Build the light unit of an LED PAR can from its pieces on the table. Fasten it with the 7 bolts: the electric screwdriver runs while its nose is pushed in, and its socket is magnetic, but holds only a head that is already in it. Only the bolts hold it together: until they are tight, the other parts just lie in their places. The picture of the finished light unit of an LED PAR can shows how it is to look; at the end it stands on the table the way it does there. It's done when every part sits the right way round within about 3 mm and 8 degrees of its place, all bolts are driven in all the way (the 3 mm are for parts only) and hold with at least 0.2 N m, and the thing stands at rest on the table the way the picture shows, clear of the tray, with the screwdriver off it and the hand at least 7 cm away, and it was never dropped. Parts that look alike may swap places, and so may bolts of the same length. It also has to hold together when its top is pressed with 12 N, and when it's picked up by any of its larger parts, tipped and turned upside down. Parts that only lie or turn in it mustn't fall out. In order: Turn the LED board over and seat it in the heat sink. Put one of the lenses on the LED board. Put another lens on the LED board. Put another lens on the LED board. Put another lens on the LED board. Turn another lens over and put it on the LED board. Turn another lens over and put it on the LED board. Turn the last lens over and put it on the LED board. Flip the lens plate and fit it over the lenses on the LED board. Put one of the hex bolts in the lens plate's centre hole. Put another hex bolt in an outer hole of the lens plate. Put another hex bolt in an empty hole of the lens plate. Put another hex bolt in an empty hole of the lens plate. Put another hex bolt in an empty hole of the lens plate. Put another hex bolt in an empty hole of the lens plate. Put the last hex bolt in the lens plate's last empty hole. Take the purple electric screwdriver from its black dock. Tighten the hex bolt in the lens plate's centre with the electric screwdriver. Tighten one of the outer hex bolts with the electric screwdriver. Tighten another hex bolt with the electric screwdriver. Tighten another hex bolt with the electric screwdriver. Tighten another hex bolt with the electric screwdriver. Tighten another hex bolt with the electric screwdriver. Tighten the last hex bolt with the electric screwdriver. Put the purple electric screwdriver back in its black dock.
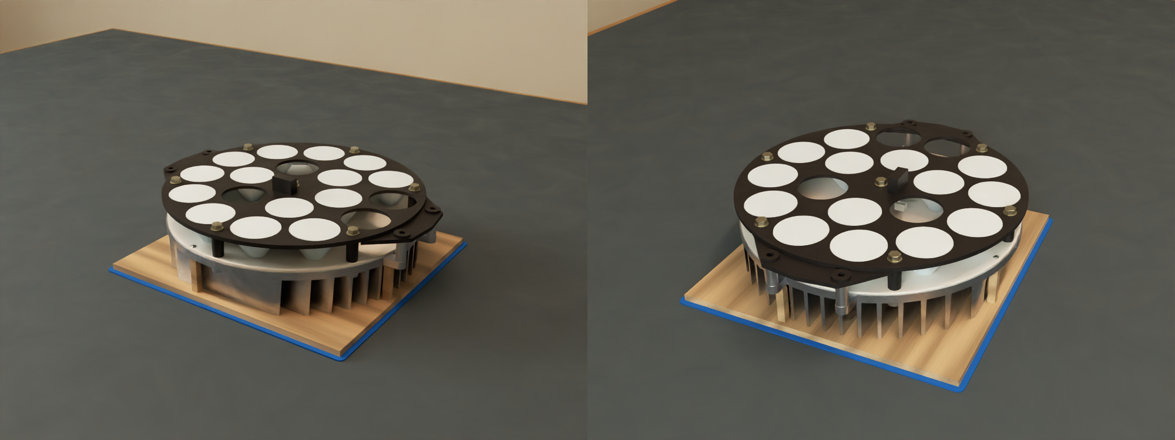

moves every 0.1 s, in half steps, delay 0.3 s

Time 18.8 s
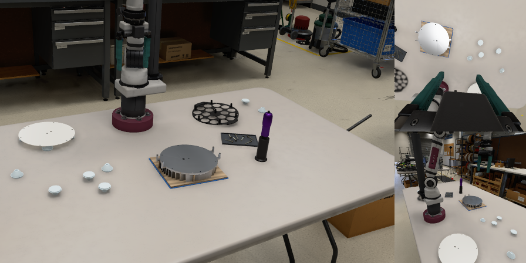C526 R462625615499600500416499446080

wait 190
R500502500
R496508500502496498500
R488516501505488493492
R478530501509480489500
R468544500512472484484
R462554502516464482500
R459558507520460482493
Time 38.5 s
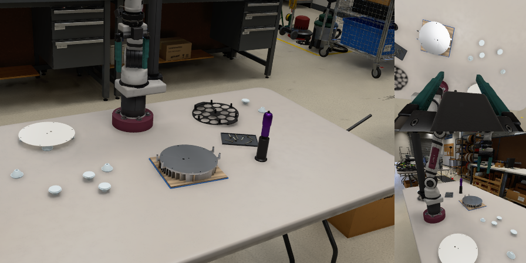C526 R460628615502600503419503442073

R457560509522458481500
R455562509524458483492
R453562509526458485500
R449564510527456489492
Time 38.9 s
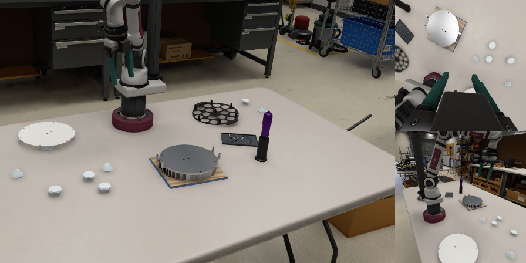C526 R453638616512598515435519426057

R447564512527456491500
R447564516529456493492
R446564518530456495500
R444562519530456497493
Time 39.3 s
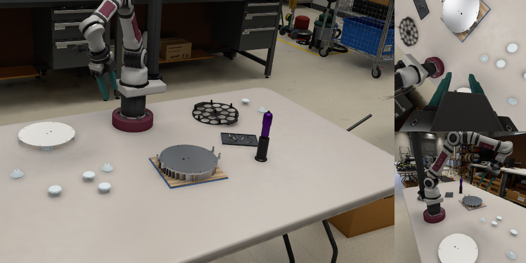C526 R441653618514590541468544416041

R444562519530454499500
R444562519530454503496
R442560519529454505500
R442560517529454507500
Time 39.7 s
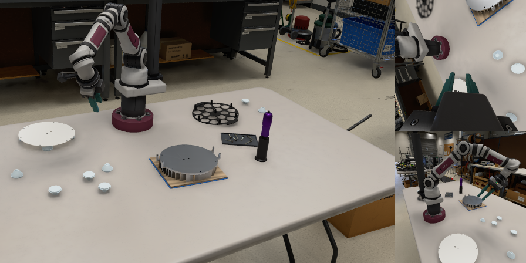C526 R431664621504579561493561421026

R441560515529454511500
R441560515528454513500
R442560517526454515500
R444558519524454515500
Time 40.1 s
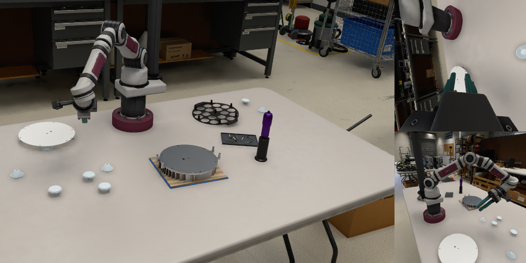C526 R419677625481564575516577438022

R448554518522458516500
R455548515518462516500
R469534510512472513500
R482522504507482507500
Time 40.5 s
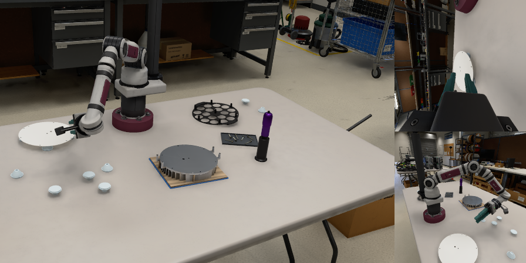C526 R405692629448542574524591465022

R492510501
hold
R500500498498498500500
hold
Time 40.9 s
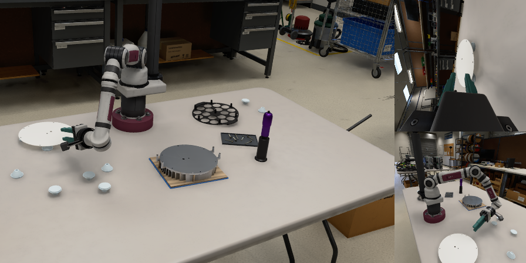C526 R399698631434532568522595477022

hold
hold
hold
hold
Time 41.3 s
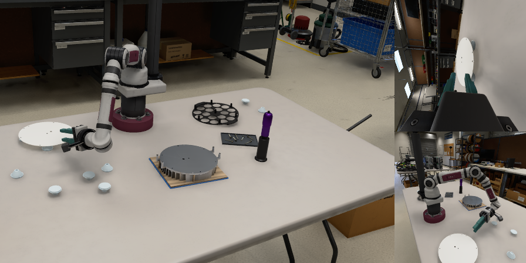C526 R399698631432532566522595477022

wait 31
R500504500
R498510502
R496522504
R497532506
R495536511
R494534515
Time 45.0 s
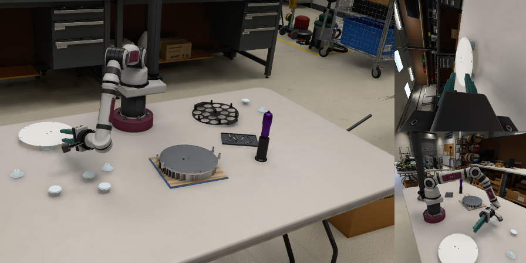C526 R399699631432532567522595477022

R488528517
R484520518500502500500
R484510516
R484504516
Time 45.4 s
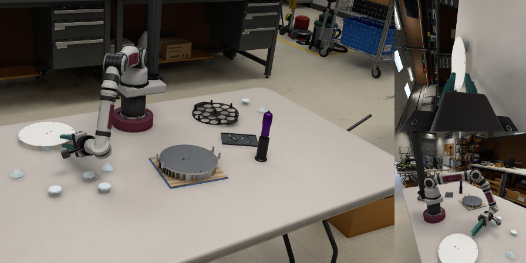C526 R397707634432531567522595478022

R485502514
R487500512500500500503
R491496507
R494494505502498502493
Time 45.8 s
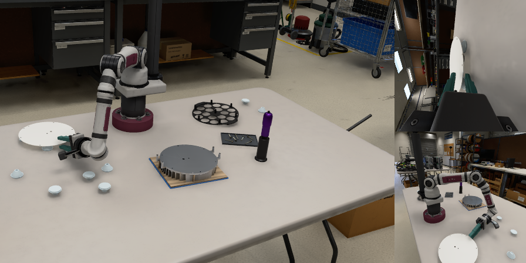C526 R394709637433531567522595478022

R498488502507500505500
R500480502509500509484
R498478502509500509500
R498478502509500509500
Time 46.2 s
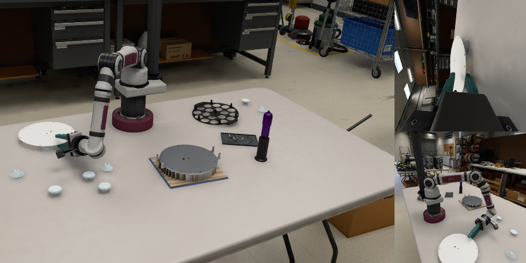C526 R392708639432530567521595479025

R498484502509500509500
R498490502
R498494502502500504500
hold
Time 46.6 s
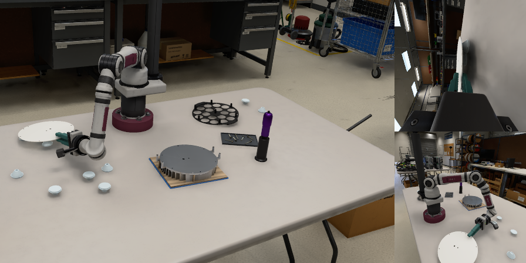C526 R392704639431522569515598484008

hold
hold
R500500500500500500492
hold
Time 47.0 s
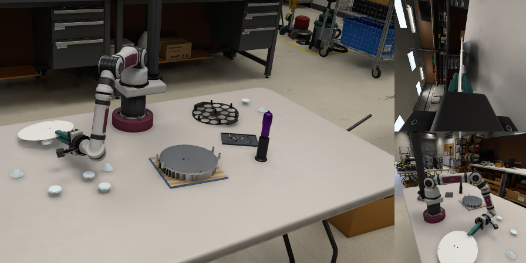C526 R392703640430518569512598487008

hold
hold
hold
hold
hold
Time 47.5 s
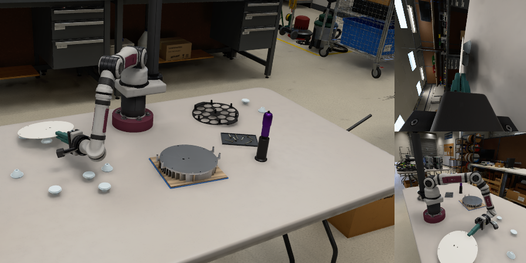C526 R392703640430518569512598487001

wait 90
R500498500
R502494500
R502486500
R500474500
R498464500
R500456498
R502452496500498502500
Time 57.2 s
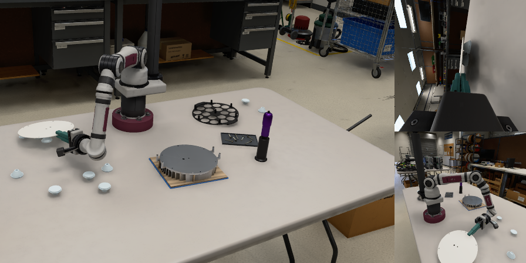C526 R392701640430519569513598486001

R509452491495496507500
R519454486491492513500
R528456479486488518500
R535460474480486520500
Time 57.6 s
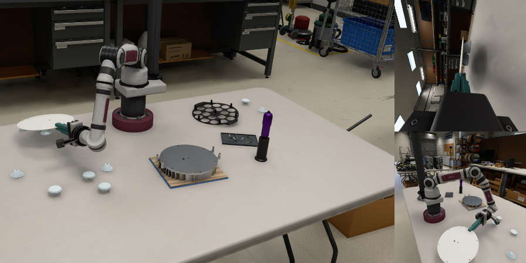C526 R392692639429519568512598485001

R541464471476484523500
R545468473474482523500
R545472473472482521500
R545476475472484519500
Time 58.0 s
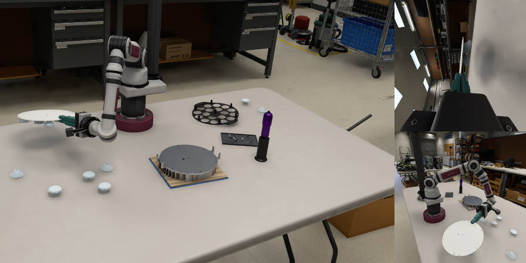C526 R399683634421519559502596473001

R546478477472484517500
R546480479472482517500
R546482481470482516500
R546484481469484514500
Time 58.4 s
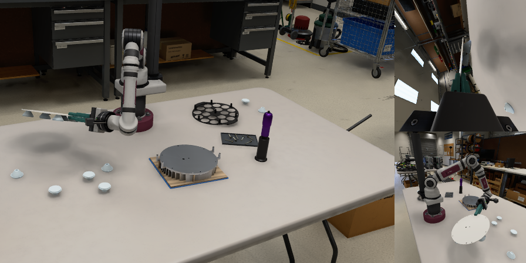C526 R407678629412517545495589455001

R546484481469484512500
R548484482469482512500
R549484484467482510500
R549486486467482508500
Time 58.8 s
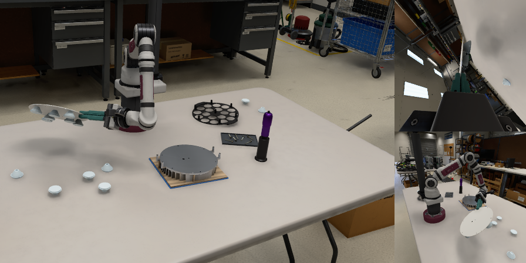C526 R417674625406516529493576435001

R549488488466482506500
R549488490468482506500
R549488490468482504500
R549488492466482500500
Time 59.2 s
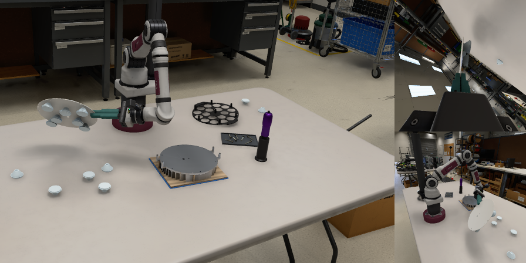C526 R429670621402515509501555416001

R550490494466482498500
R550492496466484498500
R550494498468484498500
R550494500467482496500
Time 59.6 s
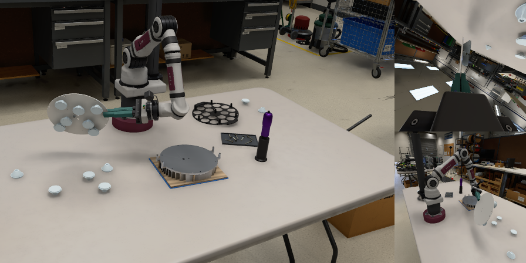C526 R440668619402515491514532406001

R551496502467482494500
R549498506469482491500
R549500506469482490500
R547500507469482490500
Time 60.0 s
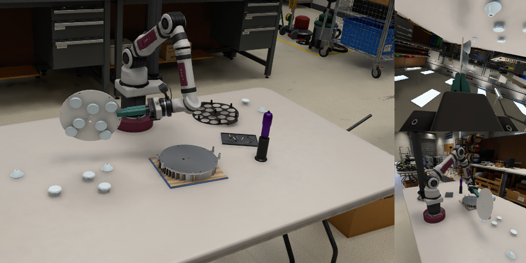C526 R451667619404514474527508404001

R549500508468482488500
R550500510470482487500
R550500510470482485500
R548500511472484483500
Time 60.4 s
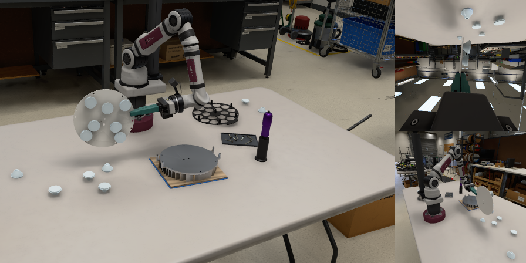C526 R461667621410514459539486409001

R546502513474484481500
R546504515474482481500
R546506517474482481500
R546506519475482479500
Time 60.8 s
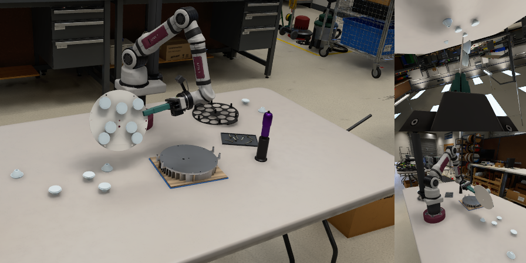C526 R473667623419514443548459422001

R544508519475482477500
R543510521477484474500
R545512523479482474500
R545512523479482474500
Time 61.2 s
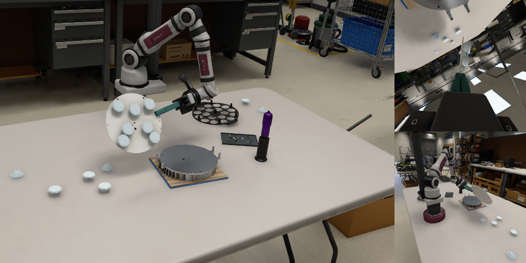C526 R482669627431514429550438439001

R543514525479482472500
R544516529480482470500
R544516533484482470500
R542518533484482470500
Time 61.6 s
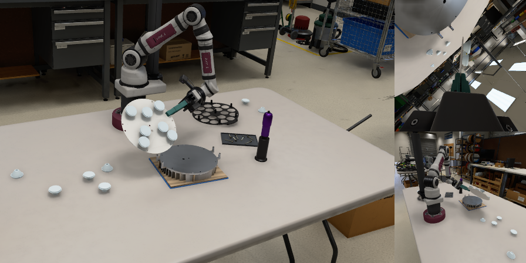C526 R492671632444514419542421457001

R540520534486482467500
R538522534488482467500
R538526534490482467500
R536530532490484467500
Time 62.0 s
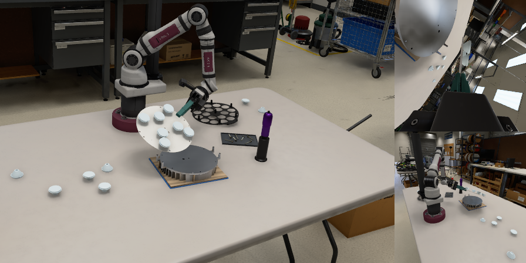C526 R500675639458515411530409470001

R530536531493486471500
R523540526493488477500
R516542518496492484500
R509538509499496492500
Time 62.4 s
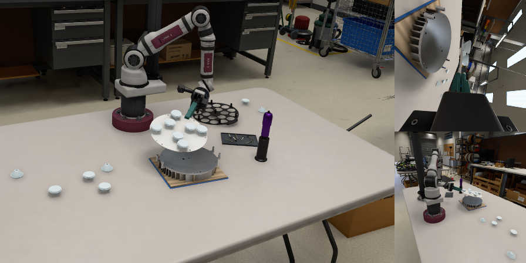C526 R509681647476517404506402481001

R502526504500498496500
R498516502
R498508502
hold
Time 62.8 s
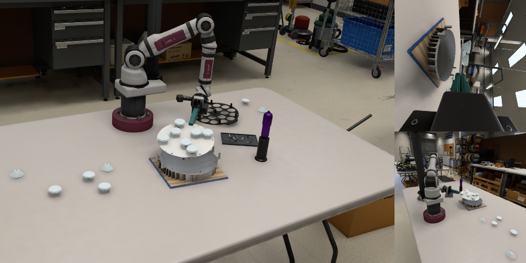C526 R512690650483517403497401483001

hold
hold
R500500500498500500500
hold
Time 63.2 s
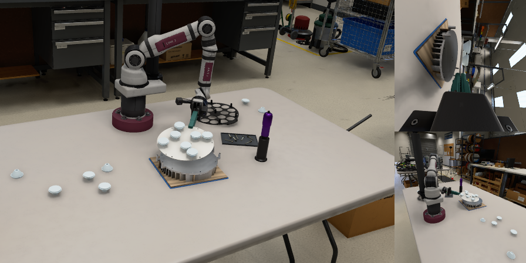C526 R512691650483517403497401483001

hold
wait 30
R498502500
R496508500
R494514501
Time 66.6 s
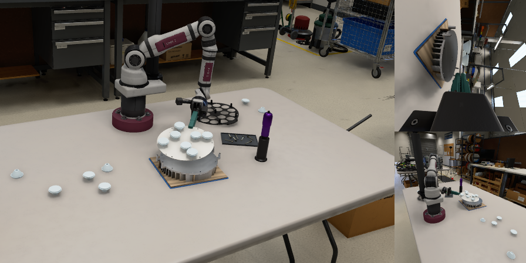C526 R512692650483517403497401484001

R494516501
R498518500
R500516500
R500512500
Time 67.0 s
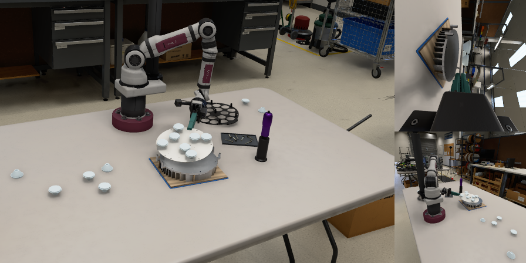C526 R511694651483517403497401484001

R500506500
hold
R500500500
hold
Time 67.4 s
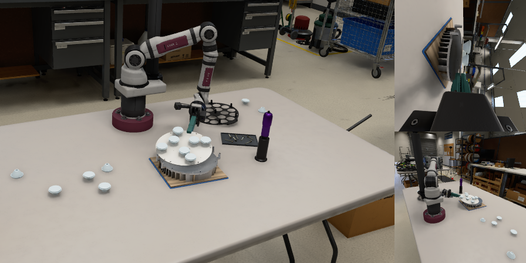C526 R511697651483517403497401484001

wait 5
R500500500500500500514
R500500500500500500506
R500500500498500500507
hold
R502504500500500500504
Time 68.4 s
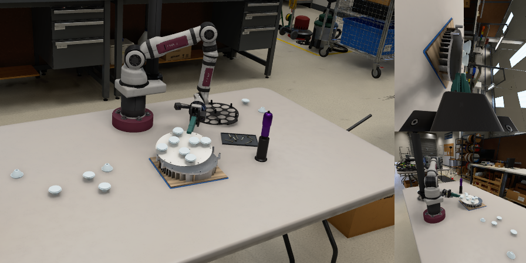C526 R511697651483517403497402483001

R500508500
R498512502
R500514502
R500516502502500500504
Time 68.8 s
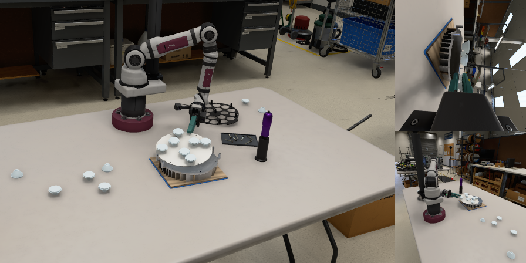C526 R511698651483517403497401483009

R500516500
R502518500
R502518502
R500516504502500500503
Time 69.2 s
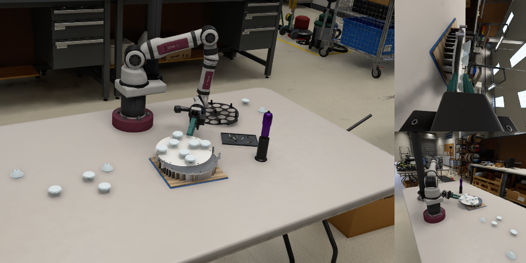C526 R511701651483517403497402483013

R501512508
R502508514
R503502522
R503496526
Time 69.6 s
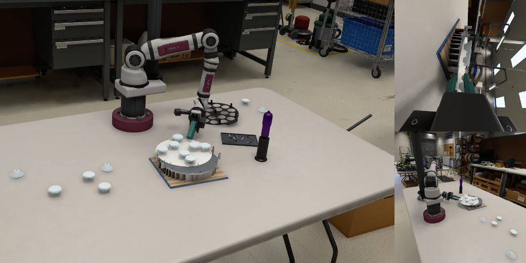C526 R511705652483518403496402482016

R505490526
R504484522
R504472516
R501460510
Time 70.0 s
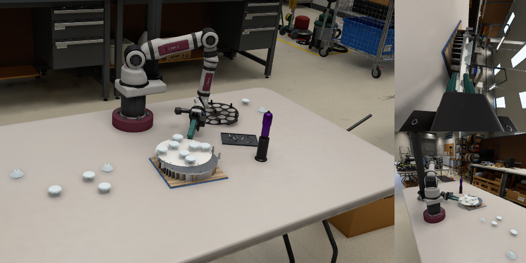C526 R512704657483518403496402482016

R500456504
R500458500
R500468500
R500480500
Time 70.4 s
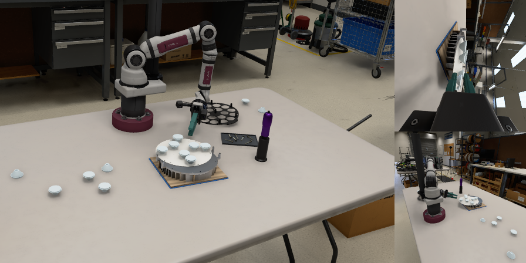C526 R512697659483519403496402482016

hold
hold
hold
hold
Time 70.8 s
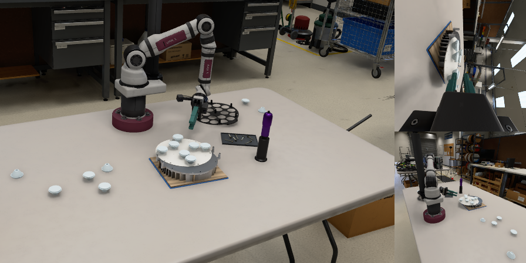C526 R513692659483519403496402482016

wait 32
R500498500502502504500
R500494498507504507503
R495490494512508515500
R493486493517512522505
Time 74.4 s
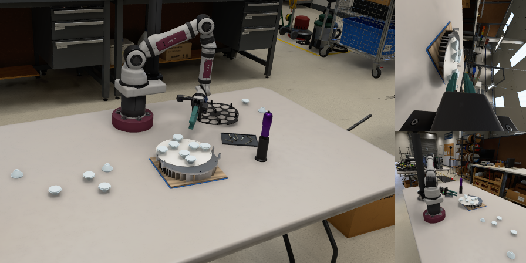C526 R512692659483518403497402482016

R491484489522514530500
R488482487526516533503
R488482487530516535500
R491484489532516535503
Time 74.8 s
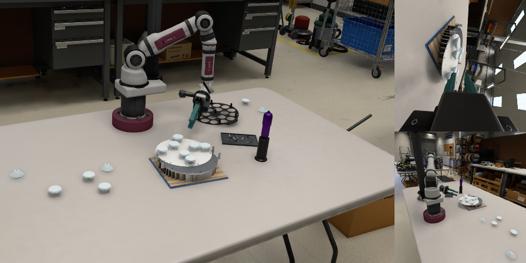C526 R512690658474525407508404472021

R490486487536514532500
R490488487538512530504
R491490489541510527500
R489492489543508525503
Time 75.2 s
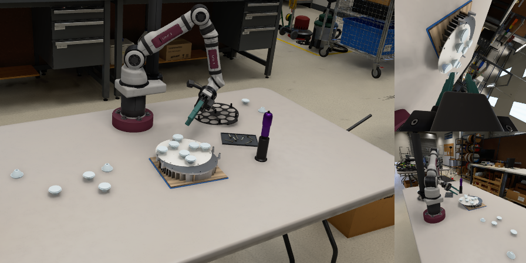C526 R509686655455536418526418449027

R488492487545506521500
R490494487546504519503
R493494489548502513500
R493496489549500508504
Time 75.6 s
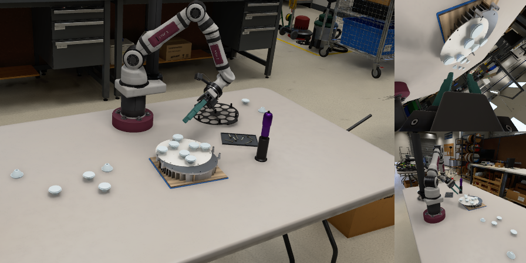C526 R507684653443548433534440428034

R491498489551496504500
R490498487550494500504
R492500485550492496500
R492502485551490490503
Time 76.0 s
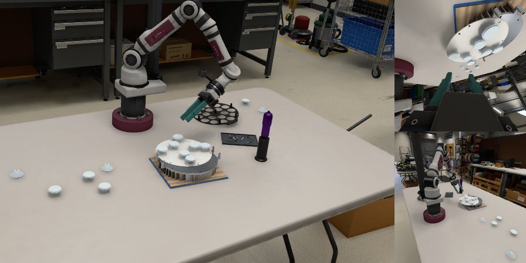C526 R505682650436564457538478410041

R492504485549484484500
R494506483546482479500
R494510483541478475500
R494512481537476472500
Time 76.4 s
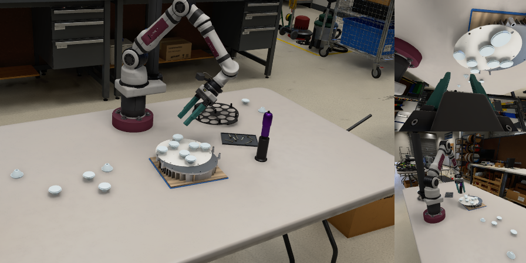C526 R503683647441578481543511411048

R494514479528474467500
R494516479524472463505
R492520479516468462500
R491522477508466463500
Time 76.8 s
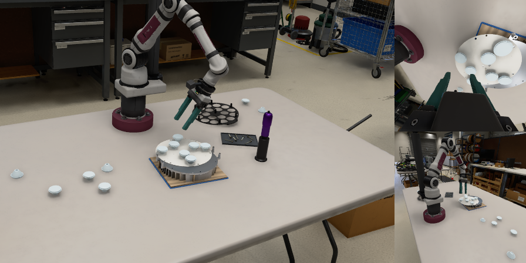C526 R502685643459591498561526425048

R491524477502468466497
R491524477499472470500
R494520483496480478500
R497514488496488486500
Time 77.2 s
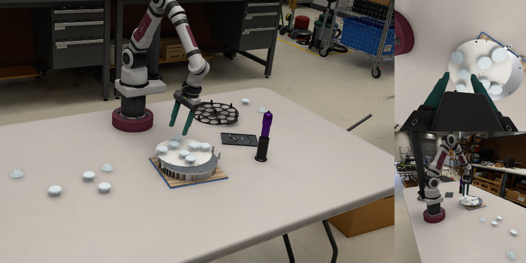C526 R500690638485599502582513444053

R497506494497494492500
hold
R500500500
hold
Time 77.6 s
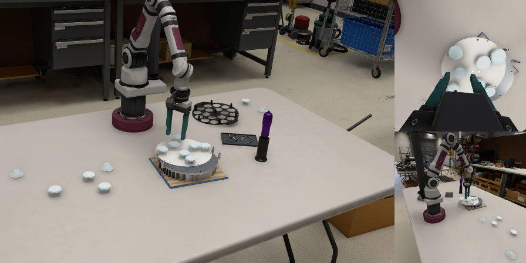C526 R499694635500600500589500455050

hold
hold
hold
hold
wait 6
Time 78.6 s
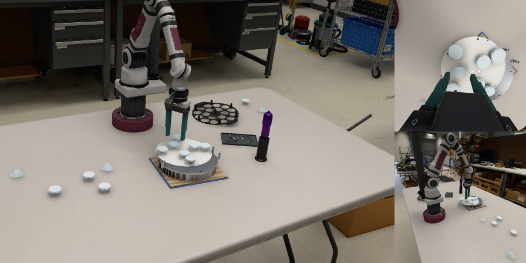C526 R499694635500600499589499455050

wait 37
R500502500
R500506500
R500514500502500500500
R500518500
R498522500502500498500
R498526500
R498524500
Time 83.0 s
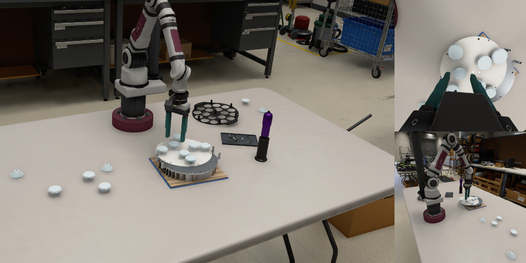C526 R499696635500600500589500455050

R498520500
R498512500500500500500
R500508498
hold
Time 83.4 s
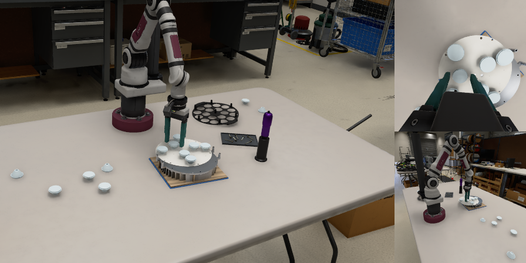C526 R498701635501600501589499455050

hold
R500500500500500500460
R500500500500500500460
R500500500500500500460
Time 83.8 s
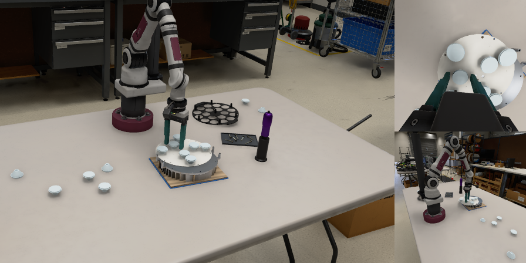C526 R498702634501600501589499455050

R500500500500500500490
R500500500500500500490
R500500500500500500490
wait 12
R500498500
R500492500
R502486500
R502480500500504500500
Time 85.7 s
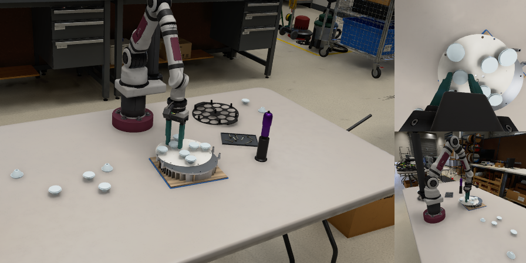C526 R498702634501600501589499455039

R504474500500510500500
R508472497500520500500
R511476495500528500500
R513482492500534500500
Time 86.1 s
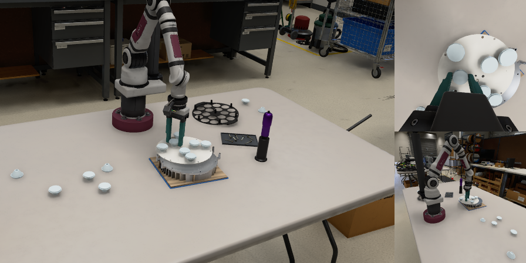C526 R498699635501600501588500453039

R513488492500538500500
R515492492500540500500
R513492492500540498500
R513492492498540498500
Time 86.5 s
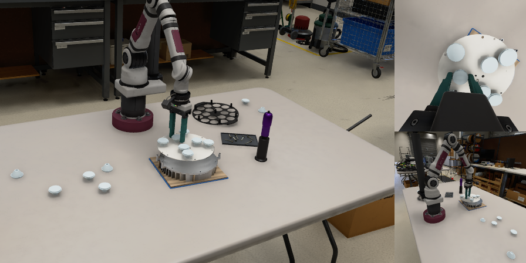C526 R501694633500600500574500432039

R515492492498540500500
R515494494500538500500
R515496494500538498500
R515496492500540498500
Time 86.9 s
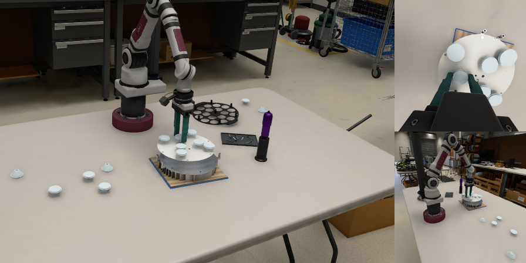C526 R504693632501600499553499415039

R515496494500540500500
R515496494500540500500
R515498494500540500500
R515498492498538500500
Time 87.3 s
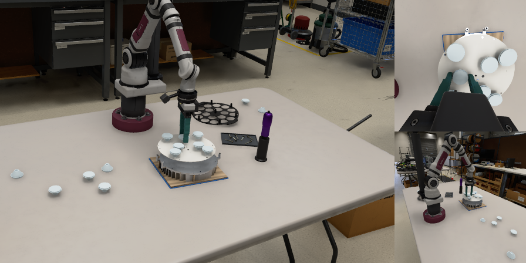C526 R507692631500600499523499403039

R515498492498538500500
R515500494500540500500
R515502494500540498500
R515502494500540498500
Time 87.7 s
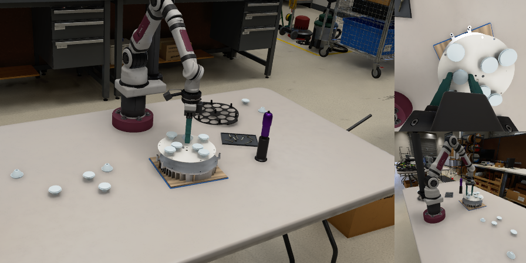C526 R510692630500600499497499400039

R515502494500540500500
R515504494500538500500
R515504494498538500500
R515504494498540500500
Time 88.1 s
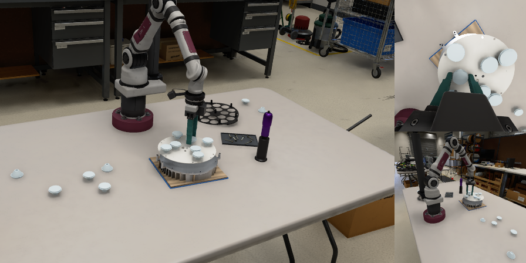C526 R514693628500600499464499407039

R515504494500540500500
R517506494500540500500
R517506494500540500500
R515508494500538500500
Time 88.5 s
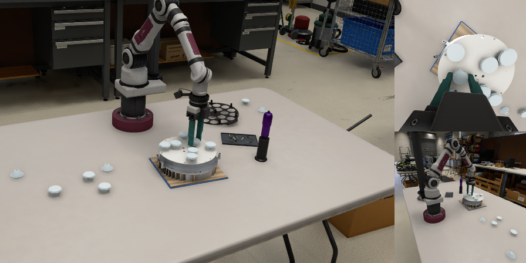C526 R518694627499600499438499421039

R516510496500538498500
R514510496498534498500
R512510497500526500500
R508508497500516500500
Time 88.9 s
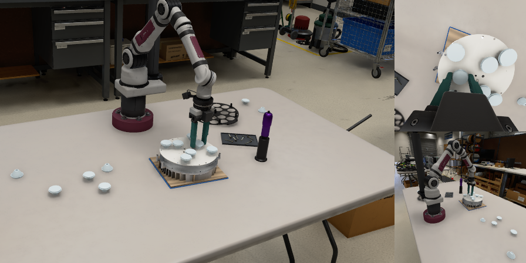C526 R521696626499600500418499443039

R504504498500510500500
R500502500
hold
hold
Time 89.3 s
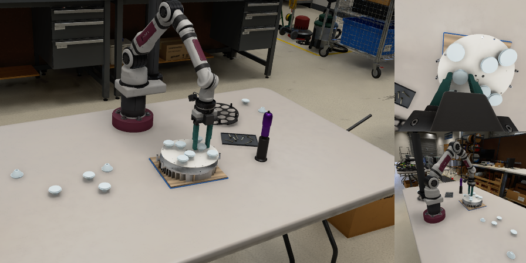C526 R523698626499600500411499455039

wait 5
R500498500500502502500
hold
hold
R500500500
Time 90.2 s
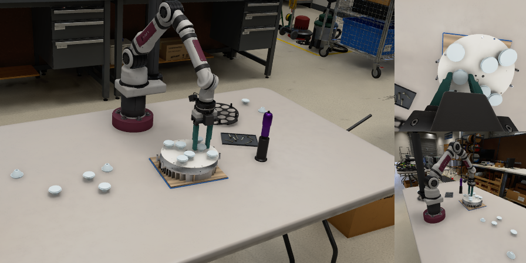C526 R523698626499600500410499456039

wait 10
R498502498
R498506498
R498512498498500500500
R498518498498502500500
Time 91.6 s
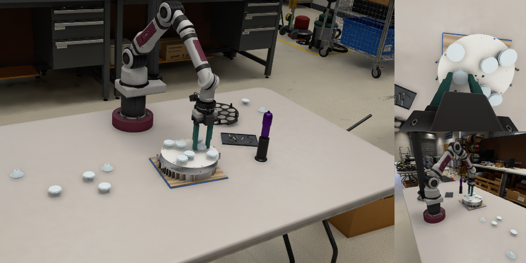C526 R523698626499600500410499456039

R498516498
R498510500
R500504500
hold
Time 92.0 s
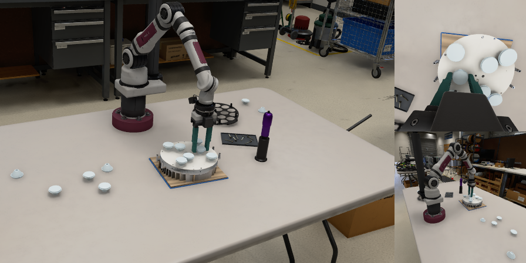C526 R523701625499600500410499457039

R500500500
hold
hold
hold
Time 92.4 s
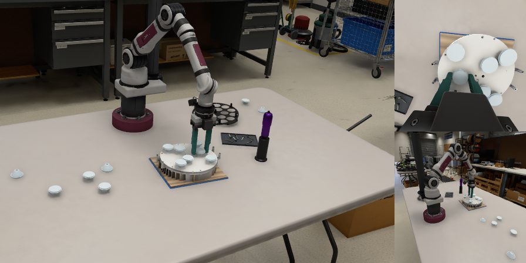C526 R523702625499600499410499457039

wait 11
R500502500
hold
R500504500
R500504500
R500504500
hold
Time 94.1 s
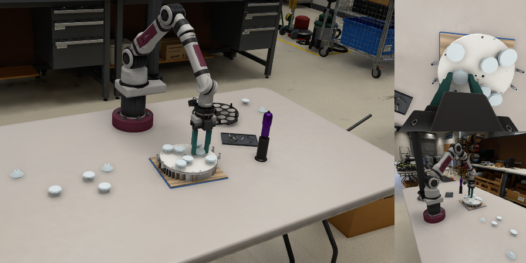C526 R523703625499600500410499457039

hold
R500504500
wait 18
R500504500500500500515
R500504500500500500509
hold
hold
hold
R500496500
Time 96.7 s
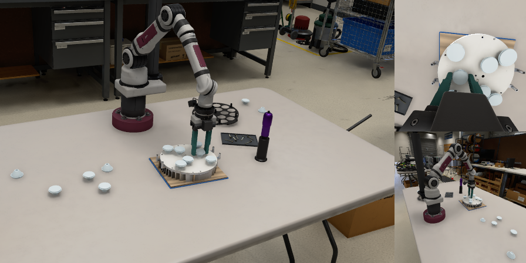C526 R523703625499600500410499457050

R500490500
R500480500
R500474500
R500472500
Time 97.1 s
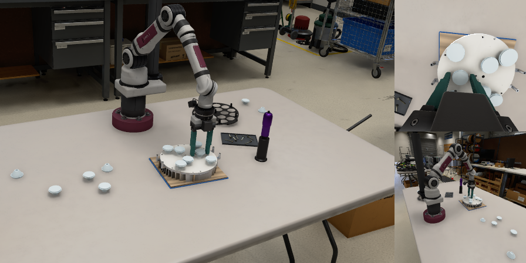C526 R523703625499600500410499457048

R500474500
R500482500
R500488500
hold
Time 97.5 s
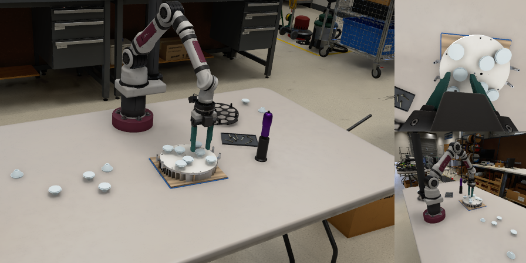C526 R523697625499600499410499457048

hold
hold
hold
hold
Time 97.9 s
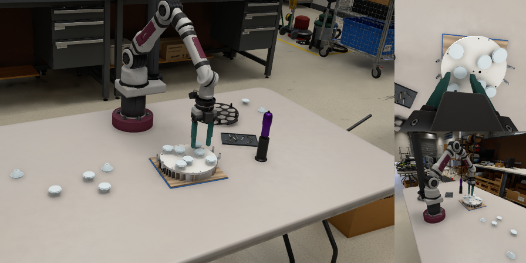C526 R523695625499600499410499457048

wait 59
R495498493
R488496481
R476494465500498500500
R462494448500496500505
R448494433500496500500
R439496426500496500500
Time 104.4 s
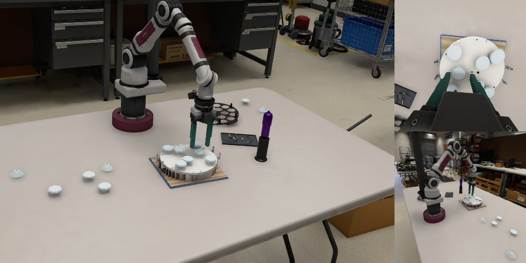C526 R521695623499600500410499457048

R433498425
R431500425498496502500
R430502432498496502500
R428504436498496502500
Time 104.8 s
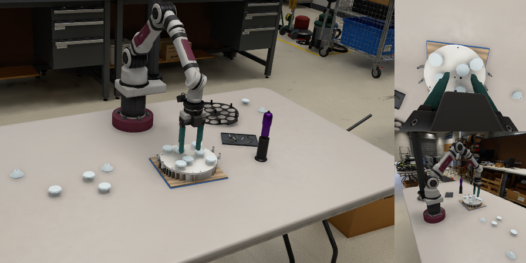C526 R510694608499600501411500454053

R425506442498496500500
R421508445498496500503
R417510447
R414514451498496502500
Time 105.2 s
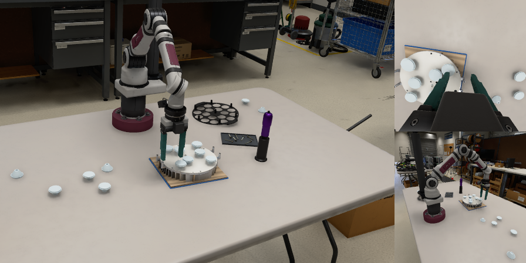C526 R495694594499600501413499452053

R410516456
R407518460498496502496
R405520465
R406522469498496502500
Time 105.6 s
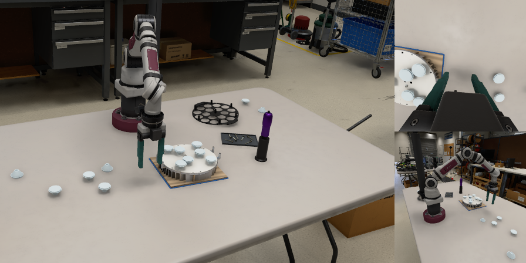C526 R477696584499600501414500449056

R413524476
R425522480
R446518488498498500500
R465512496
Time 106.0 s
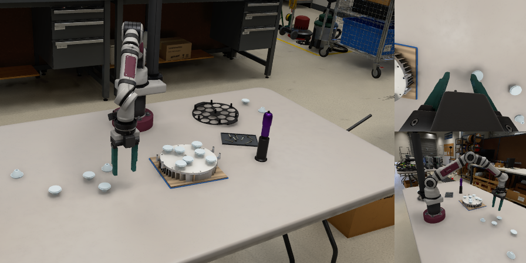C526 R460700577499600501415500447052

R482506498
R494500499500500502500
hold
hold
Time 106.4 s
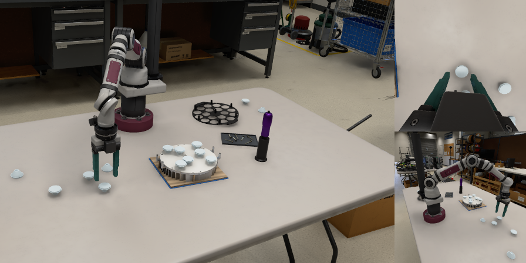C526 R447704575500600500416500446052

hold
hold
hold
hold
hold
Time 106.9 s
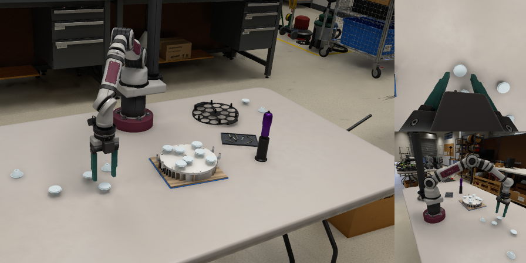C526 R447704574499600500416499446052

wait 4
R500502500
R500504500
R500508500
R500516498
R500524500
R500528500
R500530500
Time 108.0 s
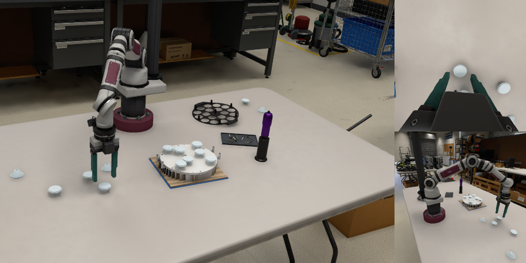C526 R447705574499600500416499446052

R500526500
R500520500
R500512500
R500508500
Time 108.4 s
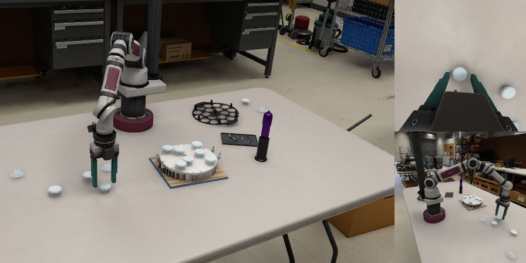C526 R447710574499600500416499446052

hold
hold
R500500500500500500492
hold
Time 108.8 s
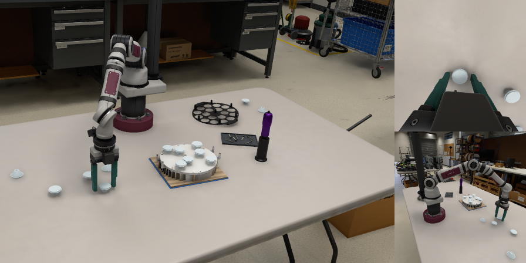C526 R447714574499600500416499446052

hold
hold
R500500500500500500492
hold
R500500500500500500492
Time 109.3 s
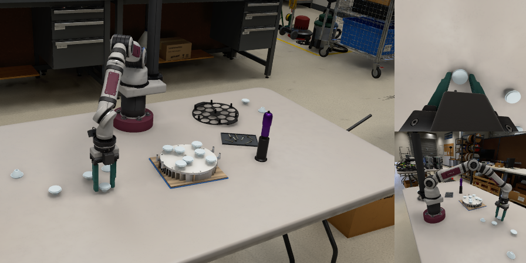C526 R447714574499600500416499446044

hold
hold
hold
hold
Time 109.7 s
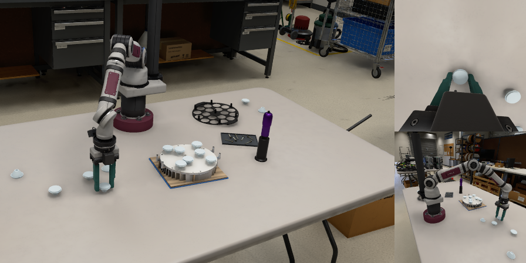C526 R447714574499600500416499446038

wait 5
R502498500
R502492500
R504482500
R512472503
R529464505500498500500
R551456508
R568454512502496500500
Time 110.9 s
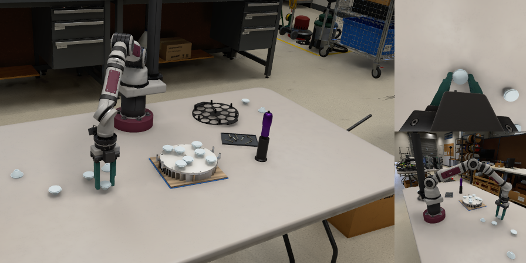C526 R448710574499600500416499446038

R578456517
R587460520502496498500
R590464526500494498500
R592470530
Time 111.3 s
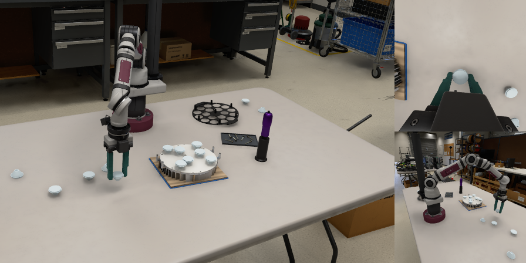C526 R461701577498600500417498444038

R590474532502496500500
R591476536502494500500
R589480540502494498500
R587482542502494498500
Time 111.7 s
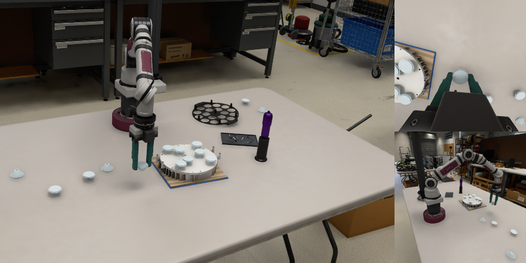C526 R480694583498600499419498442038

R586486549
R587488554500496498500
R585494559500494498500
R582496563502494498500
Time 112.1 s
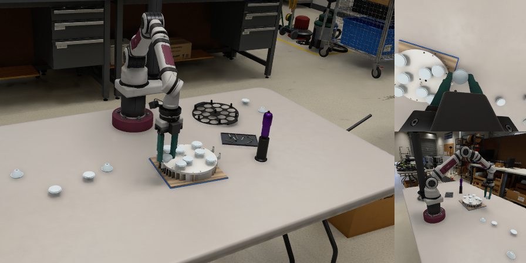C526 R499690592498600500421498438038

R576500566502494498500
R572504570502494500500
R569512573502494500500
R562520569502494498500
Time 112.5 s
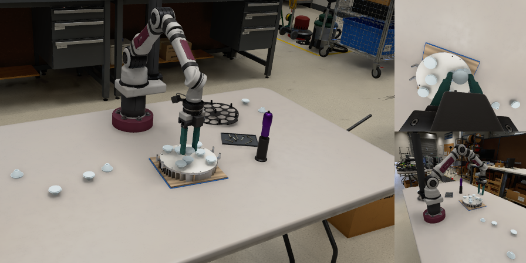C526 R516689605498600499424498435038

R553528562502496498500
R542532550
R528532533502498498500
R514528517
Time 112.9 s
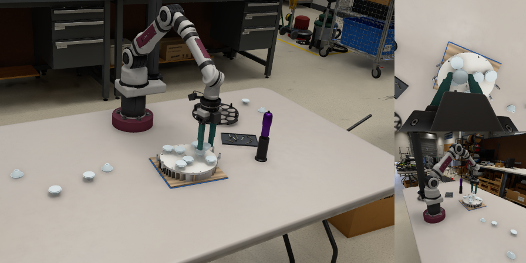C526 R529693620498600499426498432038

R505520507
R502510502500500500500
R500504500
hold
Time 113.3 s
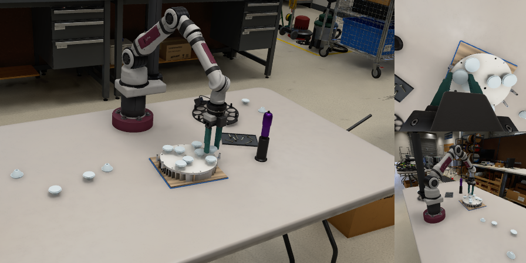C526 R532698624499600500427499432038

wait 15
R500502500
R500506502
R500510502
R500510502
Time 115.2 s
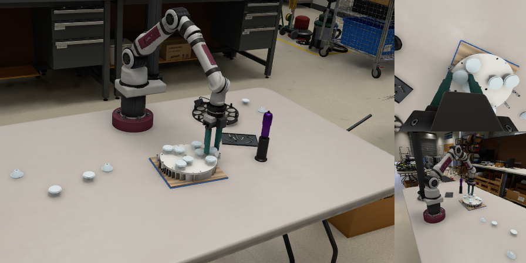C526 R532699624499600500427499432038

R500508500
R500508500
R500508500
R500506500
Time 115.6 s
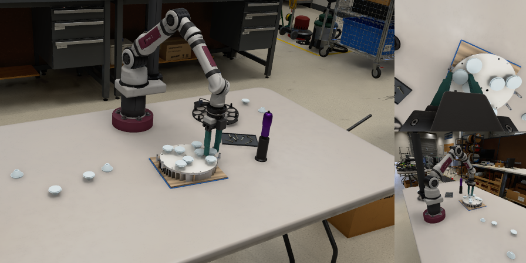C526 R533701625499600500427499432038

R500504500
R500504500
R500506502
hold
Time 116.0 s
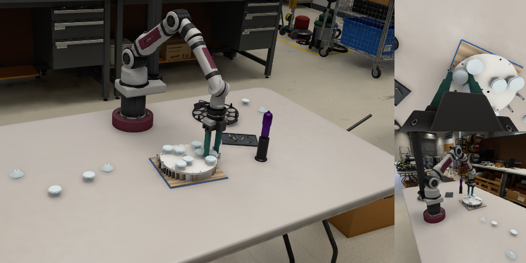C526 R533703625499600500427499432038

R500500500
hold
hold
hold
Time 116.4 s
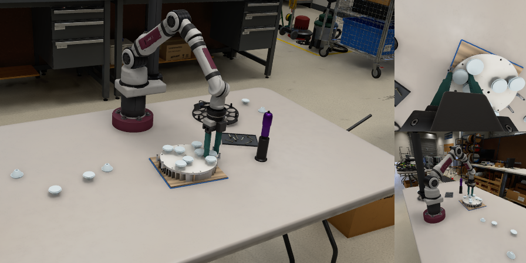C526 R533703625499600499427499432038

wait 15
R500500500500500500514
R500500500500500500506
hold
hold
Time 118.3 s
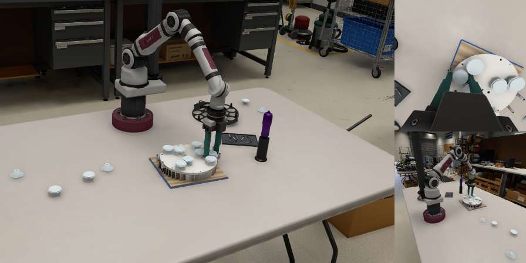C526 R533703625499600500427499432041

hold
R500496500
R500490500
R500482502
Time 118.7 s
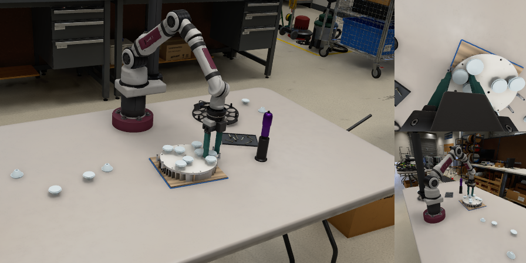C526 R533703625499600500427499432044

R500476502
R500476500
R500482498
R500490498
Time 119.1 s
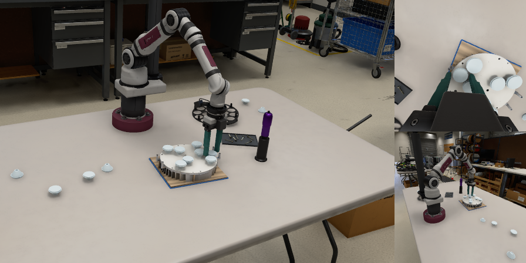C526 R533700625499600500427499432044

R500496500
hold
hold
hold
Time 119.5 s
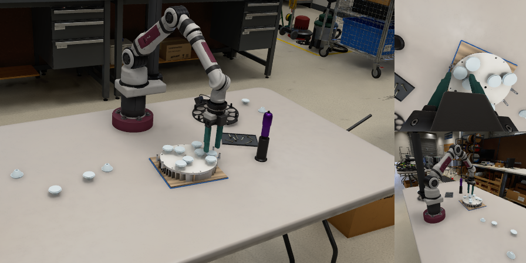C526 R533697625499600500427499432044

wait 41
R498498496
R491494491
R480488480
R464482466500502500500
R448478452500504500505
R435476445500504500500
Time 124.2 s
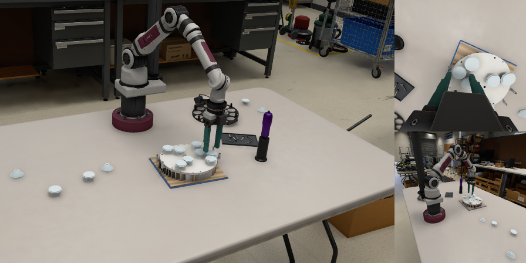C526 R531696623499600500427499432044

R427478442498504502503
R421484441498506502500
R417488443500506502504
R416492449500506502500
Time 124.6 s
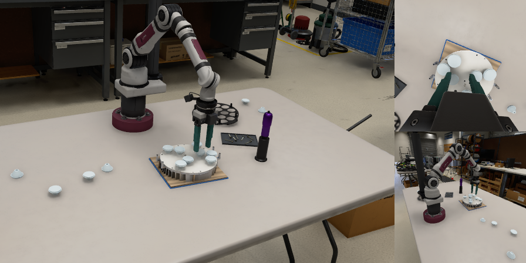C526 R520691613500600500425500433044

R412496454
R410500454498504502500
R409502458498506502503
R407504462
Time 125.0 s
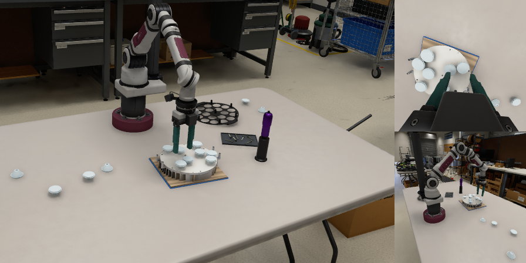C526 R502689602499600500423500437048

R406506469500504502500
R404512475500506502500
R405518481498506502500
R406522485498504502500
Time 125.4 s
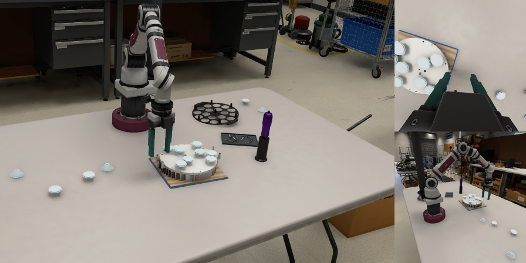C526 R486689594499600500421499439051

R406522489500504502500
R404522491500504502500
R405526495498504502500
R407532499498504502500
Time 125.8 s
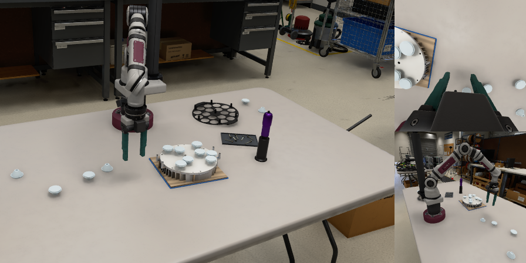C526 R466693589499600500419499441051

R414534502500504502500
R426532504500504502500
R442528505
R460520505500502502500
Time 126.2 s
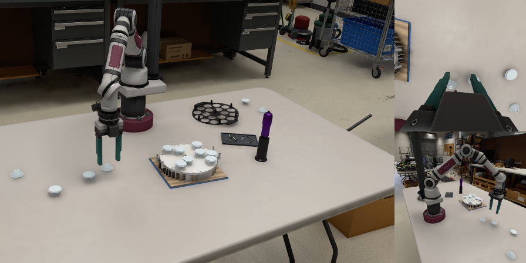C526 R443699588499600500417500444051

R478510503
R490504501
hold
hold
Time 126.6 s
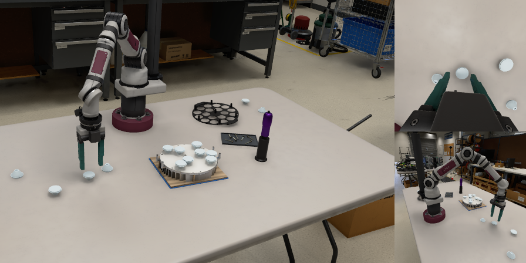C526 R433704589499600500416500446051

hold
hold
hold
hold
hold
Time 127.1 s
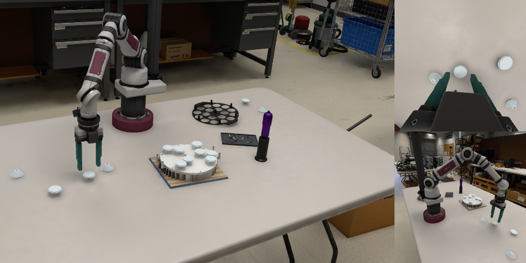C526 R432704589499600500416499446051

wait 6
R500502500
R500506500
R500514502
R500522502
R498526500
R498528498
R500526500
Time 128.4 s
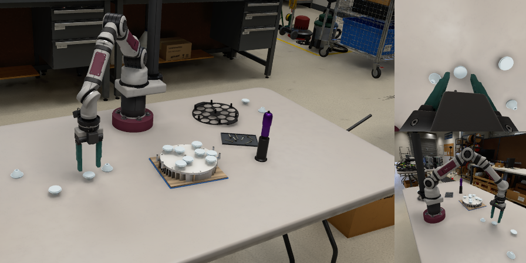C526 R432706589499600500416499446051

R500522500
R500514500
R500510500
hold
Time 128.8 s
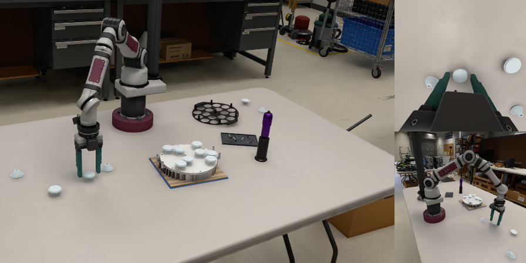C526 R432712589499600501416499446051

hold
R500500500498500500492
hold
hold
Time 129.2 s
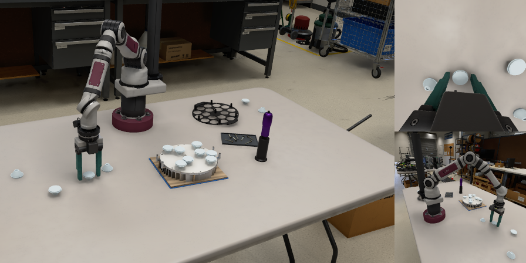C526 R432714589499600500416499446051

R500500500502500500492
hold
R500500500500500500492
hold
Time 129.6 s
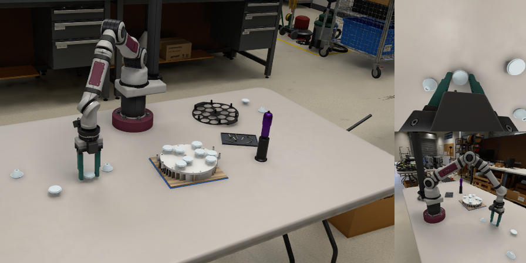C526 R432714589499600500416499446039

hold
hold
hold
hold
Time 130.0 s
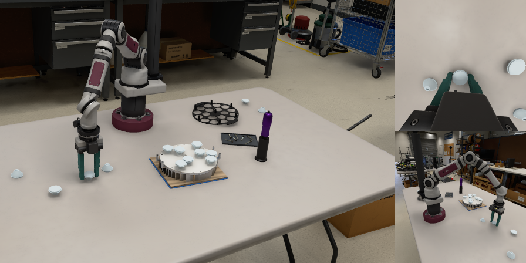C526 R432714589499600500416499446038

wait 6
R500496500
R500490500
R506480499
R516468500
R532456502500502500500
R551448504
R569448506502504500500
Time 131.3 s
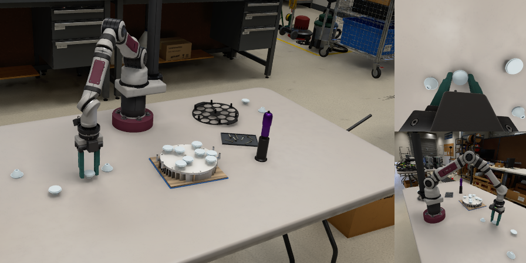C526 R432712589499600500416499446038

R582454511502504498500
R588460514502504498500
R593466518502504498500
R595472519502504498500
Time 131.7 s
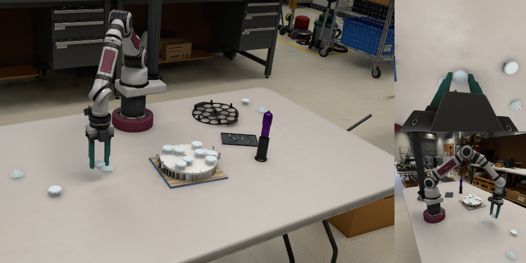C526 R444700590498600500415498448038

R595476523500504498500
R594480529500504498500
R593484536502504498500
R591490540502504498500
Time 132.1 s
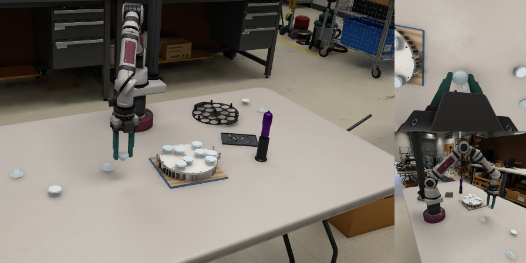C526 R461694593498600500413498450038

R590496544502504498500
R586504547502504498500
R580512551502506498500
R570522550
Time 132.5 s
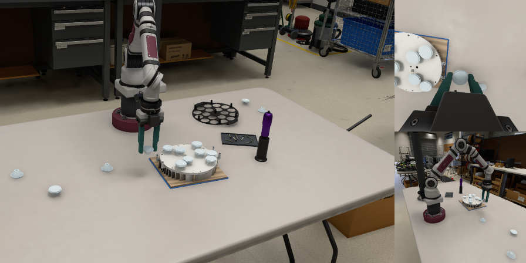C526 R483690601498600499412498453038

R559530544
R544532533502502498500
R527530521
R514524513
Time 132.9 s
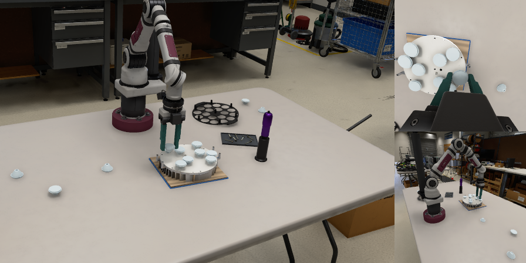C526 R497693611498600500410498456038

R505516506
R502508502
hold
hold
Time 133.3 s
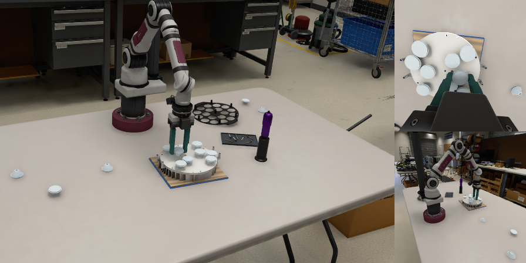C526 R504699616499600500410499456038

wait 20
R500502500
R500504500
R500506500
R500508500
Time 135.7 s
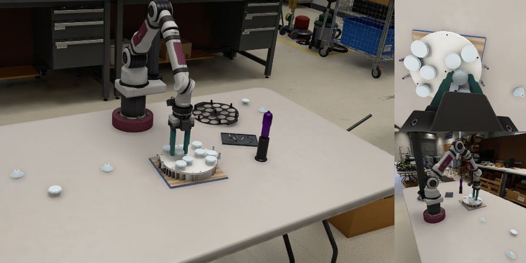C526 R504700616499600500410499456038

R500508500
R500508500
R500508500
R498506500
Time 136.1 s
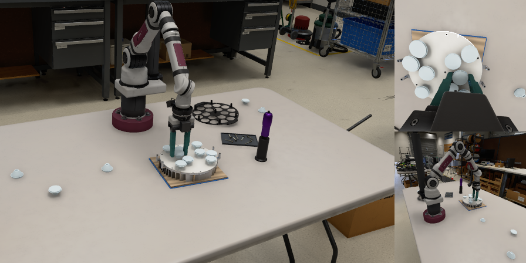C526 R504701616499600500410499456038

R498504500
R500504500
hold
R500502500
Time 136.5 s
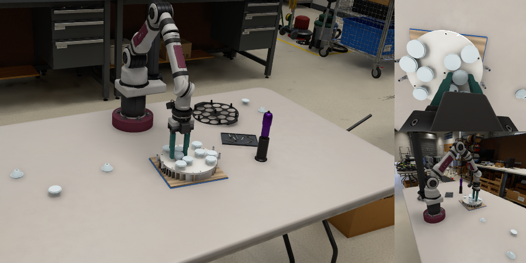C526 R504703616499600500410499456038

R500504500
R500506500
R500500500
hold
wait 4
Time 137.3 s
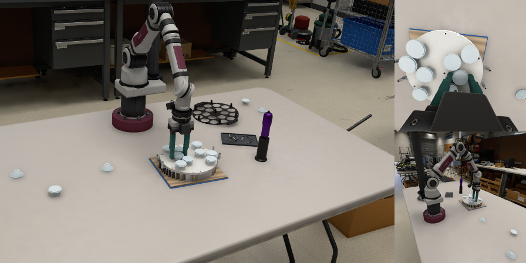C526 R504703616499600500410499456038

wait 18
R500500500500500500515
R500500500500500500506
hold
hold
hold
hold
R500498500
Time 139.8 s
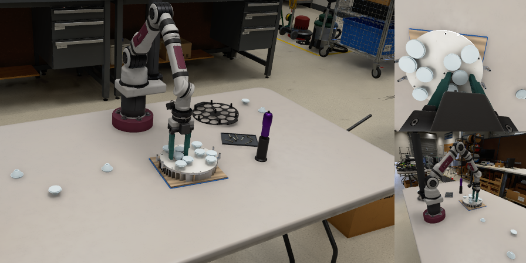C526 R504703616499600500410499456044

R500494500
R500488500
R500480500
R500476500
R500480500
R500486500
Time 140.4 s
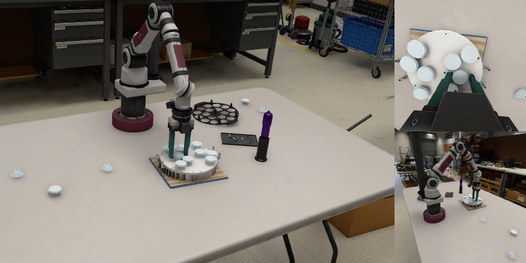C526 R504702616499600500410499456044

hold
R500498500
hold
hold
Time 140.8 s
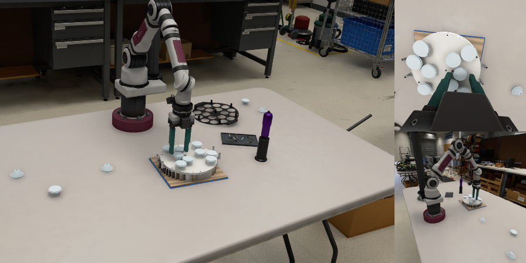C526 R504698616499600500410499456044

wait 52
R498498498
R493494491
R486488480500502500504
R474482463
R460478448
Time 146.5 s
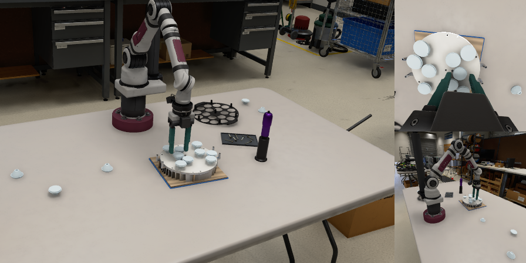C526 R503697615499600500410499456044

R446476436
R440478430498502502500
R435482427
R430488430
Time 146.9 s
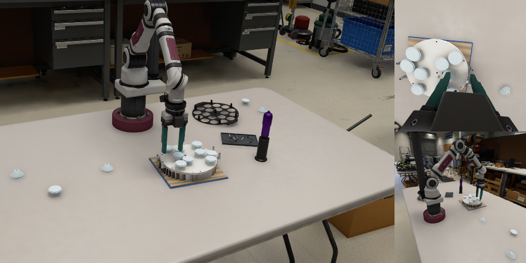C526 R495692605499600501410500457048

R422494432498502500500
R416498435498502500505
R415500439
R413502446498502502500
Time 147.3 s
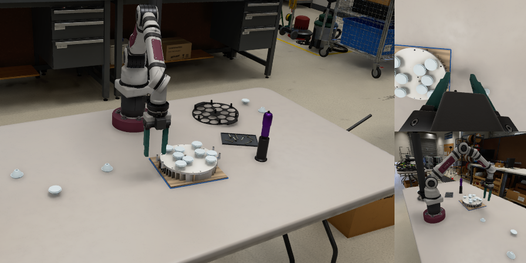C526 R481689590499600501409500458048

R412508452
R408512454
R407512458
R405514463498502502500
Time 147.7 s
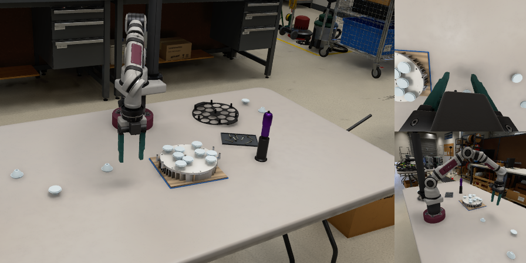C526 R462690578499600501409500459053

R403518465498502502503
R404524469
R404526473498502500496
R405528477
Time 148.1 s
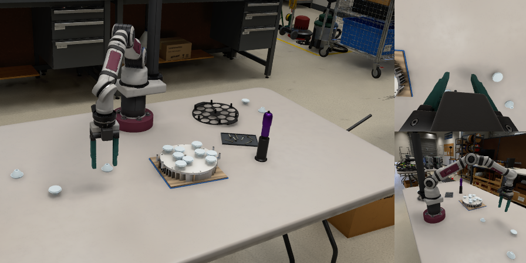C526 R442693570499600501408499460056

R411530482
R422530487
R434528489
R449524490
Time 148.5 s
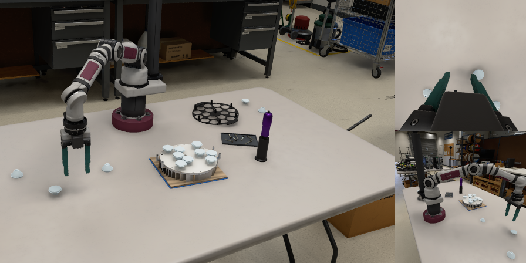C526 R425698566500600501408500461052

R465516494500502502500
R481510496
R492506497
hold
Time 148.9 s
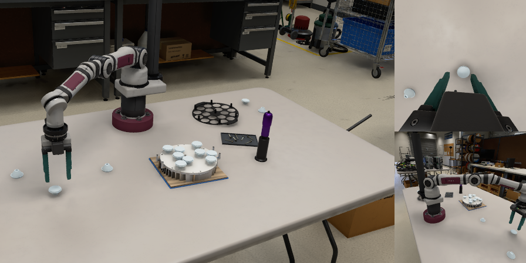C526 R413703564500600501408500461052

hold
hold
hold
R500500500
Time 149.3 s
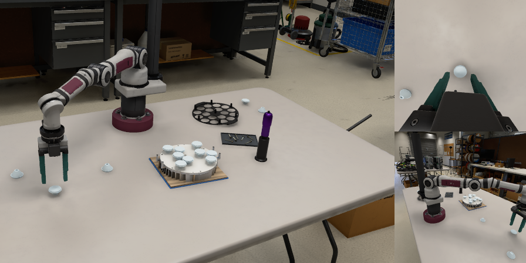C526 R411704564499600501408499462052

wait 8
R500504500
R500510500
R500518500
R500522500
R500528500
R500528500
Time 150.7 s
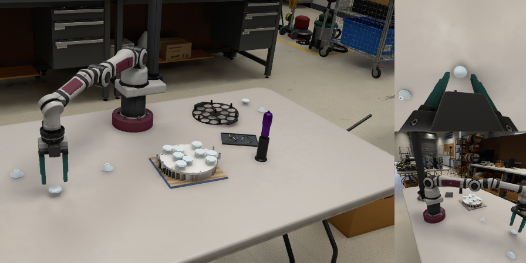C526 R411705564499600501408499462052

R498526500
R498520500
R500514500
R500508498
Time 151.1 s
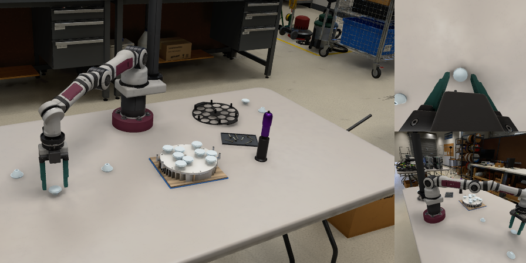C526 R411710564499600501408499462052

hold
hold
hold
R500500500500500500492
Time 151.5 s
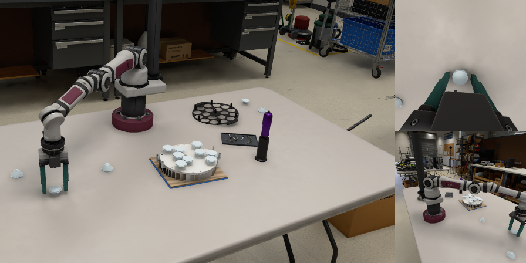C526 R411714564499600501408499462052

hold
hold
R500500500500500500492
hold
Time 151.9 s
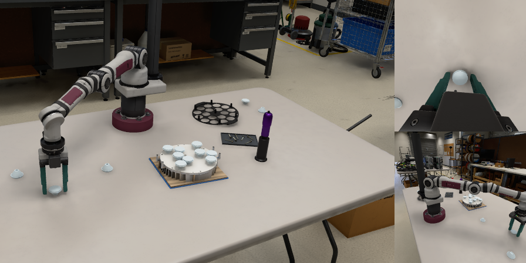C526 R411714564499600501408499462044

R500500500500500500492
hold
hold
hold
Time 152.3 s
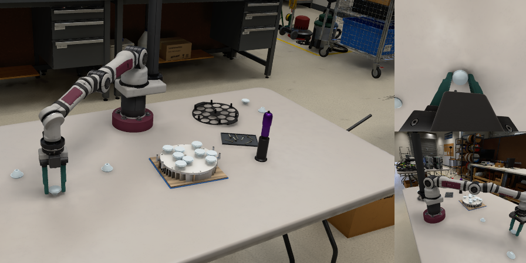C526 R411714564499600501408499462038

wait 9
R500492500
R504484498
R512474499
R524466499
R542464501500502500500
R561464501
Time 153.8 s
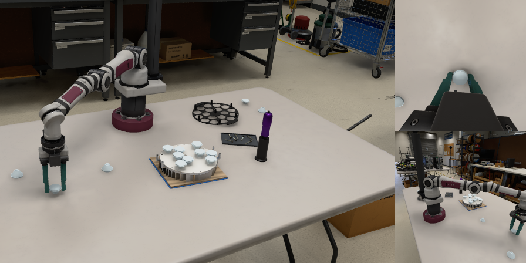C526 R411712564499600500408499462038

R575468503500504500500
R587470508
R594470513502504498500
R596472515502504498500
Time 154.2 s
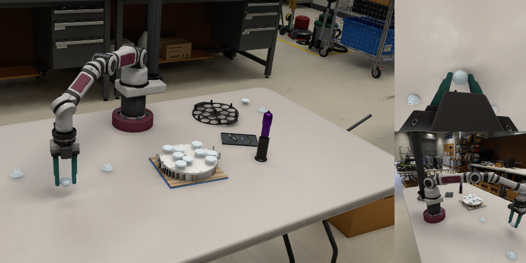C526 R424703564498600500407498464038

R597476517502504498500
R597476521500504500500
R596476525500506500500
R596478529502506498500
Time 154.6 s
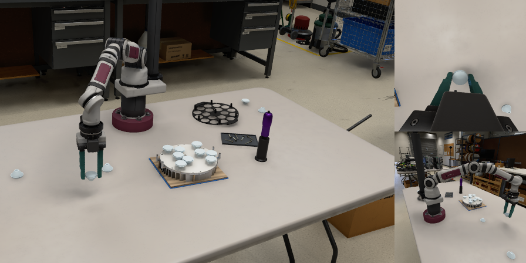C526 R444698567498600500406498466038

R595480535502504498500
R593482538502504498500
R593484542502504498500
R594486546502504500500
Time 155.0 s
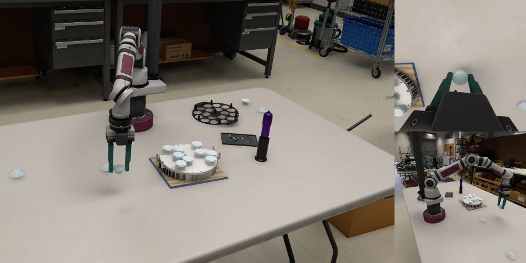C526 R464693573498600499405498470038

R590488550502506500500
R587490552502506498500
R583492553502506498500
R581494555
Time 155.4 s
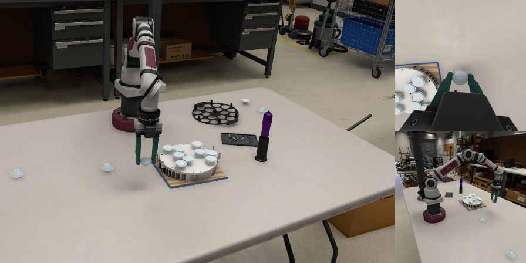C526 R483690582498600500404498473038

R578496562502504498500
R576498568502506498500
R573502572502506500500
R571504576502506500500
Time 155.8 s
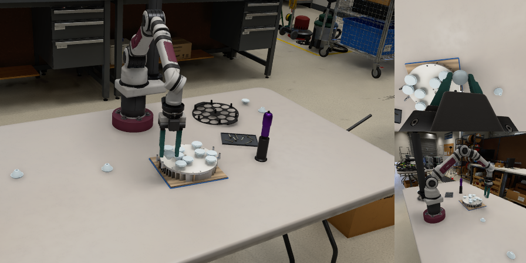C526 R500689595498600499403498477038

R565506579502506498500
R560508582502506498500
R556510582
R552514581502504500500
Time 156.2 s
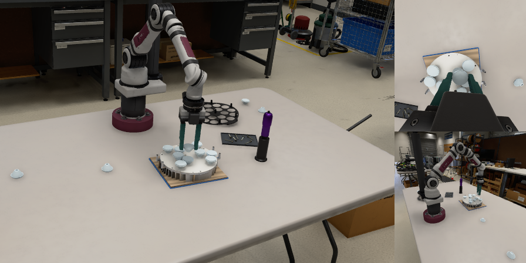C526 R514689609498600499402498481038

R542522572502506500500
R533528559
R520530538502502498500
R512530521
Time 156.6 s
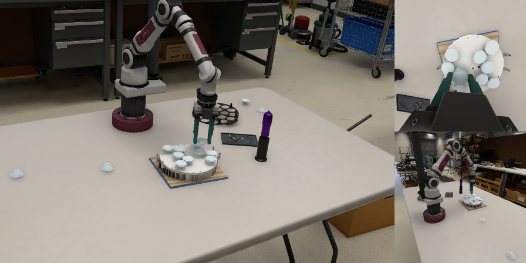C526 R526693628498600499401498485038

R505522509
R500514504
R500506500
hold
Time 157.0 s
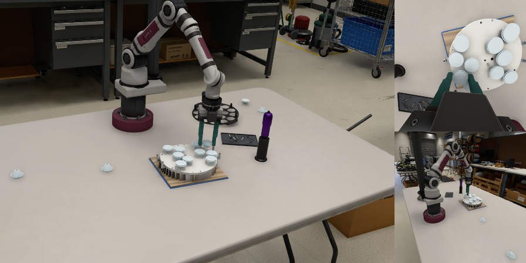C526 R529698633499600500401499485038

hold
hold
hold
hold
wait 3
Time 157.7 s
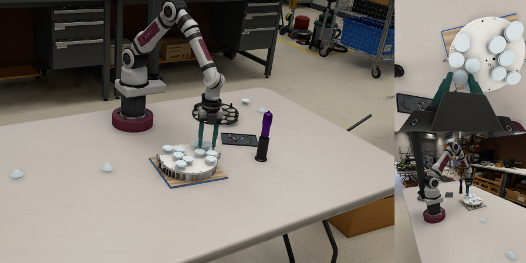C526 R529699633499600500401499485038

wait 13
R500504502
R500508502
R500510502
R498510500
R498510500
R500510500
R500506500
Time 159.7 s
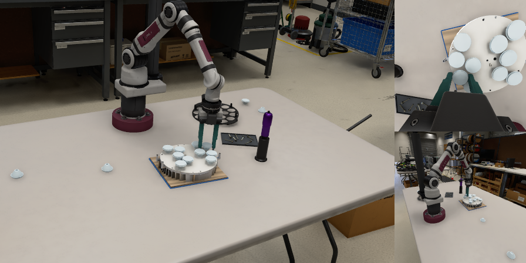C526 R529701634499600500401499485038

R500504498
R500504498
R500504500
hold
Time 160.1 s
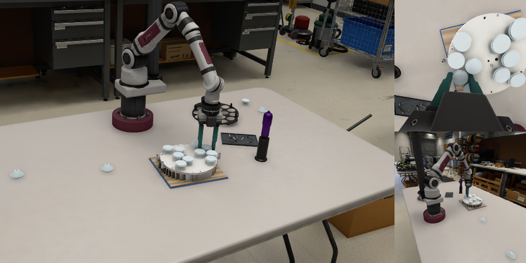C526 R529702634499600500401499485038

R500504500
R500506500
R500500500
hold
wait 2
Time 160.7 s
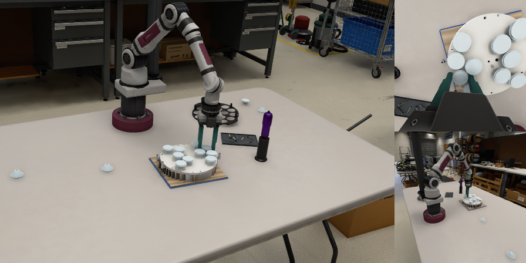C526 R529703633499600500401499485038

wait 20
R500500500500500500515
R500500500500500500506
hold
hold
R500498500
R500492500
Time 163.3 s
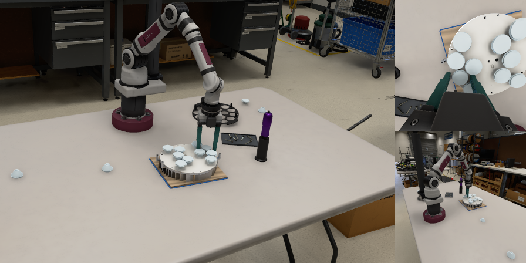C526 R529703633499600500401499485044

R500486500
R500478500
R500476500
R500480500
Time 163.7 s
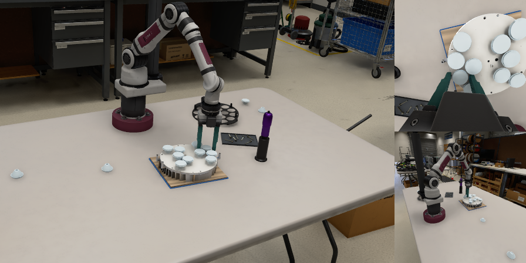C526 R529702634499600500401499485044

R502486500
hold
R500498502
hold
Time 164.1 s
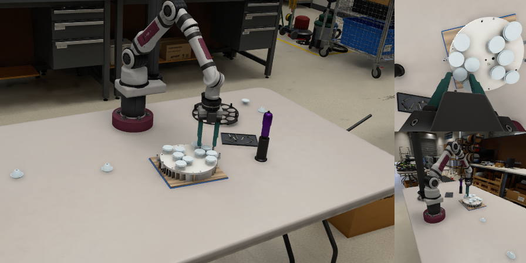C526 R528698633499600500401499485044

R500500500
hold
hold
hold
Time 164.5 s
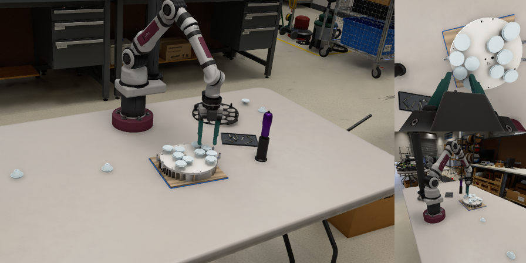C526 R529697634499600500401499485044

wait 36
R502498500
R509494505
R517488510502502502500
R533478520
R548470531502504500504
R561464541504504500500
R570462552506504499500
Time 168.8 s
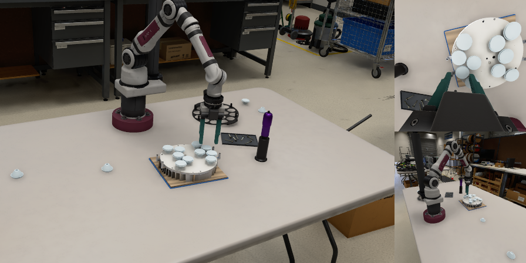C526 R531695635498600501401498486044

R573468560506504499500
R572474566506506499500
R572476570506506499500
R569478573506504499500
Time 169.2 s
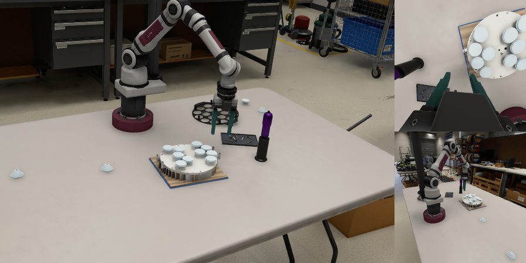C526 R543688643498600503401498489048

R565484575506504499500
R561488578506506499500
R558492582506506497500
R554496584506504497504
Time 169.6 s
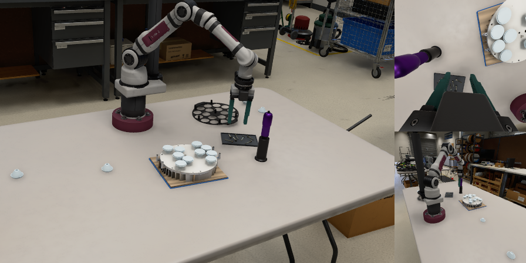C526 R559682660497600506400498493048

R548500585506504497500
R544502588506504499500
R540502586506504499500
R538504588508504499500
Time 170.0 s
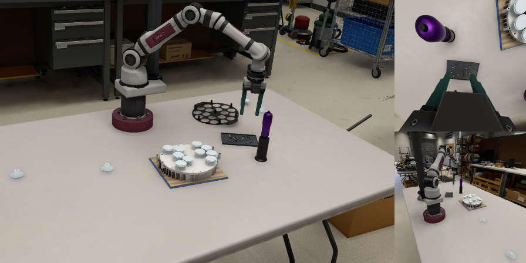C526 R571681677498600509400498496048

R537504590508504497500
R533506595506504497500
R527508598506506497500
R523510598506506499500
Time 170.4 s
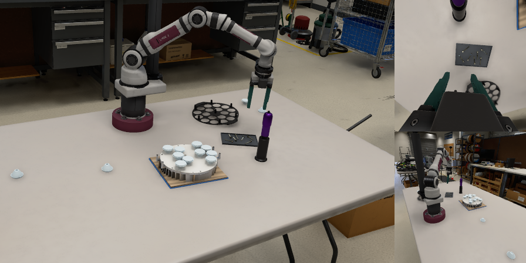C526 R579681695498599513400498499052

R517516599506504499500
R513518599506504497500
R511518599506504497500
R509518600506504499500
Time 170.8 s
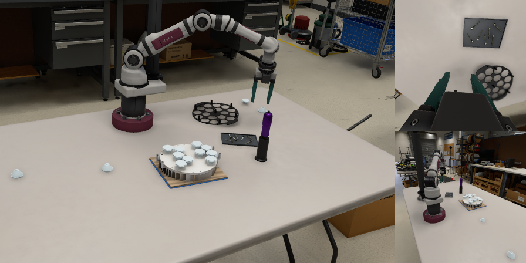C526 R584683716499599516400498503052

R506518602506504499500
R501520600506504497500
R495522597506504497500
R491524596506504499500
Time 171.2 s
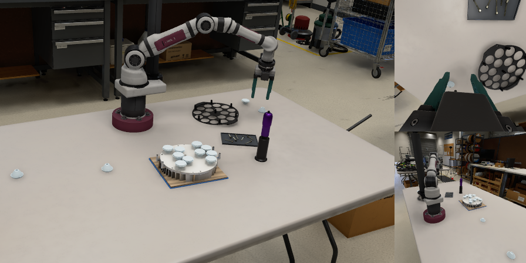C526 R586687737499598519400498506052

R491528596506504499500
R491532596506504499500
R486536592506504497500
R480538589504504498500
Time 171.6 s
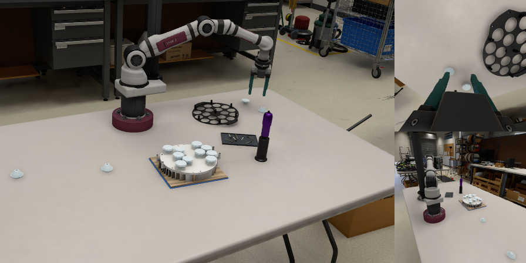C526 R585692758500598522400498509052

R479538579504504500500
R481534567
R487526548504502498500
R491516531
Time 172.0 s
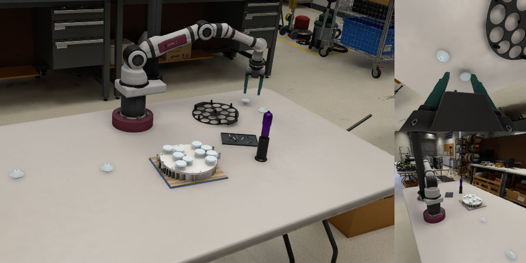C526 R582698774502597524401499511052

R498506514
R500502504502500500500
hold
R500500500
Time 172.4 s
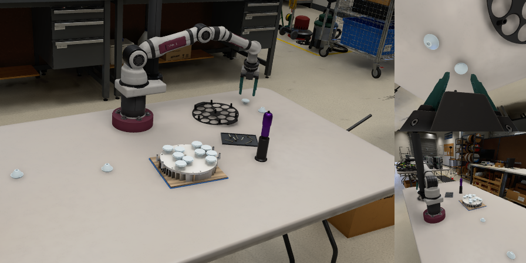C526 R578704786503597525401499513052

hold
hold
hold
hold
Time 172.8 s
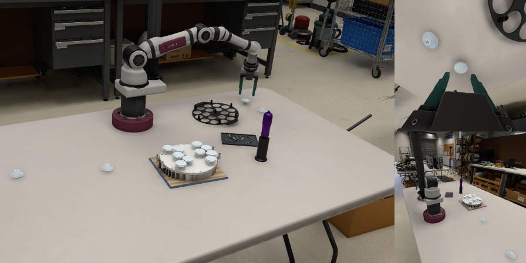C526 R579704786503597526401499513052

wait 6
R500502500
R500506498
R500512498
R500518498
R500524498
R500528498
R500528500
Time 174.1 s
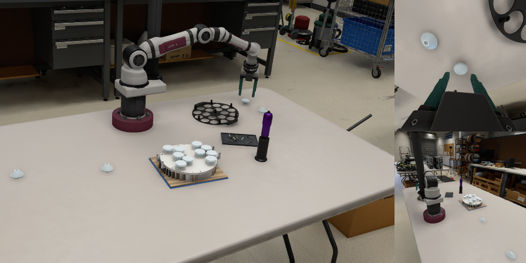C526 R578706785503597526401499513052

R502524500
R500518500
R500512500
R500508500
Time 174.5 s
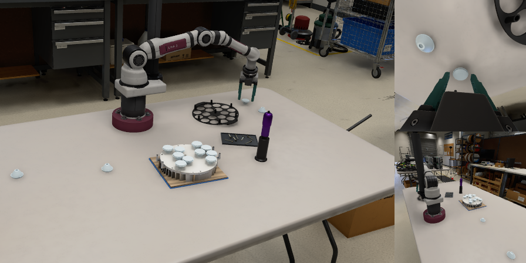C526 R579712785503597526401499513052

hold
hold
R500500500500500500492
hold
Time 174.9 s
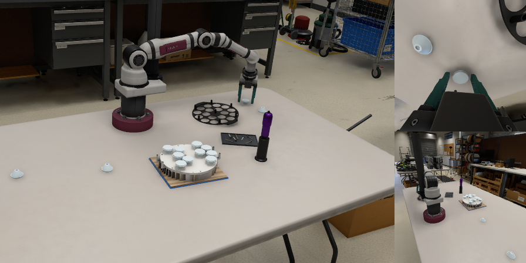C526 R579714785503597526401499513052

hold
R500500500500500500492
hold
R500500500500500500492
hold
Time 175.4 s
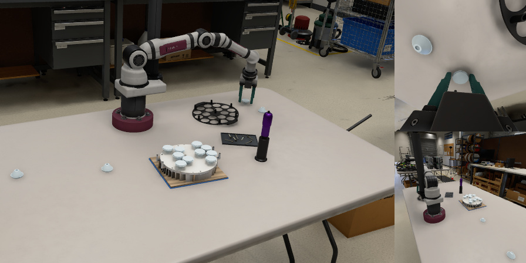C526 R578714785503597526401499513039

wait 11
R500496500
R500488498
R501480492
R504472481
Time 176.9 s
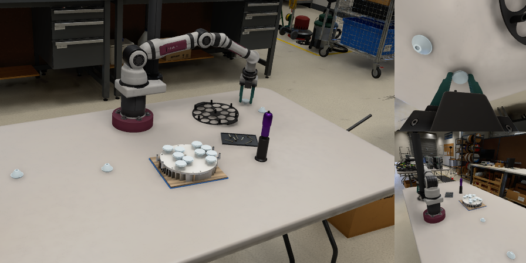C526 R578714785503597526401499513038

R508468463
R512468442
R513470424
R516474412
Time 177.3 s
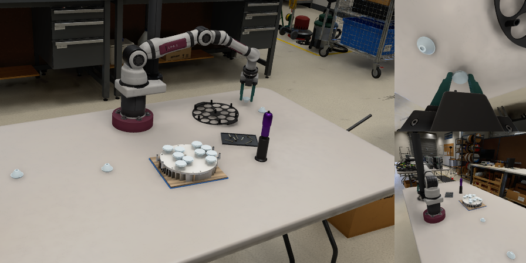C526 R579709782503596526401499513038

R515476406
R513478404498498502500
R507482401
R503484399
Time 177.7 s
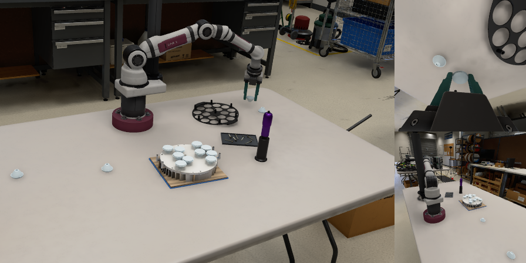C526 R582704768503596527401500513038

R498484398
R494486396
R490486398498498500500
R487484401
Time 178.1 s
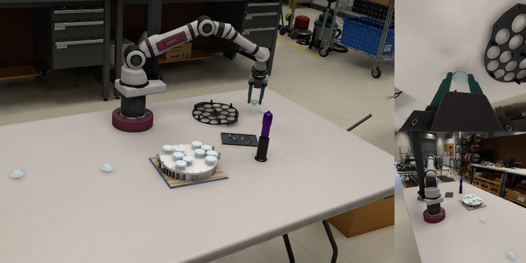C526 R584699748502596527401499512038

R483482401
R478484400
R472486400
R469486405498498502500
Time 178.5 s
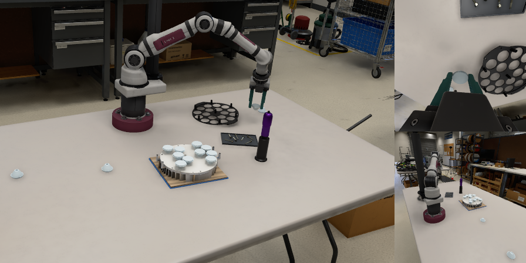C526 R582695724503596527401500511038

R465488405
R461492406
R457492406
R453490407
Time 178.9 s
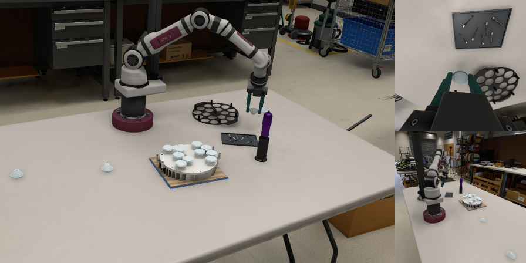C526 R576692703502596527401500511038

R449490409498498502500
R446492414
R440494416
R434496419
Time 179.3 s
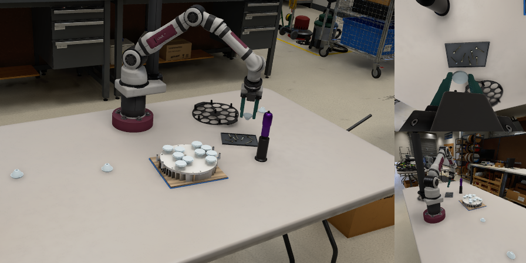C526 R567690683502596527401500510038

R429498424
R428498430498498502500
R424500436
R420502439
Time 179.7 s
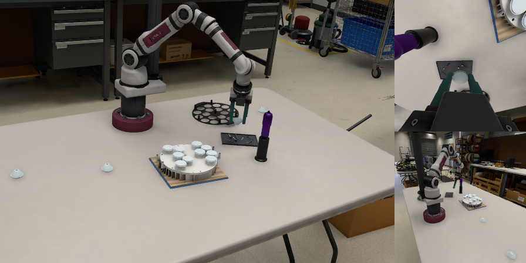C526 R554689666502596527400500510038

R419506441
R417506443500498502500
R414506449
R408506452498498502500
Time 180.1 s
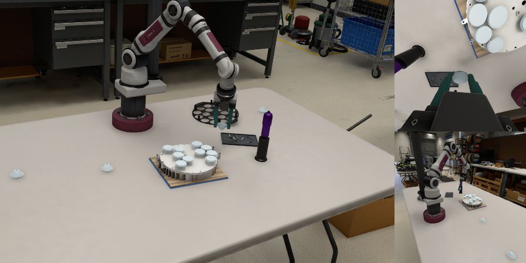C526 R538689653502596526400500509038

R407510458
R408514466
R414520474
R427526480
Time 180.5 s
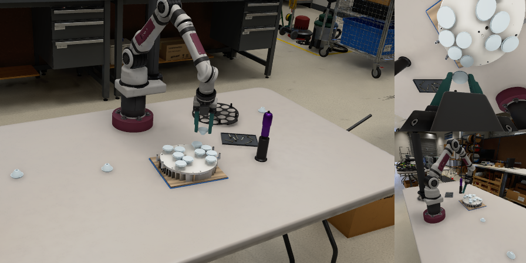C526 R522690643502596527400500508038

R446528486
R467528494500498502500
R484524498
R496516498
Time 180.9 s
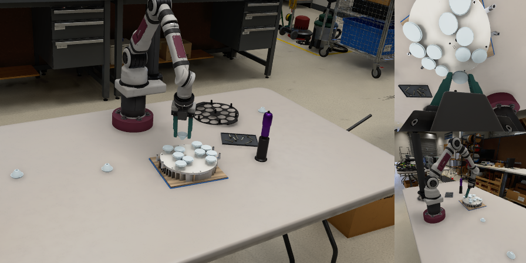C526 R503695637502596526400500508038

R500508498
hold
hold
hold
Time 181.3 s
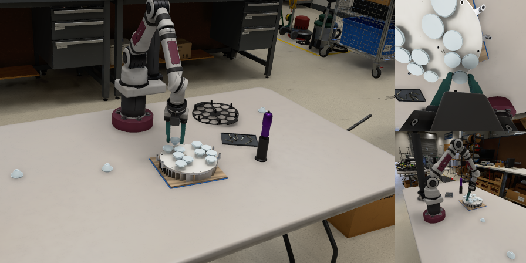C526 R500699636501596527400499507038

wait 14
R500502502
R500504502
R500508502
R502510500
R502512500
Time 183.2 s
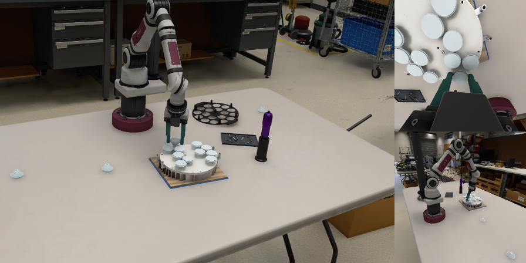C526 R500700636501596527400499507038

R500510500
R498508500
R500506500
R500504500
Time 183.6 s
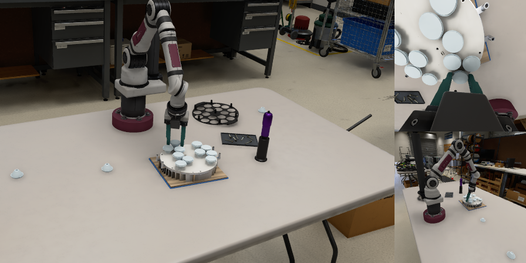C526 R500702636501596527400499507038

R500504500
R500504498
R500500500
hold
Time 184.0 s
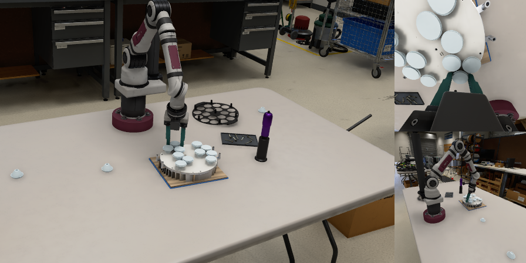C526 R500703637501596527400499507038

R500500500
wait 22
R502500500
hold
hold
hold
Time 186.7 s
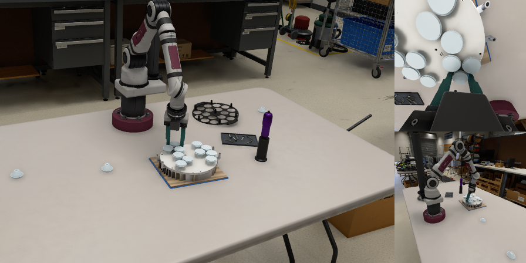C526 R500703636501596527400499507038

R500500500500500500514
R500500500500500500506
hold
hold
hold
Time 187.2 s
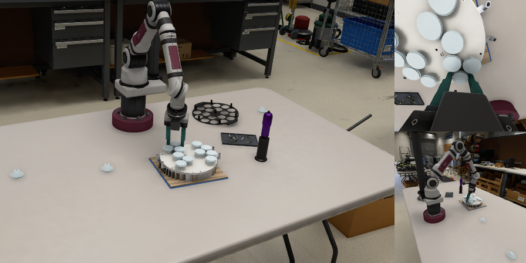C526 R500703636501596527400499507045

R500496500
R500490500
R500482500
R500476500
R502476500
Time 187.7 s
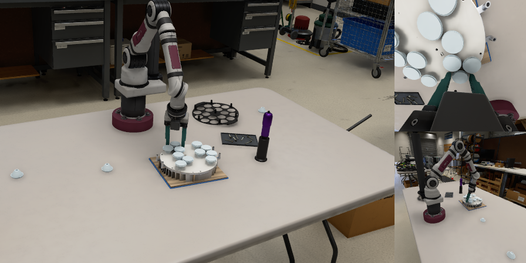C526 R500702636501596526400499507044

R502482500
R500490500
R500496500
hold
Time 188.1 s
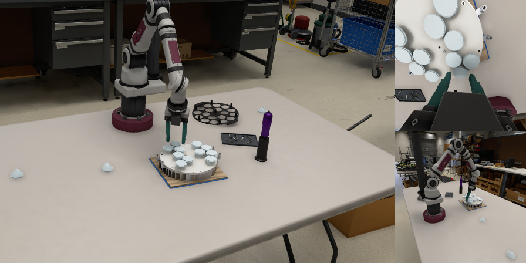C526 R501697636501596526400499507044

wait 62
R498498498
R491492493504506500500
R484486486510512499504
R473482475516520498500
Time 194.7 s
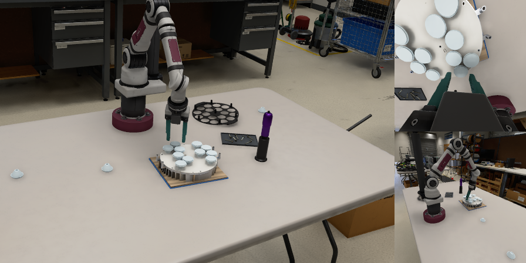C526 R501697636501596527400499507044

R462478466522526496503
R453480461525532493500
R449484460527534493500
R445488460527536491500
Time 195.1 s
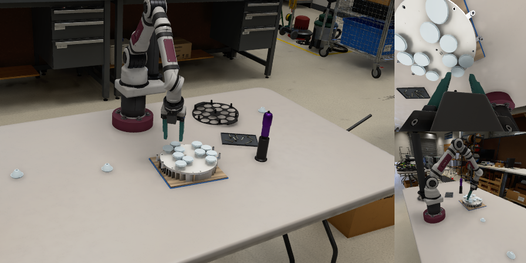C526 R496694632506594535402499518048

R443494462527536489500
R442502464527536487506
R442508466524534485504
R440512469522534485500
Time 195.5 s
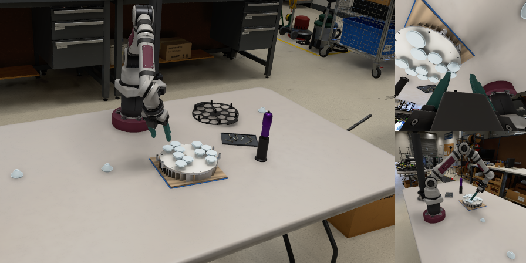C526 R485690624523584549410500543047

R440516473520532484500
R439520475520532482500
R439522477518532482500
R439526479516532482500
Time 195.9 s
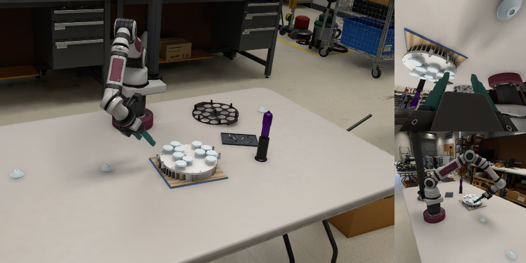C526 R474691617542572555421499562051

R439528481514530482500
R440532483512528481500
R442536485512528481500
R450536488510524483500
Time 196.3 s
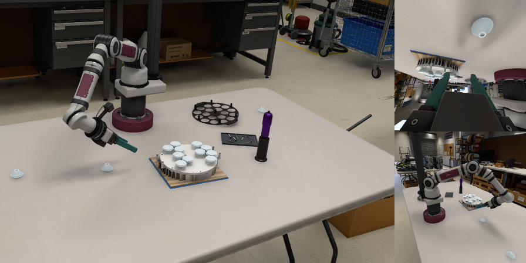C526 R460696611566556550440499580051

R461532492507520487500
R473524497503514492500
R484516498502508496500
hold
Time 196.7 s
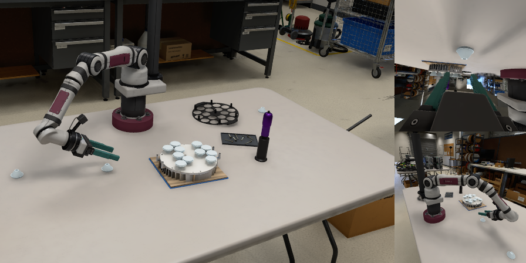C526 R448703608581542540456499590051

hold
hold
hold
hold
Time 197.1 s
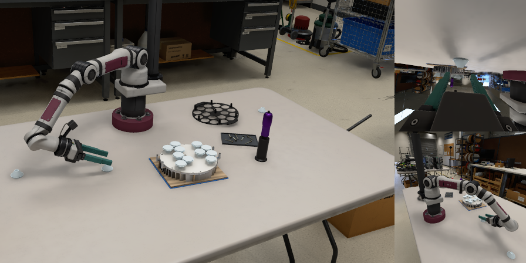C526 R445705608585539537461499592051

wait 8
R500502500
R500506500
R500512500
R500520498
R500524498
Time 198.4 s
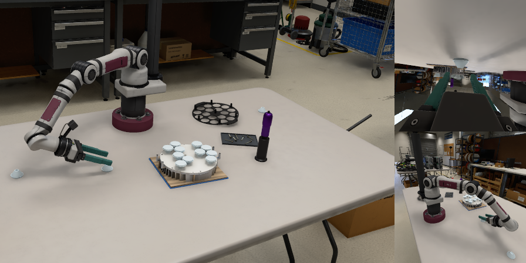C526 R445706608585539537461499592051

R500524498
R500520498
R500516498
R500508498
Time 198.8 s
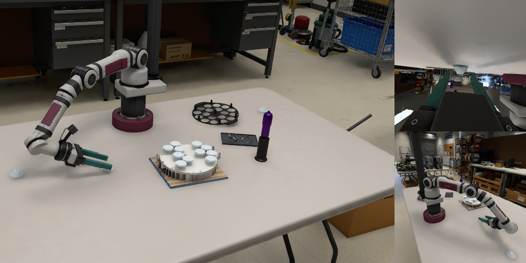C526 R445710607585539537460499592051

R500504500
hold
hold
hold
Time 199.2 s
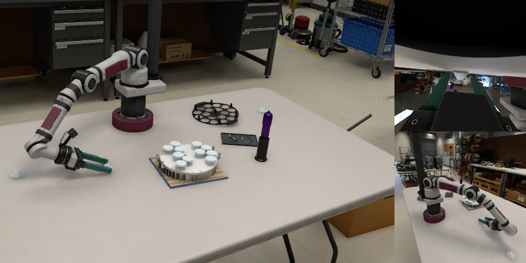C526 R445713607585539537460499592051

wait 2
R500502500
R500504500
R500504500
R500504500
hold
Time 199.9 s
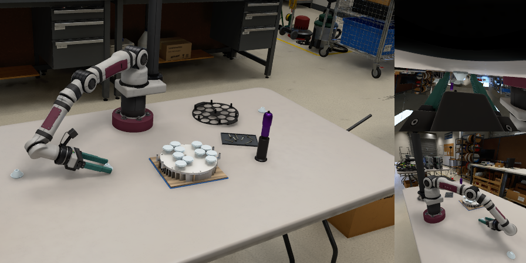C526 R445713607585539537461499592051

R502502500
R502502500
R500504500
R500500500
hold
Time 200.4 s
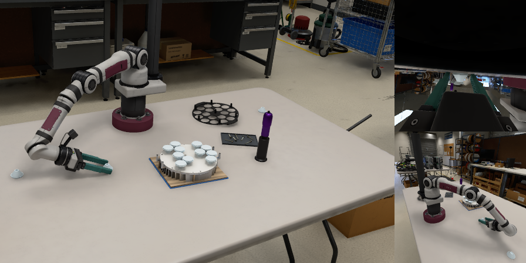C526 R445714607585539537461499592051

hold
hold
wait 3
R500500500500500500492
hold
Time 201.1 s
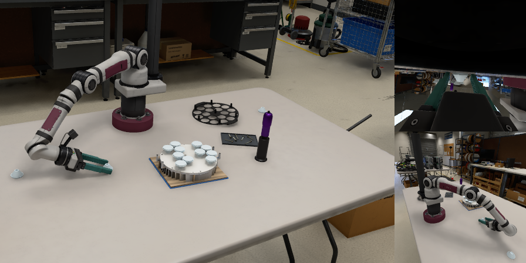C526 R445714607585539537460499592051

hold
R500500500500500500492
hold
R500500500500500500492
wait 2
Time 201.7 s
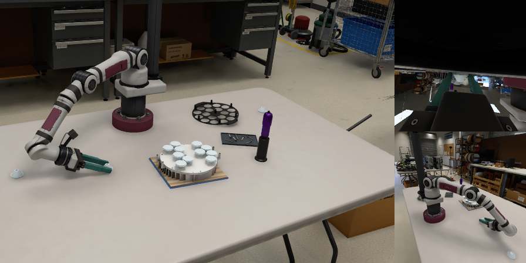C526 R445714607585539537460499592039

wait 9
R500496500
R500490498
R502482498500500502500
R504480498499502506500
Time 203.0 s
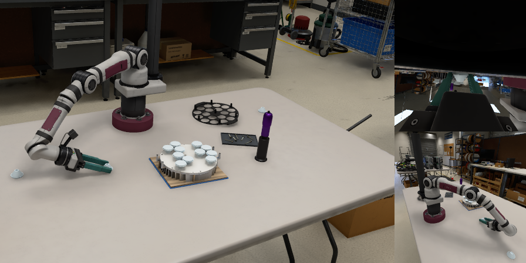C526 R445714607585539537460499592038

R506482497495504513500
R505484493494506517500
R507488491492506521500
R507492491491506525500
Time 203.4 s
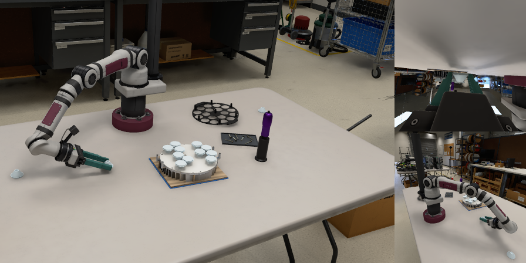C526 R446710607583543534462499593038

R507494489489508529500
R507496487490510533500
R509498487490510535500
R508498485490510539500
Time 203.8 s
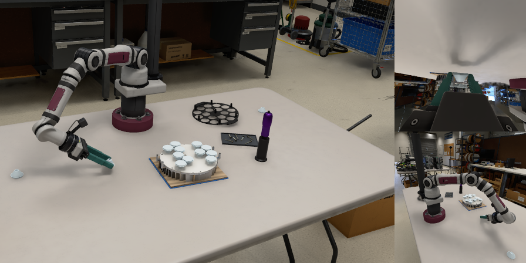C526 R447708605577557528466499594038

R510498485489512542500
R510498485489512542500
R509498487491512541500
R509498487493510541500
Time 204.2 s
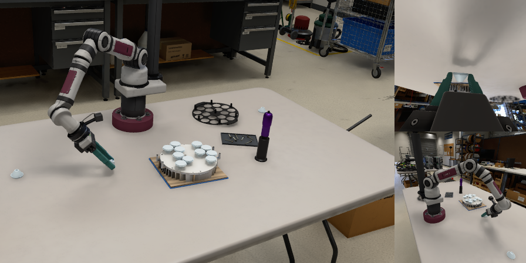C526 R450708602558580516476499597038

R509498487495510541500
R509498487494510539500
R507500489496510537500
R507500491496510535500
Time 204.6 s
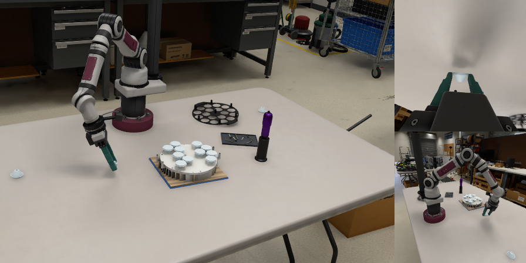C526 R452708599535593507483499599038

R507500493496510535500
R507500493498510534500
R507500491498510534500
R507498493498510534500
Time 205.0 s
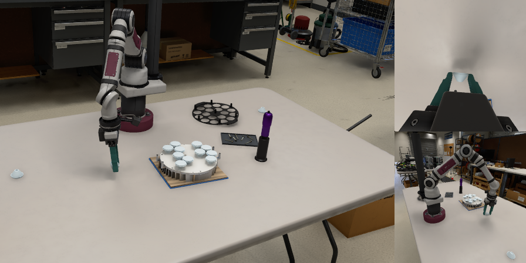C526 R453708597506600502492499600038

R509498493498512534500
R509498493500512536500
R509500493501512540500
R509500495501512542500
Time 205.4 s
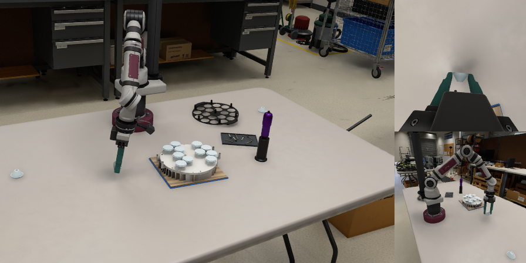C526 R455707595481598501500499600038

R509502495503512542500
R510502497503512542500
R512502497505512542500
R511502495505510540500
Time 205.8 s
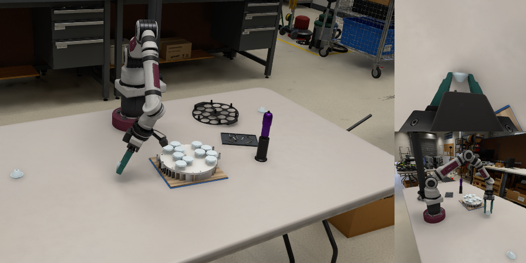C526 R457708594453588505509499600038

R511504495506508536500
R510506497506508532500
R510510499505508528500
R508514501504506522500
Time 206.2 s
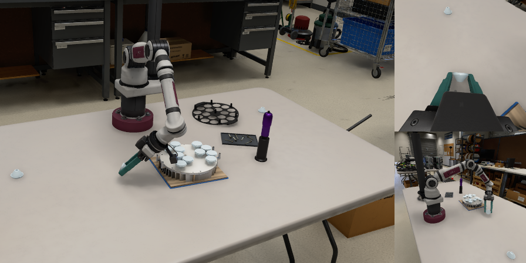C526 R459708593433573511516500599038

R504518502502502514500
R502518502501500508500
R500514500
R500510500
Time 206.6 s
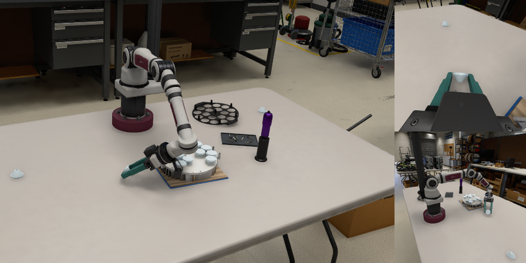C526 R461711593421559518522500598038

hold
hold
hold
hold
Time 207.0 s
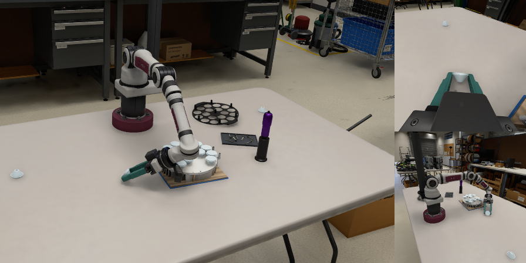C526 R461713593420558518522500598038

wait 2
R500502500
R500504498
R500504500
R500504500
R500504500
hold
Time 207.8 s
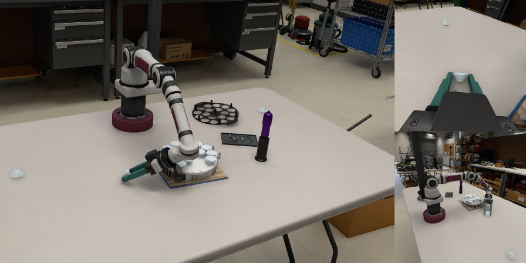C526 R461713593420558518522500598038

R500504500
hold
R500504500
hold
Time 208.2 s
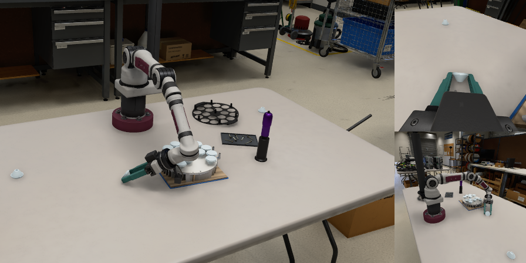C526 R461714593420558518522500598038

R500500500
hold
hold
hold
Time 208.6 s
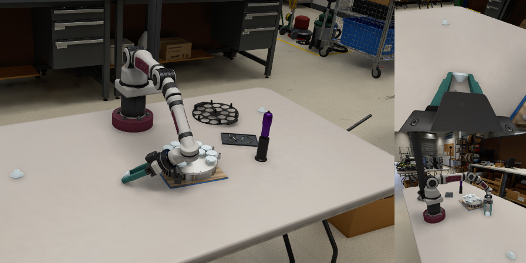C526 R461714593420557518521500598038

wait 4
R500500500500500500514
R500500500500502500510
hold
R500500500500500500500
hold
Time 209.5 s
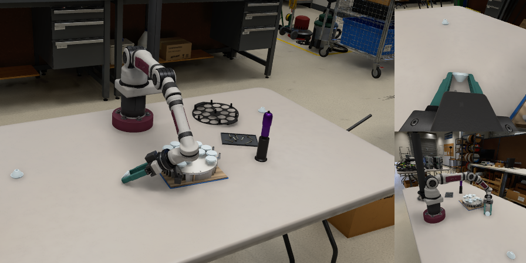C526 R461714593420558518522500598038

R500500500500500498500
R500500500497500492500
R500500500496500484500
R500500500495500476500
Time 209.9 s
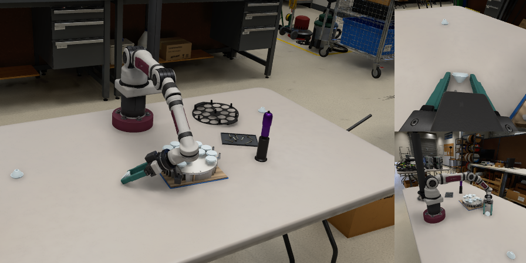C526 R461714593421558518522500598048

R500500500494500466500
R500498500491500459500
R502498500489500455500
R502498500489502453500
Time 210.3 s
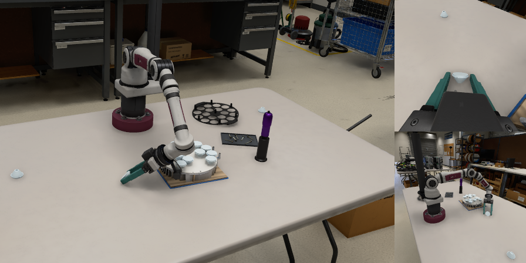C526 R461714593429568516522500598048

R502500500491502453500
R500500500491500453500
R500500500491500453500
R500500500491500453500
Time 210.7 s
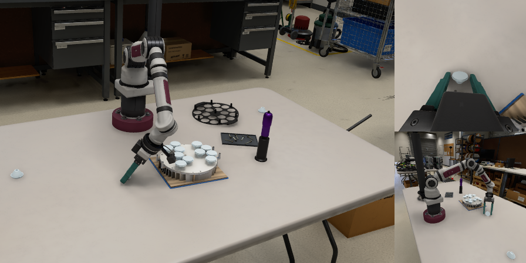C526 R461714593459591510522500598048

R500500498491500455500
R500500498491500459500
R502500500492500463500
R502500500492500465500
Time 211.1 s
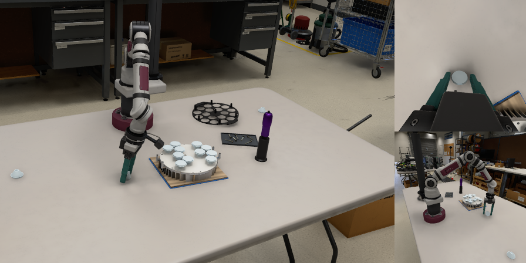C526 R461714593487599504521499598048

R502500500492500465500
R504500500494500466500
R504498500494500466500
R502498500492500467500
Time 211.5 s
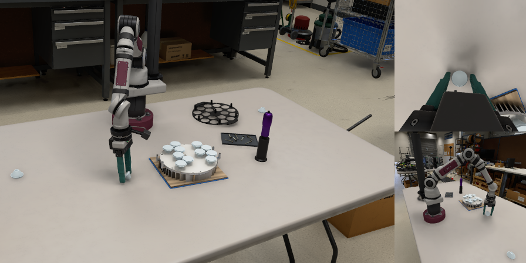C526 R462714593518598497521499598048

R502498498492500469500
R502498498493500471500
R502500498495500476500
R502500498496500484500
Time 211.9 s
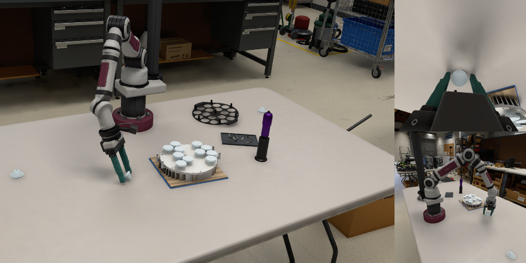C526 R462714593538592493521499598048

hold
R500500502500500498500
hold
R500500500
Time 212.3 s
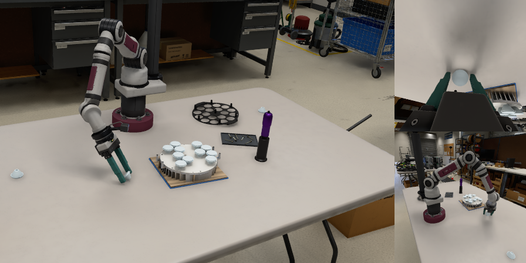C526 R462714592551585490521499598048

hold
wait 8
R500500500500500498500
R500500500499500492500
R500500500496500486500
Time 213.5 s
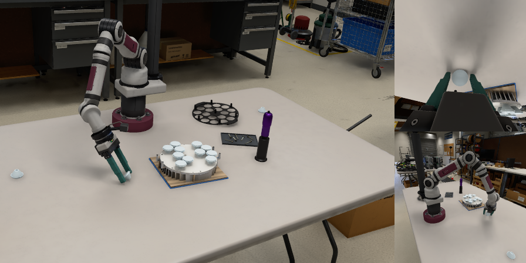C526 R462714592551585490521499598048

R502500500495498476500
R502498500494498466500
R502498498492500463500
R502498498492500465500
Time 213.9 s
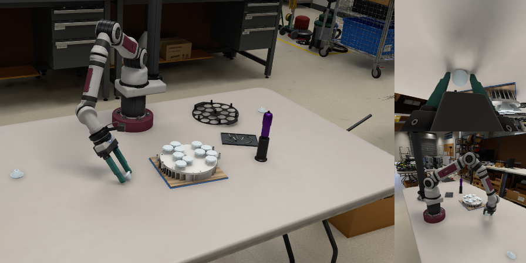C526 R463714592560579489520499598048

R502498498493500475500
R500498498496500484500
hold
hold
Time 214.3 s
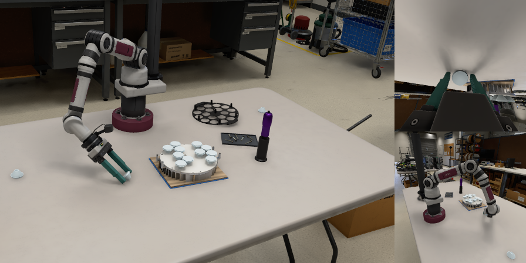C526 R463713592577562486519499598048

hold
R502500500498500500492
hold
R500500500500500500500
R500500500500500500493
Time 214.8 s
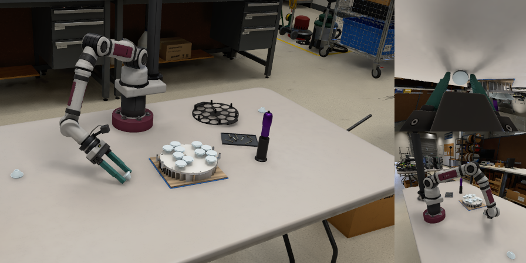C526 R463713592579560485519499598048

hold
hold
hold
R500500500500500500492
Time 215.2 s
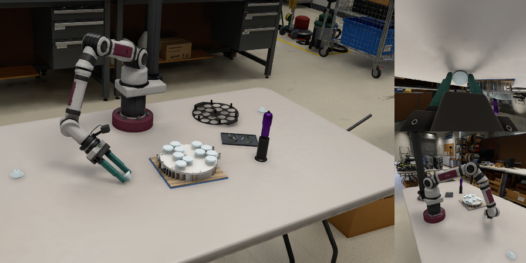C526 R463713592579560485519499598039

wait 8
R498494502
R500488502
R509476505502498502500
R517464508503496506500
R530456513503496512500
R545452521504494516500
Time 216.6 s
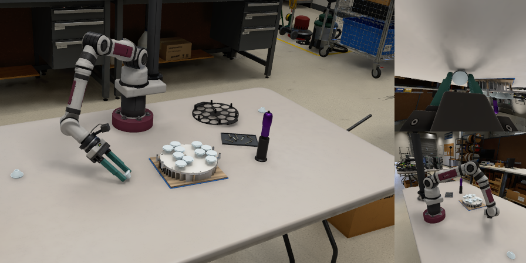C526 R463711592578560485519499598038

R556452530504490520500
R560456535505488524500
R565460541505486526500
R566466545505486528500
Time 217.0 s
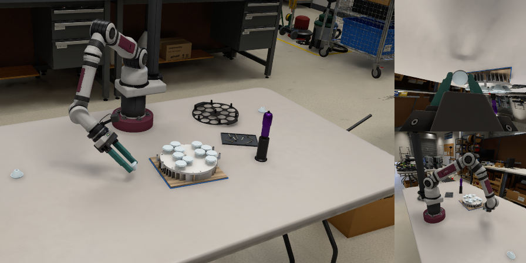C526 R471702596572568488516499599038

R562470547503486528500
R558474550503486528500
R554480552503486528500
R553484554501488528500
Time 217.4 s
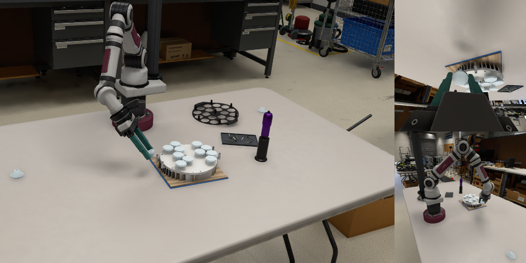C526 R482695603560580495509499600038

R551488555501488528500
R549492557501486528500
R543498557499486528500
R539504560499488528500
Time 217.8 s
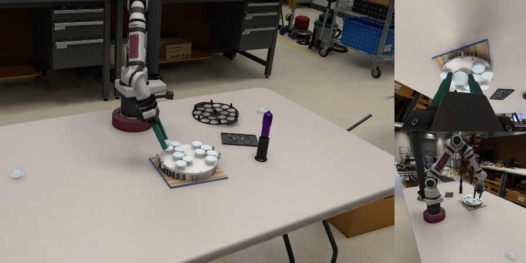C526 R495690616539592501499500600038

R535510560499488528500
R531516559499488526500
R526524551499490524500
R519528540498492518500
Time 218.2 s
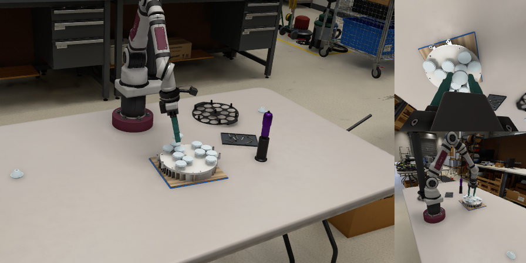C526 R504690628518598502490500599038

R511530527499494512500
R506528515501496506500
R503520506
R502512502
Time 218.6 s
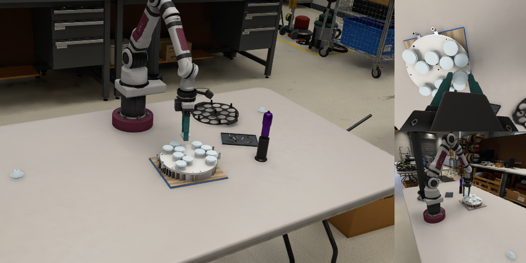C526 R509695638502600501483500599038

R500506500
hold
hold
hold
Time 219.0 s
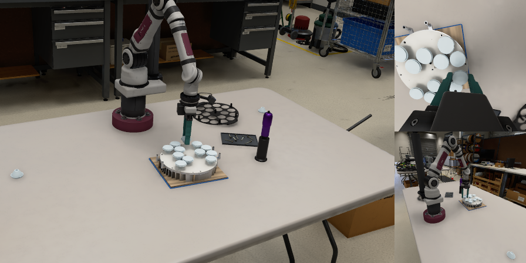C526 R510699639500600501482499598038

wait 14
R500504502
R500508502
R500510500
R500508500
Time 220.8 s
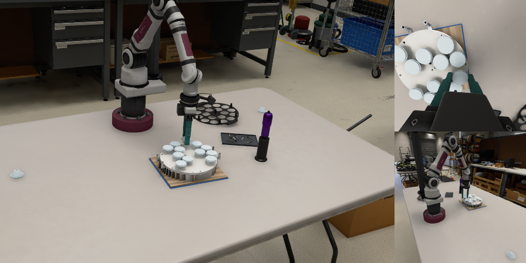C526 R510700640500600501482499598038

R498508500
R498510500
R500508500
R500504500
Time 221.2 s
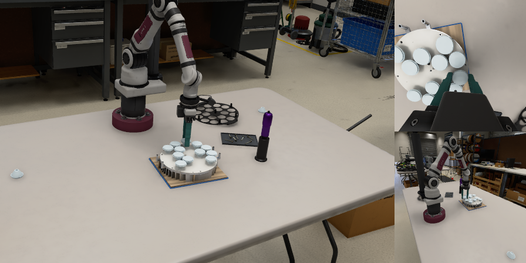C526 R510702640500600501482499598038

R500504500
hold
R500504500
R500504500
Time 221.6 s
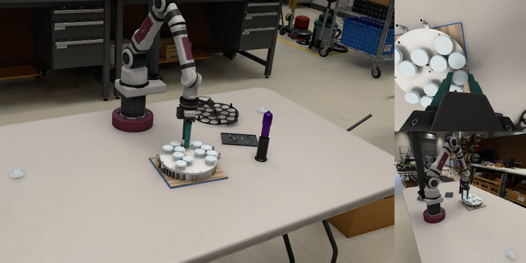C526 R509703640500600501482499598038

R500500500
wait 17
R500500500500500500514
R500500500500500500506
hold
hold
hold
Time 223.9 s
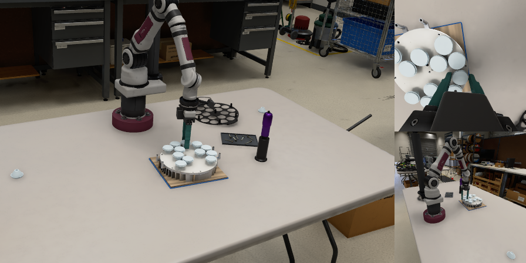C526 R510703640500600501482499598052

hold
R500498500
R500494500
R500488500
R500480498
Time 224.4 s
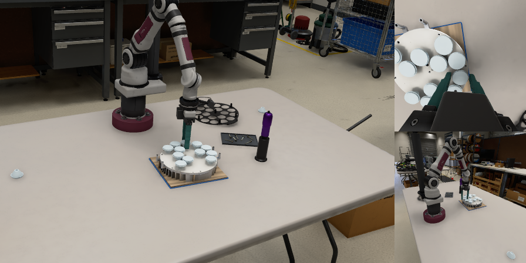C526 R510703640500600501482499598044

R500476498
R500480500
R500486500
R500492500
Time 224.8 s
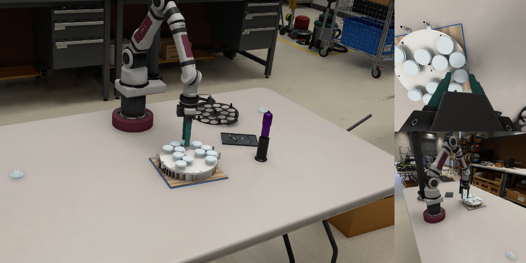C526 R509699639501600501482499598044

hold
hold
hold
hold
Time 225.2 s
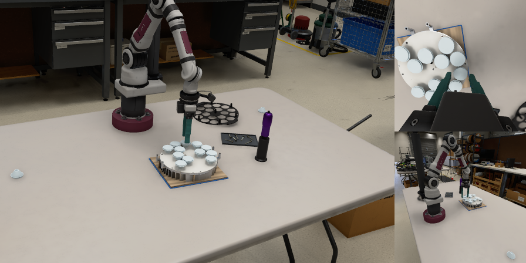C526 R509697639501600501482499598044

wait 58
R498498496
R495496489500504498500
R489492475501508492500
R481486454500514486500
R471482437502518482505
R461482424502522480500
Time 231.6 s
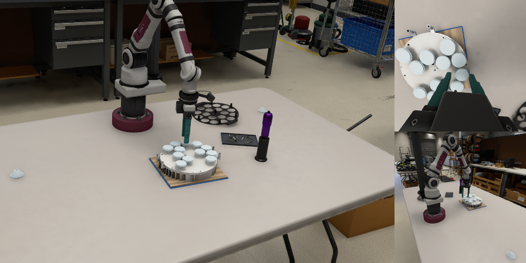C526 R508696637503600502485499599044

R452484417499524478503
R444486418497526476500
R439488420497526476500
R433492425495524476500
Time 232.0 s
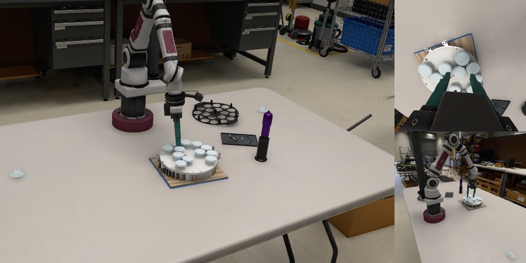C526 R500693622518598502500498600049

R427496428494524479500
R424498430494524479500
R422500434494524479500
R419502439494524481500
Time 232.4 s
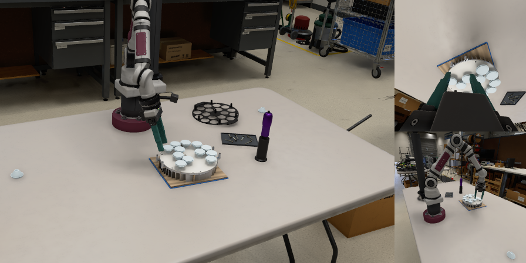C526 R489691608534594496515498599047

R415504443492524481503
R412504450490524481500
R408506454490522481504
R405508459490522483500
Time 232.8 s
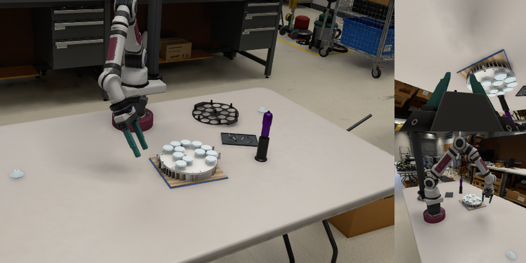C526 R470691593548586484534498594047

R401508463490522483500
R400510469490522483500
R400512473488522485500
R401514479488522485500
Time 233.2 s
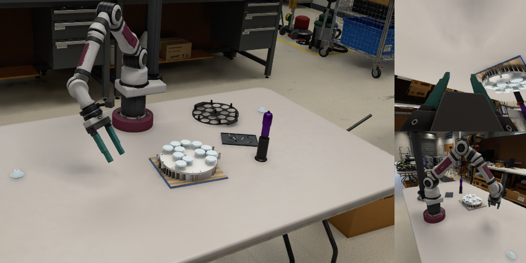C526 R449692584557577471548498588051

R399514483488520485500
R400514487486520485500
R400516491486520487500
R401518495488520487500
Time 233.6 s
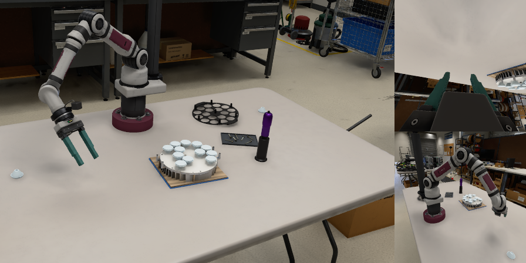C526 R428694579560567456560498580051

R399520499488520487500
R398520506487520489500
R400520509485520490500
R401522515485520490500
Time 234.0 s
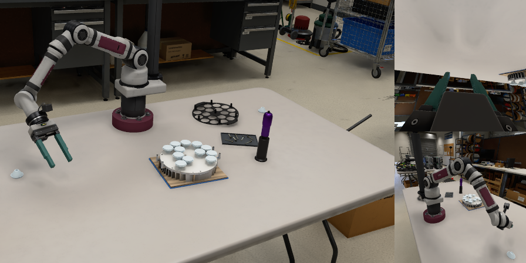C526 R407697578559556443570498571051

R406524521487520489500
R416526520489518491500
R431522516491514493500
R453516511494510497500
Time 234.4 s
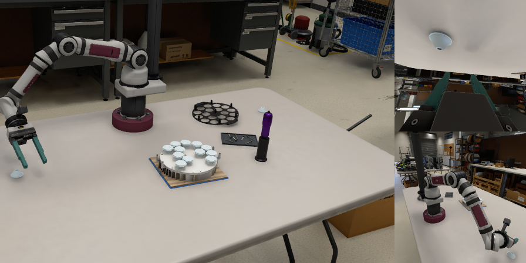C526 R386702581555545430579499561051

R473512507496506498500
R488506503
hold
hold
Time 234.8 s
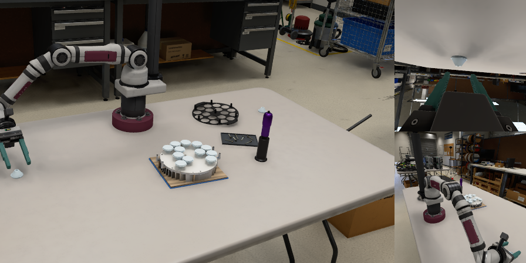C526 R375705584552539424583499556051

hold
hold
hold
hold
hold
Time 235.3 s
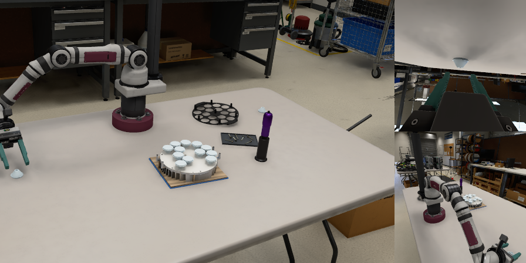C526 R375705584551539423583499555051

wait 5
R498504498
R496510498
R496516498
R498522500
R498524500
R498522502
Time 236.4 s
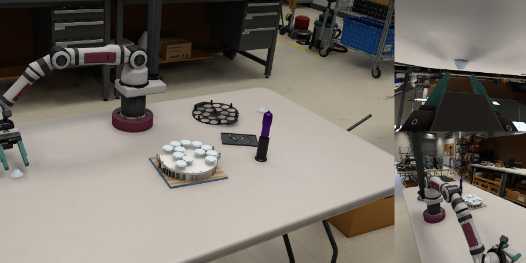C526 R374707583551539424583499555051

R500516500
R500512500
R500506500
hold
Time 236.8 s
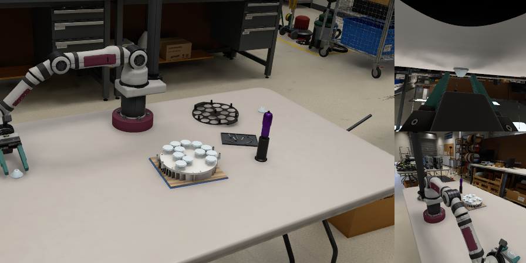C526 R374712584551539424583499555051

hold
hold
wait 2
R500502500
R500506500
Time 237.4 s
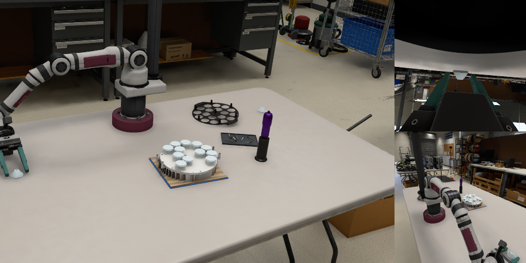C526 R374712584551539423583499555051

hold
R500504498
R500504500
R500504500
R500504500
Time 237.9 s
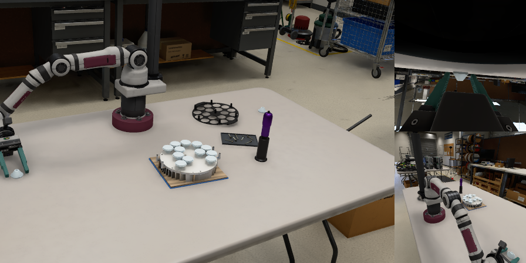C526 R374713584551539423583499555051

R500506500
hold
R500500500
hold
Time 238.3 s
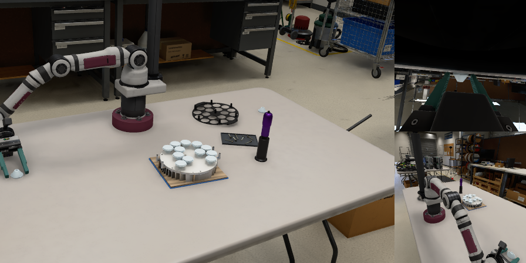C526 R374714583551539423583499555051

hold
hold
hold
hold
hold
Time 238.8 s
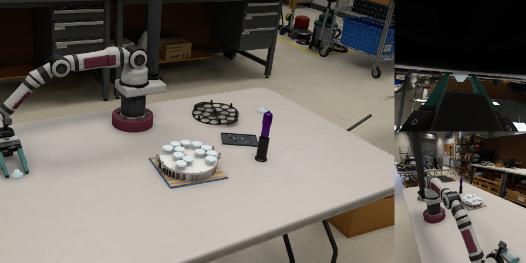C526 R374714583551539423583499555051

R500500500500500500492
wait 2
R500500500500500500492
R500500500500500500492
R500500500500500500492
hold
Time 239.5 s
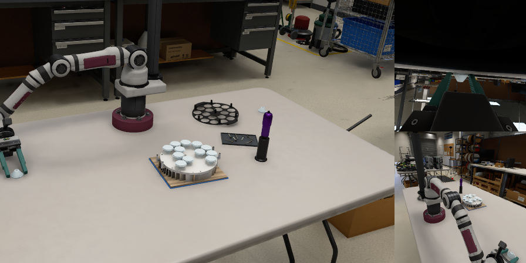C526 R374714583551539423583499555039

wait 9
R500498500
R500494500
R502486500
R508480499504500504500
R518476498513496509500
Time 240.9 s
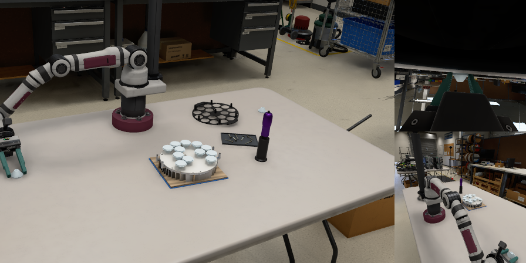C526 R374713583551539423583499555038

R532478496522492514500
R544484495530490519500
R554490494537488524500
R558494497540486530500
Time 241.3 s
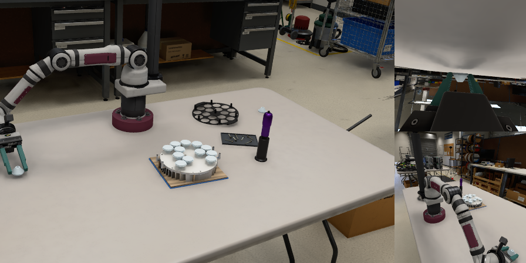C526 R376710583550544425583499556038

R560498499540486532500
R559498501540488532500
R557498504540488532500
R553498506540486532500
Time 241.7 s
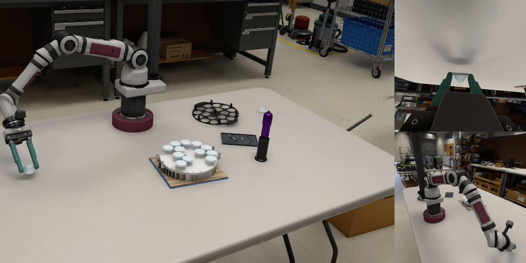C526 R386708582545568443579499562038

R551500508538486532500
R551500506536488532500
R549498504534488532500
R547498505532488535500
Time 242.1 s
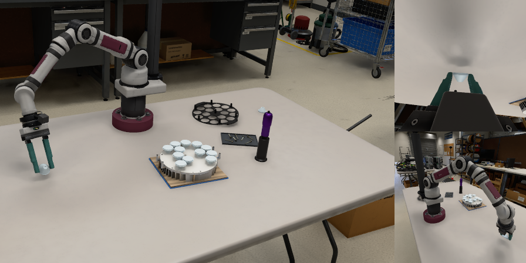C526 R398707583530590469573499568038

R547500509532490537500
R546502513532490537500
R546502515532488537500
R544502515531488539500
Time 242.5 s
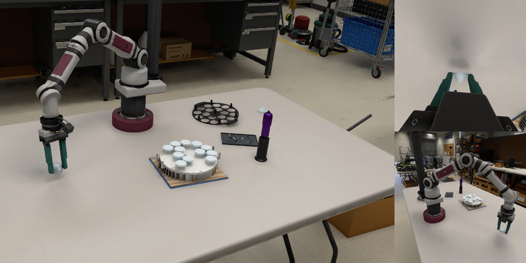C526 R409707584508599494567499574038

R542500513531488541500
R542500515531488541500
R546500517529488543500
R546500517527486543500
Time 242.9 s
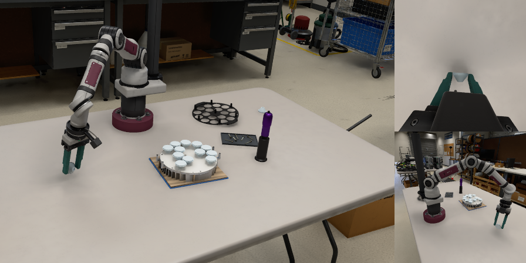C526 R420708587476595518560500580038

R544502517527488541500
R538508516525490539500
R532514514520490534500
R523516511515492524500
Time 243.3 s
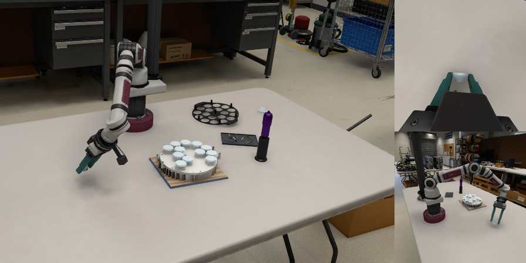C526 R429707591446578532552500585038

R513518507510496515500
R504520504
R502516500
R502510498500498500500
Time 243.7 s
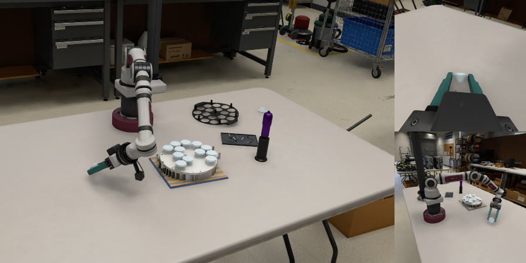C526 R436710593429559538547500588038

hold
R500500500500500500500
hold
R498500500
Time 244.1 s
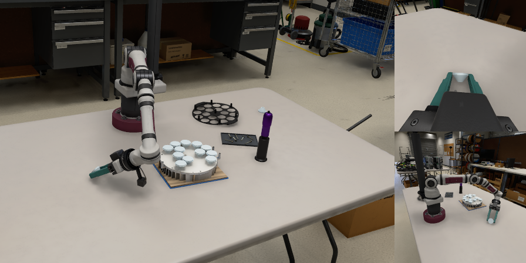C526 R436713593427557538546500589038

hold
hold
R500502500
R500504500
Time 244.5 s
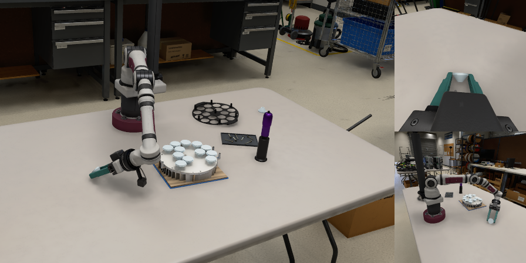C526 R436713593428558538547500589038

R500504500
R500504500
R500504502
hold
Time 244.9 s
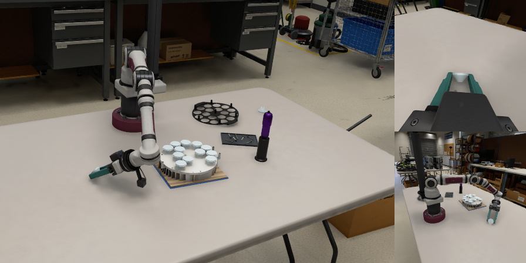C526 R436713593428558538547500588038

R500502500
hold
R500500500
hold
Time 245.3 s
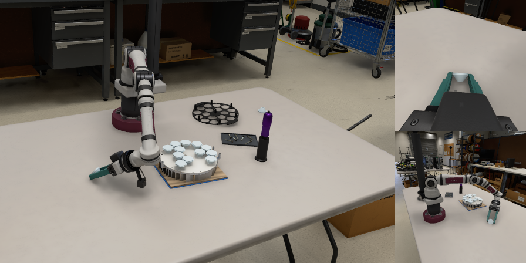C526 R436714594427557538546500589038

hold
hold
hold
hold
hold
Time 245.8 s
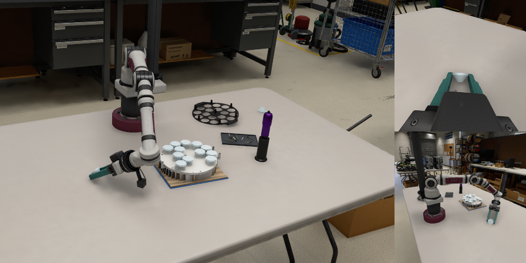C526 R436714594428558538547500589038

hold
R500500500500500500514
R500500500500500500510
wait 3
R500500500498500496500
R500500500497500492500
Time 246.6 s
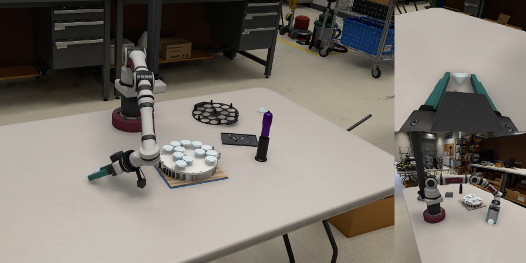C526 R436714594428558538547500589048

R500500500492500485500
R500500500487500477500
R500498500484500470500
R500498500482500464500
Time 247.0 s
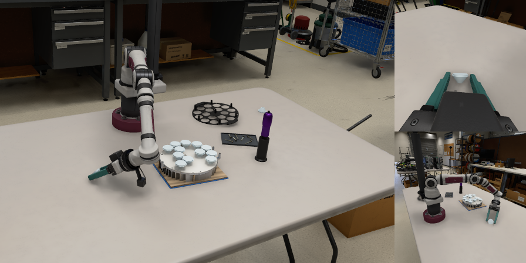C526 R436714594430561537546500589048

R500498500479502460500
R502498498479502458500
R502498498477500456500
R500500500477500456500
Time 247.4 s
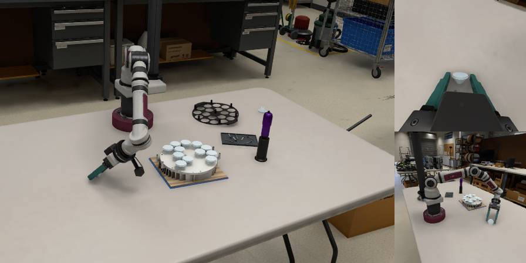C526 R436714594446579528546500589048

R500500500479500456500
R500500498479500456500
R500500498479500458500
R500500500480500462500
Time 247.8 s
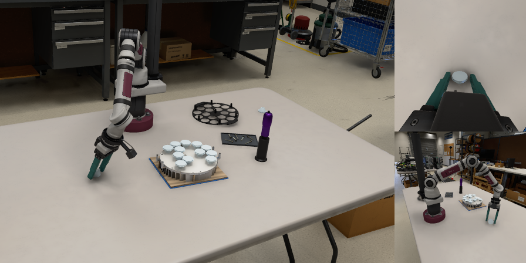C526 R436714594474595514546500589048

R502500500482500466500
R502500500484500466500
R502500500484500468500
R502500498484500470500
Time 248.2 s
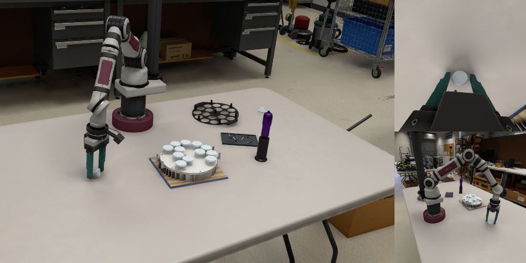C526 R436714594500600501546499589048

R504500498484500470500
R504500500484500470500
R502500500485500472500
R502498498487500475500
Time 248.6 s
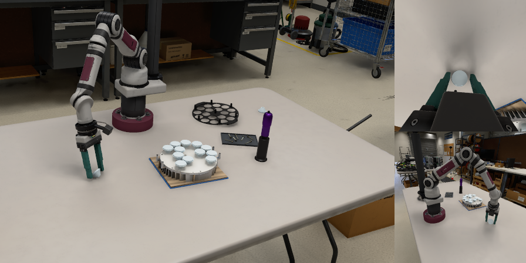C526 R436714594523597490546499589048

R502498498490500481500
R502500498492500487500
R500500500
hold
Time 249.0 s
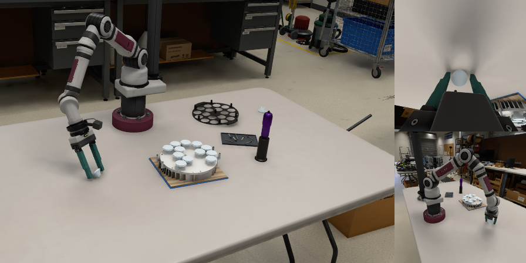C526 R437714593543588479546499589048

hold
hold
hold
hold
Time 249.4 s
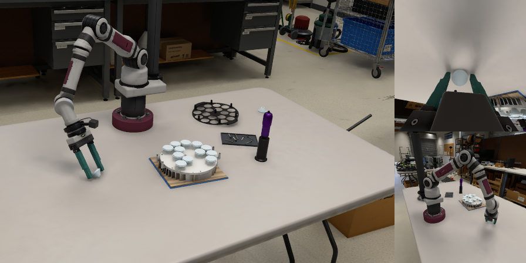C526 R437714593547585477546499589048

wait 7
R500500500500500496500
R502500500497498492500
R502500498492496485500
R502498498487494475500
R502496498484494470500
R502496498484496466500
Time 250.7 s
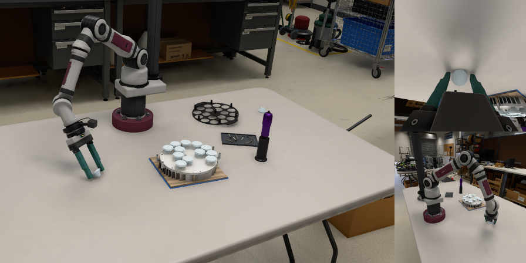C526 R437714593552582476544498590048

R502498498484498470500
R500500498490500479500
R500500500493500489500
R500500500497500494500
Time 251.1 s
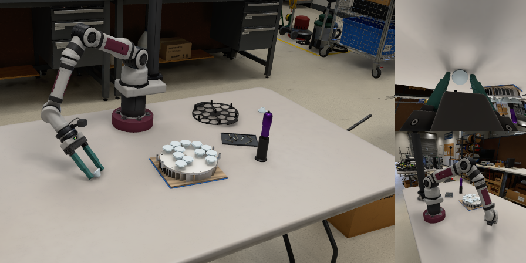C526 R437713593570565470541499591048

hold
hold
hold
R500500500500500500492
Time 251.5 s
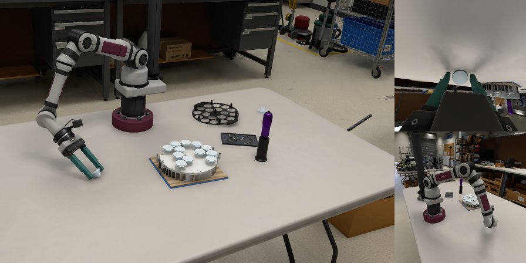C526 R437713593574560468541499591048

hold
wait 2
R500500500500500500493
hold
hold
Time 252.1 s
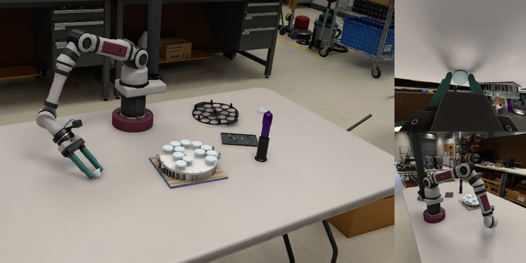C526 R437713593574560468541499591040

hold
R500500500500500500492
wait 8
R500498500
R500492500
R504484500500500502500
R510474497500500504500
R517464494503500506500
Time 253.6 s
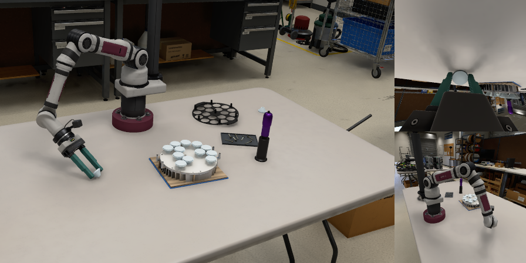C526 R437713593574560468541499591038

R533458492505502509500
R547456491508502513500
R559456487510502517500
R565460487510504519500
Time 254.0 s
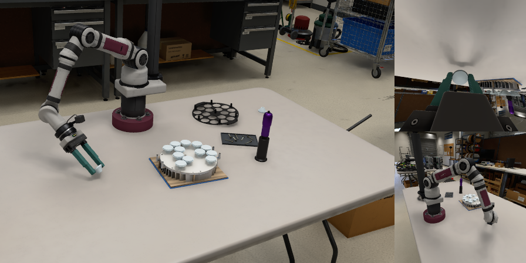C526 R440707592571563468541499591038

R569464488510504521500
R571468490510504521500
R572472492512504519500
R568476492510504519500
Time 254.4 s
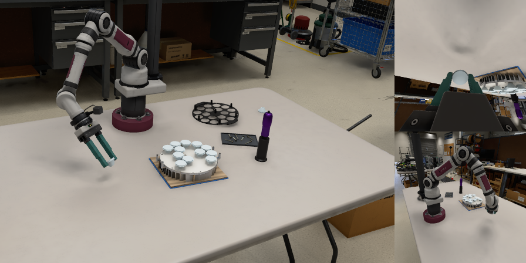C526 R453698589560574471544499590038

R564480497510504519500
R563484501510504517500
R563486503510504515500
R563490505510504515500
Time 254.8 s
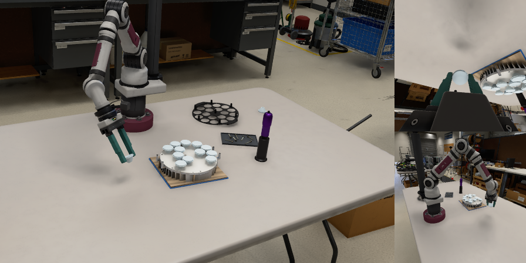C526 R468692588547585476547499588038

R563492507510504517500
R563494509510504517500
R566498511512504517500
R568500514512504517500
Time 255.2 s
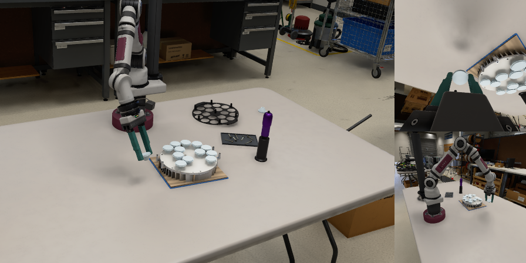C526 R481690589535592481550499587038

R573502520512504519500
R575506526512506519500
R580512531514506520500
R578516531514504519500
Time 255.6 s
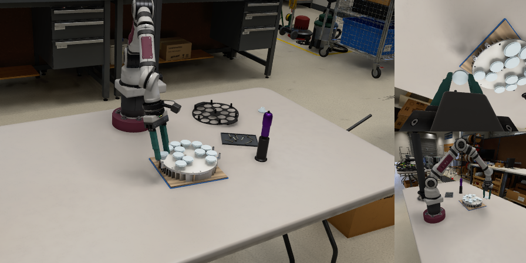C526 R495689591521597488552499585038

R566524529512504517500
R547530523509504511500
R528530513505502506500
R515524504502500502500
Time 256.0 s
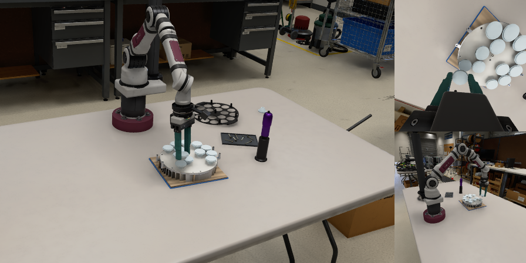C526 R510692597507600496555499583038

R506518499
R502512500500500500500
hold
hold
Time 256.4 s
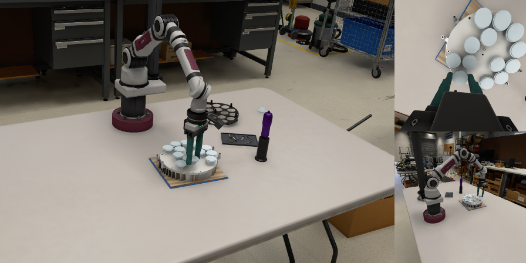C526 R517698600501600501556499583038

hold
hold
hold
hold
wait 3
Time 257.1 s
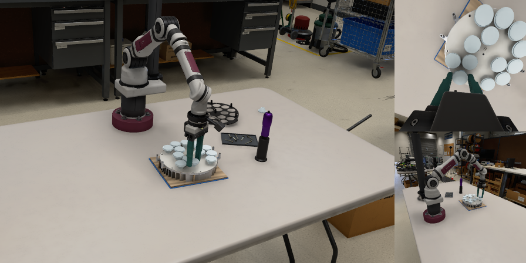C526 R517699600501600500556499583038

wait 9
R500502500
R500506500
R500510500
R500510500
R500510500
R500508500
R500508500
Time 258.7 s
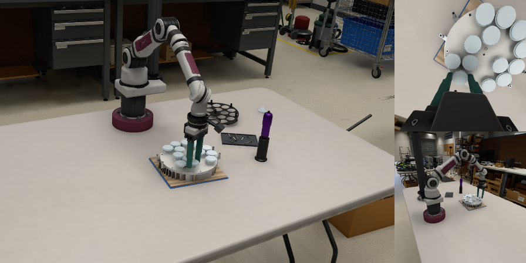C526 R517701600501600500556499583038

R500506500
R500504500
R500504500
R500504500
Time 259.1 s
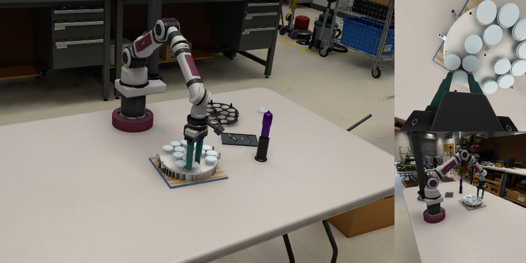C526 R517703600501600500556499583038

R500500500
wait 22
R500500500500500500514
R500500500500500500506
hold
hold
hold
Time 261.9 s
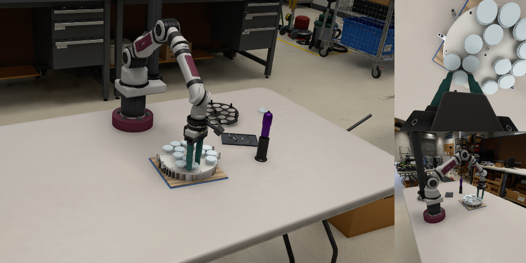C526 R517703600501600500556499583038

hold
R500498500
R500494500
R498486500
R500478500
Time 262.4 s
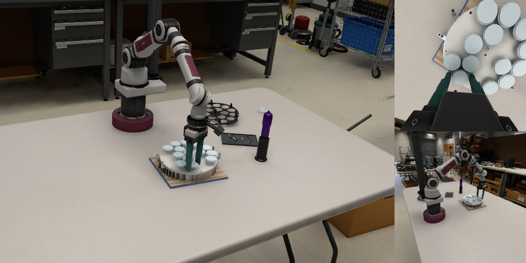C526 R517703600501600500556499583044

R500474498
R500478500
R500486500
hold
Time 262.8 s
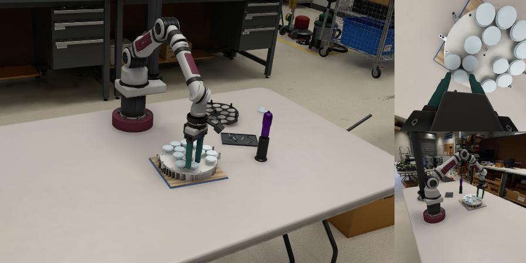C526 R517700600501600500556499583044

R500498500
hold
hold
hold
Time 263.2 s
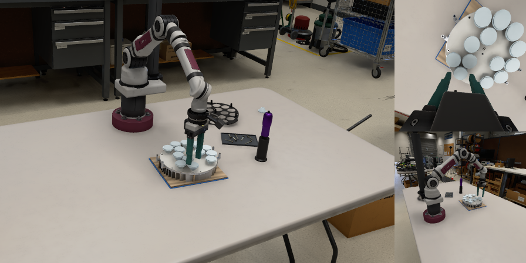C526 R517697600501600500556499583044

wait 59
R502496502
R508488503500498498500
R519478508498496496500
R532462512497492494500
R542446517495486493500
R555436522495482491500
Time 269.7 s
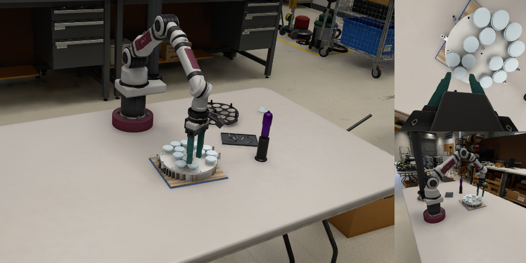C526 R517696600501600500556499583044

R566432529495480489504
R573432536494480487500
R575436540494478487500
R575444544496478484500
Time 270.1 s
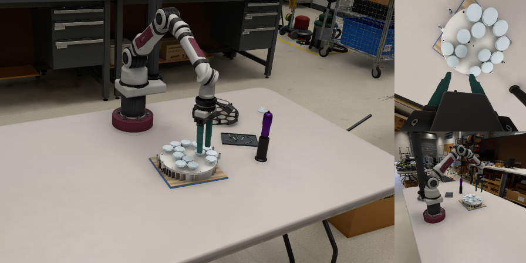C526 R526685604506600497548499588044

R576448550496478484500
R575452554496476482500
R573456556496474482500
R573462560498474482500
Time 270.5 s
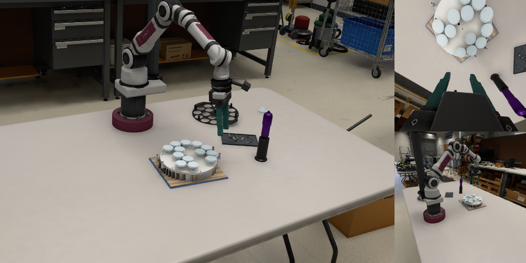C526 R542672612517598495534500594048

R572468564500474482500
R572474568500474480500
R571478572500476480500
R569482577502476482500
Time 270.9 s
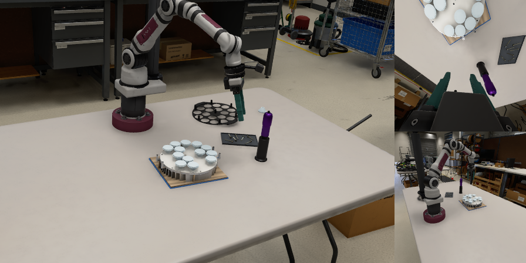C526 R559661626530595496514500599048

R565486579502474482504
R564490581502474482500
R558492586504474481500
R553496591506474481500
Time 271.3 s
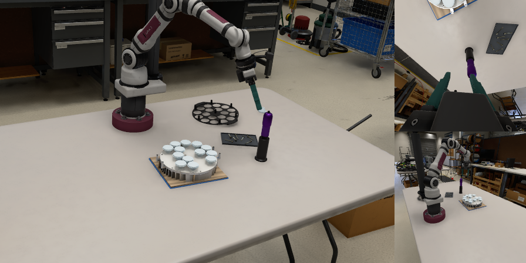C526 R572657640541591501498499600048

R549500593506474481500
R545506595506474481500
R541510596506476481500
R537516594508476483500
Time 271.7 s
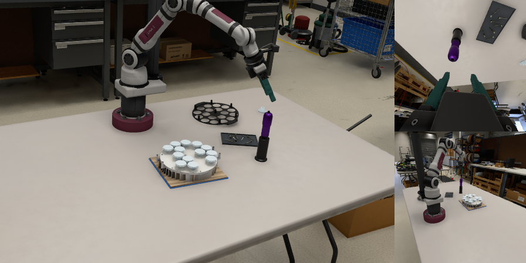C526 R585655658551585512479499598052

R535522593508476485500
R533524591508476485500
R527526594508476485500
R523528594508476485500
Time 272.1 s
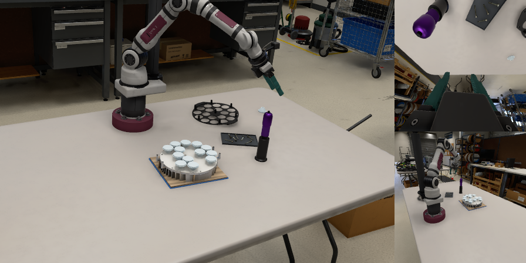C526 R595657681558577527459499591052

R519532592511478487500
R517534593511478487500
R513538593511478487500
R511544593511478489500
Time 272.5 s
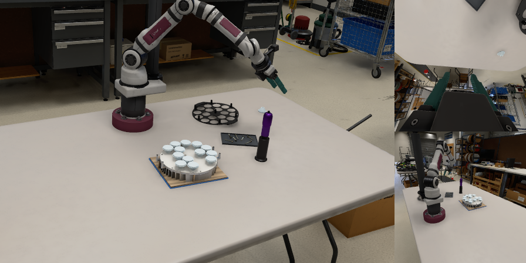C526 R600662699560570539446500584052

R507548594511480489500
R503548592511480489500
R498552589511480489500
R496554587511480491500
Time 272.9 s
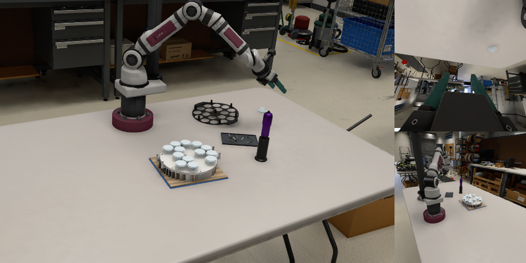C526 R603671721558561555432499573052

R492558586511480493500
R490558586511480493500
R489560584511482493500
R489564576511484493500
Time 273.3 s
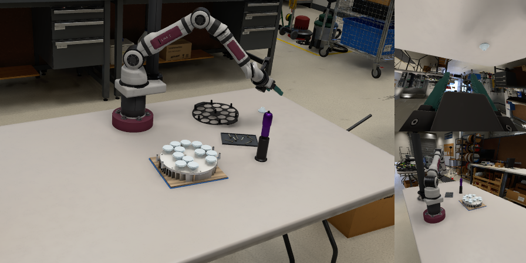C526 R602681741553552567422499562052

R487568566511486493500
R487566558509488495500
R487558548508490497500
R490542533504492498500
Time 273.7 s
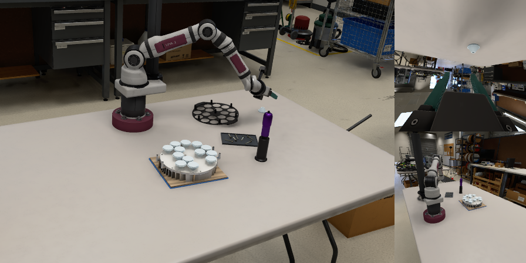C526 R600694758546544577414499552052

R494526517502496498500
R497512506502498500500
hold
hold
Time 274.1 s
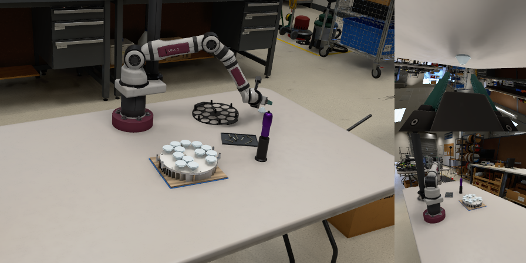C526 R598704767541539582411499545052

hold
R500502500
hold
hold
hold
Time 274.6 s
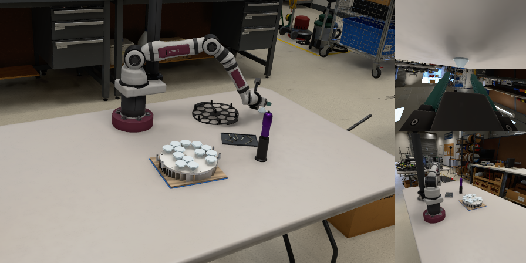C526 R598705767541539583411499545052

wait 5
R500502500
R502506500
R502512498
R502518498
R500524500
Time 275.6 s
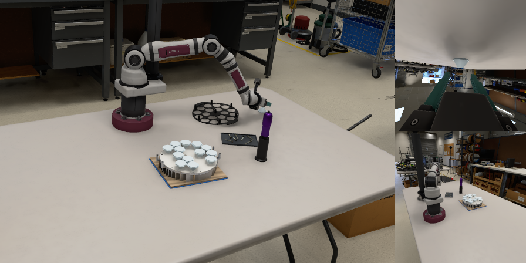C526 R598706767541539583411499545052

R500524500
R500520500
R500516500
R500508500
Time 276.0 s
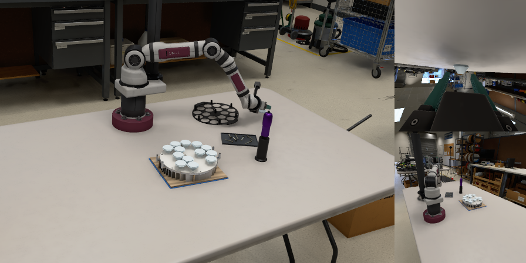C526 R598710767541539583411499545052

R500504500
hold
hold
hold
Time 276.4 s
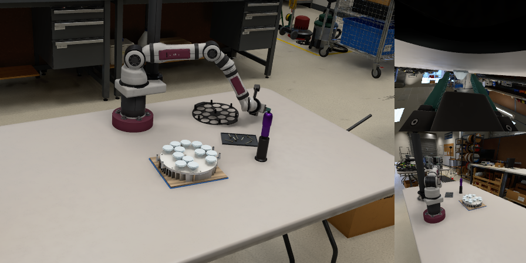C526 R598712767541539583411499545052

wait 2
R500502500
R500504500
R500506500
hold
R500504500
R500504498
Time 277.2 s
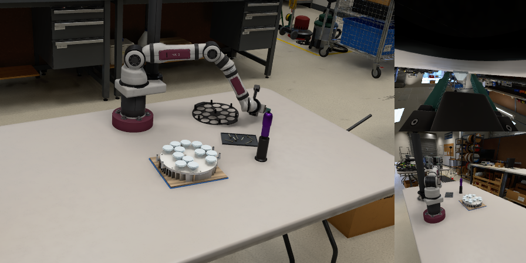C526 R598713767541539583411499545052

R500504498
R500500500
hold
hold
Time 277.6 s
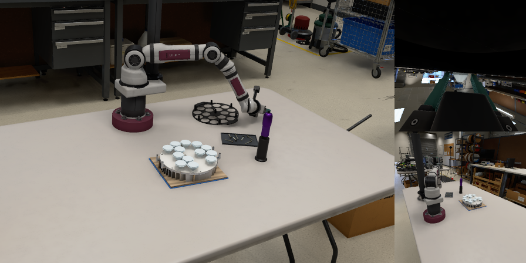C526 R598714767541538583411499545052

hold
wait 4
R500500500500500500492
hold
R500500500500500500492
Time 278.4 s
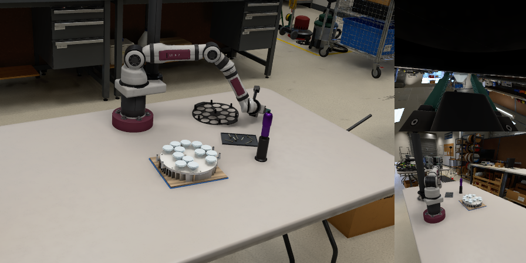C526 R598714767541539583411499545052

hold
R500500500500500500492
hold
hold
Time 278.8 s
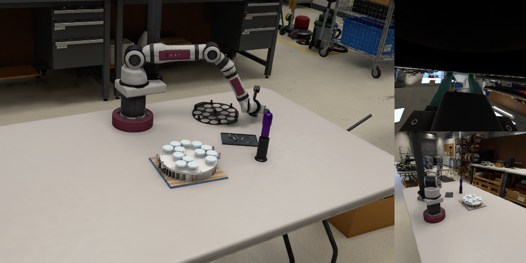C526 R598714767541539583411499545039

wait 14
R500498500
R500492500
R500480496
R499466490500500502500
R497448478501500506500
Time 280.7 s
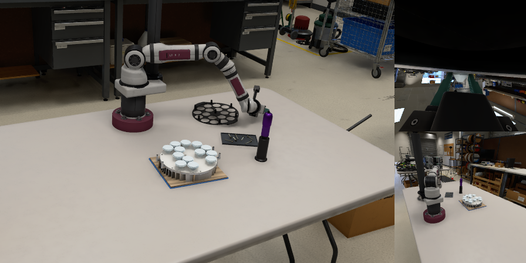C526 R598713767541539583411499545038

R494436466501498508500
R492428451501496512500
R491428439502498514500
R488434429500498518500
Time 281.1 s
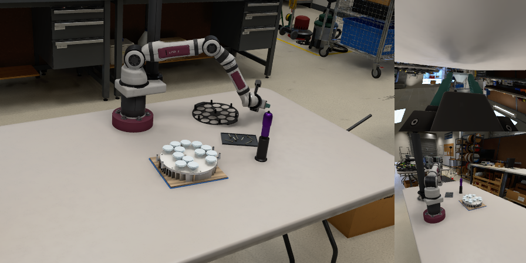C526 R597703763540540582411496545038

R483438425500498520500
R479446418499498522500
R476454412499498522500
R469460409499498524500
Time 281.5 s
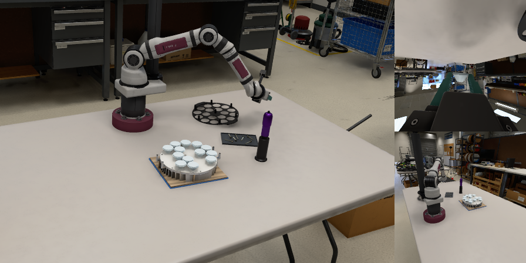C526 R595689748535544583412485545038

R463466408497500527500
R459470408495502529500
R458476410495502529500
R454482411495502529500
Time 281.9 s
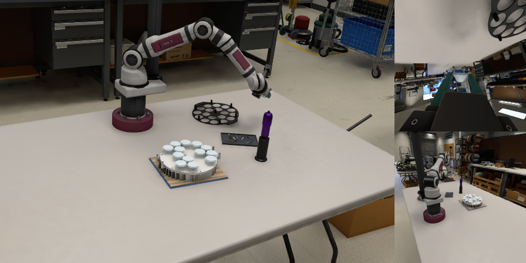C526 R588680729527550582416471545038

R450488411495502529500
R446490412495504529500
R444494412493504529500
R440496414493504531500
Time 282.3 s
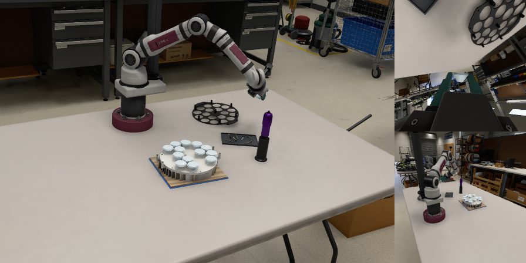C526 R579676710518557580424457549038

R438500415491506531500
R434502417491506531500
R430504417491506531500
R428506418491508531500
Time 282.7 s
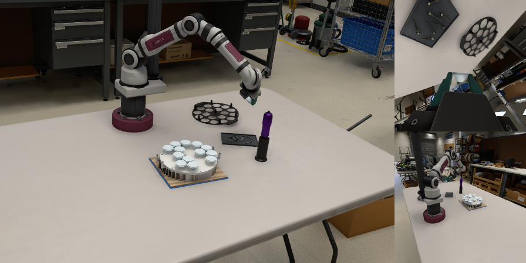C526 R567675692510564576437445554038

R428506420491508531500
R427508422492508533500
R423510426490510533500
R422514430490510531500
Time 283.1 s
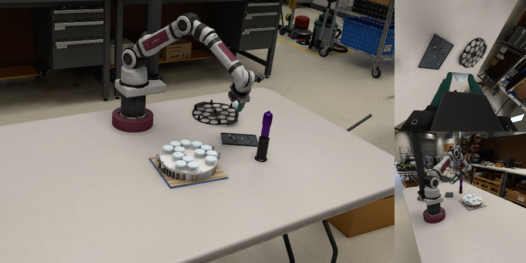C526 R552675675500569572453436561038

R422516430490510533500
R420518431490510533500
R418518431488512534500
R416518433488512534500
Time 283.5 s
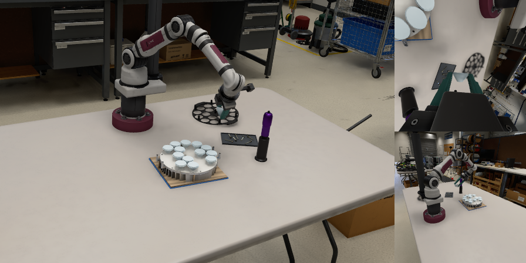C526 R536678659490573568474432569038

R414518435488512532500
R414518437488512532500
R417520439488512534500
R415522443488512534500
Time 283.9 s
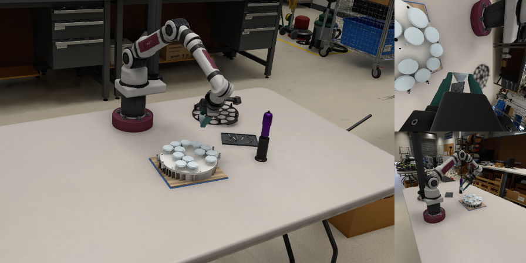C526 R518682645480574564496434575038

R409522446488512534500
R408522450488514534500
R408524452486514534500
R406524454486514534500
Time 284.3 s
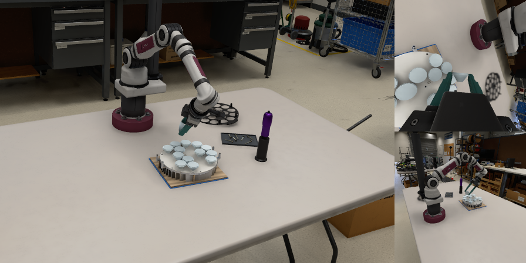C526 R500686633469574560518442580038

R404526457486514534500
R403528461486514534500
R401532463486514534500
R402534467486514534500
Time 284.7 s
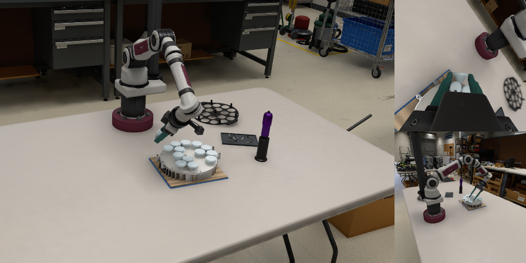C526 R481691623459571558539457581038

R404536471484514534500
R406540472484514534500
R410546474486514532500
R421548479487510528500
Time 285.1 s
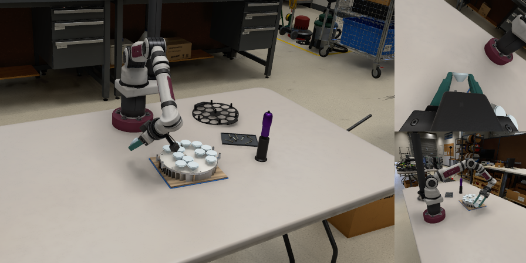C526 R460698617449565556557476579038

R436546487491508523500
R457542491492506517500
R475536495495502511500
R487526495496500504500
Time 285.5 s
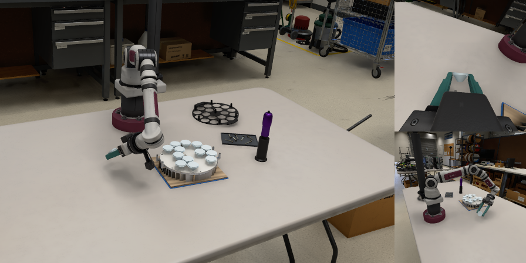C526 R444707612442559556567495574038

R496516496
R500508498
R500504500
hold
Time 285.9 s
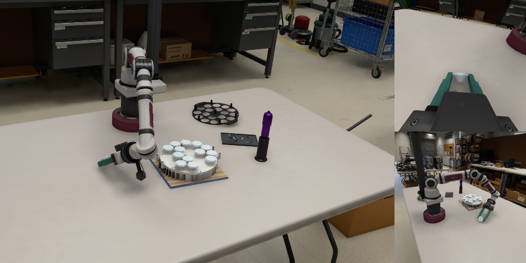C526 R440712611440558555568500573038

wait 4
R500502500
hold
R500502500
R500502500
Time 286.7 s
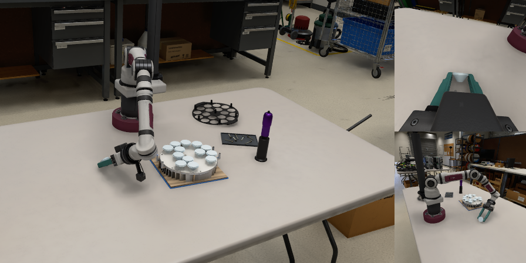C526 R440713611440558555568500574038

R500504500
hold
R500502498
R500504498
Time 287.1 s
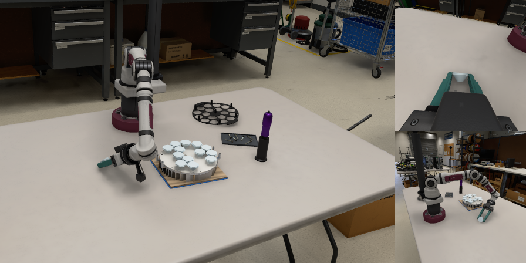C526 R440714611440558555568500574038

hold
R500500500
hold
hold
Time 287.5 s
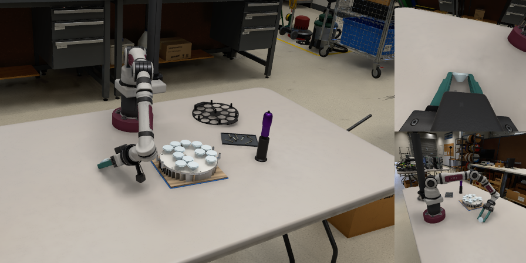C526 R440714611440558556568500573038

hold
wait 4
R500500500500500500514
R500500500500500500510
hold
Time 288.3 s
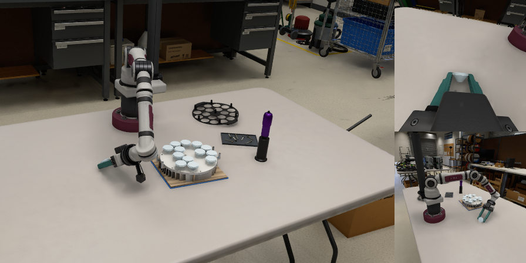C526 R440714611440558555568500573038

hold
hold
R500500500498500498500
R500500500495500494500
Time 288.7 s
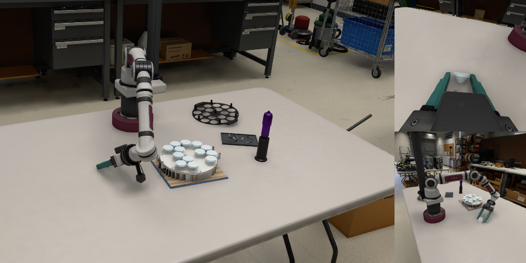C526 R440714611440558555568500573048

R498498498491500489500
R498498500484500484500
R500498500477500476500
R502500500473500471500
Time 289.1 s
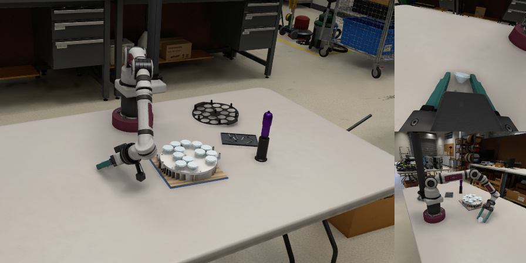C526 R440714611442561554568500574048

R502500500470502467500
R502500500470500465500
R500500498470500465500
R500498498468500463500
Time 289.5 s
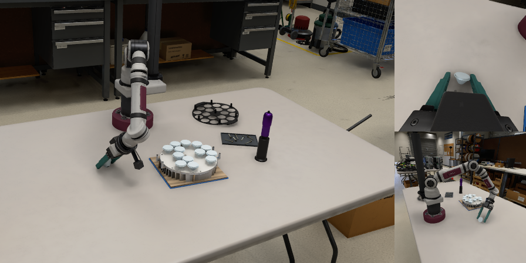C526 R440714611457581539568500574048

R502498500468500463500
R502500500470500465500
R500500498472500467500
R500500498474500471500
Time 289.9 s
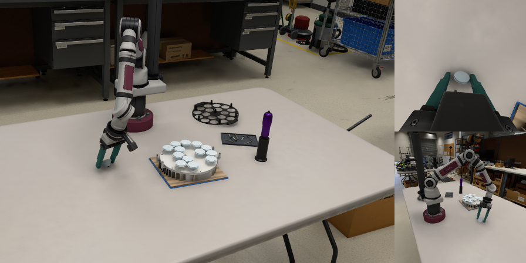C526 R440714611480596519567499574048

R502500500477500476500
R502500498482500480500
R500500498484500482500
R500500500486500483500
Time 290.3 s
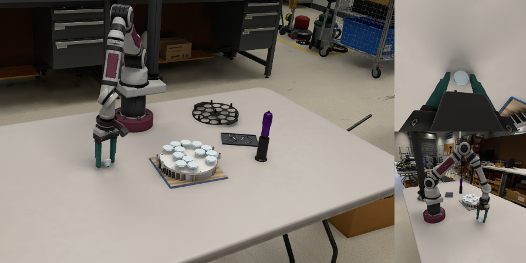C526 R441714611500600502567499574048

R502500500486500485500
R502500500486500485500
R502500500488500485500
R500500498488500487500
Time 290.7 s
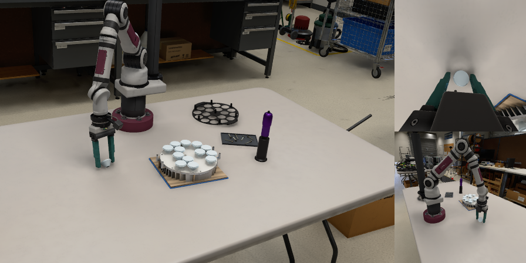C526 R441714611514598489567499574048

R500500500488500487500
R502500500486500485500
R502500498486500483500
R500500498486500483500
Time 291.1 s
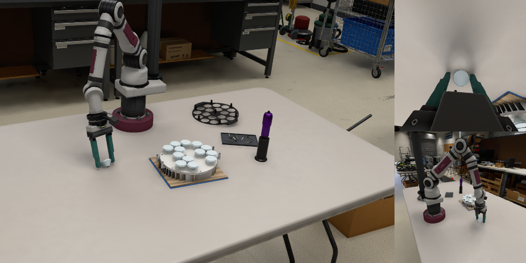C526 R441714611523595480567499574048

R500500498486500485500
R502500498486500487500
R502500500489500489500
R500498500491500493500
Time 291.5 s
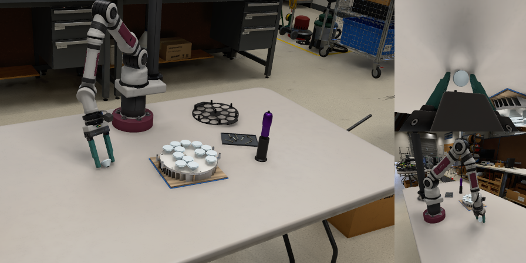C526 R441714611533590472567498574048

R498498498496500496500
hold
R500500500
hold
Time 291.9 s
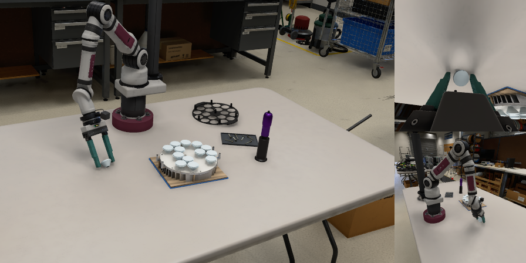C526 R441714611539585465567499574048

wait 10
R500500500498502498500
R500500500495506494500
R502500502493510491500
R504500502488516487500
R504498500482518484500
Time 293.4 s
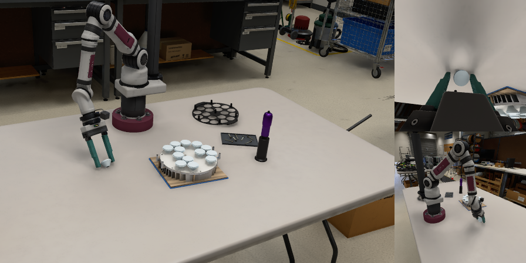C526 R441714611540585464568499573048

R502498498478518480500
R502498498476514481500
R500498498476508481500
R500498500480504484500
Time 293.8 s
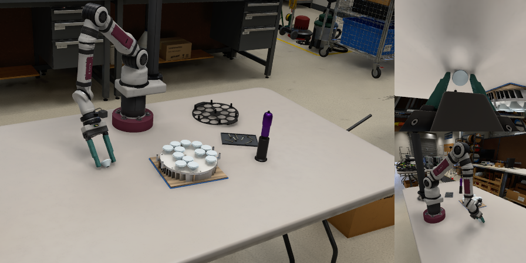C526 R442713611543578454575499567048

R500498500487502489500
R502498500493500495500
hold
hold
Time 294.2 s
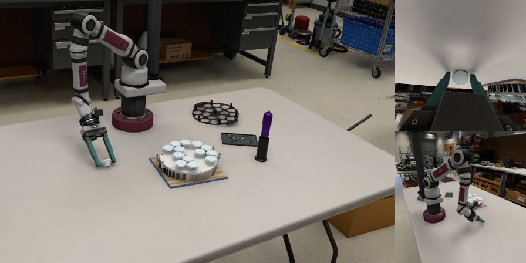C526 R442713610549562438579499561048

R500502500500500500492
hold
R500500500500500500492
R500500500500500500493
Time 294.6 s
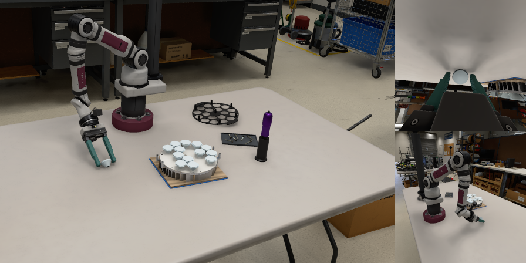C526 R442713610550560437579499561048

hold
R500500500500500500492
hold
hold
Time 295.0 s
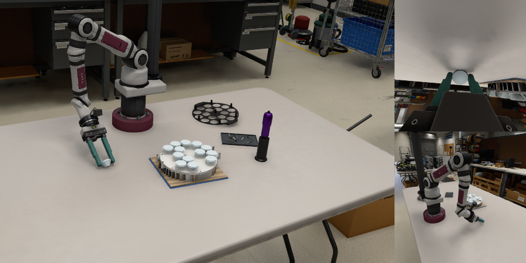C526 R442713610550560437579499561038

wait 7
R500496500
R500492500
R502484500500498502500
R510474497502494502500
R519464492504488504500
R530458484509480507500
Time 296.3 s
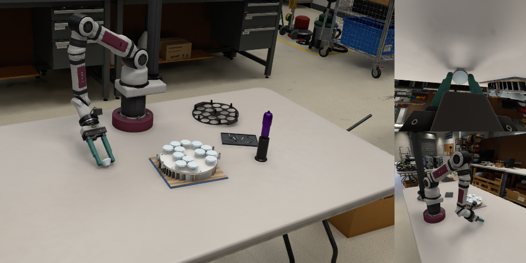C526 R442711610550560437579499562038

R540458479511474509500
R550462478512468513500
R556466479512464515500
R560470479512462515500
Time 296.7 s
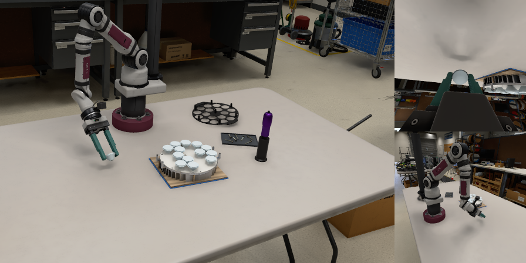C526 R448703607554566448570499571038

R562472481510462517500
R566474482510460519500
R569478484510458519500
R573480484508458519500
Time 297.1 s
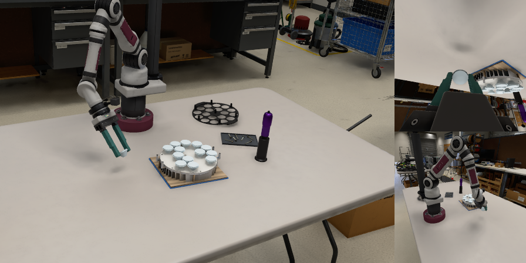C526 R461696603556577469549500587038

R575482487506458521500
R578484493504458522500
R578488497503458522500
R578492497501456522500
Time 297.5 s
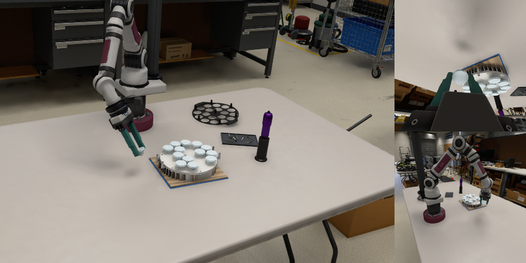C526 R474693600550586489523499597038

R582494499499456522500
R583496503497458523500
R583498507495458523500
R584502509492458521500
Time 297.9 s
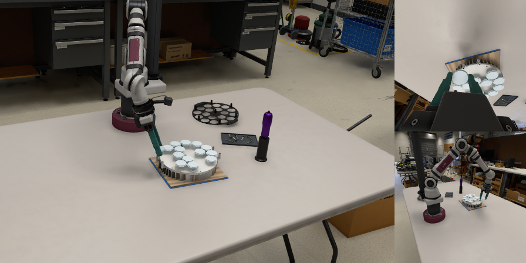C526 R493690600533594505488499599038

R586506510490458521500
R584514513490458519500
R574520514490460517500
R562526513489468513500
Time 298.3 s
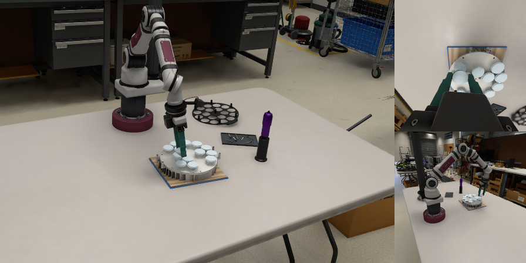C526 R511691601513599507458499591038

R548528511491476509500
R529528505494486505500
R514522502498492502500
R504516502
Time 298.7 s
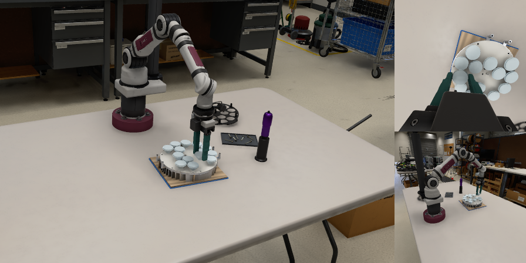C526 R525696604500600502437499578038

R500510500
hold
hold
hold
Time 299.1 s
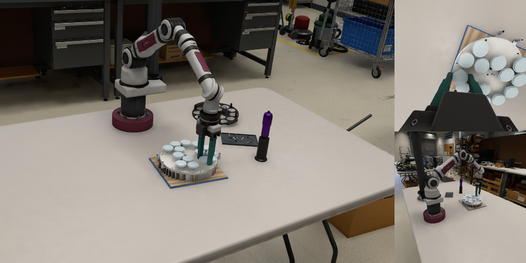C526 R527699605499600501435499576038

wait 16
R500502500
R500506500
R502510500
R502510500
R500508500
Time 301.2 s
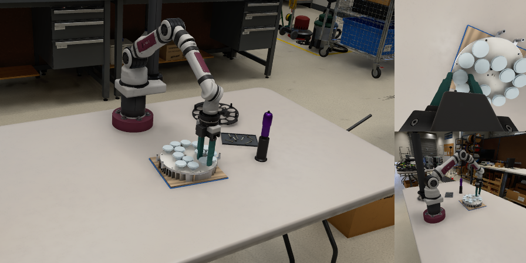C526 R527700605499600501435499576038

R500506500
R500506500
R500504500
R500504500
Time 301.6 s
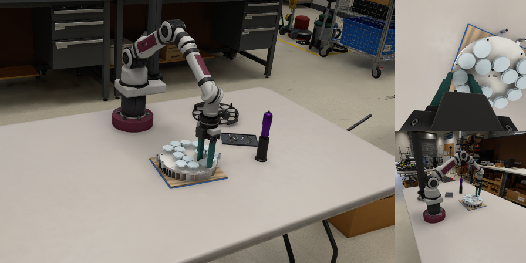C526 R527702605499600501435499576038

R500504500
R500504500
R500506502
R500500500
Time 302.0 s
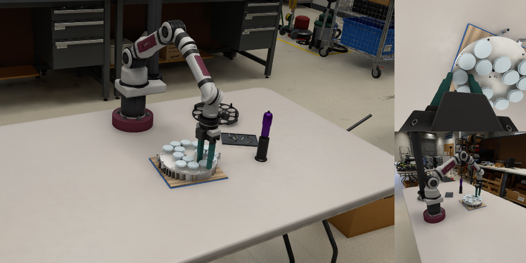C526 R527703605499600501435499576038

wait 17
R500500502
hold
hold
hold
hold
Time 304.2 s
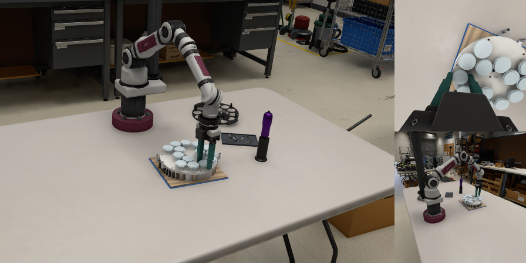C526 R527703605499600501435499576038

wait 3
R500500500500500500515
R500500500500500500506
hold
hold
R500498500
R500492500
R500486500
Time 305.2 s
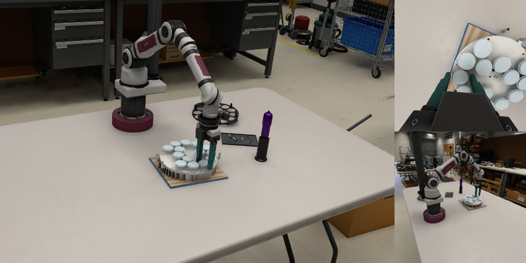C526 R527703605499600501435499576044

R500478500
R500476500
R500480500
R500486500
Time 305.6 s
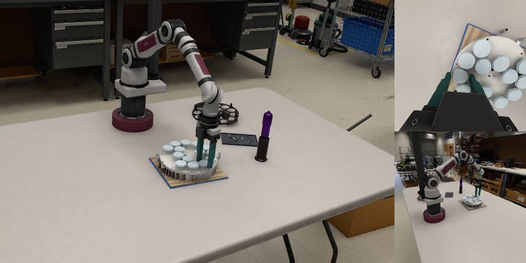C526 R527701605500600501435499576044

hold
hold
hold
hold
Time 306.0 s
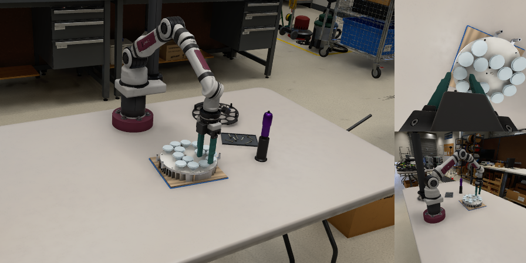C526 R527697605500600501435499576044

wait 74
R504500504500498500500
R510498513500494500500
R521496526500486498503
R535494542500476498500
R549492557502468498496
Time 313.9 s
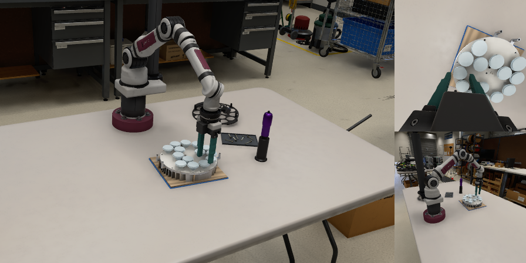C526 R527697605499600501434499575044

R558492570504462498500
R559494578504458498492
R552494583504456498500
R546496585504456498500
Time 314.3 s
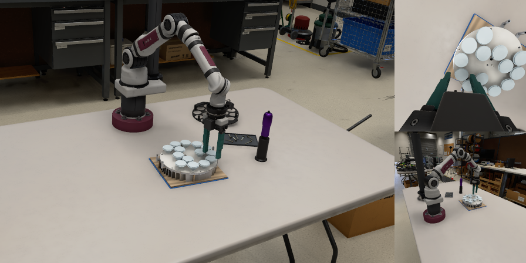C526 R536695615500600501421500561041

R544498586504456498500
R544498588504456498496
R541498592506454497500
R537498594506452497500
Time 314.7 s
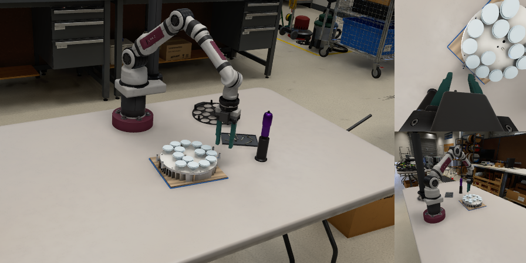C526 R546694633501600503406500533038

R531500599506452497500
R526500602506452499495
R520502602506452499500
R516504603506452499500
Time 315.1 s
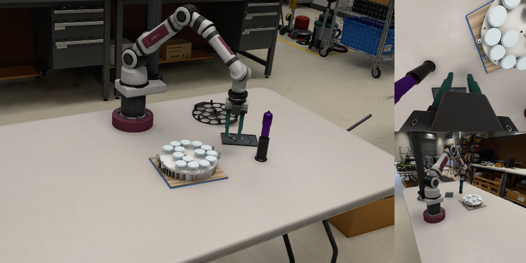C526 R554694653501600505400501500034

R510504602506452499500
R505504600506452499496
R501504600506452501500
R497504601506450501500
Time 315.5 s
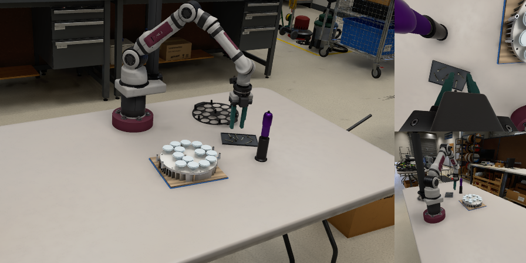C526 R558695674498600508406501465029

R492506602506450501500
R487506598506452501500
R483508595506452503500
R476508593504452504503
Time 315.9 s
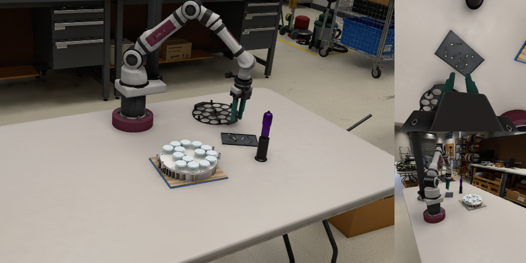C526 R558695695495599510425502434025

R470510590504450504500
R464512589504448504500
R458514589504446504497
R455516586504448504500
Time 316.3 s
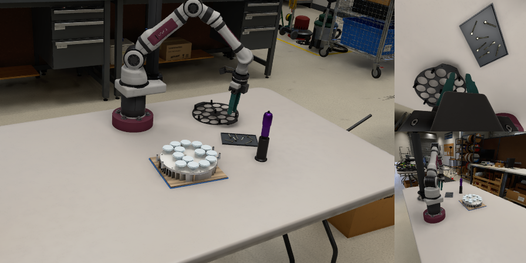C526 R553697716489599509452503412025

R458516575504454504500
R465514560504462504500
R475510541502474504500
R485506524502486502500
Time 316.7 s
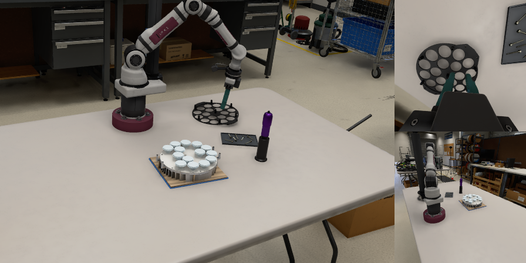C526 R544700733484599506488504401025

R495502511502494502500
hold
hold
hold
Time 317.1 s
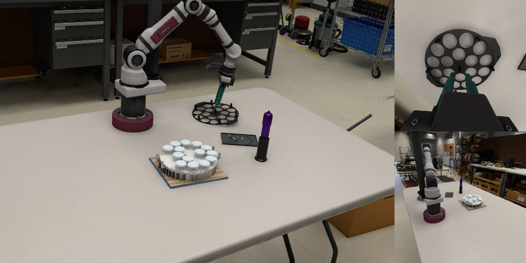C526 R539702741482598504505505400025

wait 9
R500502502
R500506502
R500510502
R500516500
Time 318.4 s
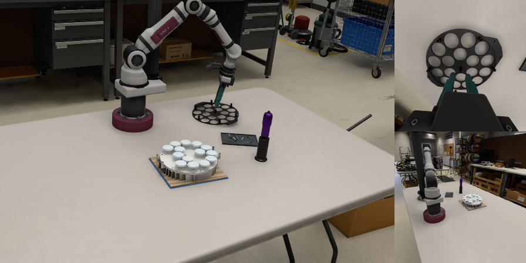C526 R540702741481598504505505400025

R500522500
R502524500500500498500
R500524502
R500522502
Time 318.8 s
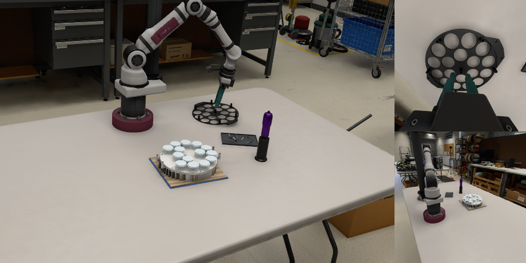C526 R540704741481598504505505400025

R500516500
R500510500
R500506500
hold
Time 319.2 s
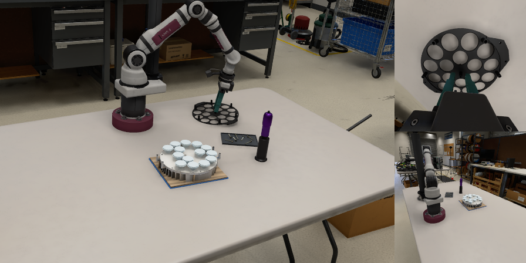C526 R540710742482598504505505400025

hold
R500500500500500500475
hold
hold
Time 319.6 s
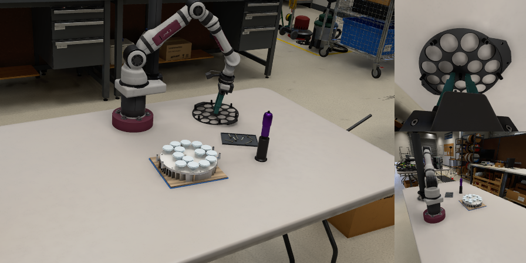C526 R540711742482598504505505400025

hold
hold
hold
hold
hold
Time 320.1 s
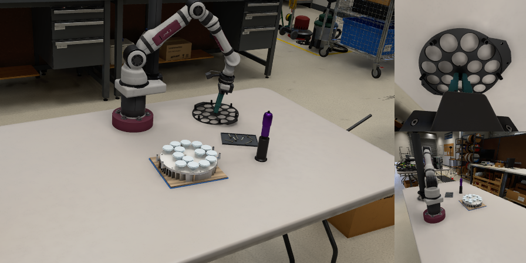C526 R540711742482598504505505400008

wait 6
R500498500
R500496500
R500492500500496500500
R500488500500492500500
R500488500500486500500
R500490500500476500500
R500494500500470500500
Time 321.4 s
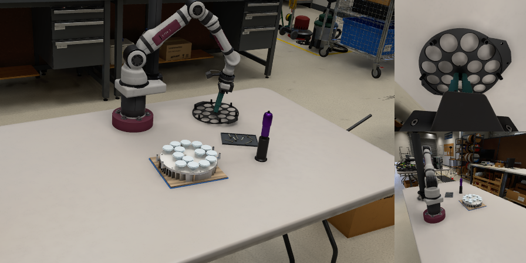C526 R540710742482598504507505400008

R500496500500466500500
R502498500500462500500
R500500500500462500500
R500500500498462500500
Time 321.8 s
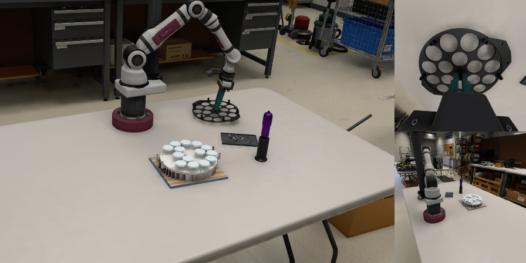C526 R540708741482598500528505404008

R500500500498462500500
R500500500500464500500
R500500500500464500500
R500502500500470500500
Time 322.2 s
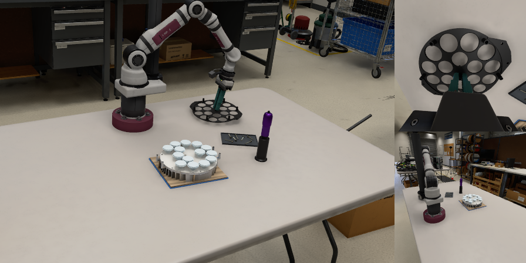C526 R540708741482598495551505414008

R500506498500476500500
R500510498500484500500
R500510500500490500500
R502508502
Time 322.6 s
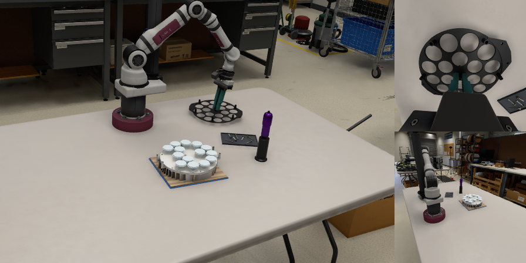C526 R540708741484598490572505430008

R502506500
R500504500
hold
hold
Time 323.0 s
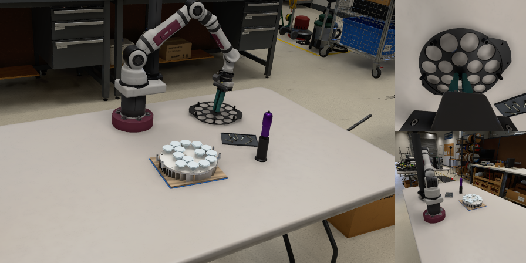C526 R540710741484598490575505434008

hold
hold
hold
R500500500500500500514
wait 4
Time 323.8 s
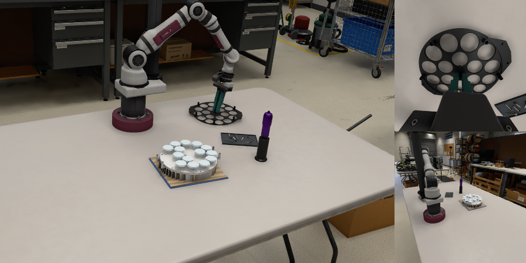C526 R540711741484598490575505434010

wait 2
R500494500
R500488500
R500478500
R500472500
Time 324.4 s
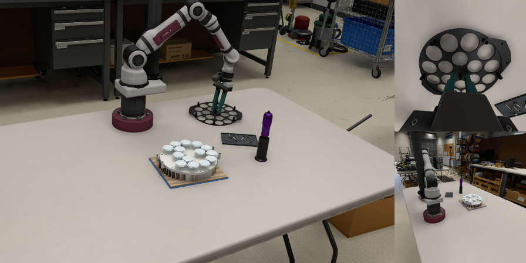C526 R540710741484598490575505433022

R500470498
R500474498
R500480500
R500490500
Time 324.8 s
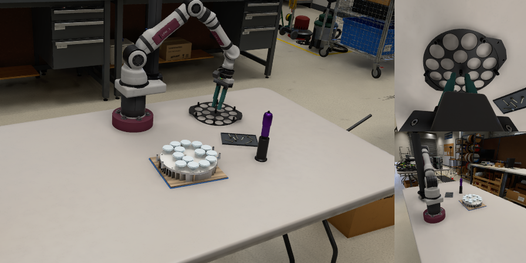C526 R540706741484598490574505433022

R500496500
hold
hold
hold
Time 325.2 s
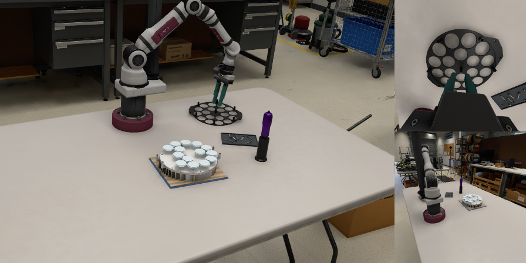C526 R540702741484598490575505434022

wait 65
R500498500
R500496504498500496500
R499490510495502491500
R496482517490504483500
R494474521485506478500
R495470527481508474500
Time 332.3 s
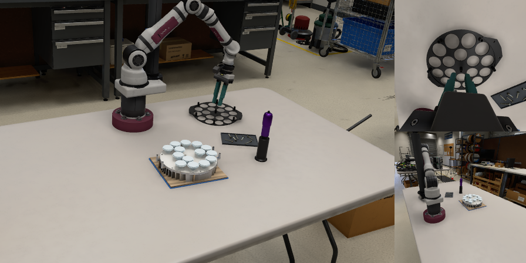C526 R540701742487598488574501433022

R497470530478510470500
R495474531476512468500
R491478531474512469500
R490484533472512469500
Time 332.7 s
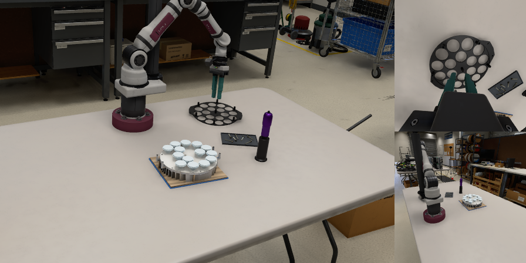C526 R539695747505597475568479430022

R488490534470512467500
R484494536468512467500
R482498536468512467500
R482502534468510467500
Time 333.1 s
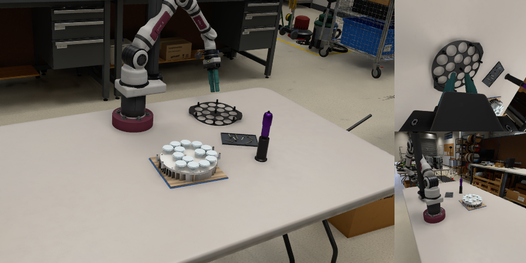C526 R537691754524586455554450432022

R484506532466510470500
R482512532467510474500
R481516530469510475500
R483520526471510477500
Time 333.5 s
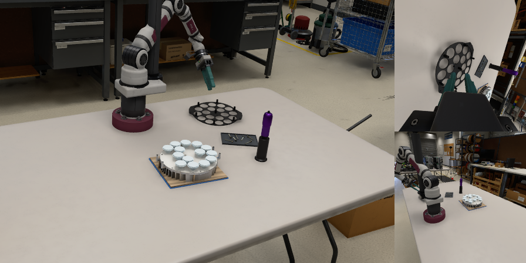C526 R533691762538565434533424444022

R482524522474508481500
R482524520476508485500
R484520516481506488500
R489514509487504491500
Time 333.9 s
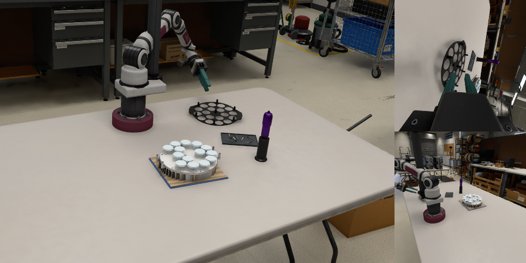C526 R530695767542545421517411458022

R495510507491502495500
hold
R500502500
hold
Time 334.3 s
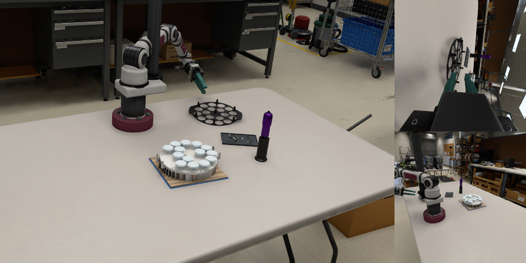C526 R527699771541530414507405470022

hold
hold
hold
hold
hold
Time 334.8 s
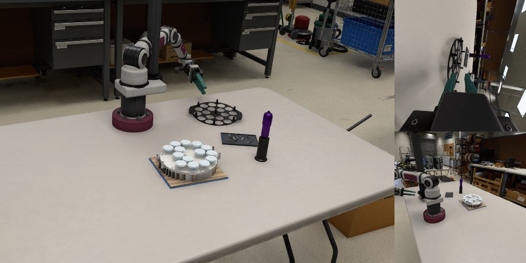C526 R527699771542530414507405470022

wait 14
R500502500
R500506498
R500514496
R501524494
R503530492
R503534490
R505532487
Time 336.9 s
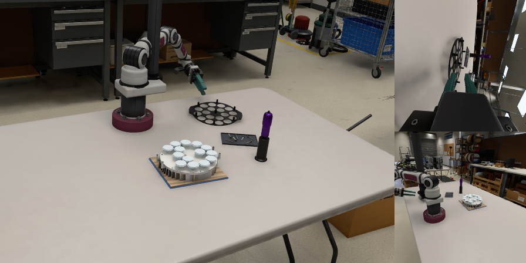C526 R526701770542530414507405470022

R506528485
R508520481
R510512479
R510506479
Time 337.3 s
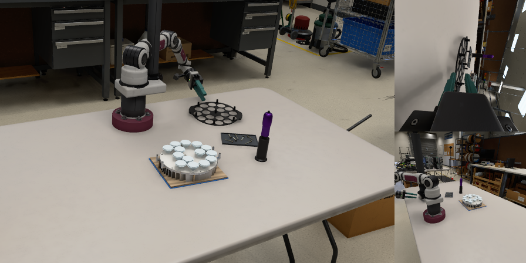C526 R527708767542530414507405471022

R508502483
R506500485
R505498489498500500500
R505496493496500498494
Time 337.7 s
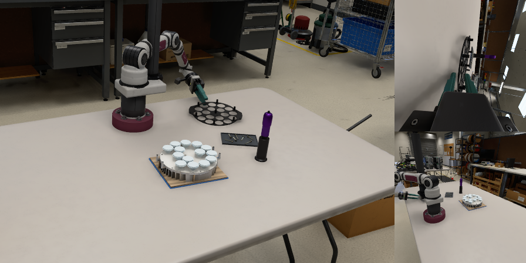C526 R529710763542530414507405470022

R504492498492500497500
R500488500487502495489
R500486500487502493500
R500488500487502493500
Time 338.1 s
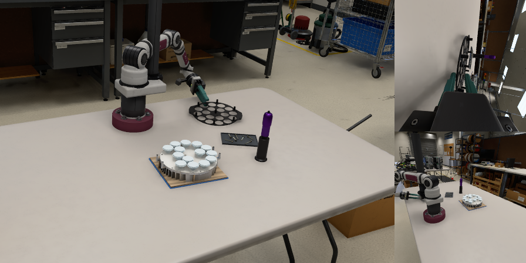C526 R531710761542528414507404472022

R502492500489500495500
R500496500
hold
R500498500500500500503
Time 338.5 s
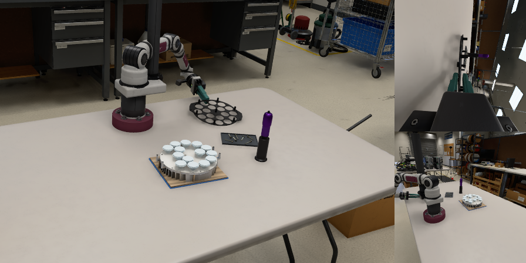C526 R531707761541518411502402481011

R500498500500500500489
hold
R500500500
hold
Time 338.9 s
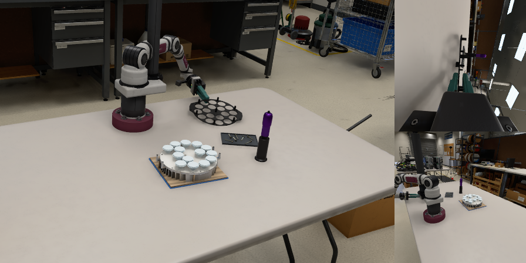C526 R531707761542517411502402482014

hold
hold
hold
hold
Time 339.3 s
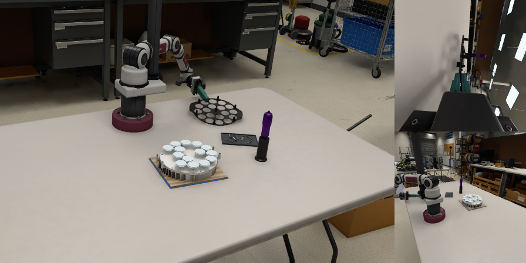C526 R531707761542517411502402482002

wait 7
R500494498
R500484498
R500472498
R500462500
R502456500498500500500
R502454500496500502500
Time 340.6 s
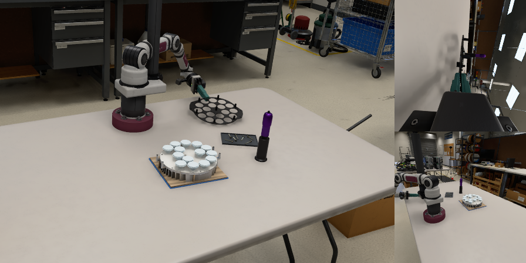C526 R531703761542517411502402482002

R504458498495498509500
R506464497492494515500
R508468497488490521500
R510470497485488526500
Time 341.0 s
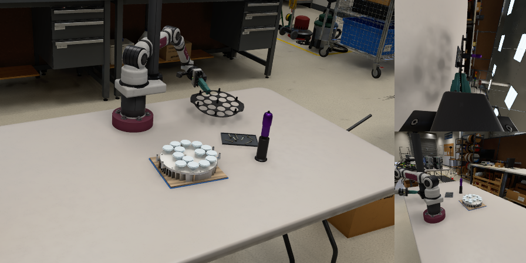C526 R531695761542517411504402483002

R511472495479488529500
R513474494477486529500
R515476494477486527500
R513480494477486529500
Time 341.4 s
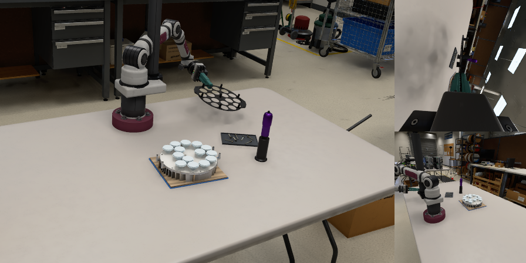C526 R533688760546517413522403493002

R513482494477486529500
R513484494479486531500
R513484494477488529500
R513484494475488529500
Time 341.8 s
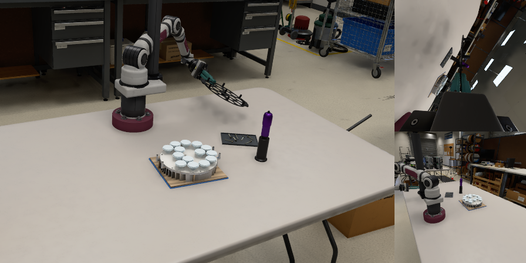C526 R536683759553513416544411515002

R514486496475486527500
R514486496475486527500
R512488497477488529500
R512490497477488529500
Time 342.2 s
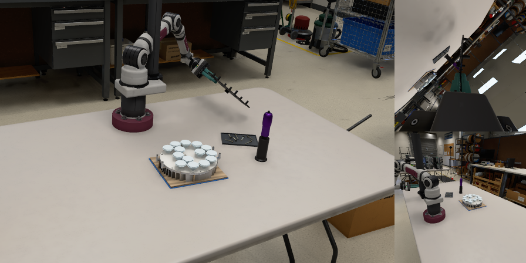C526 R539680758558510420559427534002

R510490497475488529500
R510492497473488527500
R512492497473488525500
R509494495473488525500
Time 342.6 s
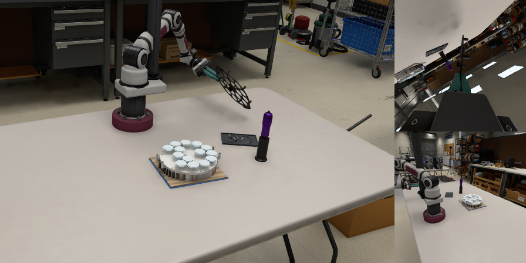C526 R542677757564510423569449551002

R507496495475488527500
R508498497475488527500
R508498497475490527500
R507498495475490527500
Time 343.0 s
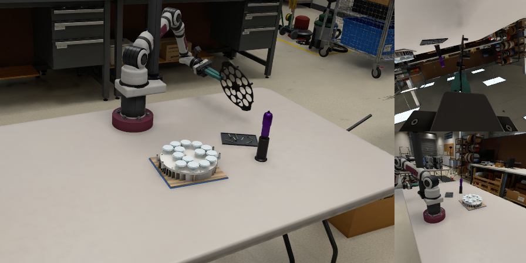C526 R544676756569508428571474565002

R507498495473490525500
R507500495472488523500
R507500495473488525500
R508502497473488525500
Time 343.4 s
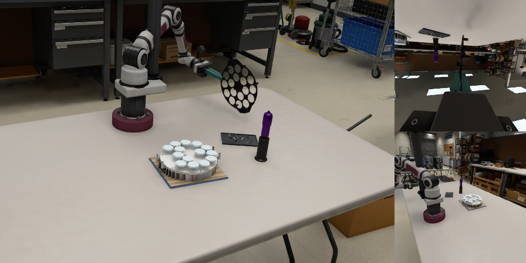C526 R546676755573508432568502573002

R506504499473490527500
R504506498473490527500
R504506498473488525500
R506506497470488524500
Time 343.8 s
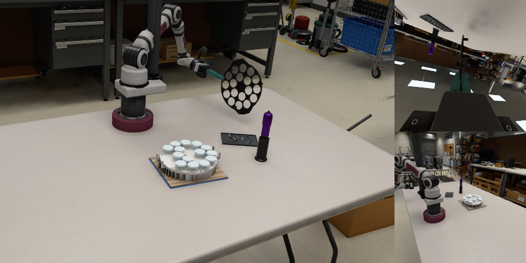C526 R547676755577509437559529575002

R506506497470488524500
R504508496470488524500
R502510496472488523500
R502512496473490525500
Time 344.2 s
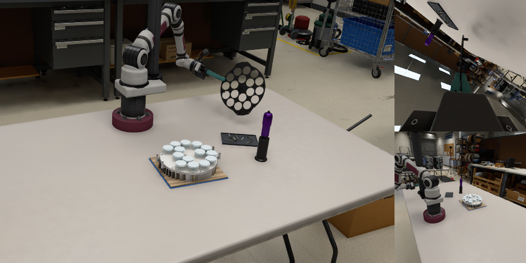C526 R548677754580510441547552572002

R502514496471490526500
R502514496470488524500
R502514496470488522500
R502514496470488522500
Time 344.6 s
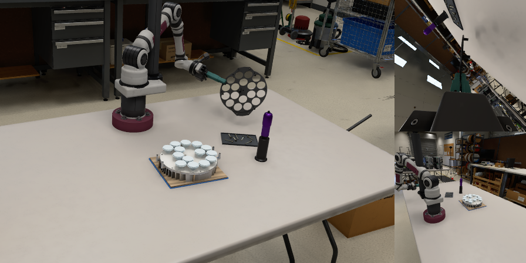C526 R549680753582513445530573562002

R499516494470488522500
R499520494470488524500
R500522496470488524500
R498524496470488524500
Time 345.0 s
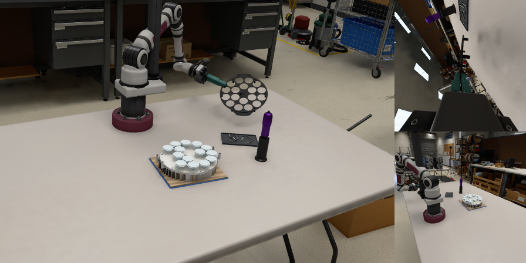C526 R549683752585515450509590543002

R498526496470488520500
R500528496472490515500
R499534494477492511500
R497538494485494508500
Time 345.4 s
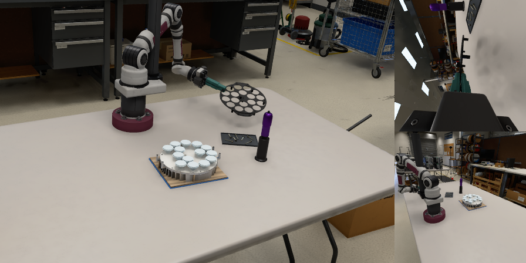C526 R549688752587519454492597525002

R498542498
R500542500
R500536500500500500500
R500526500
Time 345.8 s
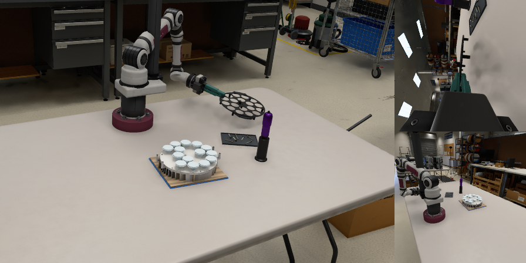C526 R549697751588518456484598509002

R500514502
R500508500
hold
hold
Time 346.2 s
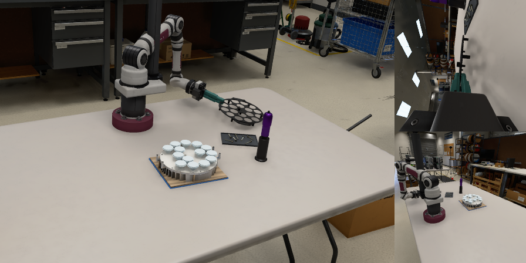C526 R549702751588518455484598509002

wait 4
R500498500498500500500
hold
R500500502500500500514
R502500502500500500505
R502500500500500500506
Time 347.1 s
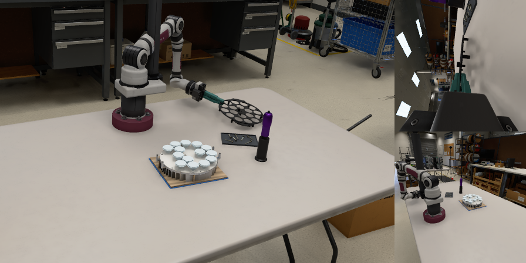C526 R549703751588518456484598509002

R500502500
R498504500502500502495
R498508502502500504500
R498512500502500504500
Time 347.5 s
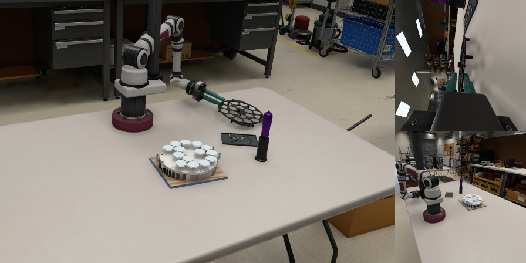C526 R549703751588519455484598509008

R496516500503500506500
R496518500503500508504
R498520502503500508500
R498520502505500506500
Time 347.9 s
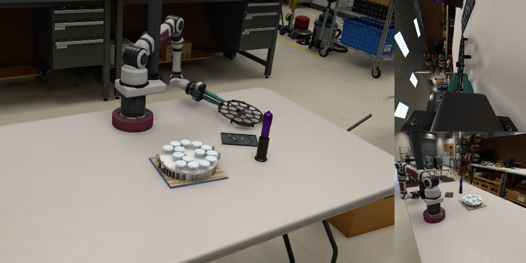C526 R549705751587521456482598510011

R494516505503500506500
R489510505
R481504510502500504500
R477500513502500502504
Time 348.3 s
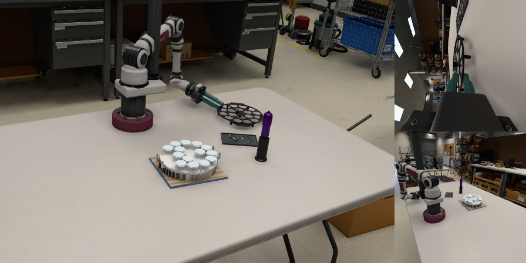C526 R548709752586526456477596513015

R477494513
R477486513
R481472508
R489460505500500500497
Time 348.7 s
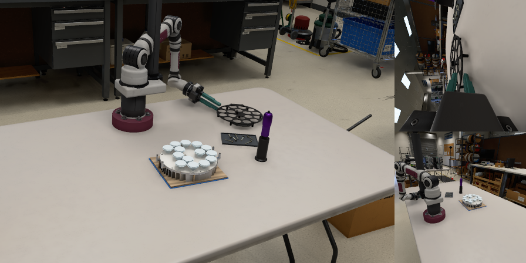C526 R544710754586528457475596514015

R494454501
R498456500
R500466500
R500480500
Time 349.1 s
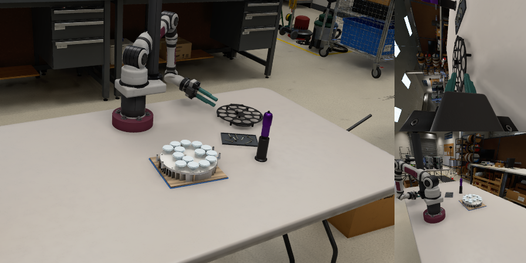C526 R541703756586529457475596514016

R500490500
hold
hold
hold
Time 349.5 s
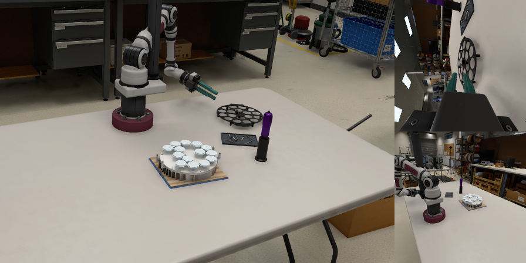C526 R540697756586529457475596514016

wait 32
R502500500
R504500498504506502500
R506498495508514501504
R509494491514526502500
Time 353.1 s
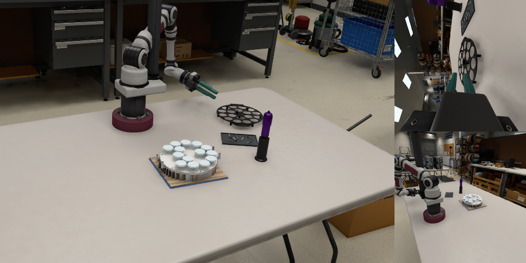C526 R540697756586528457475596514016

R513492486520534502500
R515492486526542501500
R515492486528546501500
R515492486528548499500
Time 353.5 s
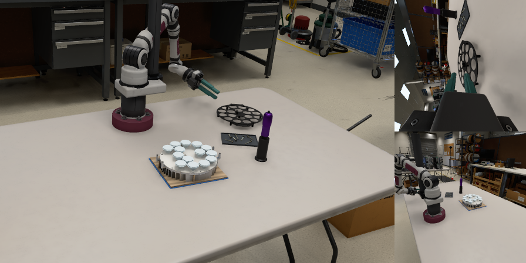C526 R543696753577534446477593527020

R515494486530548499500
R515498486530548497500
R513498486530546497504
R513500488530546495500
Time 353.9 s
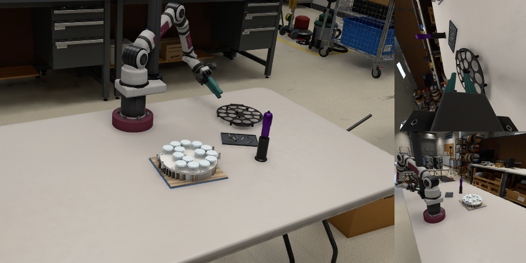C526 R545694751558546432489586549020

R515500488530546495500
R515502490530546495500
R513502490529546493500
R515504492529546493500
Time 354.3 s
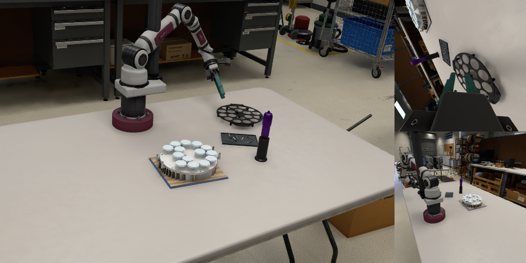C526 R549694747532562428515571569024

R517506492529546493500
R517506492531546490500
R517506492531546488500
R517506494529548489500
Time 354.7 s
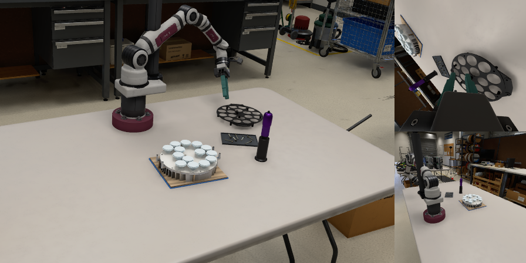C526 R552695745511576436543554572024

R517506494529548491500
R519506494531546488500
R521508494531546486500
R521508492529546487500
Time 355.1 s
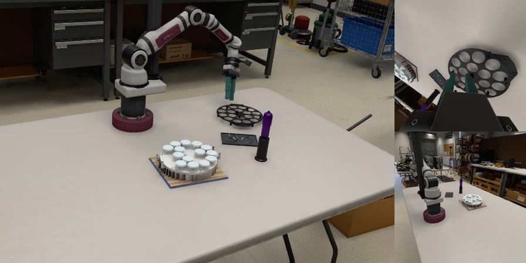C526 R555696744498588453571535561024

R519510492529546489500
R519512494531546486500
R521512494529546487500
R521510494525540487500
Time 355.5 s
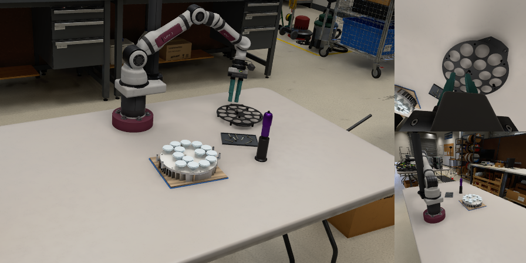C526 R559698742494597475591516539024

R517508494521534488500
R513506494515524490500
R508502497509514495500
R504502500504506498500
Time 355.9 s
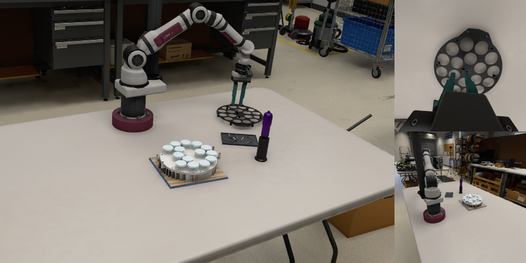C526 R563701741499600495599502512024

hold
hold
hold
hold
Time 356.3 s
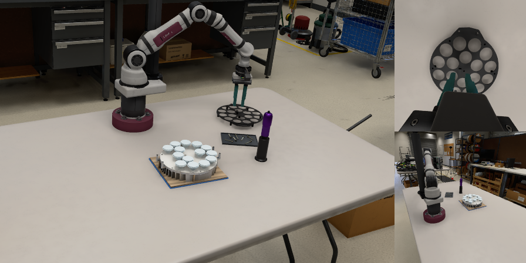C526 R564702741501600499600499505024

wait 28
R500504500
R500510500
R500516500
R498520502502500500500
R498524500
R500526500
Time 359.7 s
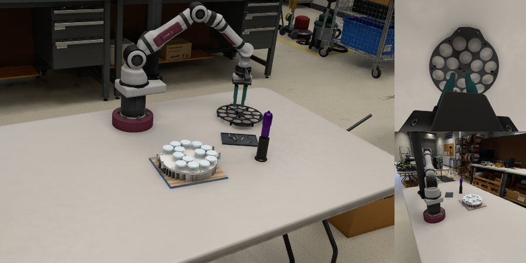C526 R564703741501600499600499505024

R500524500
R500518500
R500512498
hold
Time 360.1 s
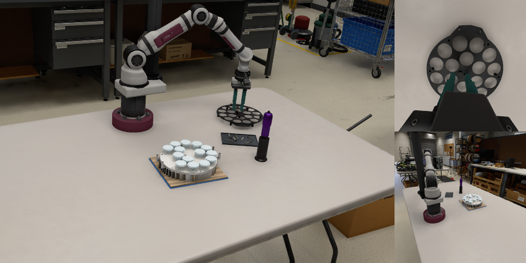C526 R564708741501600500600499505024

R500502500
R500500500500500500476
hold
R500500500
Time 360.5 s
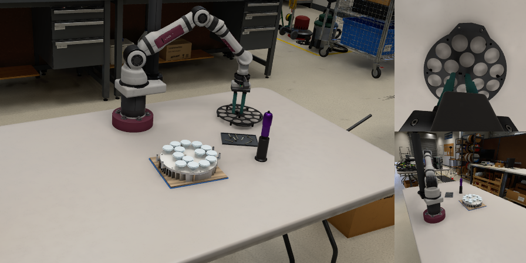C526 R564710741501600500600499505024

hold
hold
hold
hold
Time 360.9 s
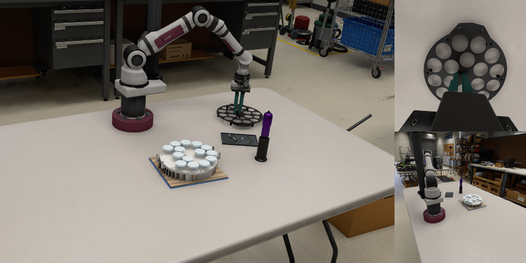C526 R564710741501600500600499505007

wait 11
R500494500
R500488500
R502476498500502500500
R504462496
R504448485500504500500
R505438475500506500500
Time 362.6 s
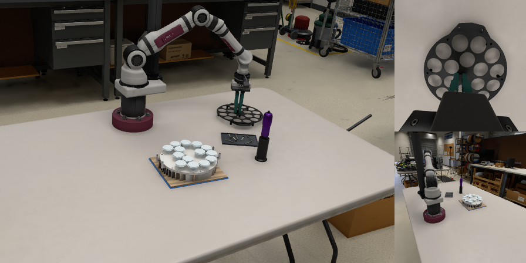C526 R564709741501600500600499505007

R506430465500508500500
R505426457498508502500
R505426453498510502500
R504426447498512500500
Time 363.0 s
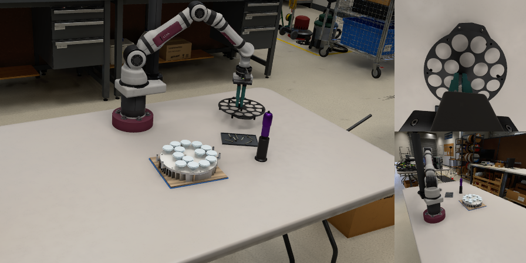C526 R565697737502600500600498501007

R503430441500514500500
R501436437500514502500
R501442436498514502500
R500444434498514500500
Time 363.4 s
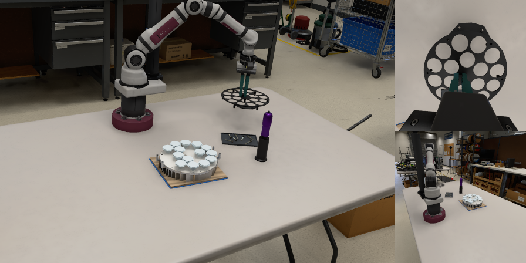C526 R566683728502600500600498495007

R498446430498516500500
R496448428498516502500
R494452426498518502500
R491456424498518500500
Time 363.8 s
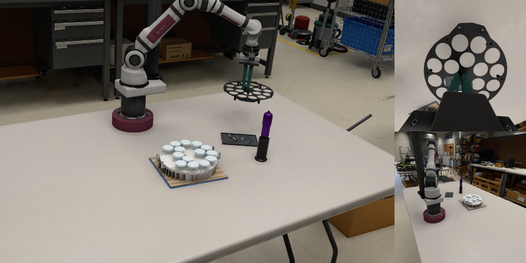C526 R566670714501600500599499484007

R487456423498518500500
R483460423498518500500
R479466422498520500500
R475472418498520502500
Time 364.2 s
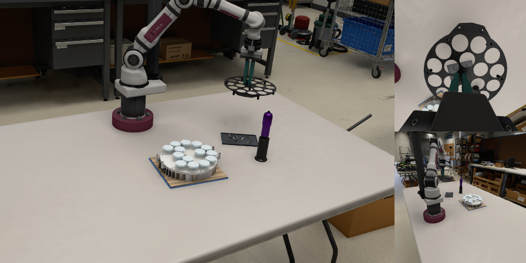C526 R565660699501600500596499472007

R470476417498520502500
R468482417498520500500
R465488420498520500500
R461494422498522502500
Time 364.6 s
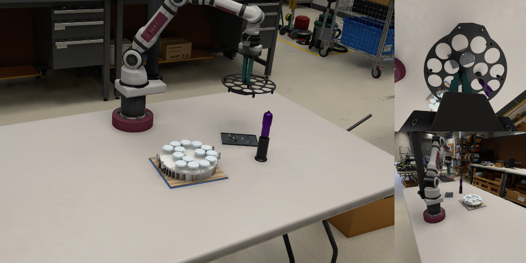C526 R561652683501600500591499459007

R457502422500522502500
R453510423500522500500
R451516423498522500500
R449522427496522502500
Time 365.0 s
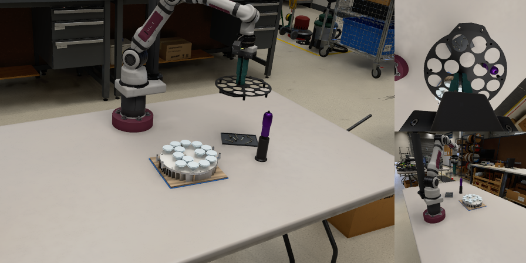C526 R552649664501600499582499443007

R448530433498522502500
R447536438498520502500
R445542442498520500500
R443546446498520500500
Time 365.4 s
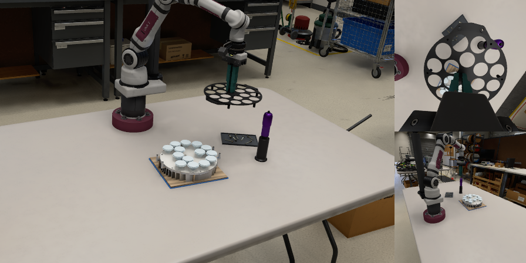C526 R542653648501600499572499431007

R446550450498518502500
R446554454498518502500
R449560460498518502500
R450566464498516500500
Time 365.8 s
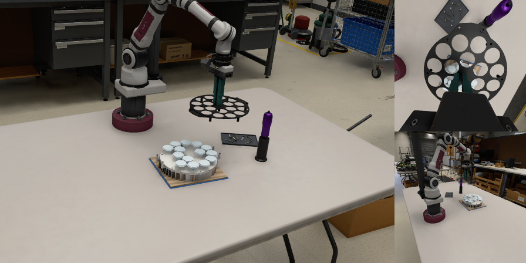C526 R530662636501600499562499421007

R452568469500514500500
R455570473500514500500
R461568478498512502500
R470562483498510502500
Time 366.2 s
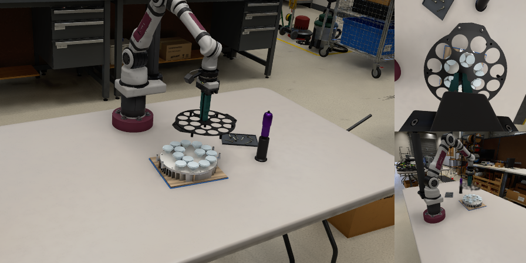C526 R521673629500600499553499415007

R481550488498506500500
R489538493
R494524499
R498514500
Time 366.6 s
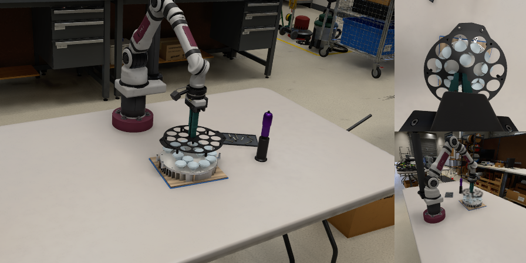C526 R512688624500600499545500410007

hold
R500502500500502500500
hold
hold
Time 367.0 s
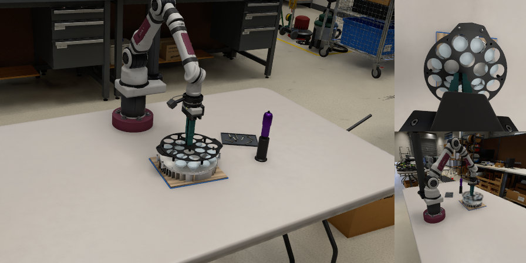C526 R511693623500600499544499410007

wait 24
R500502500
R500504500
R500508500
R500512500
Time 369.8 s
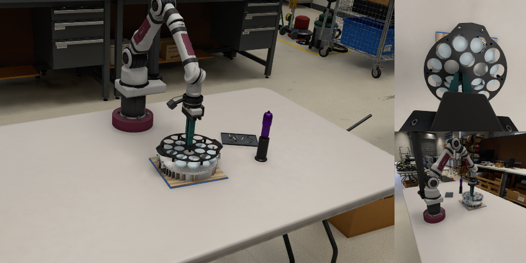C526 R511693623500600499543499410007

R500514500
R500516500
R500512500
R500508500
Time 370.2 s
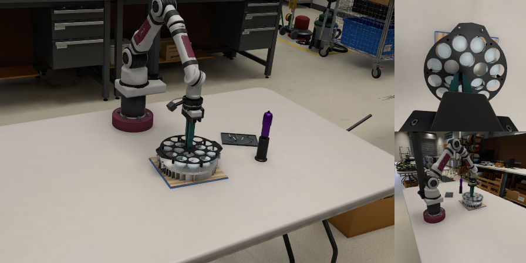C526 R511696623500600499543499410007

R500504502
hold
hold
hold
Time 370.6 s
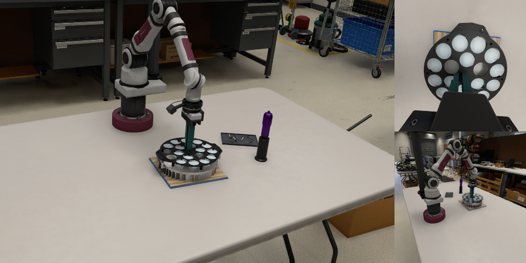C526 R511698623500600499543499410007

hold
hold
R498500498
hold
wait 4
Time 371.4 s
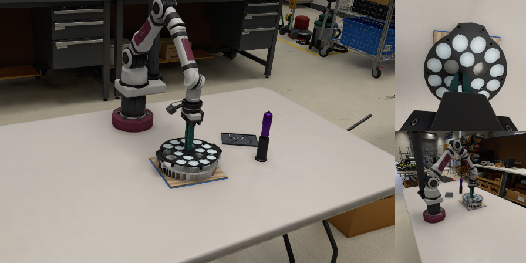C526 R511698623500600499543499410007

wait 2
R500500498
R500502498
R500504500
R500506500
R500506500
R500506500
hold
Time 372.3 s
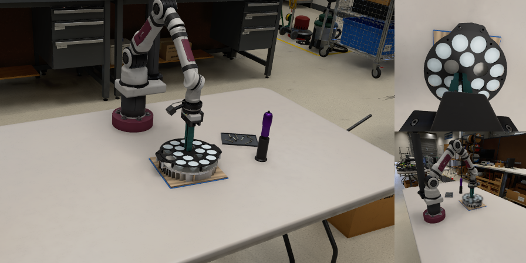C526 R511699623500600499543499410007

R500506500
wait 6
R500504500
hold
hold
R500506500
hold
hold
hold
hold
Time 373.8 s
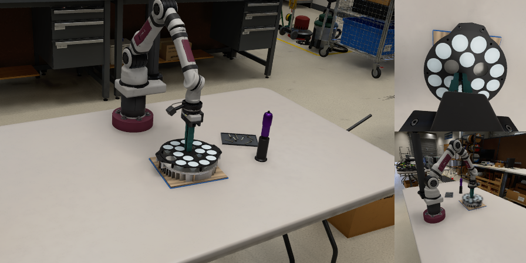C526 R511699623500600499543499410007

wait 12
R500500500500500500515
R500502500
hold
hold
hold
R498496500
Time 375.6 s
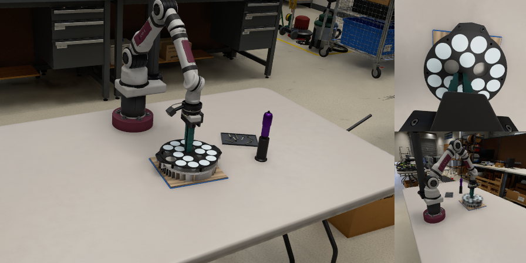C526 R511700623500600499543499410022

R498492498
R500486498
R500480498
R500474500
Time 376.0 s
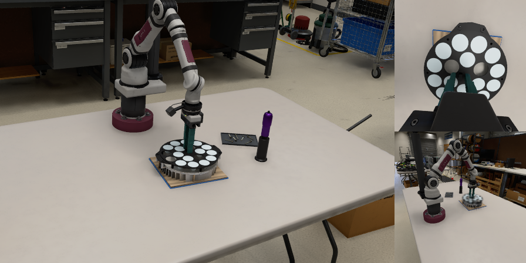C526 R511699623500600499543499410022

R500472500
R502476500
R502484500
hold
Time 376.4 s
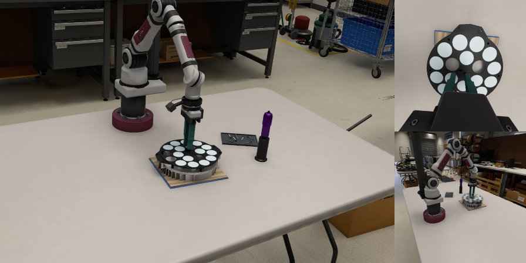C526 R511694623500600499543499410022

R500498500
hold
hold
hold
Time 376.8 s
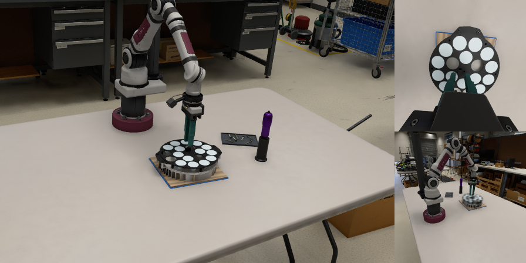C526 R511692623500600499543499410022

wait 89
R504498504502504500500
R511494509504510502500
R522492518508520503500
R533488526515530504500
R543488537519538506500
R550486549521546508500
R553490554523548511500
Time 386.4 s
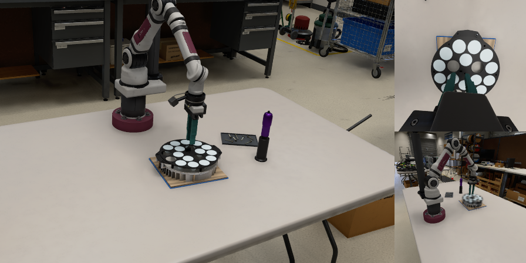C526 R514690626499600503533503406022

R551496555526548513504
R549500557524550513500
R549500557524550515500
R547502561524548519497
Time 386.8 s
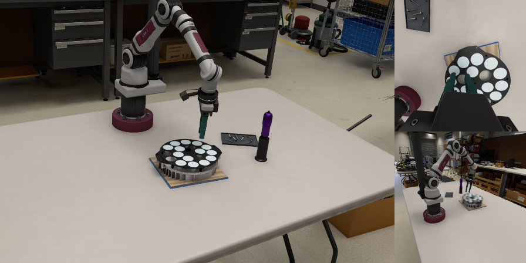C526 R525688636495598519501519402022

R544506563525546521500
R542510568523544524500
R542514568523544526500
R540518568523544528500
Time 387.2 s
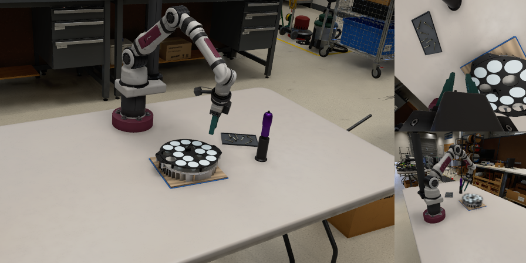C526 R535688649492592537463532413026

R538520568524542530500
R534526569522540532500
R531530573522540534500
R529534575520538534500
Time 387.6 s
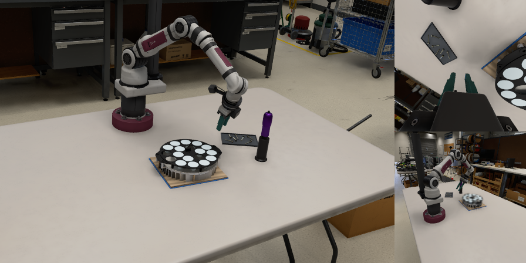C526 R543691663488583554432533435023

R527538573520536536500
R524540570520532536500
R521540564518528534500
R516532551513522527500
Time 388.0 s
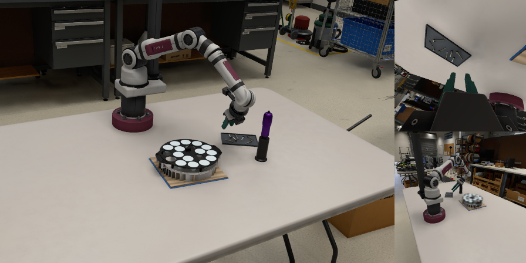C526 R550697678485571569410520461023

R510524533510516517500
R504514518507510509500
hold
hold
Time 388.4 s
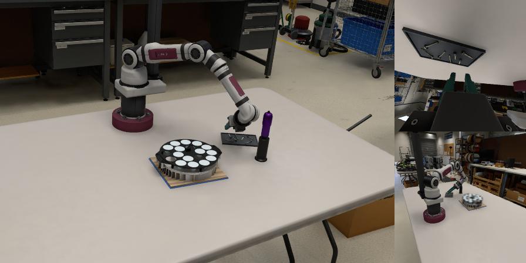C526 R554704689483560578403502477023

hold
hold
hold
hold
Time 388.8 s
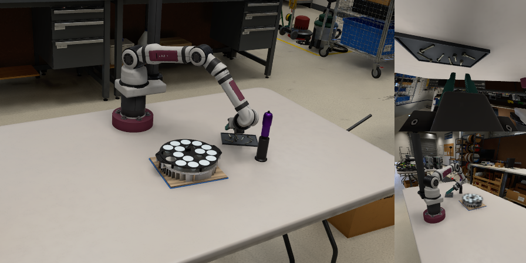C526 R554706692484557581402499482023

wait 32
R502502500500500500497
R500506500
R500510500500500500490
R500514500
R500516500500500500497
R500516500
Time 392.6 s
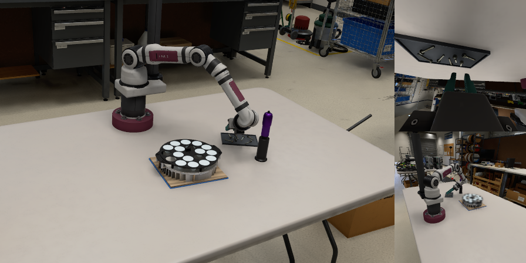C526 R554707692484557581402499482013

R500512500
R500508500498502500500
hold
hold
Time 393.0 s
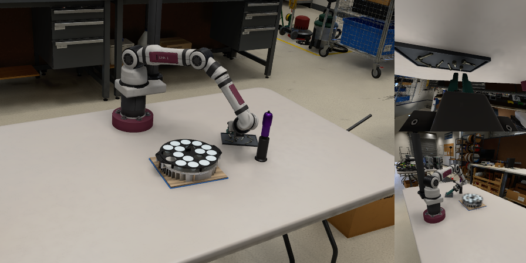C526 R554710692484557581402499482010

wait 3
R500502500
R500506500
R500510500
R500510500
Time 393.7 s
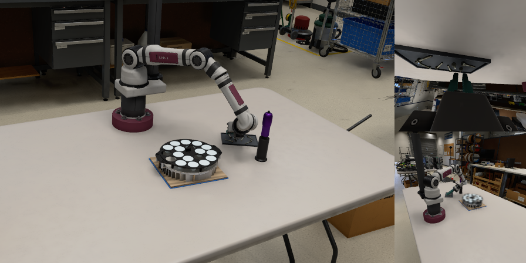C526 R554711692485557581402499482010

R502508500
R502506500
R500504500
R500504498
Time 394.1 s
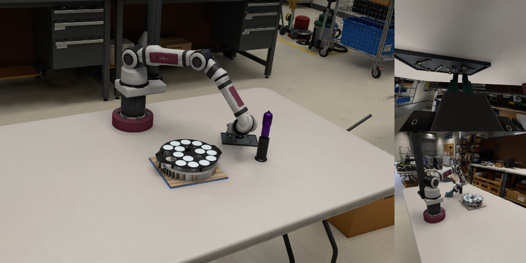C526 R554713692485557581402499482010

R500504498
R500500500
hold
hold
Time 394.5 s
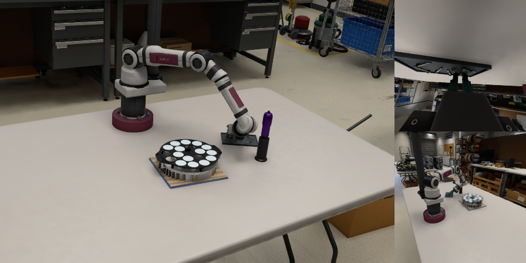C526 R555713691485557581402499482010

hold
hold
hold
hold
R500500500500500500490
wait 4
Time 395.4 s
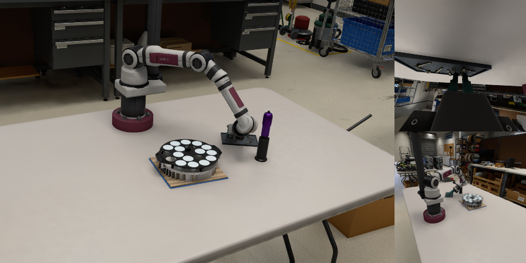C526 R555713692485557581402499482003

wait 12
R500498500
R500492500
R498482498
R497472492499504506500
R494460485493508513500
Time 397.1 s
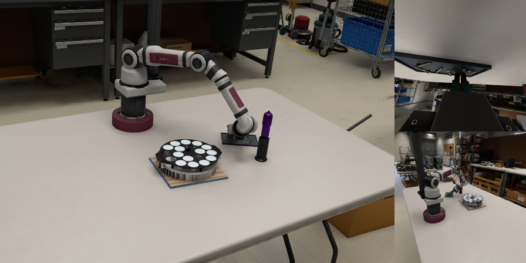C526 R555713692485557581402499482003

R487446473490514521500
R484440462488520532500
R480444452484524538500
R478450446481528542500
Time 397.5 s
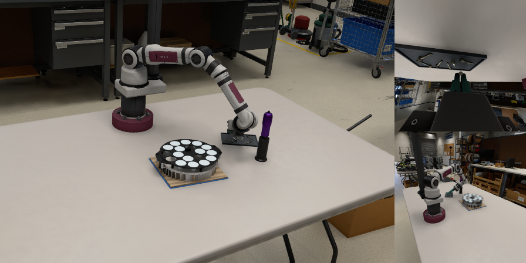C526 R554706689485559579401492487003

R478454446481530542500
R478458446481530542500
R477464444481532542500
R476468444478534541500
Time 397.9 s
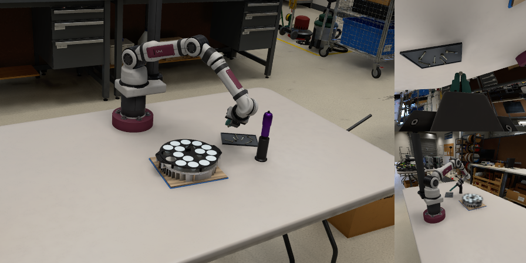C526 R550695679483565574407466509003

R476472446478534539500
R474478449478532539500
R474482451478532539500
R474486451478534537500
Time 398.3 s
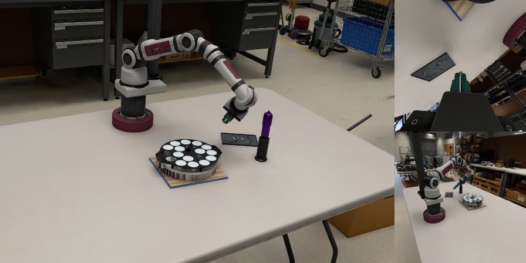C526 R545687667481570569426444537003

R472488451478534535500
R472490451478536535500
R472492451478536533500
R474496451478536533500
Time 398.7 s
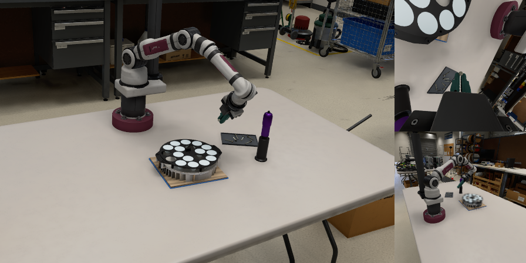C526 R539683656478575562455435562003

R472498451476538533500
R470500453476538533500
R468500451475538531500
R468504451475540529500
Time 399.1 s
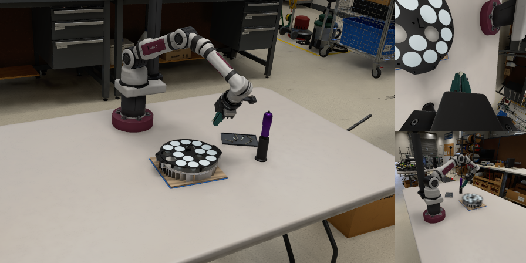C526 R534682647476579557485439578003

R466508452473540529500
R466512452473540529500
R464516452475540529500
R463522454475540529500
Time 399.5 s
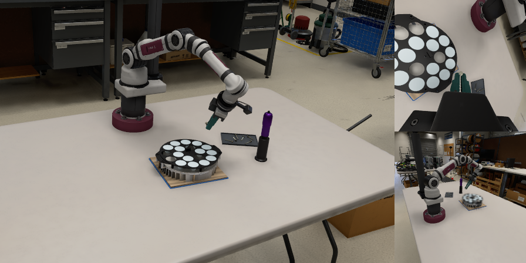C526 R527682635473583549527457586003

R463526456475540527500
R467530461476534523500
R476532470480526518500
R484532480485518512500
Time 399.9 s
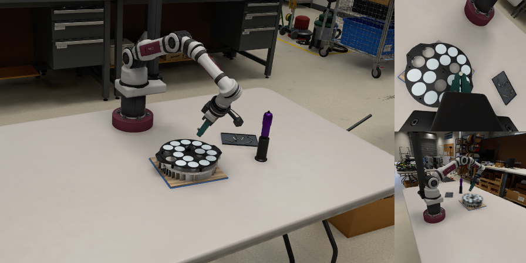C526 R519686625469585542559482579003

R491530489493510505500
R498522496496504502500
R500514498
R500508500500500500500
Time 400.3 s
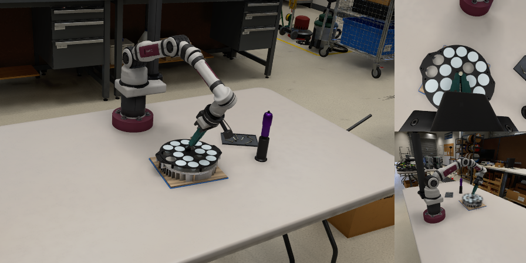C526 R514693619466586538573499568003

R500504500
hold
hold
hold
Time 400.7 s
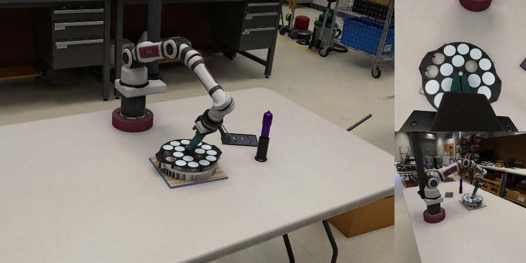C526 R514696619466586537574500568003

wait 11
R500504500
R500506500
R500504500
R500502500
R500504500
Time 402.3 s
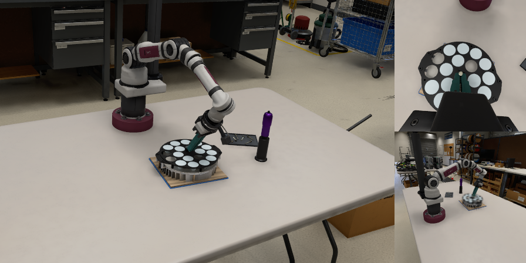C526 R514696619466586537574500568003

R500504500
R500504500
R500504500
R500506500
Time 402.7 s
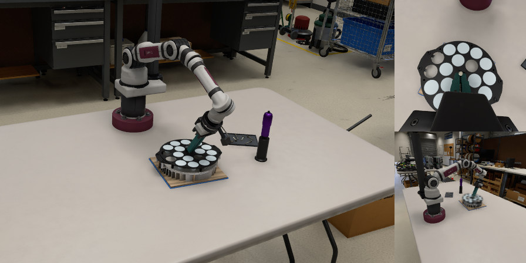C526 R514697619466586537574500568003

hold
R500502500
R500504500
hold
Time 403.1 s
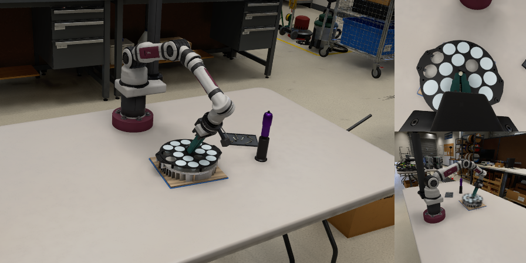C526 R514698619466586537574500568003

R500504500
hold
R500504500
R500504500
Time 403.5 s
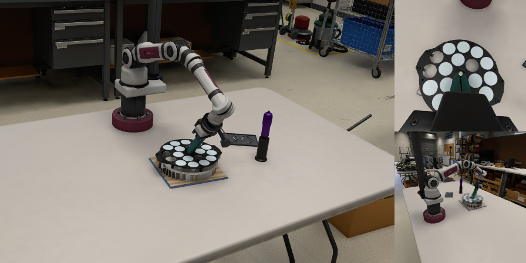C526 R514699619466586537574500568003

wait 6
R500504500500500500515
R500504500500500500510
hold
hold
hold
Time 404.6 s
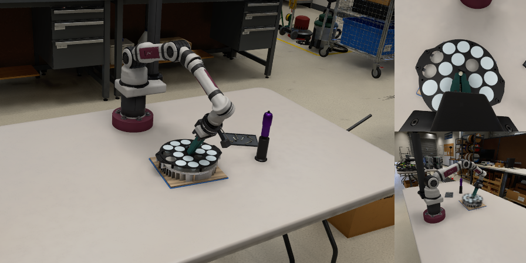C526 R514699619466586537574500568006

hold
hold
hold
hold
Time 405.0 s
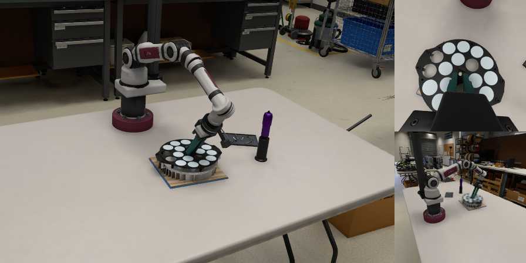C526 R514699619466586537574500567013

R502498498
R506492495
R507484493
R507478493
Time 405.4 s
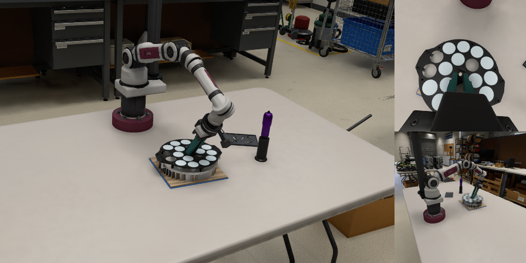C526 R514699619466586537574500567013

R507480493
R505486493
R502492496
hold
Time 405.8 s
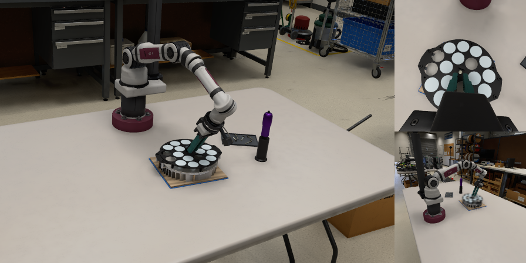C526 R515695617466586537574500568013

hold
hold
hold
hold
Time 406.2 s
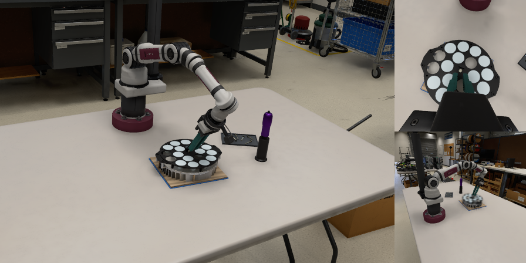C526 R516694617466586537574500568013

hold
hold
hold
hold
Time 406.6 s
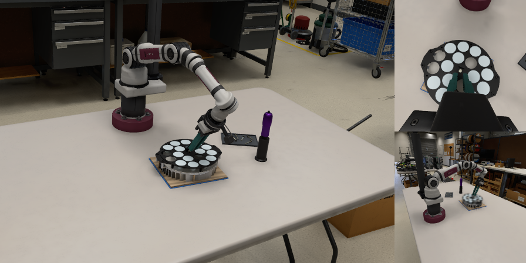C526 R516694617466586537574500568013

hold
hold
hold
hold
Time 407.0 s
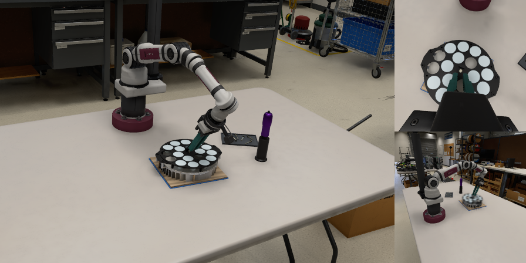C526 R516694617466586537574500568013

hold
hold
hold
hold
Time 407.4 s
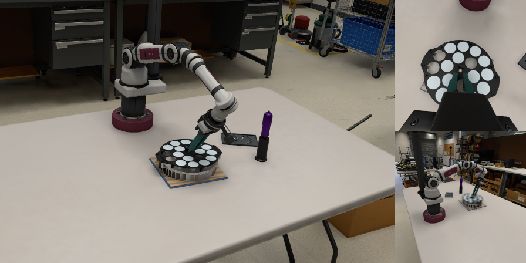C526 R516694617466586537574500567013

hold
hold
hold
hold
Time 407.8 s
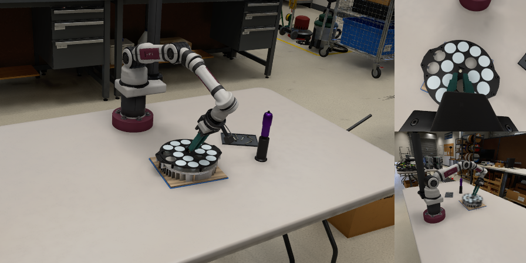C526 R516694617466586537574500567013

hold
hold
hold
hold
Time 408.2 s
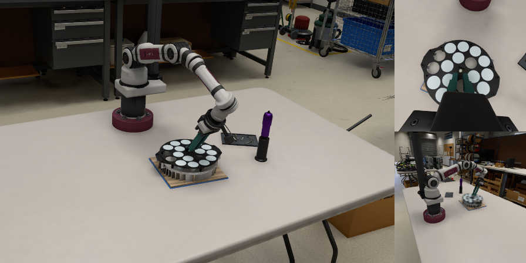C526 R516694617466586537574500567013

hold
hold
hold
hold
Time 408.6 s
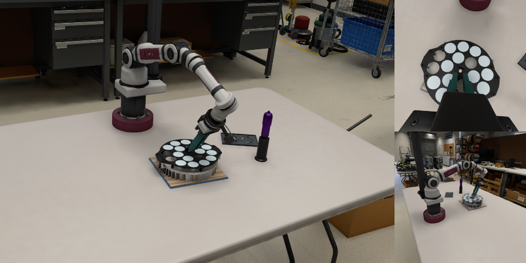C526 R516694617466586537574500568013

hold
hold
hold
hold
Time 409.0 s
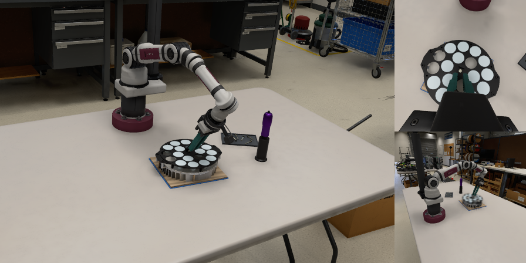C526 R516694617466586537574500567013

hold
hold
hold
hold
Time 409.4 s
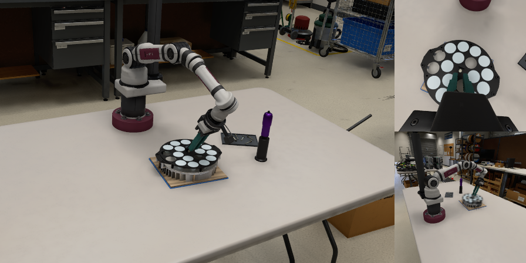C526 R516694617466586537574500567013

hold
hold
hold
hold
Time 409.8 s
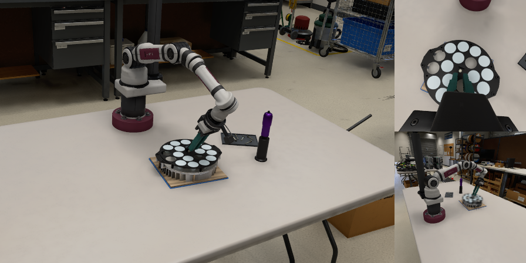C526 R516694617466586537574500567013

hold
hold
hold
hold
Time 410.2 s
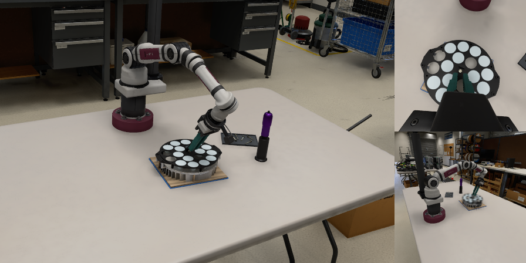C526 R516694617466586537574500567013

hold
hold
hold
hold
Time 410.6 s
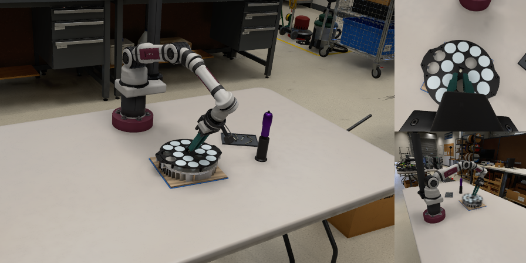C526 R516694617466586537574500567013

hold
hold
hold
hold
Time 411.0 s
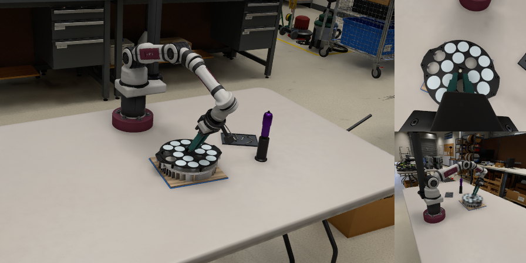C526 R516694617466586537574500567013

hold
hold
hold
hold
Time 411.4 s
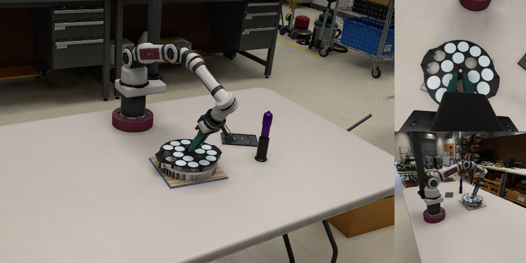C526 R516694617466586537574500567013

hold
hold
hold
hold
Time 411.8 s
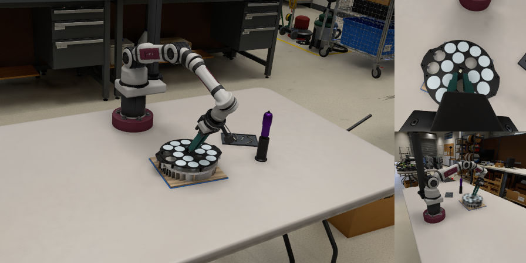C526 R516694617466586537574500567013

hold
hold
R502498502500496498500
R506494503498490498504
R511486509496480496500
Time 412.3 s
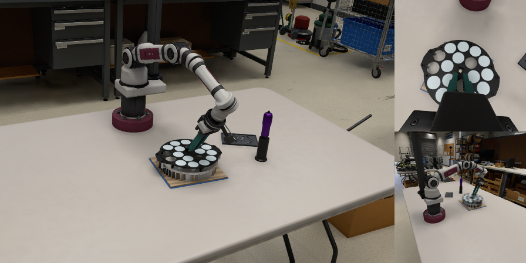C526 R516694617466586537574500567013

R516476512493468493500
R522468518493458491500
R526468519493450489500
R531472521494446487500
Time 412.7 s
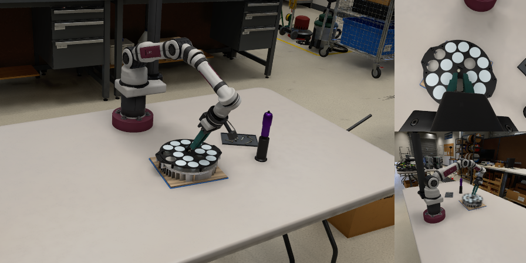C526 R517692618464588532566500575017

R533476520496446486500
R533480522496446486500
R533482524498446484504
R531484527500446484500
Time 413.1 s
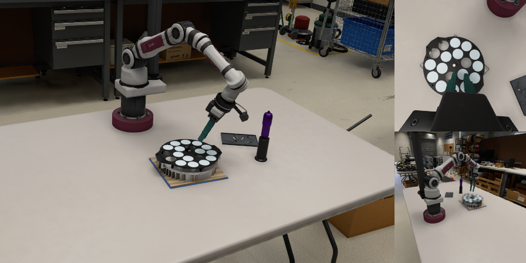C526 R524685623465593511529499596017

R529488529500446484500
R529490529502446484500
R531494529504446485500
R530496531506446485500
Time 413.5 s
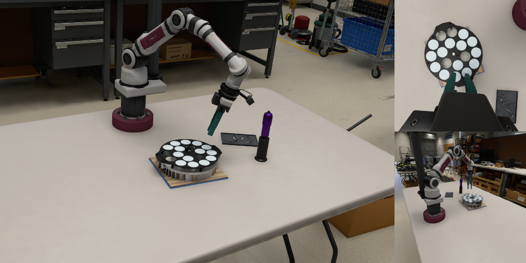C526 R531682628474596498489500599021

R528498533509446487500
R526500535509446487500
R526502535509446487504
R526504535511446489500
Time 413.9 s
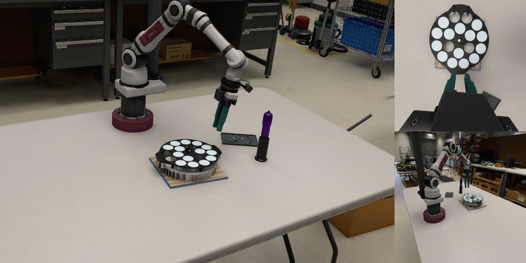C526 R538681635486599493451499587021

R526506537513446490500
R525508539515446490500
R521510540515446490500
R521512540515446492500
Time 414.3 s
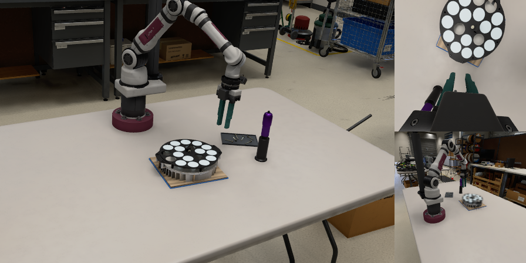C526 R543682643496600497420499560025

R520512538515444494500
R521516540516444496500
R517520542516446498500
R515522543516446500500
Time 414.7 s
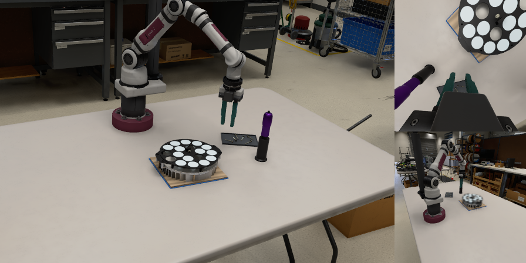C526 R548684652501600507403499524025

R511522543516446502500
R509526543516446502500
R509528541516446502500
R509530539515446504500
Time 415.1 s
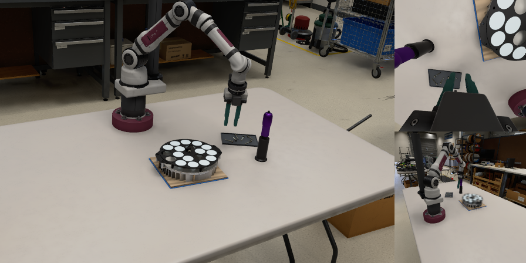C526 R551689661495598518401498483025

R508532537513446507500
R506536538513444509500
R504540538513446509500
R504544536511450509500
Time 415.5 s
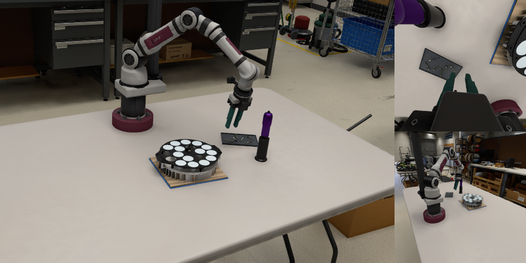C526 R552695670483596524416498446025

R504544532509454509500
R503534524507464507500
R502524516505476506500
R503514510502488502500
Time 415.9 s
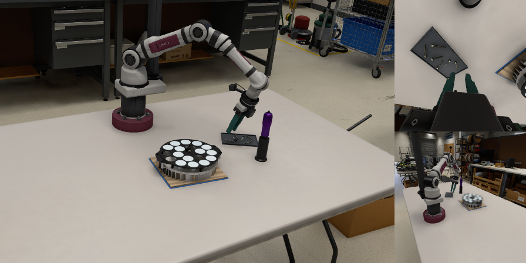C526 R553703676468592523439498421025

hold
hold
hold
hold
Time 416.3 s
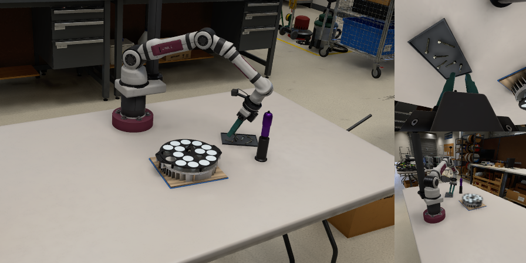C526 R553707679462590520452499412025

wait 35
R500500500500500500495
R498504500
R498508500500500500488
R498512500500502500500
R498516500500502500497
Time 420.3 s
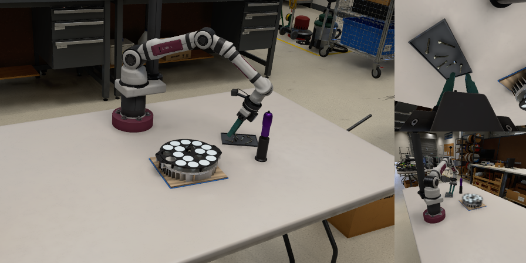C526 R553707679462590520452499412020

R498516500500502500500
R498514500
hold
R500504500
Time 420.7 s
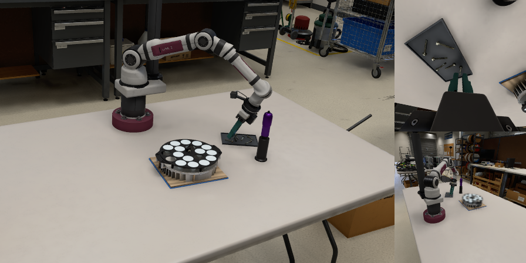C526 R553710679462590520451499413009

hold
hold
hold
hold
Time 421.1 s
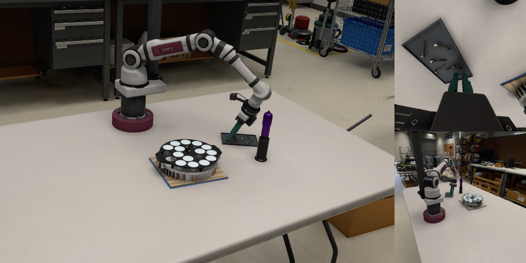C526 R553712679462590520451499413009

hold
R500504500
R500508500
R500510500
R500508498
R500506498
R500504500
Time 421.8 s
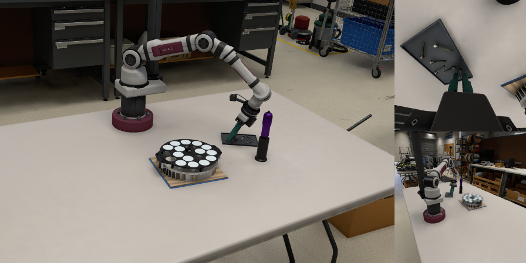C526 R553713679462590520451499413009

R500504500
R500504500
R502504500
R500504500
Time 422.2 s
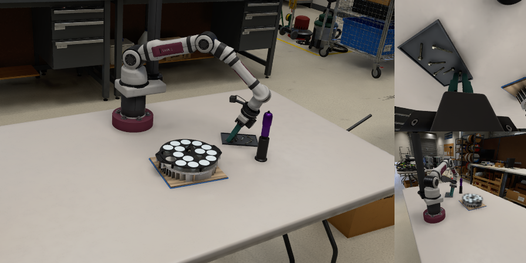C526 R553714679462590520451499413009

R500500500
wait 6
R500500500500500500491
hold
hold
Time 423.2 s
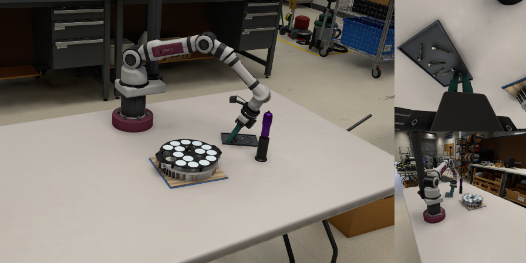C526 R553714679462590520451499413009

hold
hold
hold
hold
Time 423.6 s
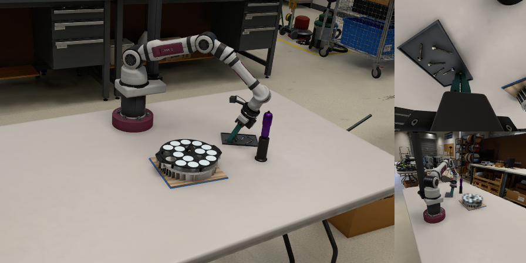C526 R553714679462590520451499413002

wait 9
R500498500
R502492500
R502484498498502498500
R501472494498506496500
R500462486495510493500
R501454476490518485500
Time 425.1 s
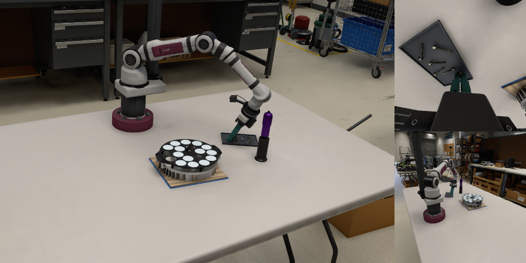C526 R553713679463591520450499413003

R502452466484524480500
R503454455479530476500
R502458449475532475500
R500464448473534473500
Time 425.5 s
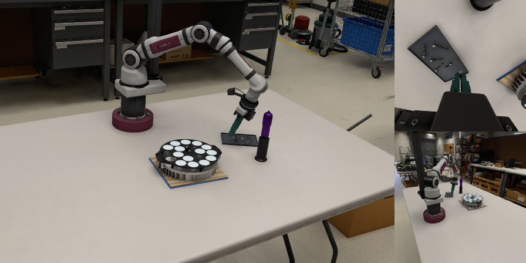C526 R553705675473595518442499419003

R498468448471534475500
R498472448471532479500
R496476450472528483500
R495480454474526485500
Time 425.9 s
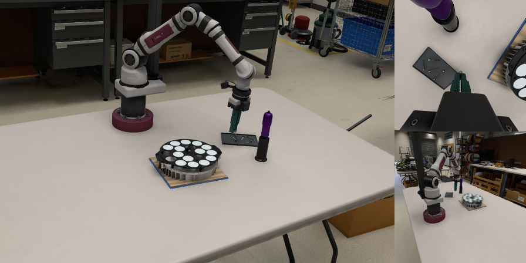C526 R554696663497600502422499438003

R493482459474526487500
R491484461475526489500
R491486461475524491500
R490488463475522493500
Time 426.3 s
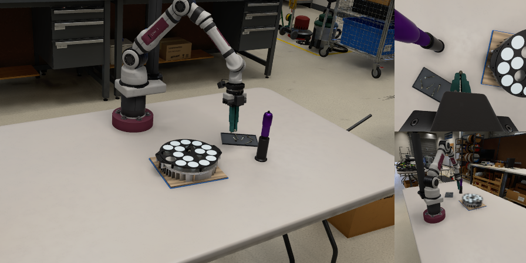C526 R553692655507599485412499453003

R488490463475522493500
R488490463475522493500
R487490461475524495500
R487492461475524497500
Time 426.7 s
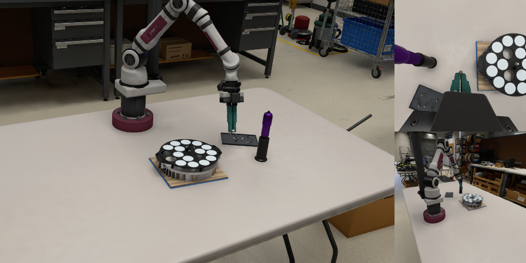C526 R551689646510594466405499469003

R485494459471526497500
R481494456468528498500
R477496454466530498500
R472498451464532500500
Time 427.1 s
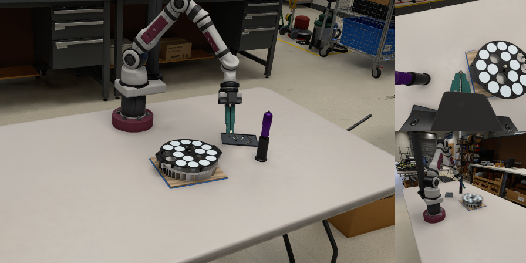C526 R549687638507586449401499485003

R470500451460534503500
R470506453460534505500
R473514459464530506500
R476520465473524507500
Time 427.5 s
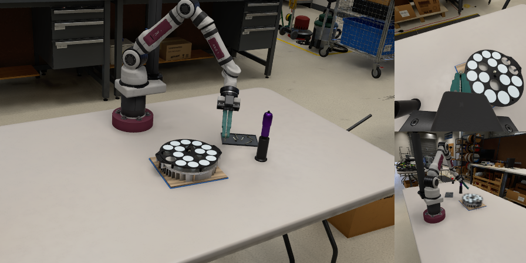C526 R543687627492568427401499511003

R481522476480518504500
R490524487488510503500
R497524494
R500518498
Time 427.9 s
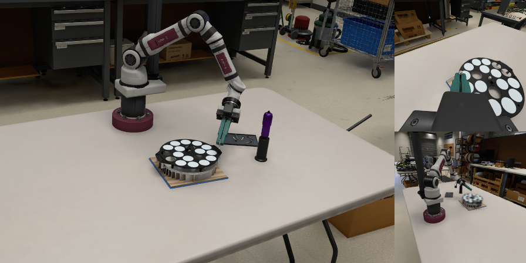C526 R538690619475552418404500529003

R500510500
hold
hold
hold
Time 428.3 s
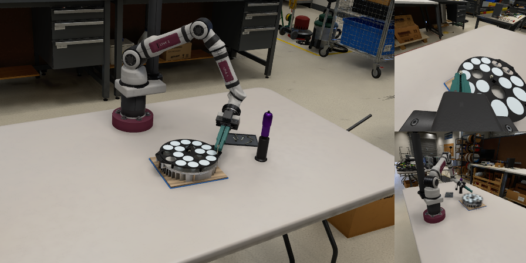C526 R538694618474550417405500530003

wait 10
R498502500
R496504500
R496506500
hold
hold
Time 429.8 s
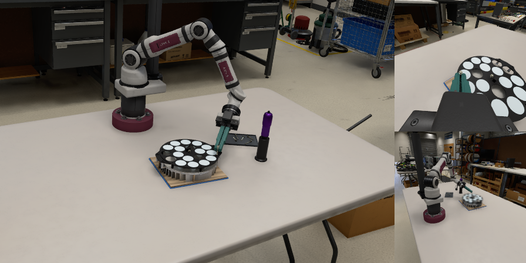C526 R538695618474550417405500530003

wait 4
R500502500
R500504500
hold
R500502500
R500504500
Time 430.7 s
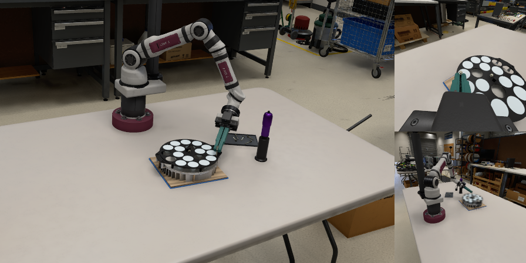C526 R537695618474550417405500530003

hold
R500502500
R500502500
R500504500
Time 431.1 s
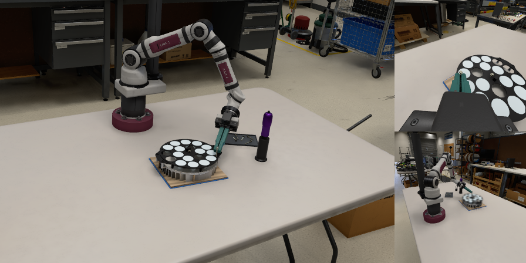C526 R537696618474550417405500530003

R500504500
hold
R500502500
R500504500
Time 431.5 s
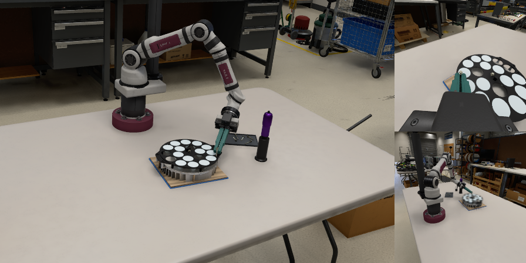C526 R537697618474550417405500530003

R500504500
hold
R500502500
hold
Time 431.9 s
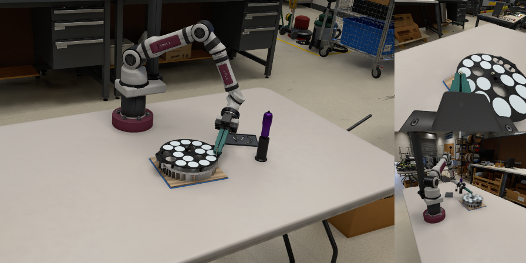C526 R537697618474550417405500530003

hold
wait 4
R500500500500500500514
R500500500500500500510
hold
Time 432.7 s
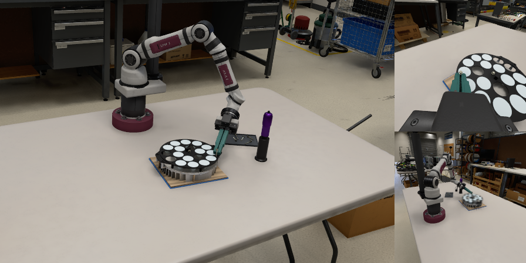C526 R537698618474550417405500530003

hold
hold
hold
R500496502
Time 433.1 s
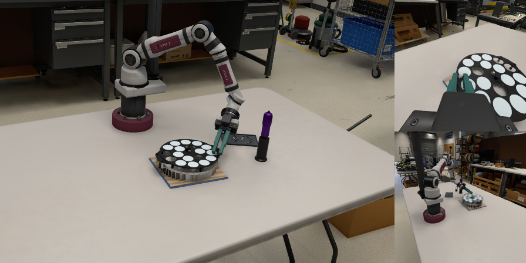C526 R537698618474550417405500530013

R503490506
R503484508
R503478510
R503478512
R503484510
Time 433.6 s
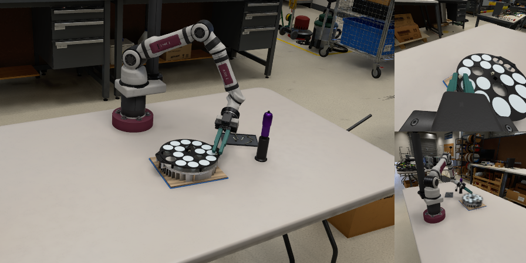C526 R538696619474550417405500530013

R500492504
R500496502
R500498500
hold
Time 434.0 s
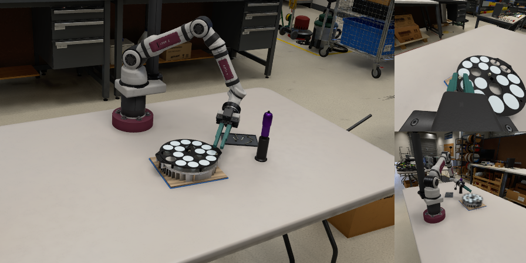C526 R538692621474550417405500530013

hold
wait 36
R502498504502500500504
R507494511508498497500
R515492522515494494500
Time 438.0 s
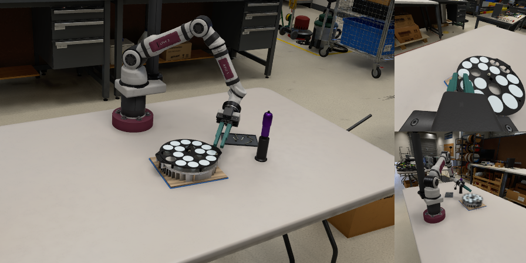C526 R538692621474550417405500530013

R524488537527490493500
R532488551539486491500
R537490560547484491500
R540494566551482490503
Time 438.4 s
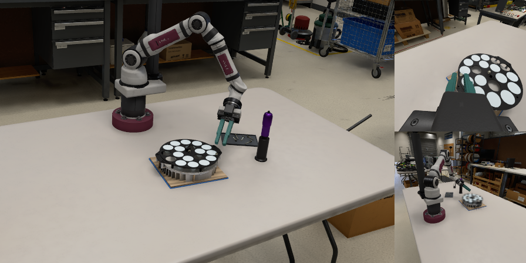C526 R541690626479560423403500526017

R538500568551482490500
R534506569549484492505
R530510567548484495500
R526514567548484497500
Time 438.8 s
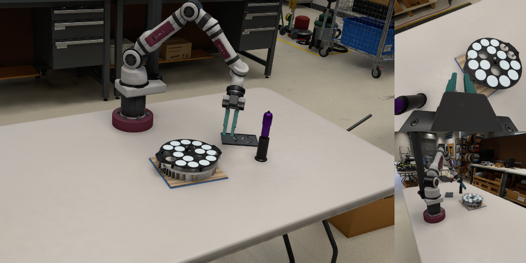C526 R548689638490581442401499515017

R524518568548484499500
R520522570548484499500
R518526572550484500500
R517532575551484502505
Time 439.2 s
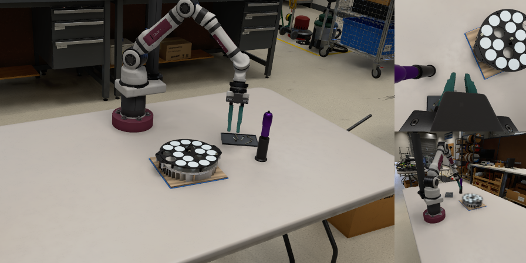C526 R554692654498597475400498502022

R515538579553482504500
R511542579553482504500
R511544575551484504497
R507540564543486503500
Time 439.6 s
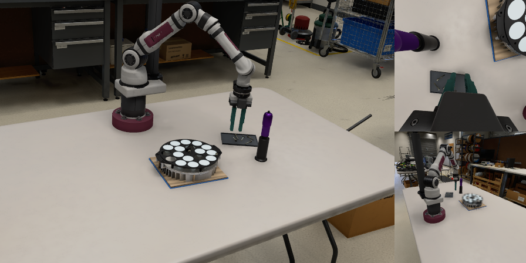C526 R557698670496599510401497489027

R505532544530490503500
R503520526518494502500
R501510512510498501500
hold
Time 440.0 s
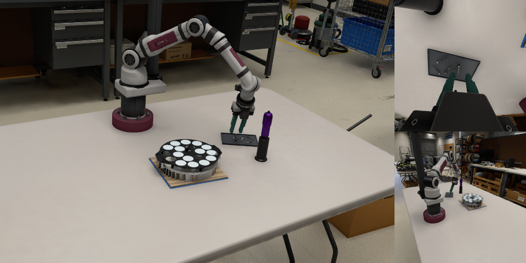C526 R559706683490592537402499478024

hold
hold
hold
hold
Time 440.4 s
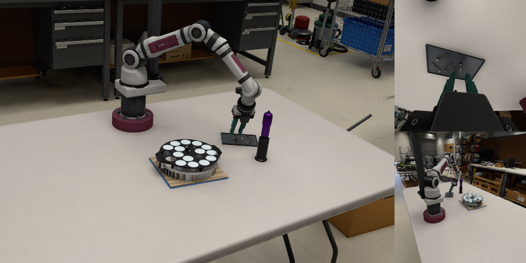C526 R559707684490590541403499477024

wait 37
R500500500500500500496
R500504500
R500510500500500500489
R500514500
R500516500500498500497
R500516500
R500514500
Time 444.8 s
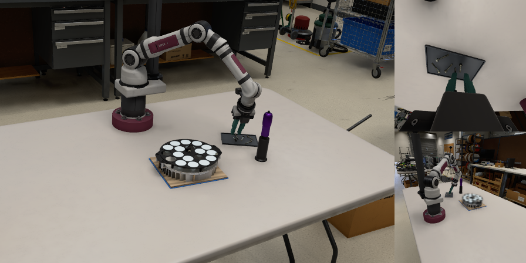C526 R559708684490590541403499478013

hold
R500502500
hold
hold
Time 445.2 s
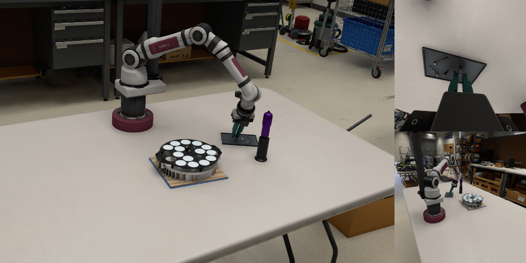C526 R559712684489590541403499477009

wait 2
R500502500
R500506500
R500510500
R500510500
R500508498
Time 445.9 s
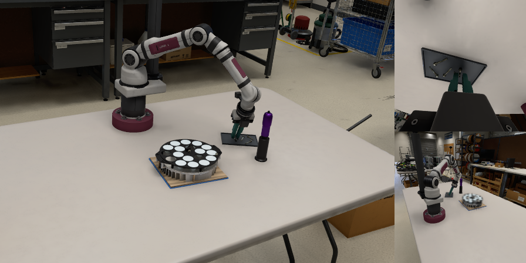C526 R559712684489590541403499477009

hold
R500504498
hold
R500504500
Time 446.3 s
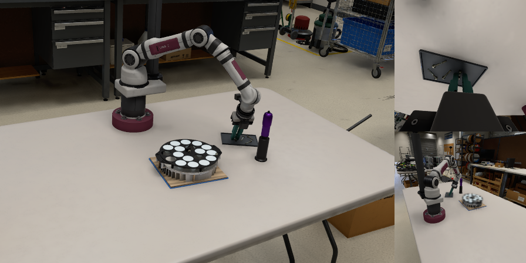C526 R559714684489590541403499477009

R500504500
R500500500
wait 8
R500500500500500500491
hold
hold
hold
hold
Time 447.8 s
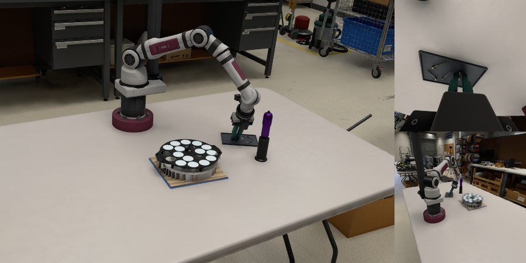C526 R559714684489590541403499477009

hold
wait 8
R498494500
R498486498498500500500
R497478492494502499500
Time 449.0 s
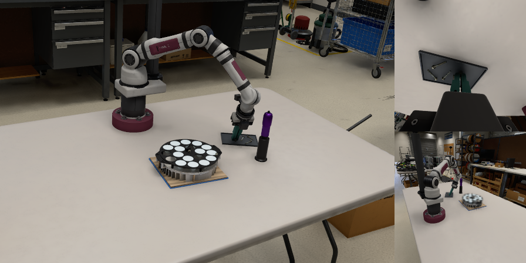C526 R559714684489590541403499477003

R494474485488506499500
R489474473477512497500
R484478462469516495500
R481480454463518496500
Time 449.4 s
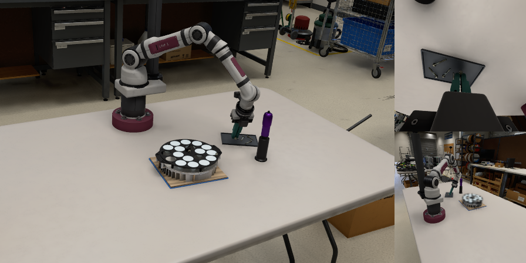C526 R558711683491592539402499478003

R478484452460518499500
R477484454460518499500
R477486456462518498500
R477486460462516500500
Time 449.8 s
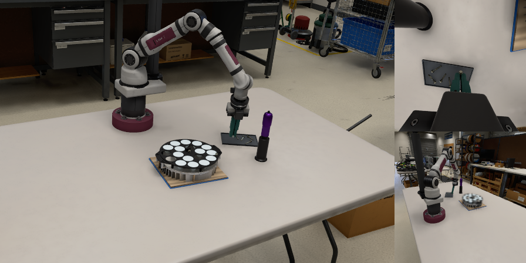C526 R554706673498599514400499492003

R478486462464516502500
R478486462464516504500
R475486461464516504500
R473484461464516506500
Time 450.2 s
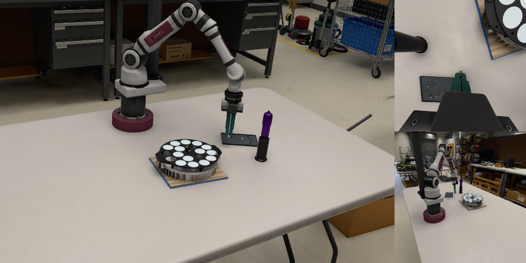C526 R550703665499599488400499504003

R471482461462518506500
R469480459459520509500
R465478458455520511500
R459476456453522513500
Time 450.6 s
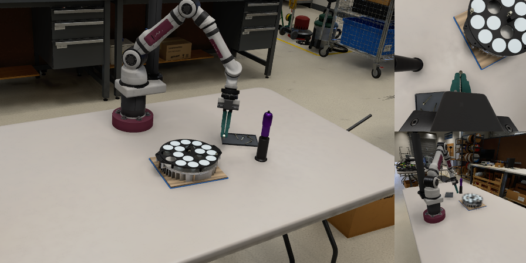C526 R545700657494594467401499515003

R455474457451524514500
R455472461451524516500
R458474465454522517500
R463482472462518516500
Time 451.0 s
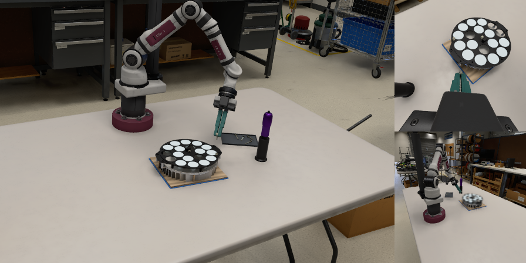C526 R536695647479576439405499532003

R469494477469514514500
R482506486481510508500
R491516493491504505500
R496516496
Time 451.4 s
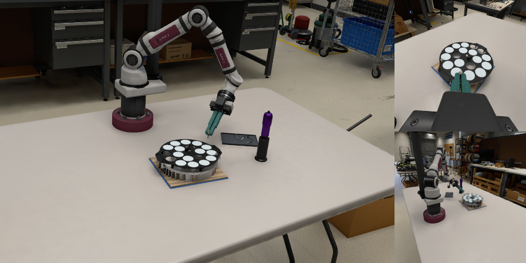C526 R528691641462554425410500545003

R498510500500500500500
R500506500
R500502500
hold
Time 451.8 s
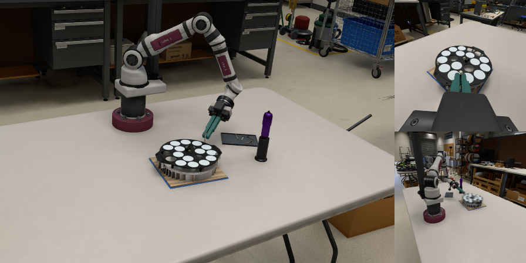C526 R527694640460550423411500546003

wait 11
R500502500
R500504500
R500504500
hold
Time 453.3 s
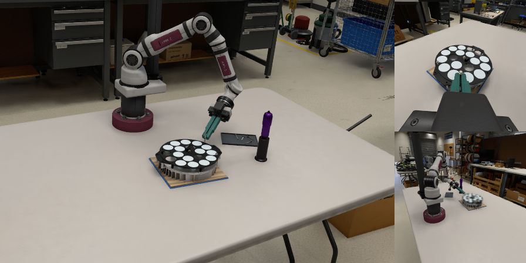C526 R527694640460550423411500546003

R500502500
R500502500
R500504500
hold
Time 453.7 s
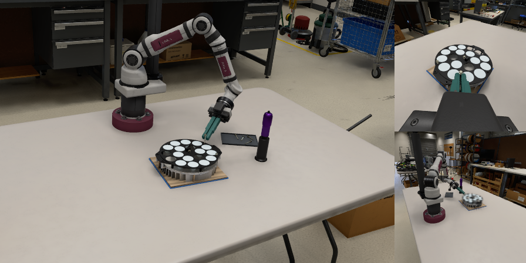C526 R527695640460550423411500546003

hold
hold
R500502500
R500504500
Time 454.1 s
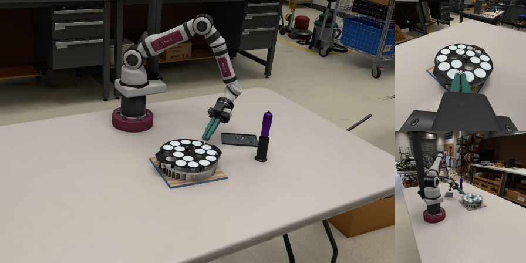C526 R527696640460550423411500546003

hold
hold
R500502500
hold
R500502500
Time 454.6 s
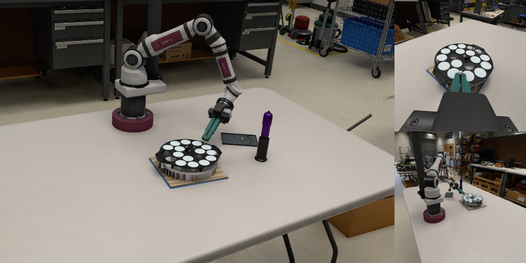C526 R527696640460550423411500546003

R500502500
hold
hold
hold
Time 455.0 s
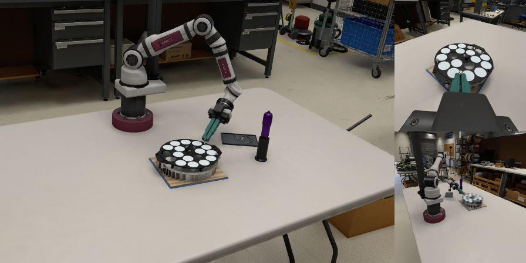C526 R527697640460550423411500546003

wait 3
R500502500
hold
R500502500
R500502500
R500502500
R500502500
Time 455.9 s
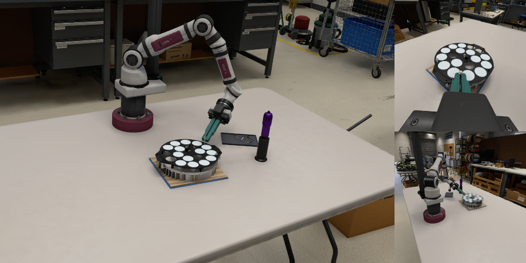C526 R527697640460550423411500546003

R500502500
hold
hold
hold
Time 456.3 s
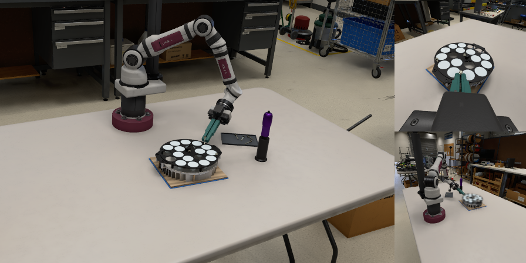C526 R527698640460550423411500546003

hold
hold
R500500500500500500514
R500500500500500500510
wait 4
R500498502
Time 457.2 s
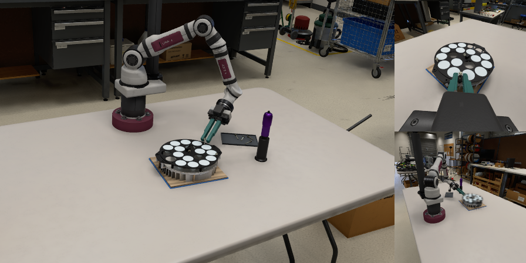C526 R527698640460550423411500546013

R502492504
R505486507
R505482509
R505480509
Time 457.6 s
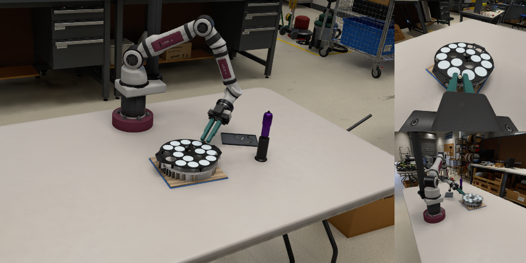C526 R527697640460550423411500546013

R505482507
R502486504
hold
R500498500
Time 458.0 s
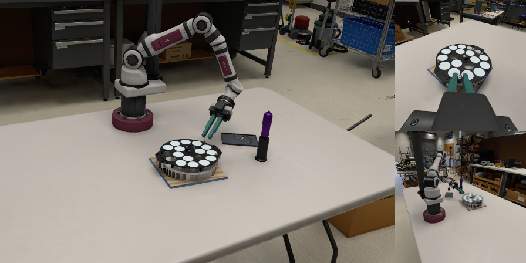C526 R528693642460550423411500546013

hold
hold
hold
hold
hold
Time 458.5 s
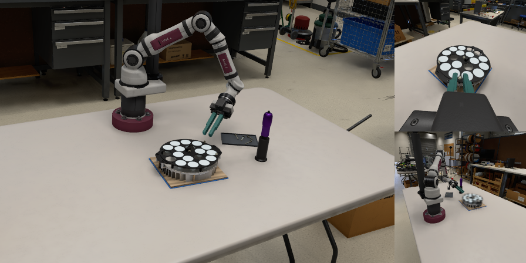C526 R528692642460550423411500546013

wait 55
R502500502502500500504
R511504507506500497500
R522508516509498495500
R535514526519498490500
R548520537527496487500
R562526549534496482500
R569528560540494479505
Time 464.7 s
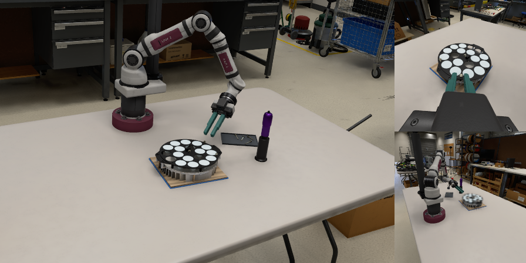C526 R531693644461553425411500546017

R572528566544494479500
R568526569544494479507
R565526571542494481500
R561524574542494481500
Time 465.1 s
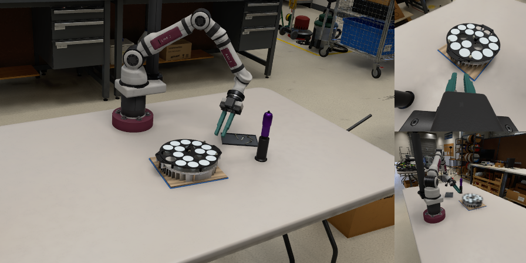C526 R542698654470573439410500544017

R559522576542496481500
R555520574538496482500
R546520567535496486500
R537516556529496489500
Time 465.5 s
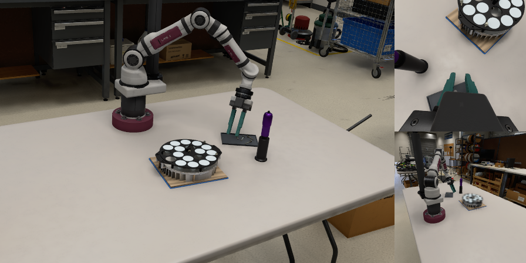C526 R556703669483591462408499540024

R527510541521498490500
R515506526513498492500
R507504511
hold
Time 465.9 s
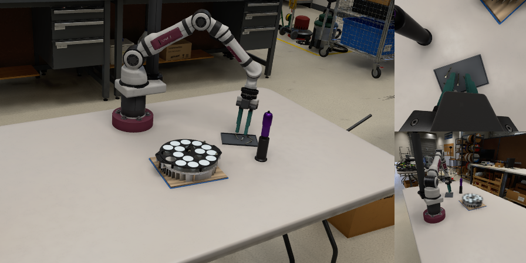C526 R566707683492599485407499537024

R500500500
hold
hold
hold
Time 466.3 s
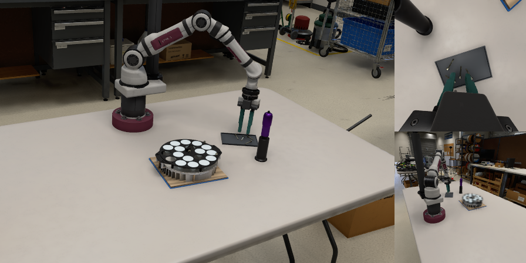C526 R568708687496599490407500536024

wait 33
R500502500500500500496
R500506500
R500512498500502500493
R500516498
R500518500500502500496
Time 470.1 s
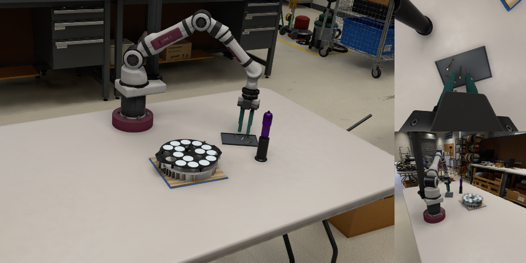C526 R568708687496599490407500536020

R500516500
R500512500
hold
hold
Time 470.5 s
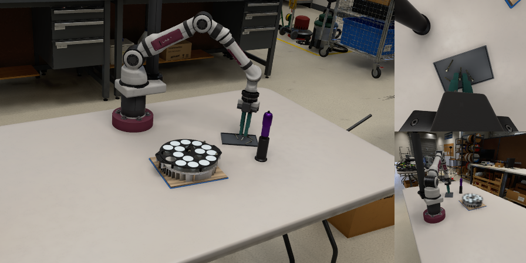C526 R568711687495599490407499537008

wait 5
R502500500
hold
hold
hold
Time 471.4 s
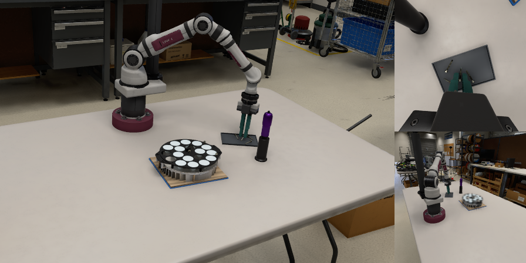C526 R568712687496599490407499537008

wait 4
R500504500
R502506500
R502508502
R500510502
R500508500
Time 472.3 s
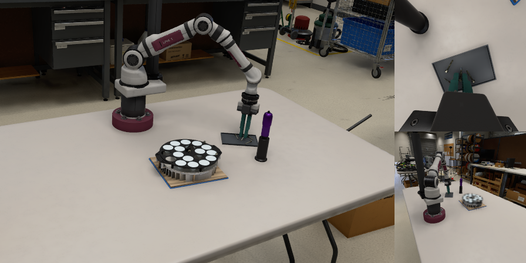C526 R568713686495599490407499537008

R500504500
R500504500
R500504500
R500504500
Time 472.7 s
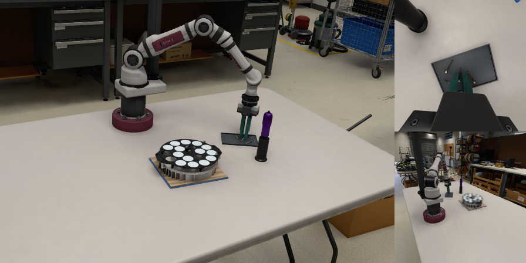C526 R568715687495599490407499537008

hold
R500500500
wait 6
R500500500500500500492
hold
hold
hold
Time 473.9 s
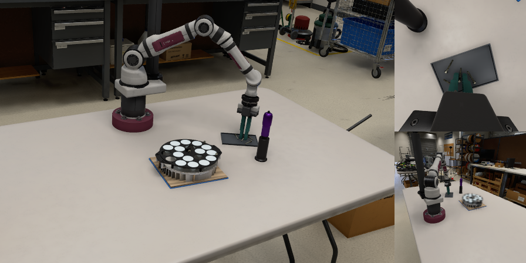C526 R568715687496599490407499537008

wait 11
R500494500
R500488498
R497478494504502500500
R493468491508504497500
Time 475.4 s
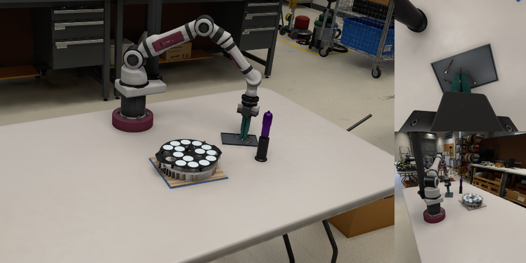C526 R568715687495599490407499537003

R486462480511506495500
R476460467515508494500
R467460456521510492500
R462462450527512489500
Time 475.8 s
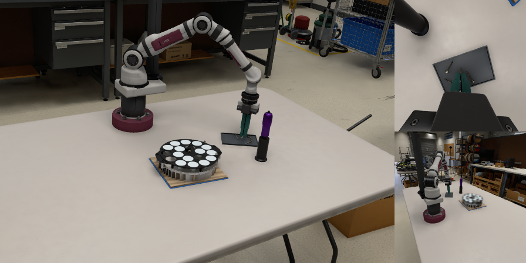C526 R567709685497600494408500539003

R460464450529512487500
R458466450529512487500
R456466453526514485500
R452468453528514485500
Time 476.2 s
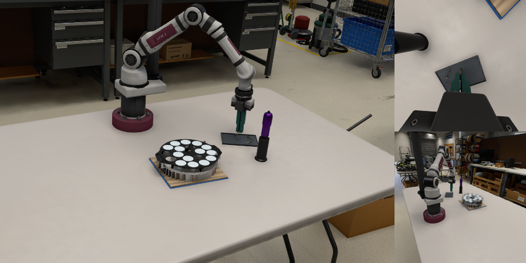C526 R560701676506599511411500546003

R450470453528514483500
R448474454528514483500
R445480458528514481500
R443484460530514480500
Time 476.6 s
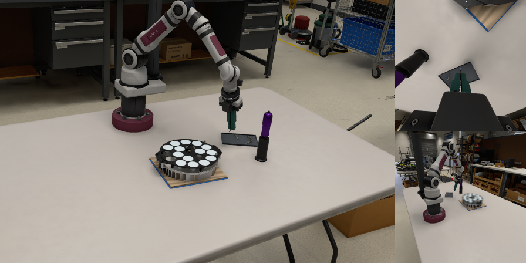C526 R552695667518594528416500554003

R443484462528514479500
R446484466528514479500
R442486468528514479500
R438490471526512477500
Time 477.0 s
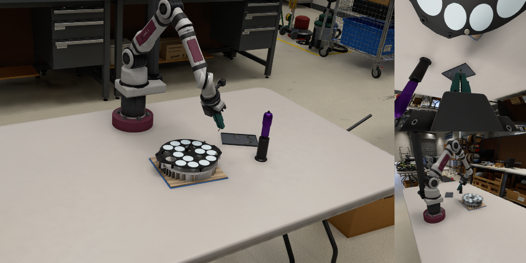C526 R540690657535583544422500562003

R437494473525514475500
R437496475527514473500
R435498479527514473500
R436502483527514471500
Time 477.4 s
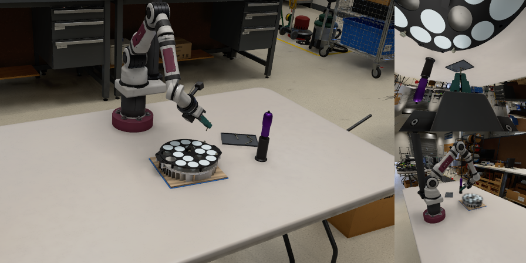C526 R526686649556563554430500571003

R438506485525514471500
R440512487523512473500
R452522489518510478500
R465528494512508484500
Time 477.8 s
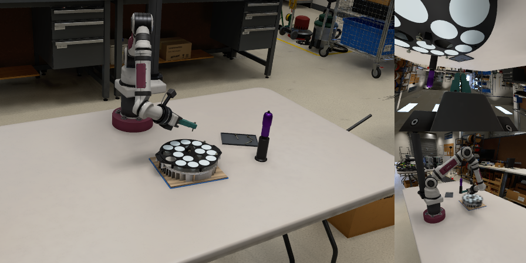C526 R513685644573538557439500579003

R480528498507504491500
R490524501
R496518502502500500500
R498512502
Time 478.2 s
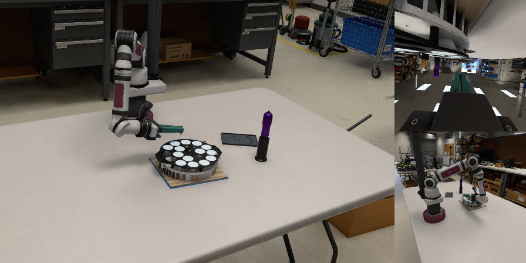C526 R504689642581521554445500583003

hold
R500502500
hold
hold
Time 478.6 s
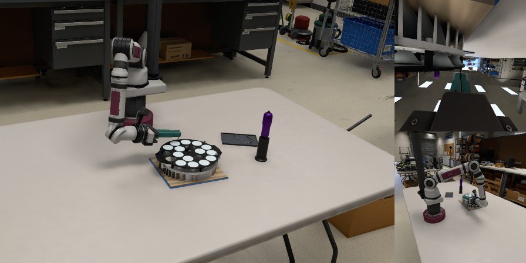C526 R503693642582518554445499584003

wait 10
R502502500
hold
R502502498
hold
hold
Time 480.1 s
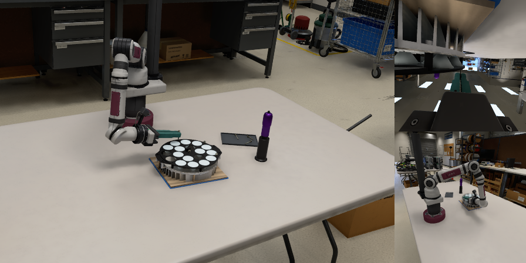C526 R503693642582518554445499584003

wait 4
R500502500
R500504500
R500506500
hold
R500504500
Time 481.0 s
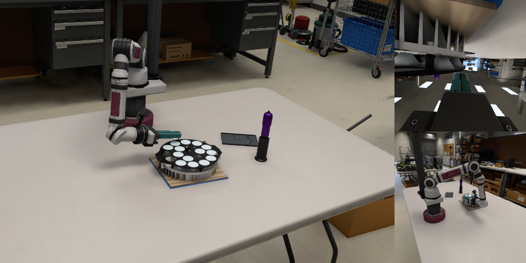C526 R503694642582518554445499584003

R500504500
R500506500
hold
hold
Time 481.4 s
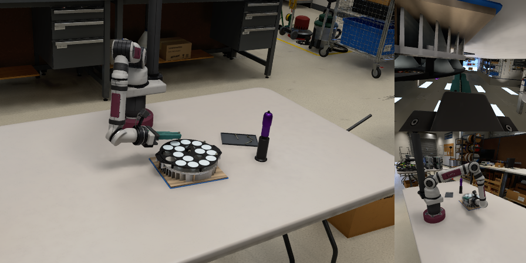C526 R503695642582518554445499584003

hold
hold
hold
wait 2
R500502500
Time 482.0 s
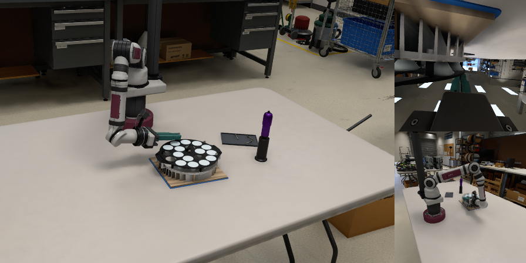C526 R503695642582519554445499584003

R500504500
R500506500
hold
R500502500
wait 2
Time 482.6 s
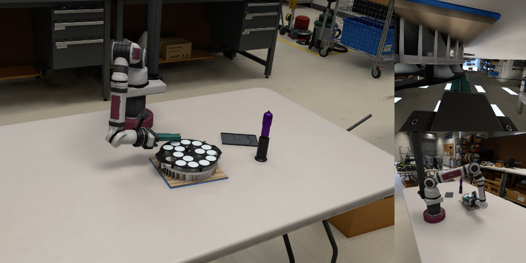C526 R503696642582518554445499584003

hold
hold
hold
R500500500500500500514
R500500500500500500510
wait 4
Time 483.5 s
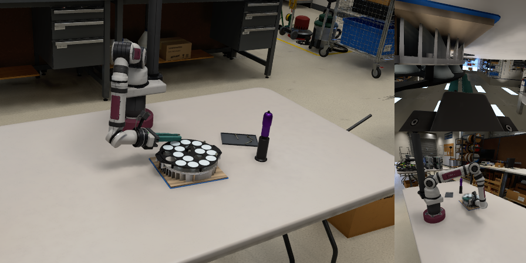C526 R503696642582519554445499584015

R500498500
R498492498
R493486495
R489482493
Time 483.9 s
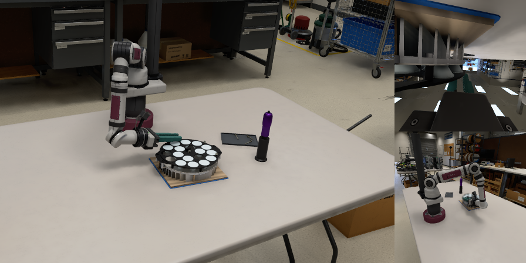C526 R503696642582519554445499584013

R489480493
R491482495
R496488496
hold
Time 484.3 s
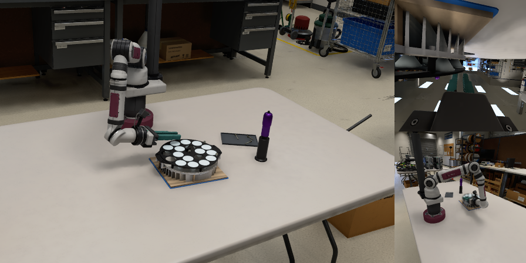C526 R502693641582519554445499584013

hold
hold
hold
hold
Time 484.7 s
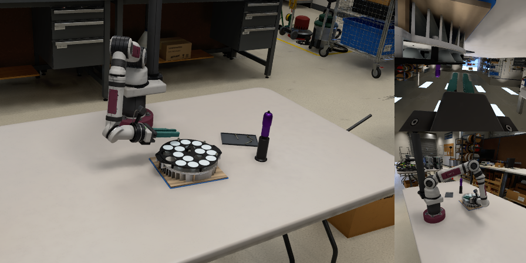C526 R501691640582519554445499584013

hold
hold
hold
hold
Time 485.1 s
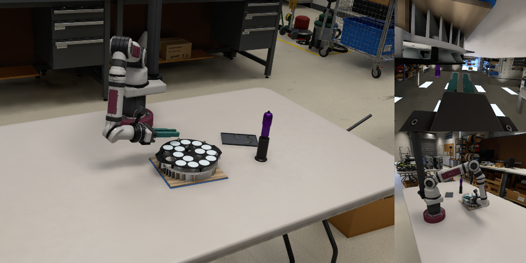C526 R501691640582519554445499584013

hold
hold
hold
hold
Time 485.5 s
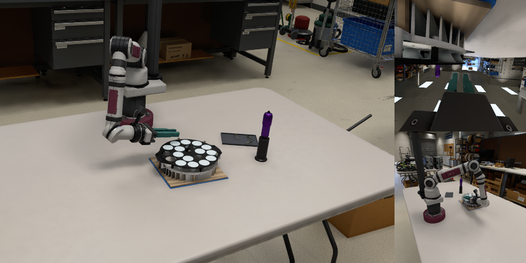C526 R501691640582519554445499584013

hold
hold
hold
hold
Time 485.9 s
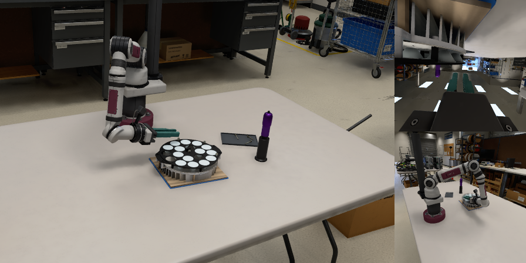C526 R501691640582519554445499584013

hold
hold
hold
hold
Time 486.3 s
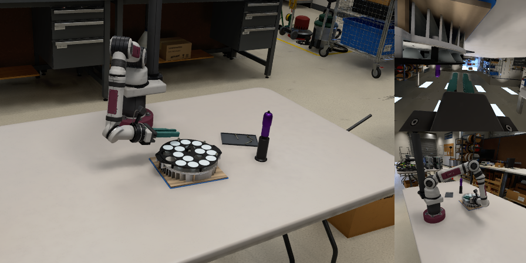C526 R501691640582519554445499584013

hold
hold
hold
hold
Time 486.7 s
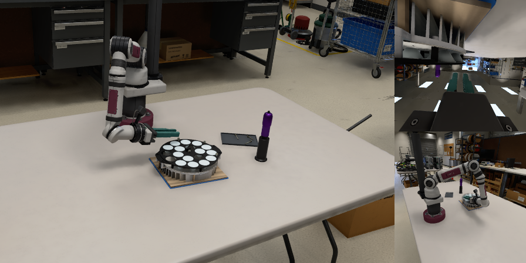C526 R501691640582519554445499584013

hold
hold
hold
hold
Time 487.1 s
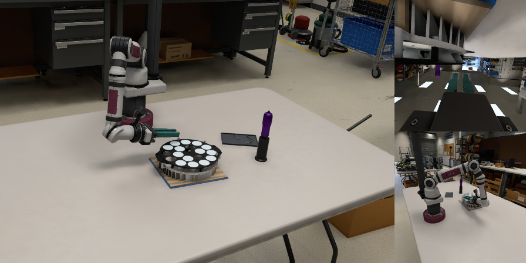C526 R501691640582519554445499584013

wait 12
R508496501498500502500
R518492500495498507505
R536488500490496515500
R553486502484496522504
R567486504481496528500
R575488507480496533500
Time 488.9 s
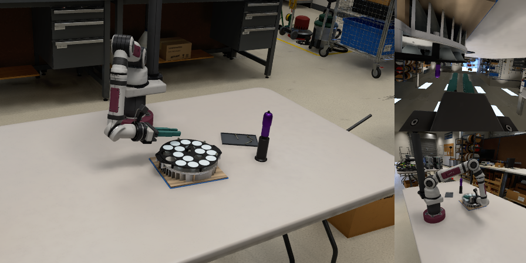C526 R504690640581523554444499583013

R580494513478496533500
R579500519476496533503
R575502522475496531500
R573504524477496529505
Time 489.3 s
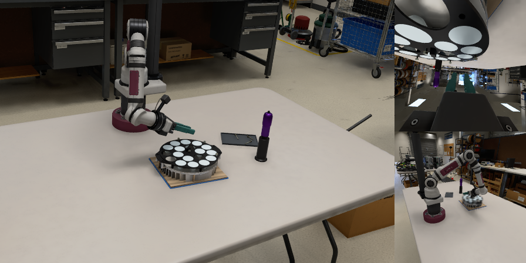C526 R518688642571547552441499581017

R571508526477496529500
R570510530477498529500
R566512531479498527500
R562514531479496525500
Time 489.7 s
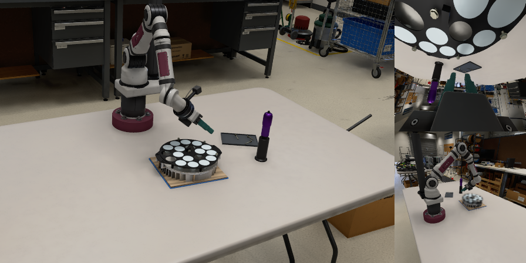C526 R532688646558568546439499579022

R560518533480496522500
R556520536480496522505
R553522538480496522500
R551522540480498520500
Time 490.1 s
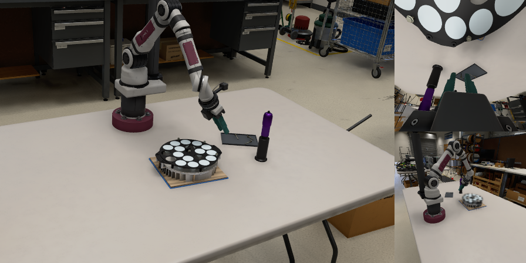C526 R548692653539586533436499577022

R549524545480498520497
R550526547480496522500
R550530551480496522500
R548532553480496520500
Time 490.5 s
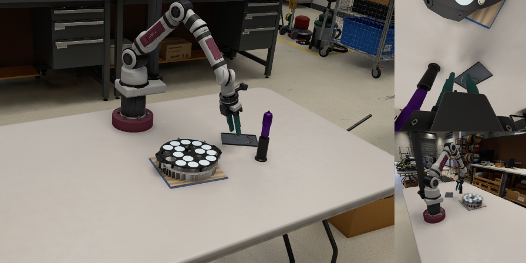C526 R558696661525594523435499576027

R542532552482496518500
R535532546484498516500
R526526535487498512500
R517516522493498507500
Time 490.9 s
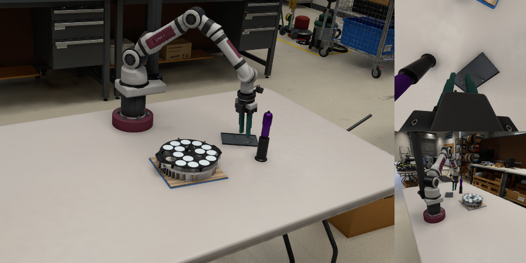C526 R569703673506600507433499574024

hold
hold
R500500500
hold
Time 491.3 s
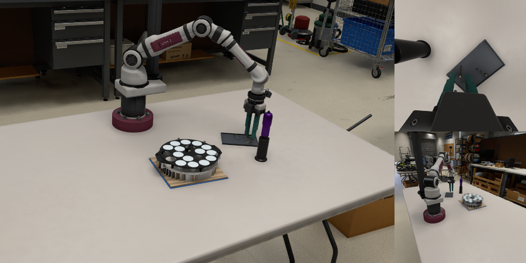C526 R574707679498600500432499573024

hold
R500500500
hold
hold
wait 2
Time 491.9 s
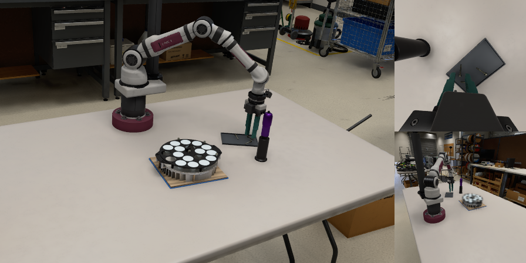C526 R574708679498600500432499573024

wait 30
R500502500500500500496
R500506500
R498510500500500500489
R498516498
R498518498500498500497
R498518498
R498514500
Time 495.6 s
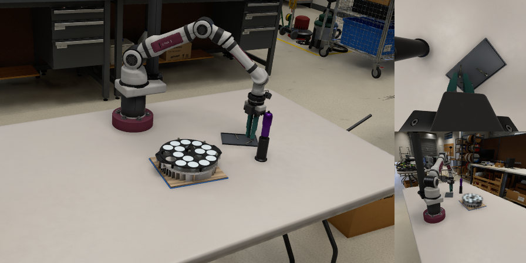C526 R574709679498600500432499573013

hold
hold
hold
hold
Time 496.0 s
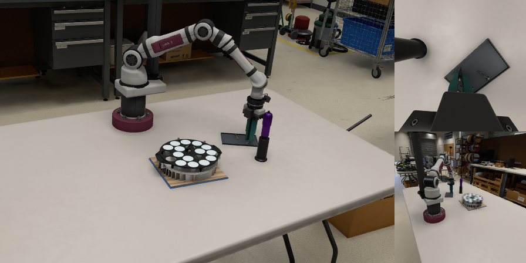C526 R573713679498600500431499572009

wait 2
R500504500
R500508498
R500510498
R500510500
hold
R500504500
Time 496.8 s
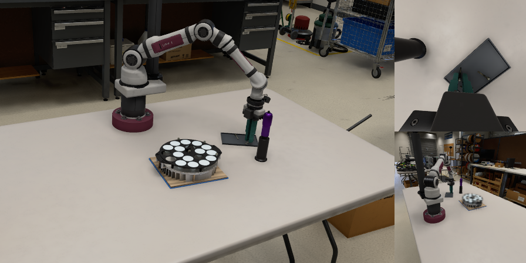C526 R573714679498600500431499572009

R500504500
R500504500
hold
R500504500
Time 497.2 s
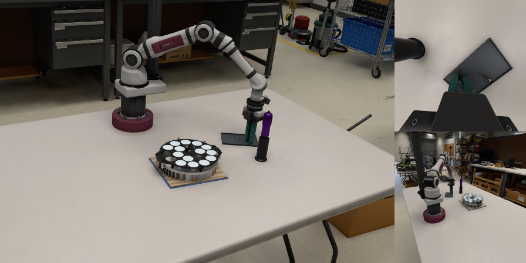C526 R573715679498600500431499572009

hold
R500500500
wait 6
R500500500500500500491
hold
hold
hold
hold
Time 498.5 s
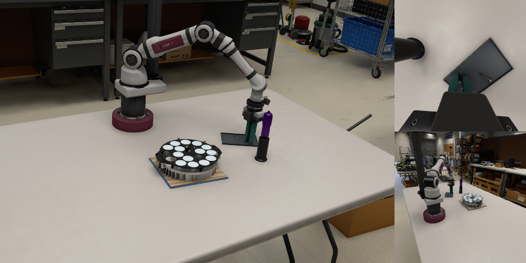C526 R573715679498600500431499572009

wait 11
R500496500
R500488500
R496474498
R493462493502502502500
R486444485507504505500
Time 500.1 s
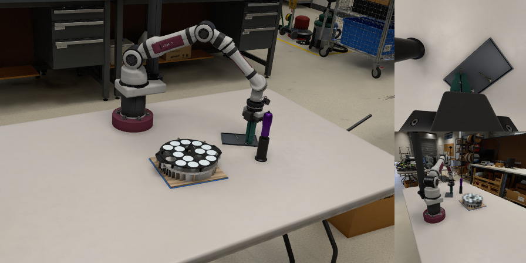C526 R573715679498600500431499572003

R479430478511504507500
R473422471515504508500
R464418464519506510500
R459418458525508509500
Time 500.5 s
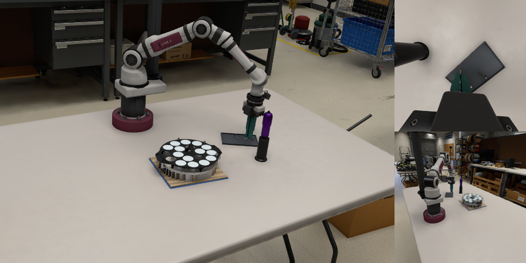C526 R572707677497600502432497573003

R457420457529510507500
R459426454531510505500
R461430454534510502500
R461436454538510496500
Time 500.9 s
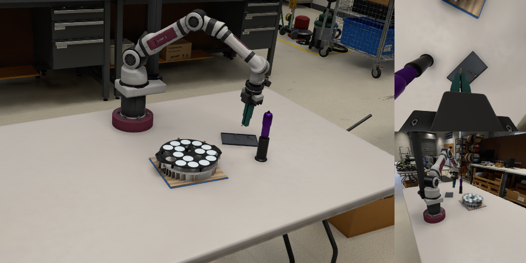C526 R564688669493598518436481575003

R460442452539512489500
R464450452536512484500
R470458449536514478500
R474466447535514474500
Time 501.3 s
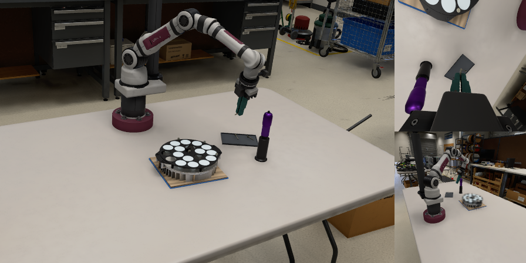C526 R555673659497590543442464573003

R477474444531516470500
R479484438526518465500
R478494434522518461500
R478502430518520460500
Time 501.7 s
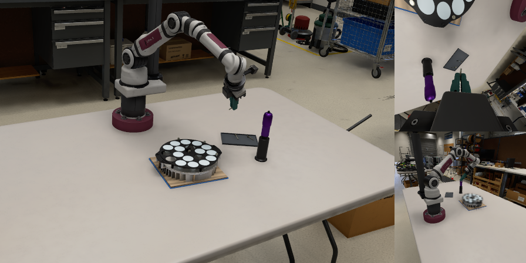C526 R549665648517575564442455568003

R476510430514520460500
R472516431510522461500
R470522431508524461500
R468528429504524461500
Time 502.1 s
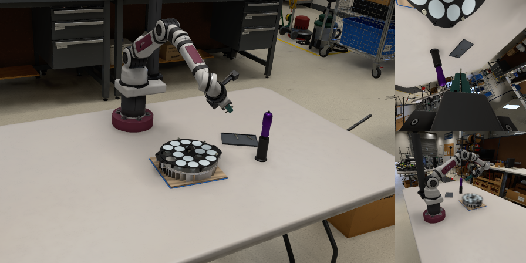C526 R545663634545556570440462570003

R466534429500524462500
R464540432496524464500
R462546436496524466500
R461556440495524470500
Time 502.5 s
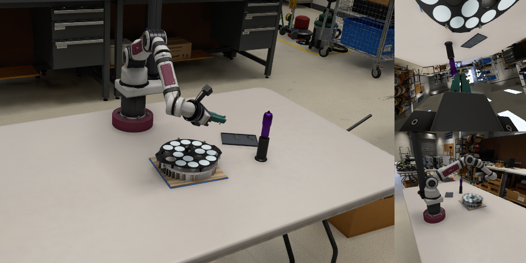C526 R538668619569536563442475578003

R457566444493522473500
R463566454493518477500
R472560465494516483500
R484548480495510491500
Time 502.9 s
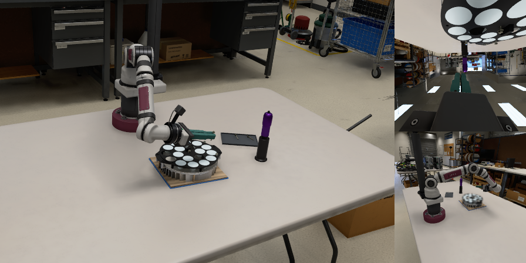C526 R530679606585518549452491587003

R493538489498506496500
R497526494
R500516498
R500508500
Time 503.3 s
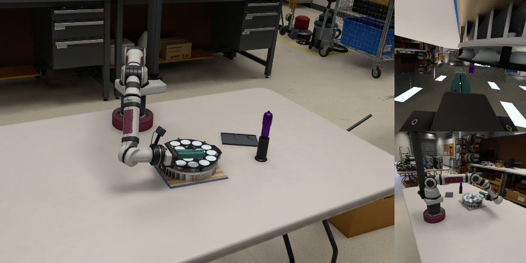C526 R524690599591510540460499591003

hold
hold
hold
hold
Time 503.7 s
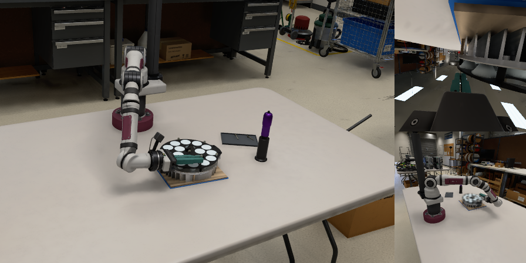C526 R524693599591510539460499592003

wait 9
R502502500
R504504498
hold
R502500500
hold
R500500500
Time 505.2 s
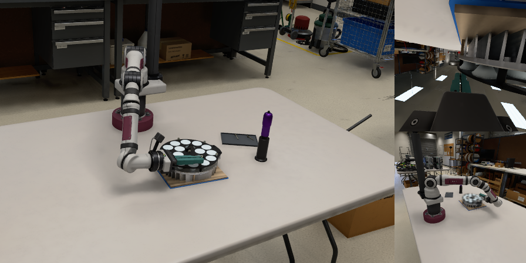C526 R524694598591510540460499592003

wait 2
R500502500
R500504500
R500504500
R500506500
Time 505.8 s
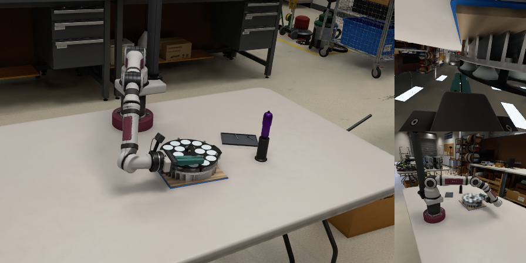C526 R524694598591510539460499592003

R500506500
R500506500
R500506500
hold
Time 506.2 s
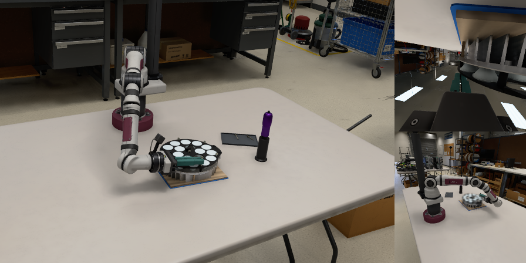C526 R524695598591510540460499592003

R500502500
R500502500
hold
hold
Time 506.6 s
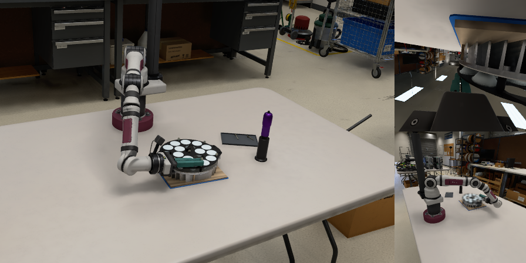C526 R524696598591510540460499592003

hold
hold
R500500500500500500514
R500500500500500500510
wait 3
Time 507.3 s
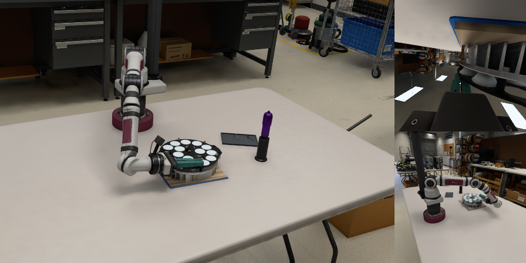C526 R524696598591510539460499592003

hold
R500498498
R498494496
R494488497
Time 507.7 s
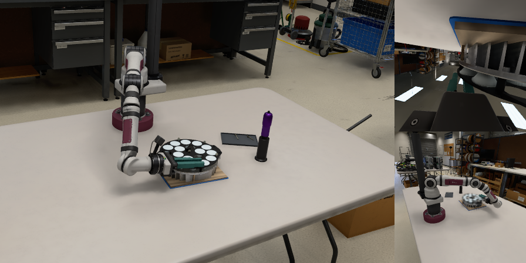C526 R524696598591510539460499592013

R490482497
R489478495
R490482497
R492486499
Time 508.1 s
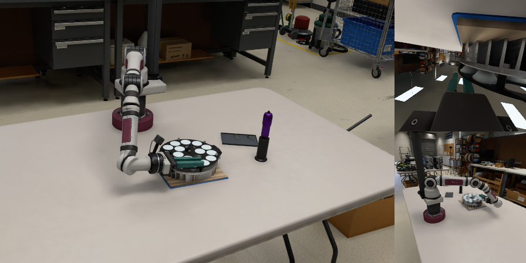C526 R524695598591510539460499592013

R496492498
hold
hold
hold
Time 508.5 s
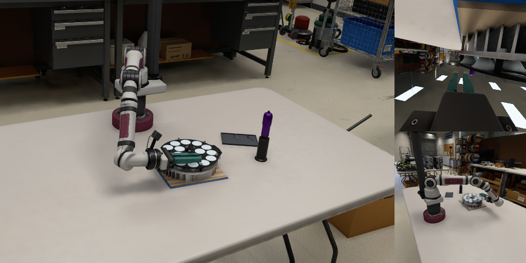C526 R522691597591510539461499592013

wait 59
R502498504500498502500
R509492509498496504500
R518484518495492509504
R530478531493486513500
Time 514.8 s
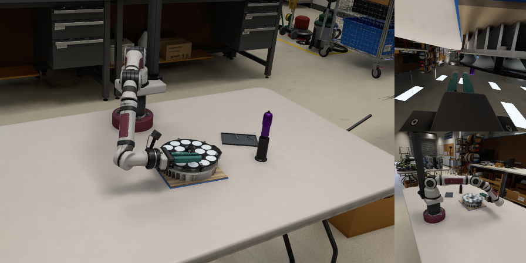C526 R522691597591510540460499592013

R541472542490478517500
R548470551486474522500
R553470556485470526500
R553474562483470526500
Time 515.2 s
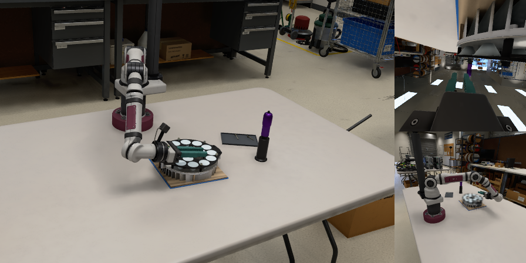C526 R526687602587518546454499589017

R550480567481468524504
R546486567478468523500
R544490569478468523500
R540494570476470523500
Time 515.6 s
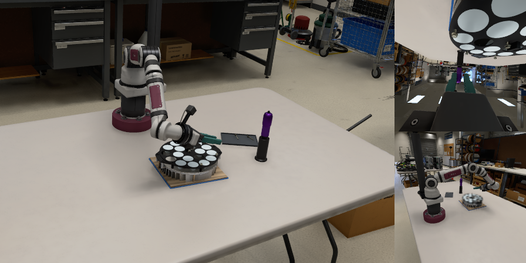C526 R539681617568542560434500575017

R538500570476470521500
R534506571476468519500
R532510571474468517500
R530512571472468515500
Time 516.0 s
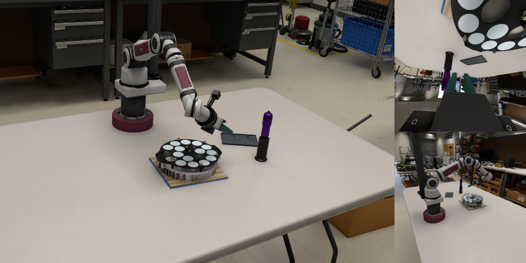C526 R547680630549560564421499561020

R526514571471470513500
R524516570471470511500
R520518570471470509503
R518524570471468509500
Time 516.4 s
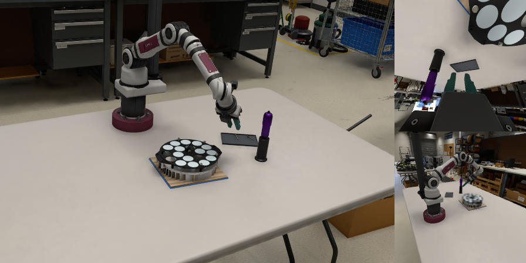C526 R554683647523579557408499538021

R516526569471468507500
R514528569470470505500
R512534571468470502500
R510538571468470500500
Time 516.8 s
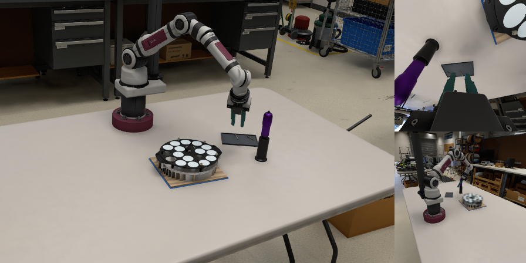C526 R558688662506591542401499516024

R508542570470470499500
R508546568470470499500
R507548562471472497500
R504548554477476497500
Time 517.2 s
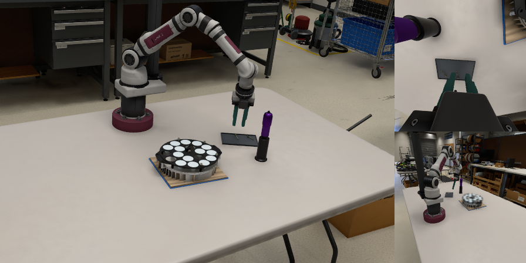C526 R560696677498598520400499494024

R503540542483482496500
R503528528487488495500
R502516516494494497500
hold
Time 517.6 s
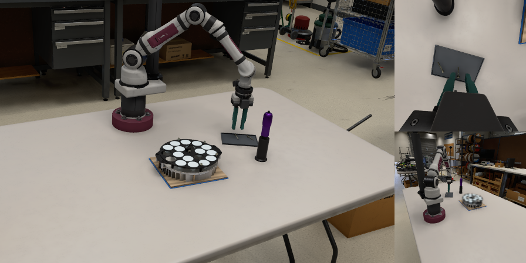C526 R561705688498600503402498478024

hold
hold
hold
hold
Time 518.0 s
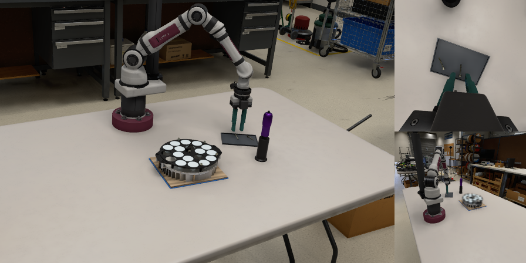C526 R561708691500600498403499474024

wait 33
R500500500500498500496
R500504500
R500510498500500500489
R500516498
R500518500500502500497
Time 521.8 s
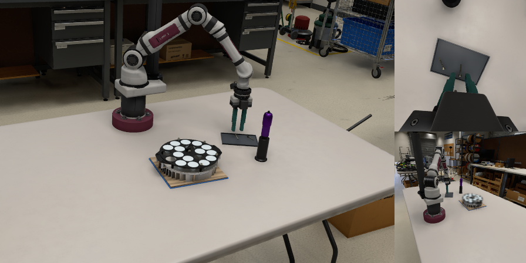C526 R561708691500600499404499473020

R500518500
R500514500
R500508500
hold
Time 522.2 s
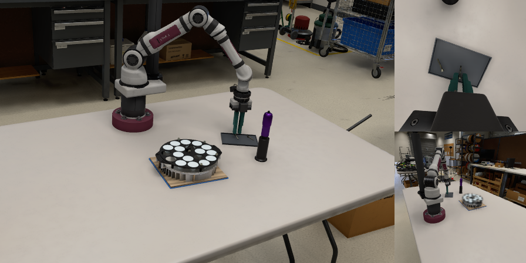C526 R561712691499600499403499474009

hold
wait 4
R500504500
R500508500
R500508498
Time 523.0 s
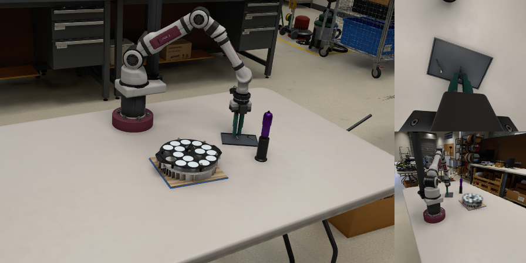C526 R561713691500600499403499474009

R500508498
R500506500
R500506500
R500504500
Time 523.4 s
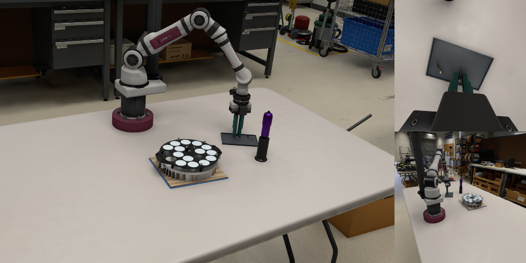C526 R561714690500600499403499474009

R500504500
hold
R500504500
R500500500
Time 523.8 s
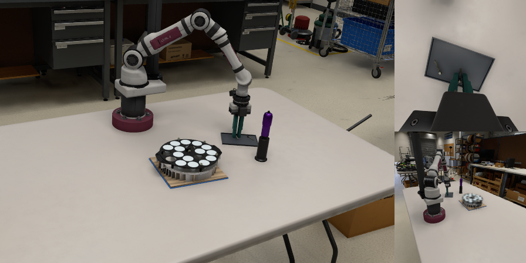C526 R561715690500600499403499474009

hold
hold
hold
hold
hold
hold
R500500500500500500491
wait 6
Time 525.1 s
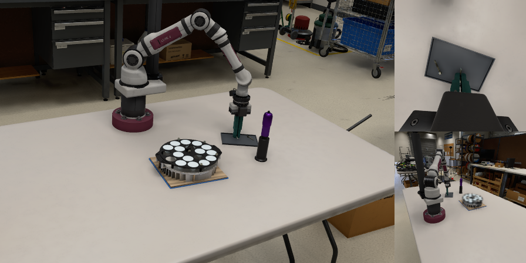C526 R561715690500600499403499474003

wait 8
R502498500
R500494500
R500484496
R497470490502504502500
R492458479508508503500
R484446466515512504500
R478442450521516504500
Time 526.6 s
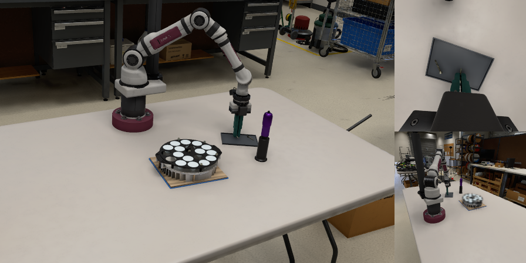C526 R561714690500600499403500474003

R473442439525520505500
R470446433527524505500
R466450431529526505500
R462456434530526503500
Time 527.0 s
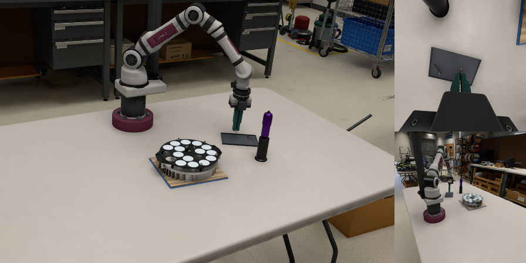C526 R558701681498599511401500484003

R463460438530526501500
R461464438530524499500
R457468439530524499500
R455472441530526497500
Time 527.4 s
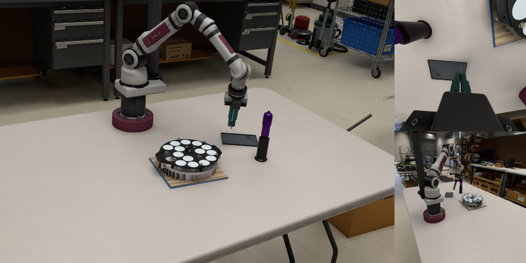C526 R550691667501595533400500503003

R454474447530526495500
R450478449530524495500
R448480452527524493500
R446484454527524491500
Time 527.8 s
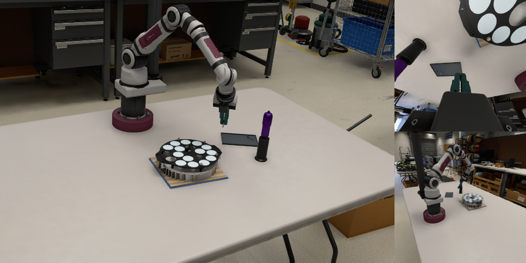C526 R541684654511585551402500522003

R444488454529524489500
R445490456529526489500
R443494460527526487500
R441498462524524485500
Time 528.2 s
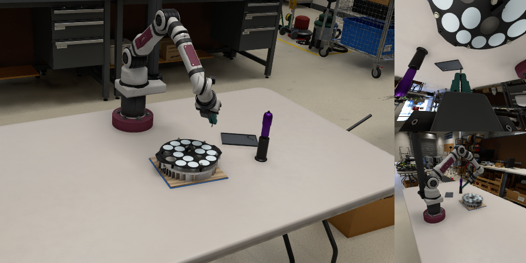C526 R532680645525574563407500537003

R440500465524524485500
R440504465524524483500
R440508467524524483500
R438512469522524481500
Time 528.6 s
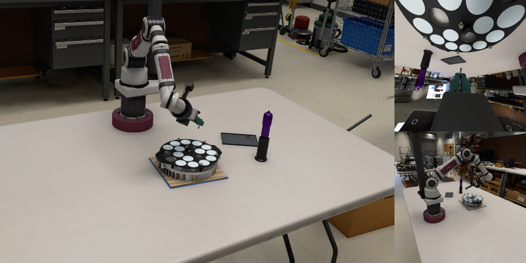C526 R518678635547554570417500556003

R438516471522524479500
R439520473520524480500
R441526479518522480500
R446534484516520480500
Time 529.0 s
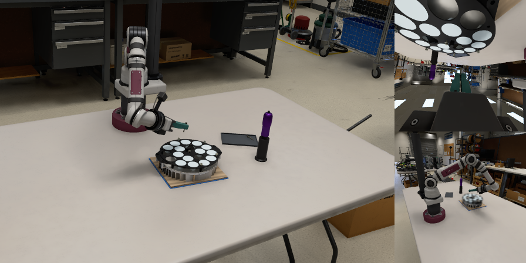C526 R505680628566534567429500570003

R458540487512516484500
R471540491509512489500
R483536496506508495500
R494528499502504498500
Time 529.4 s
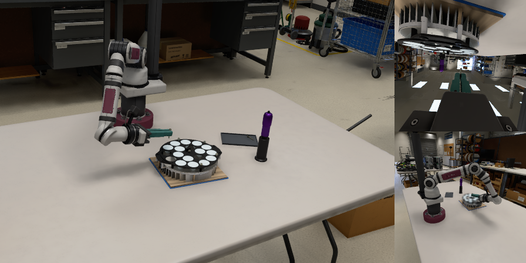C526 R493686623580514558441500581003

R498518498
R500510500
R500504500
hold
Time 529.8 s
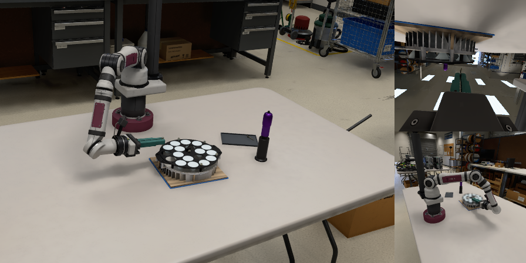C526 R490692622583509555445499584003

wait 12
R502502500
R502502498
hold
hold
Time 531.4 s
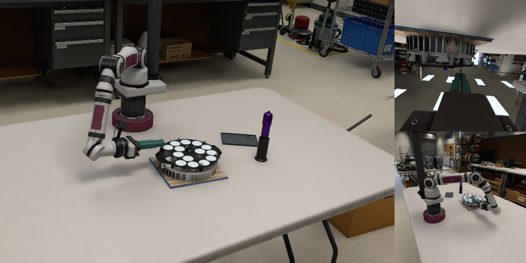C526 R490693622583509555445499584003

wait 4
R500502500
R500504500
R500506500
hold
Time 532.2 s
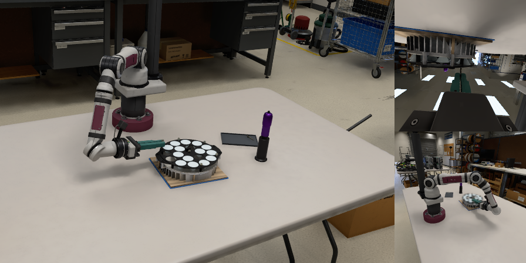C526 R490693622583509555445499584003

R500504500
R500504500
R500504500
R500504500
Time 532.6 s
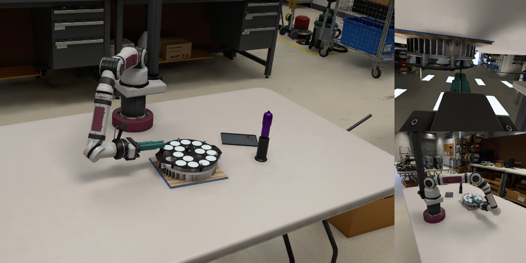C526 R490694622583509555445499584003

hold
hold
hold
hold
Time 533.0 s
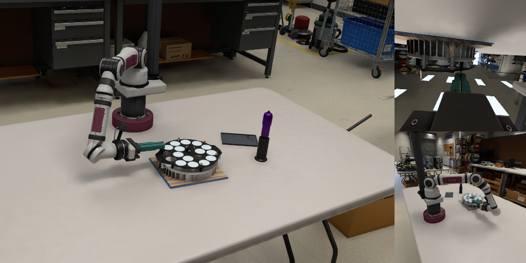C526 R490695622583509555445499584003

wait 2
R500502500
R500504500
R500504500
R500504500
R500504500
hold
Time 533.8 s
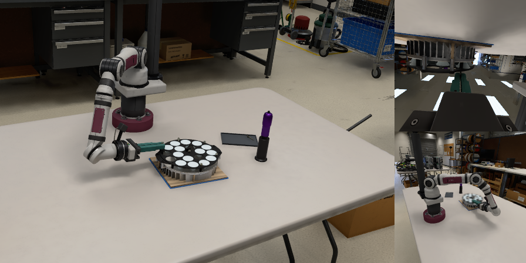C526 R490696622583509555445499584003

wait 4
R500500500500500500514
R500500500500500500510
hold
hold
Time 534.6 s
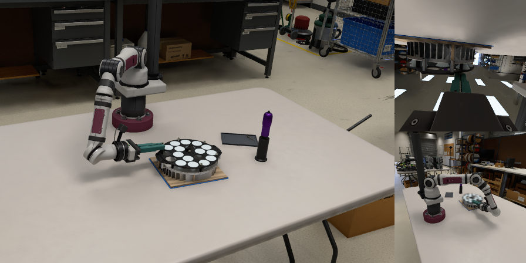C526 R490696622583509555445499584003

hold
hold
R498496498
R496490496
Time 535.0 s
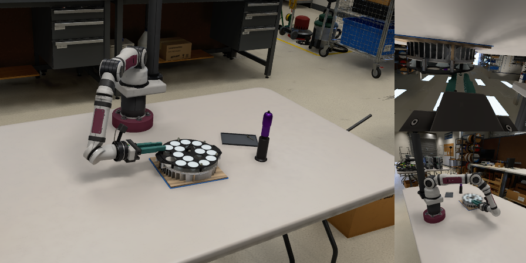C526 R490696622583509555445499584017

R494486497
R491482495
R491480495
R493484495
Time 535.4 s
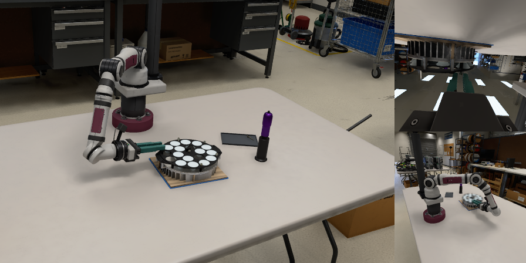C526 R489695621583509555445499584013

R496488496
hold
hold
hold
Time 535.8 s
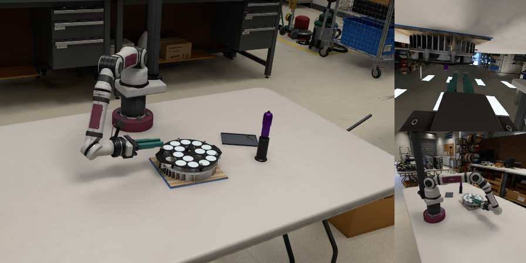C526 R488691620583509555445499584013

hold
hold
hold
hold
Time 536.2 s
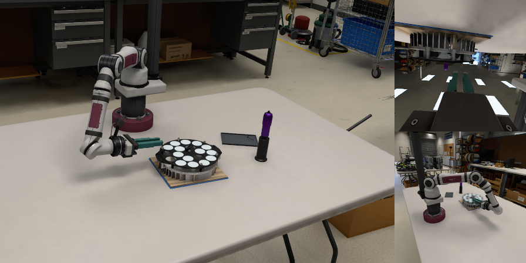C526 R487691620583509555445499584013

hold
hold
hold
hold
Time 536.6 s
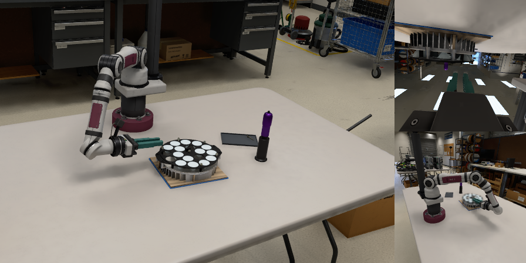C526 R487691620583509555445499584013

hold
hold
hold
hold
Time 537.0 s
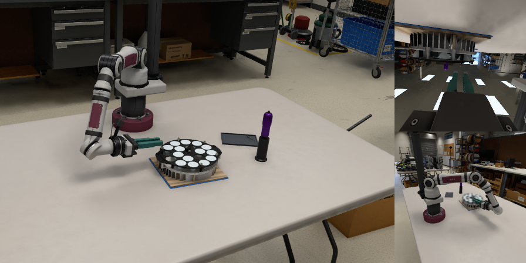C526 R487691620583509555445499584013

hold
hold
hold
hold
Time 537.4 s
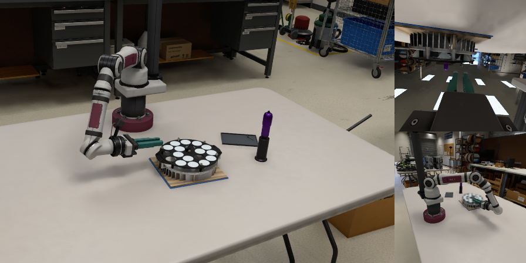C526 R488691620583509555445499584013

hold
hold
hold
hold
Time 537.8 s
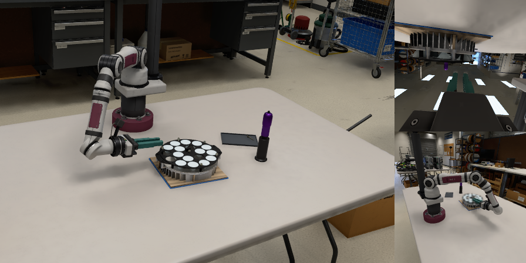C526 R488691620583509555445499584013

hold
hold
hold
hold
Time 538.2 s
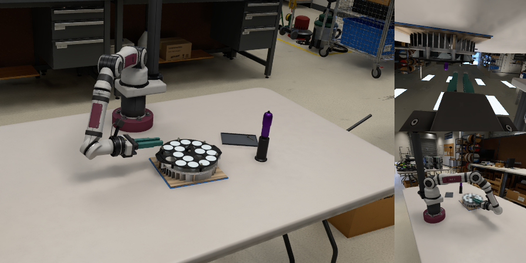C526 R488691620583509555445499584013

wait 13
R502496502500498502500
R507486505498494502500
R514470513496490504504
R523454522495484509500
R531444529493478513500
R538438534492472515500
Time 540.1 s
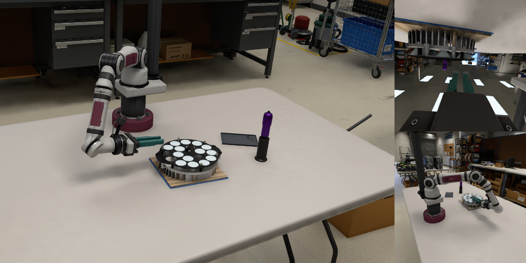C526 R489688622581512558442499581013

R538440536490468517500
R539444538488464517500
R539452538488464516500
R538460536486464516500
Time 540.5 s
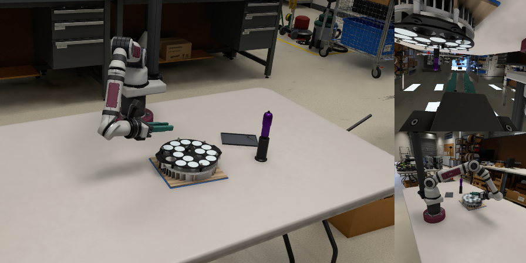C526 R496676628567525570428497569017

R538468534484464516504
R538474534482464516500
R538478534480466514500
R538482532477466513500
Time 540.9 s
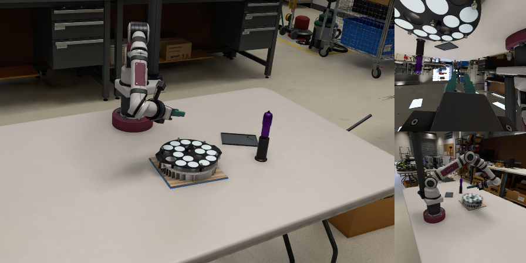C526 R505667636542540581413493548018

R540488532475464513500
R544496531475464511500
R546502529473466509500
R547506527471466507500
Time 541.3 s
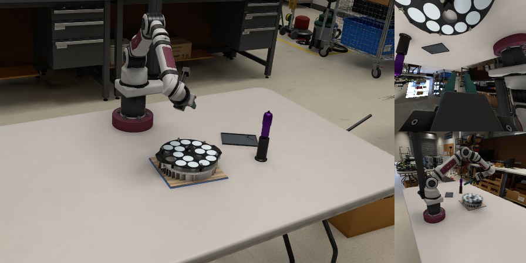C526 R513663644515558580404490525021

R551510526470464503505
R557516526470464501500
R561522525470466497503
R564530531467466496500
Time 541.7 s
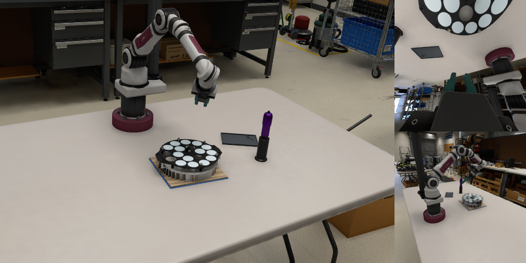C526 R522664649494572569401487504021

R566538535469468491500
R571544536471468489500
R573546540472470487500
R573550544474470485500
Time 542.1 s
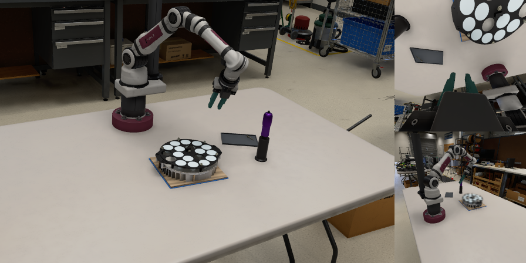C526 R536671656478587544403486479024

R572552548476472483500
R568554553478474482500
R567554557482476482500
R565554559484476480500
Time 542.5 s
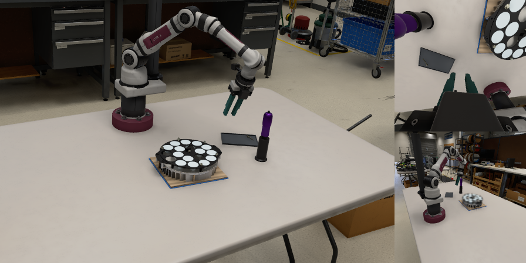C526 R552681666479595521409489459024

R561558559486478480500
R553564560488480481500
R547566555490484483500
R540564548492486485500
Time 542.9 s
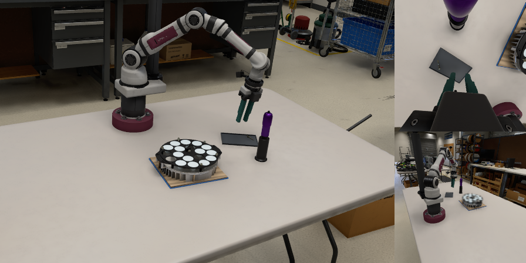C526 R564691677487599507416493446024

R530552535497488488500
R519534522499492490500
R509520511499496494500
hold
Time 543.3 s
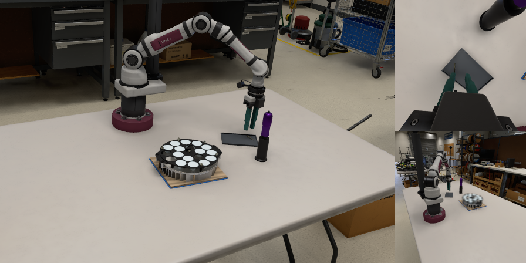C526 R574706689497600499424497436024

R502502500
hold
hold
hold
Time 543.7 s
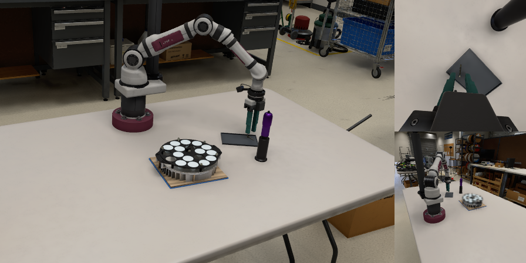C526 R575708690500600498425499434024

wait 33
R500502500500500500496
R500506500
R500510498500500500490
R500516498
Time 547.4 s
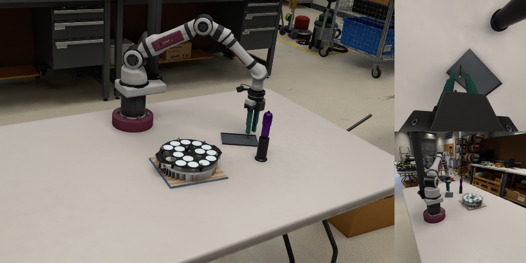C526 R575708690500600498425499434023

R500516498500500500497
R500514500
R500510500
hold
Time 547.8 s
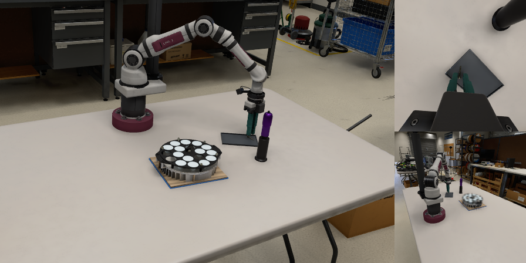C526 R575711690500600498425499434010

hold
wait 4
R502504500
R502508500
R500510500
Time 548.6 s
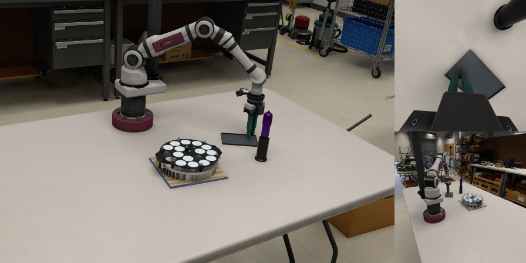C526 R575712690500600498425499434010

R498508500
R498506500
R500504502
hold
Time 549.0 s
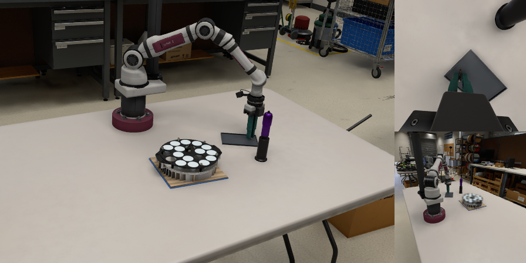C526 R575714690500600498425499434010

R500504500
hold
R500504500
R502504500
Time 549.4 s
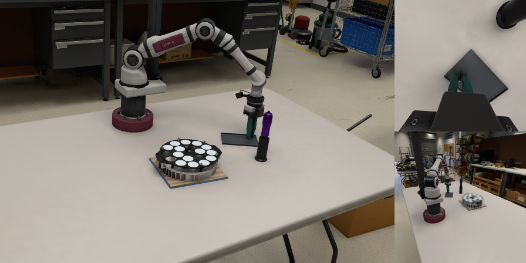C526 R575715690500600498425499434010

hold
R500500500
hold
hold
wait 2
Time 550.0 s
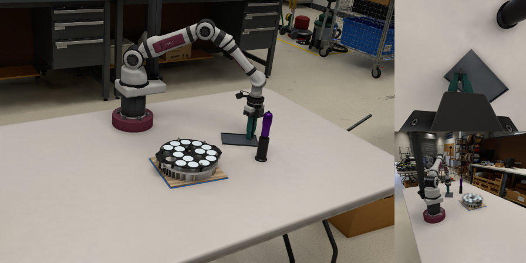C526 R575715690500600498425499434010

hold
hold
R500500500500500500490
hold
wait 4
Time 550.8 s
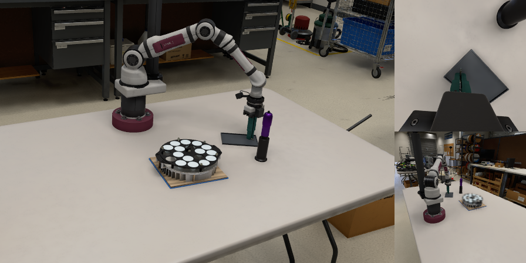C526 R575715690500600498425499434003

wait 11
R500496500
R500490498
R497476494
R495460489502504502500
R485446478505510506500
R478436466507514509500
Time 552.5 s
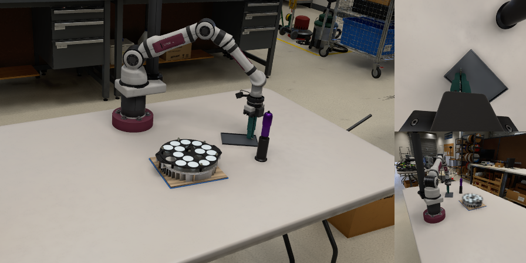C526 R575714690500600498425499434003

R469430457510520513500
R462426450512524515500
R456428447516528516500
R451434443518530516500
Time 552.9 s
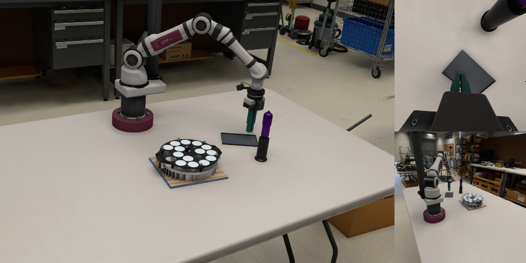C526 R572703685497600502421499439003

R449438441522532516500
R447442444524534515500
R445444444526536515500
R443446444528538513500
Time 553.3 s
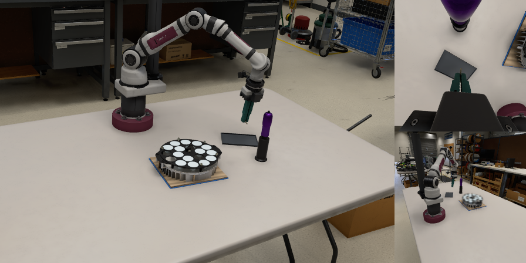C526 R564688674489598514411497455003

R446450448529538511500
R448452454531538507500
R452458453533540504500
R454466451532540502500
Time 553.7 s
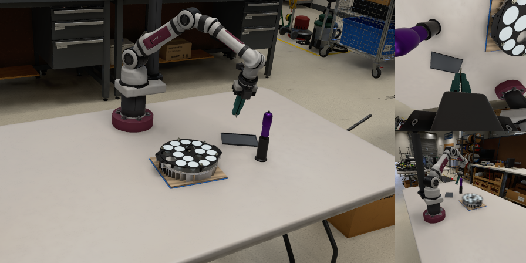C526 R552676662487593535402494479003

R456474449532540498500
R456478449532538494500
R458484448531538492500
R462490448529538491500
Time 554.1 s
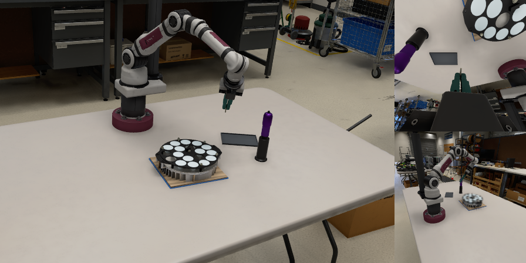C526 R541666650501580560401493510003

R464496448527538489500
R464500448525536487500
R464506446524536485500
R463512444522536483500
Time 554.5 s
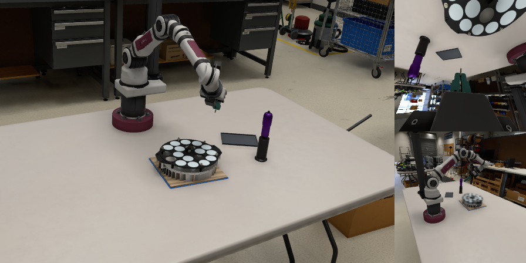C526 R534663640521566572406494533003

R461518444520536484500
R459524442518534482500
R453530441516534480500
R449534441514534480500
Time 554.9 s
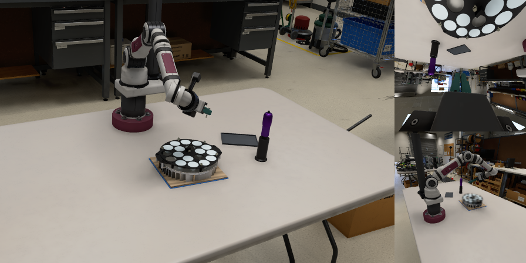C526 R525665627551546573419496559003

R447542442514534480500
R447550442512532481500
R449556445510530483500
R454562451506528485500
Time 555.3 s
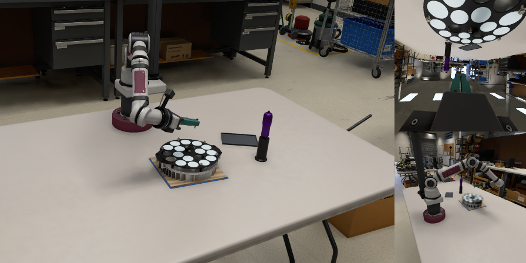C526 R516670616571531563434498575003

R461562458505524487500
R470558469503518490500
R480548482501512494500
R491536491
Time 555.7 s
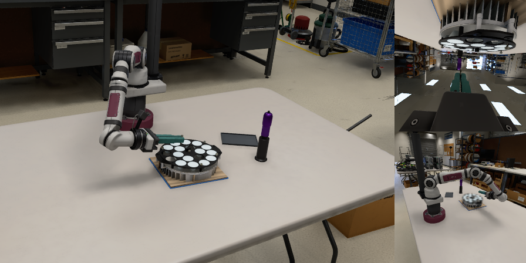C526 R504683603588514546453499588003

R498524496500502500500
R500516500
hold
hold
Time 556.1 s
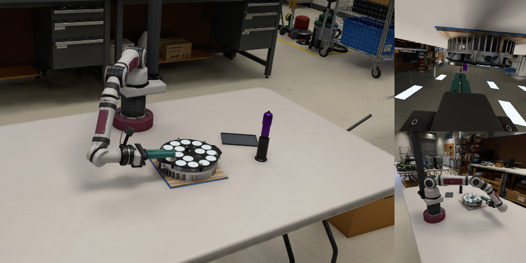C526 R500692599591509540460499592003

hold
hold
hold
hold
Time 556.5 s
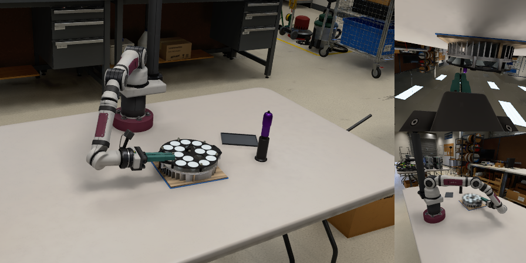C526 R500693600591509540460499592003

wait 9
R502500502
R502502504
hold
hold
hold
hold
hold
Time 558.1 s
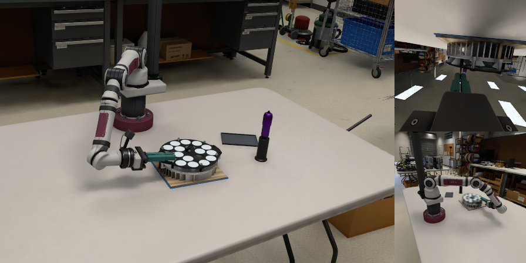C526 R501694600591509540460499592003

hold
R500502500
R500504500
R500506500
R500506500
R500504500
R500504500
R500506500
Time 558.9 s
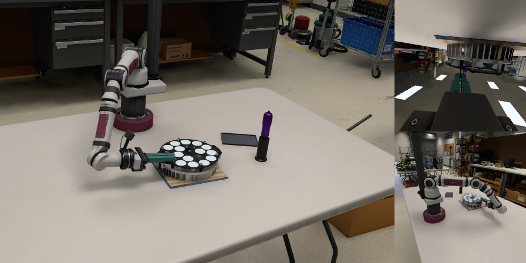C526 R501694600591509540460499592003

hold
R500502500
hold
hold
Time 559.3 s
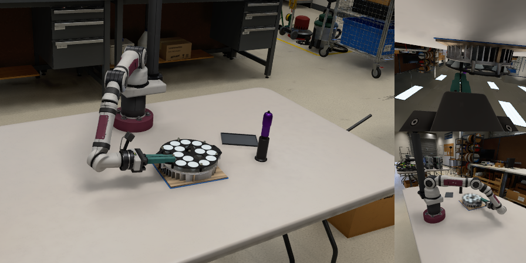C526 R501696600591509540460499592003

hold
hold
R500500500500500500515
R500500500500500500510
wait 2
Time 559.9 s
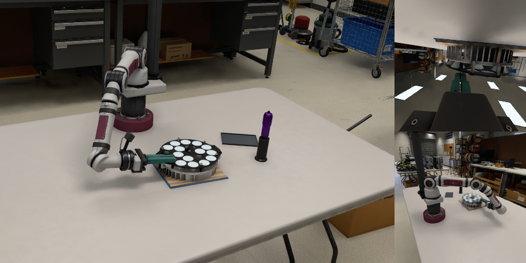C526 R501696600591509540460499592003

hold
hold
hold
hold
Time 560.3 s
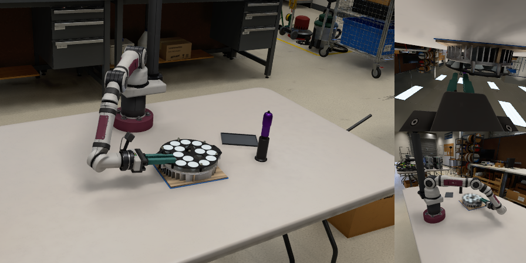C526 R501696600591509540460499592013

hold
R498494498
R494488499
R490482497
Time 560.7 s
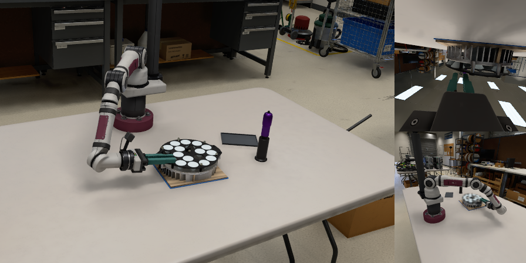C526 R501696600591509540460499592013

R487478495
R489480495
R494486497
R498492498
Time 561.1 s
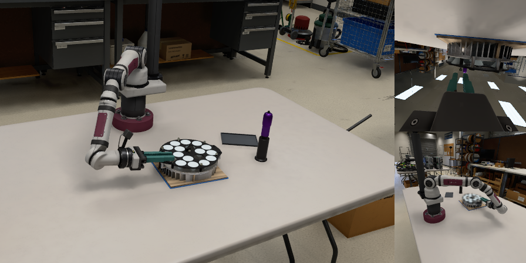C526 R499692599591510540460499592013

hold
hold
hold
hold
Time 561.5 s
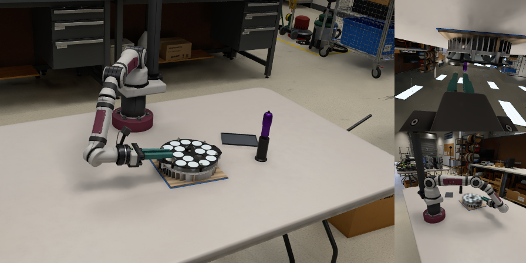C526 R498690599591510540460499592013

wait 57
R500498500500500500504
R504492502500500502500
R512482503499498506500
R521466504495492511500
R529452505493488513503
R537444508490486517500
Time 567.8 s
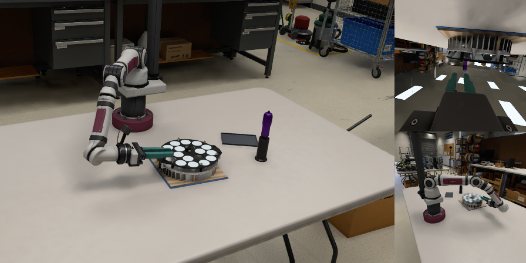C526 R499689599591511540460499591017

R542438513488484521503
R546438517487482524500
R550442518487482524504
R554446518486482522500
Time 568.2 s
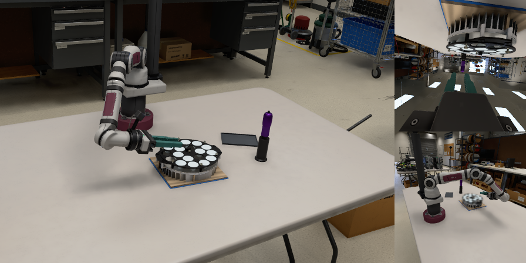C526 R506677601584526548451499587023

R554450518484480522504
R553454522482480522500
R553454524482480522504
R553458526480480522500
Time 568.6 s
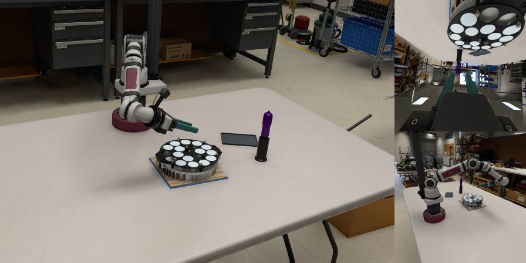C526 R518666605571545555439499579031

R553464526480480520504
R553468526478480519500
R554472528476480521505
R554474532476480519500
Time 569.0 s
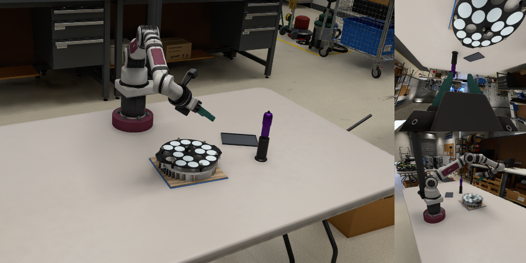C526 R529657611553564556428499570039

R554478534476478519504
R553484538474478519500
R549488543472478517504
R547490543472478515500
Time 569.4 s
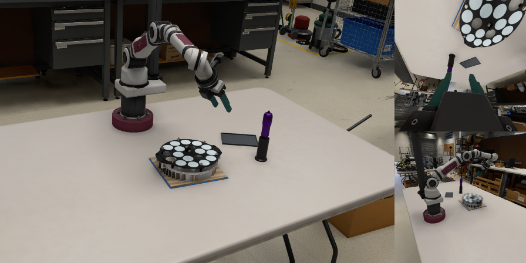C526 R539652616537578551420499560048

R547494543472478515503
R549500543471478513500
R549504543469478512500
R549508541469478512500
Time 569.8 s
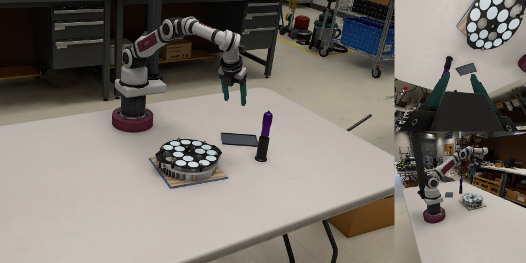C526 R549650625518591537411499546055

R551512538469478510500
R553518540469478508500
R555522542467478508504
R554526546468478506500
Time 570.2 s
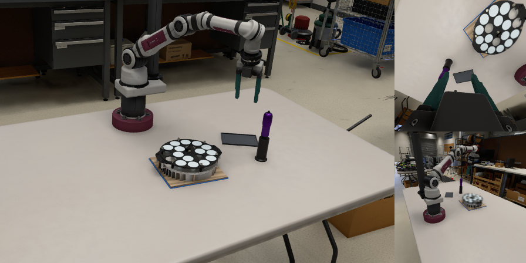C526 R561651636503599515404499529055

R552532548468478504497
R546540551468478502500
R542546554468478502500
R536548550472482501500
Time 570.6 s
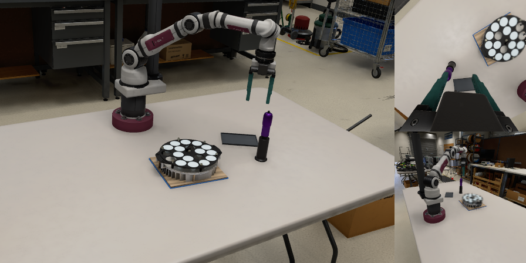C526 R572657645497600491401499513059

R529546543478486499500
R520536530486488498500
R512522519492492499500
R507510507
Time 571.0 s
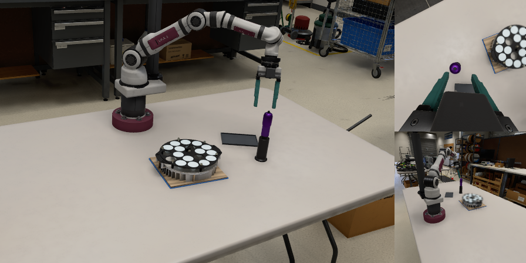C526 R580667656499595470400499499056

hold
R500500500500500500500
hold
hold
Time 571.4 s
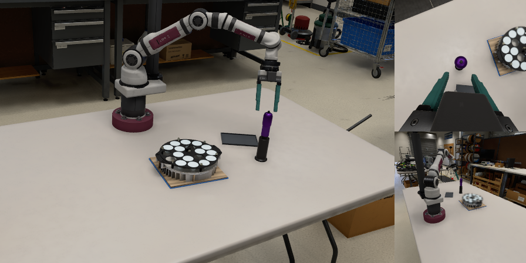C526 R582670658500594466400499496056

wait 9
R500504496
R501508490
R502516484
R503526477
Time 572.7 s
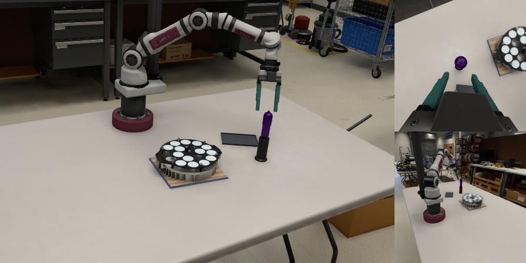C526 R582670658500594466400499496056

R503532471
R500534468
R501528472
R501522478
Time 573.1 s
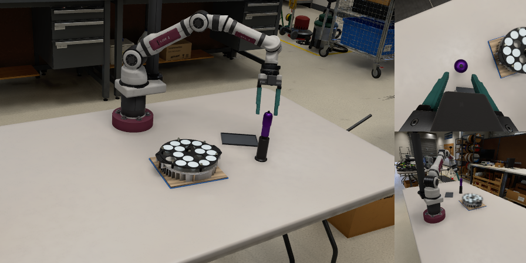C526 R582675654500594466400499496056

R500514484
R501506492
R502502498
hold
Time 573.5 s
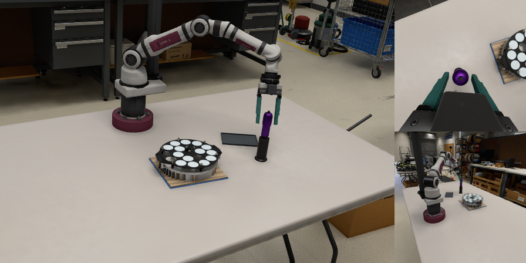C526 R582680649500594466400499496056

R500500500500500500460
R500500500500500500460
R500500500500500500460
R500500500500500500460
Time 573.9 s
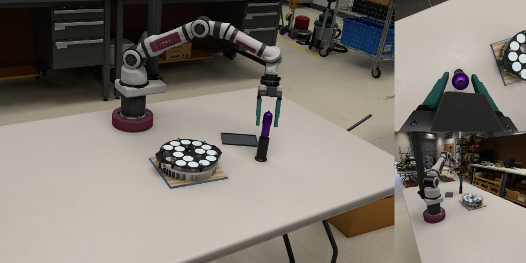C526 R582681648500594466400499496056

hold
hold
hold
hold
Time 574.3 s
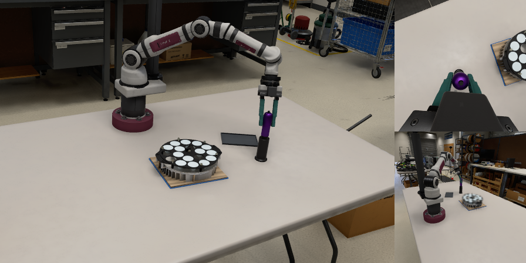C526 R582681648501594466400499496034

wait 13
R500498500
R500494500
R500488500
R500476498
R500462500
R500446500
R502436502
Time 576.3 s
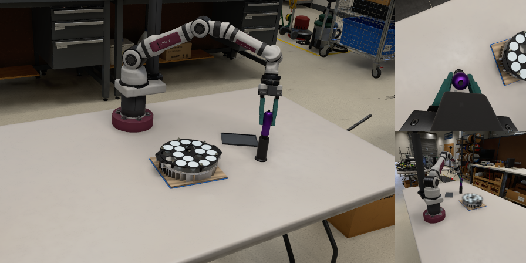C526 R582679648500594466400499496034

R502430500
R500428498
R493428493498502500500
R482436486498506500500
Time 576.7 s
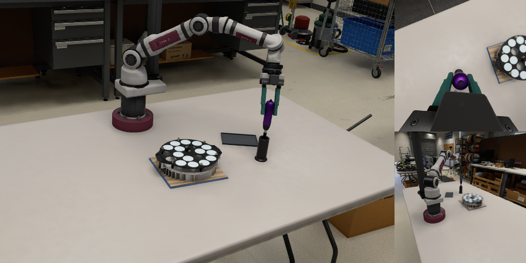C526 R583666648500594466400499496034

R467450472500510500500
R451464457500514500500
R432478449500518500500
R419490445500522500500
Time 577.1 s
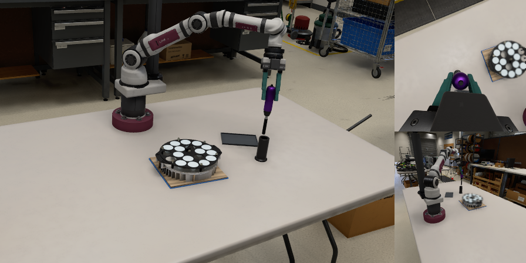C526 R579652645499594466400499500034

R411498442500524500500
R409502444500524502500
R408504450498524502500
R406508456498524502500
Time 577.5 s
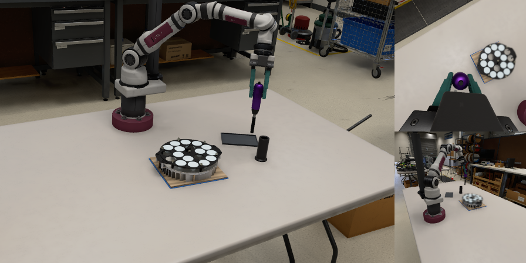C526 R566650635496594467401500512034

R405510461500524502500
R406510467500526502500
R402514471500526502500
R399520475500526502500
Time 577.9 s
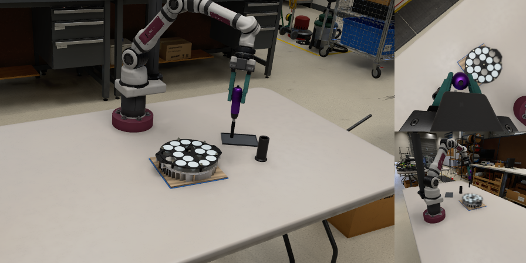C526 R544651623490594468405500530034

R395524482500528502500
R400524487500528502500
R408522490500524502500
R423520495500520500500
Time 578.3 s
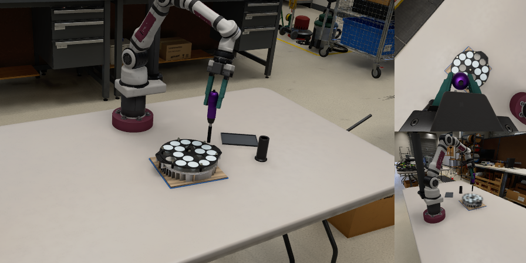C526 R523655618484594470412500548034

R445516498500514500500
R468510502500508502500
R486504502500504502500
R496502500
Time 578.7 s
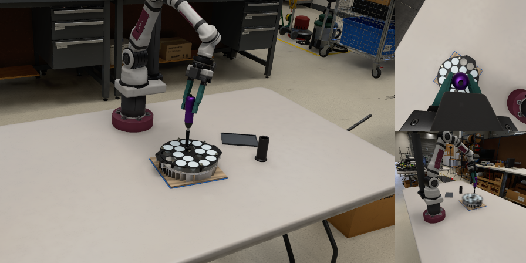C526 R508659616480594473419500559034

hold
hold
R500498500
hold
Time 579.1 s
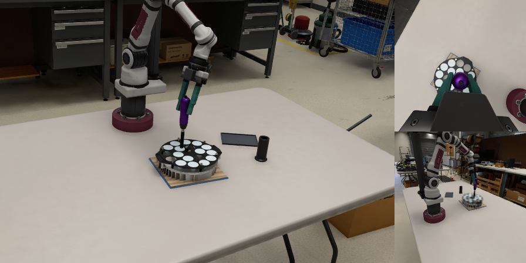C526 R505660616479594473421499561034

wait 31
R504500502
R511502505
R521502508
R529504511
R529504511
R521504508
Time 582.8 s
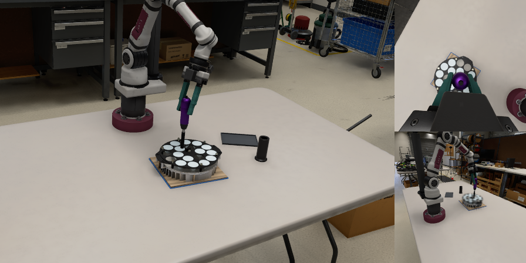C526 R506661617479594473421499561034

R513500505
hold
hold
hold
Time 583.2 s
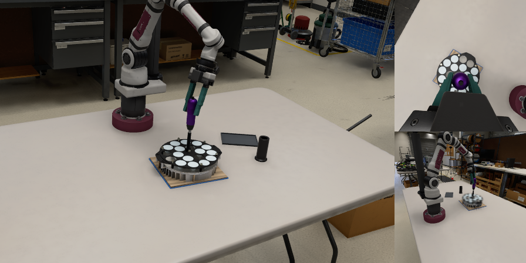C526 R512662619479594473421499561034

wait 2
R500500500
R502504500
R502506500
R500508500
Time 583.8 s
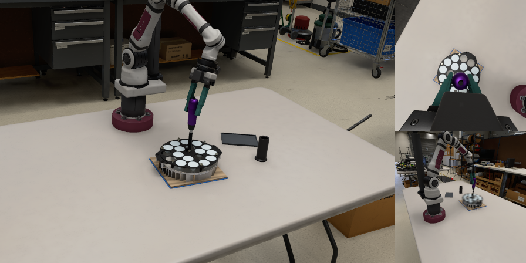C526 R512662619479594473421499561034

R500510500
R500510500
R500510500
hold
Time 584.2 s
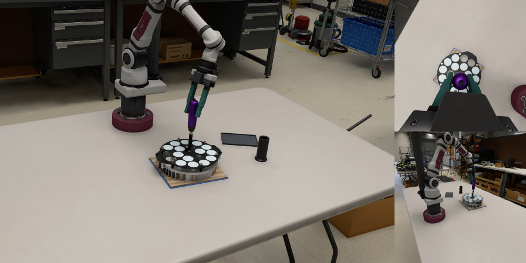C526 R512663619479594473421500561034

hold
hold
R502506500
R502508500
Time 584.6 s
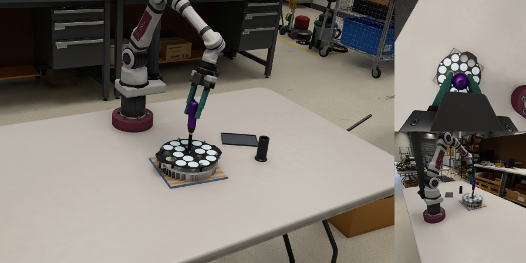C526 R512664619478594473421499561034

hold
R500506500
hold
hold
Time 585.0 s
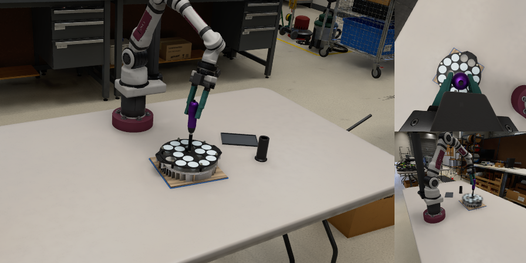C526 R512664619478594474421498561034

hold
R500506500
hold
R500506500
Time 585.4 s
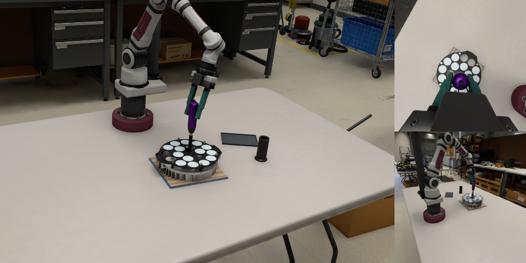C526 R513665619479594474421499561034

hold
R498508498
hold
hold
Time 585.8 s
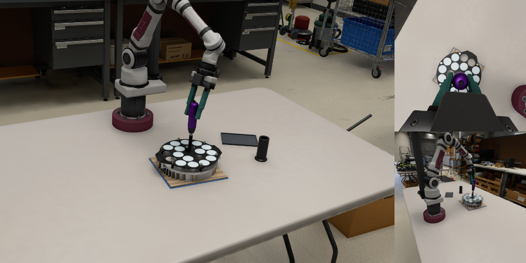C526 R513665619479594473421499561034

R500506500
hold
hold
hold
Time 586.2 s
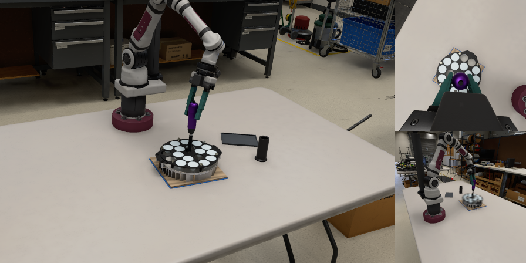C526 R513665619479594474421499561034

hold
R500508500
hold
hold
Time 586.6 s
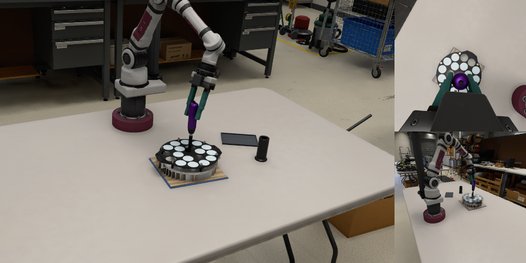C526 R513665619479594474421499561034

hold
hold
R498506498
R498508498
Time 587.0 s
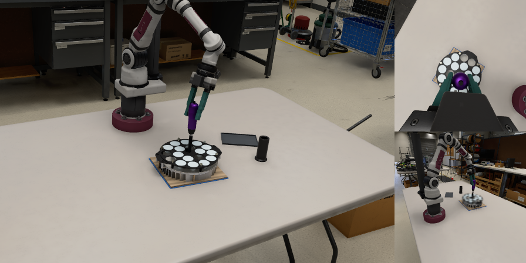C526 R513666619479594473421499561034

hold
R500506500
R500506500
hold
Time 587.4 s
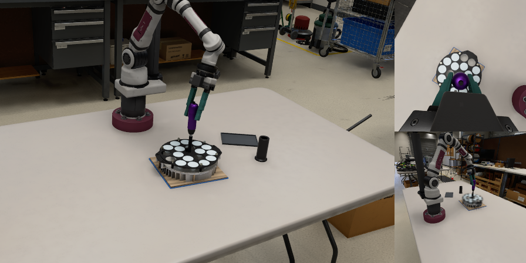C526 R513666619479594474421499561034

hold
R500508498
hold
hold
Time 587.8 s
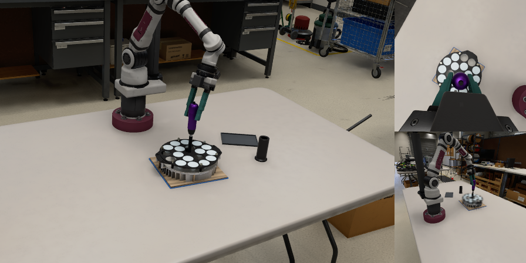C526 R513666619479594474421499561034

R498506500
hold
hold
hold
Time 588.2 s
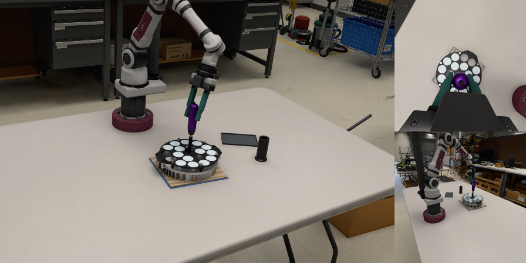C526 R513666619479594474421499561034

hold
R500506498
hold
R500506500
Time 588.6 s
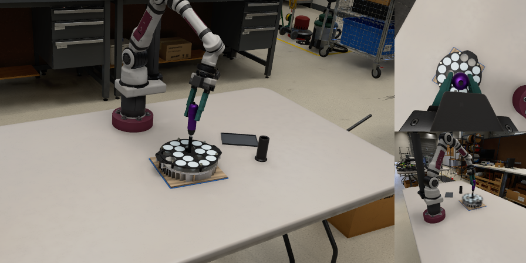C526 R513667619479594473421499561034

hold
hold
hold
hold
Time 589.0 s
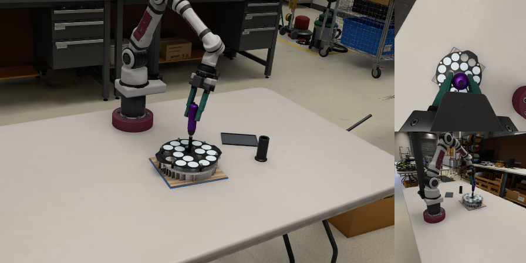C526 R513667619479594473420499561034

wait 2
R500502498
R500498498
R500492500
R500484500
R502472502
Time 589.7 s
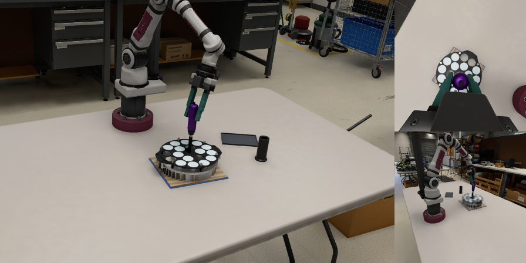C526 R513666619479594474421499561034

R509468511
R519476528
R529484545
R537492560502500500500
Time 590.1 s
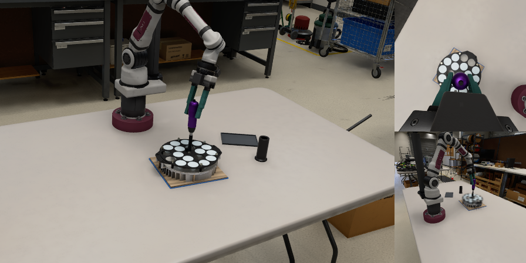C526 R513662619479594473421500561034

R540500564
R539506560
R532506549502500498500
R522506532
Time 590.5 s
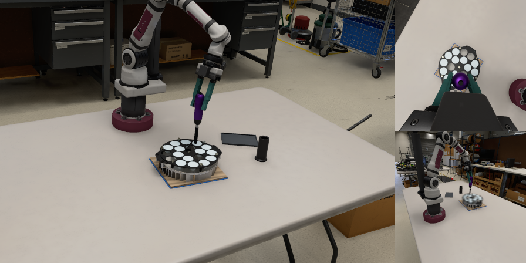C526 R520660630479594473421499561034

R512504515
hold
hold
hold
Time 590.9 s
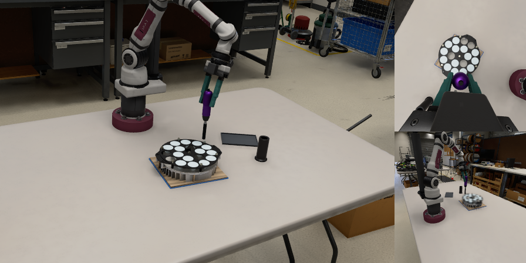C526 R525661638480594474421500561034

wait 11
R500500502
R500504502
R500506502
R500506500
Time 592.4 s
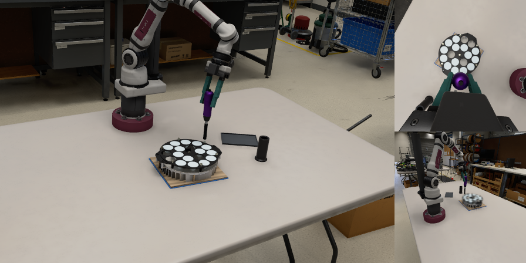C526 R525661639480594474421500561034

R500506500
R500508500
R500508500
R500508500
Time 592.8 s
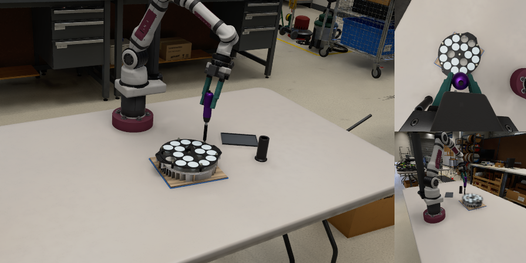C526 R526663639480594474421500561034

R500508500
hold
R500506500
R500504500
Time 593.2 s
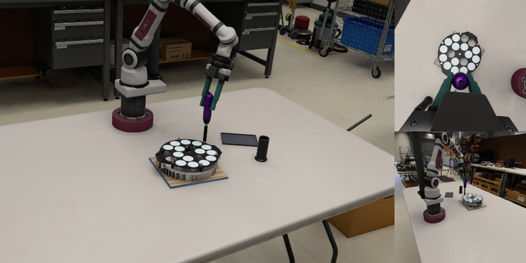C526 R526664639480594474421500561034

R500506500
hold
hold
R500506500
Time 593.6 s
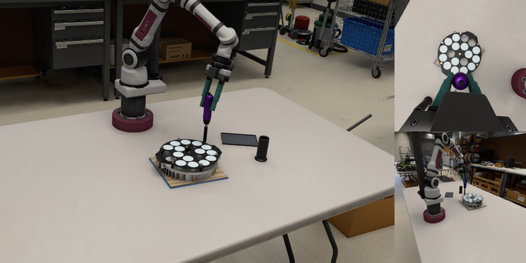C526 R526665639480594474421500561034

hold
R500506500
hold
R498506500
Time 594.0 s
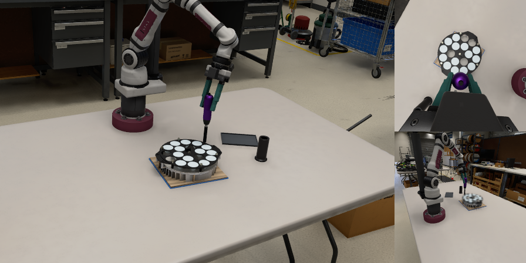C526 R526665639479594474421500561034

R498508500
hold
hold
hold
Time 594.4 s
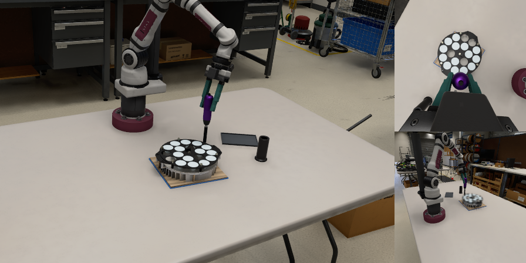C526 R526665639480594474421500561034

R500506500
R500508500
hold
hold
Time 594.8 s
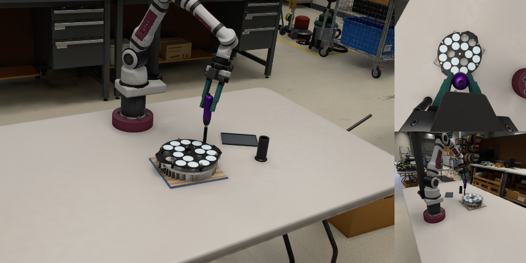C526 R526665639480594474421500561034

hold
R498508500
hold
R500506500
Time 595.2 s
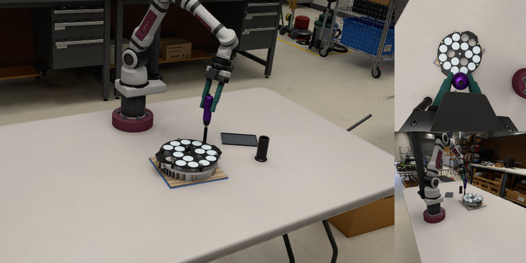C526 R526666639480594474421500561034

hold
hold
R498508500
hold
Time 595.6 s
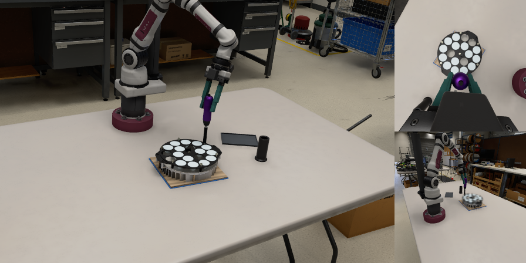C526 R526666639479594474421500561034

hold
R500506500
hold
R500508500
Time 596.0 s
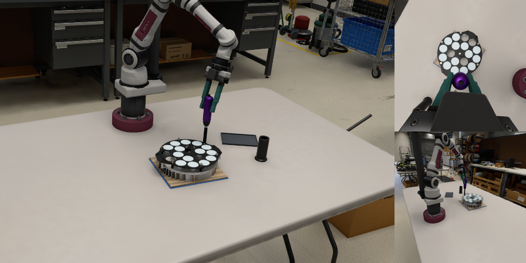C526 R526666639480594474421500561034

hold
hold
hold
hold
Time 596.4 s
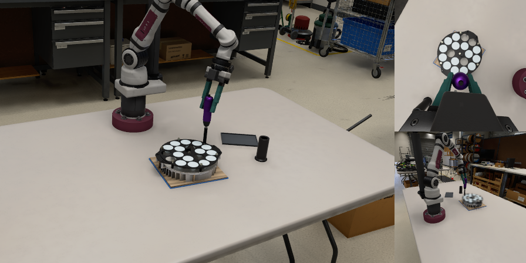C526 R526666639479594474421500561034

hold
R498508500
hold
hold
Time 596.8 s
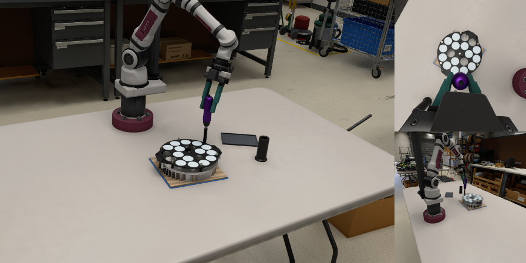C526 R526666639479594474421500561034

hold
hold
hold
hold
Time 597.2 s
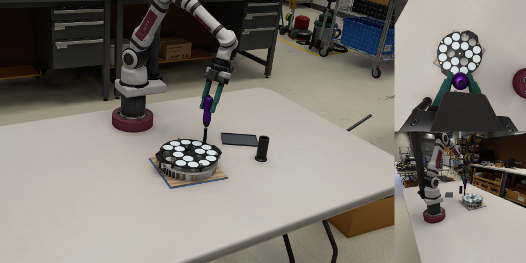C526 R526667639480594474421500561034

hold
hold
hold
hold
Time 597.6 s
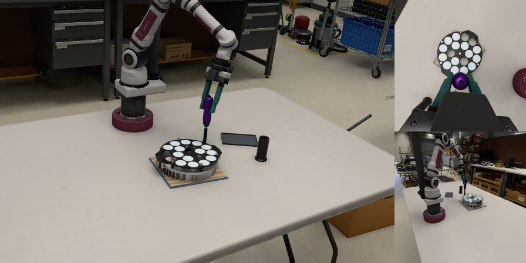C526 R526667639480594474421500561034

hold
R498502500
R498498500
R498494500
R498486500
R496476500
R488468501
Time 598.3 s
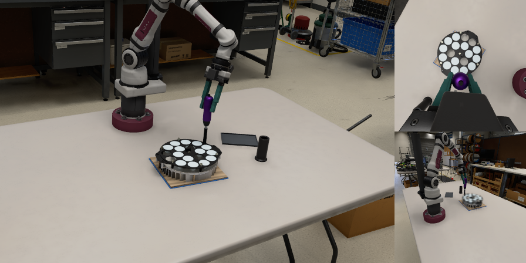C526 R526666639480594474421500561034

R472474501
R452482501
R434492506
R424500509
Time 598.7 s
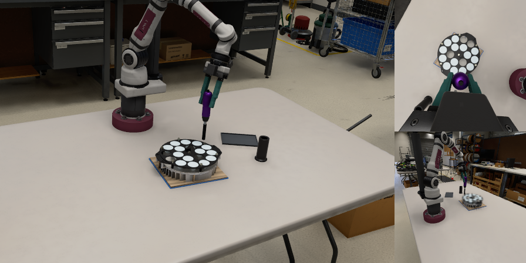C526 R523661639480594474421500561034

R424504507
R436504505
R456504505
R476502503
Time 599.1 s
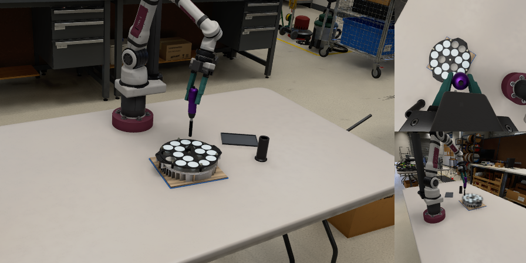C526 R508661640481595474420500561034

hold
hold
hold
hold
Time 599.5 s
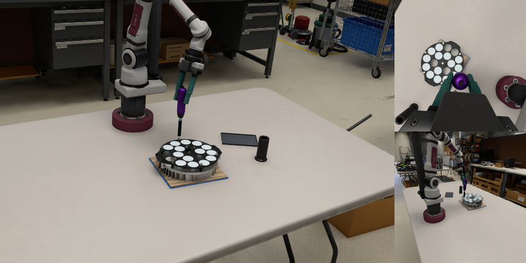C526 R502661641480594474421500561034

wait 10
R500502500
R498506500
R498508500
R500508500
R500508500
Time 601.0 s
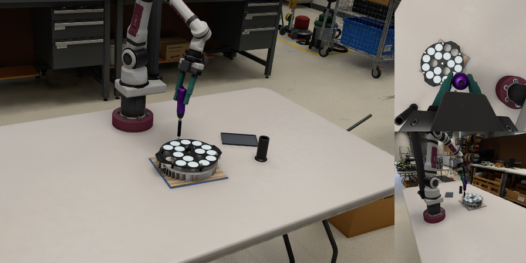C526 R502662640480594474421500561034

R500508500
R500506500
R500506500
R500506500
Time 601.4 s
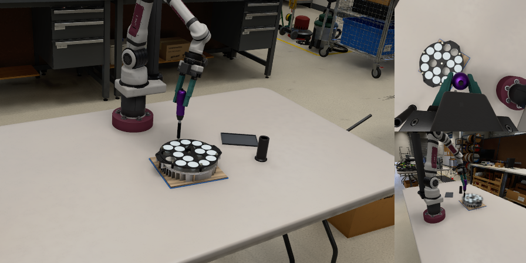C526 R502664640480594474421500561034

hold
hold
R500506500
hold
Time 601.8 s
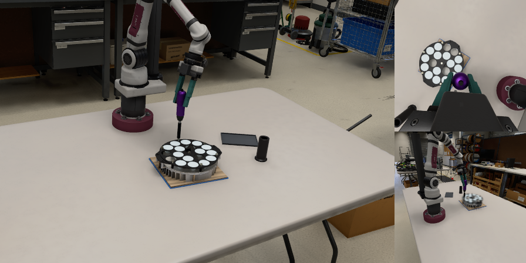C526 R502664640480594474421500561034

R500504500
R498506500
hold
hold
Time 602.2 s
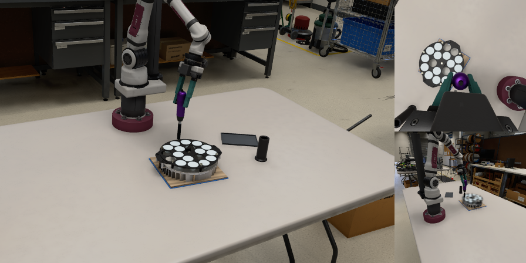C526 R502665640480594474421500561034

R500506500
hold
hold
hold
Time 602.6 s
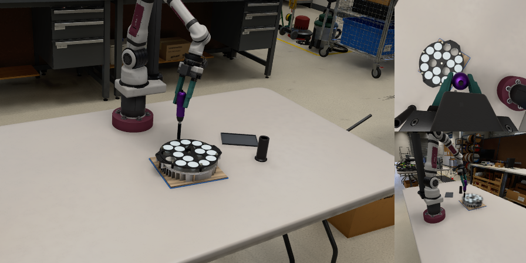C526 R502665640480594474421500561034

R498506500
hold
R500506500
R500506500
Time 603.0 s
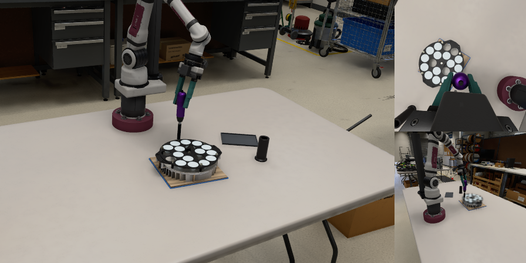C526 R502665640480594474421500561034

hold
R498506500
hold
R500506500
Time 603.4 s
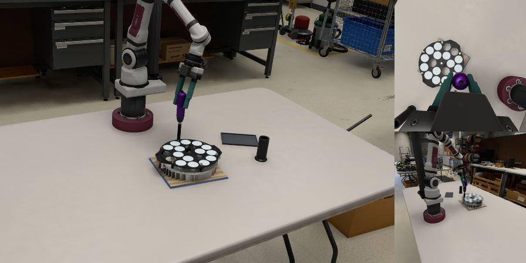C526 R502665640480594474421500561034

R500508500
hold
hold
hold
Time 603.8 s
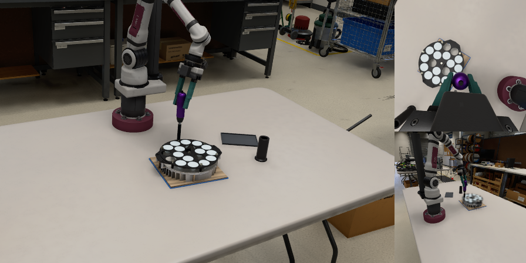C526 R502666640480594474421500561034

hold
hold
R498508500
hold
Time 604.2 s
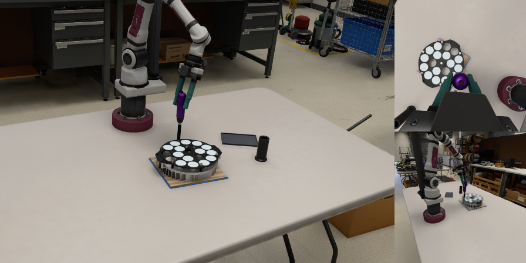C526 R502666640480594474421500561034

hold
hold
hold
R500508500
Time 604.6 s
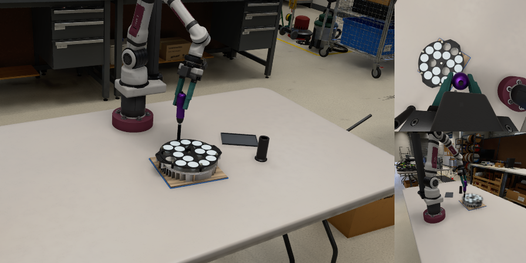C526 R502666640480594474421500561034

hold
hold
hold
hold
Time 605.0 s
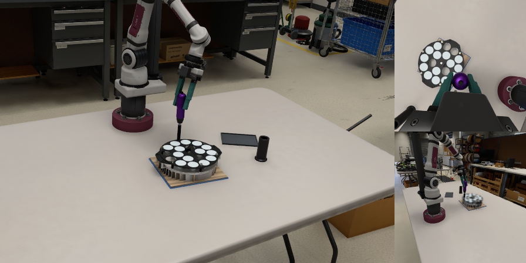C526 R502667640480594474421500561034

hold
R498506500
hold
hold
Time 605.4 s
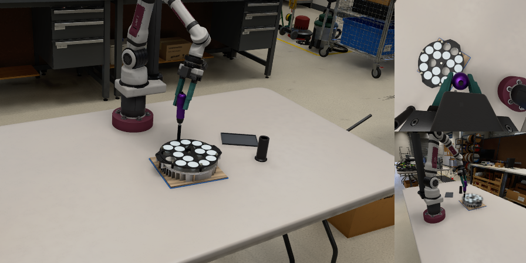C526 R502667640480594474421500561034

hold
R500506500
hold
R498506500
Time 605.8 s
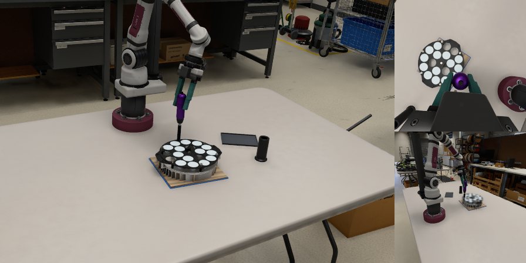C526 R502667640480594474420499560034

R498506500
hold
hold
hold
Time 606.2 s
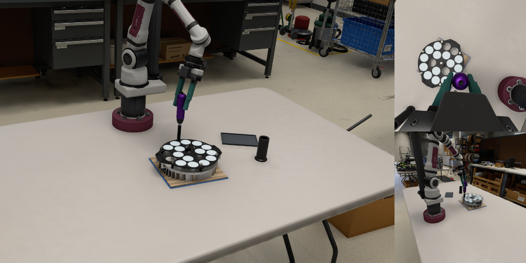C526 R502667640480594474421500561034

R498504500
R498500500
R498492500
R498486500
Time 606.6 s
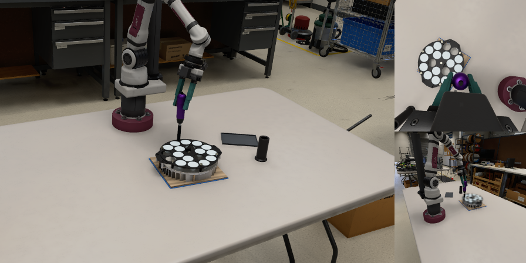C526 R502667640480594474421500561034

R498478498
R493470491500500502500
R483474474
R471482457
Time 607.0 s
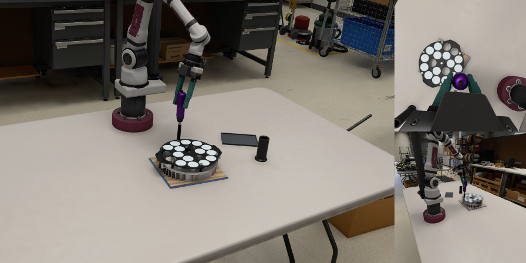C526 R501664640480594474421500561034

R463492442
R458498434
R459500438
R466500448
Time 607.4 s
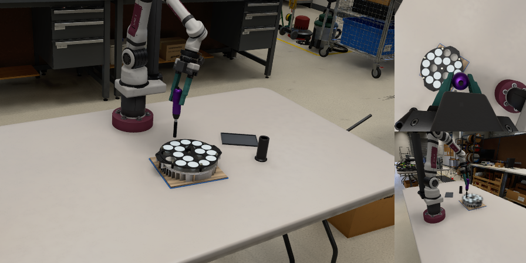C526 R496660632480595475421499561034

R476502465
R486502481
R493500493
hold
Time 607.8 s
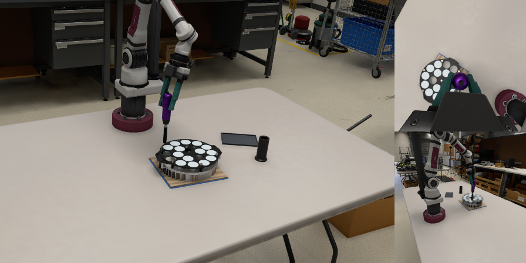C526 R489661621480595475421499561034

hold
hold
hold
hold
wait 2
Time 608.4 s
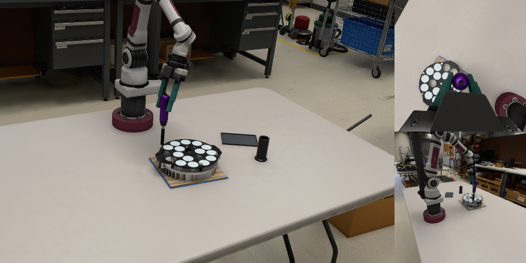C526 R488661620479594474421499561034

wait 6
R502502500
R502506500
R502506500
R500504500
R500506500
R500508500
R500508500
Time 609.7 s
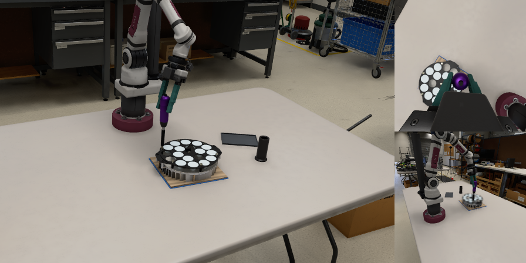C526 R488662620479594474421499561034

R500506500
R500506500
R500506500
hold
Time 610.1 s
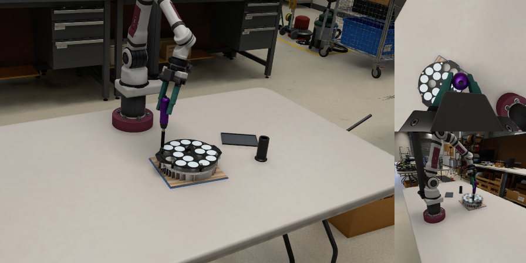C526 R488664620479594474421499561034

R500506500
R500506500
hold
hold
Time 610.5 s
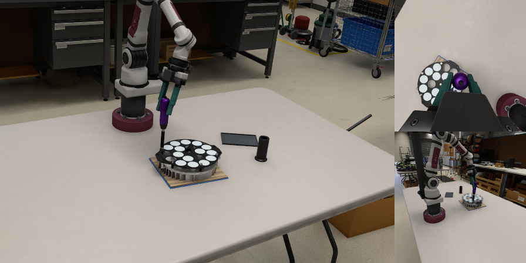C526 R488664620478594474421498561034

R500504500
R500506500
hold
hold
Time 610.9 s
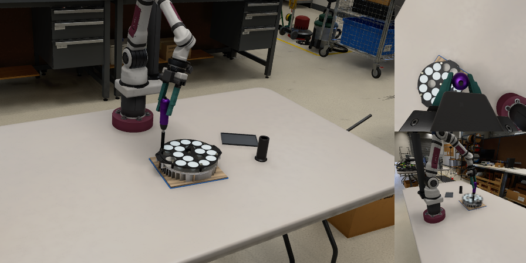C526 R488664620479594474421499561034

R500506500
hold
hold
hold
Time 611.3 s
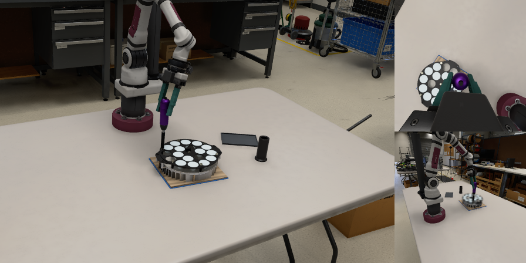C526 R488665620479594474421499561034

R498506500
hold
hold
hold
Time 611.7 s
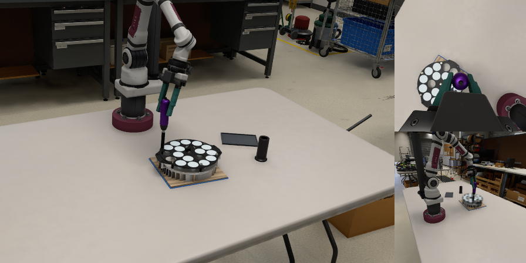C526 R489665620479594474421499561034

R500506500
hold
hold
hold
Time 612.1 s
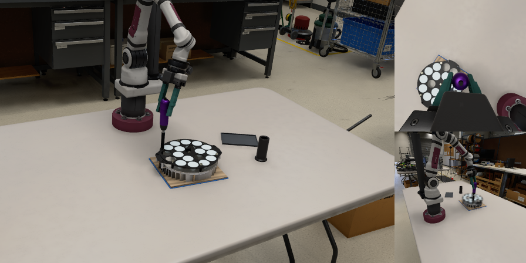C526 R488665620479594474421499561034

hold
R500506500
hold
hold
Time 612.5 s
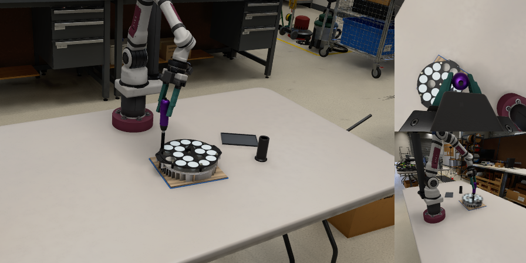C526 R488665620479594474421499561034

R498506498
hold
hold
R500506500
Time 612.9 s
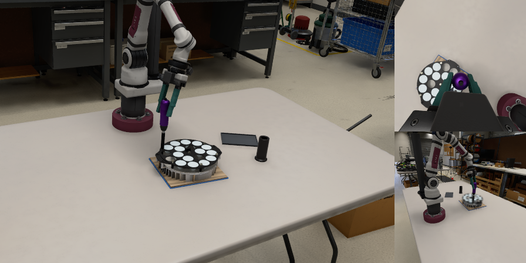C526 R489666620479594474421499561034

hold
hold
hold
hold
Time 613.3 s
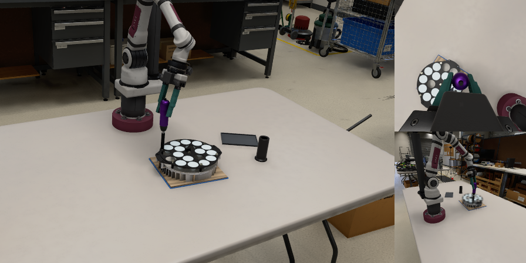C526 R488666620479594475421499561034

R500506500
hold
hold
R500506500
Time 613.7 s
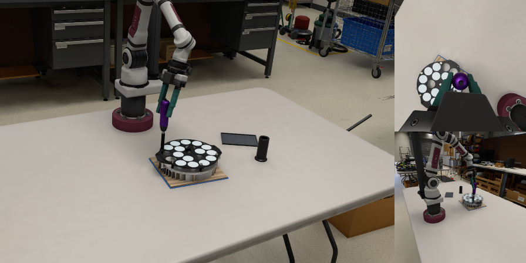C526 R488666620479594474421499561034

hold
hold
R498506498
hold
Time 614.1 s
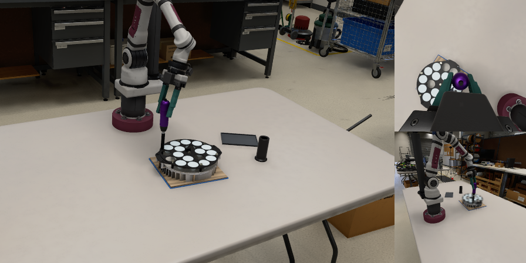C526 R489666620479594474421499561034

hold
R500504500
hold
hold
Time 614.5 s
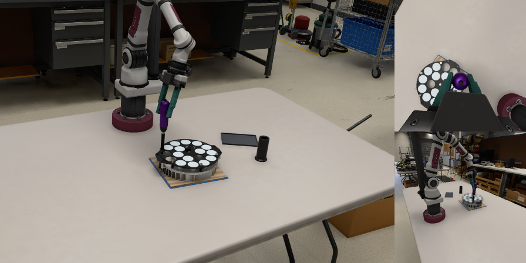C526 R488667620479595475421499561034

hold
hold
hold
hold
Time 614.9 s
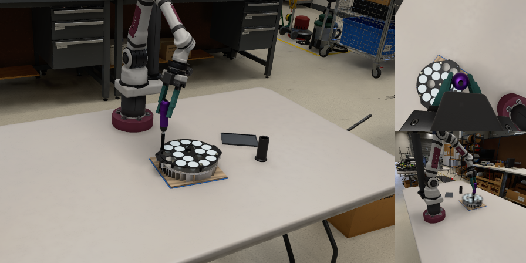C526 R488666620479594474421499561034

R500506500
hold
hold
R498506498
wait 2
R500506500
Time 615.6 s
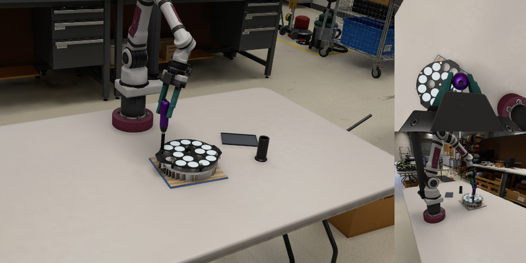C526 R489667620479594474421499561034

hold
hold
hold
hold
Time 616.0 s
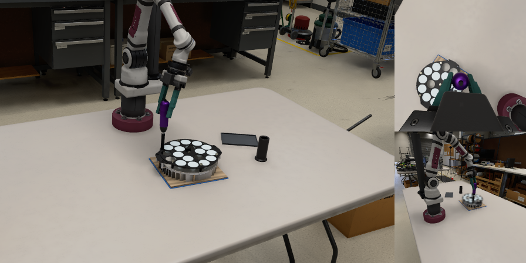C526 R489667620479594474421499561034

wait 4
R500502500
R500496500
R500492500
R500484498
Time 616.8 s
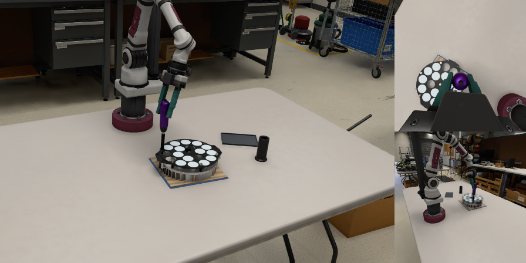C526 R489667620479594474421499561034

R500472496
R506470485
R514476468
R522484449
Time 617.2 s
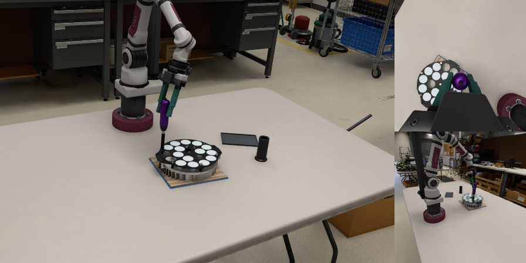C526 R489664620479594475421499561034

R529494436
R532500432
R532502432
R526502447
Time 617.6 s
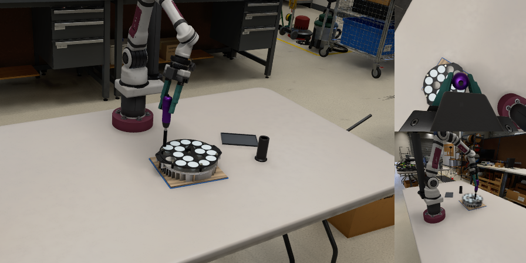C526 R492660612479595475421498561034

R516504466
R508502483
hold
hold
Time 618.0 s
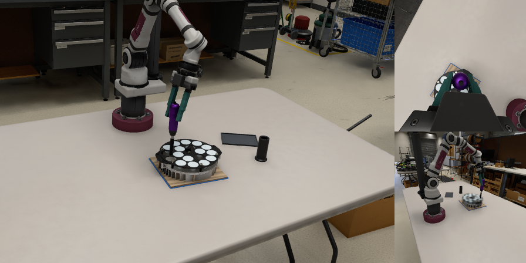C526 R498661600479594475421499561034

hold
hold
hold
hold
hold
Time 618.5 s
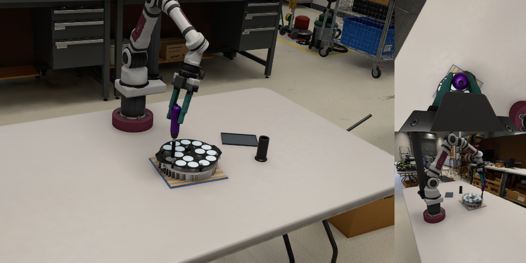C526 R499661599479594474421499561034

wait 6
R500500500
R502504502
R502508502
R500508500
R500508500
R500508500
R500508500
R500510500
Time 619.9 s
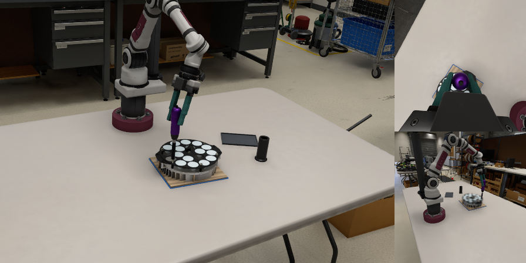C526 R499663599479594474421499561034

hold
hold
R500506500
R500508502
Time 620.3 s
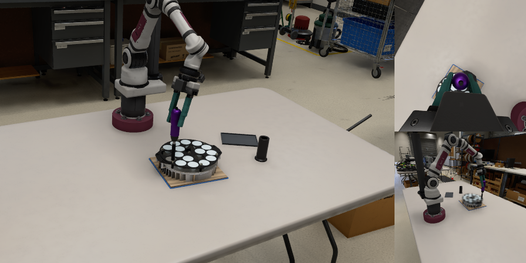C526 R499664599479594474421499561034

hold
R500506500
R500508500
hold
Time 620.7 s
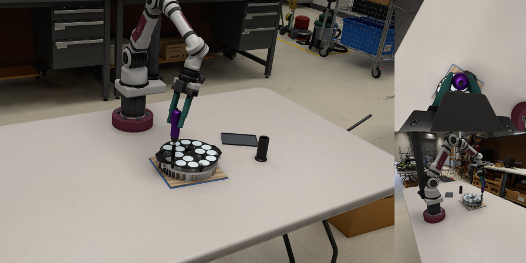C526 R499665599479594474421499561034

hold
R498508500
hold
hold
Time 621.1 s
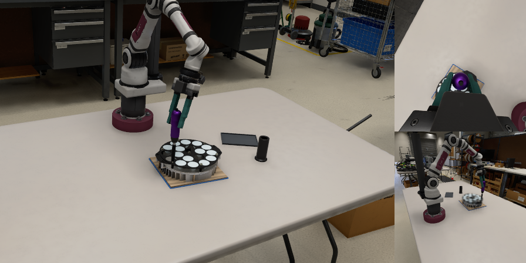C526 R499665599479594474421499561034

R500508500
hold
hold
hold
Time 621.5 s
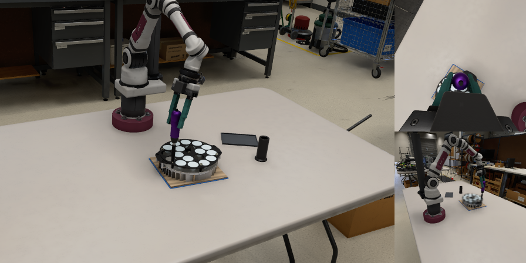C526 R499665599479594474421499561034

hold
hold
hold
R500508500
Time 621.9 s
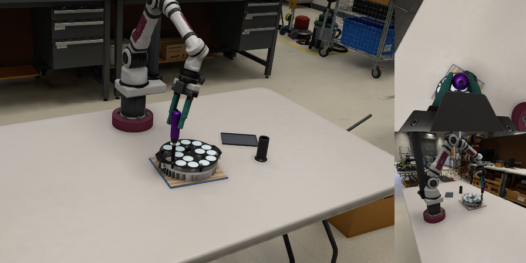C526 R499666599479594474421499561034

hold
hold
hold
R498508500
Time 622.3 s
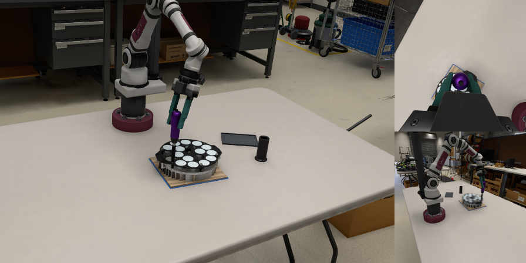C526 R499666599479594474421499561034

hold
hold
R500508500
hold
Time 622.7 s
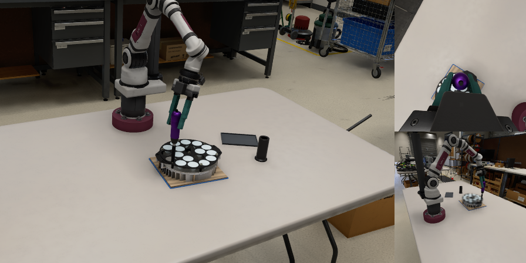C526 R499666599479594474421499561034

hold
hold
R500508500
hold
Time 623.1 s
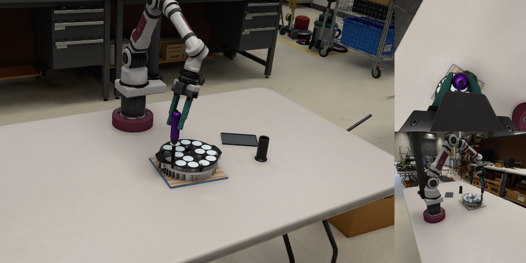C526 R499666599479594474421499561034

hold
R498508500
hold
hold
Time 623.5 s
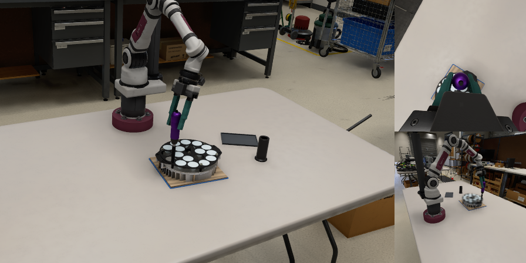C526 R499666599479594474421499561034

hold
R500508500
hold
hold
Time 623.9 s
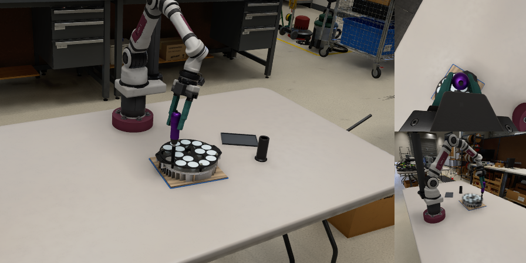C526 R499667599479594474421499561034

hold
hold
R500508500
hold
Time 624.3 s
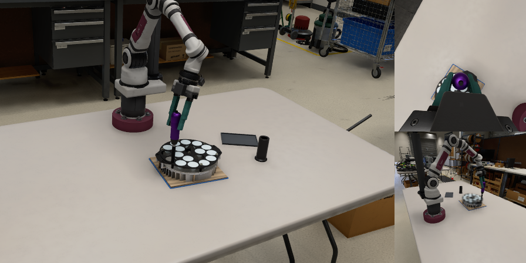C526 R499667599479594474420499560034

hold
hold
hold
hold
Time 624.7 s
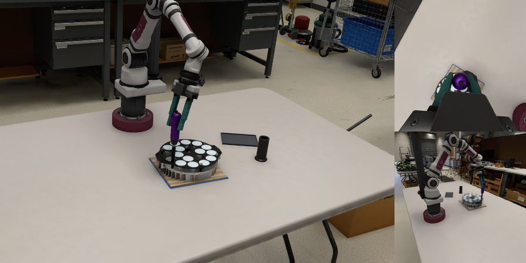C526 R499667599479594474421499561034

hold
R498506500
R498504500
R500500500
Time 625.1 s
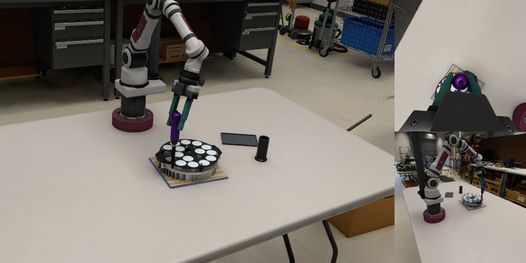C526 R499667599479594474421499561034

R500494500
R500486500
R504478500
R516470500
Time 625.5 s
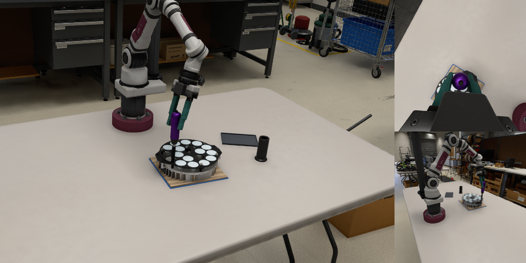C526 R499666599479594474421499561034

R534472498
R550482496
R566494494
R574498496
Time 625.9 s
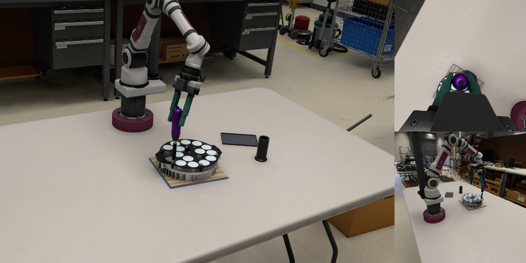C526 R501662599479594474421499561034

R572500494
R560502493
R540504495
R522504497
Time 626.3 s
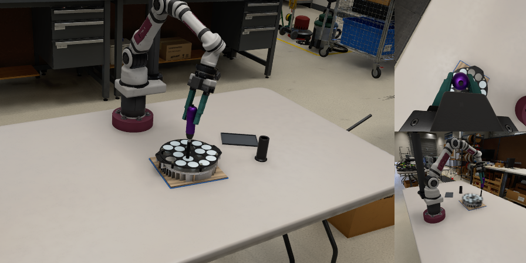C526 R515660598479594475421498561034

hold
hold
hold
hold
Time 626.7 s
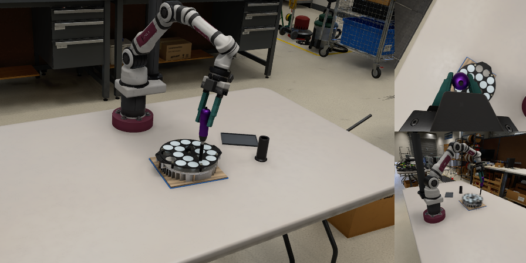C526 R522661597479594474421499561034

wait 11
R502502500
R502506500
R500508502
R500506502
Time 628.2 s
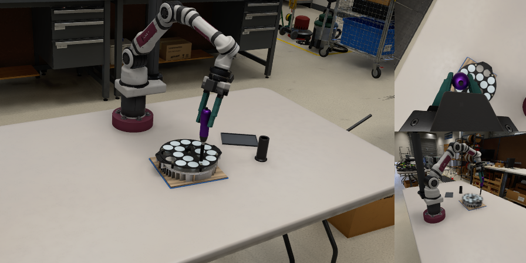C526 R523661597479594474421499561034

R500504500
R500506500
R500506500
R500506500
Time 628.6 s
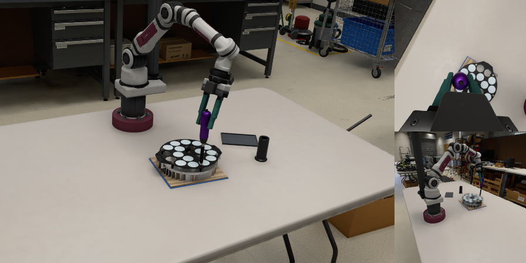C526 R523663597479594474421499561034

R500508500
hold
R500506500
R500508500
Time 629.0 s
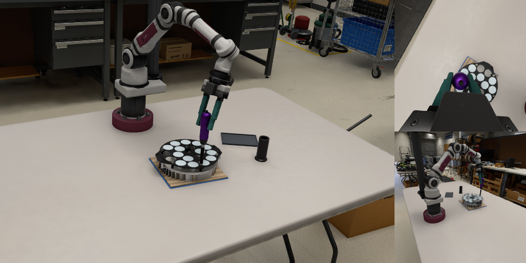C526 R523664597479594474421499561034

hold
hold
R498508502
hold
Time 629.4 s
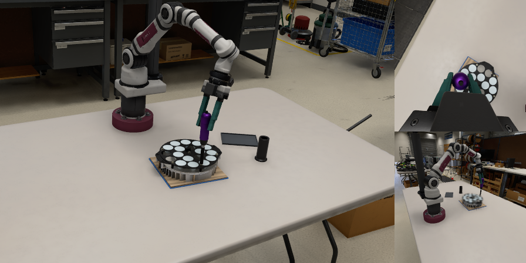C526 R523664597479594474421499561034

R500508500
hold
hold
R500506500
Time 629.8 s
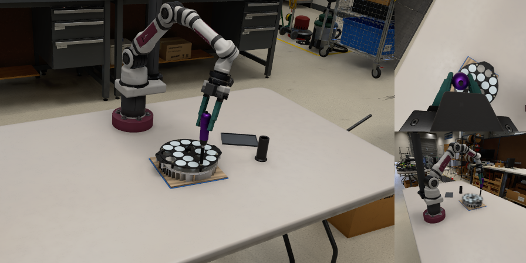C526 R523665597479594474421499561034

hold
R498508500
hold
hold
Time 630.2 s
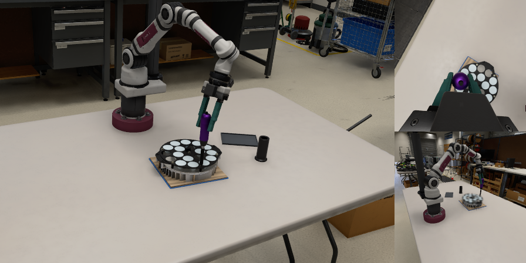C526 R523665597479594474421499561034

R500506500
R500508500
hold
hold
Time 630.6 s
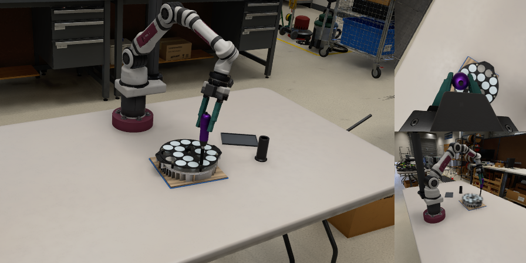C526 R523665597479594474421499561034

R500508500
hold
hold
hold
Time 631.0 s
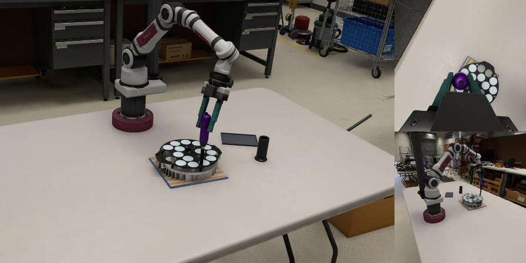C526 R523665597479594474421499561034

R498508500
hold
hold
hold
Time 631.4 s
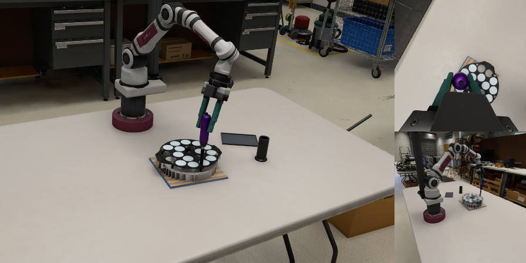C526 R523666597479594474421499561034

R500508500
hold
hold
hold
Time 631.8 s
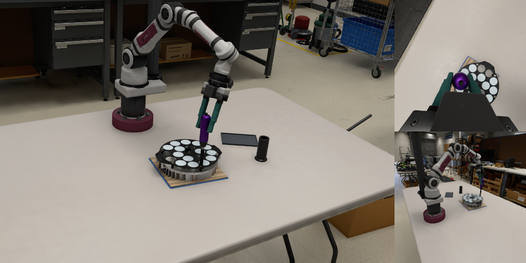C526 R523666597479594474421499561034

R500508500
hold
R500508500
hold
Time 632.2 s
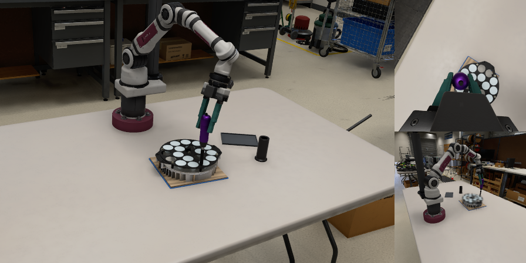C526 R523666597479594474421499561034

R498508500
hold
R500508500
hold
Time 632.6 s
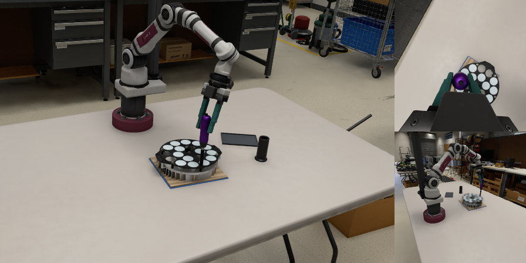C526 R523666597479594474421499561034

hold
hold
hold
hold
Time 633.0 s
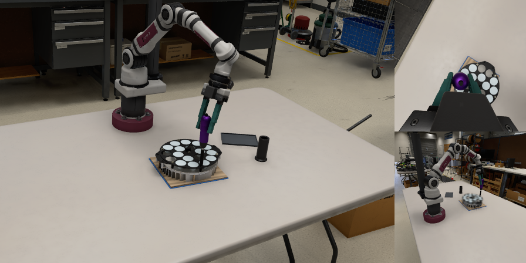C526 R523667597479594474421499561034

hold
hold
hold
hold
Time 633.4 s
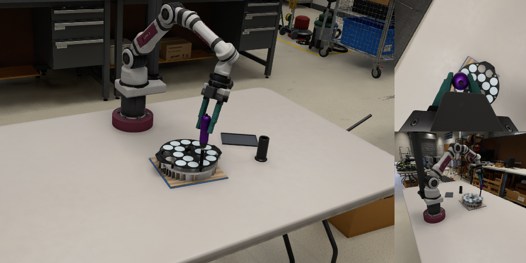C526 R523667597479594474420499561034

hold
R498504500
R498500500
R500492502
R502484502
R505474506
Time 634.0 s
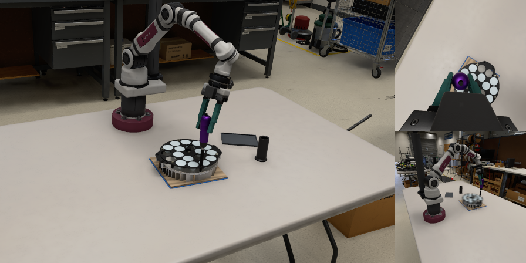C526 R523666597479594474421499561034

R510472513
R519480528
R529488543
R537496558
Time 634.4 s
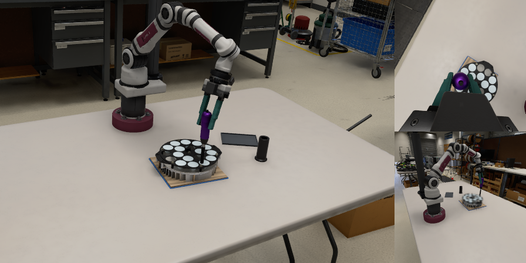C526 R524662599479594474421499561034

R540500564
R539500558
R534502546
R522504532
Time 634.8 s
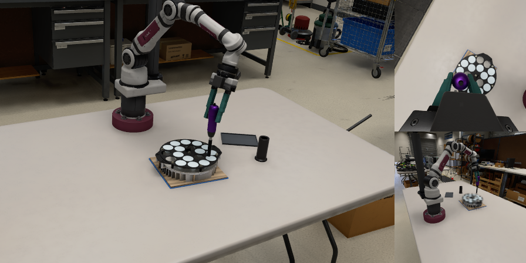C526 R531661610479594474421500561034

R510504517
R505500507500500500500
hold
hold
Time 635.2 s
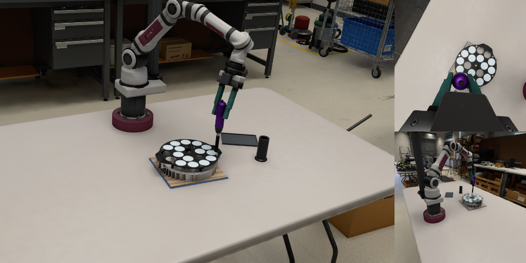C526 R536662617479594474421499561034

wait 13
R500502500
R500506498
R500508498
R500510500
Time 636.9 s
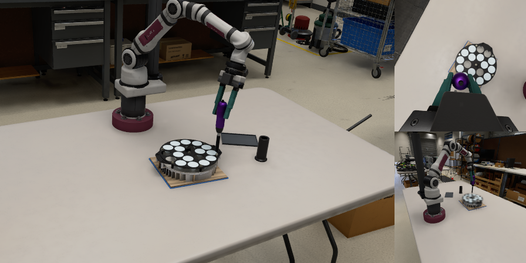C526 R536662617479594474421499561034

R500510502
R500508502
R500510500
hold
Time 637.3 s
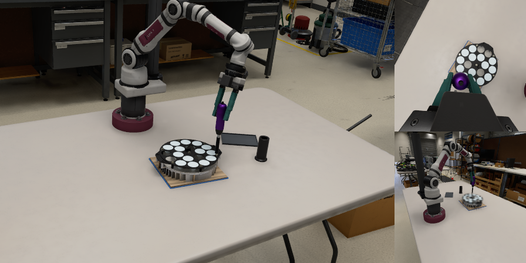C526 R536663617479594474421499561034

hold
R500506500
hold
R500506500
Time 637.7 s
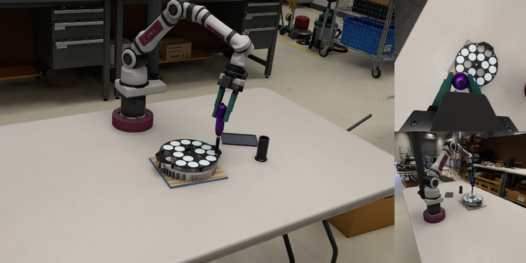C526 R536664617479594474421499561034

R500508500
hold
hold
hold
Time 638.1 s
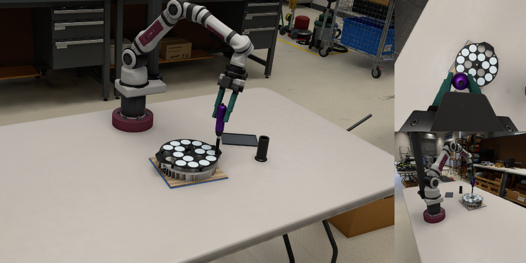C526 R536665617479594474421499561034

R500508500
hold
hold
hold
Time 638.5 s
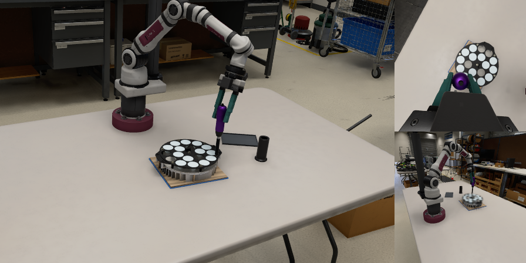C526 R536665617479594474421499561034

hold
R498506500
hold
R500508500
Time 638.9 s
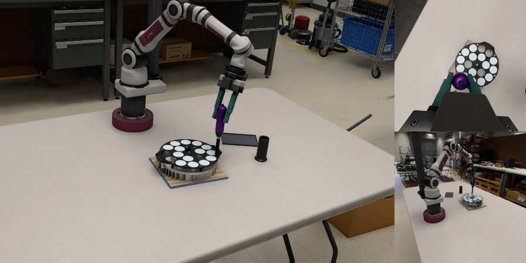C526 R536665617479594474421499561034

hold
hold
hold
hold
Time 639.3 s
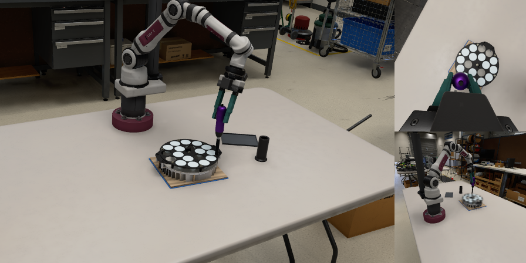C526 R536666617479594474421499561034

R500508502
hold
hold
R498506500
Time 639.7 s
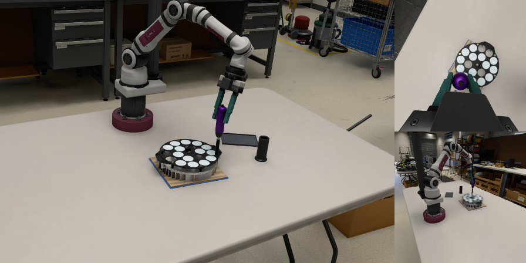C526 R536666617479594474421499561034

R498508500
hold
hold
hold
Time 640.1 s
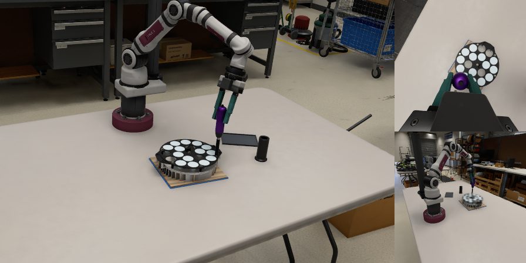C526 R536666617479594474421500561034

hold
R500508500
hold
hold
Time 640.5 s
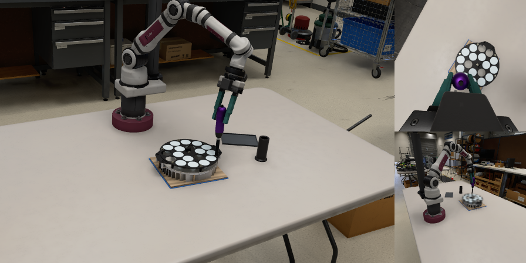C526 R536666617479594474421500561034

hold
R498508500
hold
hold
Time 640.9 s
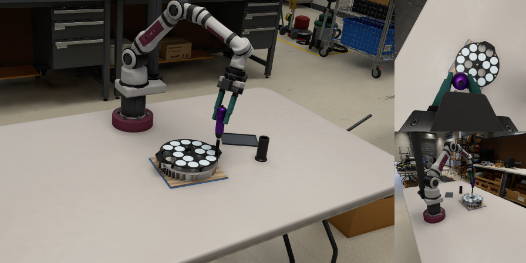C526 R536666617479594474421499561034

hold
R500508500
hold
hold
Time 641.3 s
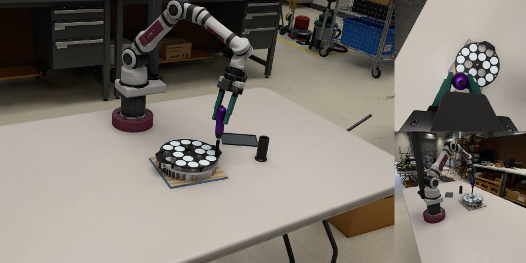C526 R536667617479594474421500561034

R498508500
hold
hold
hold
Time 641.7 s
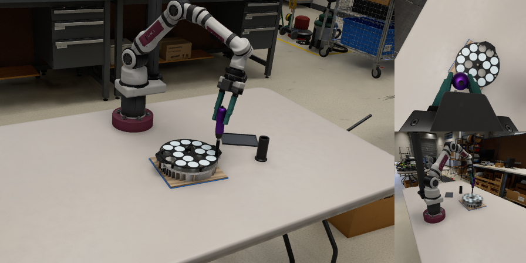C526 R536667617479594474420499560034

hold
hold
hold
hold
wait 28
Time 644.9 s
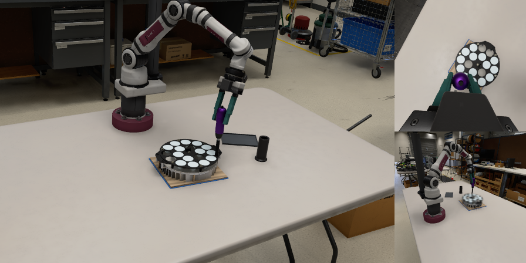C526 R536667617479594474421500561034

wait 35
R498504500
R498500500
R500494500
R498490498
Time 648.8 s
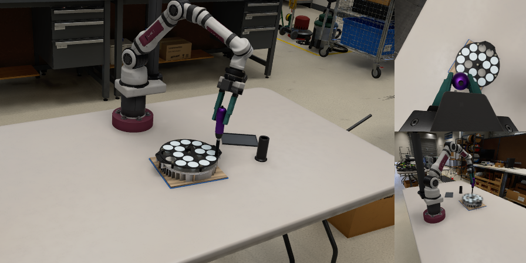C526 R536667617479594474421500561034

R493484495
R486478483
R476480467
R468488453
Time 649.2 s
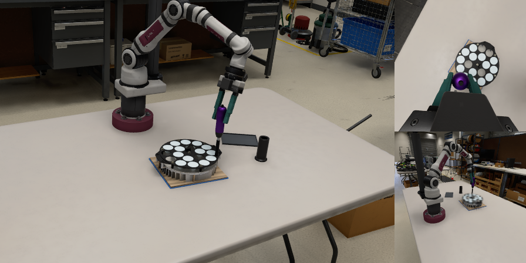C526 R536665617480595474421500561034

R460496446
R457500443
R461500444
R471500455
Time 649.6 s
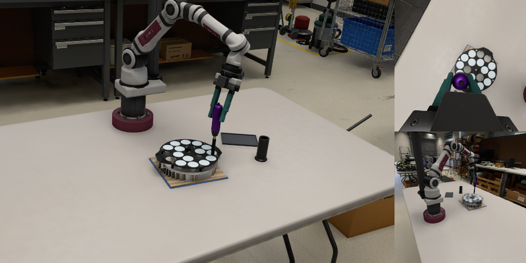C526 R531662609479594474421499561034

R480502470
R490502485
hold
hold
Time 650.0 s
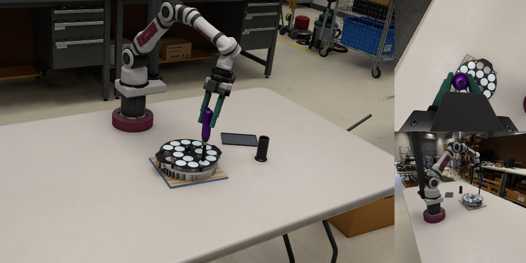C526 R524663599479594474421499561034

hold
hold
hold
hold
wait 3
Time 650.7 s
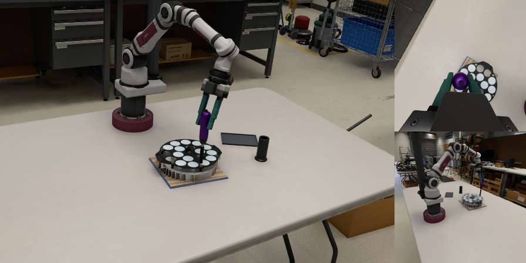C526 R522663598479594474421499561034

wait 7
R502502498
R502506498
R502508498
R502510498
R500510500
R500510500
R500512500
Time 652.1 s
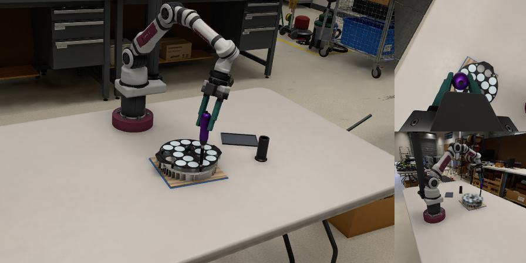C526 R523665597479594474421499561034

R500508500
hold
R500506500
R500506500
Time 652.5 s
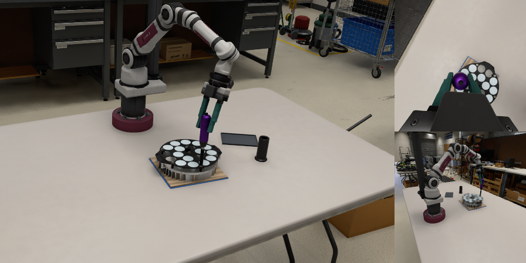C526 R523666597479594474421499561034

R500508500
hold
hold
R498508498
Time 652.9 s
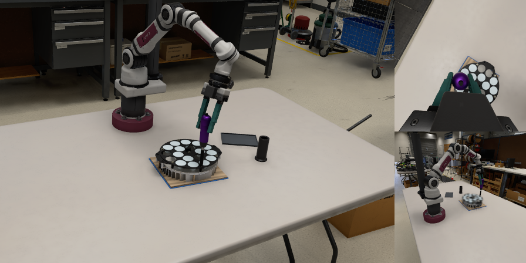C526 R523666597479594474421499561034

hold
hold
R500508500
hold
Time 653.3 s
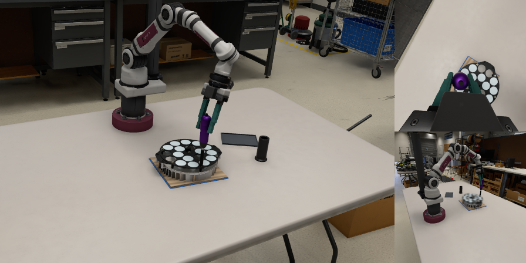C526 R523667597479594474421499561034

hold
hold
hold
hold
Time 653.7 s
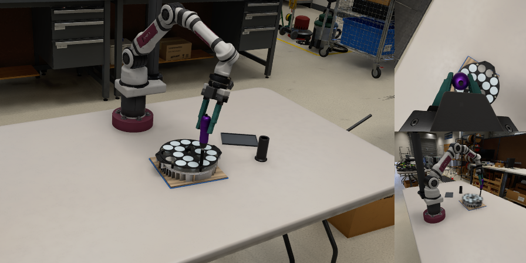C526 R523667597479594474421499561034

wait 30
R498504500
R498502500
R498496500
R500488498
R502480498
R506466501500498500500
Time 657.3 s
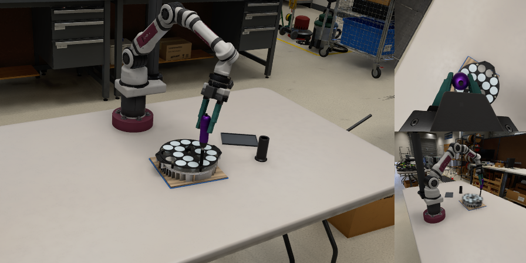C526 R523666597479594474421500561034

R519460512498494500500
R537460520498490500500
R558464528500484500500
R571470536500478500500
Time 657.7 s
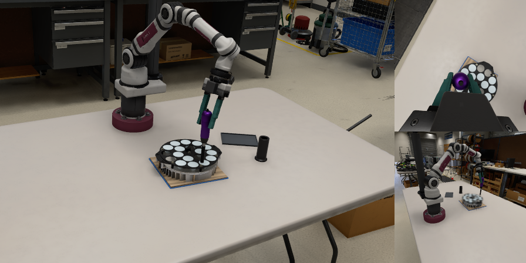C526 R525660598480594473420500559034

R580474545500476500500
R582480551500476500500
R581484553500474500500
R579488555500474498500
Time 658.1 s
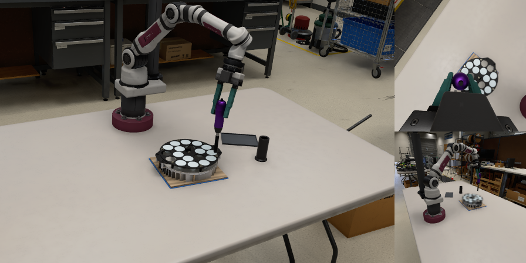C526 R539653606483594470412499547034

R577492560502474498500
R576494564502476500500
R574496568500476500500
R570500570500474498500
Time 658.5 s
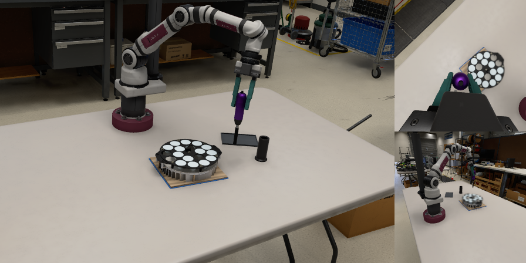C526 R553651616488594468406499533034

R567504573500474498500
R563504573502476500500
R559508572502478500500
R552512565500480498500
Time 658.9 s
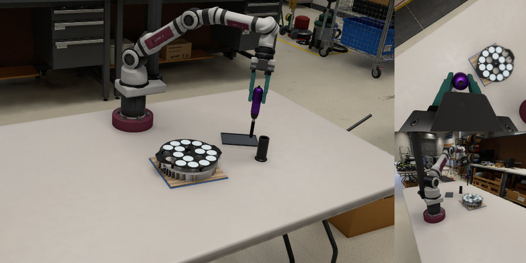C526 R568651631494594466401499515034

R538518548500484498500
R524520532500490500500
R510518515
R505512506502498500500
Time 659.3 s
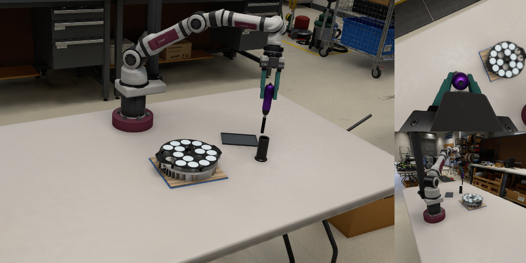C526 R581653646500594466400499498034

hold
R500500500
hold
hold
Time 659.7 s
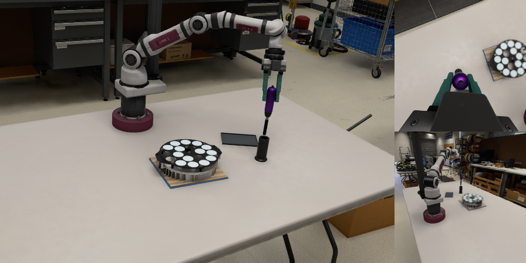C526 R582657648500594467400499496034

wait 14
R500504500
R500510500
R500520502
R500530502
R500538500
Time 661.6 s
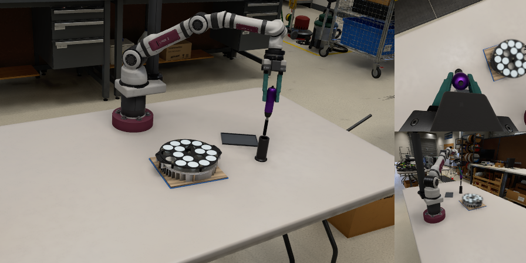C526 R582657648500594467400499496034

R500544498
R498548498
R498548498
R500542498
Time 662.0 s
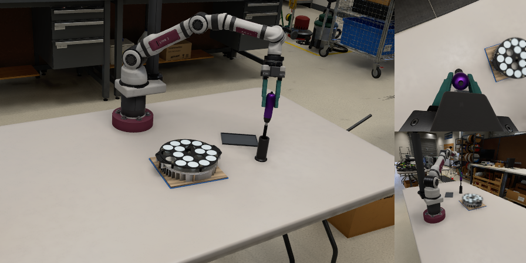C526 R582663648500594467400499496034

R500536498
R500530500
R502522502
R500514502
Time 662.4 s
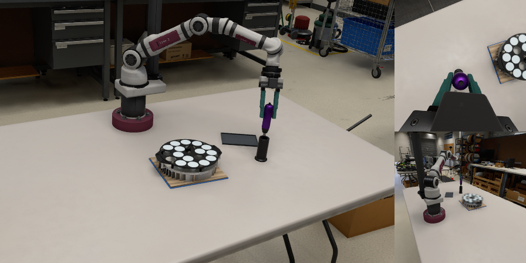C526 R582674648500594467400499496034

R500508502
hold
hold
R500498500
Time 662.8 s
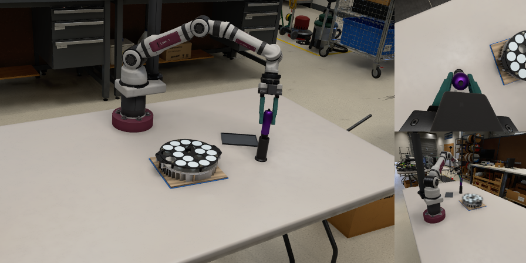C526 R582679648500594467400499496034

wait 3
R500500500
R500502500
R500504500
hold
R500502500
R500502502500500500500
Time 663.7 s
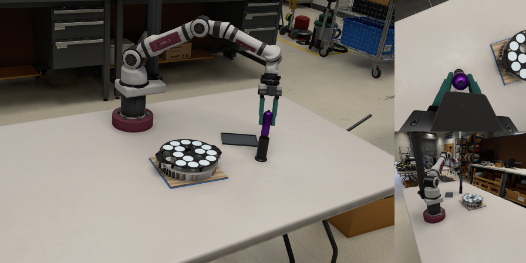C526 R582680648501594467400499496034

R500502502
R498504502
hold
hold
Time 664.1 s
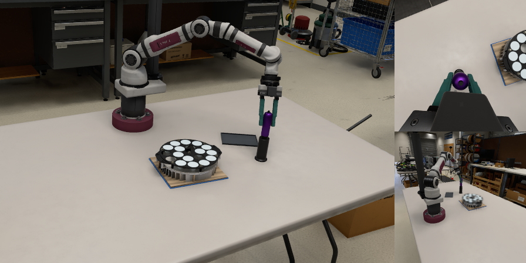C526 R582681648501594466400499496034

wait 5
R498504500502500502522
hold
hold
R500504500500500500500
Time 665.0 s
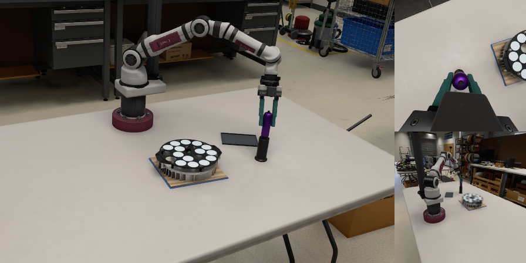C526 R582681648501594466400500496034

R500500500
hold
R500498502
R498496504
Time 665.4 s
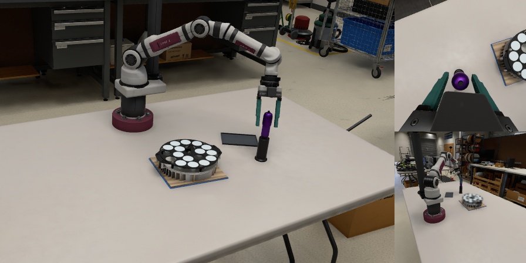C526 R582681648501594466400499496056

R499490510
R500480516
R499468526
R500460536
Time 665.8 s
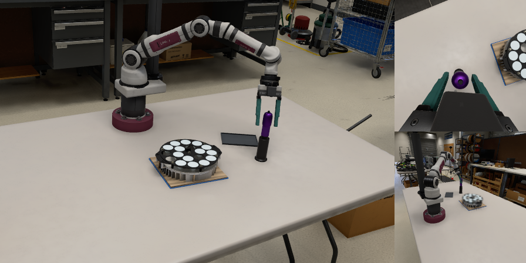C526 R582680649501594466400499496056

R501456540
R499456540
R498462534
R497474527
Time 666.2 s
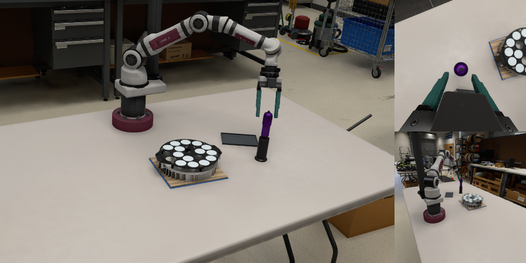C526 R582673655501594466400500496056

R498486514
R499494506
hold
hold
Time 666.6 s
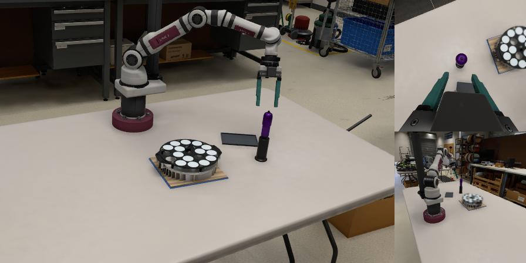C526 R582666662501594466400500496056

hold
hold
hold
hold
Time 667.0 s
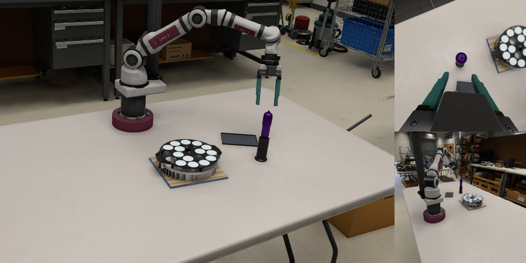C526 R582666662501594466400499496056

hold
hold
hold
hold
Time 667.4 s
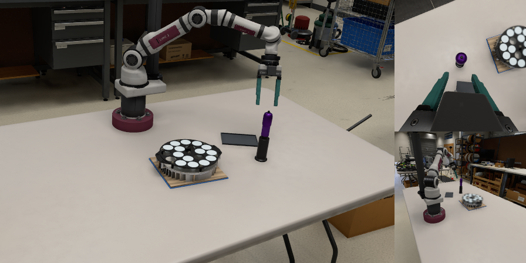C526 R582666662501594466400499496056

hold
hold
hold
hold
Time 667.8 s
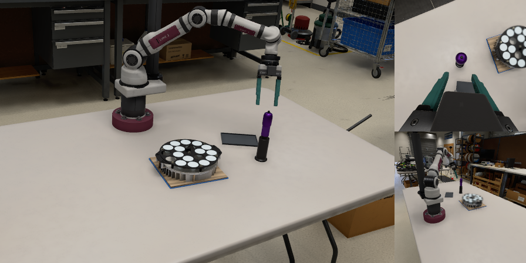C526 R582666662501594466400499496056

done
